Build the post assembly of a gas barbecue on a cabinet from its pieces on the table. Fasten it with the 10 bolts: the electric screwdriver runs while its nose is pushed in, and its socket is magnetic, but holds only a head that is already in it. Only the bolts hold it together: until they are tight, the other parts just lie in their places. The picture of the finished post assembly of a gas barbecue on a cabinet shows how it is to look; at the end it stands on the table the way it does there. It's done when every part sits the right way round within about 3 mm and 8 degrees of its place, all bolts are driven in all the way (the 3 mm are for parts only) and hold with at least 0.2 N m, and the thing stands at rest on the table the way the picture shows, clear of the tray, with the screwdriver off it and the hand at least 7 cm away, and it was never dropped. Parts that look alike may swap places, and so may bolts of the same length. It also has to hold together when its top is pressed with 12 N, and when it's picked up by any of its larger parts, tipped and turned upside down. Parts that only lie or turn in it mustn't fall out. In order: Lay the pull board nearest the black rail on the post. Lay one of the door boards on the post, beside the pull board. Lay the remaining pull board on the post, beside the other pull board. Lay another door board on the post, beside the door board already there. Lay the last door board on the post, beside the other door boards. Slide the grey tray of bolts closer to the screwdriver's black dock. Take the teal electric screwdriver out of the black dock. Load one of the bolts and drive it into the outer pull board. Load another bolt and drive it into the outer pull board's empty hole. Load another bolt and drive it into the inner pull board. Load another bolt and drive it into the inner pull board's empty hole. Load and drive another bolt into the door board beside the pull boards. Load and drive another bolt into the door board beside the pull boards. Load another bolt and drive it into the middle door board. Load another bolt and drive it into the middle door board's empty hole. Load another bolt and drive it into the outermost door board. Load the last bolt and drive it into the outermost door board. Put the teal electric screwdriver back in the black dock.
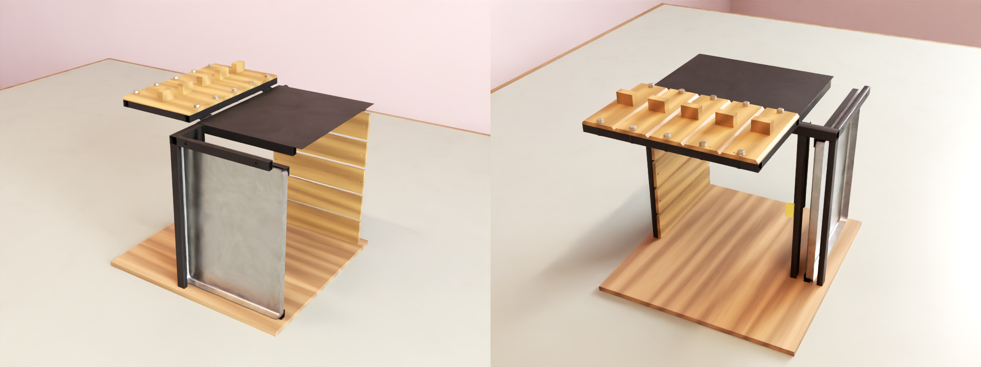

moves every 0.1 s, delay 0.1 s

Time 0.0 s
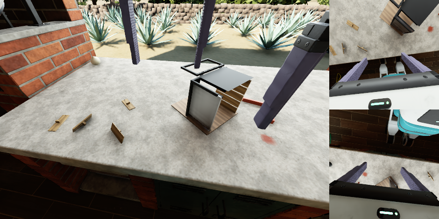C541 R553542283500600500401500517128e613509254 L497530322500600500599500484128e434497299 E509541

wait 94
E489500
E465500
E433501
E401502
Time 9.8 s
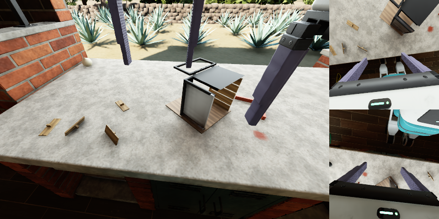C541 R551542286500600500401500512128e611509260 L492530322500600500599500489128e431497296 E507541

E376502
E362502
E362502
E375502
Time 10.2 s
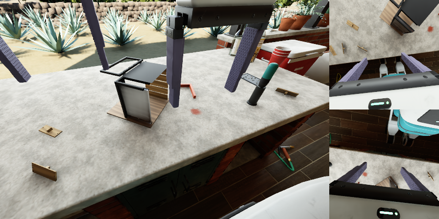C542 R511541307500600500410500456128e576508318 L442530306500600500590500544128e405497250 E474542

E399501
E434501
hold
hold
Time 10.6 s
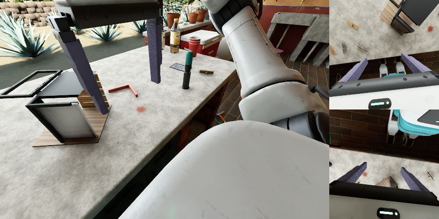C542 R478541307500600500436500423128e533508343 L416530278500600500564500577128e404497212 E450542

hold
hold
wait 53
R500501500 L500501500
Re502496502 Le496496498
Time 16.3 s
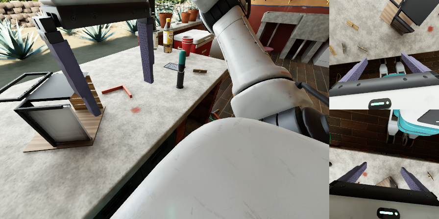C542 R476541306500600500438500422128e530508344 L415530275500600500562500579128e405497209 E448542

hold
Re502493503 Le494492497
Re503491504 Le492491497
Re503489504 Le492490496
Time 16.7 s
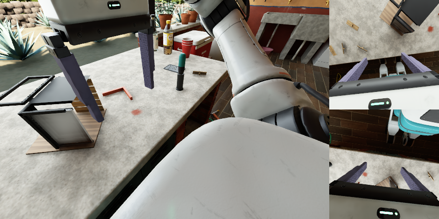C542 R476546306500600500438500422128e531511345 L415535275500600500562500579128e403499208 E448542

Re503491504 Le493490497
Re503490504 Le493489497
Re503489504 Le493489497
Re503488503 Le493489497
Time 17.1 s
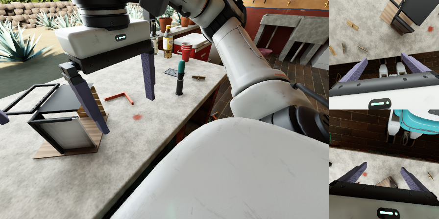C542 R476555306500600500438500422128e532516347 L415544275500600500562500579128e400503207 E448542

Re503488503 Le494489497
Re503489503 Le494489497
Re503490503 Le495490498
Re502490502 Le495490498
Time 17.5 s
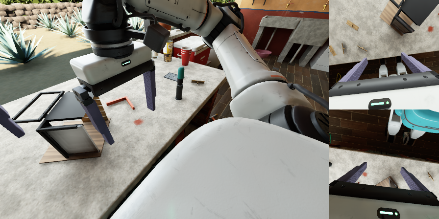C542 R476564306500600500438500422128e533519348 L415553275500600500562500579128e397508206 E448542

hold
R500499500e501492502 L500499500e497492499
hold
Re501493501 Le497493499
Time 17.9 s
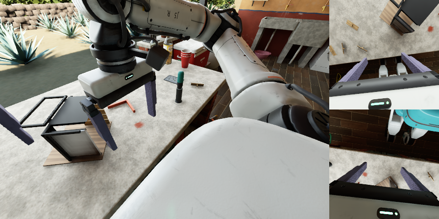C542 R476569306500600500438500422128e534521349 L415558275500600500562500579128e395509205 E448542

hold
hold
hold
hold
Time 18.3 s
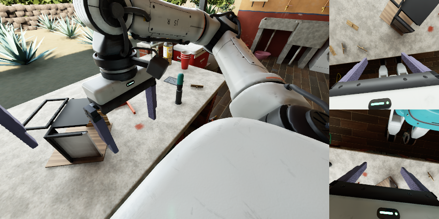C542 R476573306500600500438500422128e534522349 L415561275500600500562500579128e395511205 E448542

hold
hold
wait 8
E509500
E530500
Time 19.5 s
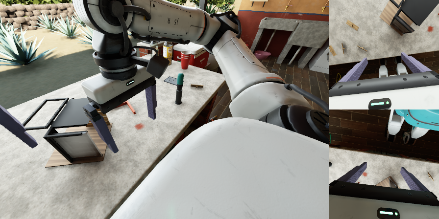C542 R476572306500600500438500422128e534522349 L415561276500600500562500578128e395511205 E448542

E560500
E591500
E618500
E639500
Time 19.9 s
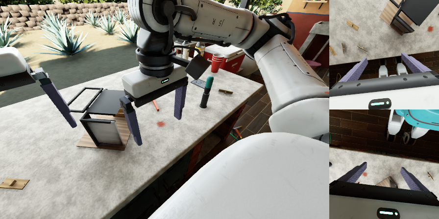C542 R498572309500600500419500442128e566522334 L430561296500600500581500558128e392510234 E464542

E651500
E653500
E646500
E630500
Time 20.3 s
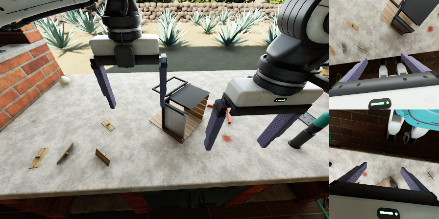C542 R546572291500600500400500504128e615522269 L484561322500600500600500497128e416510296 E502542

E605500
E574500
hold
hold
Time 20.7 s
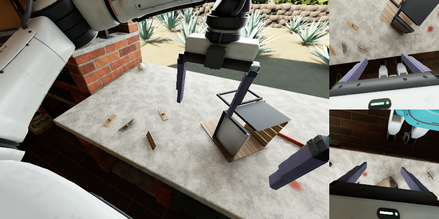C542 R566572265500600500410500544128e621522217 L523561318500600500590500456128e450510323 E526542

hold
hold
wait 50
L499502501500498500485
L496505502500494500500
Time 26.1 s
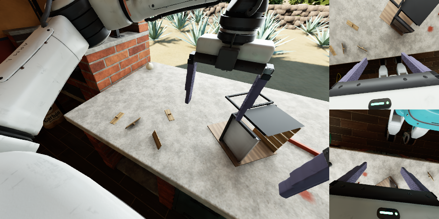C542 R568572260500600500413500550128e620522209 L529561316500600500587500451128e456510326 E530542

L493510505500488500500
L489515507500482500500
L485520509500476500500
L481525511500470500500
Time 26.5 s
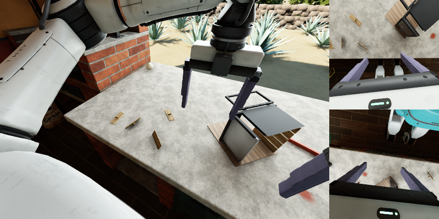C542 R568572260500600500413500550128e620522209 L526565318500600500594500467113e452512327 E530542

L480527511500467500500
L480528512500466500500e477507504
L480528512500466500500
L479527512500466500500
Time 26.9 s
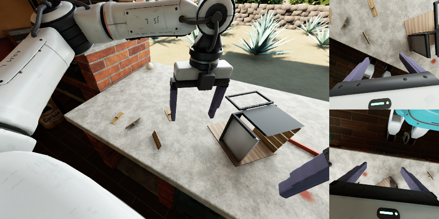C542 R568572260500600500413500550128e620522209 L518576323500600501600500509113e443516329 E530542

L479527512500466500500
L480527512500467500500
L480528511500467500500
L479528512500466500500e480509499
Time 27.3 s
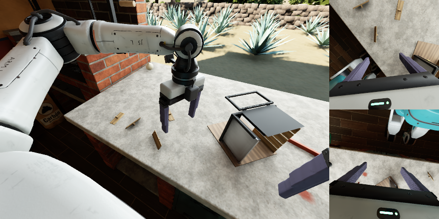C542 R568573260500600500413500550128e620523209 L509588328500600500581500558113e433521330 E530542

L479528512500466500500
L480528512500466500500
L480528512500466500500
L480527511500466500500
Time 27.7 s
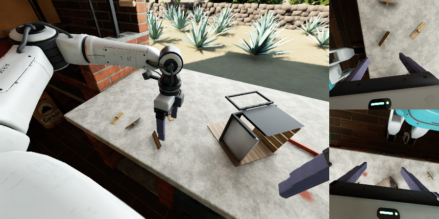C542 R568573260500600500413500550128e620522209 L499602334500600500535500594113e425526330 E530542

L481527511500467500500
L482527511500469500500e487509497
L484527510500474500500
L487525508501480500500
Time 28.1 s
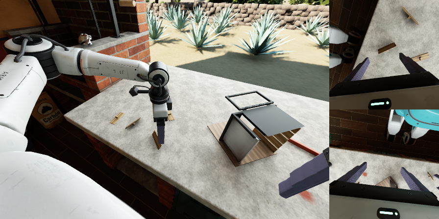C542 R568572260500600500413500550128e620522209 L490615339500600500485500599113e418531329 E530542

L491523505501487500500
L496520502500493500500
L499514501
L500509500
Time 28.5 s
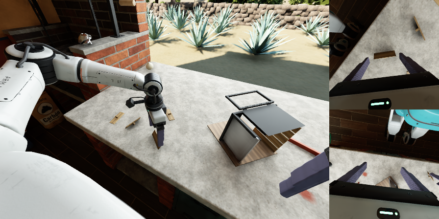C542 R568572260500600500413500550128e620522209 L486624342500600500464500593113e416535329 E530542

L500505500
L500502500
hold
hold
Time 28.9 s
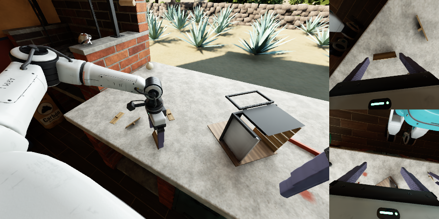C542 R568572260500600500413500550128e619522209 L486627342500600500463500593113e416536329 E530542

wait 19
L500502500
L500505501
L500509501
L500513501
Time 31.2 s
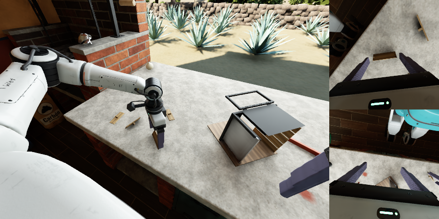C542 R568572260500600500413500550128e619522209 L486628342500600500463500593113e417536329 E530542

L500515500
L500514500
L501511500500499499500
L501508500
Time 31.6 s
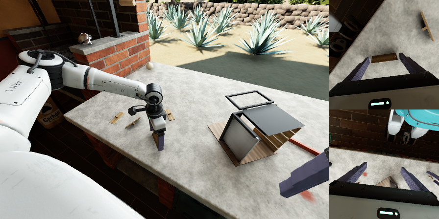C542 R568572260500600500413500550128e619522209 L486634342500600500463500593113e418539330 E530542

L500504501
hold
hold
L500500500500500500460
L500500500500500500460
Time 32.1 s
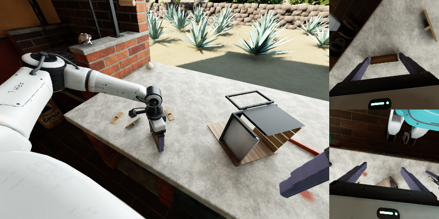C542 R568572260500600500413500550128e619522209 L487636342501600500462500593113e418540330 E530542

L500500500500500500460
L500500499500500500460
L500500500500500500490
L500500500500500500490
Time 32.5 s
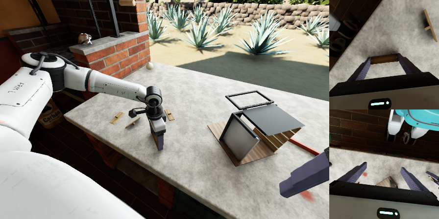C542 R568572260500600500413500550128e619522209 L487636342501600500462500593097e418540330 E530542

L500500500500500500490
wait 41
R500500501500501500460 L500499500
R499501503501503502460 L500496500e501494500
R497502507503506505460 L501491500500501500500
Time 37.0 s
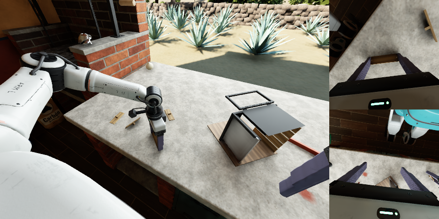C542 R568572261499600500414499551128e619522209 L486636342501600500462500593097e418540330 E530542

R495504512504511508460 L503486498500502499500
R493506516506515511460 L506482496500503497500
R492506521507519514460 L513478494500507493500
R491506524508522517460 L522475490499511488500
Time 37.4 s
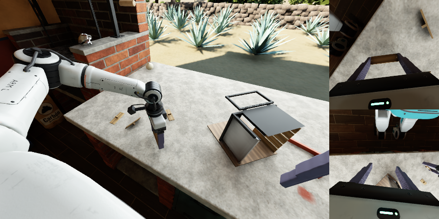C542 R566575266486599509426484565078e621526206 L489630341504600500467501594097e417537329 E530542

R491505526507523518460 L530475485499515484500
R491505526506522519478e503512482 L535475483499518481500
R491506526505522521500 L539476481499520479500
R491506526504521522500 L540476480499521478500
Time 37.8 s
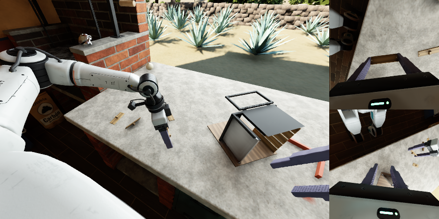C542 R561578278465590527461460583048e622532199 L502619334529596495492508599097e411537327 E530542

R491505526503520522500 L540475480501520478500
R490504526502519523500 L540474480503518477500
R491504525500518524500 L540473480505517476500e498507499
R491504524499516525500 L540473481506516476500
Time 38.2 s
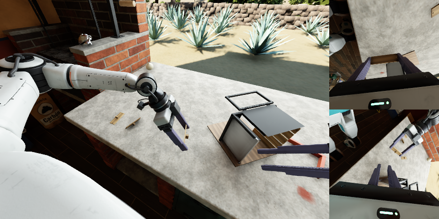C542 R558580288449576541498451587026e623539194 L518609326553584485521504598097e409540326 E530542

R491504524499515525500 L539473481507516475500
R491504523499513523500 L536473481508515476500
R490505521499511518500 L531476483507512478500
R490506518499508513500e499507508 L526480486505510482500
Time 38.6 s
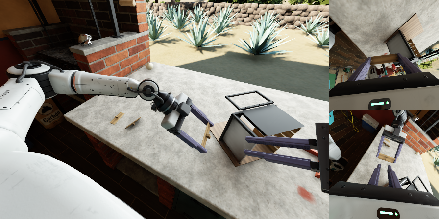C542 R553582300435553554538461584026e623546193 L537595316577559476543479588097e410545327 E530542

R489507515500504508500 L518486490504507487500
R490507511501502503500 L511492494503505492500
R492505507 L505496497
R495502504500500500500
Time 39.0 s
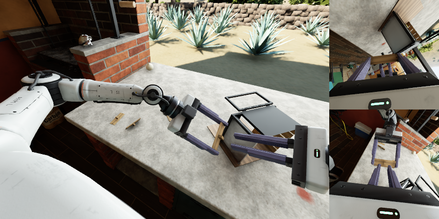C542 R548586306433546558547465581026e622550198 L544591313584546471547467582097e413552327 E530542

R498501502
hold
hold
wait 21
R499501501
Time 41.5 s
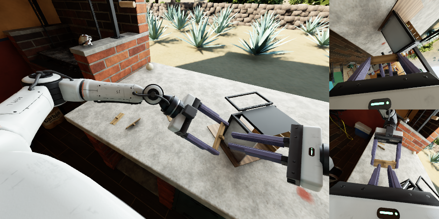C542 R547586307433547558547465581026e622550199 L544591312584546471547467582097e413552327 E530542

R498502502
R496503504
R493504507501500500500
R491505508
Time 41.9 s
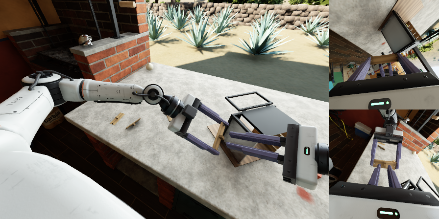C542 R546587308433546558547465581026e622551201 L544591312584547471547467582097e413552327 E530542

R491506508501500500500
R493504507
R496503505
R498501503
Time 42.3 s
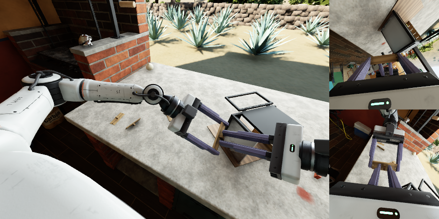C542 R543589312433546559547464581026e621552205 L544591312584547471547467582097e413552327 E530542

hold
hold
R500500500500500500474
hold
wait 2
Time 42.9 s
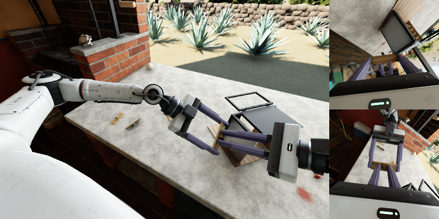C542 R542589312433546559547464581022e621552206 L544591312584546471547467582097e413552327 E530542

hold
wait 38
L500500500500500499520
hold
L500500500500500500500
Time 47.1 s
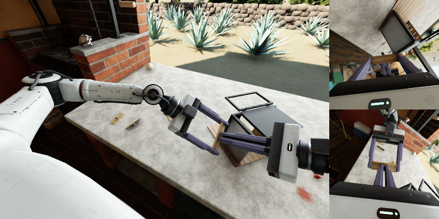C542 R542589312433546559547464581007e621552206 L544591312584546471547466582097e413552327 E530542

hold
hold
hold
R501500499 L499500500
R503498497 L497498501
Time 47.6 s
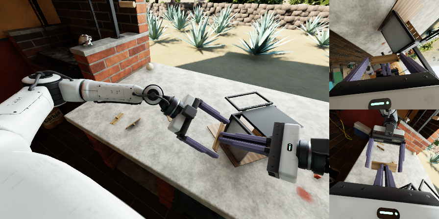C542 R542589312433546559547464581007e621552206 L544591312584546471547466582117e413552327 E530542

R507496494 L494496502
R513494488498500497500 L489493503
R520493481495501492500 L483491505500500501500
R528492475492501487500 L476490507502500503500
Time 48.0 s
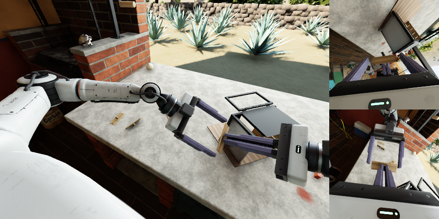C542 R546588309434547559546464581007e622551202 L541589313584546471547466582117e410552326 E530542

R534491470489501483500 L471489510504499506500
R539490466487502479500 L465490511506499511500
R543491464486503477500e499473486 L459490512508499516500
R544490463485503476500 L454491515510498521500
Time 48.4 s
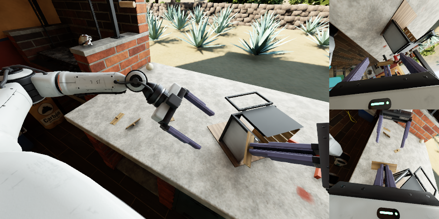C542 R560584296451570551540466585007e623540193 L528585317579556475549466580117e401546322 E530542

R544489463485503476500 L451492517512497524500
R545489463485503475500 L449492518514497526500
R544488463485503476500 L447491518514497526500
R538489466486502479500e497484503 L447490518514497526500
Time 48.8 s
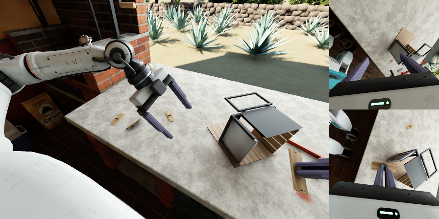C542 R580580279483592536533471590007e622532189 L507581325556582491557470577117e396537319 E530542

R532490471488502482500 L448489518513497526500e506484501
R523492480491502486500 L454489516512497523500
R514495488495501491500 L463490513510498519500
R507498494497500496500 L474494509507499514500
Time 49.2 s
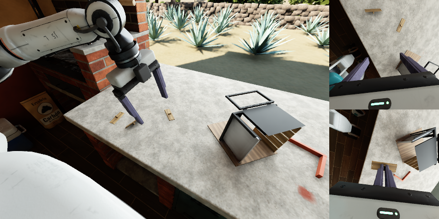C542 R594572267509598520529479593007e621525190 L484574332523597511563476574117e396528318 E530542

L484496506505499509500
L492498502
L498499500500500502500
L500500500
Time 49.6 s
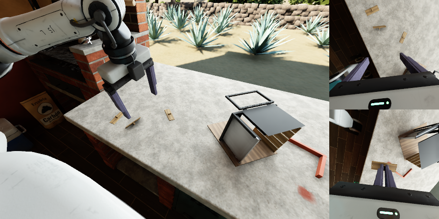C542 R596572265512598517529480594007e621525190 L476572335510598519565479574117e397526318 E530542

hold
hold
hold
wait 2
R499500501 L499500500 B500500504
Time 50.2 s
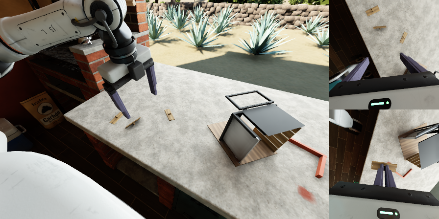C542 R596572265512598517529480594007e621525190 L476572335509598518565480574117e398526319 E530542

R498500504500499500500 L496500500500499500500 B500500510
R496500508500498500500 L492500499500498500500 B500500517
R495500510500497500500 L489500499500497500500 B500500524
R494500511500497500500 L488500499500497500500 B500500531
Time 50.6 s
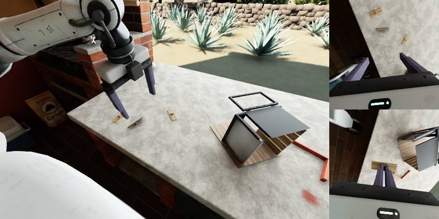C542 R595572267512598517527480594007e621524192 L475572335508598519564480575117e397526318 E530542

R494500511500497500500 L488500498500497500500 B500500536
R495500510501497499500 L488500498500497500500 B500500542
R495500509 L489500498500498500500 B500500548
R494500509500498500500 L489500498500498500500 B500500553
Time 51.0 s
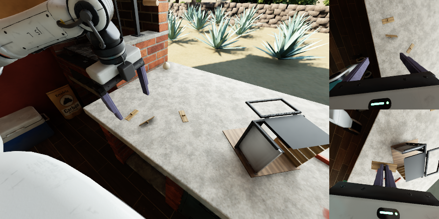C542 R593572271511598518523480595007e621523199 L470572334508598519560480577117e391528313 E530542

R494500509500497500500 L489500498500497500500 B500500558
R495500509500497500500 L490500498 B500500563
R495499508500498500500 L491500498500498500500 B500500567
R495500507500498500500e499495507 L492500499500498500500 B500500571
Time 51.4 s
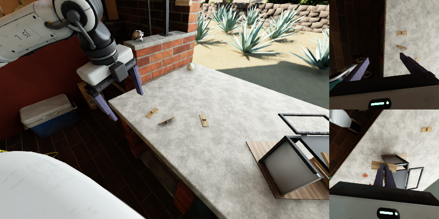C542 R590572276511598518519480596007e621522201 L465572333507598520557480579117e389529312 E530542

R496500506501498500500 L492500499500498500500 B500500574
R496500506 L493501498 B500500577
R497500505500499500500 L494501498500499501500 B500500579
R498500504500499500500 L496500499500499501500 B500500580
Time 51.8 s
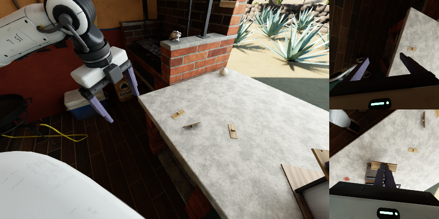C542 R588573279510598519517480596007e620522204 L461573333507598520555480581117e386531310 E530542

R498500502 L497499499500499500500 B500500581
R498500502501499500500 L497499499500499500500 B500500582
B500500583
R499500501 L499500500 B500500582
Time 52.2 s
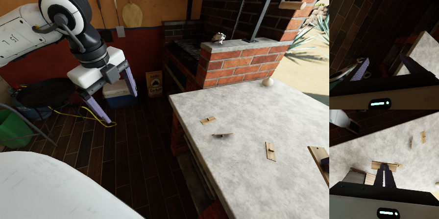C542 R588573280510598519516480597007e620522210 L460573332506598520554480582117e382531305 E530542

R500499500 L500500500 B500500580
R501499498 L501500500 B500500578
R502500497 L503500501 B500500577
R502500497500501500500 L504500501500501500500 B500500574
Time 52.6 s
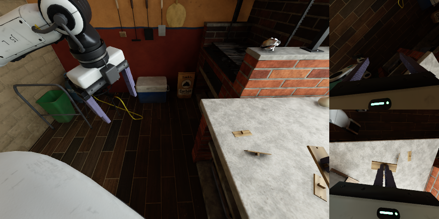C542 R587573280510598519515479597007e620522206 L460573332506598520554480582117e385531309 E530542

R502500497 L504500501 B500500570
R503500495500501500500 L505500501500501500500 B500500567
R504500494500502500500 L507500501500502500500 B500500563
R504500494500502500500 L507500501 B500500558
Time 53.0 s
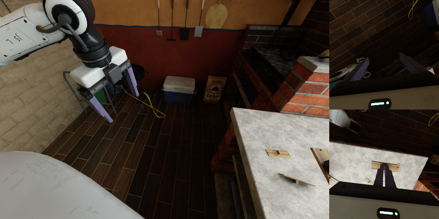C542 R588573279510598519516480597007e621522207 L461573333507598520555480581117e384531307 E530542

R504500493500502500500 L508500502500502500500 B500500553
R505500492500502500500 L509500502500502500500 B500500547
R505500492500502500500 L510500502500502500500 B500500542
R505500491500503500500 L510500502500502500500 B500500536
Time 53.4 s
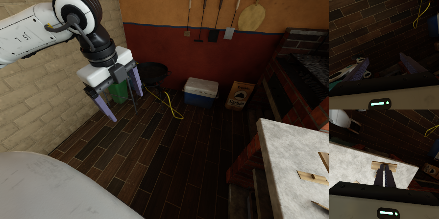C542 R590573275511598519520479596007e621523201 L465573333507598520557480579117e389530312 E530542

R506500491500503500500 L510500501500503500500 B500500530
R506500490500502500500 L511500501500503500500 B500500523
R506500489499503500500 L512500502500503500500 B500500516
R506500489499503500500 L513500502500503500500 B500500510
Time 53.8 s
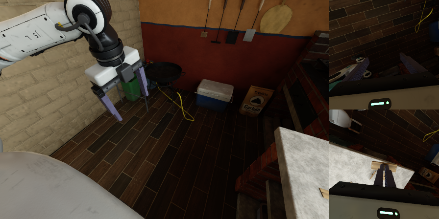C542 R592573272512598518523479595007e621524197 L469573334508598519560480577117e392528314 E530542

R506500489500503500500 L513500502500503500500 B501500504
R505500490500503500500 L511499501500502500500 B508500500
R504500493500502500500 L508500501500502500500 B520500499
R503501498 L506501502 B533500500
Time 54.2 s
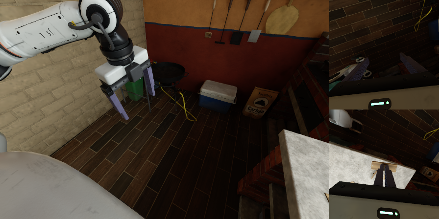C542 R595573267513598518528480594007e622525192 L475573335509598519564480574117e397527319 E530542

R502501500 B544500500
R501501500 B552500500
B558500500
B561500500
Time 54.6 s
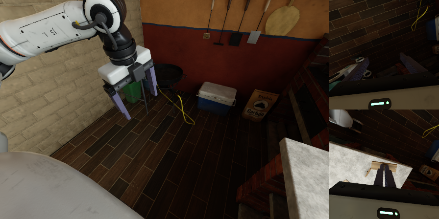C542 R596573265513598517528480594007e621526190 L476573335509598519565480574117e398527319 E530542

B561500500
B558500500
B552500500
B544500500
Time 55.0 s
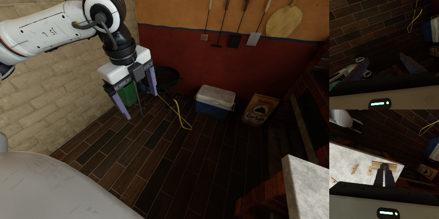C542 R596573265513598517528480594007e621526190 L476573335509598519565480574117e398527319 E530542

B534500499
B521500499
B509500500
L500499498 B501500497
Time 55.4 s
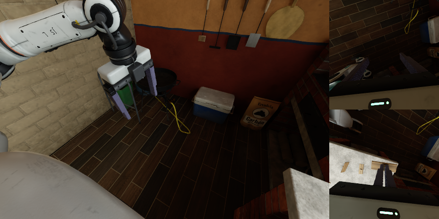C543 R596573265512598517528480594007e621526190 L476573335509598518565480574117e398527318 E530542

R501499495501501500500 L504499499501501500500 B499500489
R505500491501503500500 L510500501500503500500 B499500479
R507500488500504500500 L515500502500503500500 B500500471
R506500486499503500500 L516500501500503500500 B501500463
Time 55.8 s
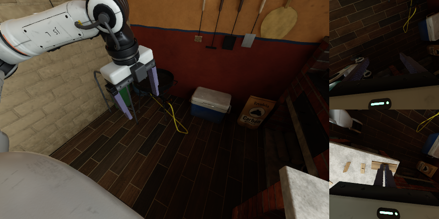C542 R596573264513598518530479593007e621526186 L478573335509598519566480573117e401526321 E530542

R506500486499503500500 L515500500500504500500e512494506 B501500455
R506500487500504500500 L515500500500504500500 B500500448
R505500487500504500500 L514500500500503500500 B500500442
R504500487500503500500 L512500500500503500500 B500500436
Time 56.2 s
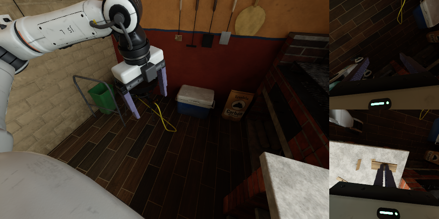C542 R599573258514598516535480592007e620528179 L484573335510598518570480569117e408525324 E530542

R504500489499502500500 L511500500501503500500 B500500431
R503500490499502500500 L510500499501503500500 B500500427
R503500492500502500500 L509500500 B500500424
R502500494500502500500 L507500500500501500500 B500500422
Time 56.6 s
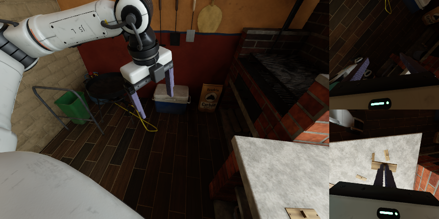C542 R601573253515598515539480590007e619530173 L490573335510598518573480566117e413524327 E530542

R501500495 L505500500500501500500 B500500421
R501500496500501500500 L503500500 B500500421
L502500500500501499500 B500500421
R500500500 L500500500 B500500423
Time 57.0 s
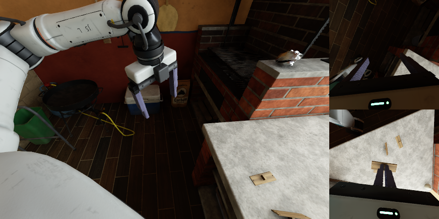C542 R601573250515598515541480589007e618531171 L493573335511598517574481564117e416524328 E530542

R499500502 L498500500 B500500426
R499500504499499500500 L496500500501499500500 B500500430
R498500505 L494500500501498500500 B500500434
R497500506500498500500 L492500500500498500500 B500500439
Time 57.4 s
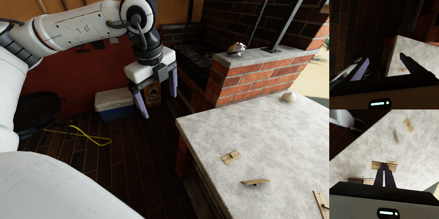C542 R601573251515598515541480589007e619531172 L492573335511598517574480564117e414524327 E530542

R497500508 L491499501500498500500 B500500445
R497500510500497500500 L490499500500498500500 B500500452
R496500512500497500500 L488500500500497500500 B500500460
R495500513500497500500 L486500500500497500500 B500500468
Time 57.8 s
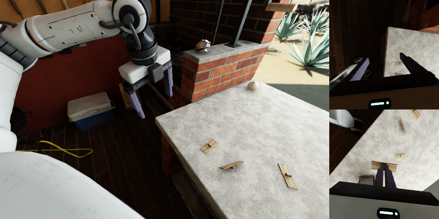C542 R600574254514598516538480590007e620530179 L488573335511598518572480567117e408525324 E530542

R494500513500497500500 L486500500500497500500 B500500476
R494500513501496500500 L485500500500496500500 B500500484
R494500514501496500500e500493512 L484500500500496500500 B500500493
R494499514500497500500 L485500499500496500500
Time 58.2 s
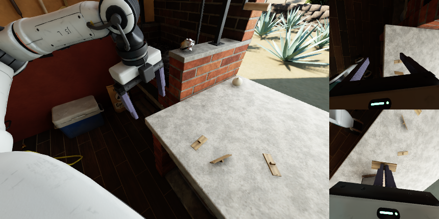C542 R598574260513598517533480592007e621528185 L482573335510598519568480570117e403526322 E530542

R495499512500497500500 L487500499500497500500
R497500507 L492500499
R498500503
hold
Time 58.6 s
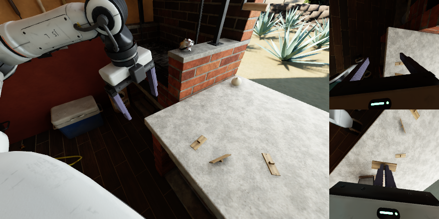C542 R596574265512598517529480594007e621526190 L477573335509598519565480573117e398527319 E530542

hold
L499501500
L499500500500499500500
hold
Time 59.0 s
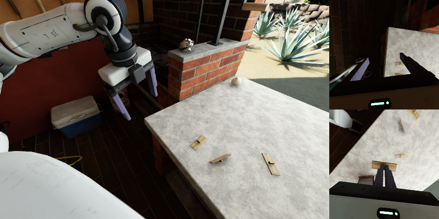C542 R596574265512598517529480593007e621526190 L476574335509598519565480573117e398527319 E530542

L500500500500500500500
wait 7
E489500
E464500
E431500
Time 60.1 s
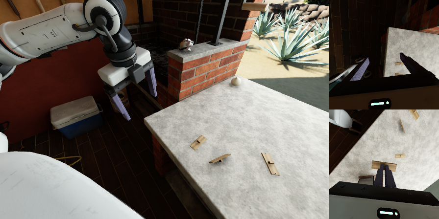C542 R595574265512598517529480593007e621526190 L476573335509598519565480574117e398527319 E529542

E400500
E379500
E372500
E381500
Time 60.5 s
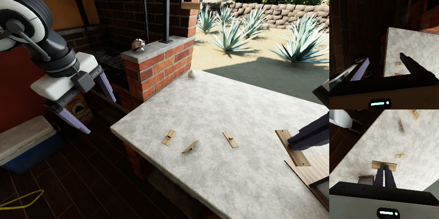C542 R575574300505598521492480598007e627526240 L438573320501598521532480592117e371527276 E507542

E405500
E439500
hold
hold
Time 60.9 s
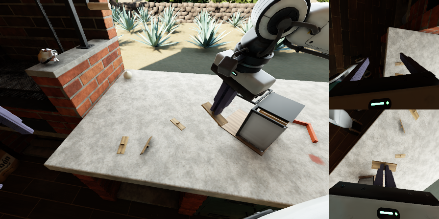C542 R536574328495598521450480584007e609526297 L404573286492598519489480597117e364527217 E482542

hold
hold
hold
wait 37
R501500501500502500500
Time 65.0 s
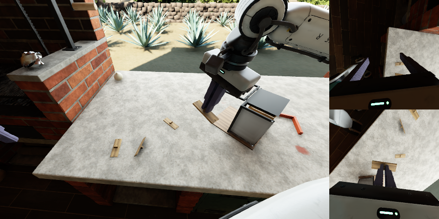C542 R532574329494598521447480582007e606526301 L402573282491598519485480597117e364527211 E479542

R504500503499505501500
R508501507499511502500
R512501511498518503500
R516501514497524504500
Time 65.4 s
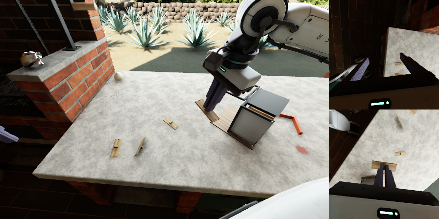C542 R534574332495598520458480588007e607527301 L402573282491598519485480597117e364527211 E479542

R520502517496530504500
R523501519497533505500
R523500520497534505500
R523500520497534504500
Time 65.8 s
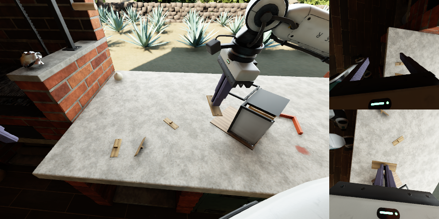C542 R542574338496599517498483599007e610529298 L402574282491598519485480597117e365527211 E479542

R523501520497534504500
R523501520497534504500e503499496
R523501520497533503500
R523500520497533503500
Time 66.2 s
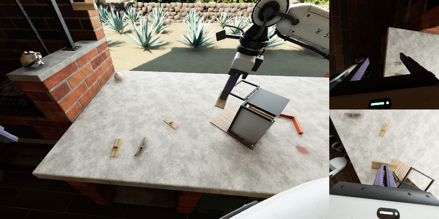C542 R552575347497599513549490587007e612530296 L402573282491598519485480597117e364527211 E479542

R523501520497534503500
R523501520497534502500
R523501520498534502500
R522501520498534502500
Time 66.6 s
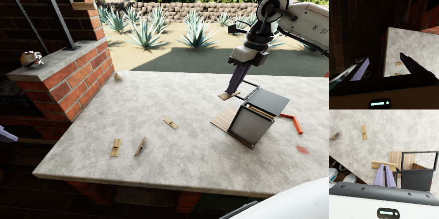C542 R563575357498600508590498544007e612530297 L402573282491598519485480597117e364527211 E479542

R522501520497534501500
R523501520497534501500
R523502520498534501500e493495506
R523501520498534500500
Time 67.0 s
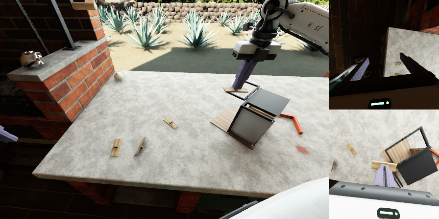C542 R574575366499600504600501493007e609529299 L402573282491598519485480597117e365527211 E479542

R522500521499534500500
R521502520498533499500
R520504518498531499500
R516506515499526499500
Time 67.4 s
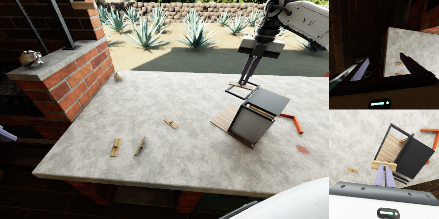C542 R583575376500600500583500444007e604527304 L402572282491598519485480597117e364527212 E479542

R513510511500519500500
R509513508500512500500
R504513504
R500512501500501499500
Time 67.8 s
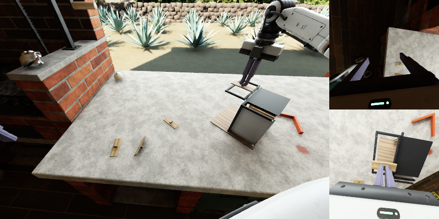C542 R588580380500600499565499424007e600527307 L402573282491598519485480597117e364527212 E479542

R500509500
R500506499
R500502499500500501500
R500500500
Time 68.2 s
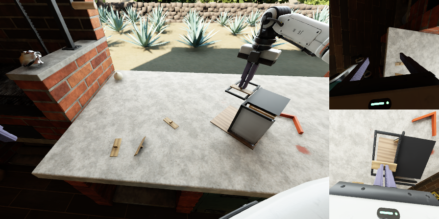C542 R588584380501600499565499424007e601529307 L402573282491598519485480597117e365527212 E479542

hold
hold
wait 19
R499501501
R498502502
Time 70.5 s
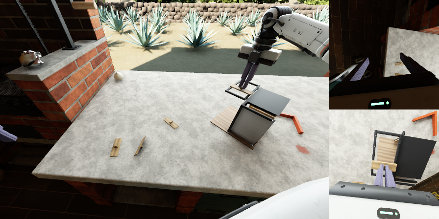C542 R588584380500600499565499424007e601529307 L402573282491598519485480597117e365527212 E479542

R498504501
R500504500
R501503500
hold
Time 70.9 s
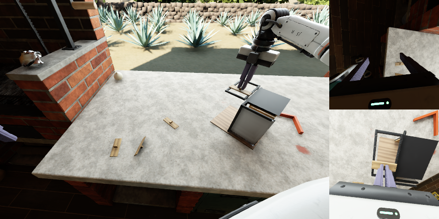C542 R588585381500600499565499424007e601530307 L402573282491598519485480597117e365527212 E479542

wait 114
R500501500500500500519
hold
hold
hold
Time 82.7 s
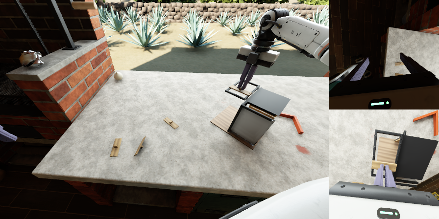C542 R588585381500600499565499424007e601530307 L402573282491598519485480597117e365527212 E479542

R500500500 L500500500500500500496
R500496500 L503503503500501500500
R500493500 L508506506499502500500
R497490498 L515511511498503500506
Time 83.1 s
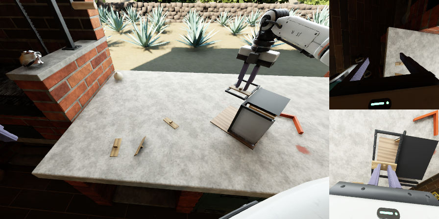C542 R588585380500600499565499424026e601530307 L403573283491598519485480597117e365527212 E479542

R493487495 L521515517498504499500
R487486488501500500500 L527519522498505499500e507497533
R479487481502500501500 L532523526498506499500
R472490475503500501500 L535525527498507499500
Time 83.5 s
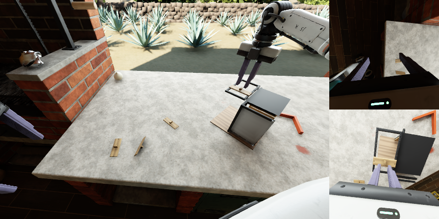C542 R585580378500600500565500424026e603528305 L412580289493598516491484598113e367527224 E479542

R467495470503500501500 L535526527497507499500
R464496468503500501500 L534525527497507499500
R463496467503500502500 L534525527498507499500
R462497466503500502500 L534525527498507499500
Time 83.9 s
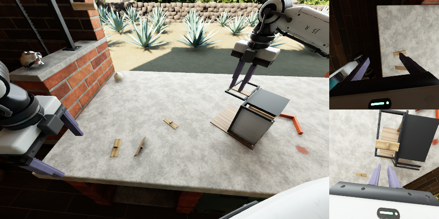C542 R573577367500600505565504424026e610530299 L425590300495599512500488599113e375529243 E479542

R461497466503500502500 L534524527498507499500e527508535
R461497466502500502500e502496497 L534525528498507499500
R462496465502500502500 L534525528498507499500
R462497466503500502500 L534525528498507499500
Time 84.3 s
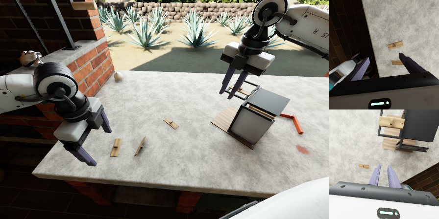C542 R554575351498599512565510425026e612529296 L442602313497600507512494599113e387533260 E479542

R462498467503500502500 L534525528498507499500
R466498470502500501500 L533525527498507499500
R471498474502500501500 L531525525498507499500
R478498481 L526524521499505499500
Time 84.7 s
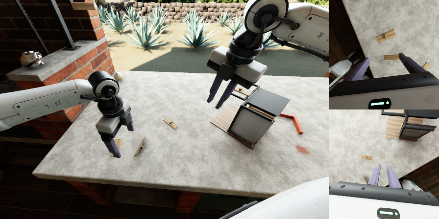C542 R540574338497598517565515425026e609527299 L456613324499600503521498598113e404540272 E479542

R486499488500500501500 L519524516499504499500
R492500494 L511521511
R497500498 L505517506
L501512502501501500500
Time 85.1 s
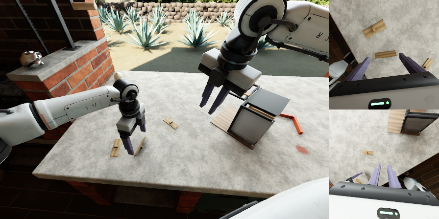C542 R531573331496598519564517425026e606525301 L467624332500600499528501596113e417547278 E479542

L500509500
hold
L500501500
hold
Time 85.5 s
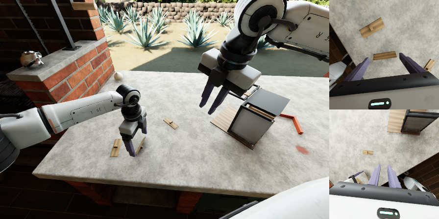C542 R531573331496598519564517425026e606525301 L467629333500600499529501596113e418549278 E479542

hold
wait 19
L500502501
L500504501
L501509500
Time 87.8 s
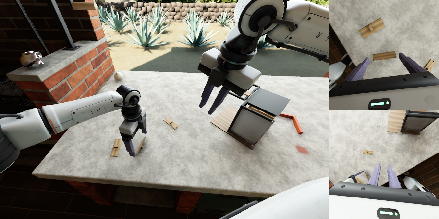C542 R531573331496598519564517425026e606525302 L467629333500600500529500596113e418549278 E479542

L501513500
L500515500
L499515500
L500512500
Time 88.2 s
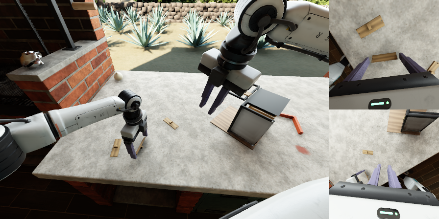C542 R531573331496598519564517425026e606525301 L467635333500600500529500596113e419552278 E479542

L500508500
hold
L500501500
L500500500500500500460
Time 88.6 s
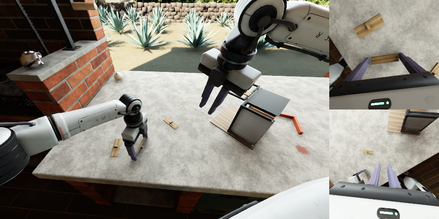C542 R531573331496598519564517425026e606525301 L467638333500600500529500596113e420554277 E479542

L500500500500500500460
L500500500500500500460
hold
L500500500500500500460
L500500500500500500490
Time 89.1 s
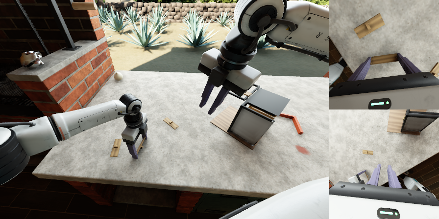C542 R531573331496598519564517425026e606525301 L467638333500600500529500596096e420554277 E479542

L500500500500500500490
L500500500500500500490
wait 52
R499500500500499501500 L500499500
R495502499499498503500 L500496500
R490504498498498507500 L500492500
R482506497497496512500 L499487500501500499500
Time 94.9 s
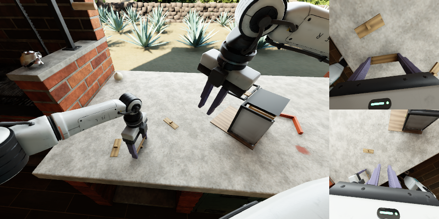C542 R530574330493598518565518426026e606526301 L467637333500600500529500596097e420553278 E479542

R474508495496493517500e512509490 L499482499503500497500
R467510494494491522500 L500478498506499493500
R462511493493489526500 L499474496509498489500
R461511492493489528500 L499473494513498485500
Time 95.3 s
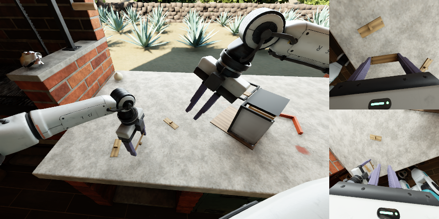C542 R519577329468594510566530431026e611530298 L467629333505600505528493596097e412550276 E479542

R461509492494490528500 L498472492516498481500
R461508493495491529500 L498470490518498479500
R461508493495491529500 L498469490518497478500
R463507493496492530500 L498469489518498477500
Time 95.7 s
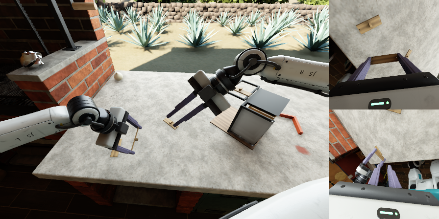C542 R500582325428569492558553438026e615538294 L466615329534588533517460590097e389549261 E479542

R464506494497493530500 L497468489519498477500
R466506495498494528500 L496467489519498477500
R467507496498495526500 L496468490518499478500
R470506496499497521500 L496472491516499481500
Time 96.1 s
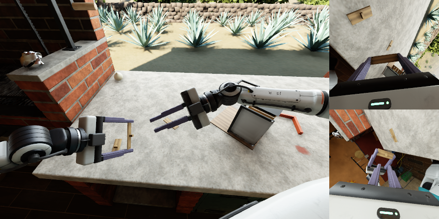C542 R484585322407532480537571440026e612548297 L464600324559559556495434575097e372556237 E479542

R473504496499498516500 L497477492513499484500e491503468
R478503495500499510500 L498483494509500488500
R483503496500499504500 L498490496506500492500
R488501498500500501500 L499496498
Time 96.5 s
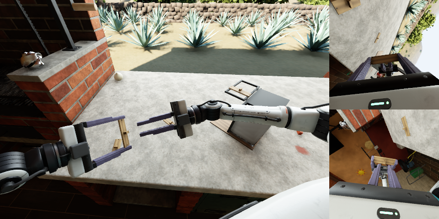C542 R474587320404512477524577440026e604561301 L463592320568536564480425563097e367558222 E479542

R492500498
R497500499500500500500 L501500500500500500500
hold
R500500500
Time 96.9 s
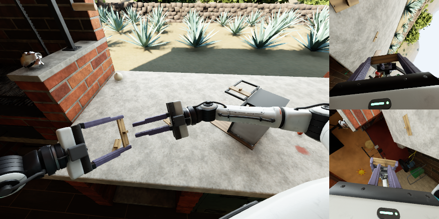C542 R470587320403511477523577440026e601563303 L462591320569532565477424561097e367558220 E479542

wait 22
R498500500
R496500499
R493501498
R490501498
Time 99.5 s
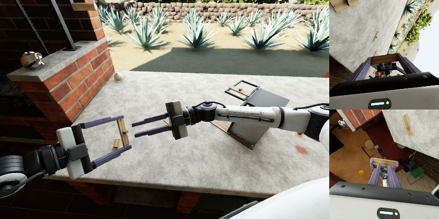C542 R469587319403511477523577440026e601563303 L462591320569532565477424561097e367558220 E479542

R488501498
R488501497
R491501498
R494501499500501500500
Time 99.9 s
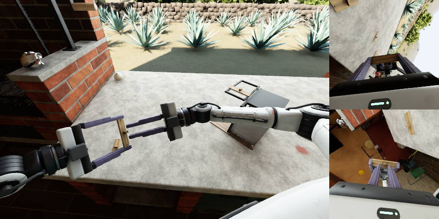C542 R464588318403511476523577440026e597565305 L462591320569532565477424561097e367558220 E479542

hold
R499500499
R500500500500500500474
R500500500
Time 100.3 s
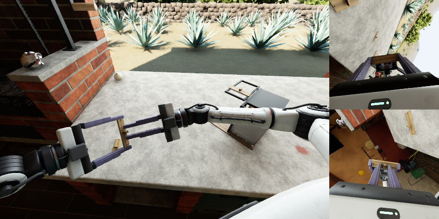C542 R463588318403511477523577440026e596565306 L462591320569532565477424561097e367558220 E479542

hold
hold
hold
hold
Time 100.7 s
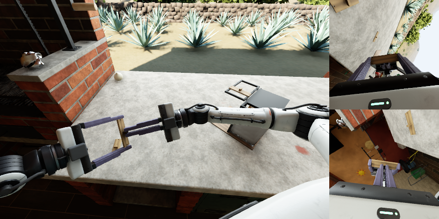C542 R463588318403511477523577440007e596565306 L462590320569532565477424561097e367558220 E479542

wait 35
L500500500500500500520
hold
hold
hold
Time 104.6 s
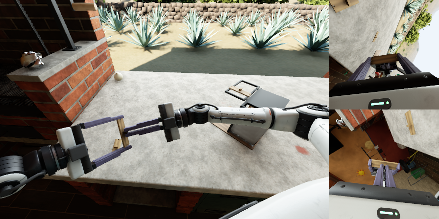C542 R463588318403511477523577440007e596565306 L462590320569531566477424560097e367559220 E479542

hold
hold
hold
L498499498
L494497494
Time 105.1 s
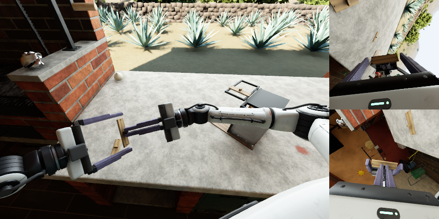C542 R463588318403511477523577440007e596565306 L462591320569531566477424560117e367559220 E479542

L490495490
L486494487499500501500
L481493484498500503500
L476492480495500506500
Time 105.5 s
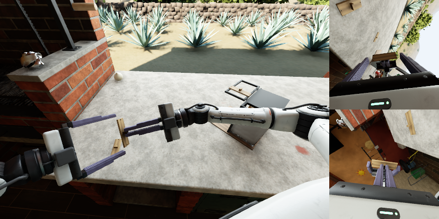C542 R463588318403511477523577440007e596565306 L457588315568533565478424561117e365554215 E479542

L471491478491499511500
L466490477488498516500
L460491476485498520500
L456492475482497524500
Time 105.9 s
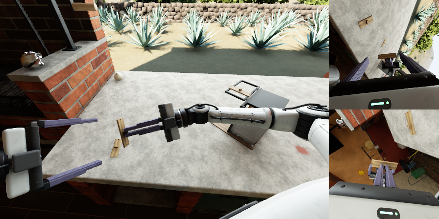C542 R463588318403511477523577440007e596565306 L445585306560550562488429569117e363546202 E479542

L454491474481497526500
L452489473481497526500
L451488473481496526500e500480519
L451488474482496526500
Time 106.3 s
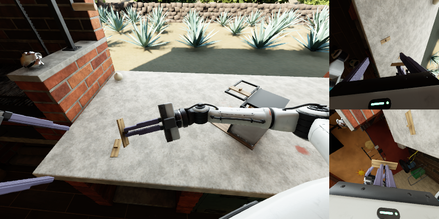C542 R463588318403511477523577440007e596566306 L422580293528586543510453588117e363539202 E479542

L457489476484497524500
L465490480486497520500
L475491487490497514500e503488515
L484494493494498509500
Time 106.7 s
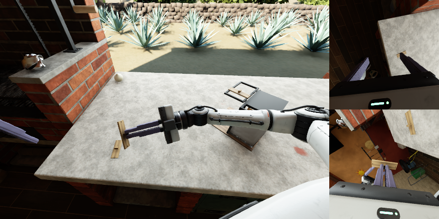C542 R463590318403511477523577440007e596566305 L405577283497597523517478596117e364534210 E479542

L492497497497499505500
hold
hold
hold
L500500500
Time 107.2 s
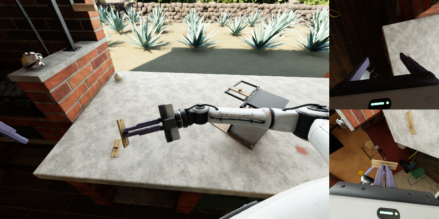C542 R463588318403511477523577440007e596566306 L402574282491598519517483597117e364530213 E479542

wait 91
R503500501
R507499501
R509499502
R510498503
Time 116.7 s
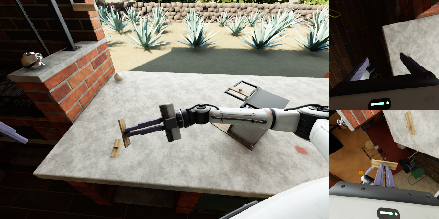C542 R464589318403511477523577440007e598565305 L402574282491598519517483597117e364530213 E479542

R510499503
R509499501
hold
R501500500
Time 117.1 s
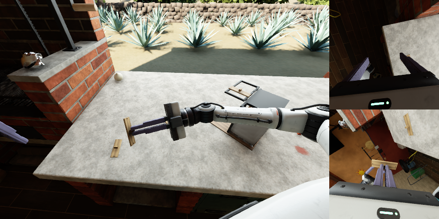C542 R468588319403511477523577440007e600564303 L402574282491598519517483597117e364530213 E479542

hold
hold
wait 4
R499500500 L499500499 B500500504
R496500499500499500500 L497500496500499500500 B500500512
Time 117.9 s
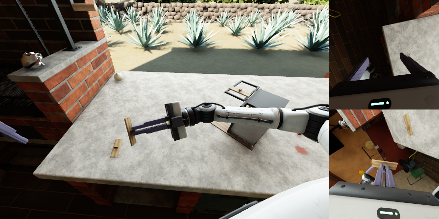C542 R469588319403511477523577440007e600564303 L402574282491598519517483597117e364530213 E479542

R491500497500497500500 L494500491500497500500 B500500522
R488500496500496500500 L492500488500496500500 B500500530
R487500496500497500500 L492500487500497500500 B500500538
R487500495500497500500 L492500488500497500500 B500500545
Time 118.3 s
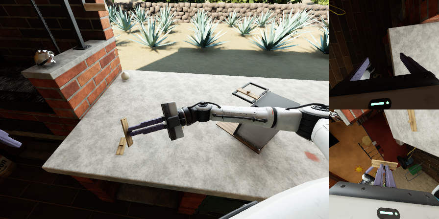C542 R465588318404511473525577441007e597565305 L400574279490598518514483598117e364531209 E479542

R488500495500497500500 L492500488500496500500 B500500552
R488500495500497500500e489498509 L493500488500496500500 B500500558
R489500495501497500500 L494500489500497500500 B500500564
R490500496501498499500 L494500490499498500500 B500500569
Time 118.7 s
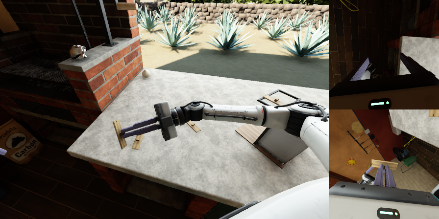C542 R460588316405511469527577442007e589565311 L397574274490598518509483598117e364532199 E479542

R492500496500498499500 L495499491499498500500 B500500573
R493500497500498500500 L496500492500498500500 B500500576
R494500498 L497500494500498500500 B500500578
R496499498500499500500 L498500495 B500500579
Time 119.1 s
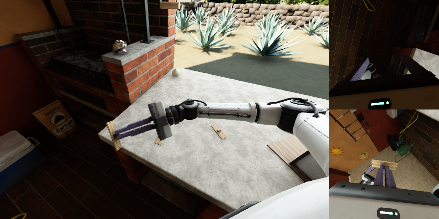C542 R456587314407511465530577444007e588565311 L394573269489598517505483598117e364533198 E479542

R498499499 L499500497500499500500 B500500580
R499500499 L499500498 B500500579
L500500500 B500500577
R502500501 L501500502 B500500574
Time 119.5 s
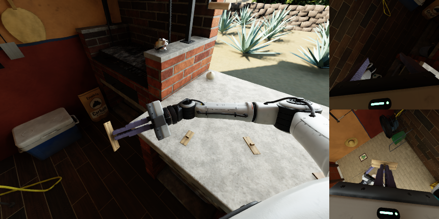C542 R454587314407511464531577444007e586565312 L394573268489598517503483598117e364533196 E479542

R503500502500501500500 L502500503500501500500 B500500571
R505500502 L503500504500502500500 B500500567
R506500502500502500500 L503500506 B500500562
R507500504500502500500 L504500508500502500500 B500500555
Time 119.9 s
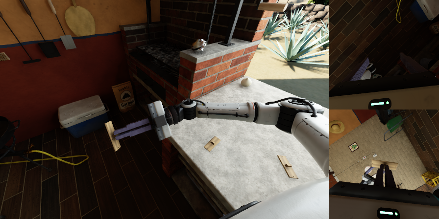C542 R456587314407511465530577444007e588565311 L395573269489598518505483598117e364533198 E479542

R509500504500502500500 L505500509500503500500 B500500549
R510500504500503500500 L506500511500503500500 B500500542
R511500504500503500500 L506500511499503500500 B500500534
R512500505500503500500 L507500512499503500500e501493514 B500500525
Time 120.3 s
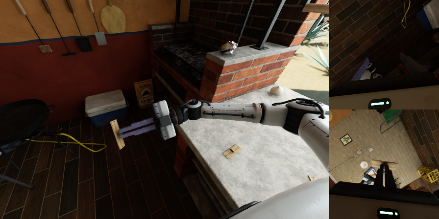C542 R459587316406511469528577443007e592564309 L397573273490598518509483598117e364532202 E479542

R513500505500503501500 L508500513500503500500 B500500517
R514500506500504501500 L509499513501503501500 B500500509
R513499505500504500500 L508500513500504500500 B496500502
R511500503500503500500 L507500511500503500500 B485500499
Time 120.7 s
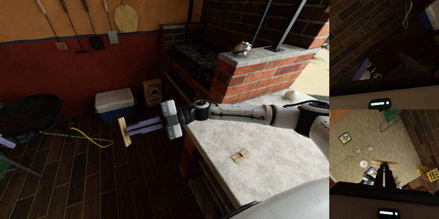C542 R465587318404511474525577442007e597563306 L400573279490598518513483598117e364529209 E479542

R508500502 L505500506500502500500 B471500500
R504498499500501500500 L503498501 B458500500
L501499499 B449500500
R501500499 B443500500
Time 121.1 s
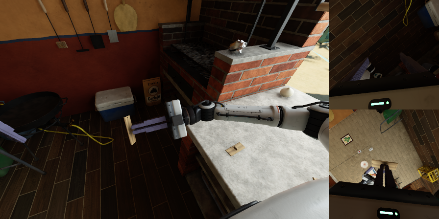C542 R469587319403511477523577440007e600562304 L402573282491598518517484597117e365528213 E479542

B442500501
B444500501
L500500501 B451500500
B460500500
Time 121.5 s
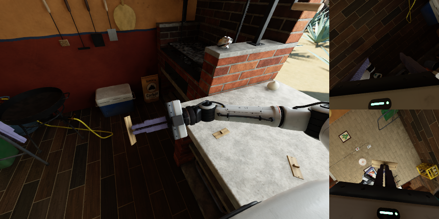C542 R469587319403511477523577441007e601562304 L402573282491598518517483597117e364529213 E479542

B472500500
B486500500
L500501502500501500500 B497500497
R503501503 L502501505 B502500489
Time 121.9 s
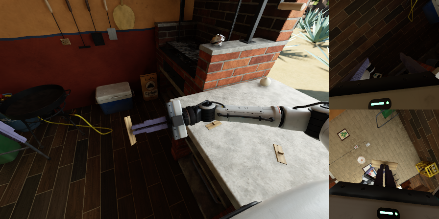C542 R469586320403511477523577441007e600562304 L402573282491598519517483597117e364529213 E479542

R509500503500502500500 L506500509500502500500 B501500477
R515500504500504500500 L510499513500504500500 B500500465
R518500504500505500500 L512500515500505500500 B499500456
R517500505500505501500 L512501515500504500500 B499500447
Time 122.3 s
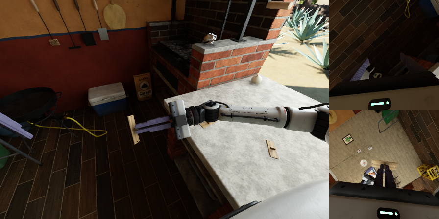C542 R472587320403512480521577440007e604561301 L405573286492598519520483596117e365528217 E479542

R515500504500504501500 L511500513500504500500 B500500439
R514499503500503500500 L510499512500504500500 B500500433
R512500503500503500500 L508500511500503500500 B500500428
R510500501500503500500 L507500508501503500500 B500500425
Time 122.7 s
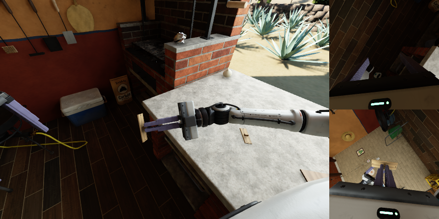C542 R479587322402511487517577439007e610559296 L410573292493598519527484595117e367527224 E479542

R507500501 L506500505 B500500424
R504500501 L503500503 B500500425
R501500500 B500500427
R498500499 L499500499 B500500431
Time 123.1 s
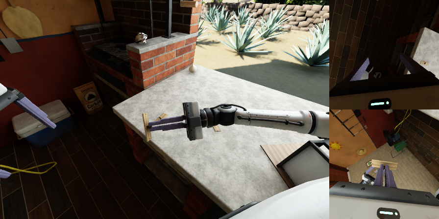C542 R483587323401511489515577438007e612558294 L412573294494598520529483594117e368526227 E479542

R495500499500499500500 L497500496500499500500 B500500437
R492500498500498500500 L494500493500498500500 B500500444
R490500498500497500500 L492500491500497500500 B500500452
R488500498500497500500 L491500490500497500500 B500500461
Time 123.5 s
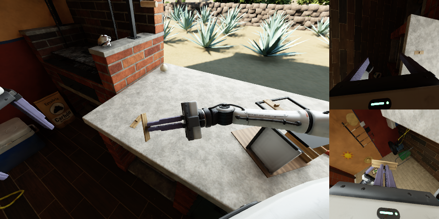C542 R481587322401511488516577438007e611559295 L411573293493598519528483595117e367527225 E479542

R485500497500497500500 L490500488500497500500 B500500472
R484500496500496500500 L489500485500496500500 B500500483
R482499495500495500500 L487500484500495500500
R483500495500496500500 L488500485500495500500
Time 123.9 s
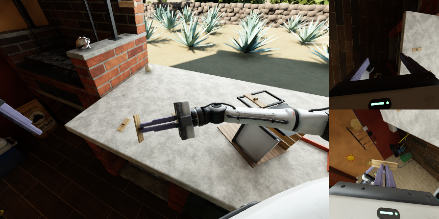C542 R475587321402511483519577439007e606561299 L407573288493598519523483596117e365528220 E479542

R487500496500497500500 L491500488500496500500
R493500498 L496500493
R498500500
hold
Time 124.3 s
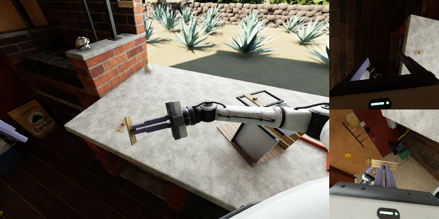C542 R469587319403511478522577440007e601563303 L403573282491598519517483597117e364529213 E479542

hold
L499500500
R499500500500499500500 L499500499
hold
R500500500500500500500 L500500500
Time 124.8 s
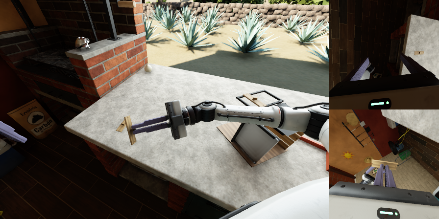C542 R469587319403511477523577440007e601563303 L402573282491598519517483597117e364529213 E479542

R501500500500501500500
hold
hold
R500500500
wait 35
R500499500
R500496500
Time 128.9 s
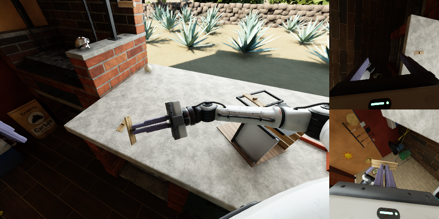C542 R469587319403511478522577440007e601563303 L402573282491598519517483597117e364529213 E479542

R502492501
R507488502499500498500
R514486504498500496500
R523486507498501494500
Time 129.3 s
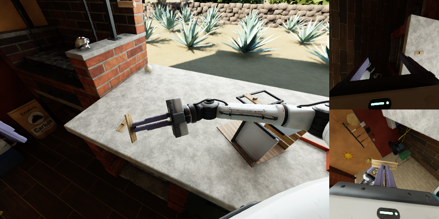C542 R470583320403512478523576440007e602560303 L402573282491598519517483597117e364529213 E479542

R531487511497501492500
R539490513496501489500
R545494516495502487500
R547496517495502487500
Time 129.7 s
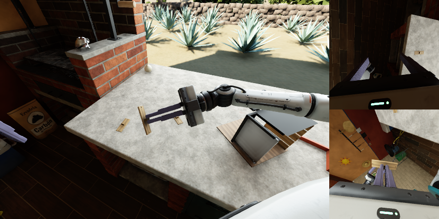C542 R484578324405523479531570436007e611550298 L402573282491598519517483597117e364529213 E479542

R548495517495502487500
R549495517495502486500
R549495516495502486500
R548495516495502487500
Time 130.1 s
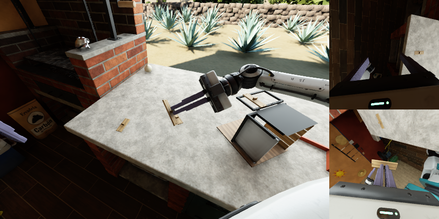C542 R505576332411541480542557429007e618543290 L402573282491598519517483597117e364529213 E479542

R548496517495503487500
R549496517496503486500
R549495517496504486500
R548494517496505487500
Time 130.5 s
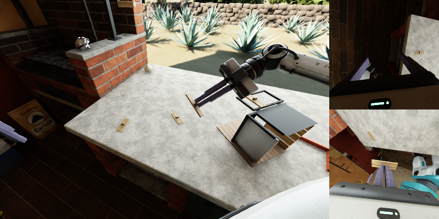C542 R524574338418554481548544424007e620541286 L402573282491598519517483597117e364529213 E479542

R548494517497505487500
R549495517497504486500
R549495517497504486500
R549495518497505486500e493492510
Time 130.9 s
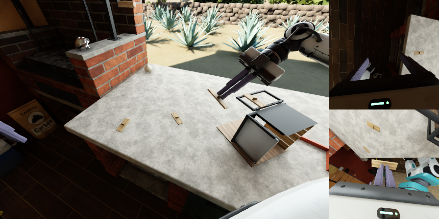C542 R547571345429569483549530418007e620539287 L402573282491598519517483597117e364529213 E479542

R549495518497505486500
R549498517497505487500
R549502517498506487500
R549505517498506486500
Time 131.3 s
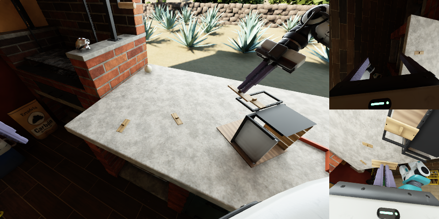C542 R572570354445582484546514412007e616537292 L402574282491598519517483597117e364530213 E479542

R547508517499505486500
R544513516499505487500
R539515514499505489500
R530517510500504491500
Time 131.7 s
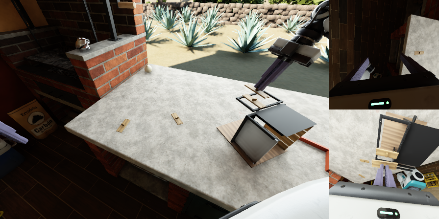C542 R593573361460591486539503408007e612535298 L402574282491598519517483597117e364530213 E479542

R519518507501502494500
R510517505
R503515503500500499500
R500511501500500499500
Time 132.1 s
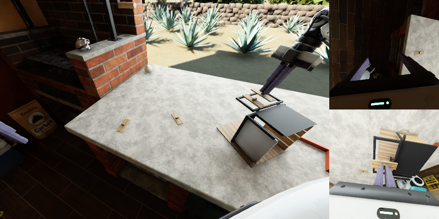C542 R602580364467594488535500406007e610535299 L402574282491598519517483597117e364530213 E479542

R500506500
hold
R500501500
hold
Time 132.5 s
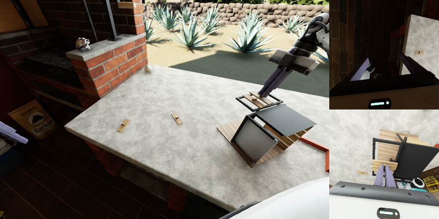C542 R603584364468594488535500406007e610536299 L402574282491598519517483597117e364530213 E479542

hold
hold
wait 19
R500502500499500501500
R499505501498501502500
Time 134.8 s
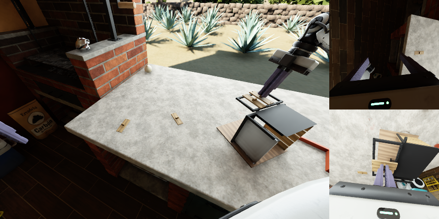C542 R603584364468594488535500406007e611536299 L402574282491598519517483597117e364530213 E479542

R499507501
R499506500
R500504500 L500500500
R500502500
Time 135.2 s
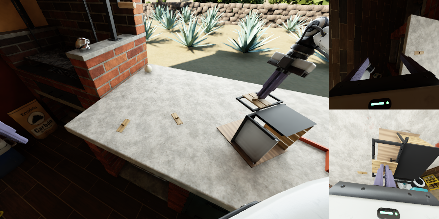C542 R602587364467593487534499406007e610537300 L402574282491598519517483597117e364530213 E479542

hold
hold
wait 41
R500502500500500500519
hold
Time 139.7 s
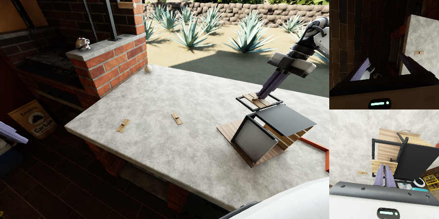C542 R603587364466593487534499406007e610537300 L402574282491598519517483597117e364530213 E479542

hold
hold
hold
hold
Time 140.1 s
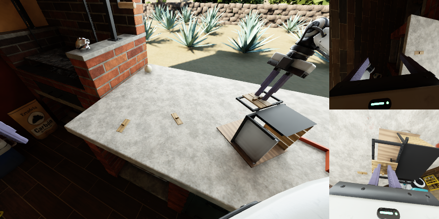C542 R603587364467593487534499406026e610537300 L402574282491598519517483597117e364530213 E479542

R500498500
R500495500
R497491501
R492486502
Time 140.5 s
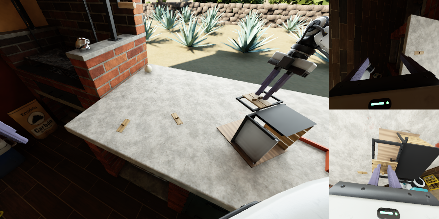C542 R602586364466593487534499406026e610537300 L402574282491598519517483597117e364530213 E479542

R485483503500500499500
R476483504501500497500
R467485506501499496500
R458488508502499496500
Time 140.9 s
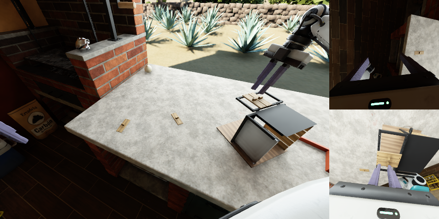C542 R594579366469594488534499406026e609535301 L402574282491598519517483597117e364530213 E479542

R452493509502499496500
R453499509501500496500
R455507509501500496500
R457516509502499496500
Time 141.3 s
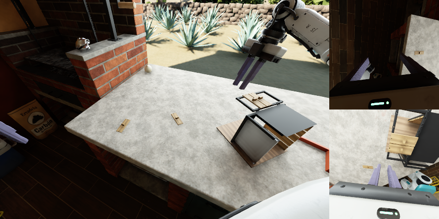C542 R576576369476596489535499406026e604534305 L402574282491598519517483597117e364530213 E479542

R460523508502499496500
R461529507502500496500
R462533507502499496500
R462534508502499496500
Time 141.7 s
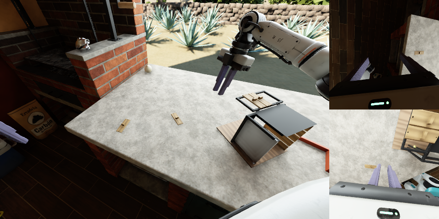C542 R555588373484598492536499407026e598537310 L402574282491598519517483597117e364530213 E479542

R462534509502500496500
R463534508502499496500
R463534507503499496500
R462535508503500496500e471508512
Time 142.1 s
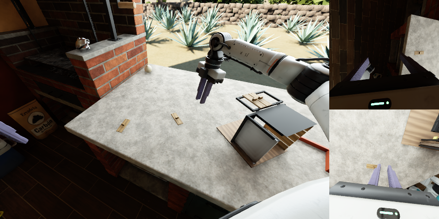C542 R539603377490599494537498407026e587542316 L402574282491598519517483597117e364530213 E479542

R463535508502500496500
R463533509502499496500
R466533507502499496500
R473532506502500497500
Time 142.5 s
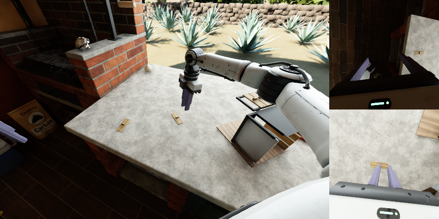C542 R522618381497600497538498408026e572546321 L402573282491598519517483597117e364529213 E479542

R481529505502500498500
R490524503
R495518501501500499500
R498512500
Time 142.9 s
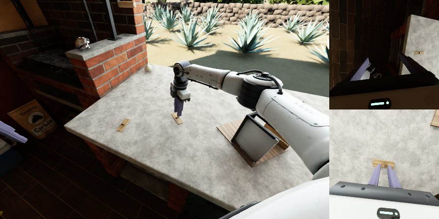C542 R515630382500600498538498407026e560551323 L402573282491598519517483597117e364529213 E479542

R500506500
hold
hold
R500500500
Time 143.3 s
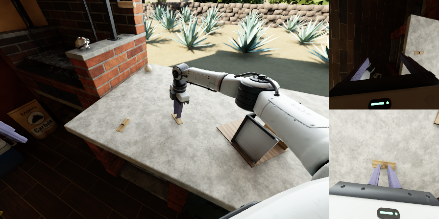C542 R515632382501600499538499407026e559553322 L402573282491598519517483597117e364529213 E479542

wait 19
R500504501
R500508502
R500510501
R500509500
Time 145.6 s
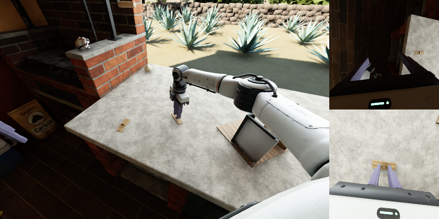C542 R515634383501600499538499407026e558554322 L402573282491598519517483597117e364529213 E479542

R500507500
R500505501
R500503500
R500501500
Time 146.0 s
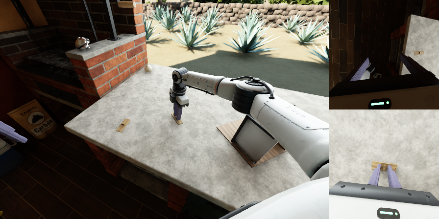C542 R515637383501600499538499407026e557555322 L402573282491598519517483597117e364529213 E479542

hold
R500500500500500501474
hold
hold
hold
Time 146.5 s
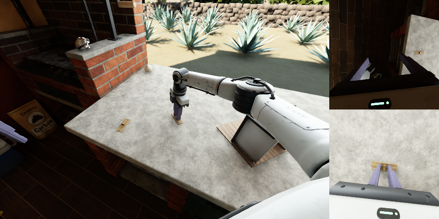C542 R515637383500600499538499407026e557556322 L402573282491598519517483597117e364529213 E479542

hold
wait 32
R500499500
R500495500
R502490500
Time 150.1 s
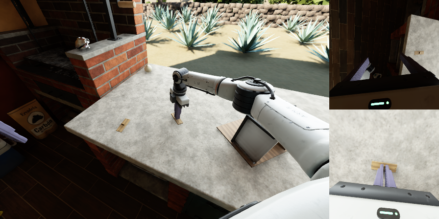C542 R515637383500600499538499407007e557555322 L402573282491598519517483597117e364529213 E479542

R505484499
R508479497
R515472495
R521468492
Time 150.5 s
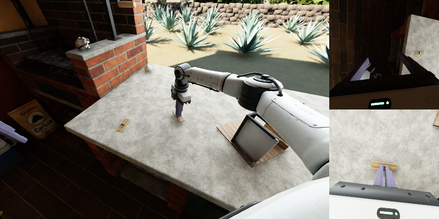C542 R517631382500600499538499407007e562552322 L402573282491598519517483597117e364529213 E479542

R527465490499501500500
R530464489
R531464489
R531464490
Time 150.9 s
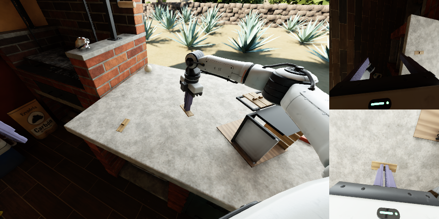C542 R528615378500600500537500407007e577545320 L402573282491598519517483597117e364529213 E479542

R531464490
R531464490
R531464489499501500500
R532464489
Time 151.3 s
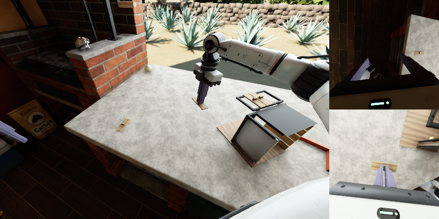C542 R540601374500600499537500407007e590539315 L402573282491598519517483597117e364529213 E479542

R533465490
R533467489
R535472488
R538479488
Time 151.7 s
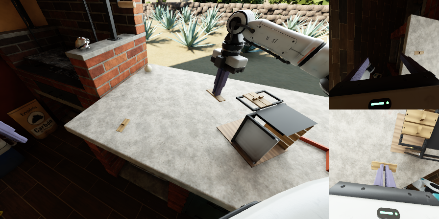C542 R556583369499600499536499407007e599535309 L402573282491598519517483597117e364529213 E479542

R541486487500501500500
R542494486
R541500486
R535505489
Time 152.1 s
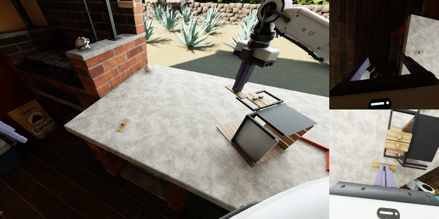C542 R574577363499600499535500407007e610534300 L402573282491598519517483597117e364529213 E479542

R526510492
R516513495
R508514498
R503512499e503499496
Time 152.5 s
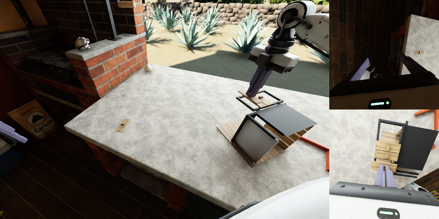C542 R586581359499600499536500407007e616536293 L402573282491598519517483597117e364529213 E479542

R500509500
R500505500500501500500
hold
hold
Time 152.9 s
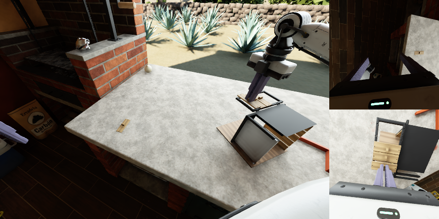C542 R587586358500600499535499406007e617537291 L402574282491598519517483597117e364530213 E479542

hold
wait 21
R499503500
R499505499
R499506499
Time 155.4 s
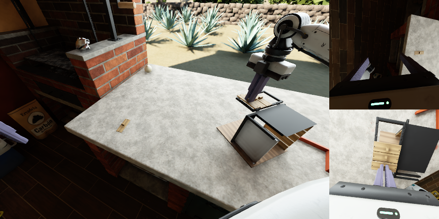C542 R587586358500600499535499406007e617537291 L402574282491598519517483597117e364530213 E479542

R500505500
R500503500
hold
hold
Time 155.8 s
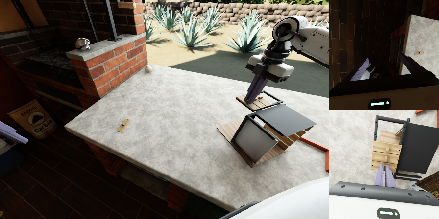C542 R587588358500600499535499406007e617537291 L402574282491598519517483597117e364530213 E479542

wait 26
R500501500500500500519
hold
hold
hold
hold
R500498500
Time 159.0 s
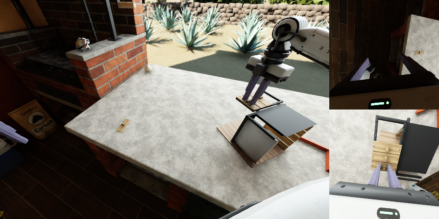C542 R587588358500600499535499406026e617537291 L402574282491598519517483597117e364530213 E479542

R500494500
R497490499
R494487498500499500500
R487486494501498500500
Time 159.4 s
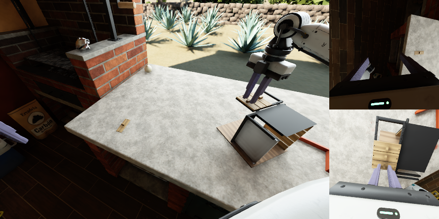C542 R586586358500600499535499406026e617537291 L402574282491598519517483597117e364530213 E479542

R479486490503497500500
R470488485503496500500
R462492480503496501500
R458495479504496501500
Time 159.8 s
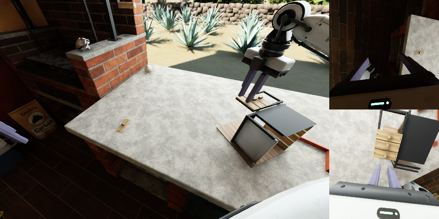C542 R577580354500600503539503408026e617536291 L402574282491598519517483597117e364530213 E479542

R458496478505495501500
R457496478504494501500
R456495478504495501500
R455495478504495501500e489493512
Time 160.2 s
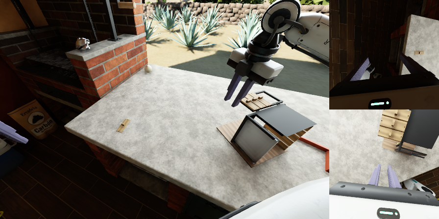C542 R556577343499599511547510412026e615536293 L402574282491598519517483597117e364530213 E479542

R456495479504495502500 Le500500500
R461495481503495501500e485493516
R467497483503496501500
R475498487502497501500
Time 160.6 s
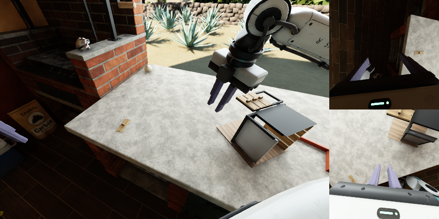C542 R538575334497598517553516417026e610531300 L402574282491598519517483597117e364529213 E479542

R483497491501498501500
R491499494
R497500498500499501500
hold
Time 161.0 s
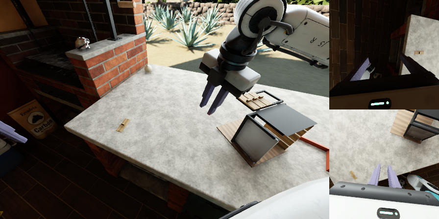C542 R531574331496598519554519418026e605530303 L402573282491598519517483597117e364529213 E479542

hold
hold
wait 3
L500500501 B500500497
R504500499500501500500 L502500504500501500500 B500500489
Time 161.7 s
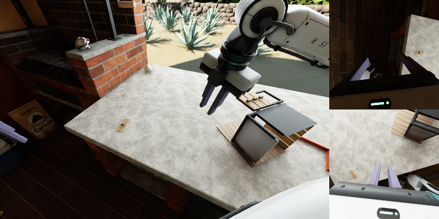C542 R531574331495598519555519419026e606531303 L402573282491598519517483597117e364529213 E479542

R510500498500503500500 L506500508500503500500 B500500478
R515500496500504500500 L510500512500504500500 B500500467
R517500495500504500500 L512500515500504500500 B500500458
R517500495500504500500 L512500515500504500500 B500500450
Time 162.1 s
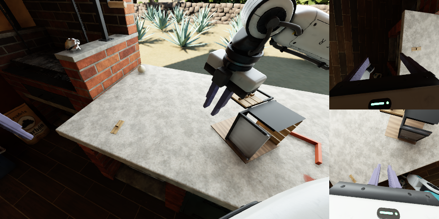C542 R535574330496598519552519417026e608531301 L405573285492598519521483596117e365529217 E479542

R516500495500504500500 L510500513500504500500 B500500442
R515500495500504500500 L510500511500504500500 B500500435
R513500495500503500500 L509500510500503500500 B500500430
R511500496500502499500 L507500509501502500500e503495509 B500500427
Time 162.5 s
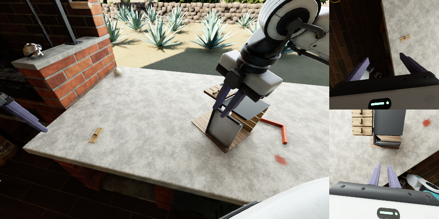C542 R542574327497598520547519414026e614533295 L409573291493598519527484595117e367528224 E479542

R508500497500502499500 L506500507501502500500 B500500424
R506500497 L504500504 B500500423
R504500498500501500500 L503500503500501500500 B500500423
B500500424
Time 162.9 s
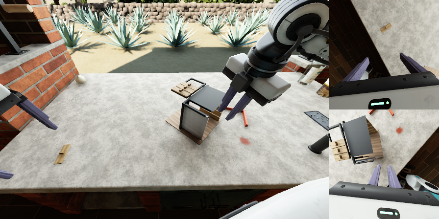C542 R546575326498598520544519412026e616534292 L412575294494598519529483594117e368528227 E479542

R499500501 L499500499 B500500427
R497500502499499500500 L497500497501499500500 B500500432
R493500502499498500500 L495500494500498500500 B500500439
R490500503500498500500 L493500493500498500500 B500500445
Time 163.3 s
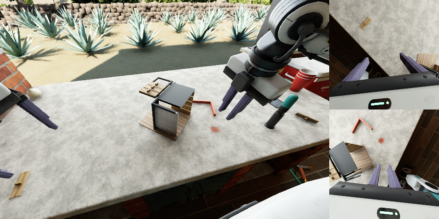C542 R546575326498598520544519412026e616534292 L412575294494598520529483594117e367528227 E479542

R489500504500498500500 L492500491500497500500 B500500453
R488500504500497500500 L492500490500497500500 B500500462
R486500505500496500500 L490500488500497500500 B500500471
R484500505500496499500 L489500487500496500500 B500500481
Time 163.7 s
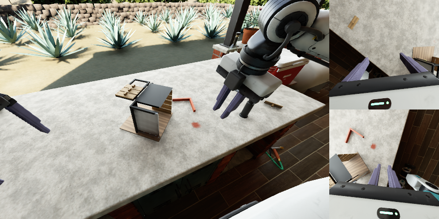C542 R542575327497598519547519414026e614533294 L409575291493598519526483595117e366529224 E479542

R483500505500496499500 L489500486500495500500 B500500492
R482500505501496500500 L489500485500496500500
R485500504501496501500 L491500488500497500500
R491500502 L495500493500498500500
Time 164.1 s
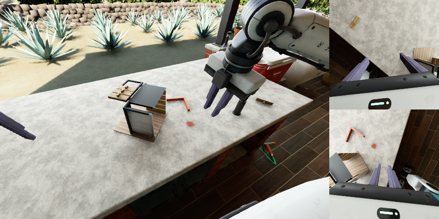C542 R534575330496598519553519417026e607532302 L404575284492598519519483597117e365530215 E479542

R497500501500499500500 L498500497
R499500501 L499500498
hold
hold
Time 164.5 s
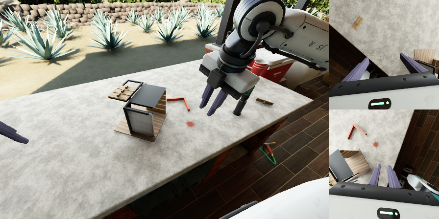C542 R531575331495598519555519419026e605532303 L402575282492598519518483597117e364530213 E479542

hold
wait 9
E509500
E532500
E563500
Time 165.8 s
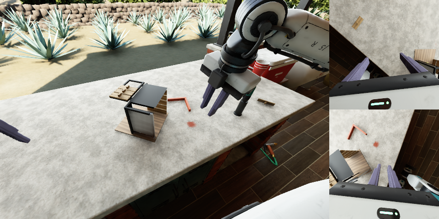C542 R533575330496598520553519417026e607532301 L403575284492598519520483597117e364530215 E480542

E596500
E621500
E637500
E640500
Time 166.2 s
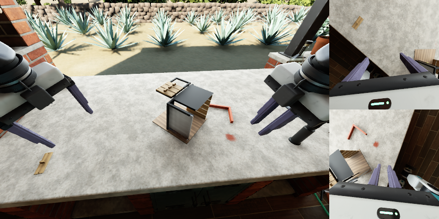C542 R565575311503598520522519404026e625532259 L427575312499598520551483584117e367530261 E500542

E630500
E609500
E577500
hold
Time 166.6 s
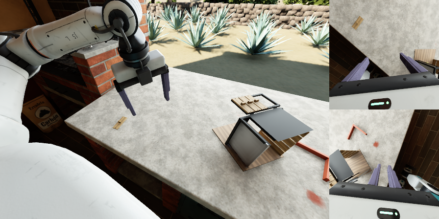C542 R600575254514598515461519410026e617532177 L489575336511598517591483538117e410530331 E536542

hold
hold
hold
hold
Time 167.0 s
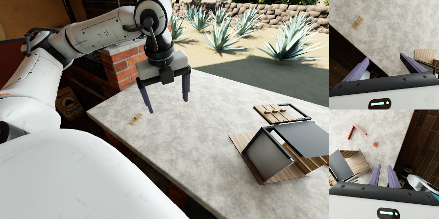C542 R602575244515598513453519414026e611532166 L500575337513598516594483529117e420530339 E542542

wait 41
L500500500500500500460
L499502503499499499460
L498506508498498498460
L495512515496496497500
L493518523494493495460
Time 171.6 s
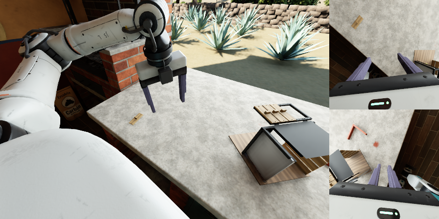C542 R602575244515598513453519414026e611532165 L499576339514598514593482531089e419531338 E542542

L491523530492491493460
L489527536490490493462
L488529537489489492500
L486530536489489492500
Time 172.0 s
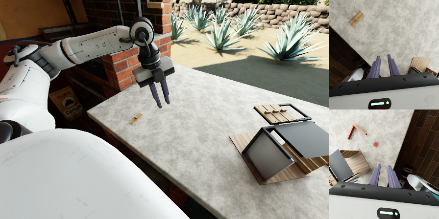C542 R602575244515598513453519414026e611532165 L495587353523597502586479547026e409537334 E542542

L482529533489489492500
L477529528489489493500
L472529523488489494500
L467528520488489494500
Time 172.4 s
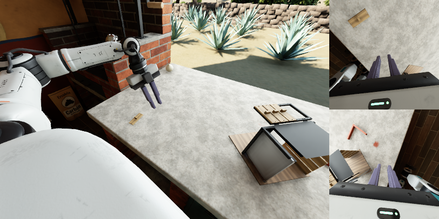C542 R602575244515598513453519414026e611532165 L486601367534594489574480564026e403540330 E542542

L464528518488490494500
L463528517487490495500
L463528517487490495500
L464528516488490495500
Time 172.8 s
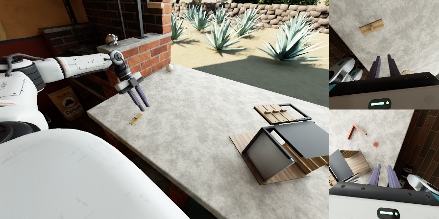C542 R602575244515598513453519414026e611532165 L472612374543588478563488577026e400542328 E542542

L468527514489491496500
L475526512491493497500
L484524509494496499500
L491521505497498500500
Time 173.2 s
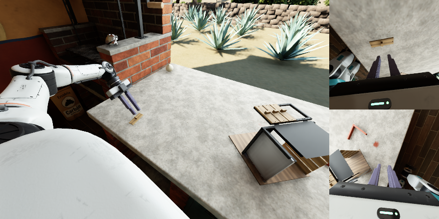C542 R602575244515598513453519414026e611532165 L457625381553579469551499586026e405547331 E542542

L496516502
L499510501e503500502
Re500500500 L500505501
L500501501
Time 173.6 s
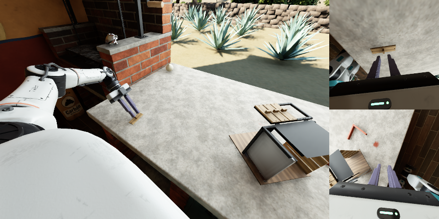C542 R602574244515598513453519414026e611531166 L455630382553579468551501586026e410549334 E542542

hold
L499501499500499500500
hold
L500500500
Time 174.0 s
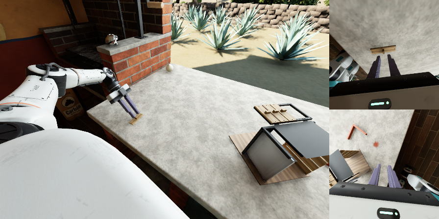C542 R602575244515598513453519414026e611531165 L455631382553579469550501587026e410549334 E542542

hold
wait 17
L500503501
L500507501
L501509501
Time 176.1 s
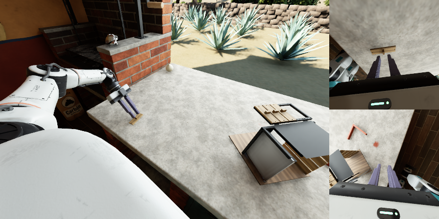C542 R602575244515598513453519414026e611531165 L455632382554579469550500587026e410550334 E542542

L500509500
L500508500
L501505500
hold
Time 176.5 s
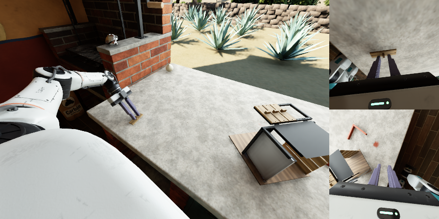C542 R602575244515598513453519414026e611531165 L455636382554578469550500587026e412552335 E542542

hold
L499500500500500501474
hold
hold
hold
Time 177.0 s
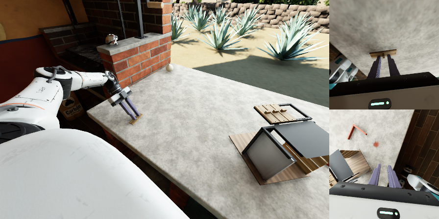C542 R602575244515598513453519414026e611531165 L455636382553579469550501587014e412552335 E542542

hold
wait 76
L500498500
L500495500
L502488499501500500500
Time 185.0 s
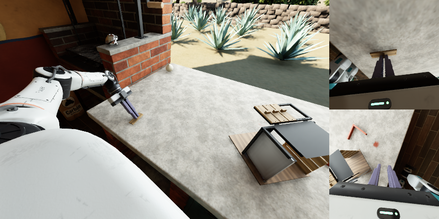C542 R602575244515598513453519414026e611531165 L455636382553579469550501587007e412552335 E542542

L506482498
L510476497502500502500
L515471496504500504500
L521467494505500505500
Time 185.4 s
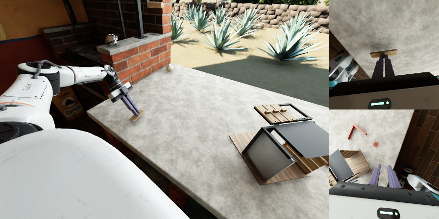C542 R602575244515598513453519414026e611531165 L459627381551581471550499587007e407547332 E542542

L527467493506499505500
L529467492506499506500
L529466492507499506500
L529465491507499506500
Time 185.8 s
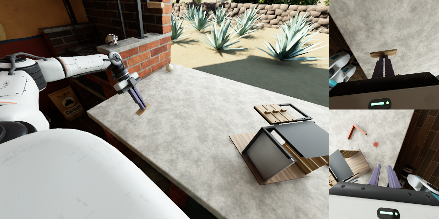C542 R602575244515598513453519414026e611531165 L471612378544588481549495587007e401542329 E542542

L528466488506499506500
L526469484506499507500
L524471480507499507500
L521474474507499506500
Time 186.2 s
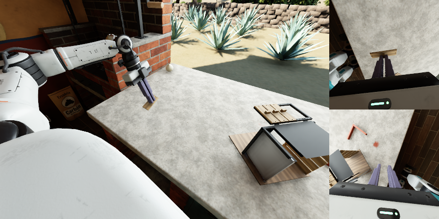C542 R602575244515598513453519414026e611531165 L481599373536593490548491587007e401540329 E542542

L518477467506499506500
L516478464506499506500
L516478463507500507500
L516479463506500507500
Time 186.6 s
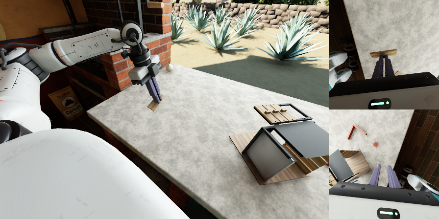C542 R602575244515598513453519414026e611531165 L491586357525597504548484586007e403537330 E542542

L516480464506499506500
L515482468505499506500
L513484472504499505500
L509488479503499504500
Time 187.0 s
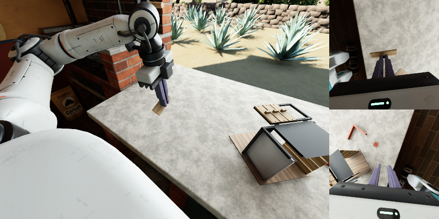C542 R602575244515598513453519414026e611531166 L497578342516598514548480585007e413534336 E542542

L506491486503500502500
L503495493501500501500
L501499497
hold
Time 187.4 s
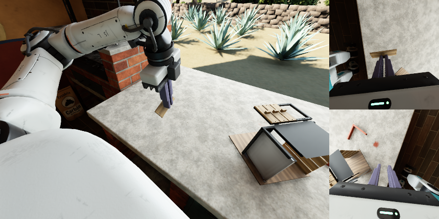C542 R602575244515598513453519414026e611531166 L500574337513598517548478585007e420530339 E542542

hold
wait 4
L501500500 B500500497
R501500497500501500500 L503500500500501500500 B500500492
R502500493500502500500 L507500499500502500500 B500500485
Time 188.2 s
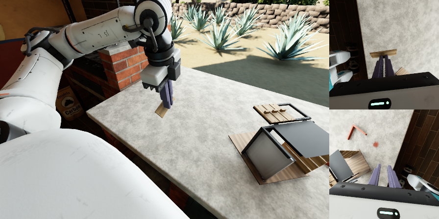C542 R602575244515598513453519414026e611531165 L500574336513598517548479585007e420530339 E542542

R502500489500502500500 L511499498501502500500 B500500477
R502500488500503500500 L513499498501503500500 B500500470
R503500487500503500500 L513500498500503500500 B500500464
R502500488500503500500 L512500498500503500500 B500500458
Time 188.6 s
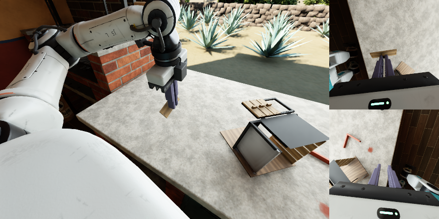C542 R603575239516598512449519416026e611532163 L505574336514598517552479583007e423530339 E542542

R502500488500503500500 L511500498500503500500 B500500452
R502500488500503500500 L511500498500503500500e509495502 B500500446
R502500489 L511500497500503500500 B500500441
R502500490500502500500 L510500497 B500500437
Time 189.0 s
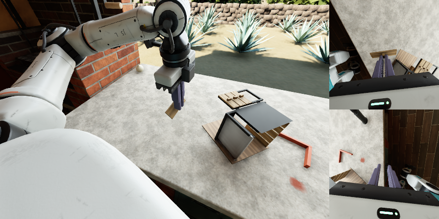C542 R604575234517598512445519418026e610533159 L510575335514598516556479580007e426529340 E542542

R501501491499503500500 L509500498500502500500 B500500433
R501500492 L508500498500502499500 B500500429
R501500492500502500500 L508500498500502499500 B500500425
R501500493 L507500498501502500500 B500500422
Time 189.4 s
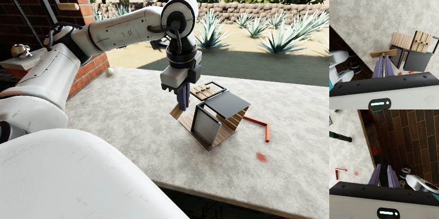C542 R604575230517598511443519420026e608534156 L514575334515598515558479579007e429528340 E542542

R501500494500501500500 L506500498 B500500421
R500500496500501500500 L504500499500501500500 B500500420
R500499497 L503500499 B500500418
R500499497 L502500499 B500500418
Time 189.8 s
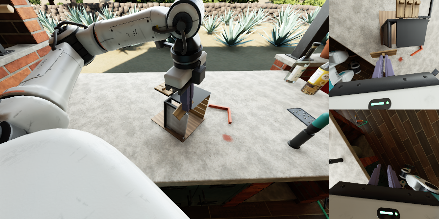C542 R604575228517598511441519421026e607534154 L516575333515598515560479577007e432528341 E542542

R500500498 B500500419
B500500420
R499500501 L499499501 B500500421
R500500502 L498499501 B500500423
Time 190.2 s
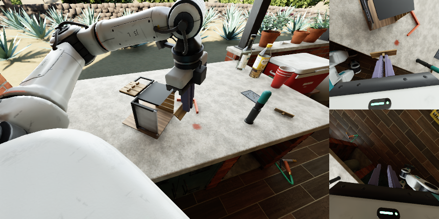C542 R604575227517598511441519421026e605535149 L516575333515598515560479577007e436528343 E542542

R500500503 L497500501 B500500426
R499500505500499500500 L495500501500499500500 B500500430
R499500506 L494500501 B500500433
R500500507499498500500 L494500501500498500500 B500500438
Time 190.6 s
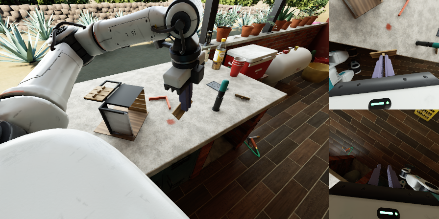C542 R604575228517598511442519421026e606534150 L515575333515598515559479578007e435528342 E542542

R499500507 L493500502 B500500443
R499500508500498500500 L491500502500498500500 B500500448
R499500509500498500500 L490500502500498500500 B500500453
R499500510500498500500 L490500502500498500500 B500500459
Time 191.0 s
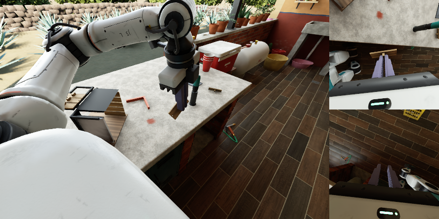C542 R604575232517598511444519419026e608534156 L511575334514598516557479580007e430529341 E542542

R498500511500497500500 L490500503500497500500 B500500466
R498500512500497500500 L489500503500497500500 B500500473
R498500512500497500500 L488500502500497500500 B500500479
R497500512500497500500 L488500502500497500500 B500500486
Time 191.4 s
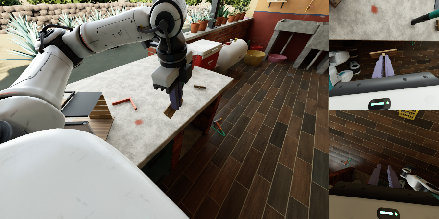C542 R603575237516598512448519417026e610533159 L507575335513598516553479582007e427529341 E542542

R497500512500497500500 L488500502500497500500 B500500493
R497500512500497500500 L487500502500497500500 B502500498
R498500511 L489500502500497500500 B508500500
R499500508500498500500 L493500502 B517500500
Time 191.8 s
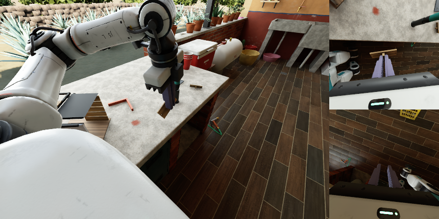C542 R602575242516598512451519415026e611533164 L502575336513598517550479584007e422530340 E542542

R500501505 L497501501 B526500500
R501501502 L500501501 B534500500
B541500500
B547500500
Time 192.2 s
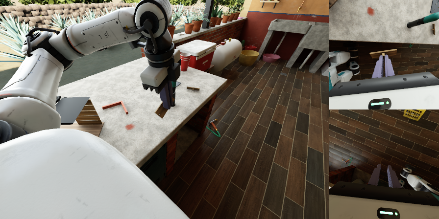C542 R602575244515598513453519414026e610532164 L500575337513598517549479585007e419531337 E542542

B552500500
B557500500
B562500500
B565500499
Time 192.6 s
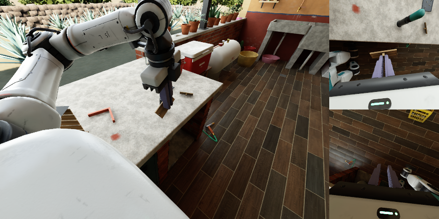C542 R602575244515598513453519414026e609532163 L500575337513598517549479585007e418531336 E542542

B567500499
B568500500
B569500500
B568500500
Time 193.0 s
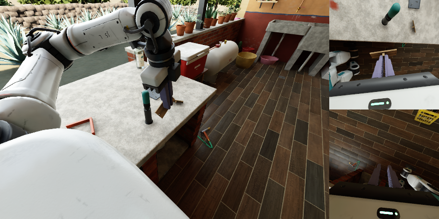C542 R602575244515598513453519414026e609532163 L500575336513598517549479585007e418531336 E542542

B565500500
B562500500
B559500500
B554500500
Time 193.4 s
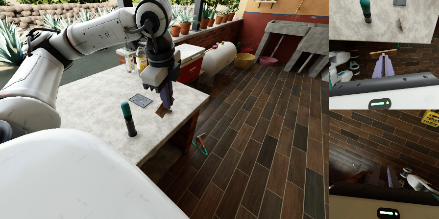C542 R602575244515598513453519414026e609532163 L500575336513598517549479585007e418531336 E542542

B548500500
B541500499
B534500499
B527500500
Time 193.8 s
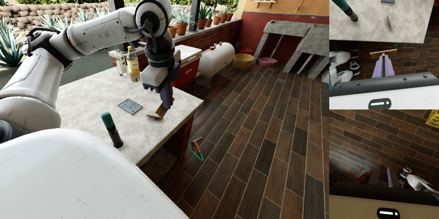C542 R602575244515598513453518414026e610532164 L500575336512598517549479585007e419531337 E542542

B519500500
B511500500
B503500501
R499499501 L497499499500499499500 B500500506
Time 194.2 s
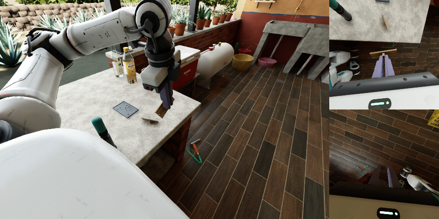C542 R602575244515598513453518414026e611532165 L500575336512598517549479585007e420531339 E542542

R498499505501499500500 L493499500 B500500513
R498500510500498500500 L490500502500498500500 B500500521
R497501513500497500500 L488501502500497501500 B500500529
R496500513500496500500 L486500501500496500500 B500500536
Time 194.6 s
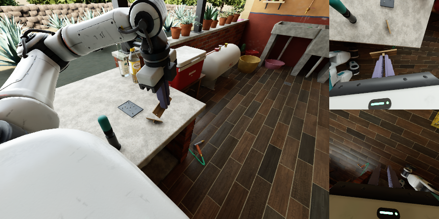C542 R601575247515598513455519413026e611532166 L496575337512598518546479586007e419531339 E542542

R496500513500497500500 L487500501500497500500 B500500542
R496500513500497500500 L488500501500497500500 B501500549
R496500512500497500500 L488500500500497500500 B501500555
R496500511500497500500 L488500500500497500500 B500500560
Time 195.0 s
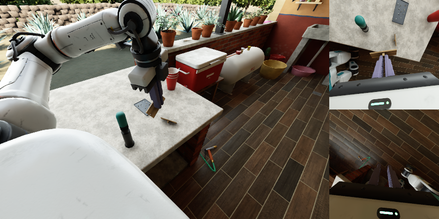C542 R599575253514598514459519411026e612532171 L491575337512598518542478588007e415532337 E542542

R496500510 L488500501500497501500 B500500565
R496500509500498499500 L490500500500498501500 B500500569
R498500508500497500500 L491500500500498500500 B500500573
R498500507 L492500500500498500500 B500500576
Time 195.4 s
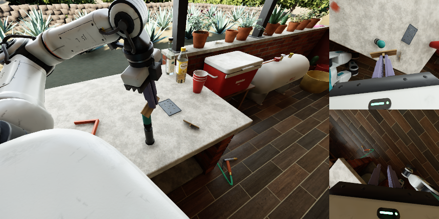C542 R598575257514598514462518409026e613531179 L487575337511598519539479590007e409533334 E542542

R497500506501499500500 L493500500 B500500579
R498500505501499499500 L495500501500499500500 B500500580
R498500504e499496502 L496500500500499500500 B500500581
R499500502500499500500 Le498499498 B500500581
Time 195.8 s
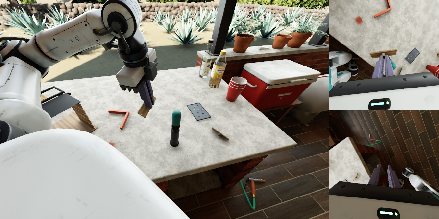C542 R597575260513598515465519408026e612531177 L483575338510598519537478590007e409534334 E542542

R500499501 L499499500 B500500580
B500500578
R500500498 L501500500 B500500576
R501500497500501500500 L503501500 B500500574
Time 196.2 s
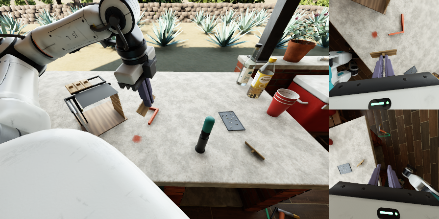C542 R597574260513598515465519408026e612529178 L483574338510598519537478591007e408532333 E542542

R502500496 L505500500500501500500 B500500571
R502500495500501500500 L506500500 B500500566
R502500493500502500500 L507500500500502500500 B500500561
R503500492 L508500500 B500500556
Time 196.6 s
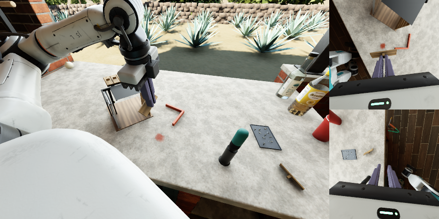C542 R597574258513598514464518409026e612529177 L485574338511598519538478590007e410532334 E542542

R503500491501502500500 L509500499500502500500 B500500550
R503500490500503500500 L510500499500503500500 B500500544
R504500489500503500500 L511500500500503500500 B500500537
R504500489500503500500 L512500500500503500500 B500500530
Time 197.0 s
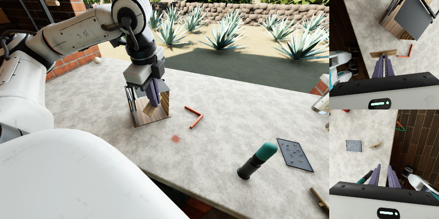C542 R599574254514598514461519410026e613530176 L489574337511598518541479589007e410531334 E542542

R504500488500503500500 L513500499500503500500 B500500523
R504500487500503500500 L513500499500503500500 B500500516
R504500487500503500500 L514500499500503500500 B500500508
R504500487500503500500 L514500498500503500500
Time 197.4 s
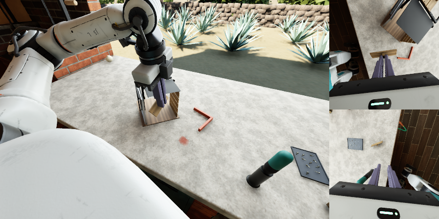C542 R601574248515598514456519412026e612530170 L495574337512598518545479587007e415530337 E542542

R503500488500503500500 L512500498500503500500
R502500492500502500500 L508499499
R501500496 L504499500
hold
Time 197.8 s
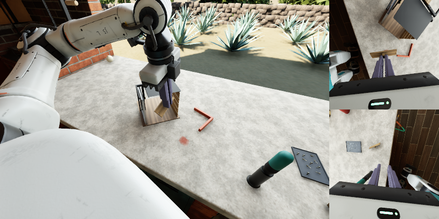C542 R602574244515598513453519414026e611531166 L499574336512598517548479585007e420529338 E542542

hold
hold
L500500500500501500500
hold
hold
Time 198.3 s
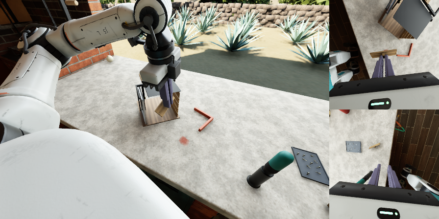C542 R602574244515598513453519414026e611531165 L500574336513598517549479585007e420528338 E542542

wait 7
E496500
E476500
E445500
E413500
E393500
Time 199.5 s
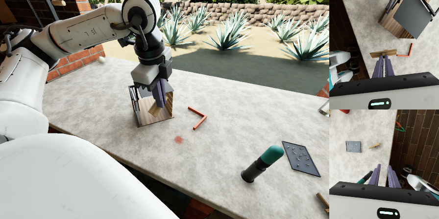C542 R600574254514598514461519410026e617531176 L490574336511598518541479589007e410529331 E537542

E391500
E408500
E441500
hold
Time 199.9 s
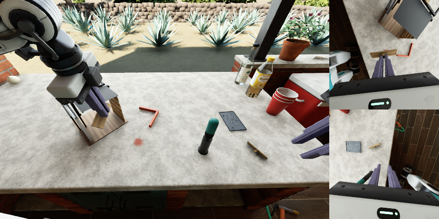C542 R579574297506598519505519402026e628531235 L443574323502598521498479598007e374529283 E511542

hold
hold
hold
hold
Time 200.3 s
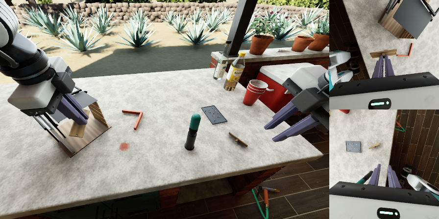C542 R572574305504598520515519403026e626531248 L434574317500598521488479597007e370528271 E505542

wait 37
L498500502500499500500
L495500506501498499500
L490500512501496497500
L483500518502494494500
L477501525503492493500
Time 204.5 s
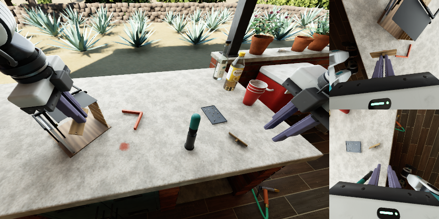C542 R571574305504598520515519403026e626531249 L432573320501598522484478596007e369529269 E505542

L472501531504490492500
L470500535505488491500
L469500536505488490500
L468500537505488490500
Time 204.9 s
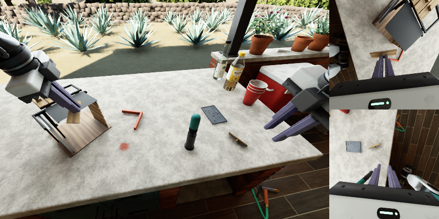C542 R571574305504598520515519403026e626531248 L420574333510596527467477591007e365533263 E505542

L468500537504488490500
L467501536504488490500
L468501536504488490500
L469500537503488489500
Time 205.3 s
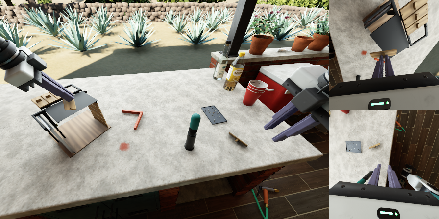C542 R571574305504598520515519403026e626531248 L406574350520592535447480582007e364535260 E505542

L470500537502489489500
L469500537502489489500e507498514
L469500537503488489500
L471500535503489489500
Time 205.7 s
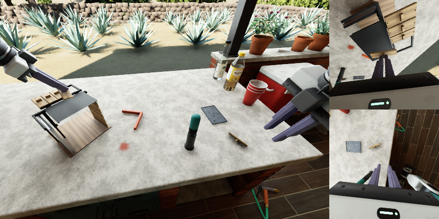C542 R571574305504598520515519403026e626531248 L393575364528587541433487573007e366536266 E505542

L474504532502491490500
L479506526502492492500
L485510519501494494500
L490512513501496497500
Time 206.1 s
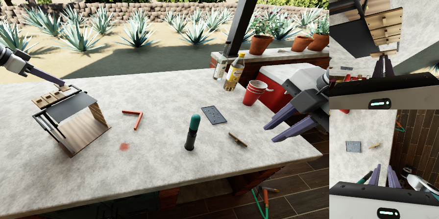C542 R571575305504598520515519403026e627531248 L380577379535580548420499561007e372537275 E505542

L495513507501498499500
L499511502
L500508500
L500505500
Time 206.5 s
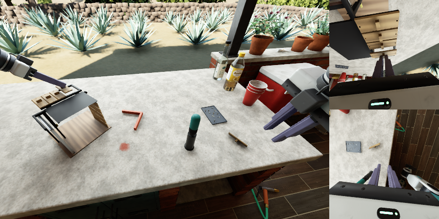C542 R571575305504598520515519403026e627531248 L377582383536579550418501558007e374539278 E505542

hold
hold
hold
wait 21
L500502500
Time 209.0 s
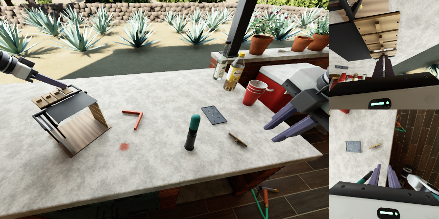C542 R571575305504598520515519403026e627532248 L377583383536579550418501558007e373540278 E505542

L500505500
L500506500
L500505500
L499503500
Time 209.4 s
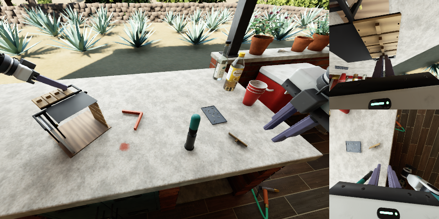C542 R571575305504598520515519403026e627531248 L377585383536579550418501558007e373540277 E505542

hold
hold
hold
hold
hold
hold
hold
hold
hold
hold
hold
hold
hold
hold
hold
hold
hold
hold
hold
hold
hold
hold
hold
hold
hold
hold
hold
hold
hold
hold
hold
hold
hold
hold
hold
hold
hold
hold
hold
hold
hold
hold
hold
hold
hold
hold
L500501500
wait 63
L500501500500500500519
hold
hold
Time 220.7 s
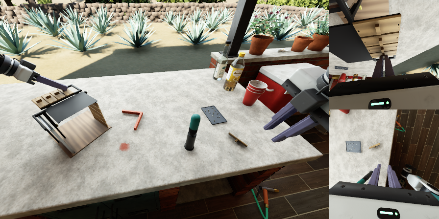C542 R571575305504598520515519403026e626532248 L376586383536579550418500558007e373540277 E505542

hold
hold
hold
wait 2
R501502501500500500540 L501498500
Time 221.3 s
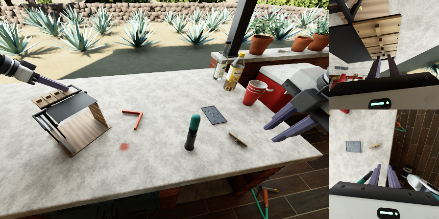C542 R571575305504598520515519403026e627532248 L376586383536579550418501558026e373541277 E505542

R502506504500498499540 L501495500
R503512509499496498540 L501491499
R505520515498494497540 L504488496499500500500
R507527520498492496540 L509487490498500502500
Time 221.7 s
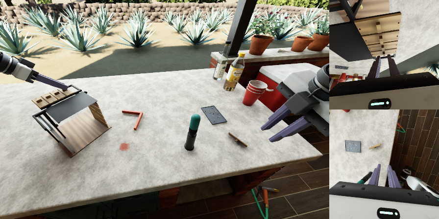C542 R572578308505598519519517403029e626532249 L377583382536579550418501557026e373540277 E505542

R509534524498490495540 L516488483497499503500
R510538527498489494540 L522490476496499504500
R510539529499489494533 L527494469495500505500
R511539530499489494500 L531497464495500505500
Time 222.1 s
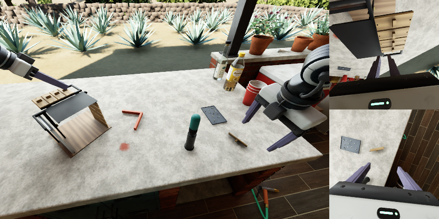C542 R576594319510598515535511407111e624537255 L385578374531583547417498556026e368538270 E505542

R511539529498488493500 L533498462494500506500
R511538528498488493500 L534498462494500506500
R511537528499489494500 L534498463494500506500
R510535525499491495500 L534498463493500506500
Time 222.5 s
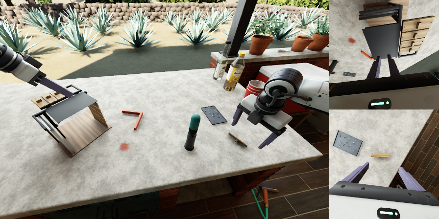C542 R581611332517598514552503414114e619543263 L399577357522589541417494556026e364537261 E505542

R509533521499493496500e490508512 L534498463493500505500
R507529517500495497500 L533498463494500505500
R505522511501497498500 L533498462494500506500e503492505
R504516505 L534497462493500506500
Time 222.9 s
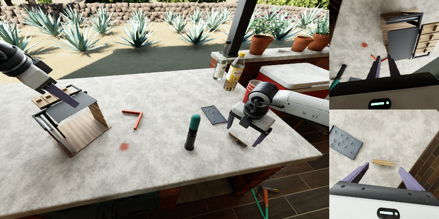C542 R585625340521597514560498420114e614547269 L414576340513593534417491556026e363536259 E505542

R503510503 L534497462493500506500
R501506502 L532498464493499506500
R500503500 L528497468494499505500
L523498474495500503500
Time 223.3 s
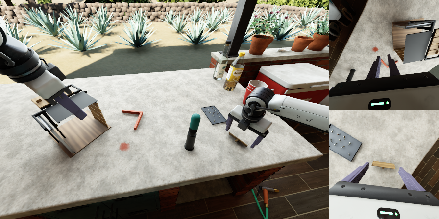C542 R586629341521597514560499420114e613549270 L427575326504596527417488555026e366532265 E505542

L516498483496500502500
L510498490
L505500496499501501500
hold
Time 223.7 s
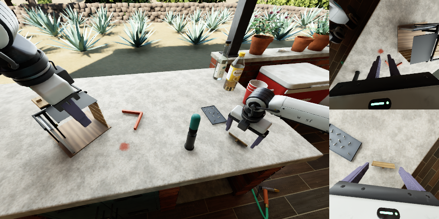C542 R586629341521597514560499420114e614549269 L434574317500598522418487555026e369529271 E505542

L500500500
hold
hold
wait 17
R501501501
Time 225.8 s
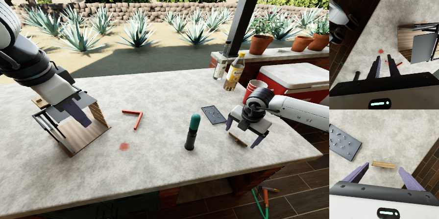C542 R586629341521597515560499420114e614549269 L434574317500598522418487556026e370529271 E505542

R501503501
R501506502
R502511503
R502514503
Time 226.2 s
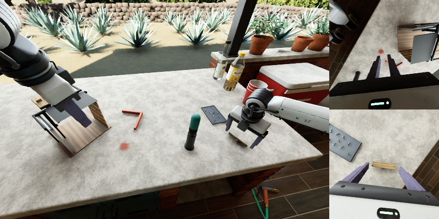C542 R586631342521597515560499420114e613550270 L434574317500598522418487556026e370529271 E505542

R502515503
R502513503
R502509501
R501505500
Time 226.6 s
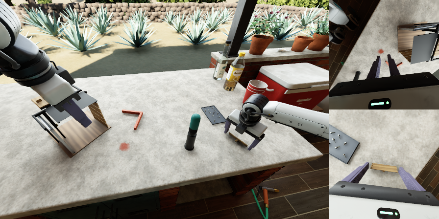C542 R587637343521597514560499420114e612553271 L434574317500598522418487556026e370529271 E505542

R501502500
hold
R500500500
R500500500500500501460
R500500500500500501460
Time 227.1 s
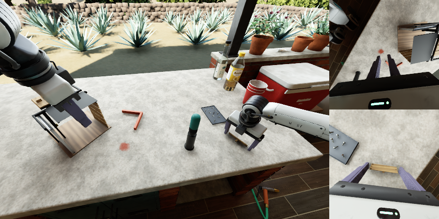C542 R588638343521597515560499420114e612553270 L434574317500598522418487556026e370529271 E505542

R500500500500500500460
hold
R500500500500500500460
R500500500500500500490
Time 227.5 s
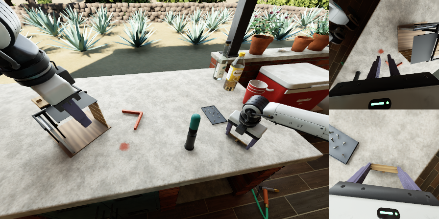C542 R588638343521597515560499420096e612553270 L434574317500598521418487556026e370529271 E505542

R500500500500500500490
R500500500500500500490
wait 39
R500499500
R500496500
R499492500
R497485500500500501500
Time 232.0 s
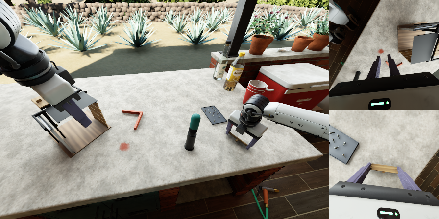C542 R588637343521597515560499420097e612553270 L434574317500598521418487556026e370529271 E505542

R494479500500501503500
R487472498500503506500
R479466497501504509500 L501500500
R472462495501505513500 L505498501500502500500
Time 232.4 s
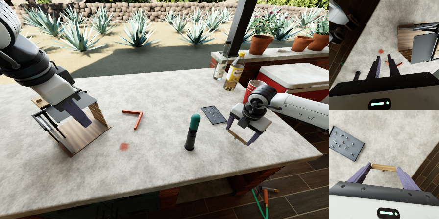C542 R583626343514598515558504418097e614550269 L434574317500598521418487556026e370529271 E505542

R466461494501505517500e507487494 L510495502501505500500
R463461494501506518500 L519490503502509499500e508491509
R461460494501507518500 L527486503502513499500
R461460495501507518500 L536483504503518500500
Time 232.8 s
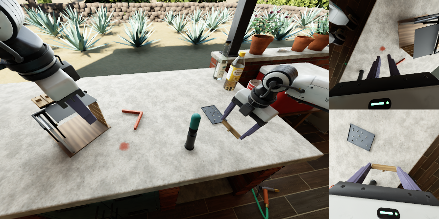C542 R568608340492598517547519414096e617544266 L441571318503597523424487564026e372527274 E505542

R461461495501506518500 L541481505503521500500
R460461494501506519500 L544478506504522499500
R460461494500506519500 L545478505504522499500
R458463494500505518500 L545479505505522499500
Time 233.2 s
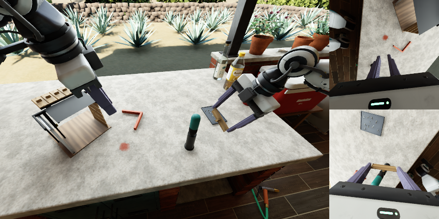C542 R552593338470593521533531411096e618542264 L457563320509596526445484582026e382522284 E505542

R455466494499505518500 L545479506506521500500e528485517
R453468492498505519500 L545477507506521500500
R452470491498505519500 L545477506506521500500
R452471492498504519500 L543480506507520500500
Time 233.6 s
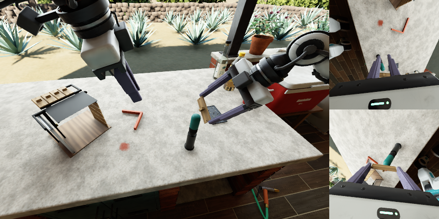C542 R533577335448582524516536408096e618541265 L477553322518594528475477594026e395515292 E505542

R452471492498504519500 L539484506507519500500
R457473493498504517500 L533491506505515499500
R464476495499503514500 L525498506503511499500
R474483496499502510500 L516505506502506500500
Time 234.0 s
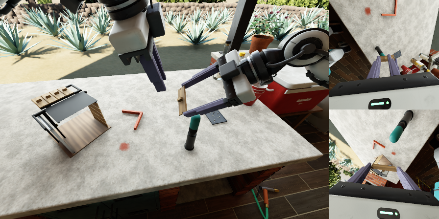C542 R512564332429566526499536407096e615543268 L494546325526592530502468595026e407512297 E505542

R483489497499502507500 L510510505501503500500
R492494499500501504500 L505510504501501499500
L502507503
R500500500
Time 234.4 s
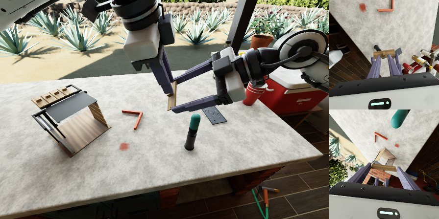C542 R504559331423557527493534406096e614544270 L500550327528591531508466594026e411514299 E505542

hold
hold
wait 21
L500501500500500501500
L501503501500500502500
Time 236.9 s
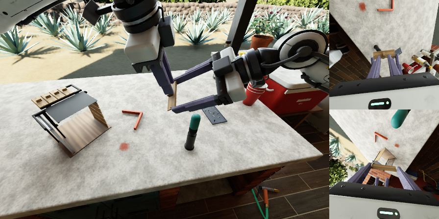C542 R504559331423557527493534406096e614544270 L500550327528591531507466594026e410514299 E505542

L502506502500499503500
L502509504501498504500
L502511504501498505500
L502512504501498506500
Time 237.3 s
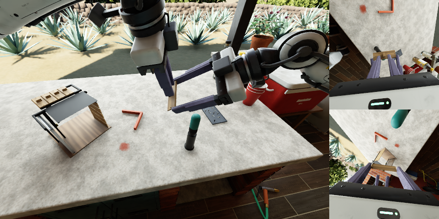C542 R504559331423557527493534406096e614544270 L500553328524592532508466594026e413514300 E505542

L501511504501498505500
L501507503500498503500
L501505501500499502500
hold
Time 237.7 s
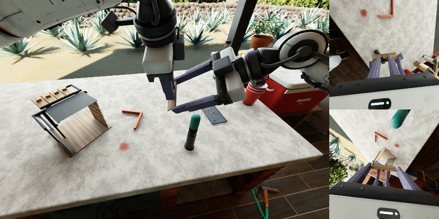C542 R504559331423558527493534406096e614544270 L501557330516593533507466594026e418514301 E505542

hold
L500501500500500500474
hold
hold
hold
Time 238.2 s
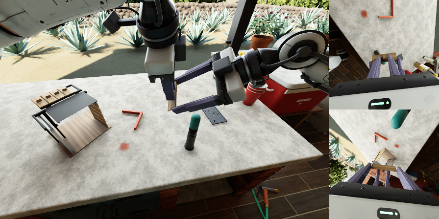C542 R504559331423558527493534406096e614544270 L501557330515593533507465594026e418513301 E505542

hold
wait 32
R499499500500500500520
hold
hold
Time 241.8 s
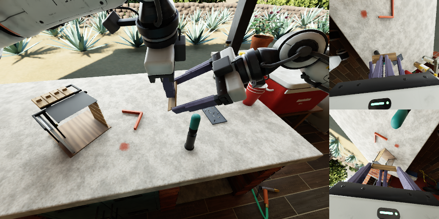C542 R504559331423558527493534406096e614544270 L501557330515593533507465594007e418513301 E505542

R499499500500500501500
hold
R501502500
hold
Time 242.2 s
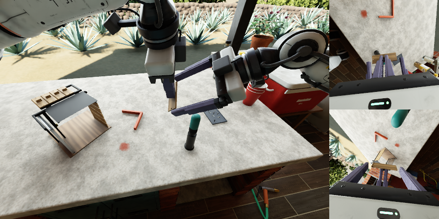C542 R504559331422557527493534406116e614544270 L501558330515593533507466594007e418513301 E505542

R502500499 L500498500
R505497498 L499495499
R509493497 L495492499500497499500
R514490495 L490491500499493497500
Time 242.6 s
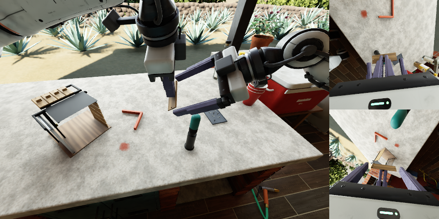C542 R506558330423557527492534406116e615544269 L501556329515593533507465594007e418513301 E505542

R520490492500500498500 L484493504498486494500
R526492490499500495500 L477496508497480491500e477500493
R532498488499500491500 L471500512496475489500
R538506486498501486500 L467503516496471487500
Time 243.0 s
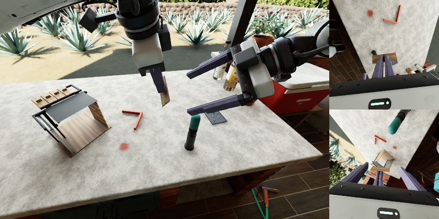C542 R516554326426561527494534406116e619542264 L492554332517592534480470593007e411513299 E505542

R544514485497501481500 L466506517496468487500
R549519483497501477500 L466507517495468487500
R551522481497501475500 L466507517495468486500
R552523480497502474500 L466506517495468485500
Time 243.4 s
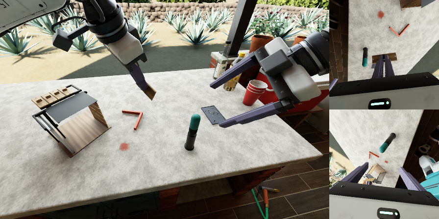C542 R536561319448581526502531405116e623537257 L477557340520591536433485573007e398518295 E505542

R552522481497502474500 L465506517495469485500
R552520482496501474500 L465506518495469485500
R549518483496501476500 L465506518494469485500
R543515484497501479500 L466506519494469485500
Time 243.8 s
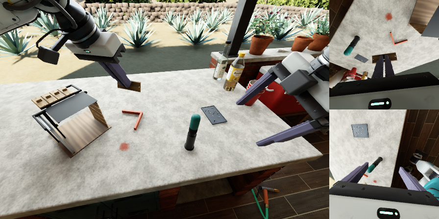C542 R558570310482596522511524404116e625534252 L462559348523589539406510533007e386524288 E505542

R533511488498501484500 L466507519494469485500e483508484
R522508492499501489500e501496496 L465507519494469485500
R511505495499501493500 L465506519493470484500
R504501498 L465506518493470484500
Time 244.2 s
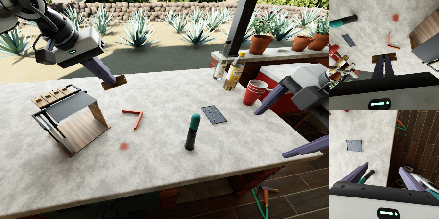C542 R571574306503598520514520403116e626533249 L446562356525588541407534485007e378528281 E505542

L465507517493469484500
L465506517493470484500
L465505517493470483500
L466506518493470483500
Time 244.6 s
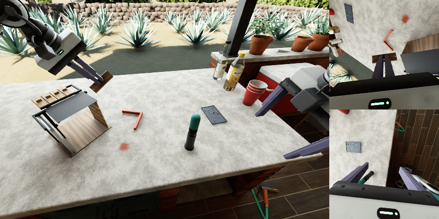C542 R571574305504598520514519403116e626533249 L430565364528586544436550442007e373531276 E505542

L466506518492471483500
L466506518492471483500
L465506518492471483500
L465507518491471482500
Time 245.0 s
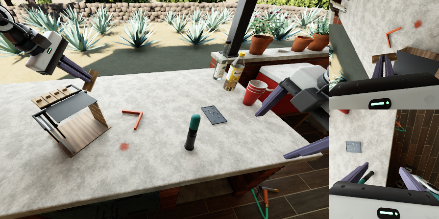C542 R571574305504598520514519403116e626532249 L415568372530584546484552416007e371534274 E505542

L466506518491471482500
L466506518491471483500
L466506518491472482500
L465506518491472482500
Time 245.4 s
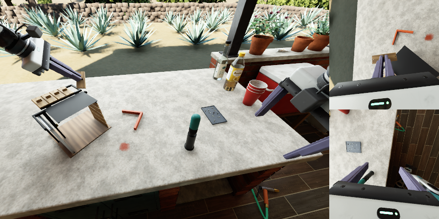C542 R571574305504598520514519403116e626533249 L399571380533582548536536414007e372536276 E505542

L466507517491473483500
L469509515491475484500
L474511513493479486500
L481513510495484490500
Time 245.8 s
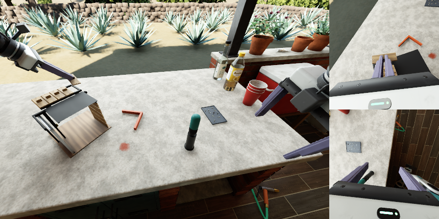C542 R571574305504598520514519403116e626532249 L385575387535579549573509433007e377536282 E505542

L489514507497490494500
L495514503
L498512501500499500500
L499509501
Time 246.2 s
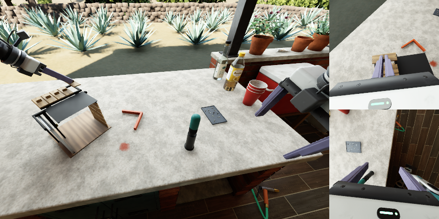C542 R571574305504598520514519403116e626532249 L381581390535579551581501442007e380538285 E505542

L500505500
hold
L500500500
hold
hold
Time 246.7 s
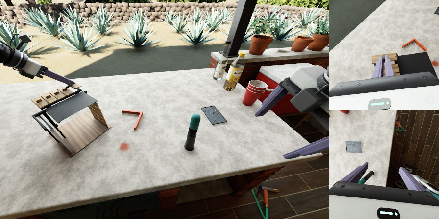C542 R571574305504598520514519403116e626533249 L381583390535579551582501442007e380539285 E505542

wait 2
L500500500499500499500
hold
L500499500500500500500
hold
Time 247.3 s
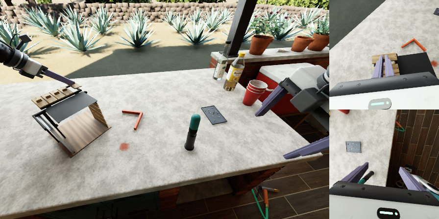C542 R571574305504598520514519403116e626532249 L381583390536579550582500442007e381539286 E505542

hold
hold
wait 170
L500501499
L499502498501500499500
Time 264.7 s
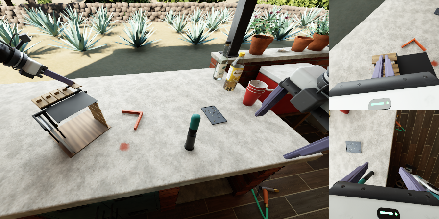C542 R571574305504598520514519403116e626532249 L381583390536579550582500442007e380539285 E505542

L498503497502500498500
L497503496503500498500
L497503495503500498500
L499502496
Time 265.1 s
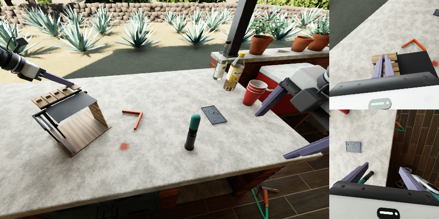C542 R571574305504598520514519403116e626532249 L380584389537577552582500442007e377541282 E505542

L500501498
hold
hold
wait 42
L500502500
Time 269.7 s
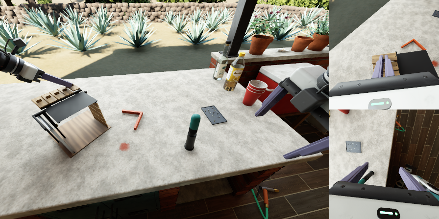C542 R571574305504598520514519403116e626532249 L380584388538575553582500442007e376541280 E505542

L499504500
L499505500
L500505500
hold
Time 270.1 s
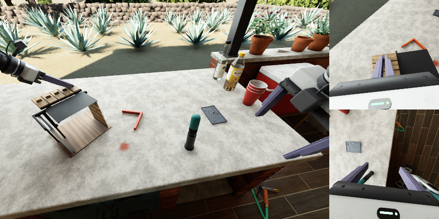C542 R571574305504598520514519403116e626532249 L380586388538575553582500442007e376542280 E505542

L500502500
L500501500500500500500
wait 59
L500501500
hold
hold
hold
hold
hold
hold
hold
hold
hold
hold
hold
hold
hold
hold
hold
hold
hold
hold
hold
hold
hold
hold
hold
hold
hold
hold
hold
hold
hold
hold
hold
hold
hold
hold
hold
hold
hold
hold
hold
hold
hold
hold
hold
hold
hold
hold
L500501500500500500519
hold
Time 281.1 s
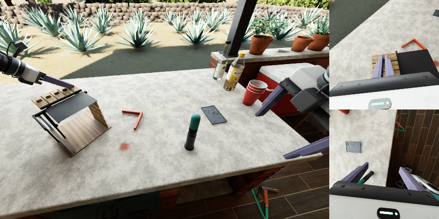C542 R571574305504598520514519403116e626533249 L380586388538575554582500442007e375542280 E505542

hold
hold
R500501502500500500496
R500504506501502501500 L501497500
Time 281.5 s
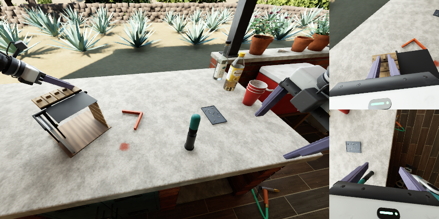C542 R571574305504598520514519403116e626532249 L379586388538575554582500442026e375542280 E505542

R500508513501506503500 L501493499
R500513522502511505506 L503487496500502502500
R500518531504514506500 L507485491500504504500
R500523538505517507500 L514485483500507507500
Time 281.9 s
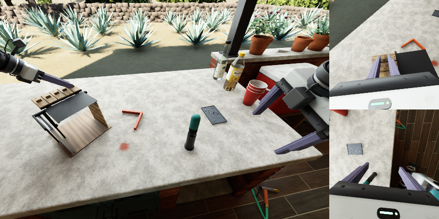C542 R571578311502598521504521402112e626534251 L380583387538576553581501441026e375541279 E505542

R500526544505520509500 L520486475500510510500
R500527546505521509500 L525488468500514513500
R500527546506522509500 L529492463500516515500
R500526546506522509500 L531493461499517515500
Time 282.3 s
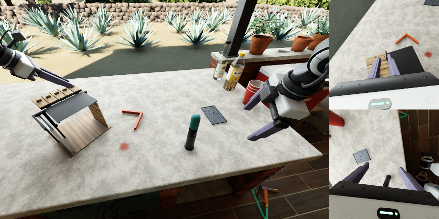C542 R572587327497596526477525406112e623539256 L387578378534580549573511432026e369539270 E505542

R501526546505521509500e490510515 L531494460499517515500
R501527546505521510500 L532494460499518516500
R500527544505520511500 L531496461498518515500
R500524539504517510500 L527498466498516512500
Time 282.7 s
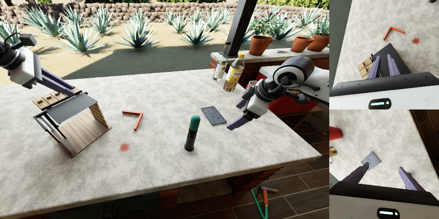C542 R572602350494593535441525423112e618546264 L402576359523588541545528415026e364537262 E505542

R499518536504515509500e487522513 L523499471497514510500
R498516534504514508500e481541513 L523499471497513509500e502498503
R499519537504515509500e472554513 L526499468496515510500
R501522539503517511500e464550513 L527500465496517511500
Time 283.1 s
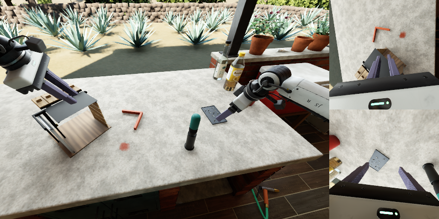C542 R572610366490590541422518441112e611556270 L413573344516593534520531407026e364535261 E505542

R502525539503518511500e460541514 L529502463495518511500
R501527538503518510500e459530514 L530501462495518511500
R501528533503515508500e465519512 L527501465495517511500
R500526525503512506500 L523501470496515510500
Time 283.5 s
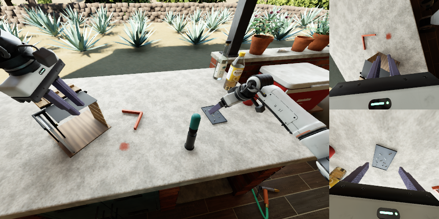C542 R572620383487587547407505464112e594573278 L426573328507596526490527404026e366532265 E505542

R500522515502507503500 L518500478497511507500
R501517508502503501500 L512500486498507504500
R501512504 L506500493
R500508501 L502500498499501500500
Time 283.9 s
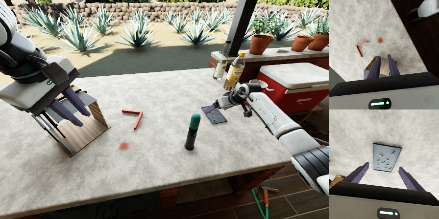C542 R573631390487585551403500475112e586576281 L433573318499598522471521407026e370529271 E505542

R499503500
R500501500
hold
hold
hold
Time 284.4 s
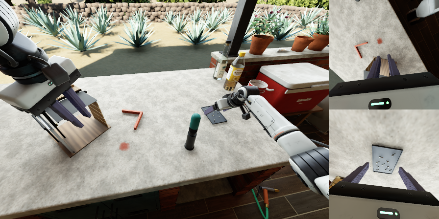C542 R573633390487585552403500475112e585577281 L434573318499598521470520407026e370529271 E505542

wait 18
R500502500500501501500
R500505500
R501508500
R501509500
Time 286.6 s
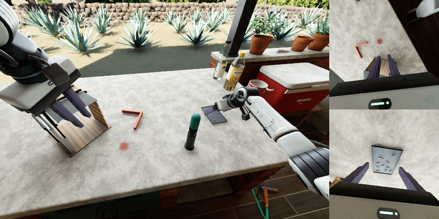C542 R573634391487585552403500476112e585577280 L434573318499598521470520407026e370529271 E505542

R500507500
R500504501
R500503500
R500501500
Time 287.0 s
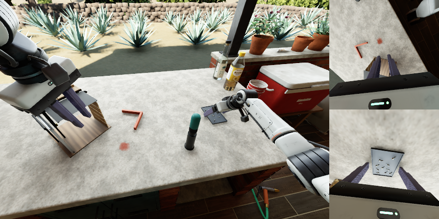C542 R573637391487585552403500476112e584577281 L434573318499598521470520407026e370529271 E505542

hold
R500499500500500500460
R500500500500500500460
R500500500500500500460
hold
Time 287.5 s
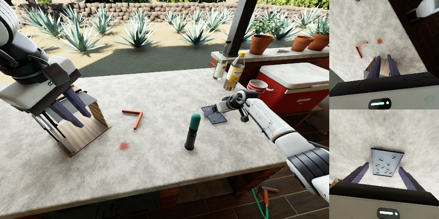C542 R573637391487585552403500476109e584578281 L434573318499598521470520407026e370529271 E505542

R500500500500500500460
R501500500500500500490
R501500500500500500490
R501500498500500500490
R501500496
R502500492
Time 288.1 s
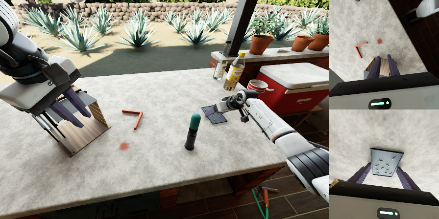C542 R573637391487585552403499476096e585578280 L434573318499598521470520407026e370529271 E505542

R502500487
R503500483e505514486
R503500479e501518485
R504500477e502521482
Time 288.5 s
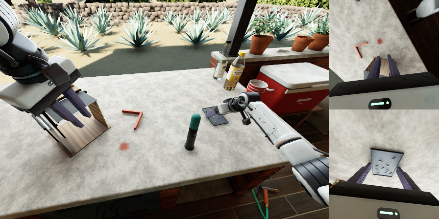C542 R573637386487584552403499476096e587582276 L434573318499598521470520407026e370529271 E505542

R505500476e504521480
R505500475e504519480
R505500474e504516481
R505500474e504515480
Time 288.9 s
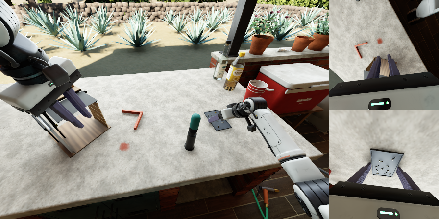C542 R575637377487584552403500476096e588591267 L434574317499598521470520407026e370529271 E505542

R506500474
R505499475e503511482
R505499475
R504499475e502511481
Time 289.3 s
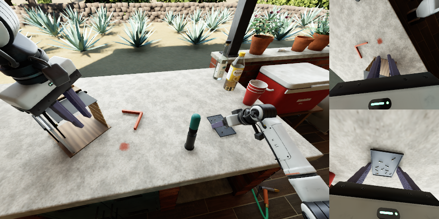C542 R577638368486584552403500476096e590597258 L434574318499598521470520407026e370529271 E505542

R504499475
R503499476e502510480
R504499476499500500500
R503499478
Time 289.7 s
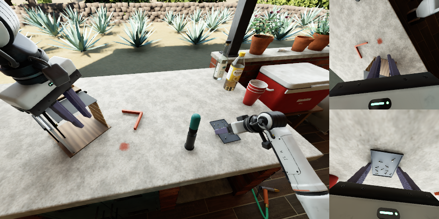C542 R578638357487584552403500476096e591602249 L434574317499598521470520407026e370529271 E505542

R503500480e502505484
R503499484
R502499486
R502499489
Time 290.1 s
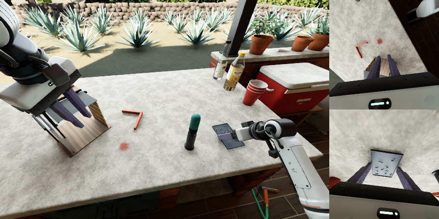C542 R580638349487584552403500476096e592604242 L434574318499598521470520407026e370529271 E505542

R501500492
hold
hold
hold
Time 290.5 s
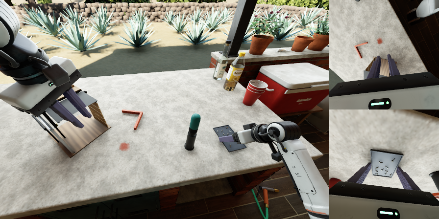C542 R580638346487584552403500476096e593605240 L434574318499598521470520407026e370529271 E505542

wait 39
R500500498499500500514
hold
hold
hold
hold
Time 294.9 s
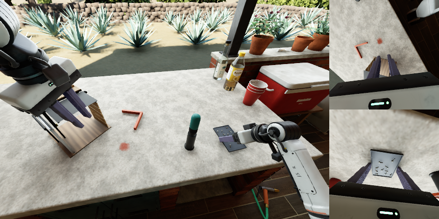C542 R580638346487585551403499476106e593605240 L434574318499598521470520407026e370529271 E505542

R500499500500500500500
R500498501
R500495500e497501502
R500488498500498499500
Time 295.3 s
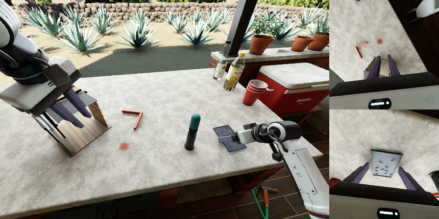C542 R580637346487585551403499476110e593604240 L434574318499598521470520407026e370529271 E505542

R498481495499495497500
R497473490498491494500
R496466484498485491500
R495461478497480487500
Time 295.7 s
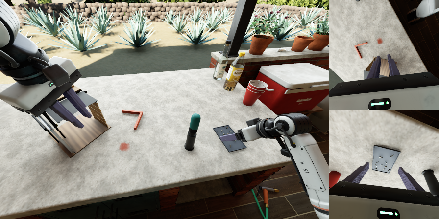C542 R579629344487586549405504469110e595602242 L434574318499598521470520407026e370530271 E505542

R494459473496475484500
R494459470495472484500
R494458469495471484500e524469516
R494458469494471484500e530458516
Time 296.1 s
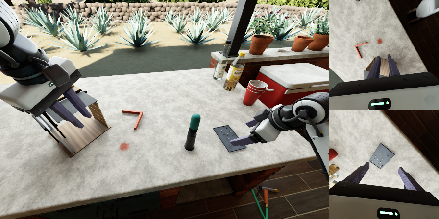C542 R577611333491591541425521437110e604593247 L434574318499598521470520407026e370530271 E505542

R495458469493471485500e531449515
R495458468493470487500e526448514
R494457468493469488500e521446512
R494460470493471488500e518443509
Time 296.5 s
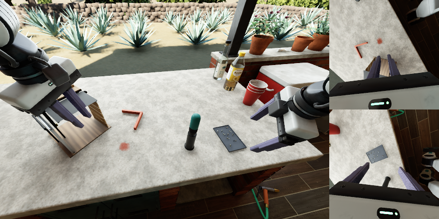C542 R574589317498596529473527408110e617573253 L434573318499598521470520407026e370529271 E505542

R495465474493475490500e514445505
R496473480494481493500e509457502
R497481486496487496500e505470500
R498489492498492498500
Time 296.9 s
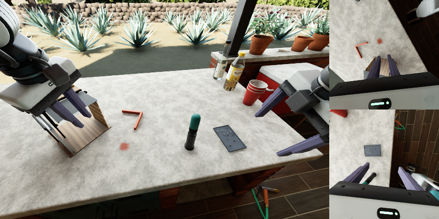C542 R572576307504598521509520402110e623550256 L434573318499598521470520407026e370529271 E505542

hold
hold
hold
hold
hold
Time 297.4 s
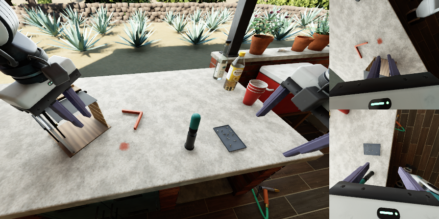C542 R572574306504598520514519403110e623546256 L434573318499598521470520407026e370529271 E505542

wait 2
L499500499 B500500505
R495500503500498500500e498497504 L494500497500499500500 B500500517
R489500508500497500500 L488500493500497500500 B500500528
R487499510500497499500 L486500492500496500500 B500500529
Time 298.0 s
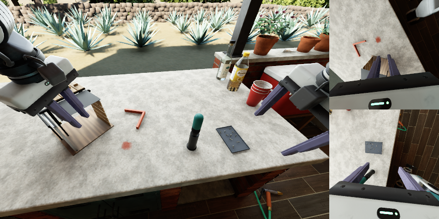C542 R570573307503598520515519403110e623545255 L432573317499598521471520406026e370529272 E505542

B500500518
R505500496500501500500 L506500503500501500500
R513501491500503501500 L514500507500503500500
R511501492500503501500 L512500507499503500500
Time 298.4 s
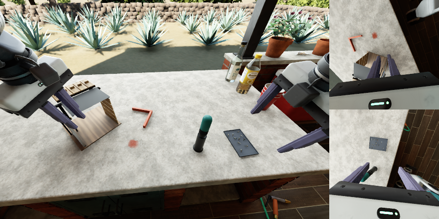C542 R569573307504598520516519403110e621545260 L432573316499598522472520406026e368530268 E505542

R506500495 L506500504500502500500
hold
hold
hold
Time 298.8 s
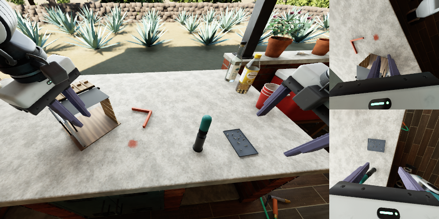C542 R572573305504598519514519403110e624545256 L434573317499598521470520407026e370529271 E505542

hold
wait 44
L501500500500501500540
L503500500500505501500
L506501501501510501500
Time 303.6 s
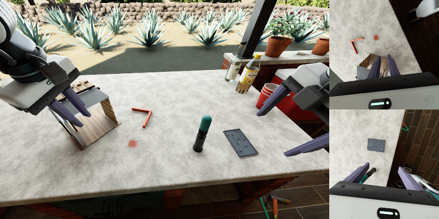C542 R572573305504598519514519403110e623545256 L434572317500598522468520407026e370529271 E505542

L510502502502517502500
L514502502502524503500
L519502502502530503500
L521502502503534503500
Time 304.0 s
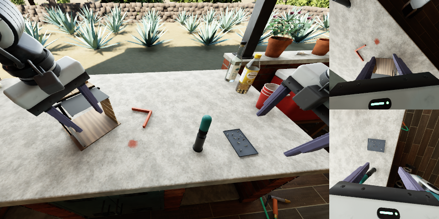C542 R572573305504598519514519403110e623545256 L438573318502597523446521418066e371530273 E505542

L521502502504535504500
L521503502505534505500
L521503502505534505500e506499508
L521503502505534504500
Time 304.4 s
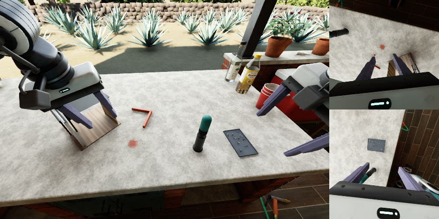C542 R572573305504598519514519403110e623545256 L449574319509596526409519464066e374531277 E505542

L521502502506534504500
L521503502507534505500
L522502502507534506500
L522502502508534506500
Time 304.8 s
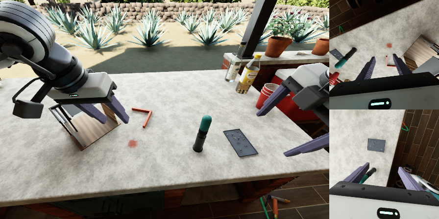C542 R572573305504598519514519403110e623545256 L459576320516595528402512517066e377531281 E505542

L521502502509534505500e506500506
L520502502509534506500
L521502502509533506500
L521503502509533506500
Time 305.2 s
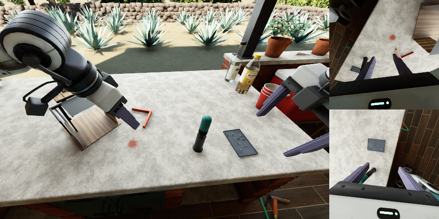C542 R572573306504598519514519403110e624545256 L468577321523592531424497565066e381532285 E505542

L520502502510533506500
L521502502512532506500
L521502502512532507500e509499507
L521502502512532508500
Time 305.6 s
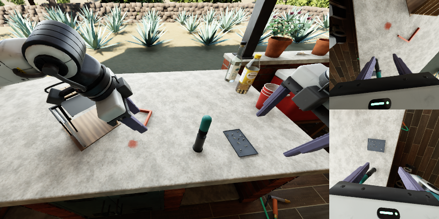C542 R572573305504598519514519403110e624545256 L476578321529590532460481590066e385533289 E505542

L521502502513532507500
L521502502513532507500
L520502502513531508500
L521502502514531508500
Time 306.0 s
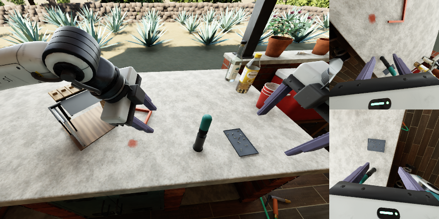C542 R572572306504598519514519403110e623545256 L487578322535587534516459590066e389532292 E505542

L521503502515531508500
L520503502516531508500e509499506
L520502502516530508500
L521502501516530508500
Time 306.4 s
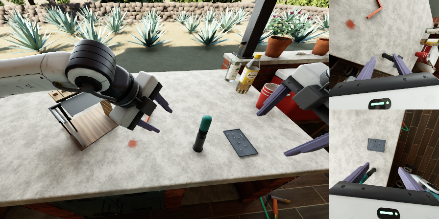C542 R572573306504598519514519403110e623546256 L496580323541584536559446560066e394534296 E505542

L521502502517530509500
L520501502517529509500
L520501501518528509500
L521502502519528509500
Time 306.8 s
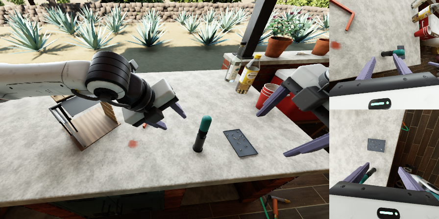C542 R572574305504598519514519403110e624545255 L505581323546580538584446512066e399534299 E505542

L521502502519528509500
L520501502519528510500e511494504
L520502502519527510500
L521502502520527510500
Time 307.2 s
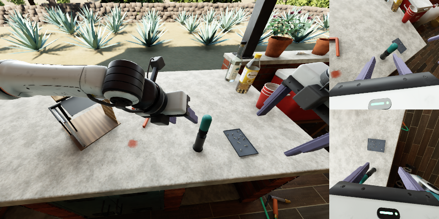C542 R572572305504598519514519403110e623544256 L514581324551576540584464461066e404531301 E505542

L521502502520526509500
L520504503518523508500
L520508506514518507500
L519511508511513505500
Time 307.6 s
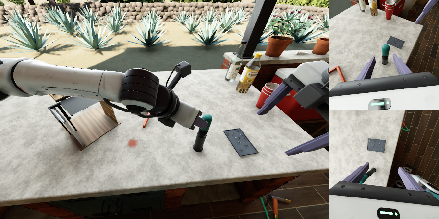C542 R572572306504598519514519403110e623545256 L524582326556572541566491425066e410530303 E505542

L516513508506508503500
L513513507503504501500
L509510506
L506506504
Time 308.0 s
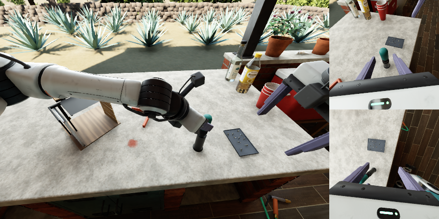C542 R572572305504598519514519403110e623545256 L530587329558571540557500418066e417532305 E505542

hold
L500501500
hold
hold
hold
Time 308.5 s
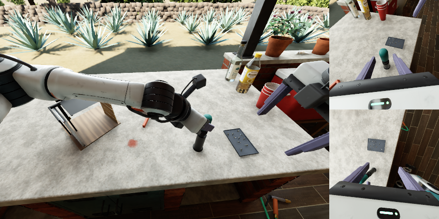C542 R572572305504598519514519403110e623545256 L532589330558571541557500418066e418533306 E505542

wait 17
L501501501
L503504502
L506509504
L510514507
L514516509
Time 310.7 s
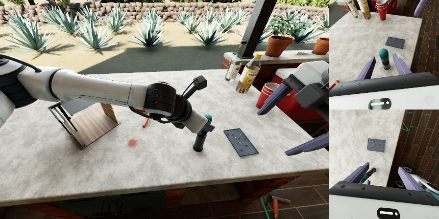C542 R572572305504598519514519403110e623545256 L533591331558571541557500418066e420534306 E505542

L515517509
L513516509
L509512506
L505507504
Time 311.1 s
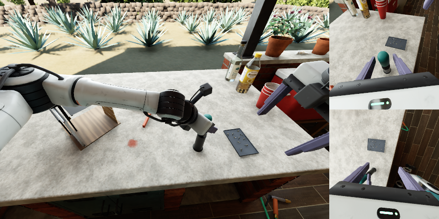C542 R572572305504598519514519403110e623545256 L538598334558571540557500418066e426539307 E505542

hold
hold
L500500500500500500460
L500500500500500500460
L500500500500500500460
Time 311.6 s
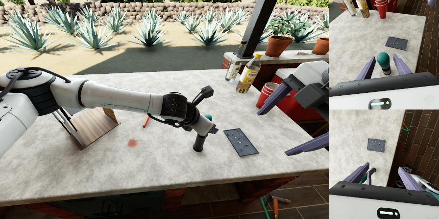C542 R572572305504598519514519403110e623545256 L540600336558571541557500418066e428540307 E505542

L500499500500500500460
L500500500500500500460
L500500500500500500490
L500500500500500500490
L500500500500500500490
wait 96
R500501500500500500460 L500499500
R500505503499501500460e502496498 L500496500
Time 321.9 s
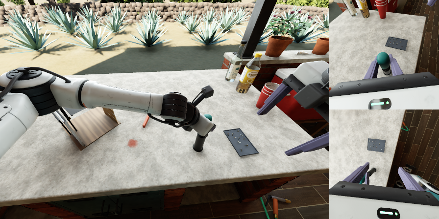C542 R572572305504598519514519403110e623545256 L540600336558571540557500418036e428540307 E505542

R501510507499501500460e502494497 L500491500
R501517514498502501500e501495498 L500482500
R502526520497504501460e500495500 L500474500
R503535525496505501460e497500505 L500470500
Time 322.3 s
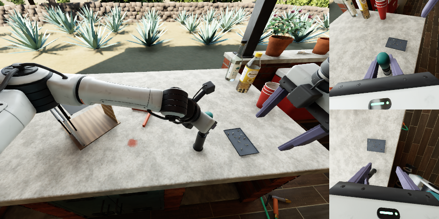C542 R572574308504598518513517402093e624542255 L540597336558571540557500418036e427537307 E505542

R503540530496505501460 L500467500
R502541531496505502460 L500464500
R501541530496506502460 L499464500500499500500
R502541530496506501480 L495466502498497499500
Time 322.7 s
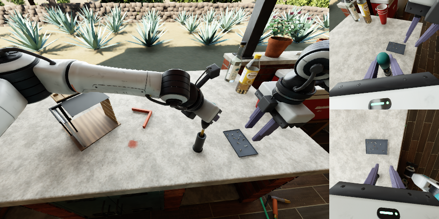C542 R573593320503599510505510401040e620548260 L540586336558571540557500418036e427530307 E505542

R502542530496505501500 L489470506496494498500
R501541529497505501500 L479475512493489498500
R501540526497505501500 L470478516491484497500
R501535519498504501500 L462481519488479496500
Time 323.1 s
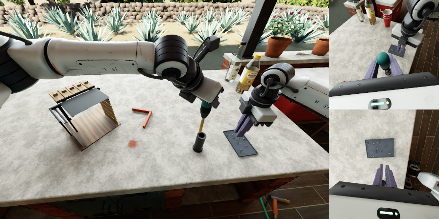C542 R574613334501600502495502400010e613554269 L535571338555573541565494425036e423524305 E505542

R501529513499502500500 L456486522486476495500
R501520508 L454487523486474495500
R500512503e500502502 L454487523487474495500
L454487523488473494500
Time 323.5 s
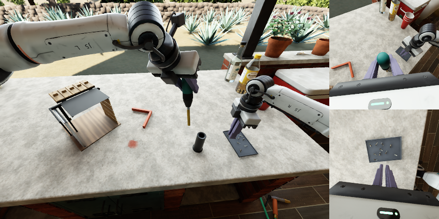C542 R575625340500600498492498400010e608559273 L519565347546577544584478450036e414521302 E505542

R500500500 L453488523489473494500e483493491
L453486523490473494500
L454487522491472495500
L460491519492475495500
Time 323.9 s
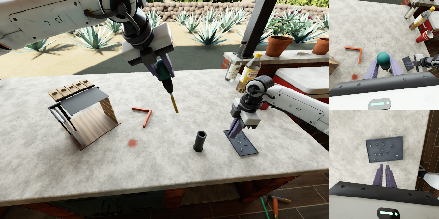C542 R575626341500600499492499400010e608557273 L496557358534582546593463499036e406518299 E505542

R500500500 L468495516493479496500
L478500511495484497500
L489503505497489498500
L497505501498494499500
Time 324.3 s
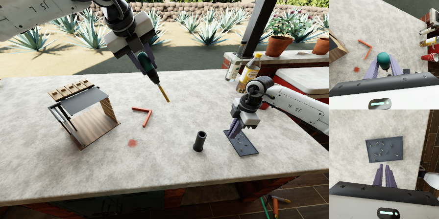C542 R575626341500600499492499400010e608557273 L481555366524585546585459533036e403517297 E505542

L502504499
L503503499
hold
hold
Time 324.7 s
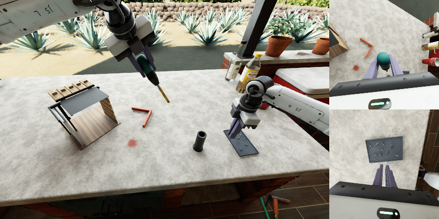C542 R575626341500600499492499400010e608557273 L481557366522586546583459538036e404517297 E505542

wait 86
R500500500500500500503
R502501500500497500503
R505501500500492501503
R511503499499485501496
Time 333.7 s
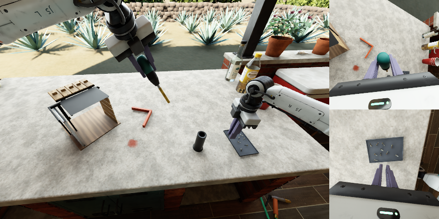C542 R575626341500600499495499400013e608557273 L481557366522586546583459538036e404517297 E505542

R516504499498478502500
R519505500498472502500
R523506500499467503505
R524507500499466503500
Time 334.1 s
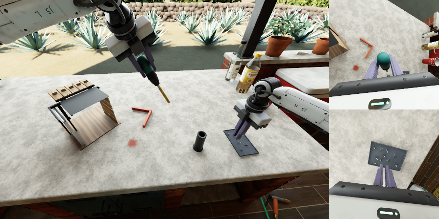C542 R582628341498600496532497405008e609557272 L481557366522586546583459538036e404517297 E505542

R523507500500467503500
R519508500500472503500
R515508500500479502500
R509507500500486501500
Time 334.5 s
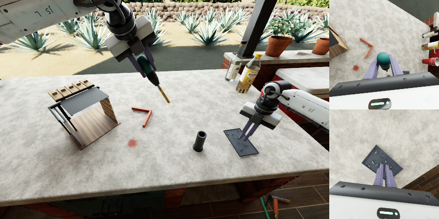C542 R592631340495600493571499429008e610557271 L481557366522586546583459538036e404517297 E505542

R505506500500493500500
R502504500
hold
R500499500500500500500
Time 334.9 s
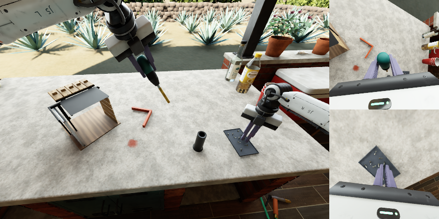C542 R594634340495600492577499436008e610558271 L481557366522586546583459538036e404517297 E505542

R500499500
hold
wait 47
R499499499500503501500
R499498499500507502506
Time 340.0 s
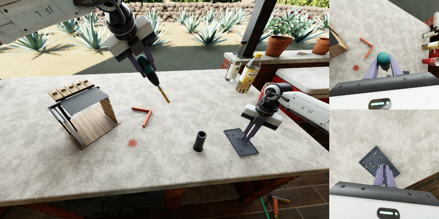C542 R593634340495600492577499436008e610558271 L481557366522586546583459538036e404517297 E505542

R499497498500512503500
R498497497499517504500
R497497496499523506500
R496497495498528507497
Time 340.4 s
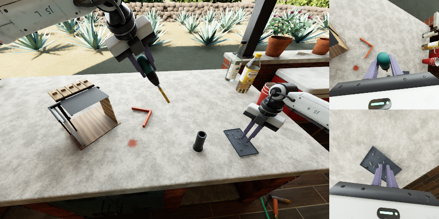C542 R593632340488599493561502421014e611558269 L481557366522586546583459538036e404517298 E505542

R497497494497530508500
R496497495497529509500
R497499495496527508500
R498500496496523507500
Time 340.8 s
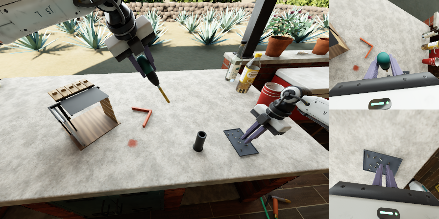C542 R591631337474597498520503402011e616559264 L481557366522586546583459538036e404517297 E505542

R498501497497518506500
R499503498498513504500
R499504498498507503500
R500503499499503501500
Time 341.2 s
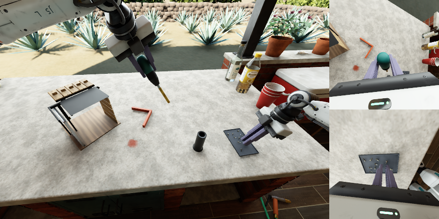C542 R591632336467594501495500400011e618560260 L481557366522586546583459538036e404517298 E505542

hold
hold
R500500500
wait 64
R500500499500501500500
R500501498500504501500
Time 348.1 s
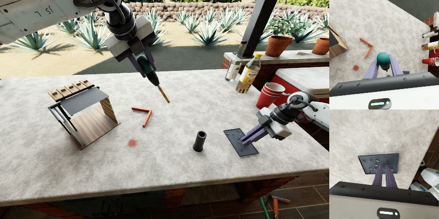C542 R591633336466594501493499400011e618561260 L481557366522586546583459538036e404517297 E505542

R500502498500507501500
R500503498500507500500
R500503499500505500500
R500505499500503500500
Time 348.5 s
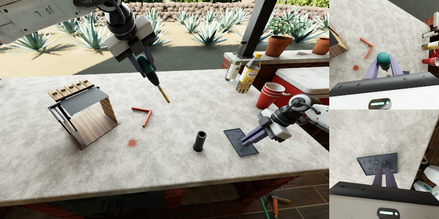C542 R591633336466594504486499401011e619561257 L481557366522586546583459538036e404517297 E505542

R500506500
R500505499
R500503500
hold
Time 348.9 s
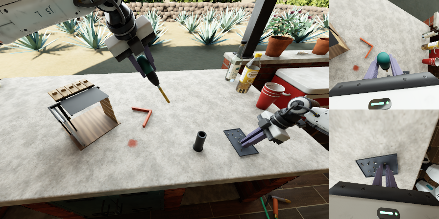C542 R591636335466594505482499402011e620562256 L481557366522586546583459538036e404517297 E505542

hold
L500499500
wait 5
R500501499
R500500499500500500496
hold
hold
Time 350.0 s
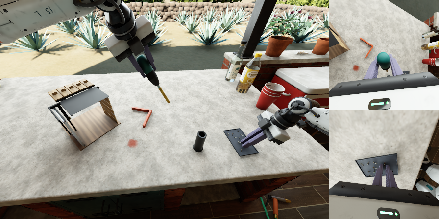C542 R591636335466594505482499402011e620562256 L481557366522586546583459538036e404517297 E505542

hold
R501500500
R504500500
R505501500500500497500
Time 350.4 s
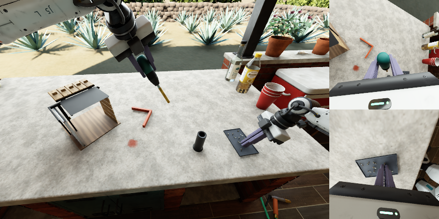C542 R591636335466594505482499402003e620562256 L481557366522586546583459538036e404517297 E505542

R504502499498500490500
R503502499497500485500
R502502499497500484500
R502502500498500486500
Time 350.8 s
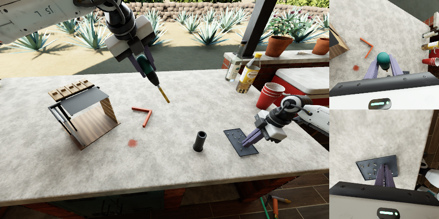C542 R593636335482598502482499402003e619560258 L481557366522586546583459538036e404517297 E505542

R503501500499500493500
R503501499
R502501499500500500500
R500502499
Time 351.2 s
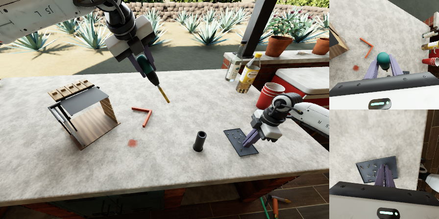C542 R594636335491600501482499402003e618560261 L481557366522586546583459538036e404517298 E505542

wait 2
R500502500500500500495
hold
R500501500
R500499500
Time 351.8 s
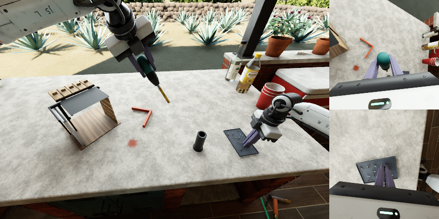C542 R594636335492600501482499402003e618560261 L481557366522586546583459538036e404517298 E505542

R500497500
R499493500
R499491500
R500493500
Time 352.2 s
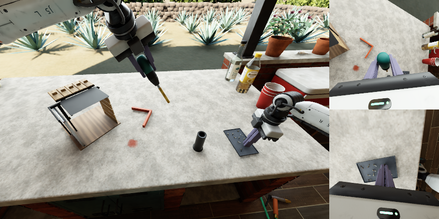C542 R594635335492600501482499402002e618559261 L481557366522586546583459538036e404517297 E505542

R500496500
R500498500
hold
hold
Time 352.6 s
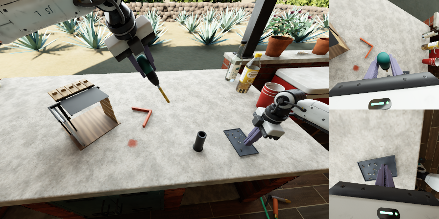C542 R594633335492600501482499402002e618558261 L481557366522586546583459538036e404517297 E505542

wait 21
R499498500500498501500
R497495501501496501500
R492491502502492501500
R484487503504485502500
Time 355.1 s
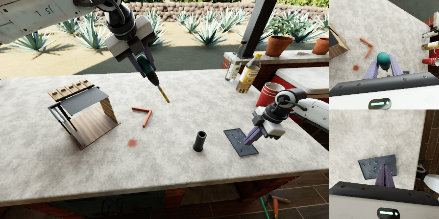C542 R593632335491600502487500401002e618558260 L481557366522586546583459538036e404517297 E505542

R476484504506477503500
R469481505507470504500
R464479506508465504500
R463479506510464504500
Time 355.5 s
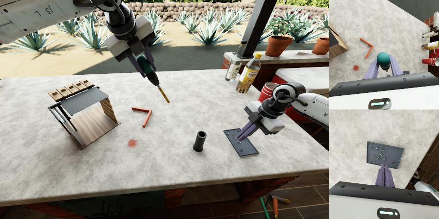C542 R581624337484599506525510404002e618557261 L481557366522586546583459538036e404517298 E505542

R462480505511464504500e497495505
R462480506512464503500
R463480507513464503500
R463480506514464503500
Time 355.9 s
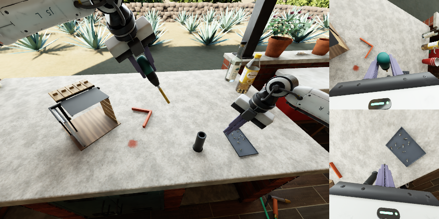C542 R566617340476597511567524430002e616556264 L481558366522586546583459538036e404517298 E505542

R462480506515465502500
R461482506516465501500
R461485506517466501500
R460486506518466501500
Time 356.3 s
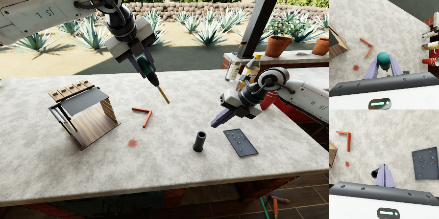C542 R547607342465592517592537489002e613556268 L481558366522586546583459538036e404517298 E505542

R460487506518467500500
R460488506519467499500
R460488506521468499500
R459488507522468499500
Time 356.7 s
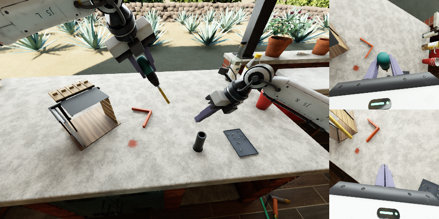C542 R529602345455587522583531546002e608557273 L481558366522586546583459538036e404517297 E505542

R460488506521470498500
R463486506520473498500
R468486506517478499500
R474487505512484500500
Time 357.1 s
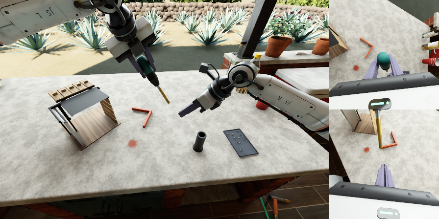C542 R512596348447581527554508584002e601558279 L481558366522586546583459538036e404517297 E505542

R481488504507490500500
R489490503503496500500
R496494502501499500500
R499498501
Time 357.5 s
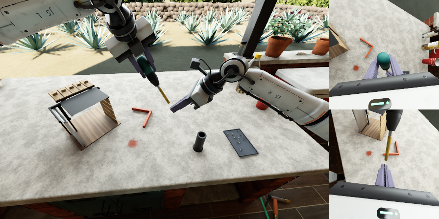C542 R505592349444578527543500590002e597557282 L481558366522586546583459538036e404517297 E505542

hold
hold
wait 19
R499497501
R498493502
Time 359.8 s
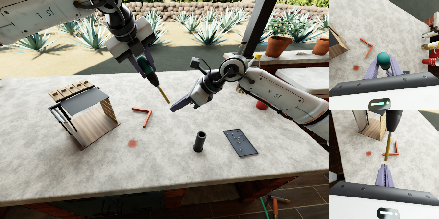C542 R504591350444578527543500590002e596557283 L481558366522586546583459538036e404517298 E505542

R497493502
R497494501
R498495501
R498495501
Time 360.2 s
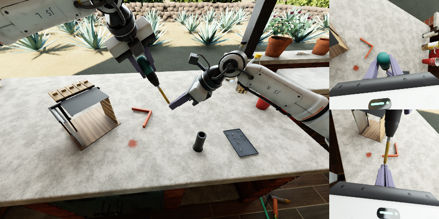C542 R503588350444578527543500590002e595556284 L481558366522586546583459538036e404517297 E505542

hold
hold
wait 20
R499499500
R498499500
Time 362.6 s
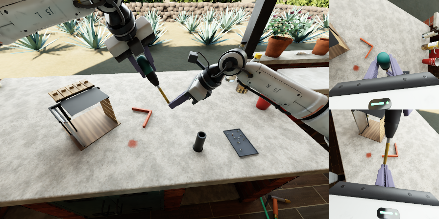C542 R503588351444578527543500590002e594555284 L481558366522586546583459538036e404517297 E505542

R497499500
R498499500501500500500 L501500500500500499500
hold
hold
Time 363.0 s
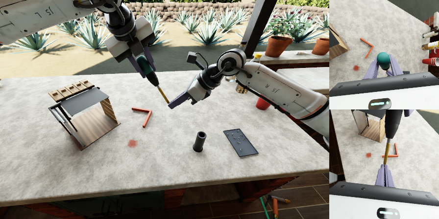C542 R502588351444579527543499590002e594555285 L481558366522586546583459538036e404517297 E505542

hold
R499499500
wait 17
R498497500
R496495501
R496494501
R496495501
R497495501
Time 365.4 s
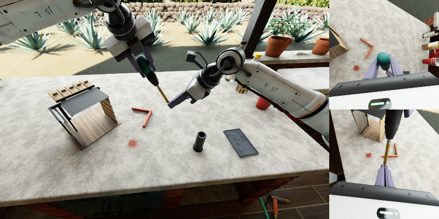C542 R502587351445579527543499590002e593555285 L481557366522586546583459538036e404517297 E505542

hold
R499499500
R501502499
hold
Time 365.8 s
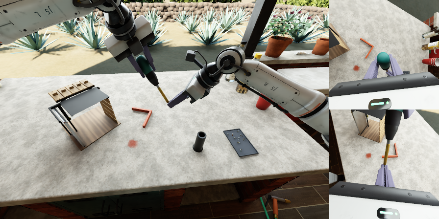C542 R502587351445579527543499590002e593555285 L480557366522586546583459538036e404517297 E505542

R500500499 L502500499
hold
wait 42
R499500500500500500515
hold
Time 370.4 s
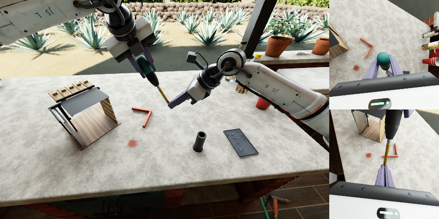C542 R502588351444579527543499590002e594555285 L481558366522586546583459538036e404517297 E505542

hold
hold
hold
R503504499 L498496500
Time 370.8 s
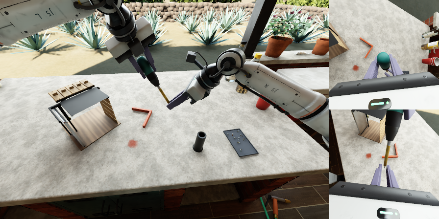C542 R502587351444578527543499590017e594555285 L481558366522586546583458538036e403518297 E505542

R505507498499500500493 L496494501
R512510497497503500500 L489491502501499501500
R521514497495507499500 L480489502501499503500
R531517496491511498500 L470488501501498504500
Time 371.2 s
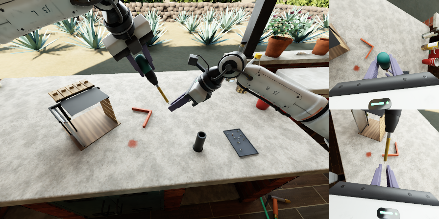C542 R504590350445579527545501589017e595556283 L479556366521586547583459538036e403517297 E505542

R539520495486516498500 L461488501502497506500
R546521495483520497500 L454490500502497507500
R549521495482522496500 L450492500502497508500
R550520495482523496500 L448493500502496508500
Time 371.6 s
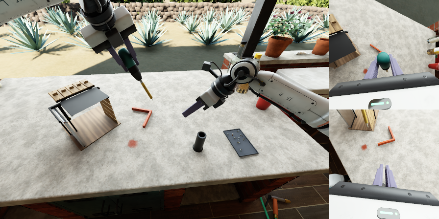C542 R521599348453585523565515575009e602557278 L462551367512586550585465540036e395516292 E505542

R550520494483523495500 L449493500503496508500
R551519494484524494500 L450493500503496509500
R551519494485524494500 L449492499502496509500
R552519494486525493500 L449491499502496508500e484499483
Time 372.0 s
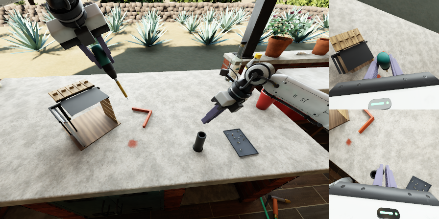C542 R540607346464592515585525546009e608556274 L442549367500585553586473543036e386516286 E505542

R551520494486525492500e507495495 L449492500503496508500
R551519495488525492500 L449492500503496509500
R552519495489526492500 L449491499502496509500
R551519494490526491500 L449491499502496508500
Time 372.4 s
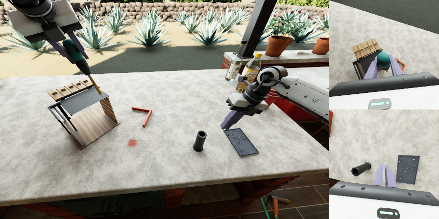C542 R566615343480598504598520499009e611553271 L416544367484581556586484548036e379516278 E505542

R549520494491525490500 L449491499503496508500
R541520496492521492500 L449492499503496509500e487503484
R532521497494516493500 L452493499502497508500
R521520498496511495500 L460497500502497507500
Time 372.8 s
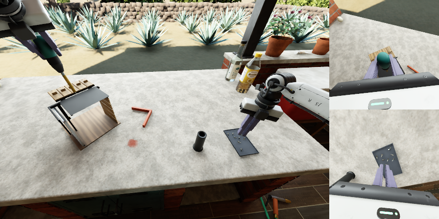C542 R586623341491600496593507464009e611554271 L396542367472576558585492552036e373518271 E505542

R511518499498506497500 L468502500502497505500
R505513499 L480506500501498504500
R501508500 L489509500
R500505500 L496509500501500501500
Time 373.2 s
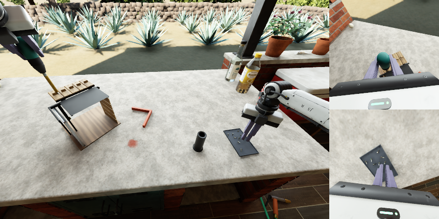C542 R594633340496600491587499450009e610557272 L379543367462571559583499555036e369522267 E505542

L499507500
L500503499500500500500
hold
hold
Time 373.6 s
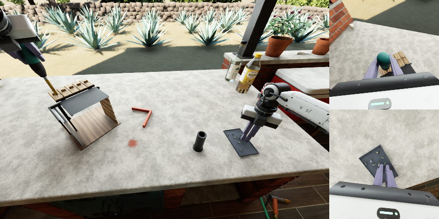C542 R594634340497600491587499451009e609557272 L377546368461571559583499555036e368524266 E505542

hold
hold
hold
hold
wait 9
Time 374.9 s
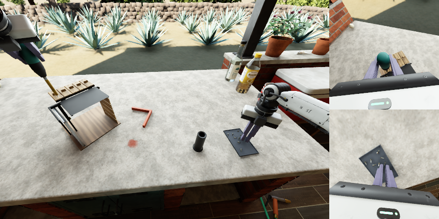C542 R594634340496600492587499451009e609557272 L377546368461571559583499555036e368523266 E505542

hold
hold
hold
hold
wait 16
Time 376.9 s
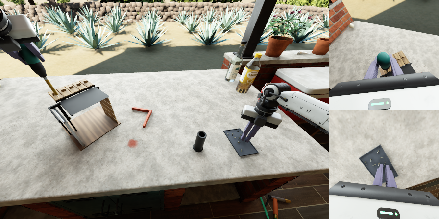C542 R594634340496600492587499451009e609557272 L377546368461571559583499555036e368523266 E505542

hold
hold
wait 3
R500502499 L501501500
R500504499500501500500 L501503499
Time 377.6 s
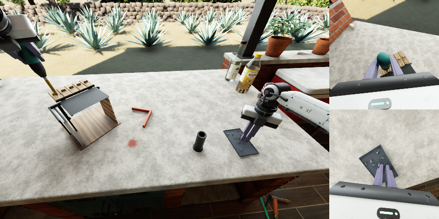C542 R594634340496600492587499451009e609557272 L377546368461571559583499555036e368523266 E505542

R501507499 L500503499
R500507500 L500502500
R500505500 L500501500
L500501500
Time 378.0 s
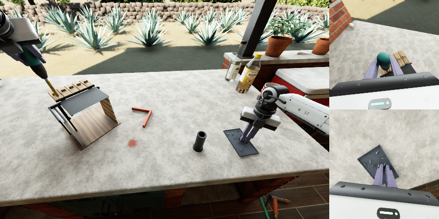C542 R594636340496600491587499450009e609558272 L377548368461571559583499555036e368524266 E505542

hold
L501501500
hold
hold
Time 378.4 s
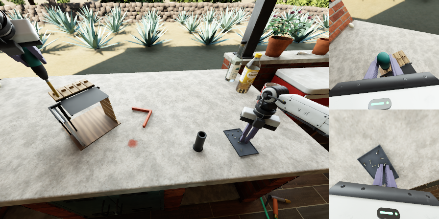C542 R594637340496600492587499450009e609558272 L377549368461571559583499555036e368524266 E505542

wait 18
R500500500 L500500499
R500499500500500500503 L500502499
R500499500500500500503
R500499500500500500503
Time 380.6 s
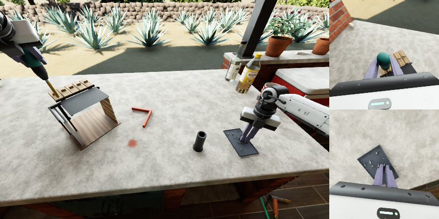C542 R594637340496600492587499450009e609558272 L377549368461571559583499555036e368525266 E505542

R500499500500500500495
hold
hold
hold
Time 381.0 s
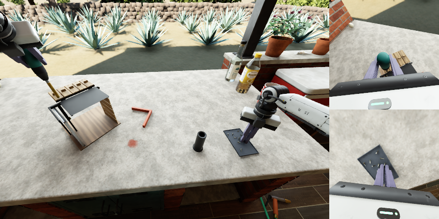C542 R594636340496600491587499450006e609558272 L377549367461571559583499555036e368525266 E505542

R501500502 L501501500
R502500504 L501504500
R502501503 L501506500
R501502502 L500508500
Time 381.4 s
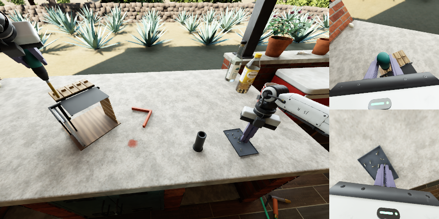C542 R594636341496600492587499450005e608558273 L377549368461570559583500555036e368525266 E505542

hold
hold
R500500500500500500495
hold
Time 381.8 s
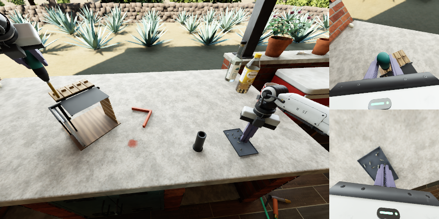C542 R594637342496600492587499450005e608558273 L377550368461570559583500555036e367525266 E505542

hold
hold
hold
hold
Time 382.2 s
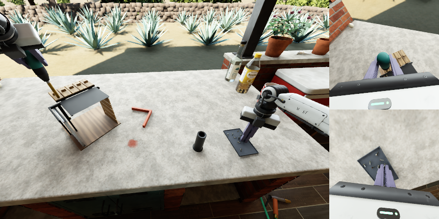C542 R594637341496600492587499450005e608558273 L377550368461570559583500555036e367525266 E505542

hold
hold
hold
R500499500
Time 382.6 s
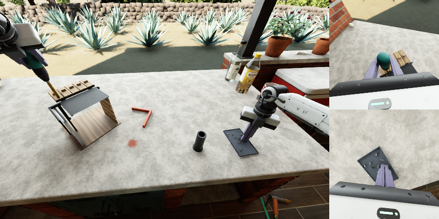C542 R594637341496600492587499450002e608558273 L377550368461570559583500555036e367525266 E505542

R500497500 L500506500
R500494501
R499492501
R499493500
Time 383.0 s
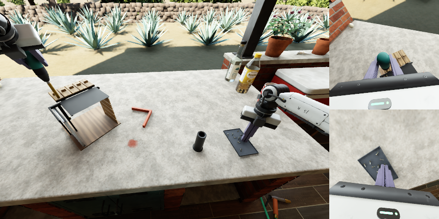C542 R594636341496600492587499450002e608558273 L377550368461570559583500555036e367525266 E505542

R500495500 L499506500
hold
hold
hold
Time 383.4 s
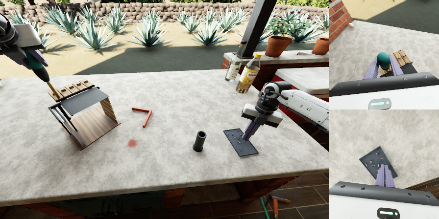C542 R594633342496600492587499450002e609557273 L377551368461570560583500555036e367525266 E505542

L500506500
hold
hold
L499506501
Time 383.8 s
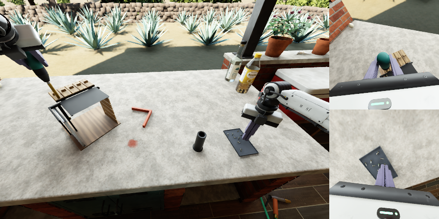C542 R594633342496600492587499450002e609557273 L377551368461570560583500555036e367526266 E505542

hold
L500506500
L500506500
hold
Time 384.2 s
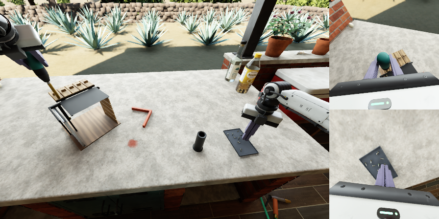C542 R594633342496600492587499450002e609557273 L377551368461570559583500555036e367526266 E505542

hold
L500507501
hold
hold
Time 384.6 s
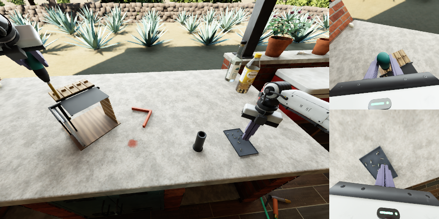C542 R594633342496600492587499450002e609557273 L377551368461570559583500556036e367526266 E505542

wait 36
R499499501500499500500 L499505500
R496496501501498501500 L497503501499500497500
R490493501502495502500 L494503503497500494500
R481489502504490504500 L489504505495500491500
R471485503505485505500 L485506507494500487500
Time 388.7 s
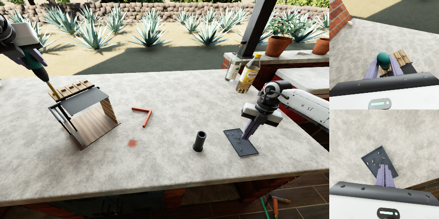C542 R592631342495600493588501453002e610556272 L376551368464573558583497555036e368525266 E505542

R461482503507480507500 L483509507493500485500
R454480504509476509500 L483510507493500485500
R452481504510474509500 L483511507493500485500
R450481504510474509500 L483512507493499486500
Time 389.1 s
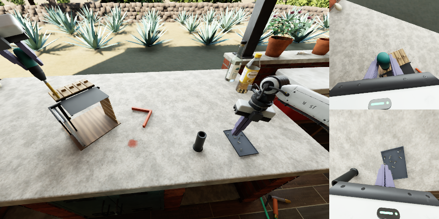C542 R579625343488599500597512477002e611555271 L370553371478583551582487556036e370524269 E505542

R449480504511474509500 L486512506493499487500
R450479505513474508500 L490509504495500490500
R451479504514475507500 L496502502
R450479504515475507500 L502495500
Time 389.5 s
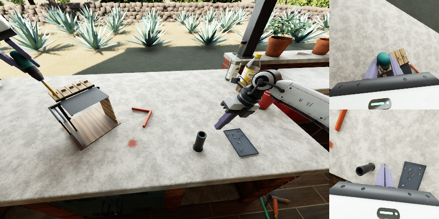C542 R554614345472595510593525526002e610556272 L363557374499591542577475558036e376522277 E505542

R450479503516475506500 L510489499500500500500
R450479503517476505500 L519487498500501498500
R451479503517477504500 L529489498500502498500
R452479503517478504500 L537492498501502498500e497497494
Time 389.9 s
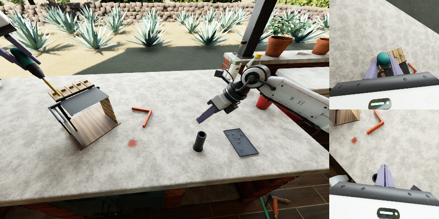C542 R531605346458589520574520564002e606557275 L367553374500591541578474558036e377521278 E505542

R454479504517480504500 L545495497501502498500
R460479504515483503500 L550498496501503498500
R469482504510488502500 L551499496501503498500
R478485504506493502500 L551499496501503497500
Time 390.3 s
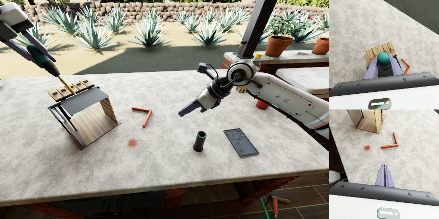C542 R511595348447581526549504587002e600557280 L386551373503590543579472555036e375520276 E505542

R488490502503497501500 L552499497500504497500
R495494501502499501500 L552500497500504497500
R498497501 L552500496501503497500e507495506
R499499500500500500500e500496501 L551499496501503498500
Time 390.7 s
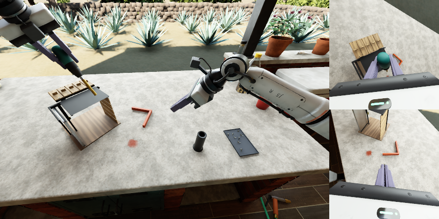C542 R505591349444578527543499590002e597557283 L409552372508590544580468550036e377520278 E505542

L551499497501503498500
R501500500 L551500497501503497500
L551500496501503497500
L551499496501503498500
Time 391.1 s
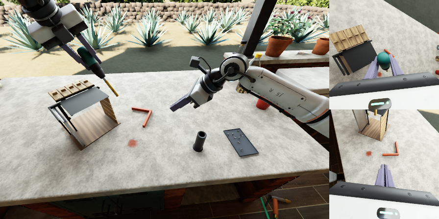C542 R504590349444578527543499590002e597556283 L432552370513588545581465546036e382518282 E505542

L551500497501503498500
L551500497501503498500
L551500497501503498500e522493514
L549500496501503498500
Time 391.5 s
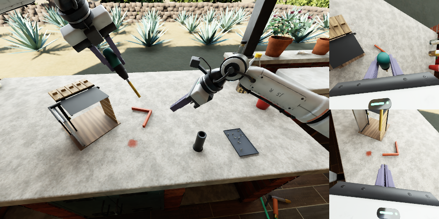C542 R504590349444578527543499590002e597556283 L452552369517588545582462543036e391516289 E505542

L545502496501503497500
L539506496
L530507496501502499500
L521507496
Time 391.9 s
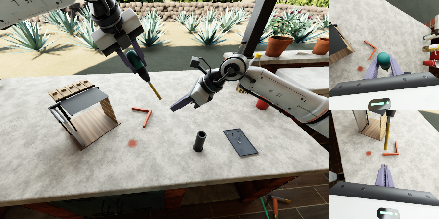C542 R504591349444578527543499590002e597556283 L472554367521586546583459539036e400514295 E505542

L512506497500501499500
L505504498
hold
L500500499
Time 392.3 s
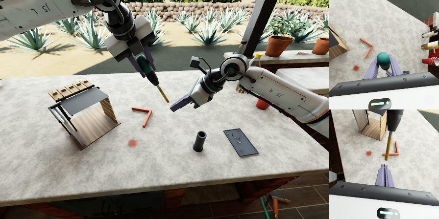C542 R504591349444578527543499590002e597556283 L481557366522586546583459537036e403515296 E505542

hold
hold
hold
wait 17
R499499501
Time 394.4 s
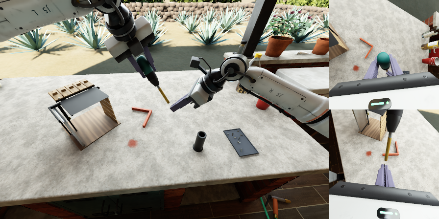C542 R504591349444578527543499590002e597556283 L481558366522586546583458537036e403515296 E505542

R497497502
R496495503
R497494502
R497495501
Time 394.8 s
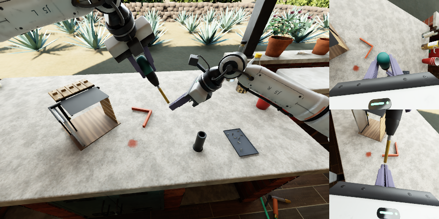C542 R503589350444578527543499590002e596555284 L481558366522586546583458537036e403515296 E505542

R498496501
R498496501
hold
hold
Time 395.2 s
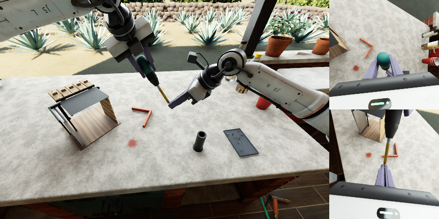C542 R502588351444579527543499590002e595554285 L481557366522586546583458537036e403515296 E505542

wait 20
R499497501
R497495501
R496494501
R497494501
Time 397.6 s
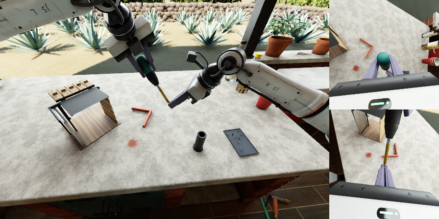C542 R502587351445579527543499590002e594554285 L481557366522586546583458537036e403515296 E505542

L502501499
hold
R499498500
R501502499
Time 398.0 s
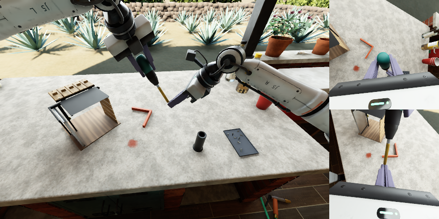C542 R502587351445579527543499590001e594553285 L481557366522586546583459537036e403515296 E505542

hold
hold
R500500500
hold
hold
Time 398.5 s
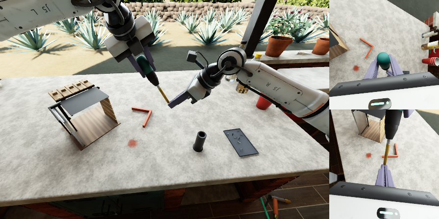C542 R502587351444578527543499590001e594554285 L481557366522586546583458537036e403515296 E505542

hold
hold
hold
hold
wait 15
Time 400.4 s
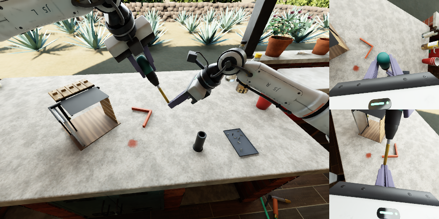C542 R502587351444578527543499590002e594554285 L481557366522586546583458537036e403515296 E505542

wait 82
R499500500500500500515
hold
hold
hold
hold
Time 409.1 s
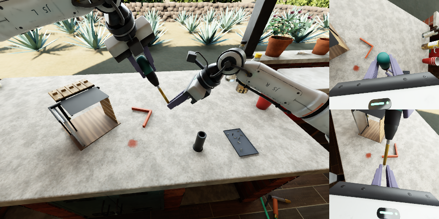C542 R502587351444578527543499590017e594554285 L481558366522586546583459537036e403515296 E505542

hold
hold
R502503499 L497496500
R505506498499500500493 L494493501
R512509496496503500500 L487490503500499501500
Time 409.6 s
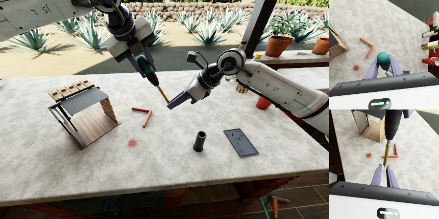C542 R502588351444578527543499590017e594554285 L481557366522586546583459537036e403515296 E505542

R519513493493506499500 L478489504501498502500
R528517490488509498500 L467488505501498504500e487494490
R536519488483513497500 L457488505502498506500
R542519487478516497500 L451489506502497507500
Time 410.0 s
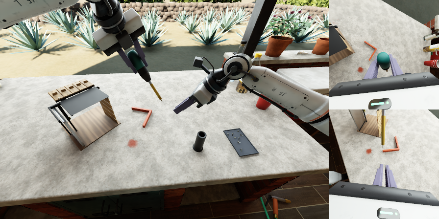C542 R508592348446581524548506587009e598555282 L473554367519586547583460538036e399513294 E505542

R545519486476518496500 L448491506502496507500
R547519485476519495500 L447492507502496507500
R548518485476520494500 L447492507502497508500
R548518486476520492500 L448491506502497508500
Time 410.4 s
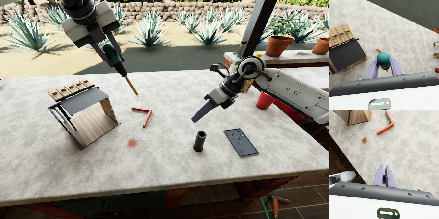C542 R527601343455589508570529566009e604554278 L451549370508586551585468541036e391513288 E505542

R547517486477520491500 L448490506502496507500e486498487
R547517486478520490500 L447491506502496507500
R548517485479520489500 L448490507502497507500
R547518485479521487500 L448491507502497508500
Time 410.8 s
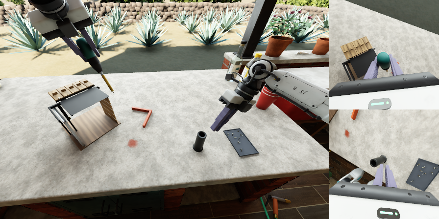C542 R551609335466593485590537523009e605553277 L425545374494584554586478545036e384513283 E505542

R546519487480520486500 L447491506503496508500
R543520488481519486500 L447490505503496508500
R539522488483518486500 L448491505502497507500
R532524489486515488500 L448493506502497507500e493500491
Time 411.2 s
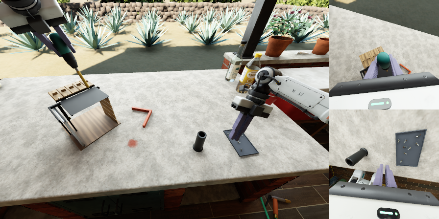C542 R572618329476590465597519483009e603553279 L401542377481581556586486549036e379515278 E505542

R525524492489511490500 L447494506503496508500
R516521495494507493500 L448495505503496507500
R508517497497503496500 L449498505502497507500
R503513499 L456502504502497506500
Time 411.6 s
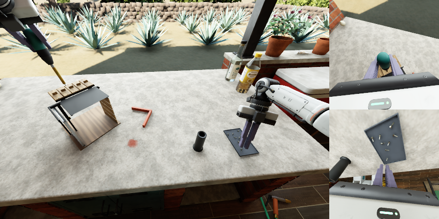C542 R583628326481587454593501464009e597556282 L377539380470576557585494553036e376516275 E505542

R500509501 L466506504502498505500
R501505500 L478510502502499504500
L489511501
L496509500
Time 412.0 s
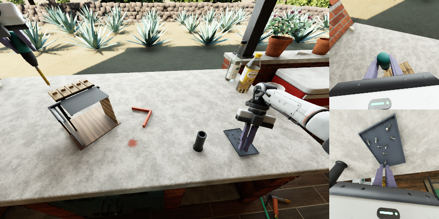C542 R584632325482586453593499463009e595558283 L361542381462572558583499555036e374519273 E505542

L500506500
L501503500
L501500500500500501500
hold
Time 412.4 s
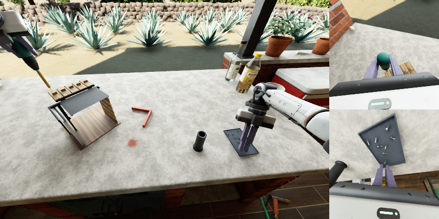C542 R584632325482586453593499463009e595558283 L360546382462571559583499555036e373521272 E505542

hold
hold
hold
hold
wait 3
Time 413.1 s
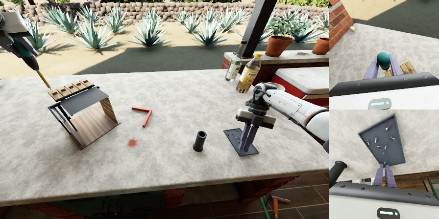C542 R584632325482586453593499463009e595558283 L360546382461571559583500555036e373521272 E505542

hold
hold
hold
hold
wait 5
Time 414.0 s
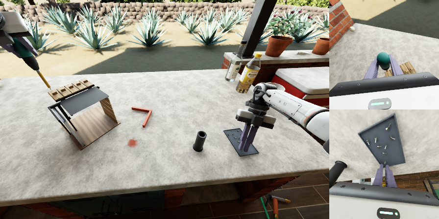C542 R584632325482586453593499463009e595558283 L360546382461571559583500555036e373521272 E505542

hold
hold
hold
hold
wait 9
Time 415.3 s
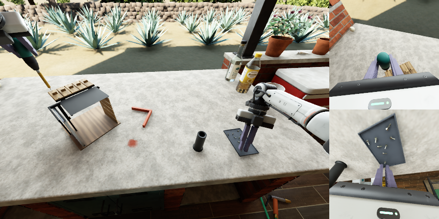C542 R584632325482586453593499463009e595558283 L360546382461571559583500555036e373521272 E505542

hold
hold
hold
hold
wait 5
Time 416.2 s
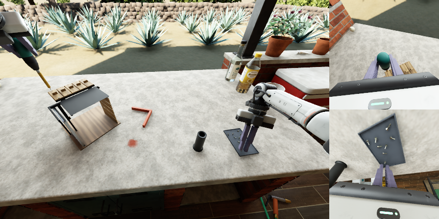C542 R584632325482586453593499463009e595558283 L360546382461571559583500555036e373521272 E505542

hold
hold
hold
hold
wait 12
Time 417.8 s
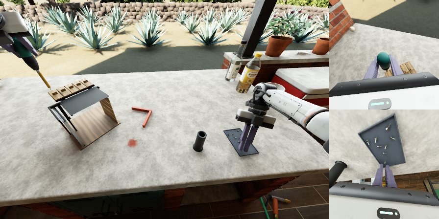C542 R584632325482586453593499463009e595558283 L360546382461571559583500555036e373521272 E505542

hold
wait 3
L500501499
L500503499
L501503500
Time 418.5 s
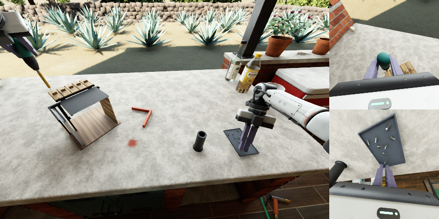C542 R584632325482586453593499463009e595558283 L360546382461571559583500555036e373521272 E505542

L501502500
R500500500
L500501499
L500501499
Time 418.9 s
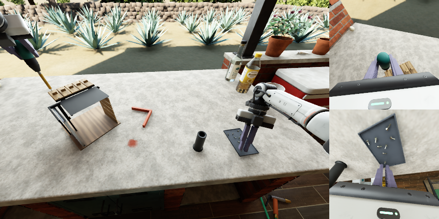C542 R584632325482586453593499463009e595558283 L360547382461571559583500555036e372521272 E505542

L500501499
hold
hold
hold
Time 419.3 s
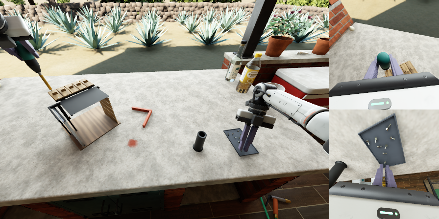C542 R584632325482586453593499463009e595558283 L360548382461571559583500555036e372522272 E505542

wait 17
R501499501501498500500 L501501500
R501498502503495501503 L501502500
R502498503505489502500 L500503500
R503498505508483504500 L500504499
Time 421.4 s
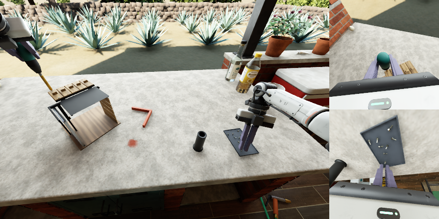C542 R584632326484588454595501469009e596558283 L361549382461571559583500555036e372522272 E505542

R504499507511477505500 L500506500
R505499508513473505500 L500507500
R505499509513470505500 L500507500
R505500510512469504500 L500507500
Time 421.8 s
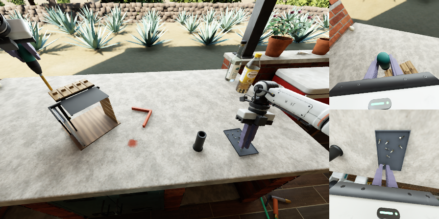C542 R586631329493594466599510507012e602556279 L360550382461571559583500555036e372522272 E505542

R505500510512468503500
R505500510511468502500 L500507501
R505500510510469500500
R504501510509470499500
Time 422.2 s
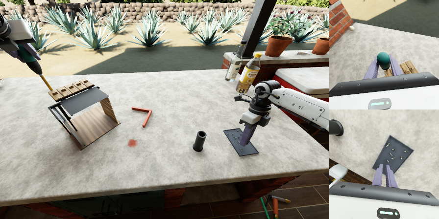C542 R588631333502598482583508555012e607555275 L360550382461571559583500555036e371523272 E505542

R503503508507475499500
R503504506506482500500 L500507501
R502505504504489500500
R501505502501494500500
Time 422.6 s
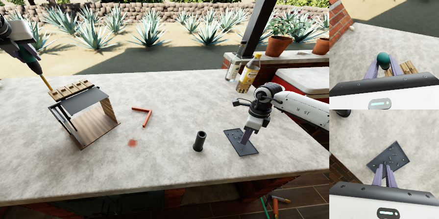C542 R590632336508600494560500580012e611554271 L360550382461571559583500555036e372523272 E505542

R499503501500498500500 L500507500
hold
hold
L499507501
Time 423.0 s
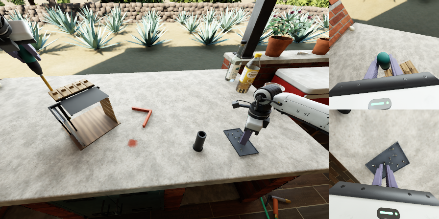C542 R590633336508600495557499582012e611554271 L360550382461570559583500555036e371523272 E505542

hold
hold
L500507500
hold
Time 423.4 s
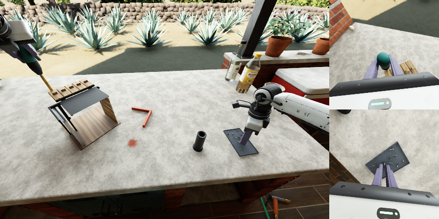C542 R590633336508600495557500582012e611554271 L360550382461571559583500555036e371523272 E505542

hold
L500508501
hold
hold
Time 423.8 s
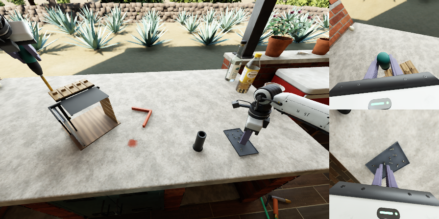C542 R590633336508600495557500582012e611554271 L360551382461571559583500555036e371523272 E505542

hold
hold
hold
hold
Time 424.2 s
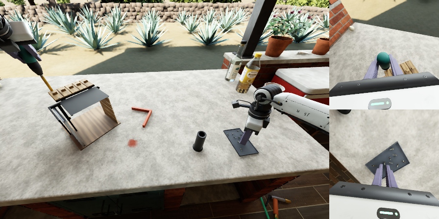C542 R590633336508600495557500582012e611554271 L360551382461571559583500555036e371523272 E505542

hold
hold
hold
L500506501
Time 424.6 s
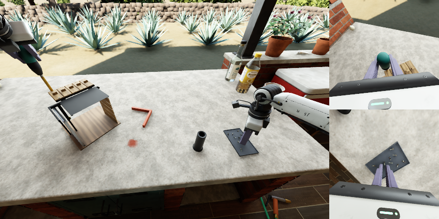C542 R590633336508600495557500582012e611554271 L360551382460571559583500556036e371523272 E505542

hold
hold
hold
hold
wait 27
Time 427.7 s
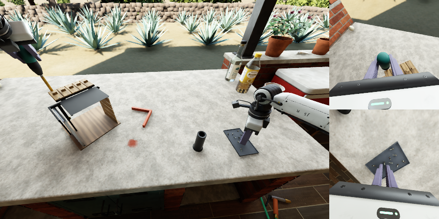C542 R590633336508600495557500582012e611554271 L360551382461571559583500555036e371523272 E505542

hold
hold
hold
hold
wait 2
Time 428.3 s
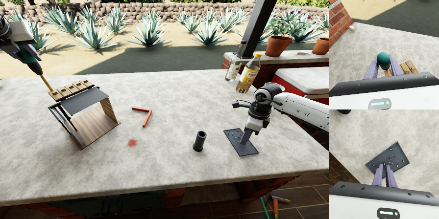C542 R590633336508600495557500582012e611554271 L360551382461571559583500555036e371523272 E505542

hold
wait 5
R500502500500499500500
R500504500
R500506500
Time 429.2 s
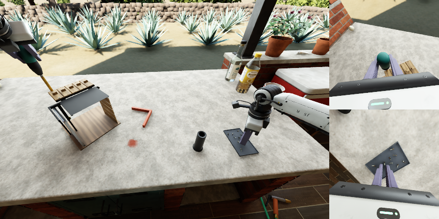C542 R590634336508600495556500583012e611554271 L360551382461571559583500555036e371523272 E505542

R499508501
R499507501
hold
hold
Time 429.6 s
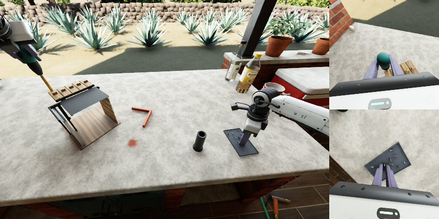C542 R590636336508600495556499583012e611556271 L360551382461571559583500555036e371523272 E505542

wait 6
R500500500
R500499500500500500495
R500499501
hold
hold
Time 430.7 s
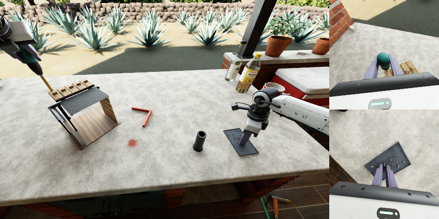C542 R590636336508600496556499583012e611556271 L360551382461571559583500555036e371523272 E505542

hold
hold
R498501501
R496501503
R496501503
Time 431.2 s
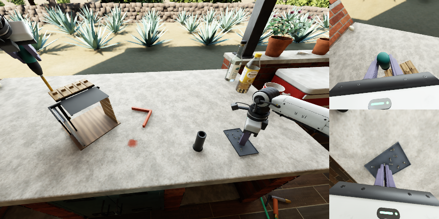C542 R590636336508600496556499583005e611556271 L360551382461571559583500555036e371523272 E505542

hold
R500501500
R500501500500500500495
hold
hold
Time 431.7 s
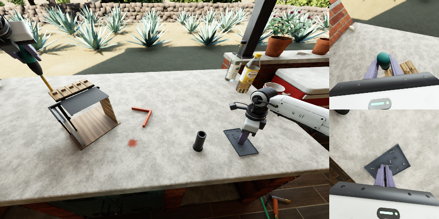C542 R589636337508600496556499583005e610556272 L360551382461571559583500555036e371523272 E505542

hold
hold
R500499501
R500497501
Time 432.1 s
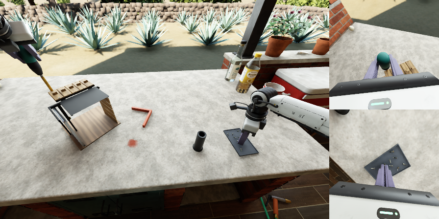C542 R589636337508600496556499583002e610556272 L360551382461571559583500555036e371523272 E505542

R500494501
R500492500
R500493500
R499495501
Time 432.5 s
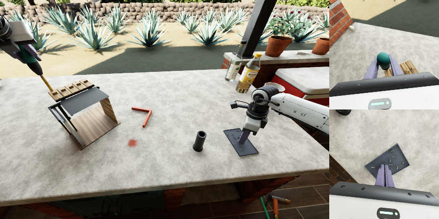C542 R589634337508600496556499583002e610555272 L360551382461571559583500555036e371523272 E505542

R499497501
hold
hold
hold
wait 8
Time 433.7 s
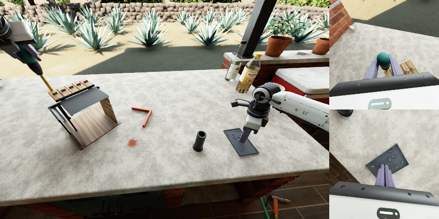C542 R589632337508600496556499583002e611554272 L360551382461571559583500555036e371523272 E505542

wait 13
R498497500 L498504499500500498500
R494493501500499501500 L495502498501500496500
R487487502502499504500 L490503496503500491500
R479483503503499506500 L486504494505500488500
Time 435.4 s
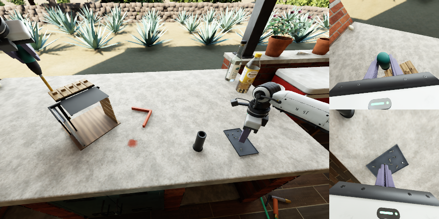C542 R588631337507600496556500583002e611554272 L359550382463571560583497555036e371523271 E505542

R470478505504498508500 L484506492506500486500
R462475506504498510500 L483507492507500485500
R457475507505498511500 L482509492507500484500
R453478507506497511500e498495502 L482510492506499484500
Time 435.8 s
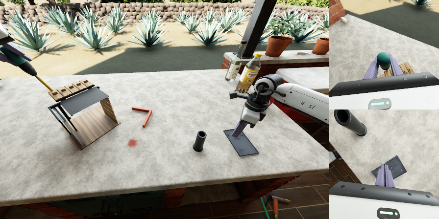C542 R575622339495600502554501584002e612552271 L352551378478571567581475554036e365528263 E505542

R451481506506497512500 L485510493506499486500
R451482507506498512500 L488509494505500489500
R451483506506498512500 L494503497502500493500
R451482507507497511500 L500496499
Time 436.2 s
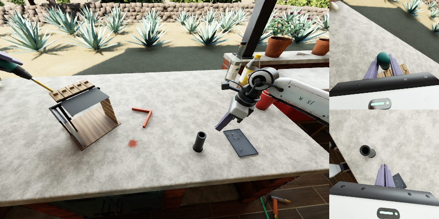C542 R554613342478597511550502587002e610552273 L345556375493567574573453550036e362533255 E505542

R451482507507497511500 L510488499499501500500
R451481506507498512500 L519482499499502499500
R451481505506498512500 L528481498498502499500
R452482506506498512500 L537482498497502499500
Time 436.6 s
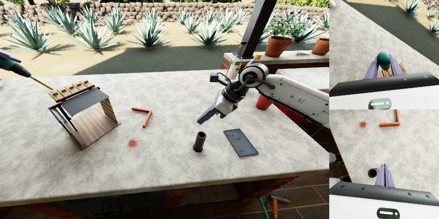C542 R534606345464591518547501588002e606554276 L348553374494568573572452550036e362532256 E505542

R455482506506498510500 L546486498497503499500
R460480506506498509500 L551490497497504499500
R468481505504498507500 L552494497496504499500
R477484505503499505500 L553497497496504499500e506491510
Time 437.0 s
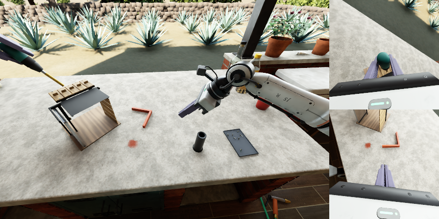C542 R512597348448581525544500590002e601556280 L368546373498572570574454549036e364529258 E505542

R487488504e495495506 L554500498496504498500
R494492502 L554502497496505498500e507492511
R498496501 L554503497497505498500
L553503497497504498500
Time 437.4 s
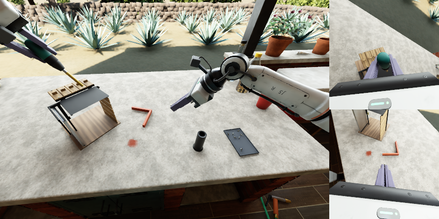C542 R505590349444578527543500590002e598553283 L392545372504576565576456548036e367525264 E505542

L553505497496504499500
L553504497496504499500e514489517
L553503496497504498500
L552502496497505498500
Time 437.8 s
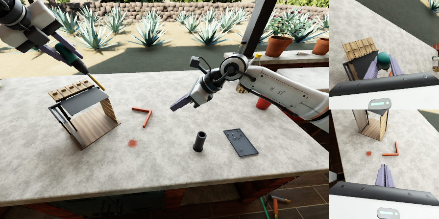C542 R504590350444578527543500590002e597553283 L416548371509579560578457545036e372521271 E505542

L552503497496505498500
L552504498496504498500
L552503498497504498500e523488520
L553503497497504498500
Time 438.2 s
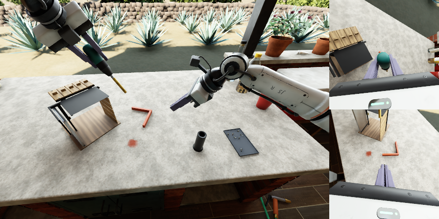C542 R504590350444578527543500590002e597553283 L439549369514582555580458543036e380516280 E505542

R500500499 L553503496497504498500
L552505496497504499500
L549506496497504499500
L545506496497504498500
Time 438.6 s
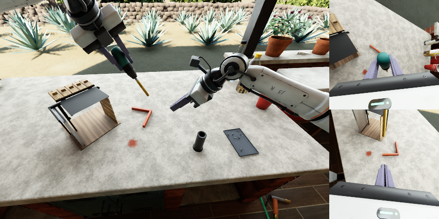C542 R504590349444578527543499590002e597553283 L462551368519585550582458540036e393513289 E505542

L535507496
L525509495499501499500e514498506
L515509496
L508505498
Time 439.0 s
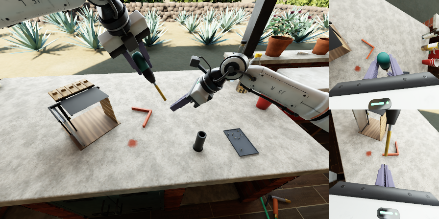C542 R504590349444578527543500590002e597553283 L477555366522586546583458538036e402512294 E505542

L503503498
hold
hold
hold
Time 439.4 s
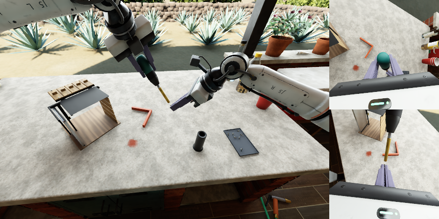C542 R504590349444578527543500590002e597552283 L481557365522586546583458538036e403512295 E505542

L500499500
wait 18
R498497501
R496495502
R496495502
R497495501
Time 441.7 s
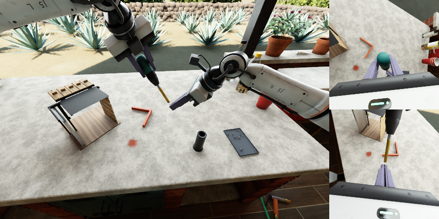C542 R504589350444578527543500590002e597552284 L481557366522586546583458538036e403512295 E505542

R498495501
R498496501
hold
R499498500
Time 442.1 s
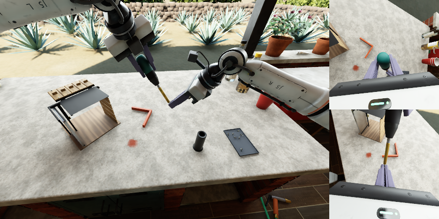C542 R503587351444579527543500590002e595551285 L481557366522586546582458538036e403512295 E505542

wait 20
R499498500
R498496501
R496494502
R496494501
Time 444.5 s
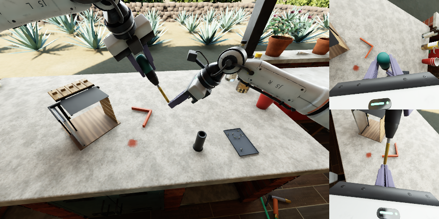C542 R502587351445579527543500590002e595551285 L481557366522586546583458538036e403511295 E505542

R496494501
hold
R498497500
R500499499
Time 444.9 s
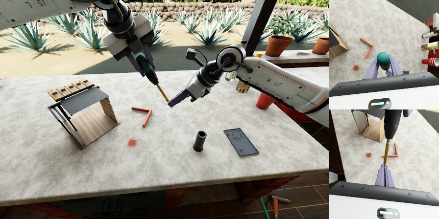C542 R502586351445579526543500590002e594550285 L480556366522586546583458538036e403511295 E505542

R501501499
hold
hold
hold
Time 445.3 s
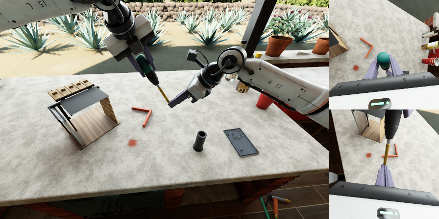C542 R502587351444579527543499590001e595551285 L481557366522586546583458538036e403512295 E505542

hold
hold
hold
hold
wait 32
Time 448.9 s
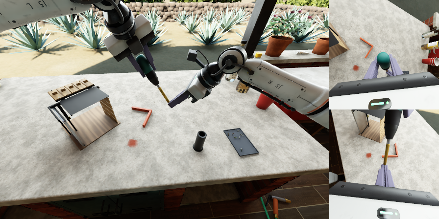C542 R502587351444579527543500590001e595551285 L481557366522586546583458538036e403512295 E505542

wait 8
R499500500500500500516
hold
hold
R500499500
hold
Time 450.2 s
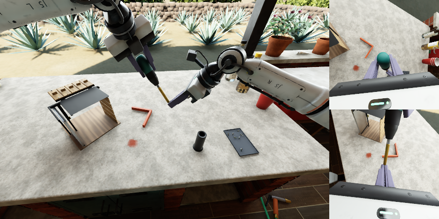C542 R502587351444579527543500590001e595551285 L481557366522586546583458538036e403512295 E505542

hold
L499498500
R503504499 L497495501
R505507498499501500493 L494492501
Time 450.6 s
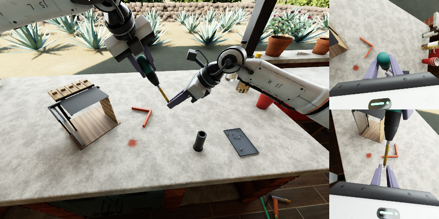C542 R502586351444578527543499590017e595551285 L481557365522586546583458538036e403512295 E505542

R512511496496503500500 L486490502500499502500
R519515493492506499500 L476488503501499504500
R528518490487510499500 L466488503502498505500
R536520488482514498500 L457489503502497507500
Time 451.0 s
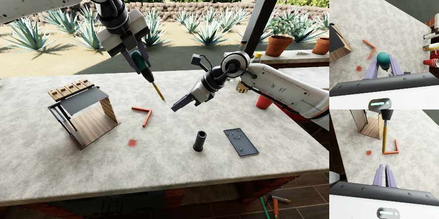C542 R507591349446580524547505588010e598552283 L475553367519586547584461538036e401511293 E505542

R542520487478517497500 L451490504503496508500
R545520486476519497500 L448491504503496509500e482495486
R546520485475520496500 L447491504503496510500
R547520484475520494500 L446491504502495509500
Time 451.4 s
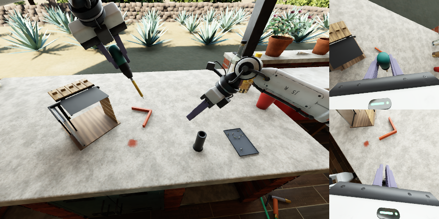C542 R525600343453588510568528568010e604553278 L454549369506586551586469541036e393509288 E505542

R546520484476520493500 L446491504502495509500
R545519485477521491500 L446490504503496509500
R545519485478521490500 L447490503503496509500
R546519485478521489500 L447491503503496510500e487500486
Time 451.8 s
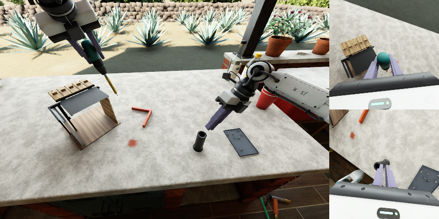C542 R545609336462592490587539529010e606552276 L429546371491583555587480546036e385510282 E505542

R547520485479521488500 L447491504503496510500
R546518486480521487500 L448490504503496509500
R544518486481520486500 L448491503503495509500
R541519487482518486500 L450493502503496509500
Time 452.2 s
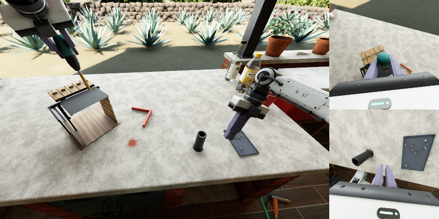C542 R566617330471591471596526487010e606552277 L406542373475578557586490550036e379511276 E505542

R535520489485515488500 L458497502502497508500
R526520492489511491500 L466502502502497506500
R516518495494507494500 L478507502501498504500
R508516498498503496500 L489510501501499502500
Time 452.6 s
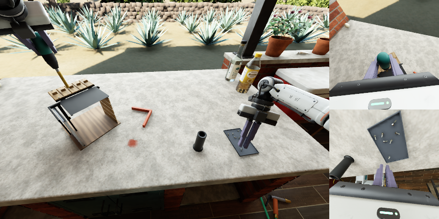C542 R580625326477587457592505462010e600555281 L388541374464573558584498554036e375514272 E505542

R504512499499501498500 L496508500
R502509500 L499506500
hold
L501500499
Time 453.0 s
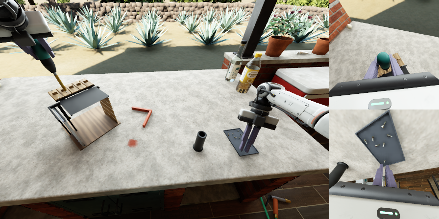C542 R584632325479586454590499457010e598557282 L383545374461571559583499556036e374517271 E505542

hold
R500500500
hold
hold
hold
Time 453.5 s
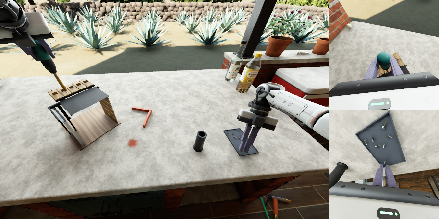C542 R584632325479586454590499457010e598557282 L383545374462571559583499556036e374517271 E505542

hold
hold
hold
hold
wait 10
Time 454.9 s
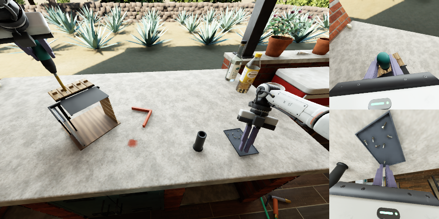C542 R584632325479586454590499457010e598557282 L383545374462571559583499556036e374517271 E505542

hold
hold
hold
hold
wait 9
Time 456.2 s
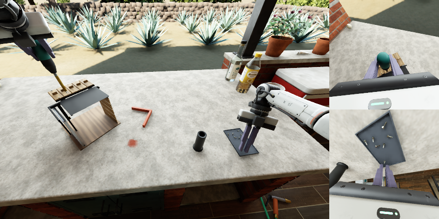C542 R584632325479586454590499457010e598557282 L383545374462571559583499556036e374517271 E505542

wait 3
R500501499 L500500500
R499503499500499500500 L500503500
R500506499 L499504500e500498499
R500508500
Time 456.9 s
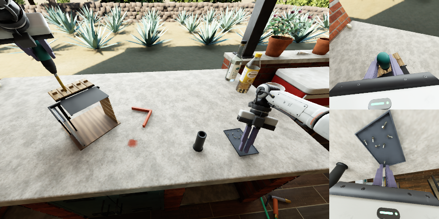C542 R583632325479586454591499458010e598557282 L383546374462571559583499556036e373517271 E505542

R500507500 L500500499
L501501499
L500502499
hold
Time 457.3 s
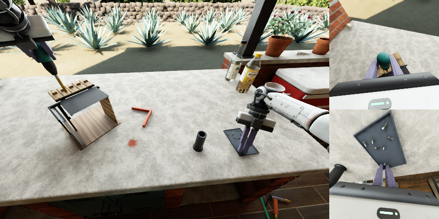C542 R583635325479586454591499458010e597559282 L383547374462571559583499555036e373517271 E505542

L500501500
hold
hold
hold
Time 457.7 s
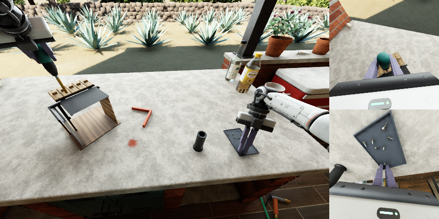C542 R583635325480586454591499458010e597559282 L383548374462571559583499556036e373517271 E505542

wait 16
R500500500 L501500499
R500499500501500500497 L501502499
hold
hold
hold
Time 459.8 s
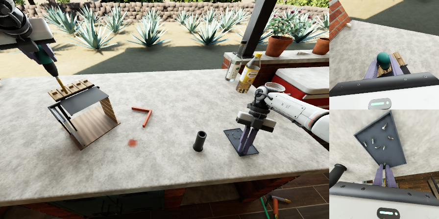C542 R583635325480587455591499458007e598558282 L383549374461571559583499556036e373517271 E505542

hold
R502500502 L501501500
R503500505 L500504500
R503500507 L500506500
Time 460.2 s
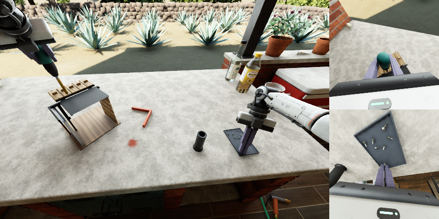C542 R584635325480587455591499458004e597558282 L383549374461571559583499556036e373517271 E505542

R503500508 L500507500
R503501505503500498500 L500507500
R501501502508500496500 L500507500
R501501501511500495500
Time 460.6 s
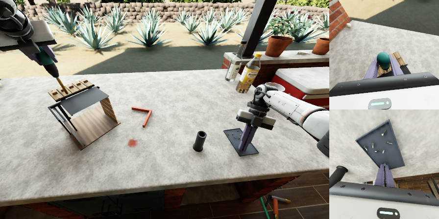C542 R585635328480588456591499458004e594558284 L383550374461571559583499555036e373518271 E505542

R500501501513500494500
R500502501515500493500 L499507501499500499500
R500502501517500493500
R500502501517500493500
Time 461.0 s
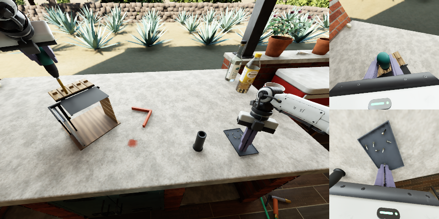C542 R585636328490596475591498458004e609555273 L383550374461571559583500555036e373518271 E505542

R500501502511500495500
R500500503504500499500 L500507500
R500501503
hold
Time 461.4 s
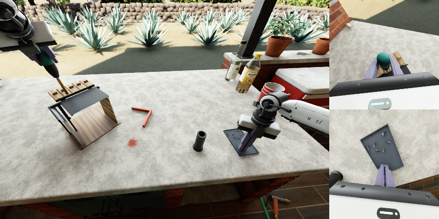C542 R585636329497600492591499458004e616554266 L383550375461571559583500555036e373518271 E505542

R499501500
R499501500500500500495
hold
hold
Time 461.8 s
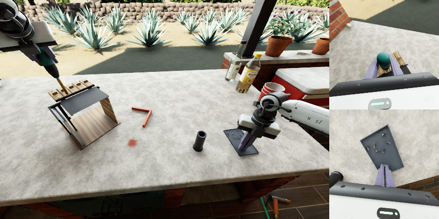C542 R586636329497600492591500458004e616554266 L383550374461571559583500555036e373518271 E505542

R500499500
R500497500 L500507500
R500494500
R500493500
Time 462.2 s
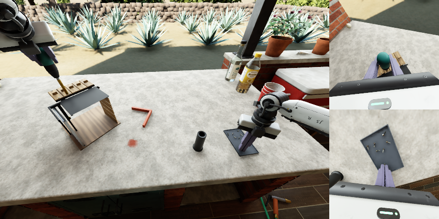C542 R585636329497600492591500458002e616554266 L383550374461571559583500555036e373518271 E505542

R500493501 L499507500
R500494501
hold
R499499500
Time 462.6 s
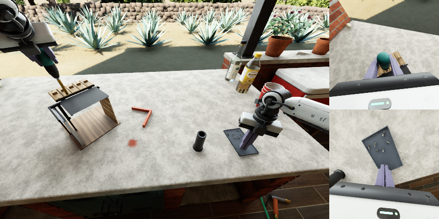C542 R586633329497600492591500458002e616553265 L383550374461571559583500555036e372518271 E505542

hold
hold
L499507500
hold
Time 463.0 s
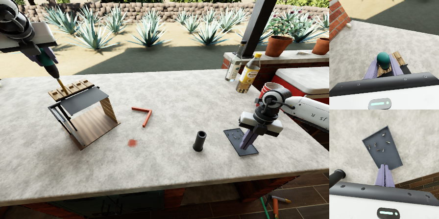C542 R585632329497600492591500458002e616553265 L383551374461571559583500555036e372518271 E505542

hold
hold
hold
hold
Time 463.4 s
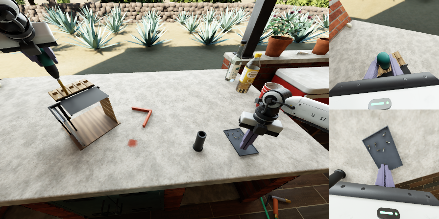C542 R585632329497600492591500458002e616553265 L383551374461571559583500556036e372518271 E505542

hold
hold
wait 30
R499499501500499500500 L498505500499500498500
R496496502501498501500 L496502500499500497500
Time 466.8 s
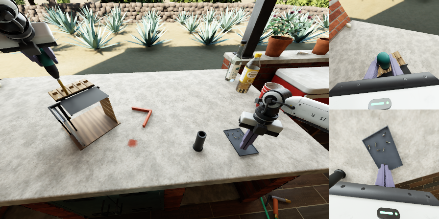C542 R585632329497600492591500458002e616553265 L383551374461571559583499555036e372518271 E505542

R490490503502494502500 L492502500499500493500
R482485504503489504500 L486504500500500488500
R473481506505484506500 L482507499500500485500
R465478509508480508500e499493502 L481509499500499484500
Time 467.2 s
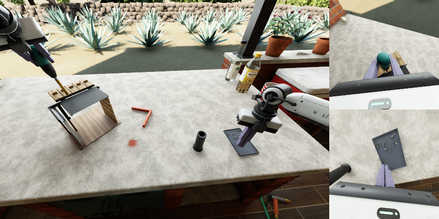C542 R579627330493600495595505470002e616552265 L378551374471575559583489555036e371519269 E505542

R460476510509477509500 L481510500499499483500
R457475511510475510500 L480512500499500483500
R456476512511475509500 L482513499500500484500
R456475512512475508500 L485511499500499486500
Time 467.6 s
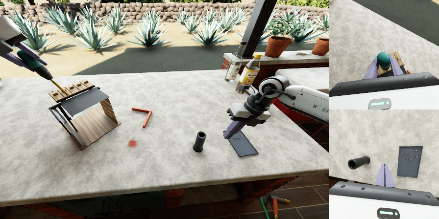C542 R561617335480598505598520508002e616551267 L370555375492581559577468555036e367524265 E505542

R455476512513475508500 L490506500499500490500
R454478512514476508500 L496500500499500496500
R454480511515476507500 L505494499
R453482511516477506500 L512488498
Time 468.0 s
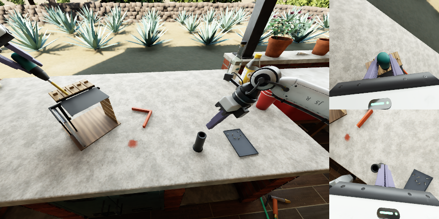C542 R544608339467594513587525543002e612551271 L366557374501581558572459556036e367526264 E505542

R453483512517477506500 L522487498499502499500
R453484512518477505500e488502512 L529489498499503498500
R455484511517480504500 L538493498499503498500e503496503
R459483510515483504500 L545497497499503499500
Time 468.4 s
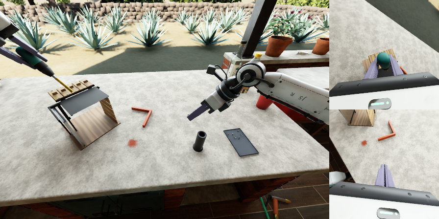C542 R520598345452585522560513579002e606550277 L377551374503582557574459554036e368523265 E505542

R466484509513486503500 L550498497499504499500
R475487507509491502500 L551500496498504499500
R483488505505495502500 L550499497498504498500
R490492503502498501500 L550500497499504498500e510491510
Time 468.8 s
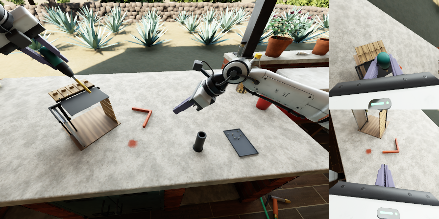C542 R507593349445579527544500590002e600551281 L399552372507583555576460551036e370522268 E505542

R496495502 L551500497499504499500
R499498500501500500500 L550499497498504499500
L550499496498504498500
L550500495499504498500
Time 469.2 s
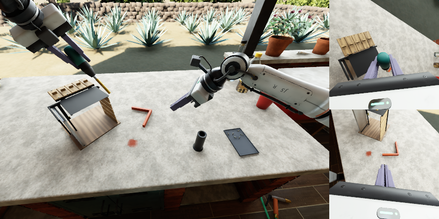C542 R505590349444578527543499591002e598550283 L421551371511584553578460547036e375517273 E505542

L550500496499504499500
L550500497499504499500e519488517
L551500497498504498500
L551500496498504498500
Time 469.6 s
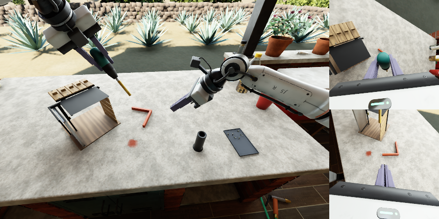C542 R505590349444578527543499590002e599550283 L441552369515585551580459544036e382513281 E505542

R500500500 L550500496499504499500
L549499496499504499500
L546500496499504498500
L541504496499503498500e523494511
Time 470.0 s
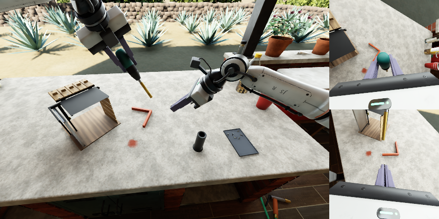C542 R505591349444578527543499590002e598551283 L466552368520586547582459540036e394510289 E505542

L533507496499502499500
L525507496
L517507497500501499500
L509506498
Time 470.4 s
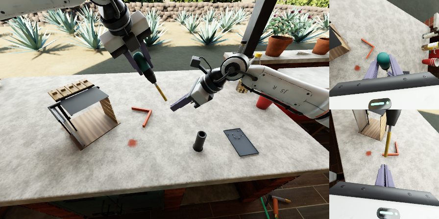C542 R505590349444578527543499590002e598550283 L479555366522586546583459538036e403508293 E505542

L503503498
hold
hold
hold
L500499500
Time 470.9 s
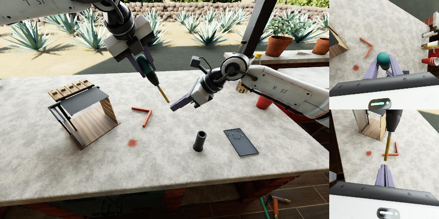C542 R505590349444578527543499590002e598550283 L481557365523586546583458538036e403509294 E505542

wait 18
R498497501
R496494502
R495494502
R497494501
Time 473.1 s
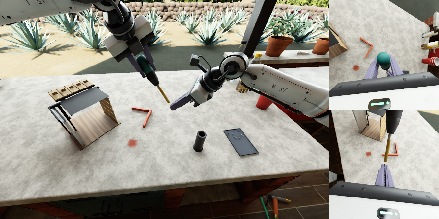C542 R504589350444578527542499591002e598550283 L481557366523586546583458538036e403509294 E505542

R498495501
R498496501
R498498500
hold
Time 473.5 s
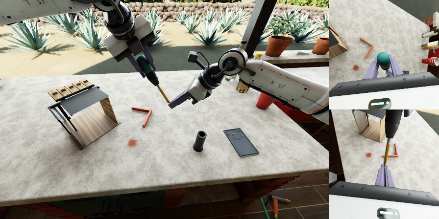C542 R503587350444578527543499590002e596549284 L481557366523586546583458538036e403509294 E505542

L501500499
hold
hold
L501500499500500500500
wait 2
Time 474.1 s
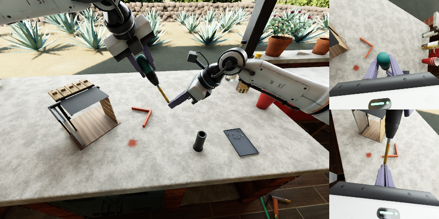C542 R502587350444578527543499590002e596549284 L481557365522586546583458538036e404508294 E505542

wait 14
R498497501
R497495501
R496494501
R496493501500500501500
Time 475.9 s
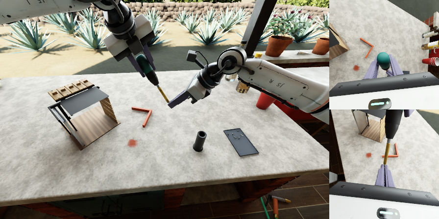C542 R502587350445579527543499590002e596548285 L481557366522586546583459538036e404508294 E505542

hold
hold
R498496501 L502502499
R500500500
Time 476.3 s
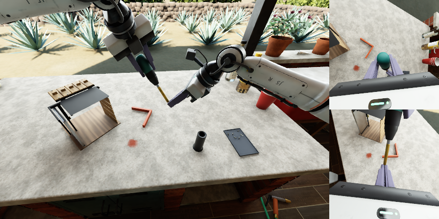C542 R502586351445579526543499590001e595548285 L480556366522586546583459538036e404508294 E505542

R501501499
hold
R500499500
hold
hold
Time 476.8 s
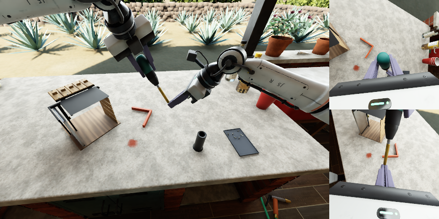C542 R502587350444579527543499590001e596548285 L481557365522586546583459538036e404508294 E505542

hold
hold
hold
hold
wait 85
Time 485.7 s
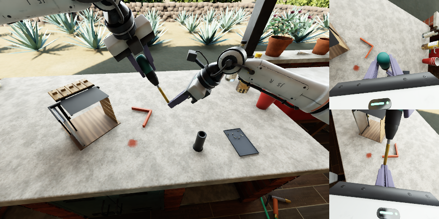C542 R502587350444579527543499590001e596548285 L481557365522586546583459538036e404508294 E505542

hold
hold
hold
hold
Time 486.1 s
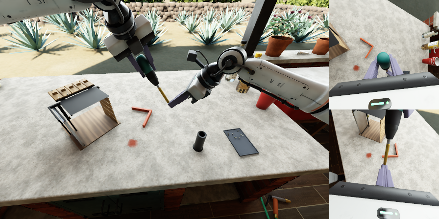C542 R502587350444579527543499590000e596548285 L481557365522586546583459538036e404508294 E505542

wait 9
R499500500500500501515
hold
hold
R500499501501500500500
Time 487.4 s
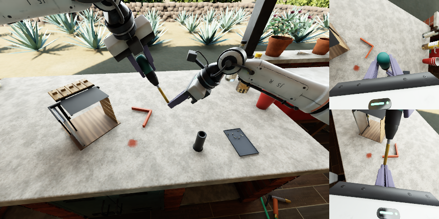C542 R502587350444578527543500590002e596549285 L481557365522586546583459538036e404508294 E505542

R501500500
R503503499 L497496501
R507507498500500499495 L494493501
R515513497499498496500 L487489503500500501500
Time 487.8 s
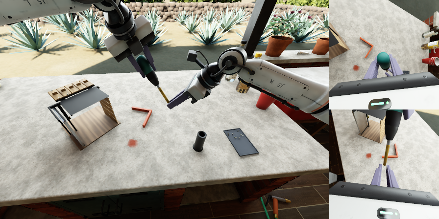C542 R502587351444578527543499591017e596549284 L481557365522586546583459538036e404509294 E505542

R524518496499497492500 L479488505501499503500
R535522496499496487505 L468488507502498504500
R544524496499494482500 L459489509502497505500
R550524496499493479500 L453489509502497507500
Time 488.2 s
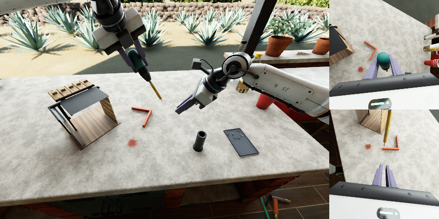C542 R513594349452585524538495592012e599549282 L471552368518586547584461538036e400508291 E505542

R553523497499493477500 L451490510502497508500e486496489
R555523498498493476500 L450491510502496508500
R555522498498492476500 L449491510502496507500
R554521497497492477500 L449492509502496507500
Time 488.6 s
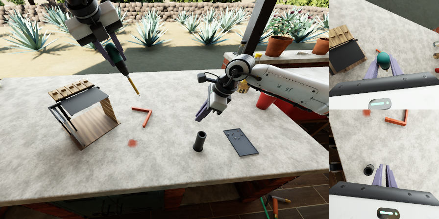C542 R536605347481596519525486596012e601545282 L450549373506586551586470541036e393507287 E505542

R555521497496492477500 L449492509502496508500
R555520497494492477500 L450491509503497508500
R555519497494492477500 L449491509502497507500e489499490
R553519497494492478500 L448491509502497507500
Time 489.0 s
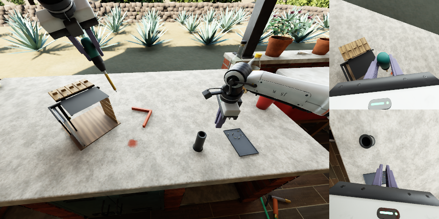C542 R561615346513598512507487599012e600544282 L427545377493584554587478545036e388508283 E505542

R551520497494493479500 L449490509503496508500
R543521497495494482500 L450491509502496508500
R533521498496495486500 L450491509502497508500
R521519499498497491500 L450492508503497508500
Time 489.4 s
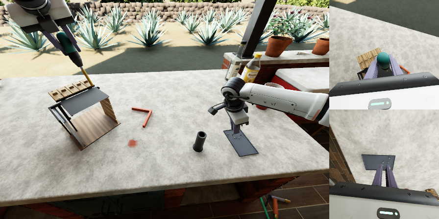C542 R583624345542591506493497600012e599546283 L404542381481581555586487549036e384509280 E505542

R510517500499498495500 L450493508503496508500
R504513500 L451495509503496507500
R501509500 L454498510503497507500e497502497
R500505500 L461502507502498506500
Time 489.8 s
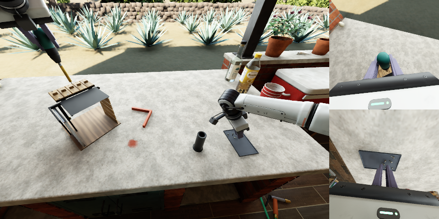C542 R589631344550586505489500599012e597549284 L381540386469576557585495553036e382511278 E505542

L470505504502498505500
L481510503
L490511502501499502500
L496509500
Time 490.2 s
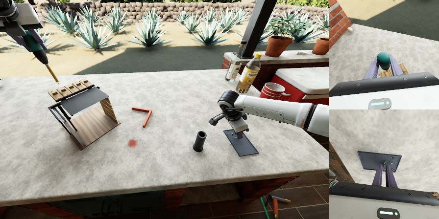C542 R589633344550586505489500599012e597550284 L367542388462572558583499555036e380513278 E505542

L499506499
hold
hold
L501499500
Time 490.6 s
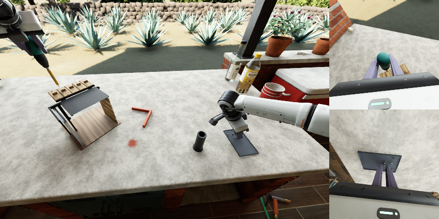C542 R589633344550586505489500599012e597550284 L366546388461571558583500556036e379514277 E505542

hold
hold
hold
hold
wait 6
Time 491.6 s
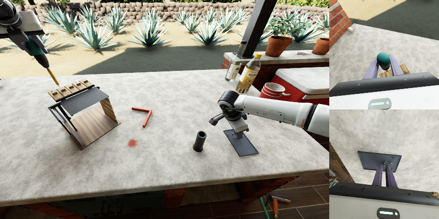C542 R589633344550586505489500599012e597550284 L366546388461571558583500556036e379514277 E505542

hold
hold
hold
hold
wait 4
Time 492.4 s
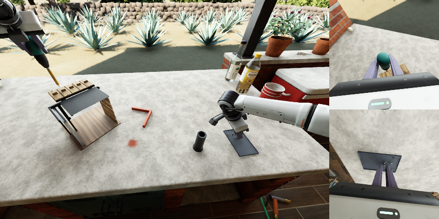C542 R589633344550586505489500599012e597550284 L366546388461571558583500556036e379514277 E505542

hold
hold
hold
hold
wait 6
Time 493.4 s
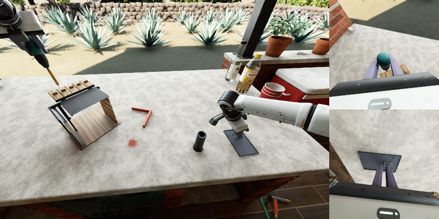C542 R589633344550586505489500599012e597550284 L366546388461571558583500556036e379514277 E505542

hold
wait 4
R501501500 L500500500
R501504500500499500500 L500502500
R501507500 L500503500
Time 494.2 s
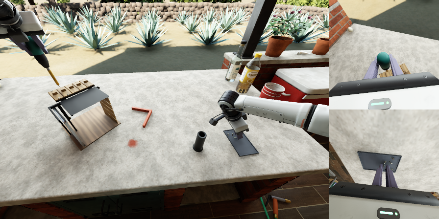C542 R589633345550587505489500599012e597550284 L366546389461571558583500556036e379514277 E505542

R500508500 L501502500
R500505500 L501501500
R500502500 L500501499
L500501499
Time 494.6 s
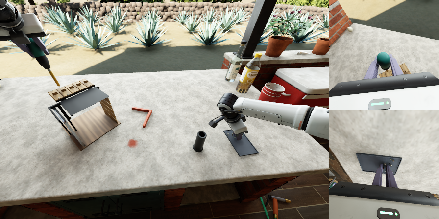C542 R589635345550586506489500599012e596551284 L366547389461571558583500556036e379515277 E505542

L500501500
L501501500
L501500500
hold
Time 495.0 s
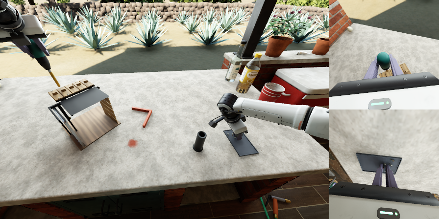C542 R589635345550586506489500599012e596551284 L366548389461571558583500556036e378515277 E505542

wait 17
R501501500 L500501500
R501500500500500500496 L500502500
hold
hold
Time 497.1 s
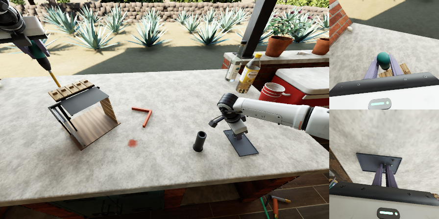C542 R589635345550586506489500599012e596551284 L366549389461571558583500556036e378516277 E505542

L501499500
hold
hold
R499500500
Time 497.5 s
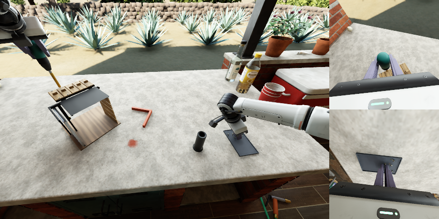C542 R590635345550586506489500599005e596551284 L366549389461571558583500556036e378516277 E505542

R497500499 L500501499
R495500499 L500504499
R493500499 L500506500
R493500500 L500508500
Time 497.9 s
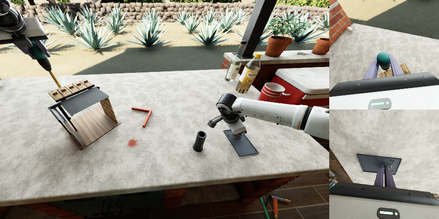C542 R588635345550586506489500599005e596551285 L366550389460571559583500556036e378516277 E505542

R493500500 L500507500
R493500499500500501500 L499507500
R495501499499499507500
R498502501498500515500
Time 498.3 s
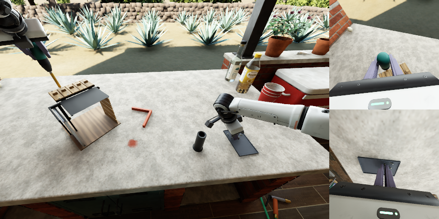C542 R585635344550587506489500599005e594551285 L366550389460571559583501556036e378516277 E505542

R500502501498500519500 L500506501
R500502500498500519500 L500507501
R499503500498500519500
R498503501498500518500 L499507500
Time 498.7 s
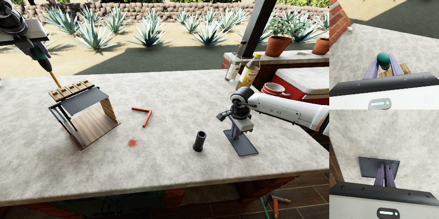C542 R584636344522597503488500599005e602551280 L366550389460571559583501556036e378516278 E505542

R498501501498500511500
R497501500
R497501500
R498502500500500500500 L500507500
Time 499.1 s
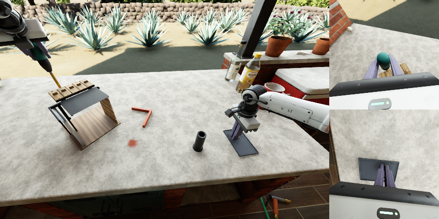C542 R584637344509600501488500599005e605552277 L366550389460571559583500556036e378516277 E505542

R499502500
R500502500500500500495
L499507501
hold
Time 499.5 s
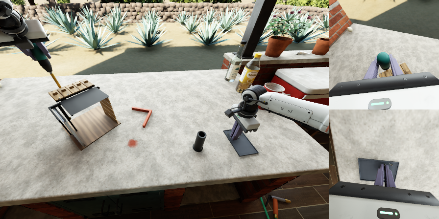C542 R583637344509600502488499599005e606552277 L366551389460570559583500556036e378516277 E505542

hold
hold
hold
R500501500
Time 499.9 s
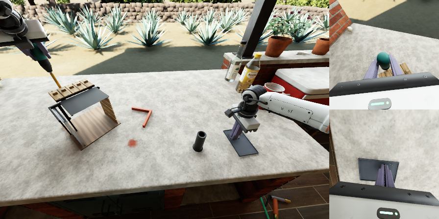C542 R583637344509600502488499599002e606552277 L366551389460571559583500556036e378517277 E505542

R500499500
R500496500
R500493500
R500492500
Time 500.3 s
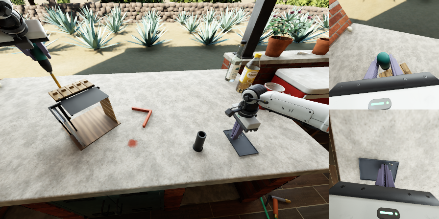C542 R583635344509600502488499599002e606552277 L366551389460571559583500556036e378517277 E505542

R500494501 L500507500
R500496501
hold
hold
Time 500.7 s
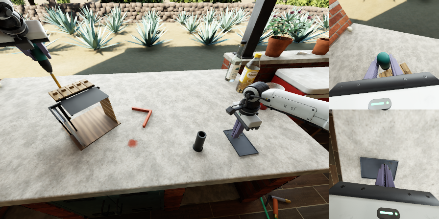C542 R583633344509600501488500599002e606551277 L366551389460570559583500556036e377517277 E505542

hold
hold
hold
hold
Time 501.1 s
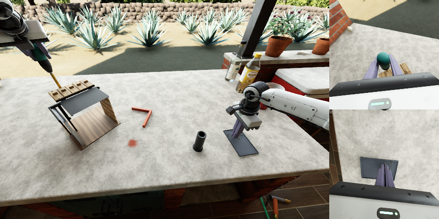C542 R583633344509600501488500599002e606551277 L366551389460571559583500556036e377517277 E505542

hold
L499506500500501499500
hold
hold
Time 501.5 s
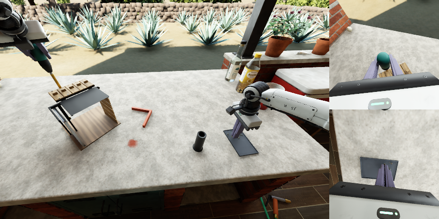C542 R583633344509600502488500599002e606551277 L366551389461570559583500556036e377517277 E505542

L500506501
hold
hold
hold
hold
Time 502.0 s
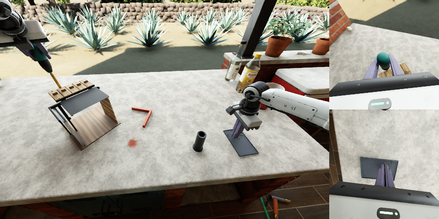C542 R583633344509600502488500599002e606551277 L366551389461571559583500555036e377517277 E505542

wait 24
R499500500
R496497501500501501500 L498503500500500498500
R492494501500502502500 L495501498501500495500
R483489501501503505500 L490502495504500491500
R473484501502505507500 L486504493506500487500
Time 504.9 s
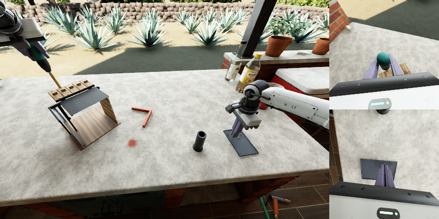C542 R582632344507600501490499599002e606550277 L365551388463571560583497555036e376517276 E505542

R463480501503507510500 L483506492506500485500
R455479502504509513500 L483508493506500485500
R452478502504510514500e502495499 L483509492506500484500
R450477502504510514500 L482510492507499484500
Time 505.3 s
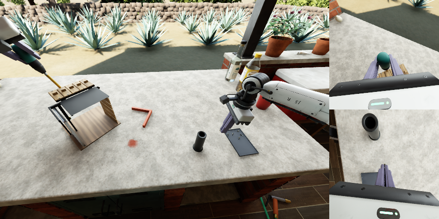C542 R563622345491599508503493600002e607549276 L357552385480571568580472553036e369522268 E505542

R450477503503510515500 L484510493506500486500
R450478503502510515500 L488508494505500489500
R450478503502509515500 L494503497502500494500
R450476503502509516500 L500496499
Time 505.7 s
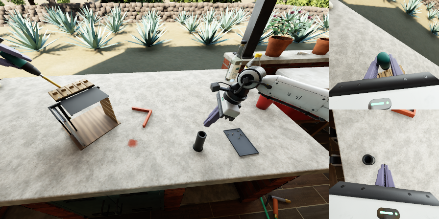C542 R541611346471595515521491597002e606548277 L351555382494567574572452550036e364528260 E505542

R450476503501509516500 L509489499
R451476502501508515500 L518484498499501499500
R454475502501508514500 L528483497498502499500
R459475503501507513500 L536486497497503499500e503490503
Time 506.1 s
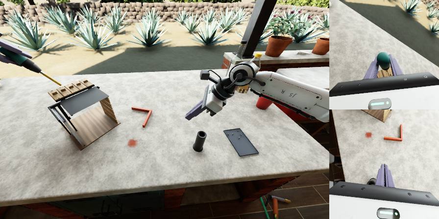C542 R519601348453585522535495593002e603549279 L356550381495569573572453550036e365527261 E505542

R467478503501505510500 L544489496497503499500
R477483503501503506500 L550492495496504499500
R486488502501502503500 L551493494496504499500
R493492502 L551492494496504499500
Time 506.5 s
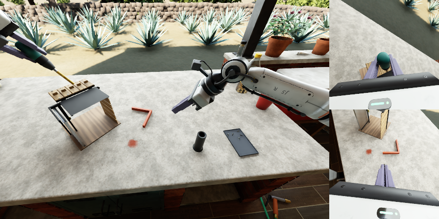C542 R505592349444579527542499591002e600549282 L376547379499572569575455549036e366524262 E505542

L551494494496504499500e508487509
L552496494496504498500
L551499494496504498500
L551502494496505498500
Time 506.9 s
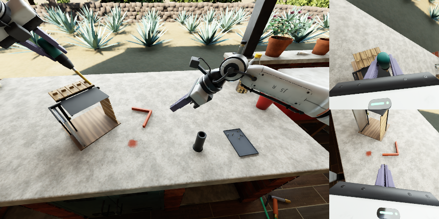C542 R504591349444578527543499590002e599549283 L396545377503576565576456548036e370519267 E505542

L551504494497505498500
L551504494497504498500e513489513
L552504494496504499500
L552504494496504499500
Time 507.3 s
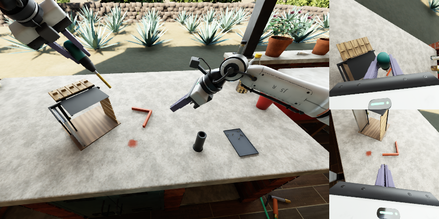C542 R504591349444578527543499590002e599549283 L419547374509579560578457545036e375515272 E505542

L551505494497504498500
L550505494497505498500
L551504494497505498500e522490516
L552503494497504498500
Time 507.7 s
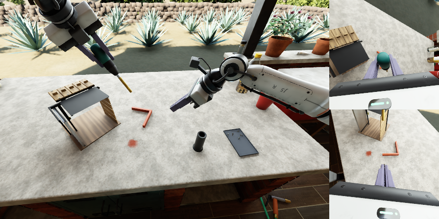C542 R504591349444578527543499590002e599548283 L444549371515583554581458542036e383511280 E505542

L551504494497504498500
L550505495496504498500
L546506494497504498500
L541508493498504499500e522495512
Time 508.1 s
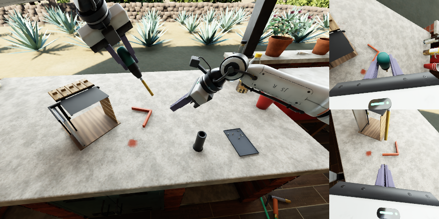C542 R504590349444578527543499590002e599548283 L464551369519585549582458540036e395507288 E505542

L532509493498503499500
L523509495
L513508497
L506505497
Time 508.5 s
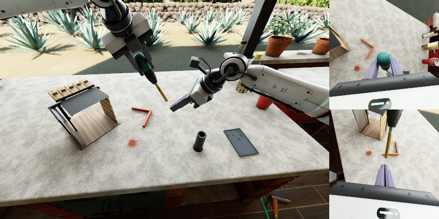C542 R504591349444578527543499590002e598549283 L479556366522586546583459538036e403507293 E505542

L502502498
hold
hold
hold
hold
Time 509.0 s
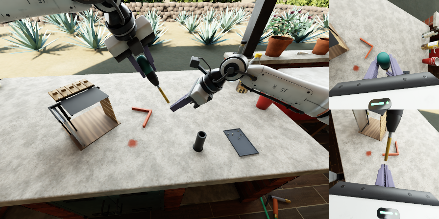C542 R504591349444578527543499590002e599549283 L481557366522586546583459537036e404507293 E505542

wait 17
R499498500
R497495502
R495494503
R496495502
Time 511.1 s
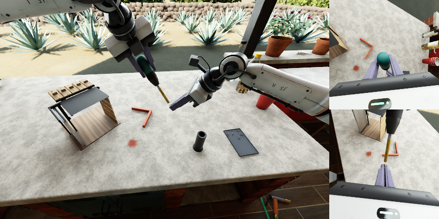C542 R503589350444578527543499590002e598548283 L481557366522586546583459537036e404507293 E505542

R498494501
R498495501
R498497501
hold
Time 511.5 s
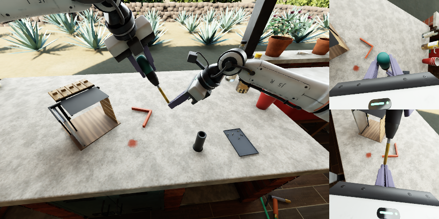C542 R502588351444579527543499590002e597547284 L481557366522586546583459537036e404507293 E505542

R499498500
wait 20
R499498500
R497495501
R496494501
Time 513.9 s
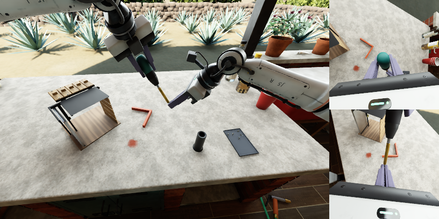C542 R502587351445579527543499590002e596547285 L481557366522586546583459537036e404507293 E505542

R496494501
R497494501 L502501499
hold
R499497501
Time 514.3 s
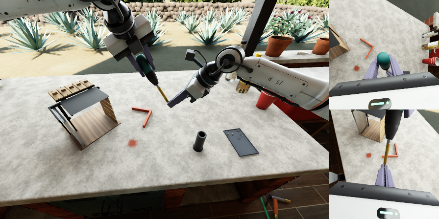C542 R502586351445579527543499590002e595546285 L480557366522586546583459537036e404507293 E505542

R501500500
R501501499
hold
hold
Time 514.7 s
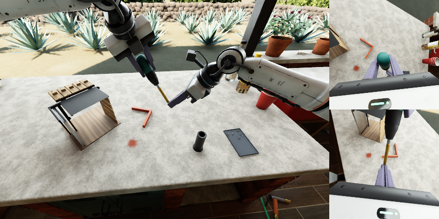C542 R502587351445579527543499590001e596546285 L481557366522586546583459537036e404507293 E505542

hold
hold
hold
hold
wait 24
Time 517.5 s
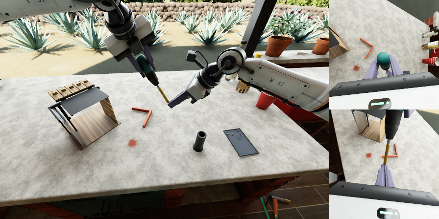C542 R502587351444579527543499590001e596547285 L481557366522586546583459537036e404507293 E505542

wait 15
R500499500500500501516
R500500500
hold
hold
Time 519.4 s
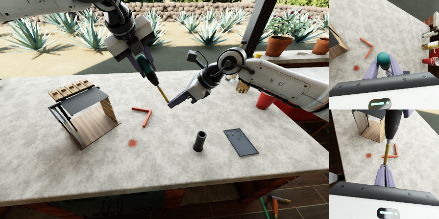C542 R502587351444578527543499590015e596547285 L481557365522586546583459537036e404507293 E505542

L500499500500500499500
R502503499 L498497500
R504505499500500500493 L496493501500500500500
R510509498498503499500 L490490502500499501500
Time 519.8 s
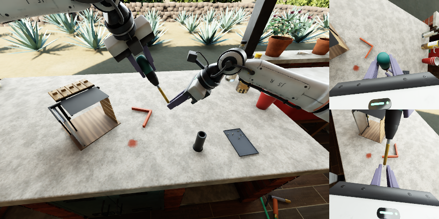C542 R502587351444578527543499590017e596547285 L481557366523586546583458537036e404507293 E505542

R517514497495506499500 L482489504501498503500
R526518495491511499500 L471488506502498505500
R535520494486516498500e514497491 L462489506502497506500
R543521495483519497500 L454490507502496508500e486495488
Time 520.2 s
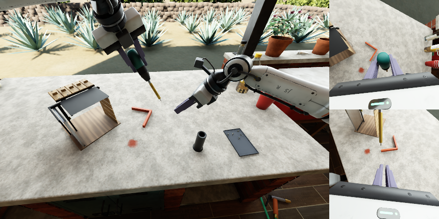C542 R509593349447581526551506586010e600548282 L473553368518586548584462538036e401506291 E505542

R547520495482522496500 L450490508503496509500
R549520495482524496500 L449489508503496509500
R549521494482525496500 L448492508503496510500
R549521495483525495500 L449492509503496510500
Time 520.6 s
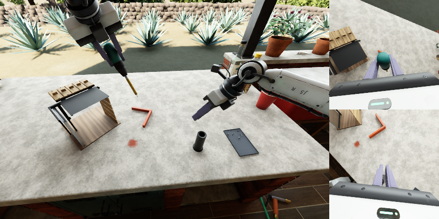C542 R532603347460590518580524555010e606546277 L448548372502585552586472542036e395505286 E505542

R550521495484526493500 L449491507503495509500
R549520495485526493500 L449490507503495509500e489498489
R549519496486526493500 L448490507503496509500
R549520495487527492500 L449490507503496510500
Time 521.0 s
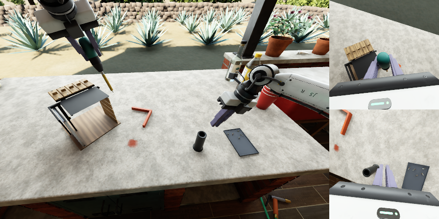C542 R554612345474596508596525513010e610546274 L425545376486582556587483547036e389505282 E505542

R548520494488527491500 L450491507503495510500
R547520494490526491500 L451491508503495509500
R545519496491526491500 L453492508503496509500
R539520497492522492500 L459496506502497508500e493501494
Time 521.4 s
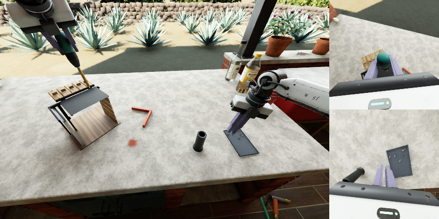C542 R576621342488599499594511469010e611547273 L403541379470576558585493552036e384506278 E505542

R529520497494517493500 L467501504502497506500
R520519497496511495500 L478506502502498504500
R511516499498505497500 L488509501501499503500
R504513500499502499500 L495509500
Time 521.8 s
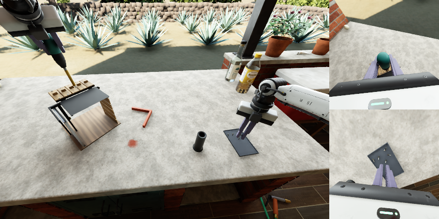C542 R587630341495600492585500447010e609549274 L390543381462571559583499555036e381508276 E505542

R501510500 L499507500
R500505500 L500504500
R500502500
hold
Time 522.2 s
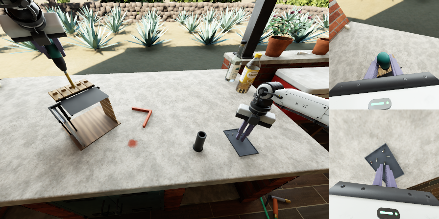C542 R588634341496600491584499446010e608551275 L389546381461571559583500556036e380510276 E505542

hold
hold
hold
hold
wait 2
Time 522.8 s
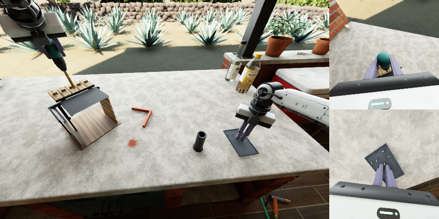C542 R588634341496600492585499447010e608551275 L389546381461571559583500555036e380510276 E505542

hold
hold
hold
hold
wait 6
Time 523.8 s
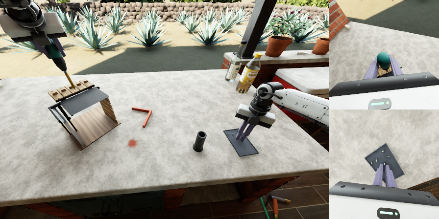C542 R588634341496600492585499447010e608551275 L389546381461571559583500555036e380510276 E505542

hold
hold
hold
hold
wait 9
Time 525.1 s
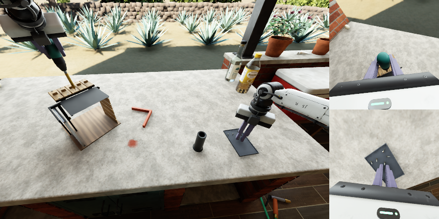C542 R588634341496600492585499447010e608551275 L389546381461571559583500555036e380510276 E505542

hold
hold
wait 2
R500501500 L500500499
R500503500 L500502499
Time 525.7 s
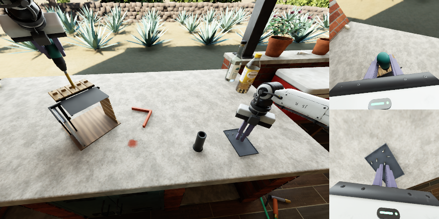C542 R588634341496600492585499447010e608551275 L389546381461571559583500555036e380510276 E505542

R500505500501500500500 L500503499
R500507499 L500502500
R501507499
L500500499
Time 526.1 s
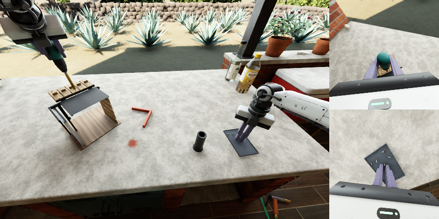C542 R588636341496600492585500447010e608552274 L389548381461571559583500555036e380510276 E505542

L500501499
L500502500
hold
hold
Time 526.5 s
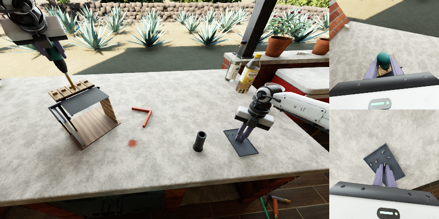C542 R588637341496600492584500447010e608552275 L389548381461571559583500555036e380510276 E505542

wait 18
L500501499
R500499500500500500497 L500502499
hold
hold
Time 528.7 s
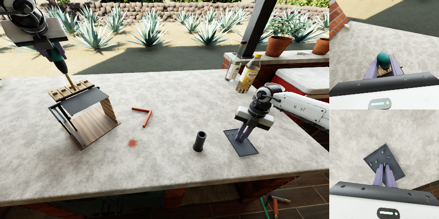C542 R588637341496600492584499446010e608552275 L389549381461571559583500555036e380511276 E505542

L501499499
hold
R501500501 L500502500
R503500503 L500504500
R502501503 L500506499
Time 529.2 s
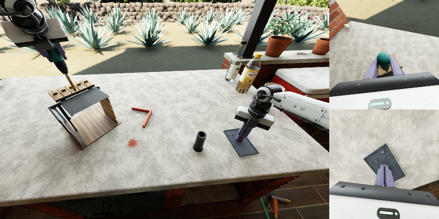C542 R588636342496600492585500447004e608552275 L389549381461571559583500555036e379511276 E505542

L500508499
L500507500
hold
R500501501500500500495
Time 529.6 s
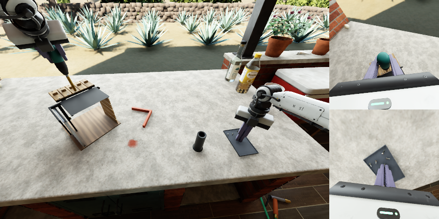C542 R588637343496600492585500447004e607553276 L389550381461571559583499556036e379511276 E505542

hold
R500500500
R500499500 L500506500
R500497500
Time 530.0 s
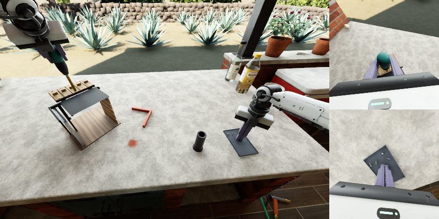C542 R588637343496600492585500447002e607553276 L389550381461571559583500556036e379511276 E505542

R500494500 L500506500
R500492500
R500493500 L500506500
R500495500
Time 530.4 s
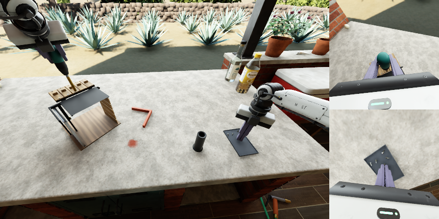C542 R588634343496600493585500447002e608551275 L389550381461571559583500556036e379511276 E505542

R500497501
R500499501 L500506500
hold
L500507500
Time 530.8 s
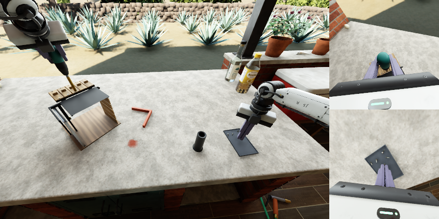C542 R589633343496600492585500447002e608551275 L389551381461570559583500556036e379512276 E505542

hold
hold
hold
hold
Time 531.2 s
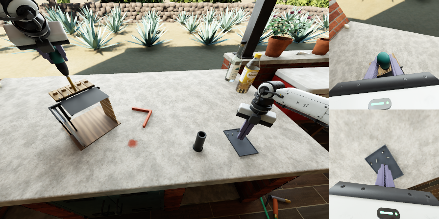C542 R589633343496600492585500447002e608551275 L389551381461570559583500556036e379512276 E505542

hold
L500506501
hold
L500506500
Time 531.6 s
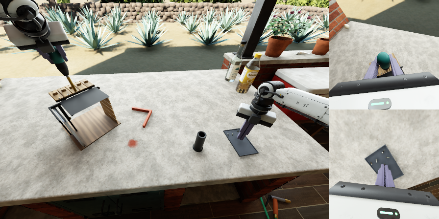C542 R589633343496600492585500447002e608551275 L389551381461571559583500556036e379512276 E505542

L500506500
hold
hold
L500506500
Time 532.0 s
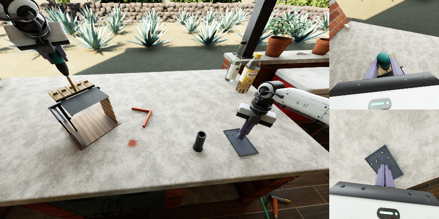C542 R589633343496600492585500447002e608551275 L389551381461571559583500556036e379512276 E505542

hold
hold
hold
hold
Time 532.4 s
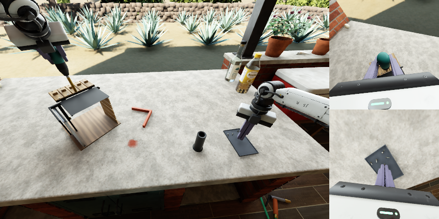C542 R589633343496600492585500447002e608551275 L389551381461571559583500556036e379512276 E505542

hold
hold
hold
hold
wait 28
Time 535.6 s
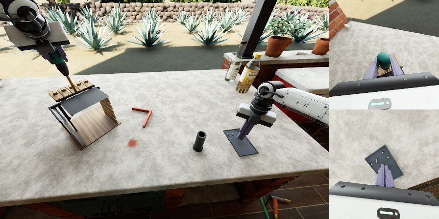C542 R589633343496600492585500447002e608551275 L389551381461570559583500556036e379512276 E505542

R497498500500499500500 L498504500499500498500
R493495501501496501500 L495502500499500495500
R486490502503491503500 L489503500500500491500
R477486502505487505500 L485505500500500487500
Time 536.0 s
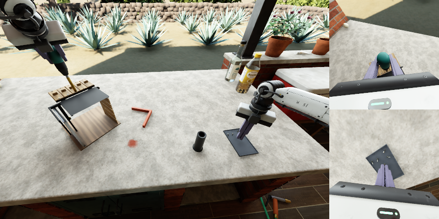C542 R588632342495600493585500448002e608550275 L388551381462571559583498556036e378512275 E505542

R467482502507481507500 L482507500500500484500
R459480503508476508500 L481509500500500483500
R455480503509474509500 L481510500500500483500
R453480504511473509500 L481511500499500483500
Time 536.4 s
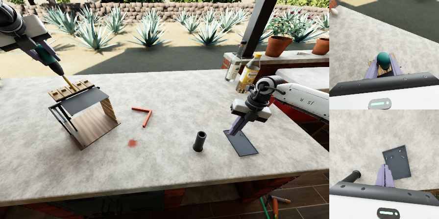C542 R573624344487599501596513476002e610549273 L380552381480578559580479555036e373517271 E505542

R452480504512473508500 L483511500500500485500
R451480503513473508500 L487510500500500488500
R452479503514473508500 L493503500500500493500
R453479504515474507500 L500497500
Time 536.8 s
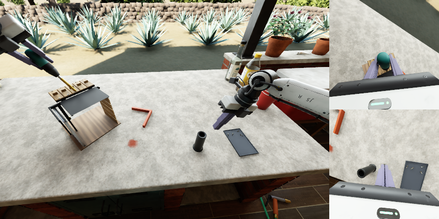C542 R552615345473596510595525521002e610549274 L372556381499581559573460555036e371521269 E505542

R453479504516475506500e494498506 L508491499
R453479503517475505500 L517486498499501500500
R453479502518475504500 L529486496499503498500
R454480502518476504500 L537491495499503498500
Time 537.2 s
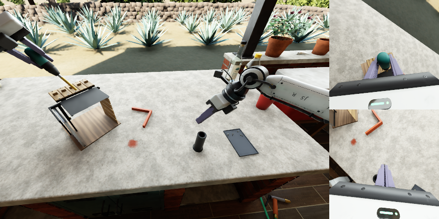C542 R531606346459589519576522562002e607549276 L375554381501581558573460555036e371520270 E505542

R457478503517479504500 L545496495499504499500e504492501
R461478504515483503500 L550499494498504499500
R469480504511487502500 L552500493498504498500
R478483503508491502500 L552500493499504498500
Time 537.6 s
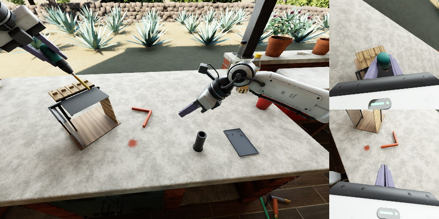C542 R512596348447581526550505586002e602549280 L394551378505582556575460552036e373517271 E505542

R487489502 L551500492498504498500
R493493501501499501500 L552500492498505498500e512490510
L552500493498505499500
R500499500 L552499493499504499500
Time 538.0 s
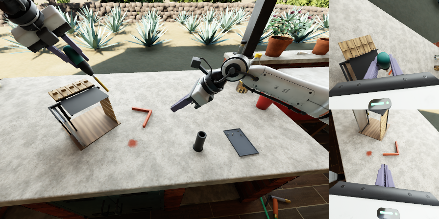C542 R505590349444578527543500590002e599548283 L417551375510584554578459548036e377513274 E505542

L553499493499504498500
L551500493498504498500
R500500500 L551500493498504498500e520489514
L551500493499504499500
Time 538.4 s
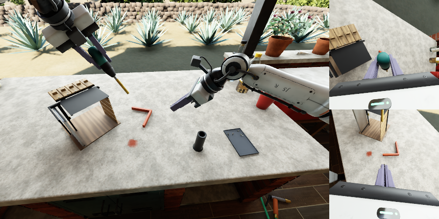C542 R505590349443578527543500590002e599548283 L441552372515585551580459544036e384509280 E505542

L551499493499504499500
L551500493498505498500
L548502494498504498500
L542504494499503499500e523494511
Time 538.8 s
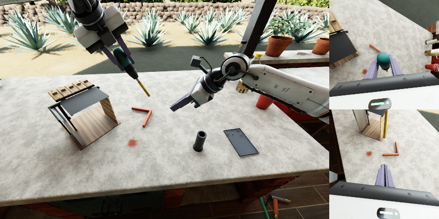C542 R505590349444578527543500590002e599548283 L464552369519586548582459540036e395506287 E505542

L534506494500503499500
L525508494
L514508495
L507506497
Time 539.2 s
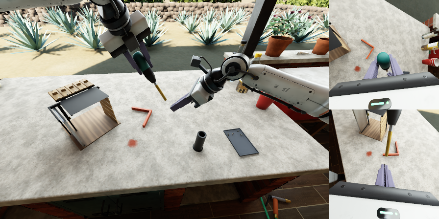C542 R505590349443578527543500590002e599548283 L479555366522586546583459538036e404504291 E505542

hold
hold
hold
hold
hold
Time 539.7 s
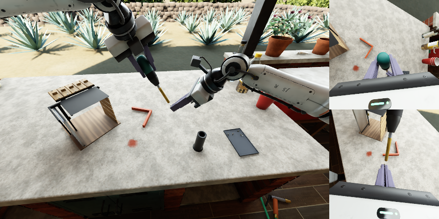C542 R505590349443578527543500590002e599548283 L481557366522586546583458537036e404504292 E505542

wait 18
R498498502
R496495505
R496494504
R497495502
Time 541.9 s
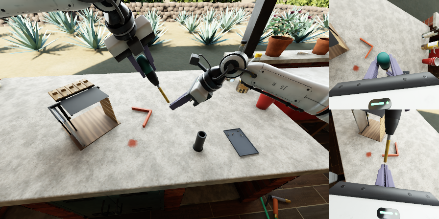C542 R504589350443578527543500590002e598548283 L481557366522586546583458537036e404504292 E505542

R497496501
R497496501
hold
R499499500501500500500
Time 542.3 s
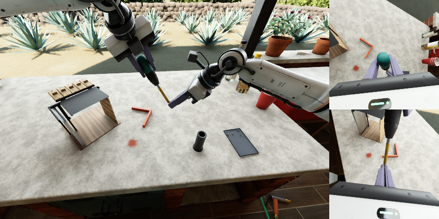C542 R502587351444578527543500590002e597547284 L481557366522586547583458537036e404504292 E505542

hold
R500499500
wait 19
R499497501
R497495501
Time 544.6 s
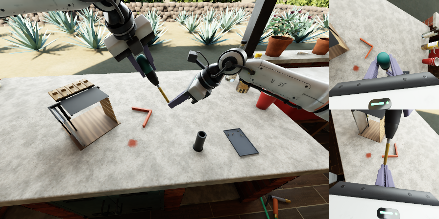C542 R502587351444578527543499590002e597547284 L481557366522586546583458537036e404504292 E505542

R496494502
R496494502 L501501499
R497494501
hold
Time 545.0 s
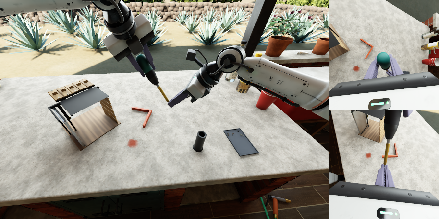C542 R502586351445579527543500590002e595546285 L480556366522586547583458537036e404504292 E505542

R499498500
R501500499
R501501499 L502502499499501499500
hold
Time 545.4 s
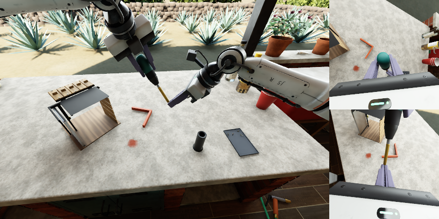C542 R502587351444578527543499590001e596546285 L481557366522586546583458537036e404504292 E505542

hold
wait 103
R499499500500500500516
hold
hold
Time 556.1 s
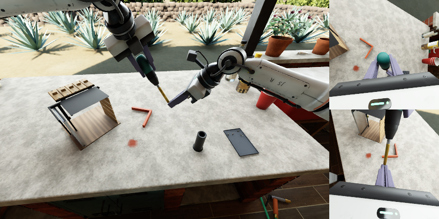C542 R502587351444578527543499590001e596546285 L481557366522586546583458537036e404505292 E505542

R500499500
L500498500
R503504499 L498496500
R505507498499500500495 L495493501
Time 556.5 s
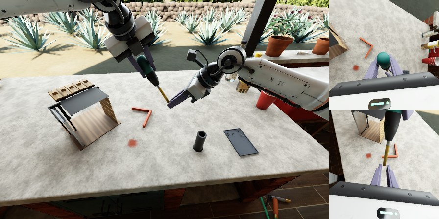C542 R502586351444578527543499590017e596546285 L481557366523586546583458537036e404505292 E505542

R512511498497503499500 L487489504501499501500
R521516497494507498500e510499493 L478487506501498503500
R531520497490512498505 L467487509501498505500
R540522497486516496500 L458489511502497506500
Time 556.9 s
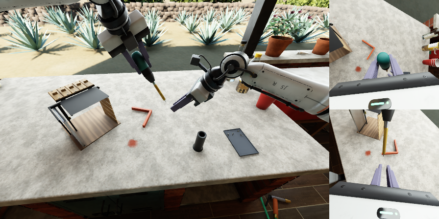C542 R506590350446580526546502589017e599547283 L477554367521586547583459538036e402504291 E505542

R546524498483519495500 L451491513502496507500
R549523499482521494500 L448490514502496508500
R551523498482523493500 L448490514502497508500e489499489
R552522498483524493500 L447491513503497508500
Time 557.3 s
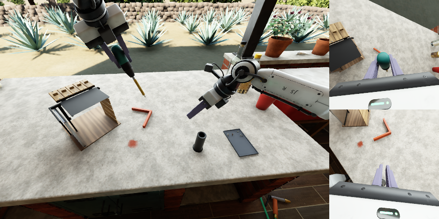C542 R527603349458589519571519568012e604548279 L455550373508586550585468541036e396504287 E505542

R552522498484524492500 L447490513503496508500
R552522498485524491500e502495499 L447490514503496509500
R551522498487524491500 L448490514502496509500e494499495
R550521498488525490500 L448490513502496508500
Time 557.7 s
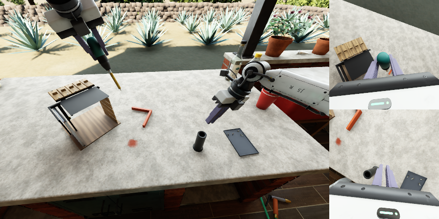C542 R550611349474596508592522532012e606546278 L431545380495584554587477544036e392504284 E505542

R549522497489525489500 L448490513503496508500
R548524497490524489500 L447492513503496508500
R543522499492521490500 L448491514503496508500
R534522499493517492500 L449491514503496509500
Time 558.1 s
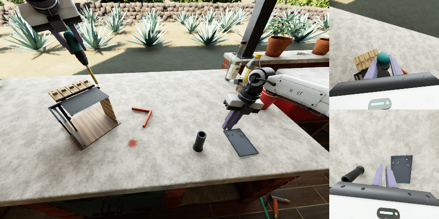C542 R572622348491600498599509491012e605547279 L407542386481581556586487549036e389505282 E505542

R522520499496511494500 L449493513503497509500
R512519499498506497500 L449496513503497508500e499502500
R505514500 L454500511503497507500
R502509500500500499500 L464503508502497506500
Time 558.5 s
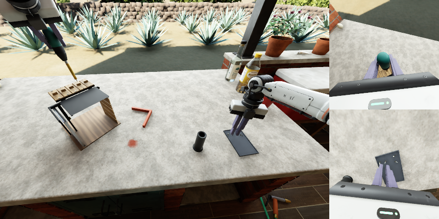C542 R583631347498600491596500472012e601550281 L384540392468575558585496553036e388507282 E505542

R500505500 L476508505501498504500
L488510504501499502500
L495509502
L499507500
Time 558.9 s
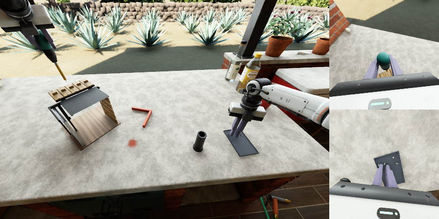C542 R583634347499600491596499472012e601551281 L373543395462572558583500555036e387509283 E505542

L500504499
hold
hold
L501499499
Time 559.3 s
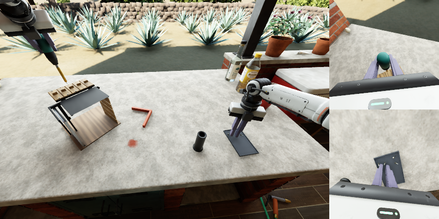C542 R583634347499600491596499472012e601551281 L372546395461572558583500556036e387510283 E505542

hold
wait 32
R500502500 L500501500
R501505499 L500503500
R501508499 L500503500
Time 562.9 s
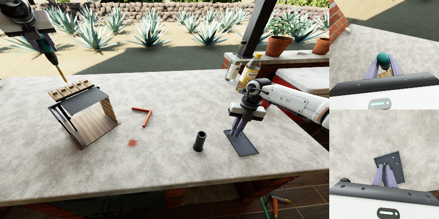C542 R583634347499600491596499472012e601551281 L372546395461572558583500556036e386510283 E505542

R500508500 L501501500
R500505500 L501500500
L500500500
L500501500
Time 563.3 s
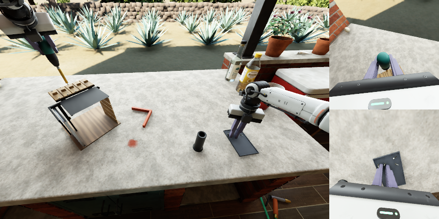C542 R583636347499600491596499472012e600552281 L372547395461572558583500556036e386511283 E505542

hold
L501500499
hold
hold
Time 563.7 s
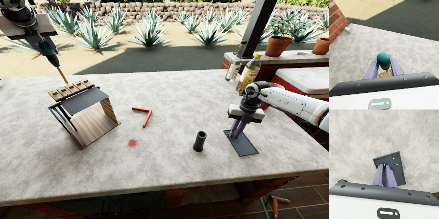C542 R583637347499600491596499472012e600552281 L372548396461572558583500556036e386511283 E505542

L500499500500500500500
hold
L501499500
hold
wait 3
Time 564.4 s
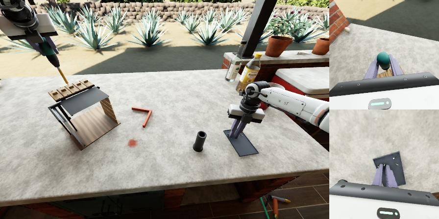C542 R583637347499600491596499472012e600552281 L372548396461571558583500556036e386511283 E505542

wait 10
R500500499 L500500500
R500500499500500500495 L501502500
hold
hold
hold
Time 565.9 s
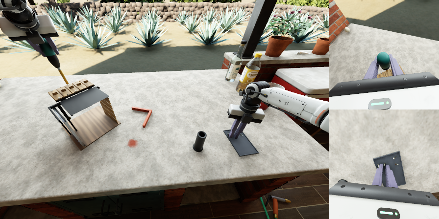C542 R583636347499600491596499472011e601552281 L372549396461571558583500556036e386511283 E505542

L500499499
hold
hold
R501500502 L501501500
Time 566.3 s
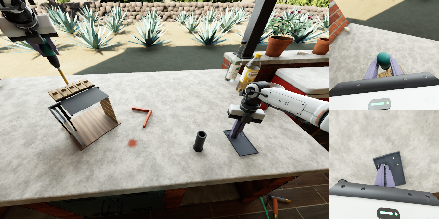C542 R583636347499600491596499472004e601552281 L372549395461571558583500556036e386511283 E505542

R501500505 L501504500
L501506500
R500501501 L500507500
L500506500
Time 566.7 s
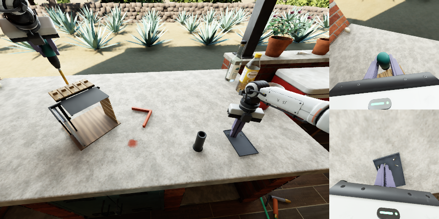C542 R583637348498600491596499472004e599553282 L372550396461571558583500556036e385512283 E505542

R501501501 L500506500
hold
R500501500500500500495
R500501500
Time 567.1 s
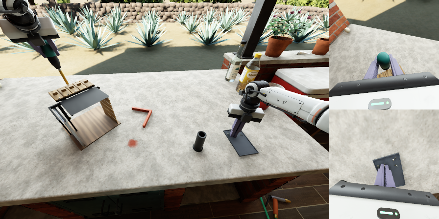C542 R583637349498600491596499472004e599553282 L372550396461571559583500555036e385512283 E505542

hold
R500500500
R500498500 L500506501
R500494501
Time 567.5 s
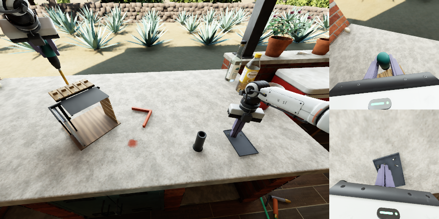C542 R583637348498600491596499472002e599553282 L372550396461571559583500555036e385512283 E505542

R500491501 L500506500
R500492501 L500506500
R500495500
hold
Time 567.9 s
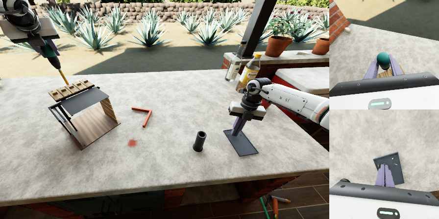C542 R584633349498600491596499472002e600551282 L372550396461571559583500555036e385512283 E505542

hold
L500506500
R499500501
L500507501
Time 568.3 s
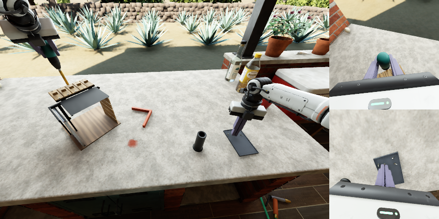C542 R584633348498600491596499472002e600551282 L372550396461571559583500556036e385512283 E505542

hold
hold
hold
hold
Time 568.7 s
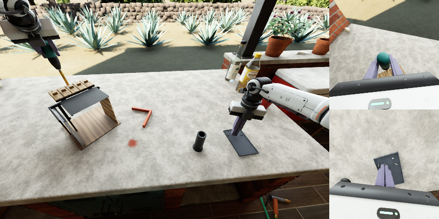C542 R583633349498600491596499472002e600551282 L372551396461571558583500556036e385512283 E505542

L500506500
L500507500
hold
hold
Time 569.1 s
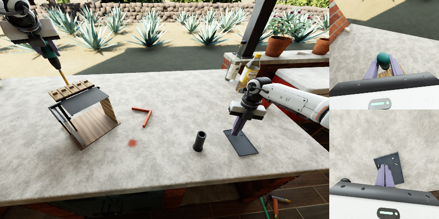C542 R583633349498600491596499472002e600551282 L372551396461571559583500555036e385512283 E505542

hold
hold
hold
hold
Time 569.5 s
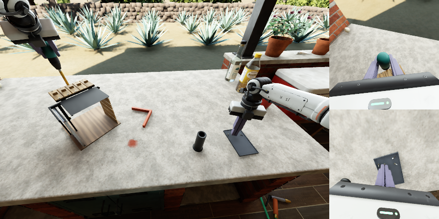C542 R583633349498600491596499472002e600551282 L372551396461571559583500556036e385512283 E505542

hold
hold
hold
hold
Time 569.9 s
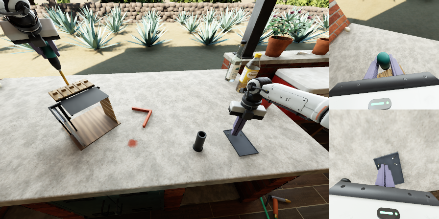C542 R583633348498600491596499472002e600551282 L372551396460571558583500556036e385512283 E505542

R500500500
hold
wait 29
R497498501500499501500 L498504500500500498500
R493494501501497502500 L496502499501500496500
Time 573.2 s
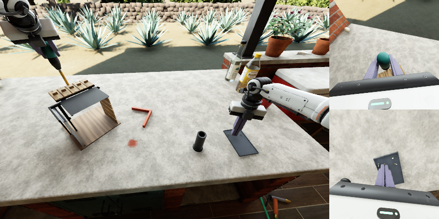C542 R584633348498600491596499472002e600551282 L372551396461571559583500556036e385512283 E505542

R485489501503492503500 L491502496504500492500
R475485501505487505500 L486504494506500488500
R465481500507482508500 L483506493506500485500
R456479501509478511500 L482507492507500484500
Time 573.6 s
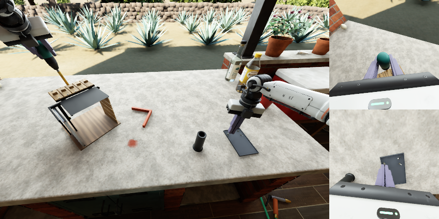C542 R578629349495600494598503481002e602549280 L369551394466571561583491555036e380514278 E505542

R452478501510475511500 L482509492507500484500
R450478500511474510500 L482510492507501484500
R450478500513475510500 L484510493506500486500
R450477499514476510500 L487509494505499488500
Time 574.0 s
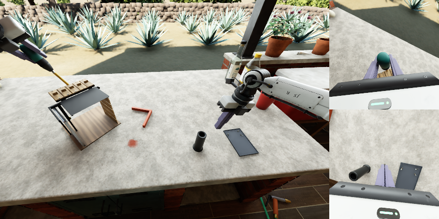C542 R556618349479598506595519523002e605548278 L360553390486570570577463552036e371521270 E505542

R450477499515476509500 L493504497503500493500
R450477500515476508500 L499497499
R450476500517476507500 L508490499
R450476499518477506500 L517483497499501499500
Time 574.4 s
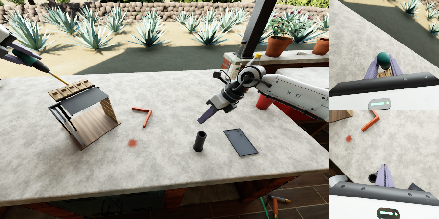C542 R534608348462591517577520561002e606549278 L356555388494568573572452550036e368525266 E505542

R453476499517479506500e493499506 L529482495498502499500
R457476501516482505500 L538485494497503499500e503489501
R465478502513486504500 L545489493496504499500
R473480502509490503500 L550491491496504499500
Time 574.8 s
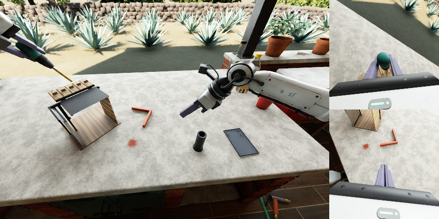C542 R515598348450583524554508584002e602548280 L366549387496570572573453550036e369521266 E505542

R484486502505495502500 L552492491496504499500
R492491501 L553493491495504498500e509487507
R497496501 L554495491496504498500
L553498491496505499500
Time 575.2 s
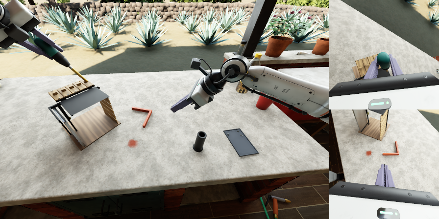C542 R505591349444578527543499590002e599548283 L388545383501574567575455548036e372517268 E505542

L552501491496505498500
L553503491496505498500
L553504490496504498500e513488511
L554504490496504498500
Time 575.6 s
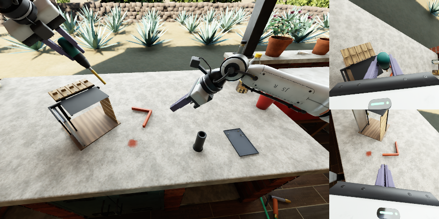C542 R504591349444578527543499590002e599547283 L411545379507578562577457546036e376513273 E505542

L554504490496505498500
L553506490496505498500
L553506490497505498500e520490514
L553505490497505498500
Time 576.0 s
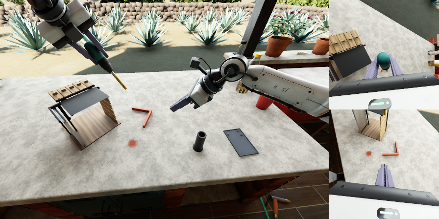C542 R504591349444578527543499590002e599547283 L435548375512581557580458543036e384508279 E505542

L553504490496505498500
R500499500 L552505491496504498500
L549507492497504498500
L546508492497504499500e525494513
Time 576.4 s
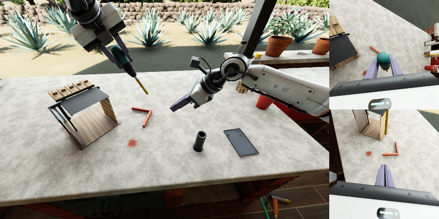C542 R504591349444578527543499590002e599547283 L462551370519584550582458540036e394504286 E505542

L537509492498503499500
L527509493499502499500
L516509495499501499500
L508506497
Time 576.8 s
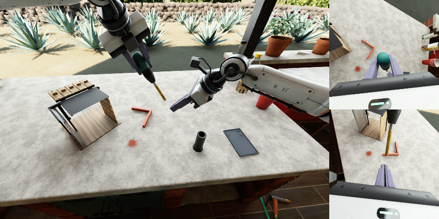C542 R504591349444578527543499590002e599547283 L479555366522586547583459538036e404503291 E505542

L503503498
hold
hold
hold
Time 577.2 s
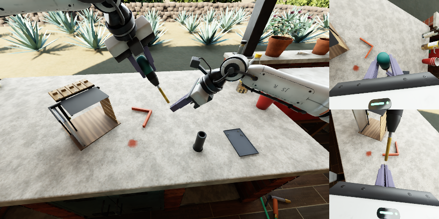C542 R504591349444578527543499590002e599547283 L481558366522586546583458538036e405504292 E505542

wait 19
R498498501
R496495503
R496494503
R497494502
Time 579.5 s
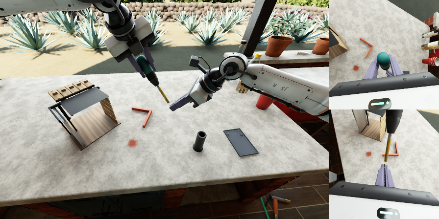C542 R504590350444578527543499590002e598547283 L481557366522586546583458538036e405504292 E505542

R497494501
R498495501
R499497501
hold
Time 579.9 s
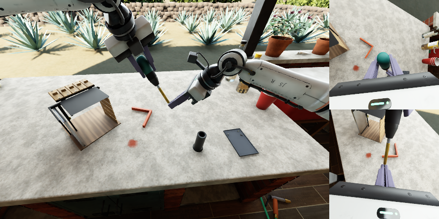C542 R502588351444578527543499590002e597546284 L481557366522586546583458538036e405504292 E505542

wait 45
R500499499500500500515
R499500500500500500509
hold
R500500500
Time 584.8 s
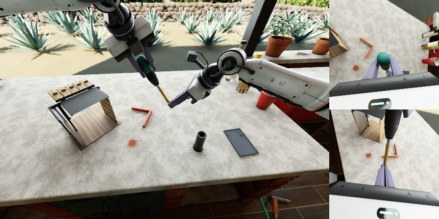C542 R502587351444578527543499590002e597546285 L481557366522586546583458538036e404504292 E505542

hold
R502502499 L499497500
R504506498 L496493501
R511511497500499498500 L489490503500499501500
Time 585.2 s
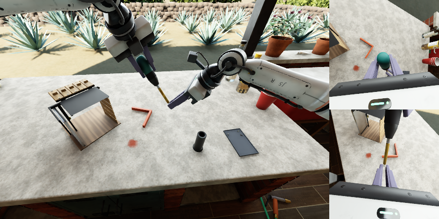C542 R502588351444578527543499590011e597546284 L481557366522586546583459538036e405504292 E505542

R520514497500497495500 L479488506501499503500
R531518498499496492500 L468487509502498505500
R541521499499495489500 L458487511503496507500
R549521499499494486500 L451488512503495509500e490494490
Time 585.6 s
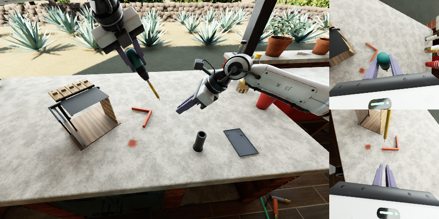C542 R514595350450583524539496592011e600547282 L469552369516586548584463539036e402503290 E505542

R552520500499493485500 L448490512503495511500
R553519501499493484500 L447490512503496511500
R553519501499493484500 L446490513503496510500
R552519500498493484500 L446490513503495510500e491498492
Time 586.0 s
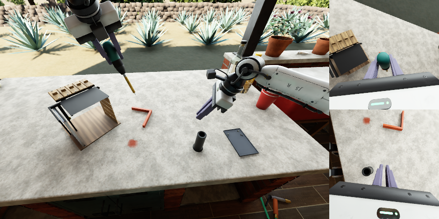C542 R537604350468593518527490596011e604546279 L446548375498585553587475543036e397501286 E505542

R553520499498493484489 L447490513504495511500
R553519499497493484500 L447489512504495511500
R553519500496492485500 L447490512503495511500
R552518501496492485500 L447490512503495510500
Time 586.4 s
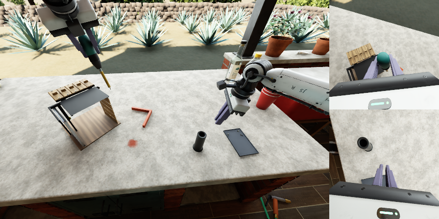C542 R560613349489599512513490599011e606545277 L422544381481580557586486549036e393501282 E505542

R553519499496492485500 L449490512503495510500e495500496
R553518499496492485500 L455493511503496510500
R552518499496493485500 L464498508503497508500
R545519500497494487500 L475505505502498505500
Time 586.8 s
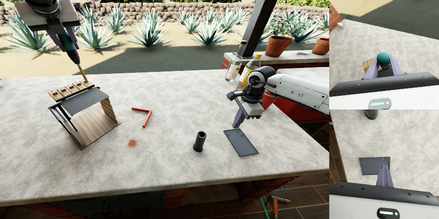C542 R584621349510599505499495600000e606545278 L401541386465574558584497554036e390502281 E505542

R535519500497495490500 L485509503501499503500
R525519500498496493500 L493509501
R514517500500498495500 L498508500
R506514500 L500504499500499500500
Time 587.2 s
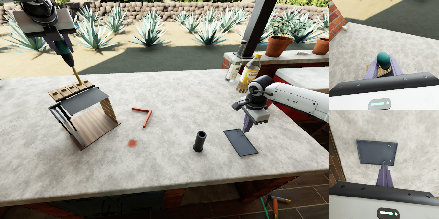C542 R598629349523597502491500600000e605548278 L394545388462571559584499555036e388504281 E505542

R501510500 L501501499
R500505500500500500500
hold
hold
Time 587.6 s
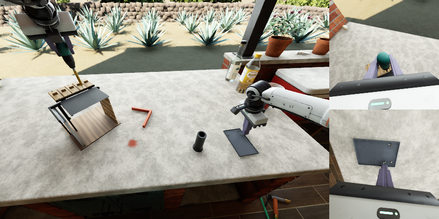C542 R599633349525597502491500600000e604550278 L395546388461571558583500556036e388505281 E505542

hold
R500500500
hold
hold
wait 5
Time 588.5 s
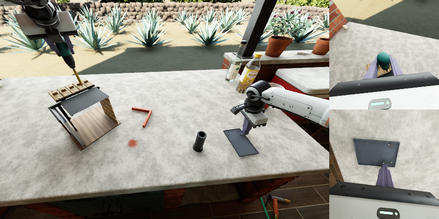C542 R599633349524597502491500600000e604550279 L395546388461571558583500556036e388505281 E505542

hold
hold
hold
hold
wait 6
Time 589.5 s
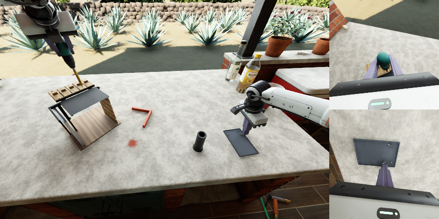C542 R599633349524597502491500600000e604550279 L395546388461571558583500556036e388505281 E505542

hold
hold
hold
hold
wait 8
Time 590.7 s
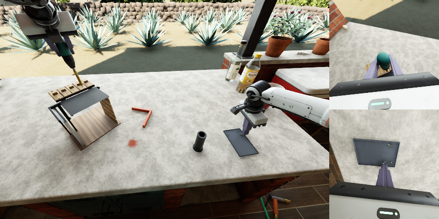C542 R599633349524597502491500600000e604550279 L395546388461571558583500556036e388505281 E505542

hold
R500501500 L500500500
R500503500 L500502500
R500504501 L500503500
R499505501
R496504500 L500500499
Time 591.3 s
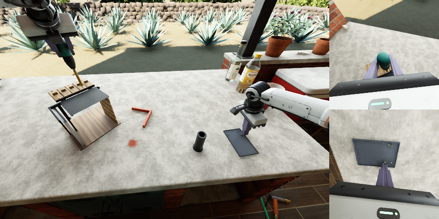C542 R599634349524597502491500600000e604550279 L395547388461571558583500556036e388505281 E505542

R493502500 L500500499
R491501499 L500501500
R489501499 L501502500
R488500499
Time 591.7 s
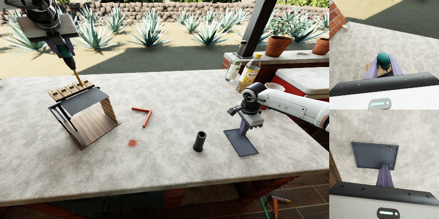C542 R596635349525597502491500600000e603551280 L394548388461571558583500556036e388506281 E505542

R488501498
R490500498
R492500499
R495498500500500500514
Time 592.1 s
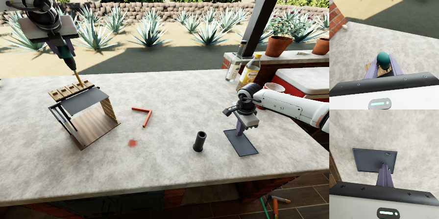C542 R591635349525597502491500600000e602551280 L395548388461571558583500556036e388506281 E505542

R499495500500500500510
R502494500
R503495500
R502497500
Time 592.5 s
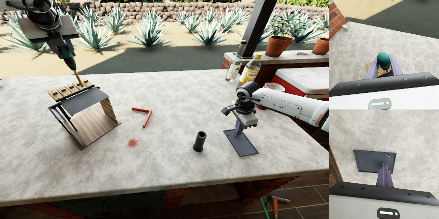C542 R590634349525597502491500600000e602550280 L395548388461571558583500556036e388506281 E505542

hold
R500499500
hold
hold
hold
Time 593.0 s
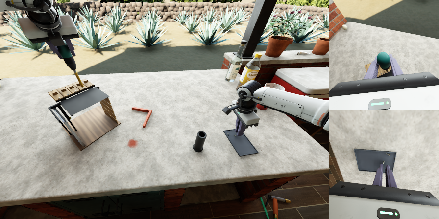C542 R591633349525597502491500600010e602550280 L395548388461571558583500556036e388506281 E505542

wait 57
R500499500500501502500 L500501499
R500499499500502504500 L500502500
R501499498500502506500 L500504500
R501500498500503507500 L501504500
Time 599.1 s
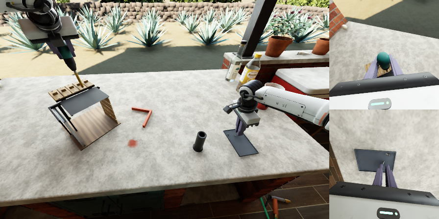C542 R591632348522598502493500600010e603550280 L394549388461571558583500556036e387506281 E505542

R501502497499504507500 L501505499
R500502497499503507500 L500507500
R500502498500502505500 L500507500
R500503499500502502500 L500506500e497507501
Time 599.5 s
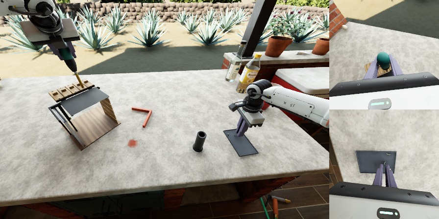C542 R591633348513599501497500600010e605551278 L395550388461571559583500556036e387506281 E505542

L500507500
hold
hold
hold
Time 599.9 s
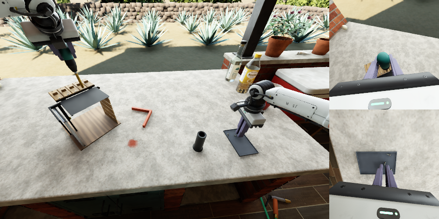C542 R591634347509600500499500600010e605551278 L395550388461571559583500556036e387508282 E505542

hold
L500507501
hold
hold
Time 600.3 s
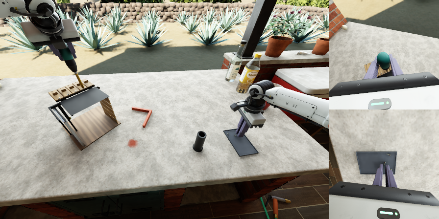C542 R591634347509600500499500600010e605551278 L395550388461571559583500556036e387508282 E505542

L500507500
hold
hold
hold
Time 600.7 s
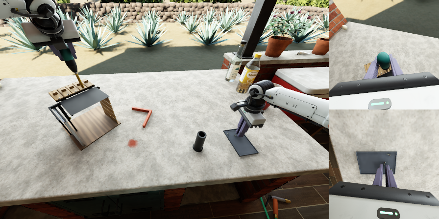C542 R591633347509600501499500600010e605551278 L395551388461571559583500556036e387508282 E505542

L499507501
hold
hold
hold
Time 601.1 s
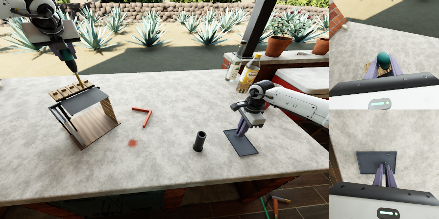C542 R591633347509600501499500600010e605551278 L394551388461571559583500556036e387508282 E505542

hold
L500507500
hold
hold
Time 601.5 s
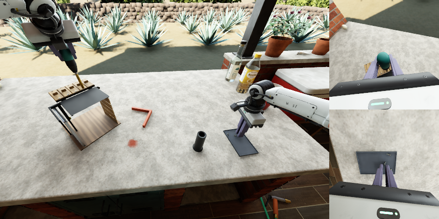C542 R591633347509600500499500600010e605551278 L394551388461571559583500556036e387508282 E505542

hold
hold
hold
hold
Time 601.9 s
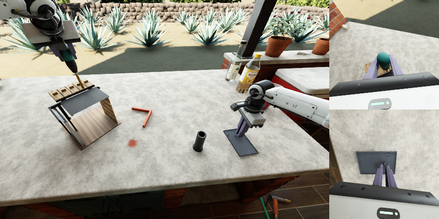C542 R591633347509600500499500600010e605551278 L395551388461571559583500556036e387508282 E505542

hold
hold
hold
hold
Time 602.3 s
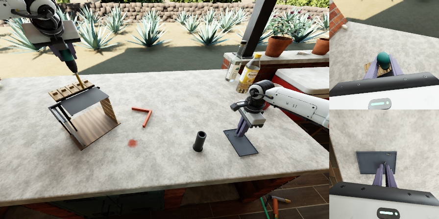C542 R591633347509600500499500600010e605551278 L395551388461571559583500556036e387508282 E505542

hold
hold
hold
hold
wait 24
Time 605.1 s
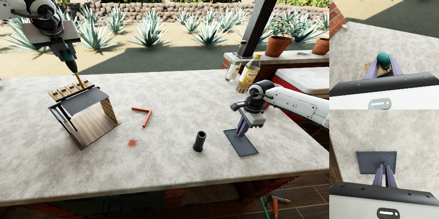C542 R591633347509600500499500600010e605551278 L395551388461571559583500556036e386508282 E505542

hold
hold
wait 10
R500501500
R500504501
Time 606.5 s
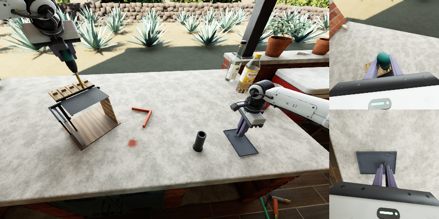C542 R591633347509600500499500600010e605551278 L395551388461571559583500556036e386508282 E505542

R501506501500499501500
R501508501
R500508501
R499505500
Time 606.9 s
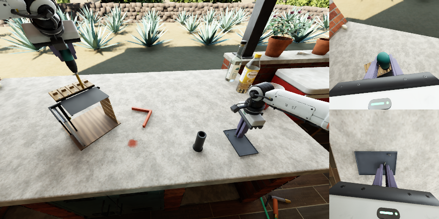C542 R591636347508600501498500600010e605552278 L395551388461571559583500556036e386508282 E505542

R500502500
hold
hold
hold
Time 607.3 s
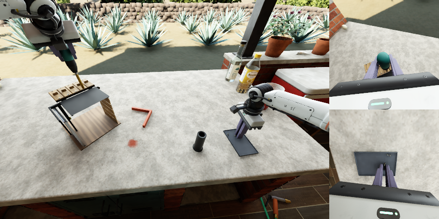C542 R591637348508600501498499600010e605553278 L395551388461571559583500556036e387508282 E505542

hold
hold
hold
R500501500
R500500500500500499497
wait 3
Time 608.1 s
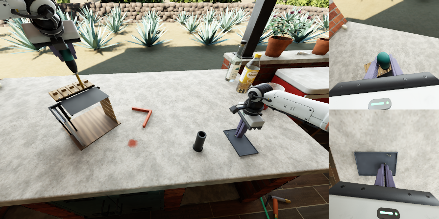C542 R591637347509600501498499600004e605553278 L395551388461571559583500556036e386508282 E505542

hold
R497500501
R495500501
R497501500
R499502500
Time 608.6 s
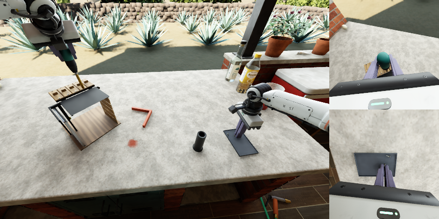C542 R590637347509600501498499600004e605553278 L395551388461571559583500556036e386508282 E505542

hold
R500502500499500500495
hold
R500501500500500500500
R500500500
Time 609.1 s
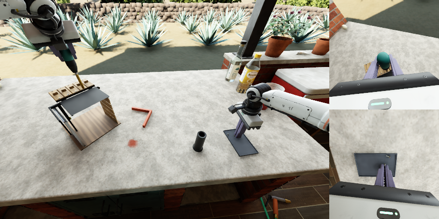C542 R590637348509600500498500600002e604553278 L395551388461571559583500556036e387508282 E505542

R500497500
R500494501
R500492501
R500493501
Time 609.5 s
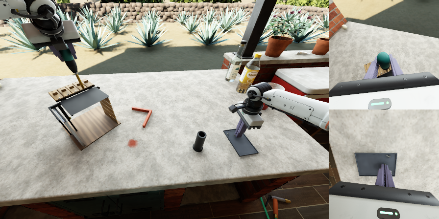C542 R590635347509600501498499600002e605552278 L395551388461571559583500556036e386508282 E505542

R500495501
R500498500
hold
hold
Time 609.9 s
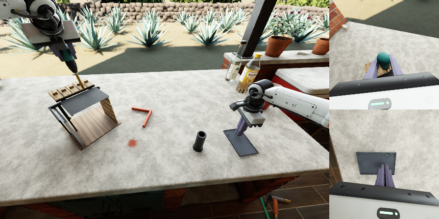C542 R590633347509600501498499600002e605551278 L395551388461571559583500556036e386508282 E505542

hold
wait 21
R498498501500501501500 L498504500500500498500
R494495501500501502500e501494500 L495502500500500495500
R486491500501502504500 L490503500500500491500
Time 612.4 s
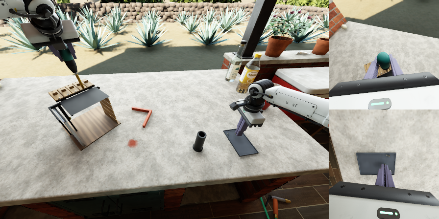C542 R589632347508600501499499600002e605551278 L394551388462571559583499555036e386508282 E505542

R477487499502503506500 L485505500500500487500
R467483500503505508500 L482506500500500484500
R460482500503506510500 L481508500500500483500
R455481500503507512500 L481510499499500483500
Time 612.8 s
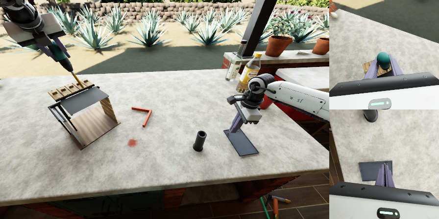C542 R580626347500600504504496600002e607548277 L388551388474577559582485555036e381511278 E505542

R453480500503507513500 L482511499500500483500
R452480500504507513500 L484511499500500484500
R451479500504507513500 L486510499499500486500
R452479500503507513500 L493504499499500492500
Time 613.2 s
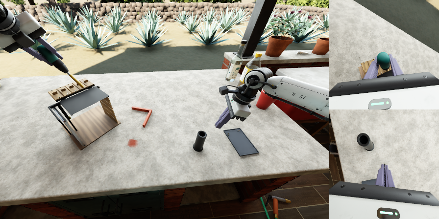C542 R556616347481597512517492598002e608547276 L379555388497581559574462555036e376517275 E505542

R452479500502507513500 L499497499
R452479500502507514500 L507491498
R452479500502506514500 L514487497499501499500
R452479499502506514500 L524488495499502499500
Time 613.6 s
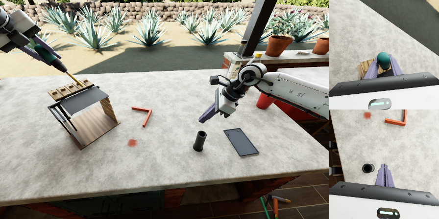C542 R535607348464591518530493595002e606547277 L380553387501581558573460555036e376518275 E505542

R452478500502506513500 L533491493499503499500e501491497
R456478501501506512500 L541494491499504499500
R460479501501505511500 L547497491499504498500
R469482502501504508500 L549500490498504498500
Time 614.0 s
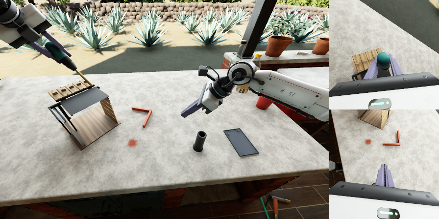C542 R514597348449583524539498592002e603549280 L395550384504582557575460552036e377515275 E505542

R477483503501502506500 L550500489498504499500
R485487502 L550500489498504499500
R493492502501500501500 L550500490498505498500e509492506
R498496502 L550500490498505498500
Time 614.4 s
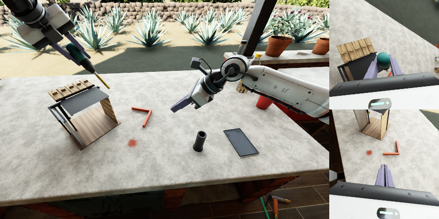C542 R505591349444578526542499591002e599548283 L417551379509584554577460549036e379513277 E505542

L549499489499504498500
L549500489499504498500
L550500489498505499500
L550500489498504499500e519489512
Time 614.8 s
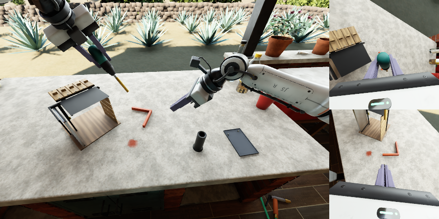C542 R504590349444578527542499591002e599548283 L437551375514584552579459545036e384510281 E505542

L550501489498504498500
L549501490498504498500
L548501491499504498500
L545503491499504499500e522493510
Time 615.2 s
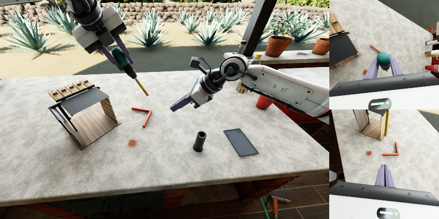C542 R505591349444578527542499591002e599548283 L462553370519586548581459541036e394506286 E505542

L540504490499504499500
L532506491499503499500
L524508493
L515507496500501499500
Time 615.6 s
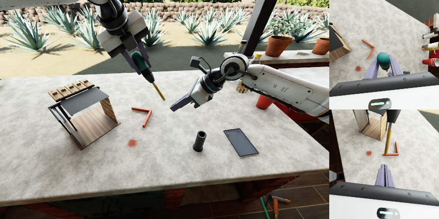C542 R504590349444578527542499591002e599548283 L477555367522586546583459538036e402504291 E505542

L507505497
L502502498
hold
hold
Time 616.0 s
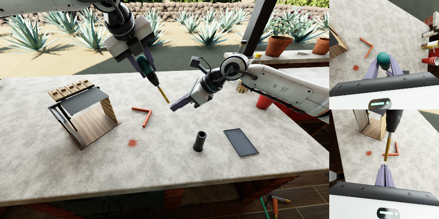C542 R504590349444578527542499591002e599548283 L481557365523586546583458537036e404504292 E505542

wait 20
R499498500
R497496501
R496494502
R497494501
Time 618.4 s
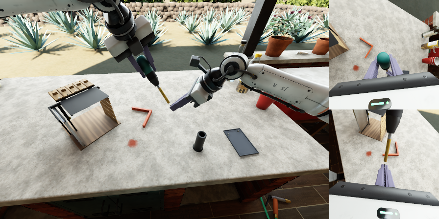C542 R504590350444578527542499591002e598548283 L481557365523586546583458537036e404504292 E505542

R497495500
R497496501
R498497501
hold
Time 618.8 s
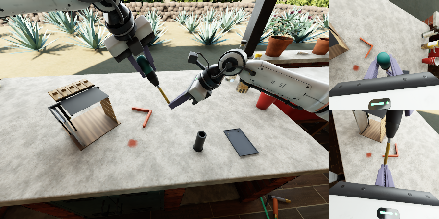C542 R503588350444578527542499591002e597547284 L481557365523586546583458537036e404504292 E505542

hold
hold
hold
R500499500
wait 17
R499498500
R497496501
R496494502
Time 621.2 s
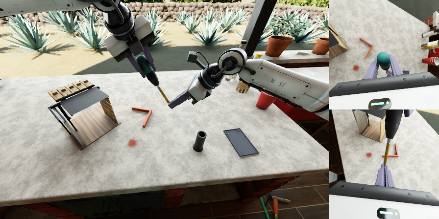C542 R503587350444579527542499591002e597546284 L481557365523586546583458537036e404504292 E505542

R496494501 L501501499
R497494501
hold
R498497500
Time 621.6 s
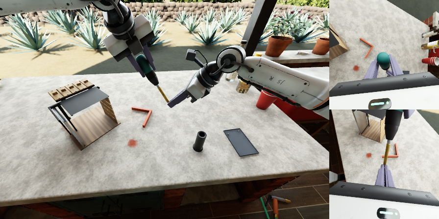C542 R502586351445579526542499591002e596545285 L481557365522586546583458537036e404504292 E505542

R500500499
R501501499e504499498
Le501499500
hold
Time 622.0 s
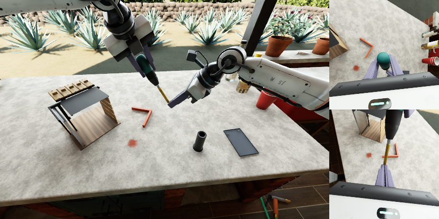C542 R502586350444579527542499591001e596545285 L481557365523586546583458537036e404504292 E505542

hold
hold
R500499500
hold
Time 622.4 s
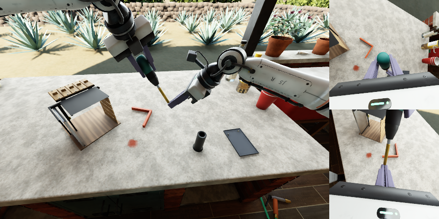C542 R502587350444579527542499591001e596545285 L481557365523586546583458537036e404504291 E505542

hold
hold
hold
hold
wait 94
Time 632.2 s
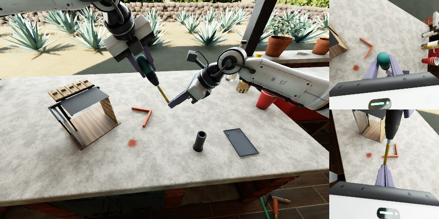C542 R502587350444579527542499591001e597545285 L481557365523586546583458537036e404504291 E505542

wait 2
R499500500500500501514
R499500500500500501510
hold
R500499500
hold
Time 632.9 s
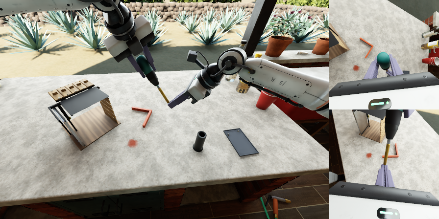C542 R502587350444578527542499591010e597545285 L481557365522586546583458537036e404504292 E505542

hold
R501502499 L499498500
R503504499500500499500 L497495501
R507508498 L493491503
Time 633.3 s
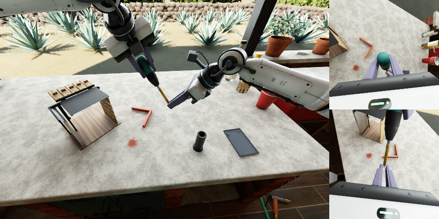C542 R502587350443578527542499591011e597545284 L481557365523586546583458537036e404504292 E505542

R515512498501497496500 L485489506500499502500
R525516498503493493500 L475488509501498504500
R535519500504489490500 L465488512502497505500
R543521502505486487500 L457488515502497506500
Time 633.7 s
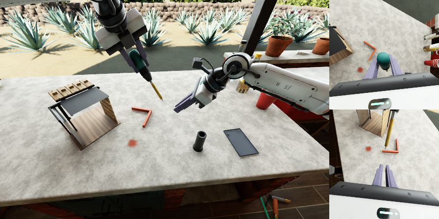C542 R509592350447581526537495593011e600546282 L474554368519586546584461538036e403503290 E505542

R549521504506484484500 L452489517502497507500e491497492
R552520505507483482500 L450489518503496508500
R552519506507482482500 L450489517503496509500
R552519506507482482500 L450491517502496509500
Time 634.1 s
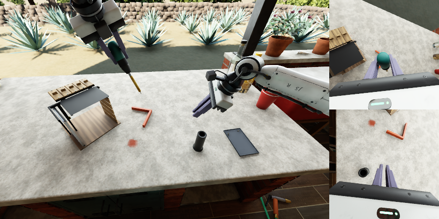C542 R533602351463590522507479597011e604546279 L451548376506586551586470541036e398502287 E505542

R552520506506482482500 L450491517503496508500
R552520505504481483489 L450490516503496508500
R551519504502481483500 L450490516503496508500
R551520504500481483500 L451490517503496508500e499498499
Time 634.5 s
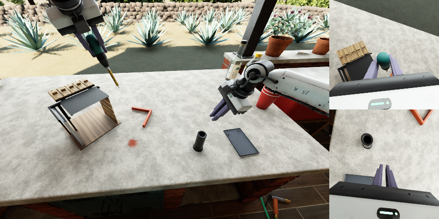C542 R553610354479595522477474594011e607546276 L431545383493584554587478545036e395503286 E505542

R551519505500480483500 L451490517502496509500
R551518504500480483500 L451489517503496509500
R551518504500481483500 L450492517503496508500
R548519504499483484500 L450494517503496508500
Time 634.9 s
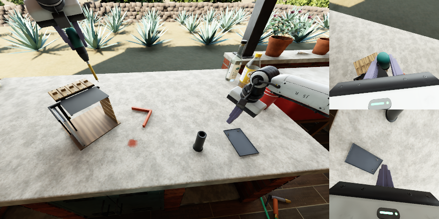C542 R579619356500598518441486579000e608546276 L406541392478580556586489550036e395503286 E505542

R539520503499486487500 L451495516503497509500
R529519503500489490500 L455497515503497508500
R518518502500493494500 L462501513503497506500
R508517501500496497500 L471506511502498505500
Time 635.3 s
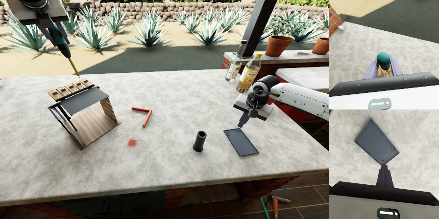C542 R594627357513597518425498567000e608548275 L387539399467575557584496554036e396506288 E505542

R503512500 L482510507502499504500
R501507500 L491511503
R500503500 L497509500
R499501500 L500506500
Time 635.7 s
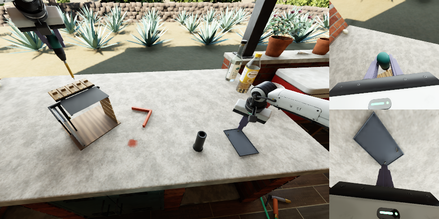C542 R597633357515597518423500564000e608550276 L378544402462571559583499555036e395510289 E505542

L501503499
hold
hold
hold
hold
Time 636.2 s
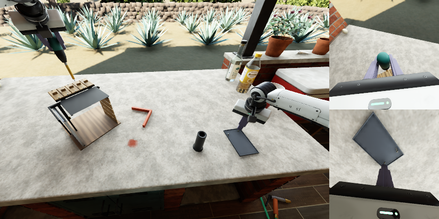C542 R596633357515597518423500564000e607550276 L378546402462571559583499555036e394510289 E505542

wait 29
L500499500
R500502500 L500501500
R500504499 L500503500
R500505499
R499503497 L500501499
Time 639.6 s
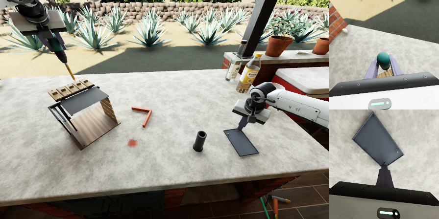C542 R596633357515597518423500564000e607551276 L378546402462571559583499555036e394511289 E505542

R496502495
R495501493 L500500500
R494500492 L500501500
R493500491e505495496
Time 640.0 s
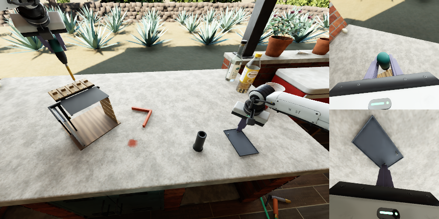C542 R595635355515597519423500564000e608551275 L377547402462571559583499555036e394511289 E505542

R493500490 Le501497499
R493500491
R494500493 L501498499500500501500
R497499496500500500514
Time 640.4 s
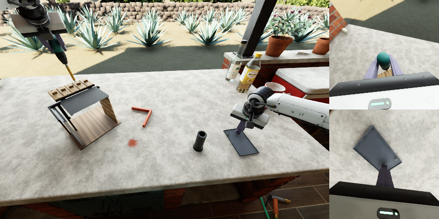C542 R592634352515597519423500564000e610549273 L377548402462571559583499555036e394510289 E505542

R500497499500500500510
R501495501
R501494501
R501496501
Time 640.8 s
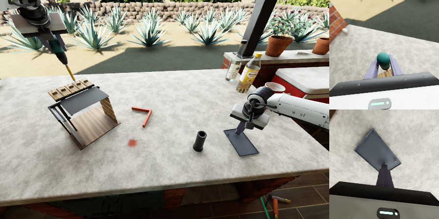C542 R591634350515597519423500564000e611549273 L378548402461571559583500555036e394510289 E505542

hold
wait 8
R500499500
hold
hold
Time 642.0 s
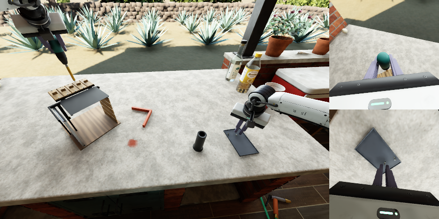C542 R591632351515597519423500564010e611548273 L377548402461571559583500555036e394510289 E505542

hold
hold
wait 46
L500499500
R500499500498501502500 L500501500
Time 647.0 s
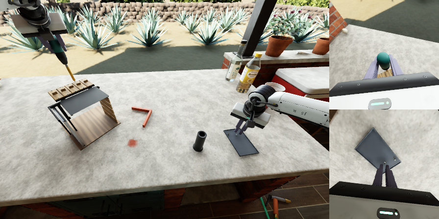C542 R591632351515597519423500564010e611548273 L377548402461571559583500555036e394510289 E505542

R500499501497501503500 L500503500
R501500501496501504500 L500504500
R501501500495501504500 L500504500
R500502501494500504500 L500506500
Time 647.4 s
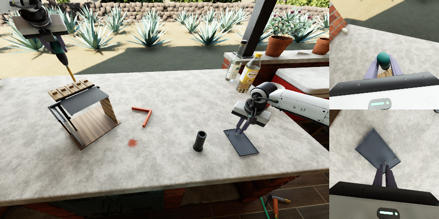C542 R592632351511599513424499565010e609548274 L377549402461571559583500555036e394511289 E505542

R500502501495500504500 L500508500
R499502501497501503500
R500502500
R500502500
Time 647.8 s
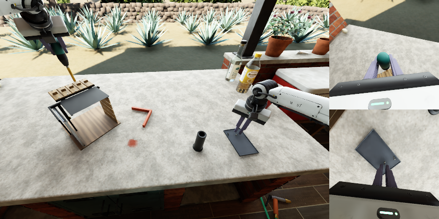C542 R591633352506600507425499566010e606550277 L378550402461571559583500555036e393511289 E505542

L499507501
hold
hold
hold
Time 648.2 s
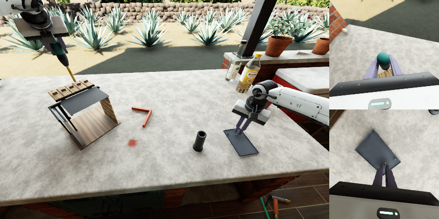C542 R591633351506600507425500566010e606550277 L378550402461571559583500555036e393511289 E505542

hold
L499506500
hold
L499507500
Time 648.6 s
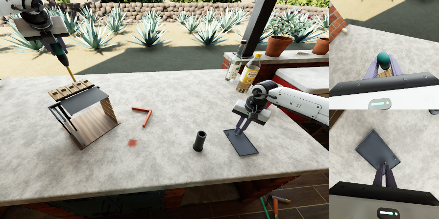C542 R591633351506600507425500566010e606550277 L378550402461571559583500555036e393511289 E505542

hold
hold
hold
hold
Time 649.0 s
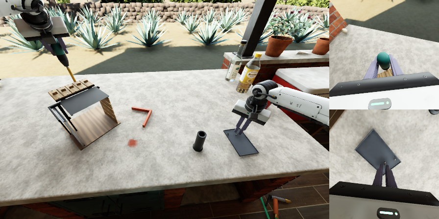C542 R591633351506600507425500566010e606550277 L378550402461571559583500555036e393511289 E505542

L500507501
hold
hold
L499507500
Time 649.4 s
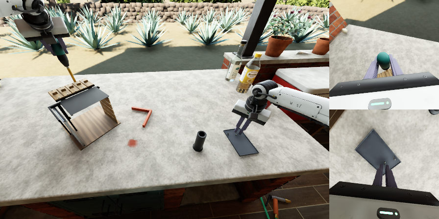C542 R591633351506600507425500566010e606550277 L378550402461571559583500555036e393511289 E505542

hold
hold
hold
hold
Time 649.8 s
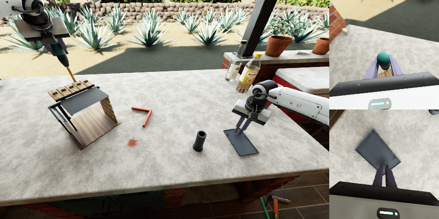C542 R591633351506600507425500566010e606550277 L378551402461571559583500555036e393511289 E505542

hold
hold
hold
hold
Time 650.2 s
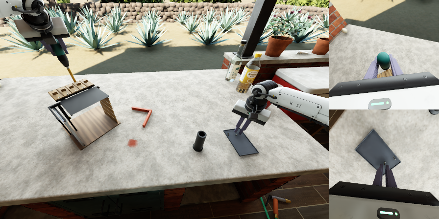C542 R591633351506600507425500566010e606550277 L378551402461571559583500555036e393511289 E505542

hold
hold
hold
hold
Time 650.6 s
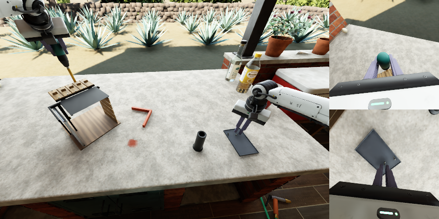C542 R591633351506600507425500566010e606550277 L378551402461571559583500555036e393511289 E505542

hold
hold
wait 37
R500501501500499500500
R499504500500498500500
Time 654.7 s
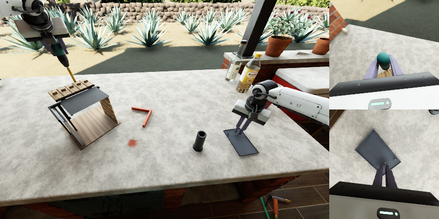C542 R591633351506600507425500566010e606550277 L378551402461571559583500555036e393511289 E505542

R499506500
R500508500
R500507500
hold
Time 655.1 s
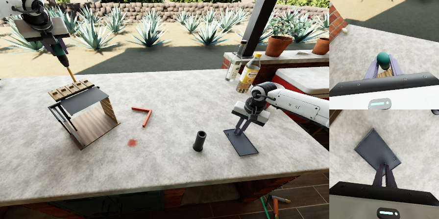C542 R591635351506600507424499565010e606551277 L378551402461571559583500555036e393511289 E505542

hold
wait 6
R499499500499500500497
hold
hold
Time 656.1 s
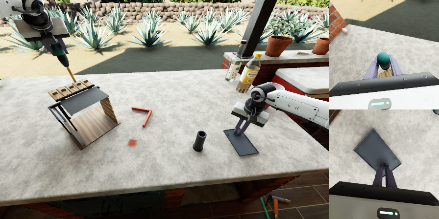C542 R591636351506600507424500565010e606551277 L378551402461571559583500555036e393511289 E505542

R500500501500500500504
hold
R499500500
R497500498
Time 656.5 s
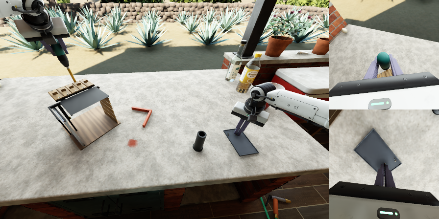C542 R591636351505600507424500565004e606551277 L378551402461571559583500555036e393511289 E505542

R498501497
hold
R500502500
R500502500500500500495
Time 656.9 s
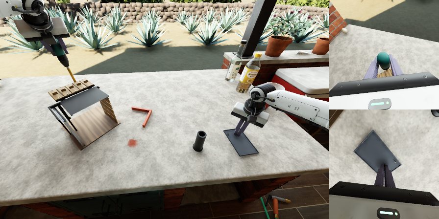C542 R591636350506600507424500565004e606551277 L378551402461571559583500555036e393511289 E505542

hold
R500500500
R500498500
R500496501
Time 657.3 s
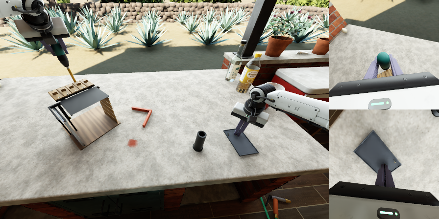C542 R591636350505600507424500565002e606551276 L378551402461571559583500555036e393511289 E505542

R500493501
R500492501
R499494501
R499496500
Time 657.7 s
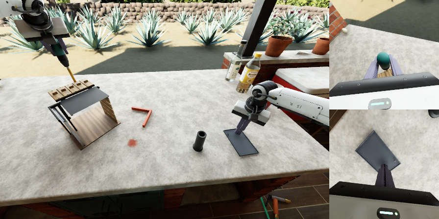C542 R591633350505600507424500565002e607550276 L378551402461571559583500555036e393511289 E505542

R500498500
hold
hold
hold
hold
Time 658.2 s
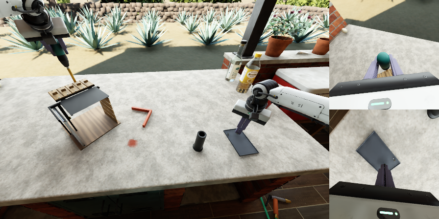C542 R591632350505600507424500565002e607549276 L378551402461571559583500555036e393511289 E505542

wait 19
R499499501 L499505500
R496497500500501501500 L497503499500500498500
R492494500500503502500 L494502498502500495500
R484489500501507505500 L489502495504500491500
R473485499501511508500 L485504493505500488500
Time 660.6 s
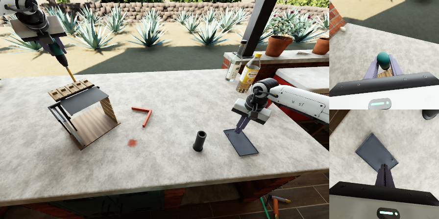C542 R589631350504600507425499566002e607549276 L376550402463571560583496555036e391512288 E505542

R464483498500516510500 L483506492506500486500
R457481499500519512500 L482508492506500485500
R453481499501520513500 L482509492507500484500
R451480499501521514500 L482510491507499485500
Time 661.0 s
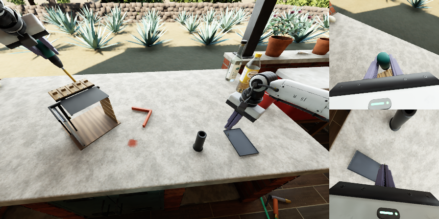C542 R571622350489599510447486584003e608547276 L368552398481571568580471553036e380516280 E505542

R451480498500521514500 L485510493506500487500
R451481498499520514500 L488508495504500489500
R451481499498520515500 L494502497
R452480499497520515500 L502495499500500499500
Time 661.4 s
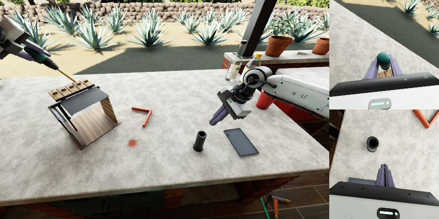C542 R549613349473595516480479596002e608547276 L362554395494567574572452550036e372522272 E505542

R453479498496520516500 L510488498499501500500
R452478498495519516500 L519483496498502499500
R452478497494519516500e493498506 L528482493498502499500
R453478498494518516500 L538485491497503499500
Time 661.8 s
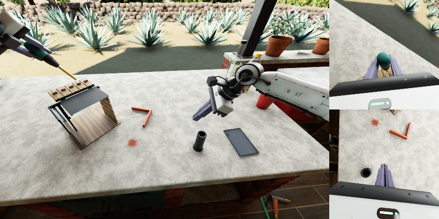C542 R527604348457588520514485598002e605548278 L368550394495569572573453550036e373521272 E505542

R457478499495516514500 L545489489496504499500
R463479500496514512500 L550491488496504499500
R472481502497510509500 L551493488496504498500e505488501
R480484502498506506500 L551495487496504498500
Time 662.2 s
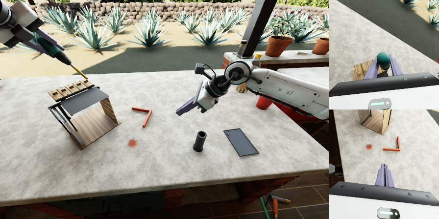C542 R509595348446580525539497592002e602547281 L388546389499573568575455549036e374517272 E505542

R488489502 L552497487496505498500
R494494502500501501500 L551499488496505499500
L551501488495504499500
R500499500 L551503488496504498500e512490508
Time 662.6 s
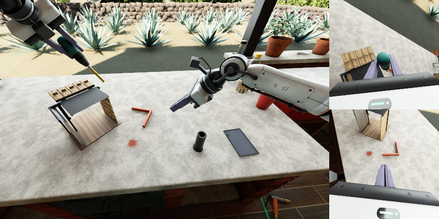C542 R504591349444578527543500590002e599546283 L411545383505577563577457546036e377513274 E505542

L551505488496505498500
L551504488496505498500
L551504488496505498500
R501500500 L551506488496505498500
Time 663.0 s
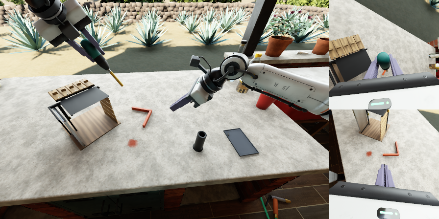C542 R504590349444578527543500590002e599546283 L434547378511581558579458544036e383508278 E505542

L551505488496505498500e519490512
L550504488496504498500
L550504487496504498500
L550505487497505498500
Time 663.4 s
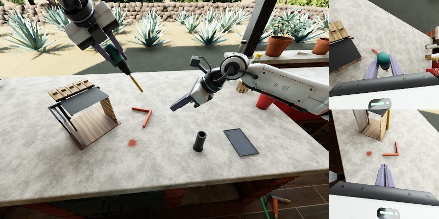C542 R504590349444578527543500590002e599546283 L456550372517584552581458541036e391505284 E505542

L546507488497504498500
L541508489497503499500e521495510
L532510491498503499500
L523510493499502499500
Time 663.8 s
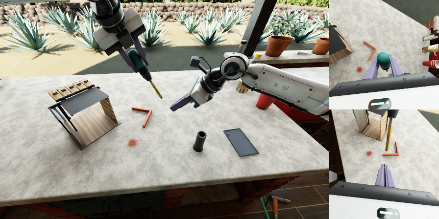C542 R504590349444578527543500590002e599546283 L476554367521586547583459538036e402503290 E505542

L513508495
L506505498
L502502499
hold
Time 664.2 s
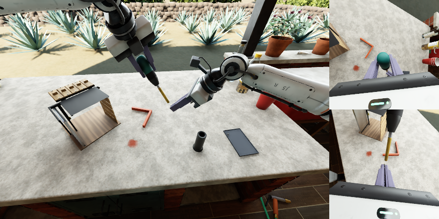C542 R504590349444578527543500591002e599546283 L481557366522586546583459538036e405503292 E505542

hold
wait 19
R499499500
R497497502
R496496504
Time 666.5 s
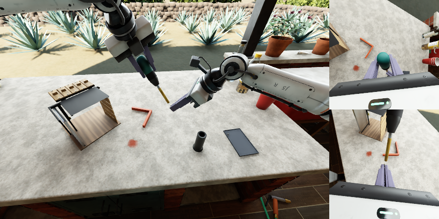C542 R504590349444578527543500591002e599546283 L481557366522586546583459538036e405503292 E505542

R496495503
R497495501
R498495501
R498497501
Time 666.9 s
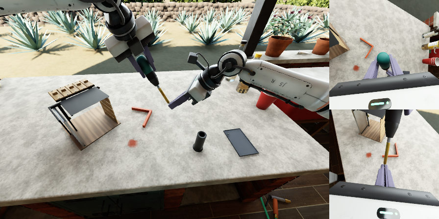C542 R503588351444578527543500591002e597545284 L481557366522586546583459538036e405503292 E505542

hold
R499499500
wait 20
R499498500
R498496501
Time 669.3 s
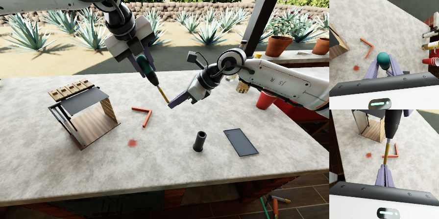C542 R502588351444578527543500591002e597545285 L481557366522586546583459538036e405503291 E505542

R497494502501500500500
R496493501
R496494501
L502501499499500499500
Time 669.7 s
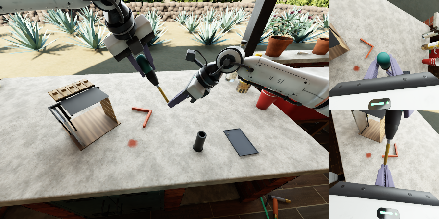C542 R502587351445579527543499590002e596544285 L481557366522586546583459538036e405503291 E505542

R499497500
R501500499 L502502498
R501501499
R500500500 L501501499
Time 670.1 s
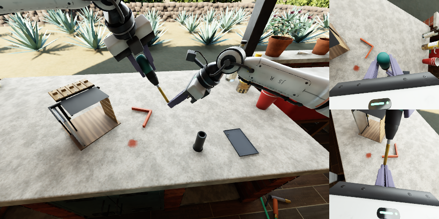C542 R502587351445579527543499590002e596544285 L481557366522586546583459538036e405503291 E505542

hold
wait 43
R500500500500500500514
R500500500500500500509
hold
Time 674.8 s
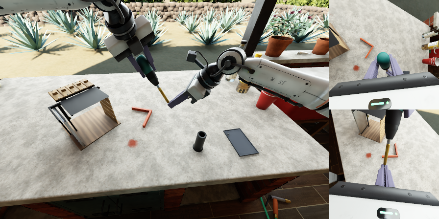C542 R502587351444579527542499591002e596544285 L481557366522586546583459538036e405503291 E505542

hold
hold
hold
hold
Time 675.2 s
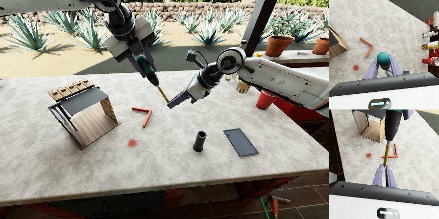C542 R502587351444579527542499591011e596544285 L481557366522586546583459538036e405503292 E505542

R502503499 L498496500
R504505499499501500500 L495493501
R508509498497504501500 L489490504501500502500
R514513498493508502500 L480489507501499504500
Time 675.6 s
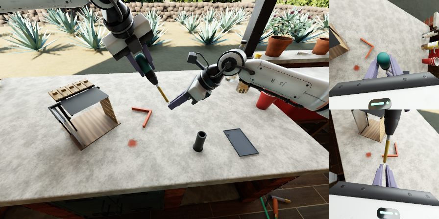C542 R503589351444579527544500590011e597545284 L479556366522586546583459538036e404503291 E505542

R521516498488514503500 L469488511502497505500
R527517499484519503500 L460487514503496507500e494494492
R530516499481523504500 L454488516503496509500
R532515500479526504500 L451489518503495510500
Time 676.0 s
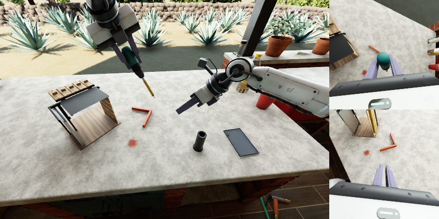C542 R513595350447581524563520575011e601547281 L465550372511586550585466540036e402501289 E505542

R532515500478527504500 L450491518503495511500
R531516500478527503500e507498494 L450490518503495511500
R531516500479528503500 L451489517504495511500
R532515500479528502500 L451489517504495511500
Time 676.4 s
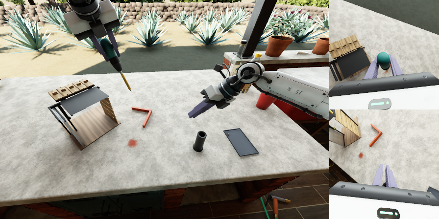C542 R527602350450585518585543532011e605548278 L442547380493584554587478545036e399501287 E505542

R532515500479528502500 L450490516503495510500
R531515500480529501500 L450489517503495510500e498499497
R532515501480529500500 L451490517504496511500
R532514501480529500489 L452490516504496511500
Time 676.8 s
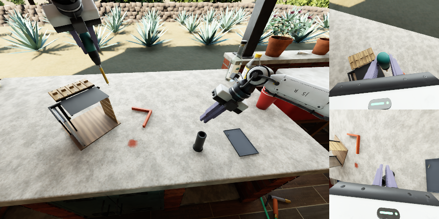C542 R541609350454588511586547478011e607548276 L420543388476579557586490550036e398501286 E505542

R531514501481529500500 L458495513503496509500
R531515501481530499500 L467500510502497507500
R532515501482530498500 L478505507502498505500
R531515500482530498500 L488509505501498503500
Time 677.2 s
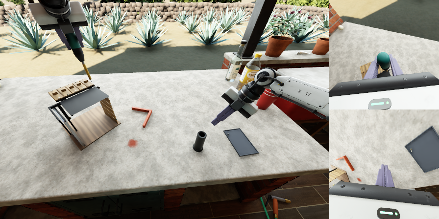C542 R556616351458591504564533430000e607549276 L403542394463572558584499554036e397502286 E505542

R531516500482530498500 L494509502
R530516500483529497500 L499506500
R526516499486524497500 L500503499
R520518499490519498500
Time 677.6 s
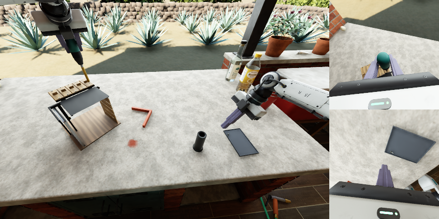C542 R569623351461592498526509404000e605550278 L400546395461571558583500556036e396504287 E505542

R513518500493513498500 L501499499
R507517500496507499500
R504514500
R502509501
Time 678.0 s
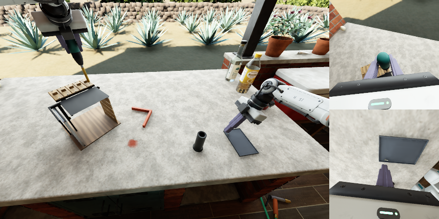C542 R575631351462592495509499400000e602553279 L400546394461572558583500556036e396504287 E505542

R500504501
hold
hold
hold
hold
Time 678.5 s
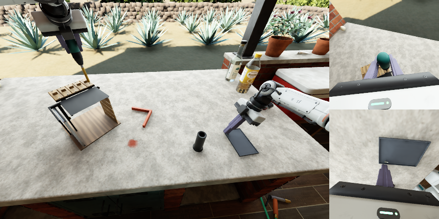C542 R575633351462593496509499400000e601554280 L400546394461572558583500556036e396504287 E505542

hold
hold
hold
hold
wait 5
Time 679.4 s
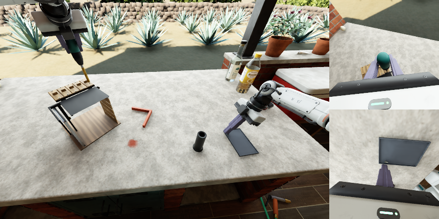C542 R575632351462593496509499400000e602554280 L400546394461572558583500556036e396504287 E505542

hold
hold
hold
hold
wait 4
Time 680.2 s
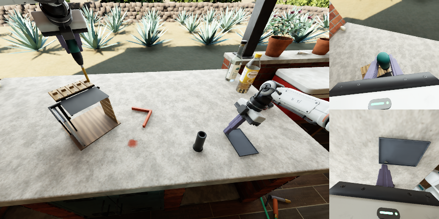C542 R575632351462593496509499400000e602554280 L400546394461572558583500556036e396504287 E505542

hold
hold
hold
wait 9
R500501499 L500500500
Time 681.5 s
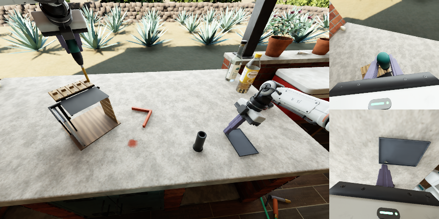C542 R575632351462593496509499400000e602554280 L400546394461572558583500556036e396504287 E505542

R500503499 L500503500
R500504500 L500504500
R500505500 L500503499
R502505500
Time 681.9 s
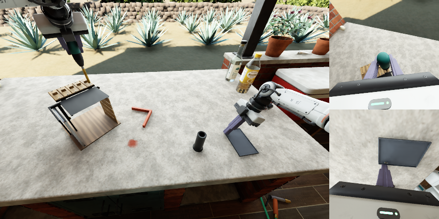C542 R574634351462593496509499400000e601554280 L400547395461572558583500556036e396505287 E505542

R506503501 L500500499
R509501501 L500500500
R510501501 L500501500
R511500501 L500501499
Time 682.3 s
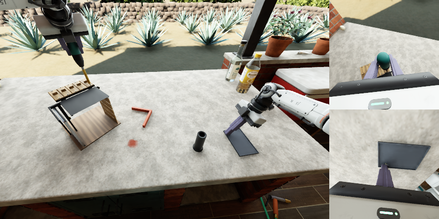C542 R577635352462593496509499400000e601555280 L400548395461572558583500556036e396505287 E505542

R511500501
R511499501
R509499501
R506498501500501500514 L501499500
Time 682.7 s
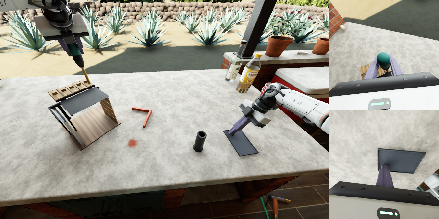C542 R582635352462592496509499400000e599556281 L400548394461571558583500556036e395505287 E505542

R502496500500501500510
R499494500
R498494500
R499496499
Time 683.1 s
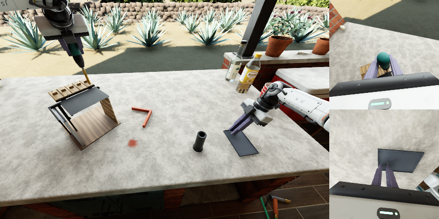C542 R583634352462592496509499400014e600555281 L400548395461572558583500556036e396505287 E505542

hold
hold
hold
hold
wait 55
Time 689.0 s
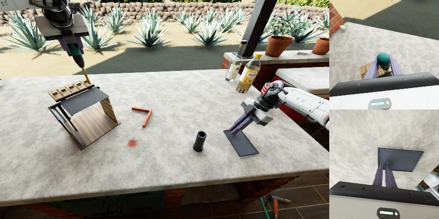C542 R583633352462592496509499400010e600554281 L400548395461572558583500556036e396505287 E505542

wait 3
R500499499500499497500 L500500499
R499498498501497494500 L500502499
R499498496502496491500 L500503499
R500499494502494487500 L500504500
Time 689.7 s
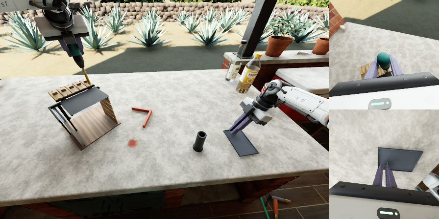C542 R582632352465594496510499400010e602553280 L400549394461571558583500556036e395505287 E505542

R499500494502494486500 L501505500
R499502495502494487500e504488499 L500507500
R499503496501495490500 L500507500e500499499
R500503498500498495500 L500506500
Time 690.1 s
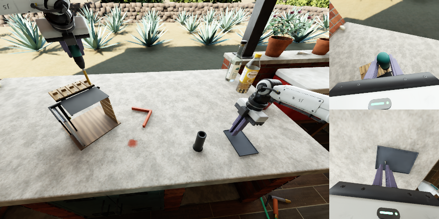C542 R582632349486599497519500402010e605548279 L400549395461571558583500556036e395506287 E505542

R500503499500499498500 L500506500
hold
hold
L500506500
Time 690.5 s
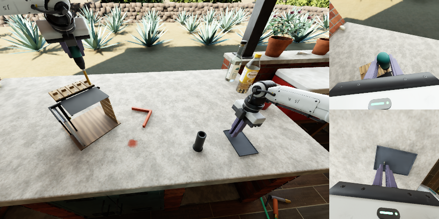C542 R582634348492600497522499402010e604547279 L400550395461571559583500556036e395505287 E505542

hold
L500507500
hold
hold
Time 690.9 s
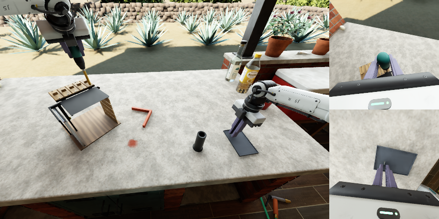C542 R582634349492600497522499402010e604547279 L400550395461571559583500556036e395505287 E505542

hold
L500507501
hold
hold
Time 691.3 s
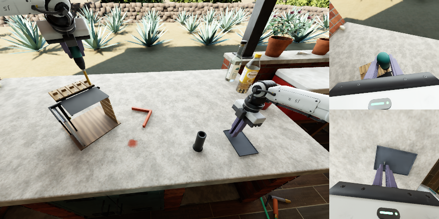C542 R582634349492600497522499402010e604547279 L400551395461571559583500556036e395505287 E505542

hold
hold
L500507500
hold
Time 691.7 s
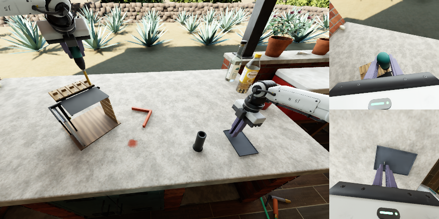C542 R582634349492600497522499402010e604547279 L400551395461571558583500556036e395505287 E505542

hold
hold
hold
hold
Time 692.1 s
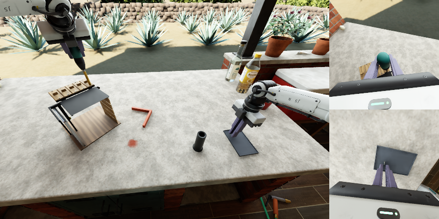C542 R582634349492600497522499402010e604547279 L400551395461571559583500556036e395505287 E505542

hold
hold
hold
hold
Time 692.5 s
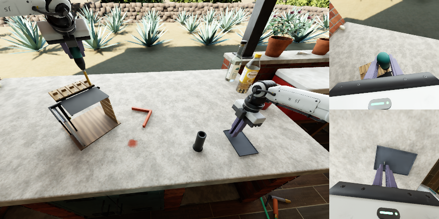C542 R582634349492600497522499402010e604547279 L400551395461571559583500556036e395505287 E505542

hold
hold
hold
L500506501
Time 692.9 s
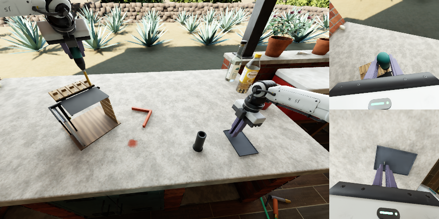C542 R582634349492600497522499402010e604547279 L400551395461571558583500556036e395505287 E505542

hold
hold
hold
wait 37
R500502500500501500500
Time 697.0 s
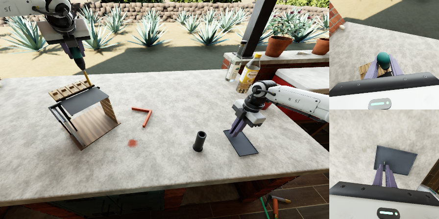C542 R582634349492600497522499402010e604547279 L400551395461571558583500556036e395505287 E505542

R500504501
R500507501
R500508500
R500506500
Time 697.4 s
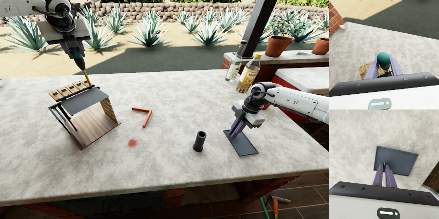C542 R582635349491600497521499402010e604548279 L400551395461571558583500556036e395505287 E505542

hold
hold
R500501500
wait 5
R500500500500500500497
R500500500500500500504
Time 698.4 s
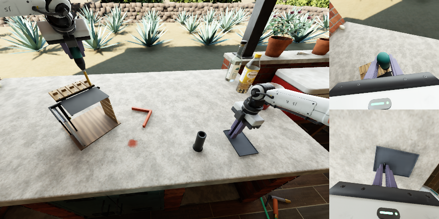C542 R582637349492600497521499402010e604548279 L400551395461571558583500556036e395505287 E505542

hold
R499500501
hold
R501500501
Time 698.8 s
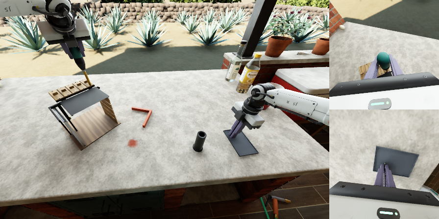C542 R582637348492600497521499402004e604548279 L400551395461571558583500556036e395505287 E505542

R504500502
hold
R501502500
R500502500500500500495
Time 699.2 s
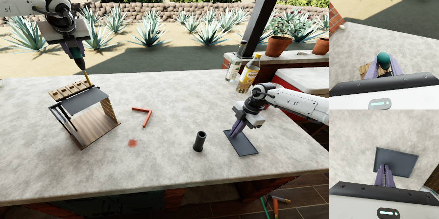C542 R583636349492600497521499402004e604548279 L400551395461571558583500556036e395505287 E505542

hold
hold
hold
hold
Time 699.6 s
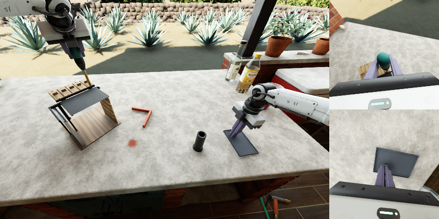C542 R583637349491600497521499402002e604549279 L400551395461571558583500556036e395505287 E505542

R500500500
R500498500
R500495501
R500492501
R500492501
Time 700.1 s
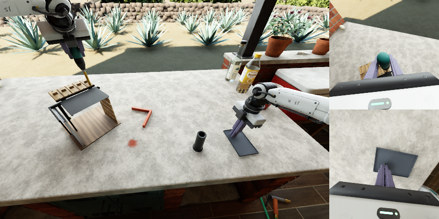C542 R583635349491600497521499402002e604548279 L400551395461571558583500556036e395505287 E505542

R500494501
hold
hold
hold
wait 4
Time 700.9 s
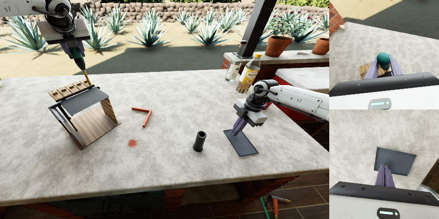C542 R583633349491600497521499402002e605547279 L400551395461571558583500556036e395505287 E505542

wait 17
R499500500
R497497500501498500500 L498504500500500498500
R495494501501495501500 L495502500500500495500
R488491501503489502500 L489502500500500491500
R480488500505482503500 L485505500500500487500
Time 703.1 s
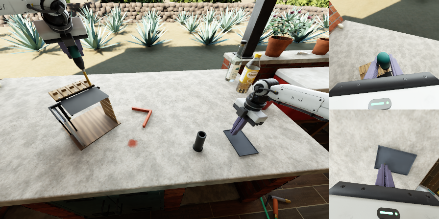C542 R581631349490600498527501404002e605546278 L398551395464573559583496556036e394506287 E505542

R472485500507474505500 L482508500500500484500
R466483500508469506500 L481509500500500483500
R463483500510466506500 L481511500500500483500
R461482501511465506500 L481512500500500483500
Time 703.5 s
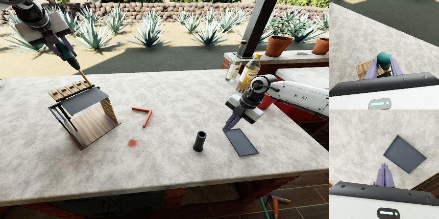C542 R568624349483598505563514424002e607544276 L390553395483579559580477555036e387510283 E505542

R461482500512465505500 L483512500500500485500
R461482500514465505500 L487510500500500488500
R462483500515466504500 L493504500499500493500
R462483500515466503500 L500497500499500498500
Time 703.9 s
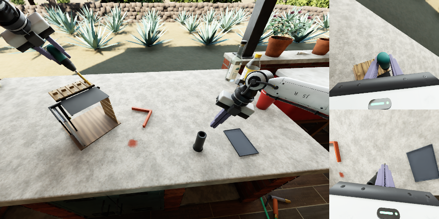C542 R551616349472595512591531472002e608544276 L383556395501581559573459555036e382516282 E505542

R462482500516467503500 L509491497
R462481500517467503500 L518486494500501499500
R462481500519467502500 L530487491499503498500
R462481500520468501500 L537491489499504498500
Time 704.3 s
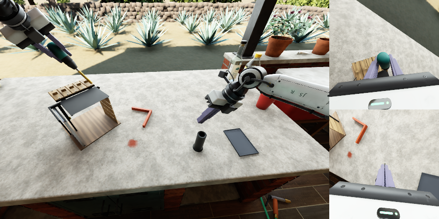C542 R533608349460590518590534529002e607545277 L389552393501582558573460555036e382515281 E505542

R463482500521469500500 L545496487498504498500e500492495
R462481499521470500500 L550498485498504498500
R464481500520473500500 L552499485498505499500
R467481501518476500500 L552499486498505498500
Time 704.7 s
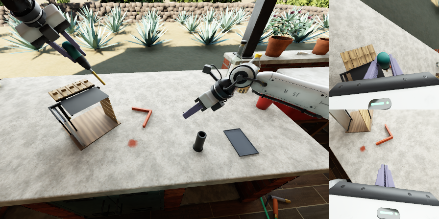C542 R516599348450583525565516575002e604545279 L409551387507583556576460551036e382512280 E505542

R473483501514481500500 L552500486498505498500
R479484501510488500500 L551501485498505498500e510491504
R487488501505494500500 L551500484498505498500
R493492501 L551499484498504499500
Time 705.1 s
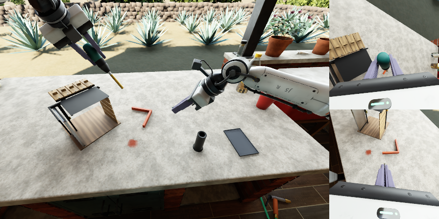C542 R506593349445579527545501589002e601545282 L429551381512584553578459547036e386509281 E505542

R497495501 L552500485498504499500
R500498501500500500500 L551501485498505498500
L551501485498505498500e518491509
R500500500 L551500485498505498500
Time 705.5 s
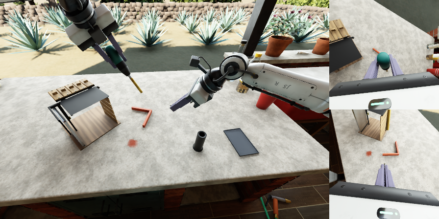C542 R504590349444579527543500590002e599544283 L455552374517585549581459542036e392505285 E505542

L548501486499504498500
L543505487499504499500
L534507490499503499500
L525508492499502499500e512497504
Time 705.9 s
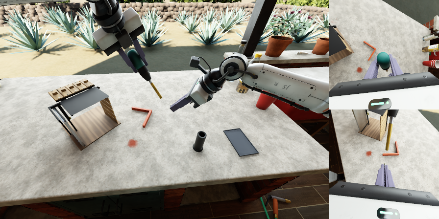C542 R504591349444579527543500590002e599544283 L475554368521586546583459538036e401502289 E505542

L515507494
L507505496
L503503498
hold
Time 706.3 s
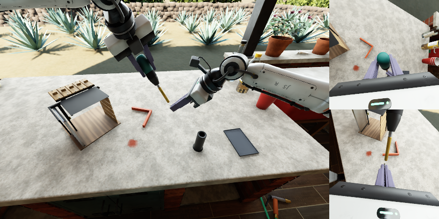C542 R504590349444579527543500590002e599544283 L481557366522586546583459537036e405501291 E505542

hold
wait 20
R498497501
R497494503
R497493503
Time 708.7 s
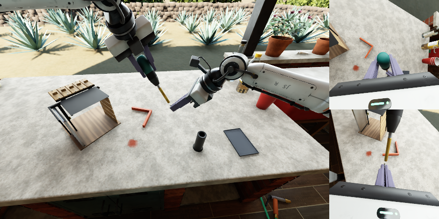C542 R504590349444579527543500590002e599544283 L481557366522586546583459537036e405502291 E505542

R497495501
R498496500
R498496501
hold
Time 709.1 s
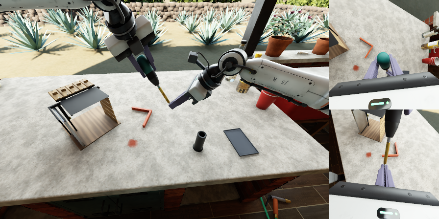C542 R503588350444579527543500590002e597543284 L481557366522586546583459537036e405502291 E505542

L500500499
hold
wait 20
R498497501
R497495501
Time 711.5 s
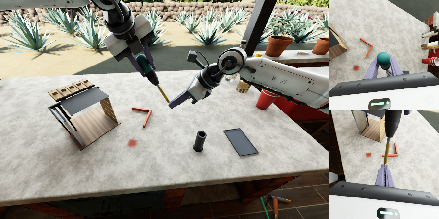C542 R503587350445579527543500590002e597543284 L481557366522586546583458538036e405502291 E505542

R497494501
R497494501
hold
hold
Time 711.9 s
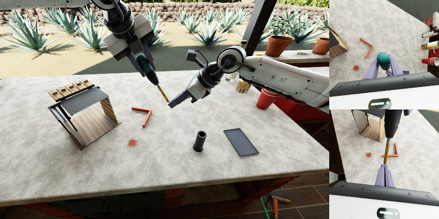C542 R502587351445579526543500590002e596542285 L481556366522586546583458537036e405501291 E505542

R499497500
R500500499
R500500500
R500499500
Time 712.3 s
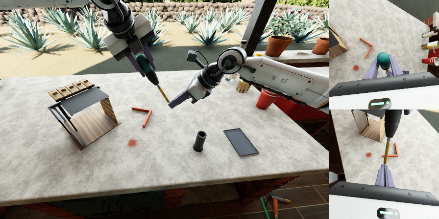C542 R503587350445579527543500590002e597542285 L481557366522586546583458538036e405501291 E505542

hold
hold
hold
hold
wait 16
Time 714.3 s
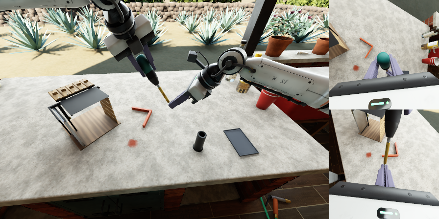C542 R503587350445579527543500590002e597543284 L481557366523586546583458538036e405502291 E505542

hold
R498496501
R497494502e498495501
R496493502 Le500500500
R496494501e499497501
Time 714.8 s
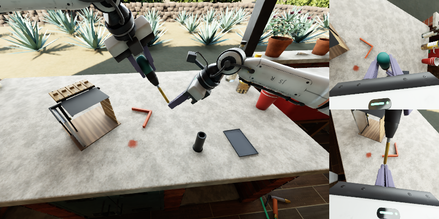C542 R503588351445579526543500590002e597544285 L481558366523586546583458538036e405502291 E505542

hold
R498494501
R500500499
R501503499
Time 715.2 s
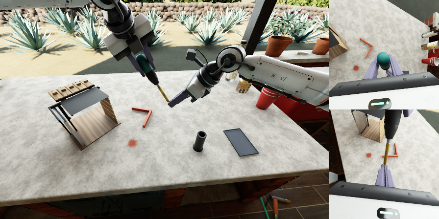C542 R502586351445579527543500590001e596541285 L481556366522586546583458538036e405501291 E505542

hold
hold
hold
hold
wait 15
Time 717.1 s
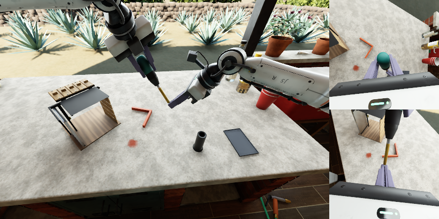C542 R502587351444579527543500590001e597542285 L481557366522586546583458537036e405502291 E505542

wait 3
R500499500
R498497501
R496494501
R496493501
R496493501
hold
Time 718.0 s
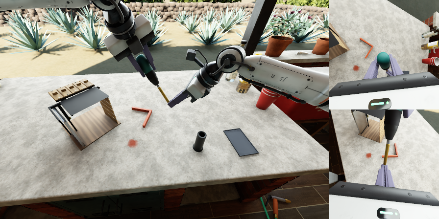C542 R502586351445579527543500590001e596541285 L481557366522586546583458537036e405501291 E505542

hold
R499499500
R501501499
R501501499
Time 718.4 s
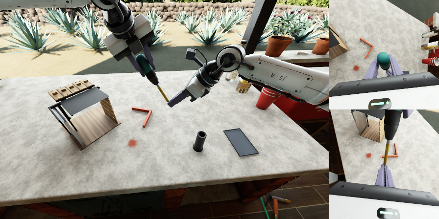C542 R502586351445579527543500590001e596541285 L481557366522586546583458538036e405501291 E505542

hold
hold
hold
hold
hold
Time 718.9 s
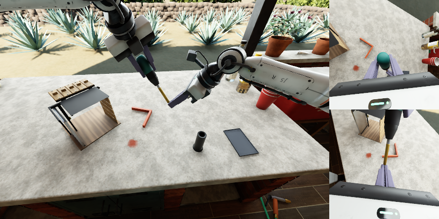C542 R502587351445579527543500590001e597542285 L481557366522586546583458538036e405502291 E505542

hold
hold
hold
hold
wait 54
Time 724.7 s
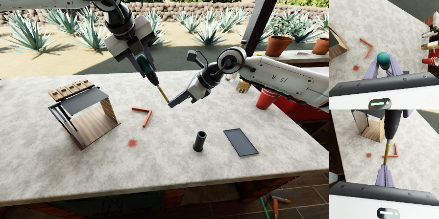C542 R502587351445579527543500590001e597542285 L481557366522586546583458537036e405502291 E505542

hold
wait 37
R500499500501500500516
R499500500
R499500500500500501500
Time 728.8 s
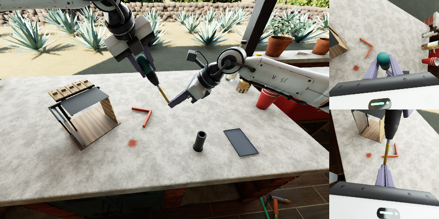C542 R502587351445579527543499590001e597542285 L481557366522586546583458537036e405502291 E505542

hold
hold
hold
hold
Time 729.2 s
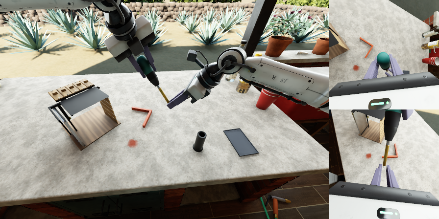C542 R502587351444578527543500590017e597542285 L481557366522586546583459537036e405502291 E505542

R502502499 L498496501
R504504498 L496494502
R509505495500500498500 L490491504500499501500
R515506491500500497500 L482488507501499502500
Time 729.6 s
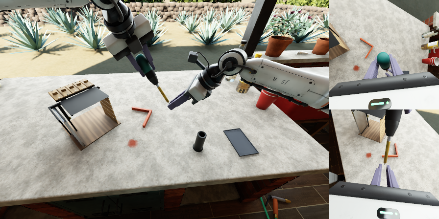C542 R503588350444578527543500590017e597542284 L480556366522586546583459538036e405502291 E505542

R523503485499501495500 L473487511502498504500
R532499479499501492500 L464488516502497506500
R537494475499501490500 L457489518502497507500
R540491473498501489500 L453490519502497508500
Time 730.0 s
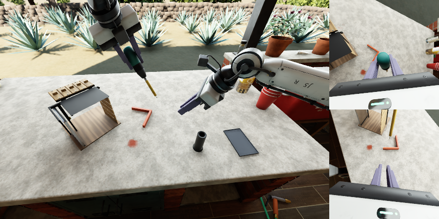C542 R515588343452584527544496590017e604540279 L466551372514586548585464540036e403501289 E505542

R541489472498501488500 L452490520503496508500e496498496
R542488472498501488500 L452490521503496508500
R542488472497501488500e517484479 L452489521503496509500
R542488472497501488500 L452490521503496509500
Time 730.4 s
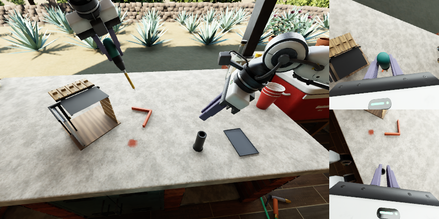C542 R533583330468591526545490589017e614534270 L445547382501586552586473543036e400501287 E505542

R542488471497501488500 L453490520503496508500
R543488471498501488500 L452491520503496508500
R543487471498501487500 L452491520503496509500
R542487471497501487500 L453491520503496509500
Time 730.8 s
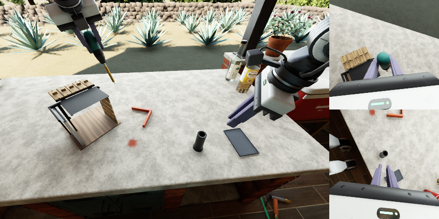C542 R550579319483595525544485588017e621529259 L426543390488583555587482547036e400502288 E505542

R539488474497501489500 L453491521503496509500e507501505
R534489477498501491500 L452491521503496508500
R526492482498501492500 L453493520503497508500
R517495488498500494500 L455496520503497508500
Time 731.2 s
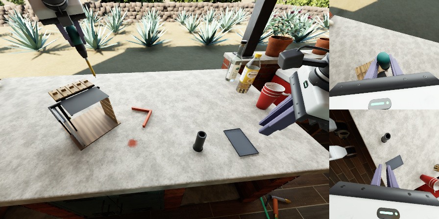C542 R568573307500597522543480588017e625528250 L402540401473578557585492552036e402504291 E505542

R509498494499500497500 L460500518503497508500
L469505515503498506500
L479508510502498504500
L488511505501499503500
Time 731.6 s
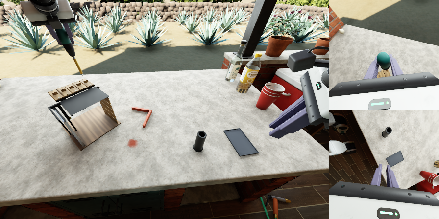C542 R571572304504598521542479588017e626528247 L385541408463573558584499555036e406509295 E505542

L495509502
L499507500
L500504499
hold
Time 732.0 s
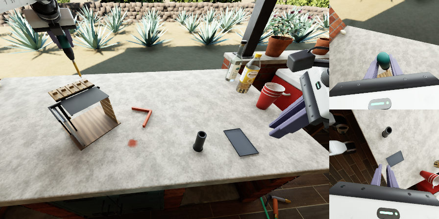C542 R571572304505598521542479588017e626528248 L383545409461571558583500555036e405511296 E505542

hold
hold
hold
hold
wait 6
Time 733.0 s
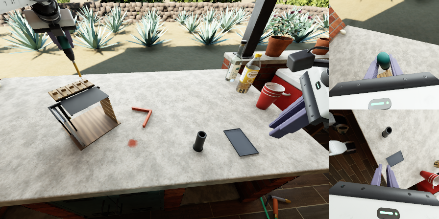C542 R571572304504598521542479588017e626528248 L383546409461571558583500555036e405511296 E505542

hold
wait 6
L501500500
L501502500
L501503500
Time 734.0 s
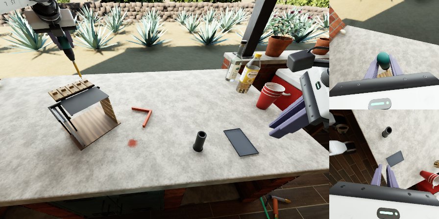C542 R571572304504598521542479588017e626528248 L383546409462571558583500555036e405511296 E505542

hold
L500500500
L500500500
L501501499
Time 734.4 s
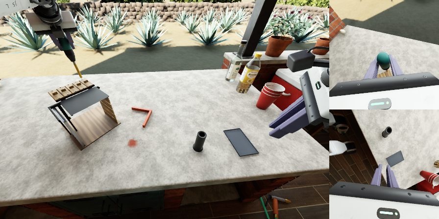C542 R571572304504598521542479588017e626528248 L383548409461571558583500555036e405512296 E505542

L500501499
L500501500
hold
hold
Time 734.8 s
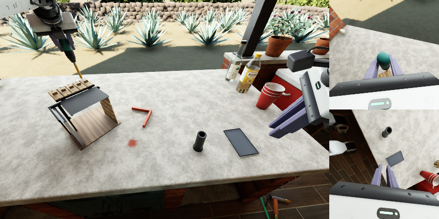C542 R571572304504598521542479588017e626528247 L383548409462572558583500555036e404512296 E505542

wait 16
L500500499
L500501499
L500503500
L500504500
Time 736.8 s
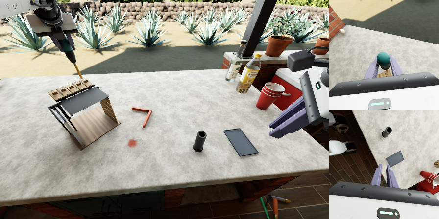C542 R571572304504598521542479588017e626528248 L383549409461571558583500555036e404512295 E505542

L501505499
R500500500 L501507499
L500507500
L500507500
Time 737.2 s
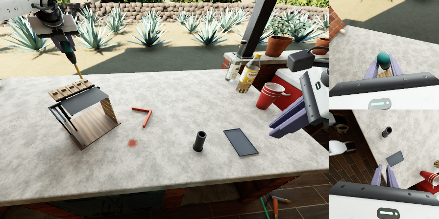C542 R571572304504598521542479588017e626528248 L383550409461571559583500555036e403512295 E505542

hold
L500507501
hold
hold
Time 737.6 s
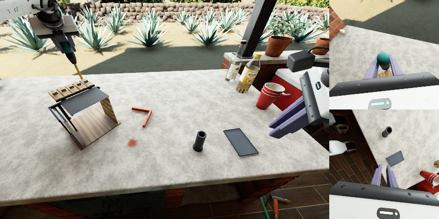C542 R571572304504598521542479588017e626528248 L383550409461571559583500555036e403512296 E505542

L500507500
hold
hold
hold
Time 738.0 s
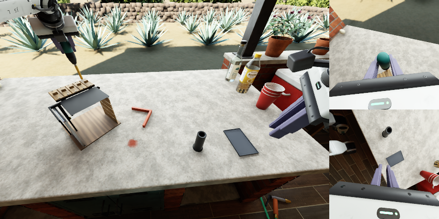C542 R571572304504598521542479588017e626528248 L383550409461571559583500555036e403512295 E505542

hold
hold
L500507500
hold
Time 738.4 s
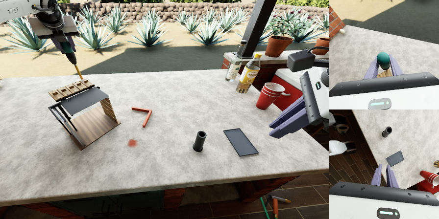C542 R571572304504598521542479588017e626528248 L383550409461571559583500555036e403512295 E505542

L500507501
hold
hold
L500507500
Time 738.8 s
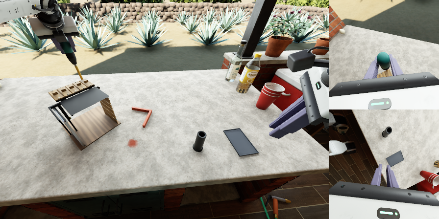C542 R571572304504598521542479588017e626528248 L383550409461571559583500555036e403513296 E505542

hold
hold
hold
hold
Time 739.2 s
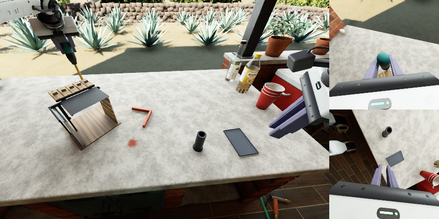C542 R571572304504598521542479588017e626528248 L383551409461571559583500555036e402513295 E505542

hold
hold
hold
hold
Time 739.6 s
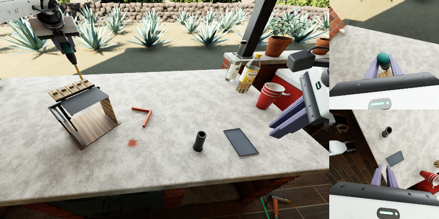C542 R571572304504598521542479588017e626528248 L383551409461571559583500555036e402513295 E505542

hold
hold
hold
hold
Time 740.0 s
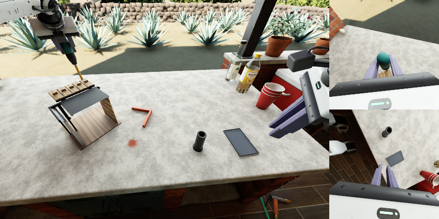C542 R571572304504598521542479588017e626528248 L383551409461571559583500555036e402513295 E505542

hold
hold
hold
L500506500
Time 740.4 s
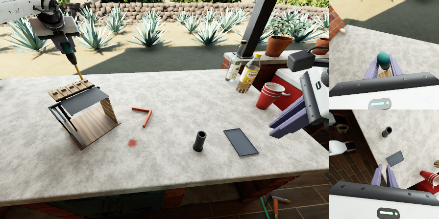C542 R571572304504598521542479588017e626528248 L383551409461571559583500556036e403513295 E505542

hold
hold
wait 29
R503500502 L499504500500500498500
R509500505 L497502499501500497500
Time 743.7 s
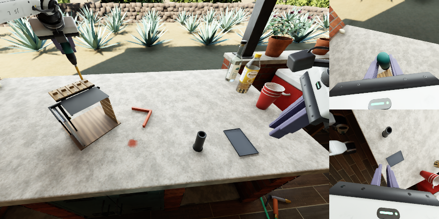C542 R571572304504598521542479588017e626528248 L383551409461571559583500555036e402513295 E505542

R518500509499500499500 L493502497502500493500
R526500514499500498500 L488503495504500489500
R531501517500500498500e503500493 L484505493506500486500
R532501517500500498500 L483507492507500485500
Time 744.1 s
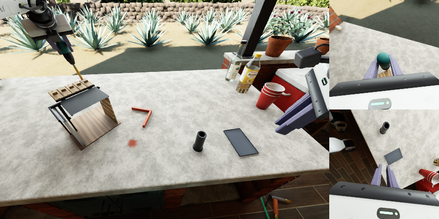C542 R579572308506598520542479588017e627529246 L380551407468572562583490555036e396513292 E505542

R527500514 L482508491507500484500
R519500510 L482510492507500484500
R510500506500501499500 L484510492506500486500
R503500502 L487510493505500488500
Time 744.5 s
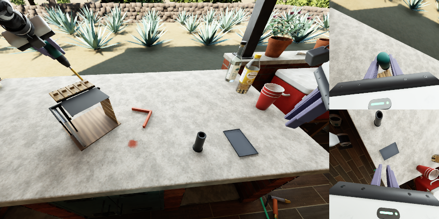C542 R591573314507598520541479589017e628530244 L372554404485570570577464552036e382518282 E505542

R501500501500500499500 L492506496503500492500
L497499498
L505492498499501500500
L511485496499502501500
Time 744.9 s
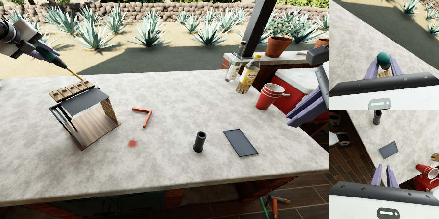C542 R592573315508598519542479588017e628530244 L368556402494567574572452550036e377521278 E505542

R500500499 L522481492499505501500
L530481489499508502500
L538484486499510503500
L545487483498511504500e499491491
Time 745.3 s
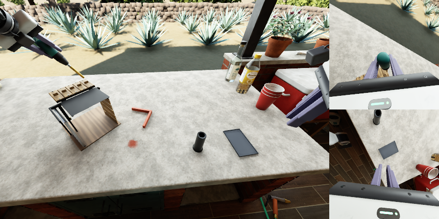C542 R592573315508598520542479588017e628530244 L374550399497568573576454546036e376519276 E505542

Re500500499 L548489482497512505500
L549489482497513505500
L550490482498513504500
L550491482498512504500
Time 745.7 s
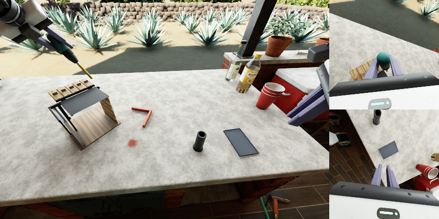C542 R592572315508598520542479588017e628529244 L394544392504571571586461534036e376514273 E505542

L550490482498513504500
L550490481498513504500
L549494481498513504500
L549498481498513504500e508490504
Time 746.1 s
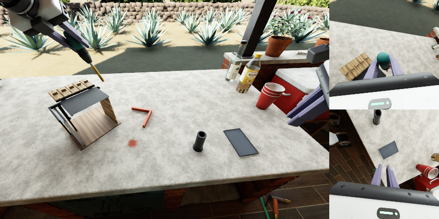C542 R592572315508598520542479588017e628529244 L416540383512573567593468517036e377511273 E505542

L549503481499513504500
L550506482501513503500
L549510482501513502500
L549511481500513502500e510495506
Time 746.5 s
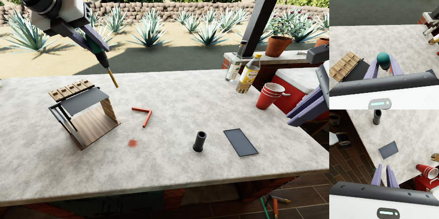C542 R592573315508598520542479588017e628529244 L441541374521575562597476496036e381508275 E505542

L549512481500513503500
L549511482501513503500
L548511482501513503500
L547512481501513503500
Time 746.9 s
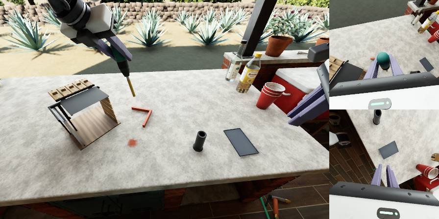C542 R592572314508598519542479588017e628529244 L463546366530576558595480477036e386505279 E505542

L548512481502513502500e517494512
L548512482502513502500
L548511482502513502500
L549510481503513501500
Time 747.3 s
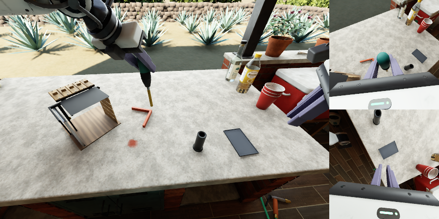C542 R592572315508598520542479588017e628529244 L482551359537576554590484460036e394504285 E505542

L549511481504513501500e524496512
L548510481505513501500
L548510481504513501500
L549510481504513501500
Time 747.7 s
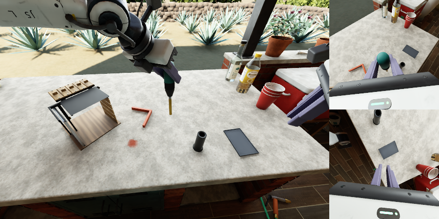C542 R592572314508598520542479588017e628529244 L506557349546574549579490440036e405502291 E505542

L549510482504512501500e533499512
L547511481504512501500
L542512482504511501500
L535515485503510501500
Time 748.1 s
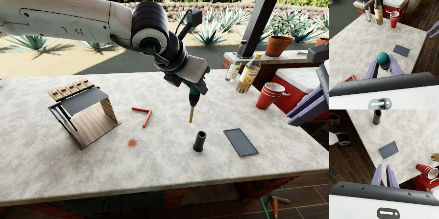C542 R592572315508598520542479588017e628529244 L525562342553572545568495427036e419503296 E505542

L525517490502507500500
L515516494501504500500
L507513496501502500500
L501510499e504501501
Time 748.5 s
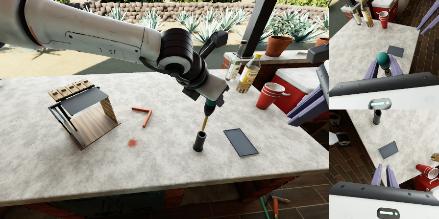C542 R592572314508598520542479588017e628529244 L539569336558571540558499419036e428506300 E505542

L499505499
L499501500
hold
hold
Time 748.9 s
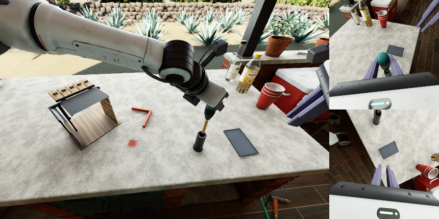C542 R592572315508598520542479588017e628529244 L540573336558571540557499418036e429507300 E505542

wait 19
L500500499
L500503499
L500509499500500501500
L500516499
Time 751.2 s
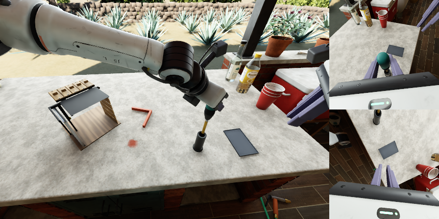C542 R592572315508598520542479588017e628529244 L540574336558571540557500418036e429507300 E505542

L500521500
L500526500
L499529499
L499530499
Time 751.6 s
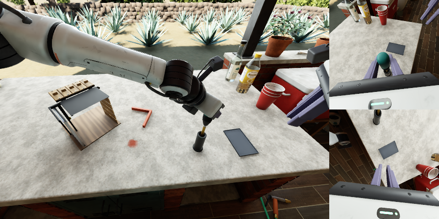C542 R592572315508598520542479588017e628529244 L541583336557571540557500418036e431512302 E505542

L499527499
L500523499
L500518499
L499513500
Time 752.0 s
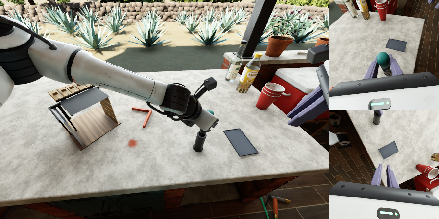C542 R592572315508598520542479588017e628529244 L541596335558571540557500418036e432520305 E505542

L499508500
L500504500
L500501500
hold
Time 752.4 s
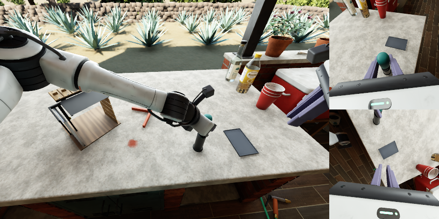C542 R592572315508598520542479588017e628529244 L540600335557571540557500418036e433523306 E505542

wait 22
L500500500500500500530
hold
hold
hold
hold
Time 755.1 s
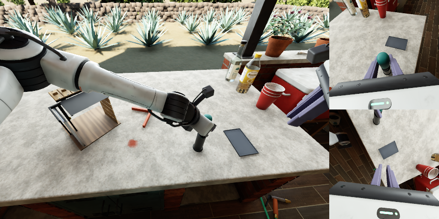C542 R592572315508598520542479588017e628529244 L541600335557571540557500418047e433523306 E505542

hold
hold
L498499498
L495496497
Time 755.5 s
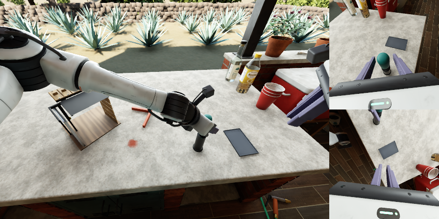C542 R592572315508598520542479588017e628529244 L541600335557571540557500418066e433523306 E505542

L492490495
L490487493
L487483491
L485479489e485480492
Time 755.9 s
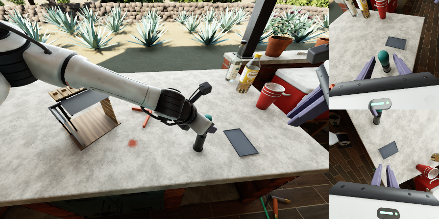C542 R592572315508598520542479588017e628529244 L537596333558571540557500418066e429520305 E505542

L485477489
L486476489
L486473489
L486469490
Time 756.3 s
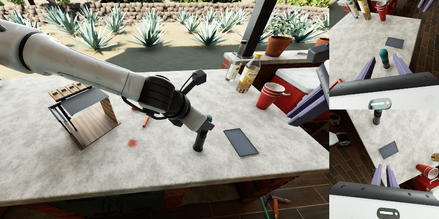C542 R592572315508598520542479588017e628529244 L530584328558571540557500418066e422512301 E505542

L488469492
L491471494
L494478496
L496485497
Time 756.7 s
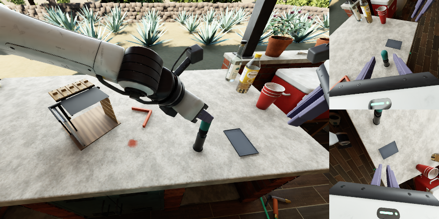C542 R592572315508598520542479588017e628529244 L525571325558571540557500418066e415504296 E505542

L498493498
L499498500
hold
hold
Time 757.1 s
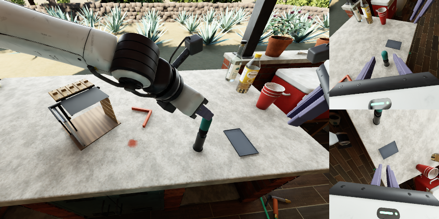C542 R592572315508598520542479588017e628529244 L524568324557571540557500418066e413502294 E505542

hold
hold
hold
hold
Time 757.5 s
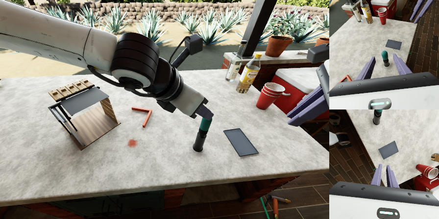C542 R592572315508598520542479588017e628529244 L524568324557571540557500418066e413502294 E505542

hold
hold
hold
hold
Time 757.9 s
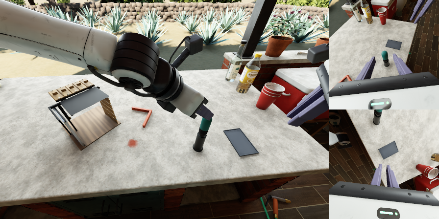C542 R592572315508598520542479588017e628529244 L524568324557571540557500418066e413502294 E505542

done
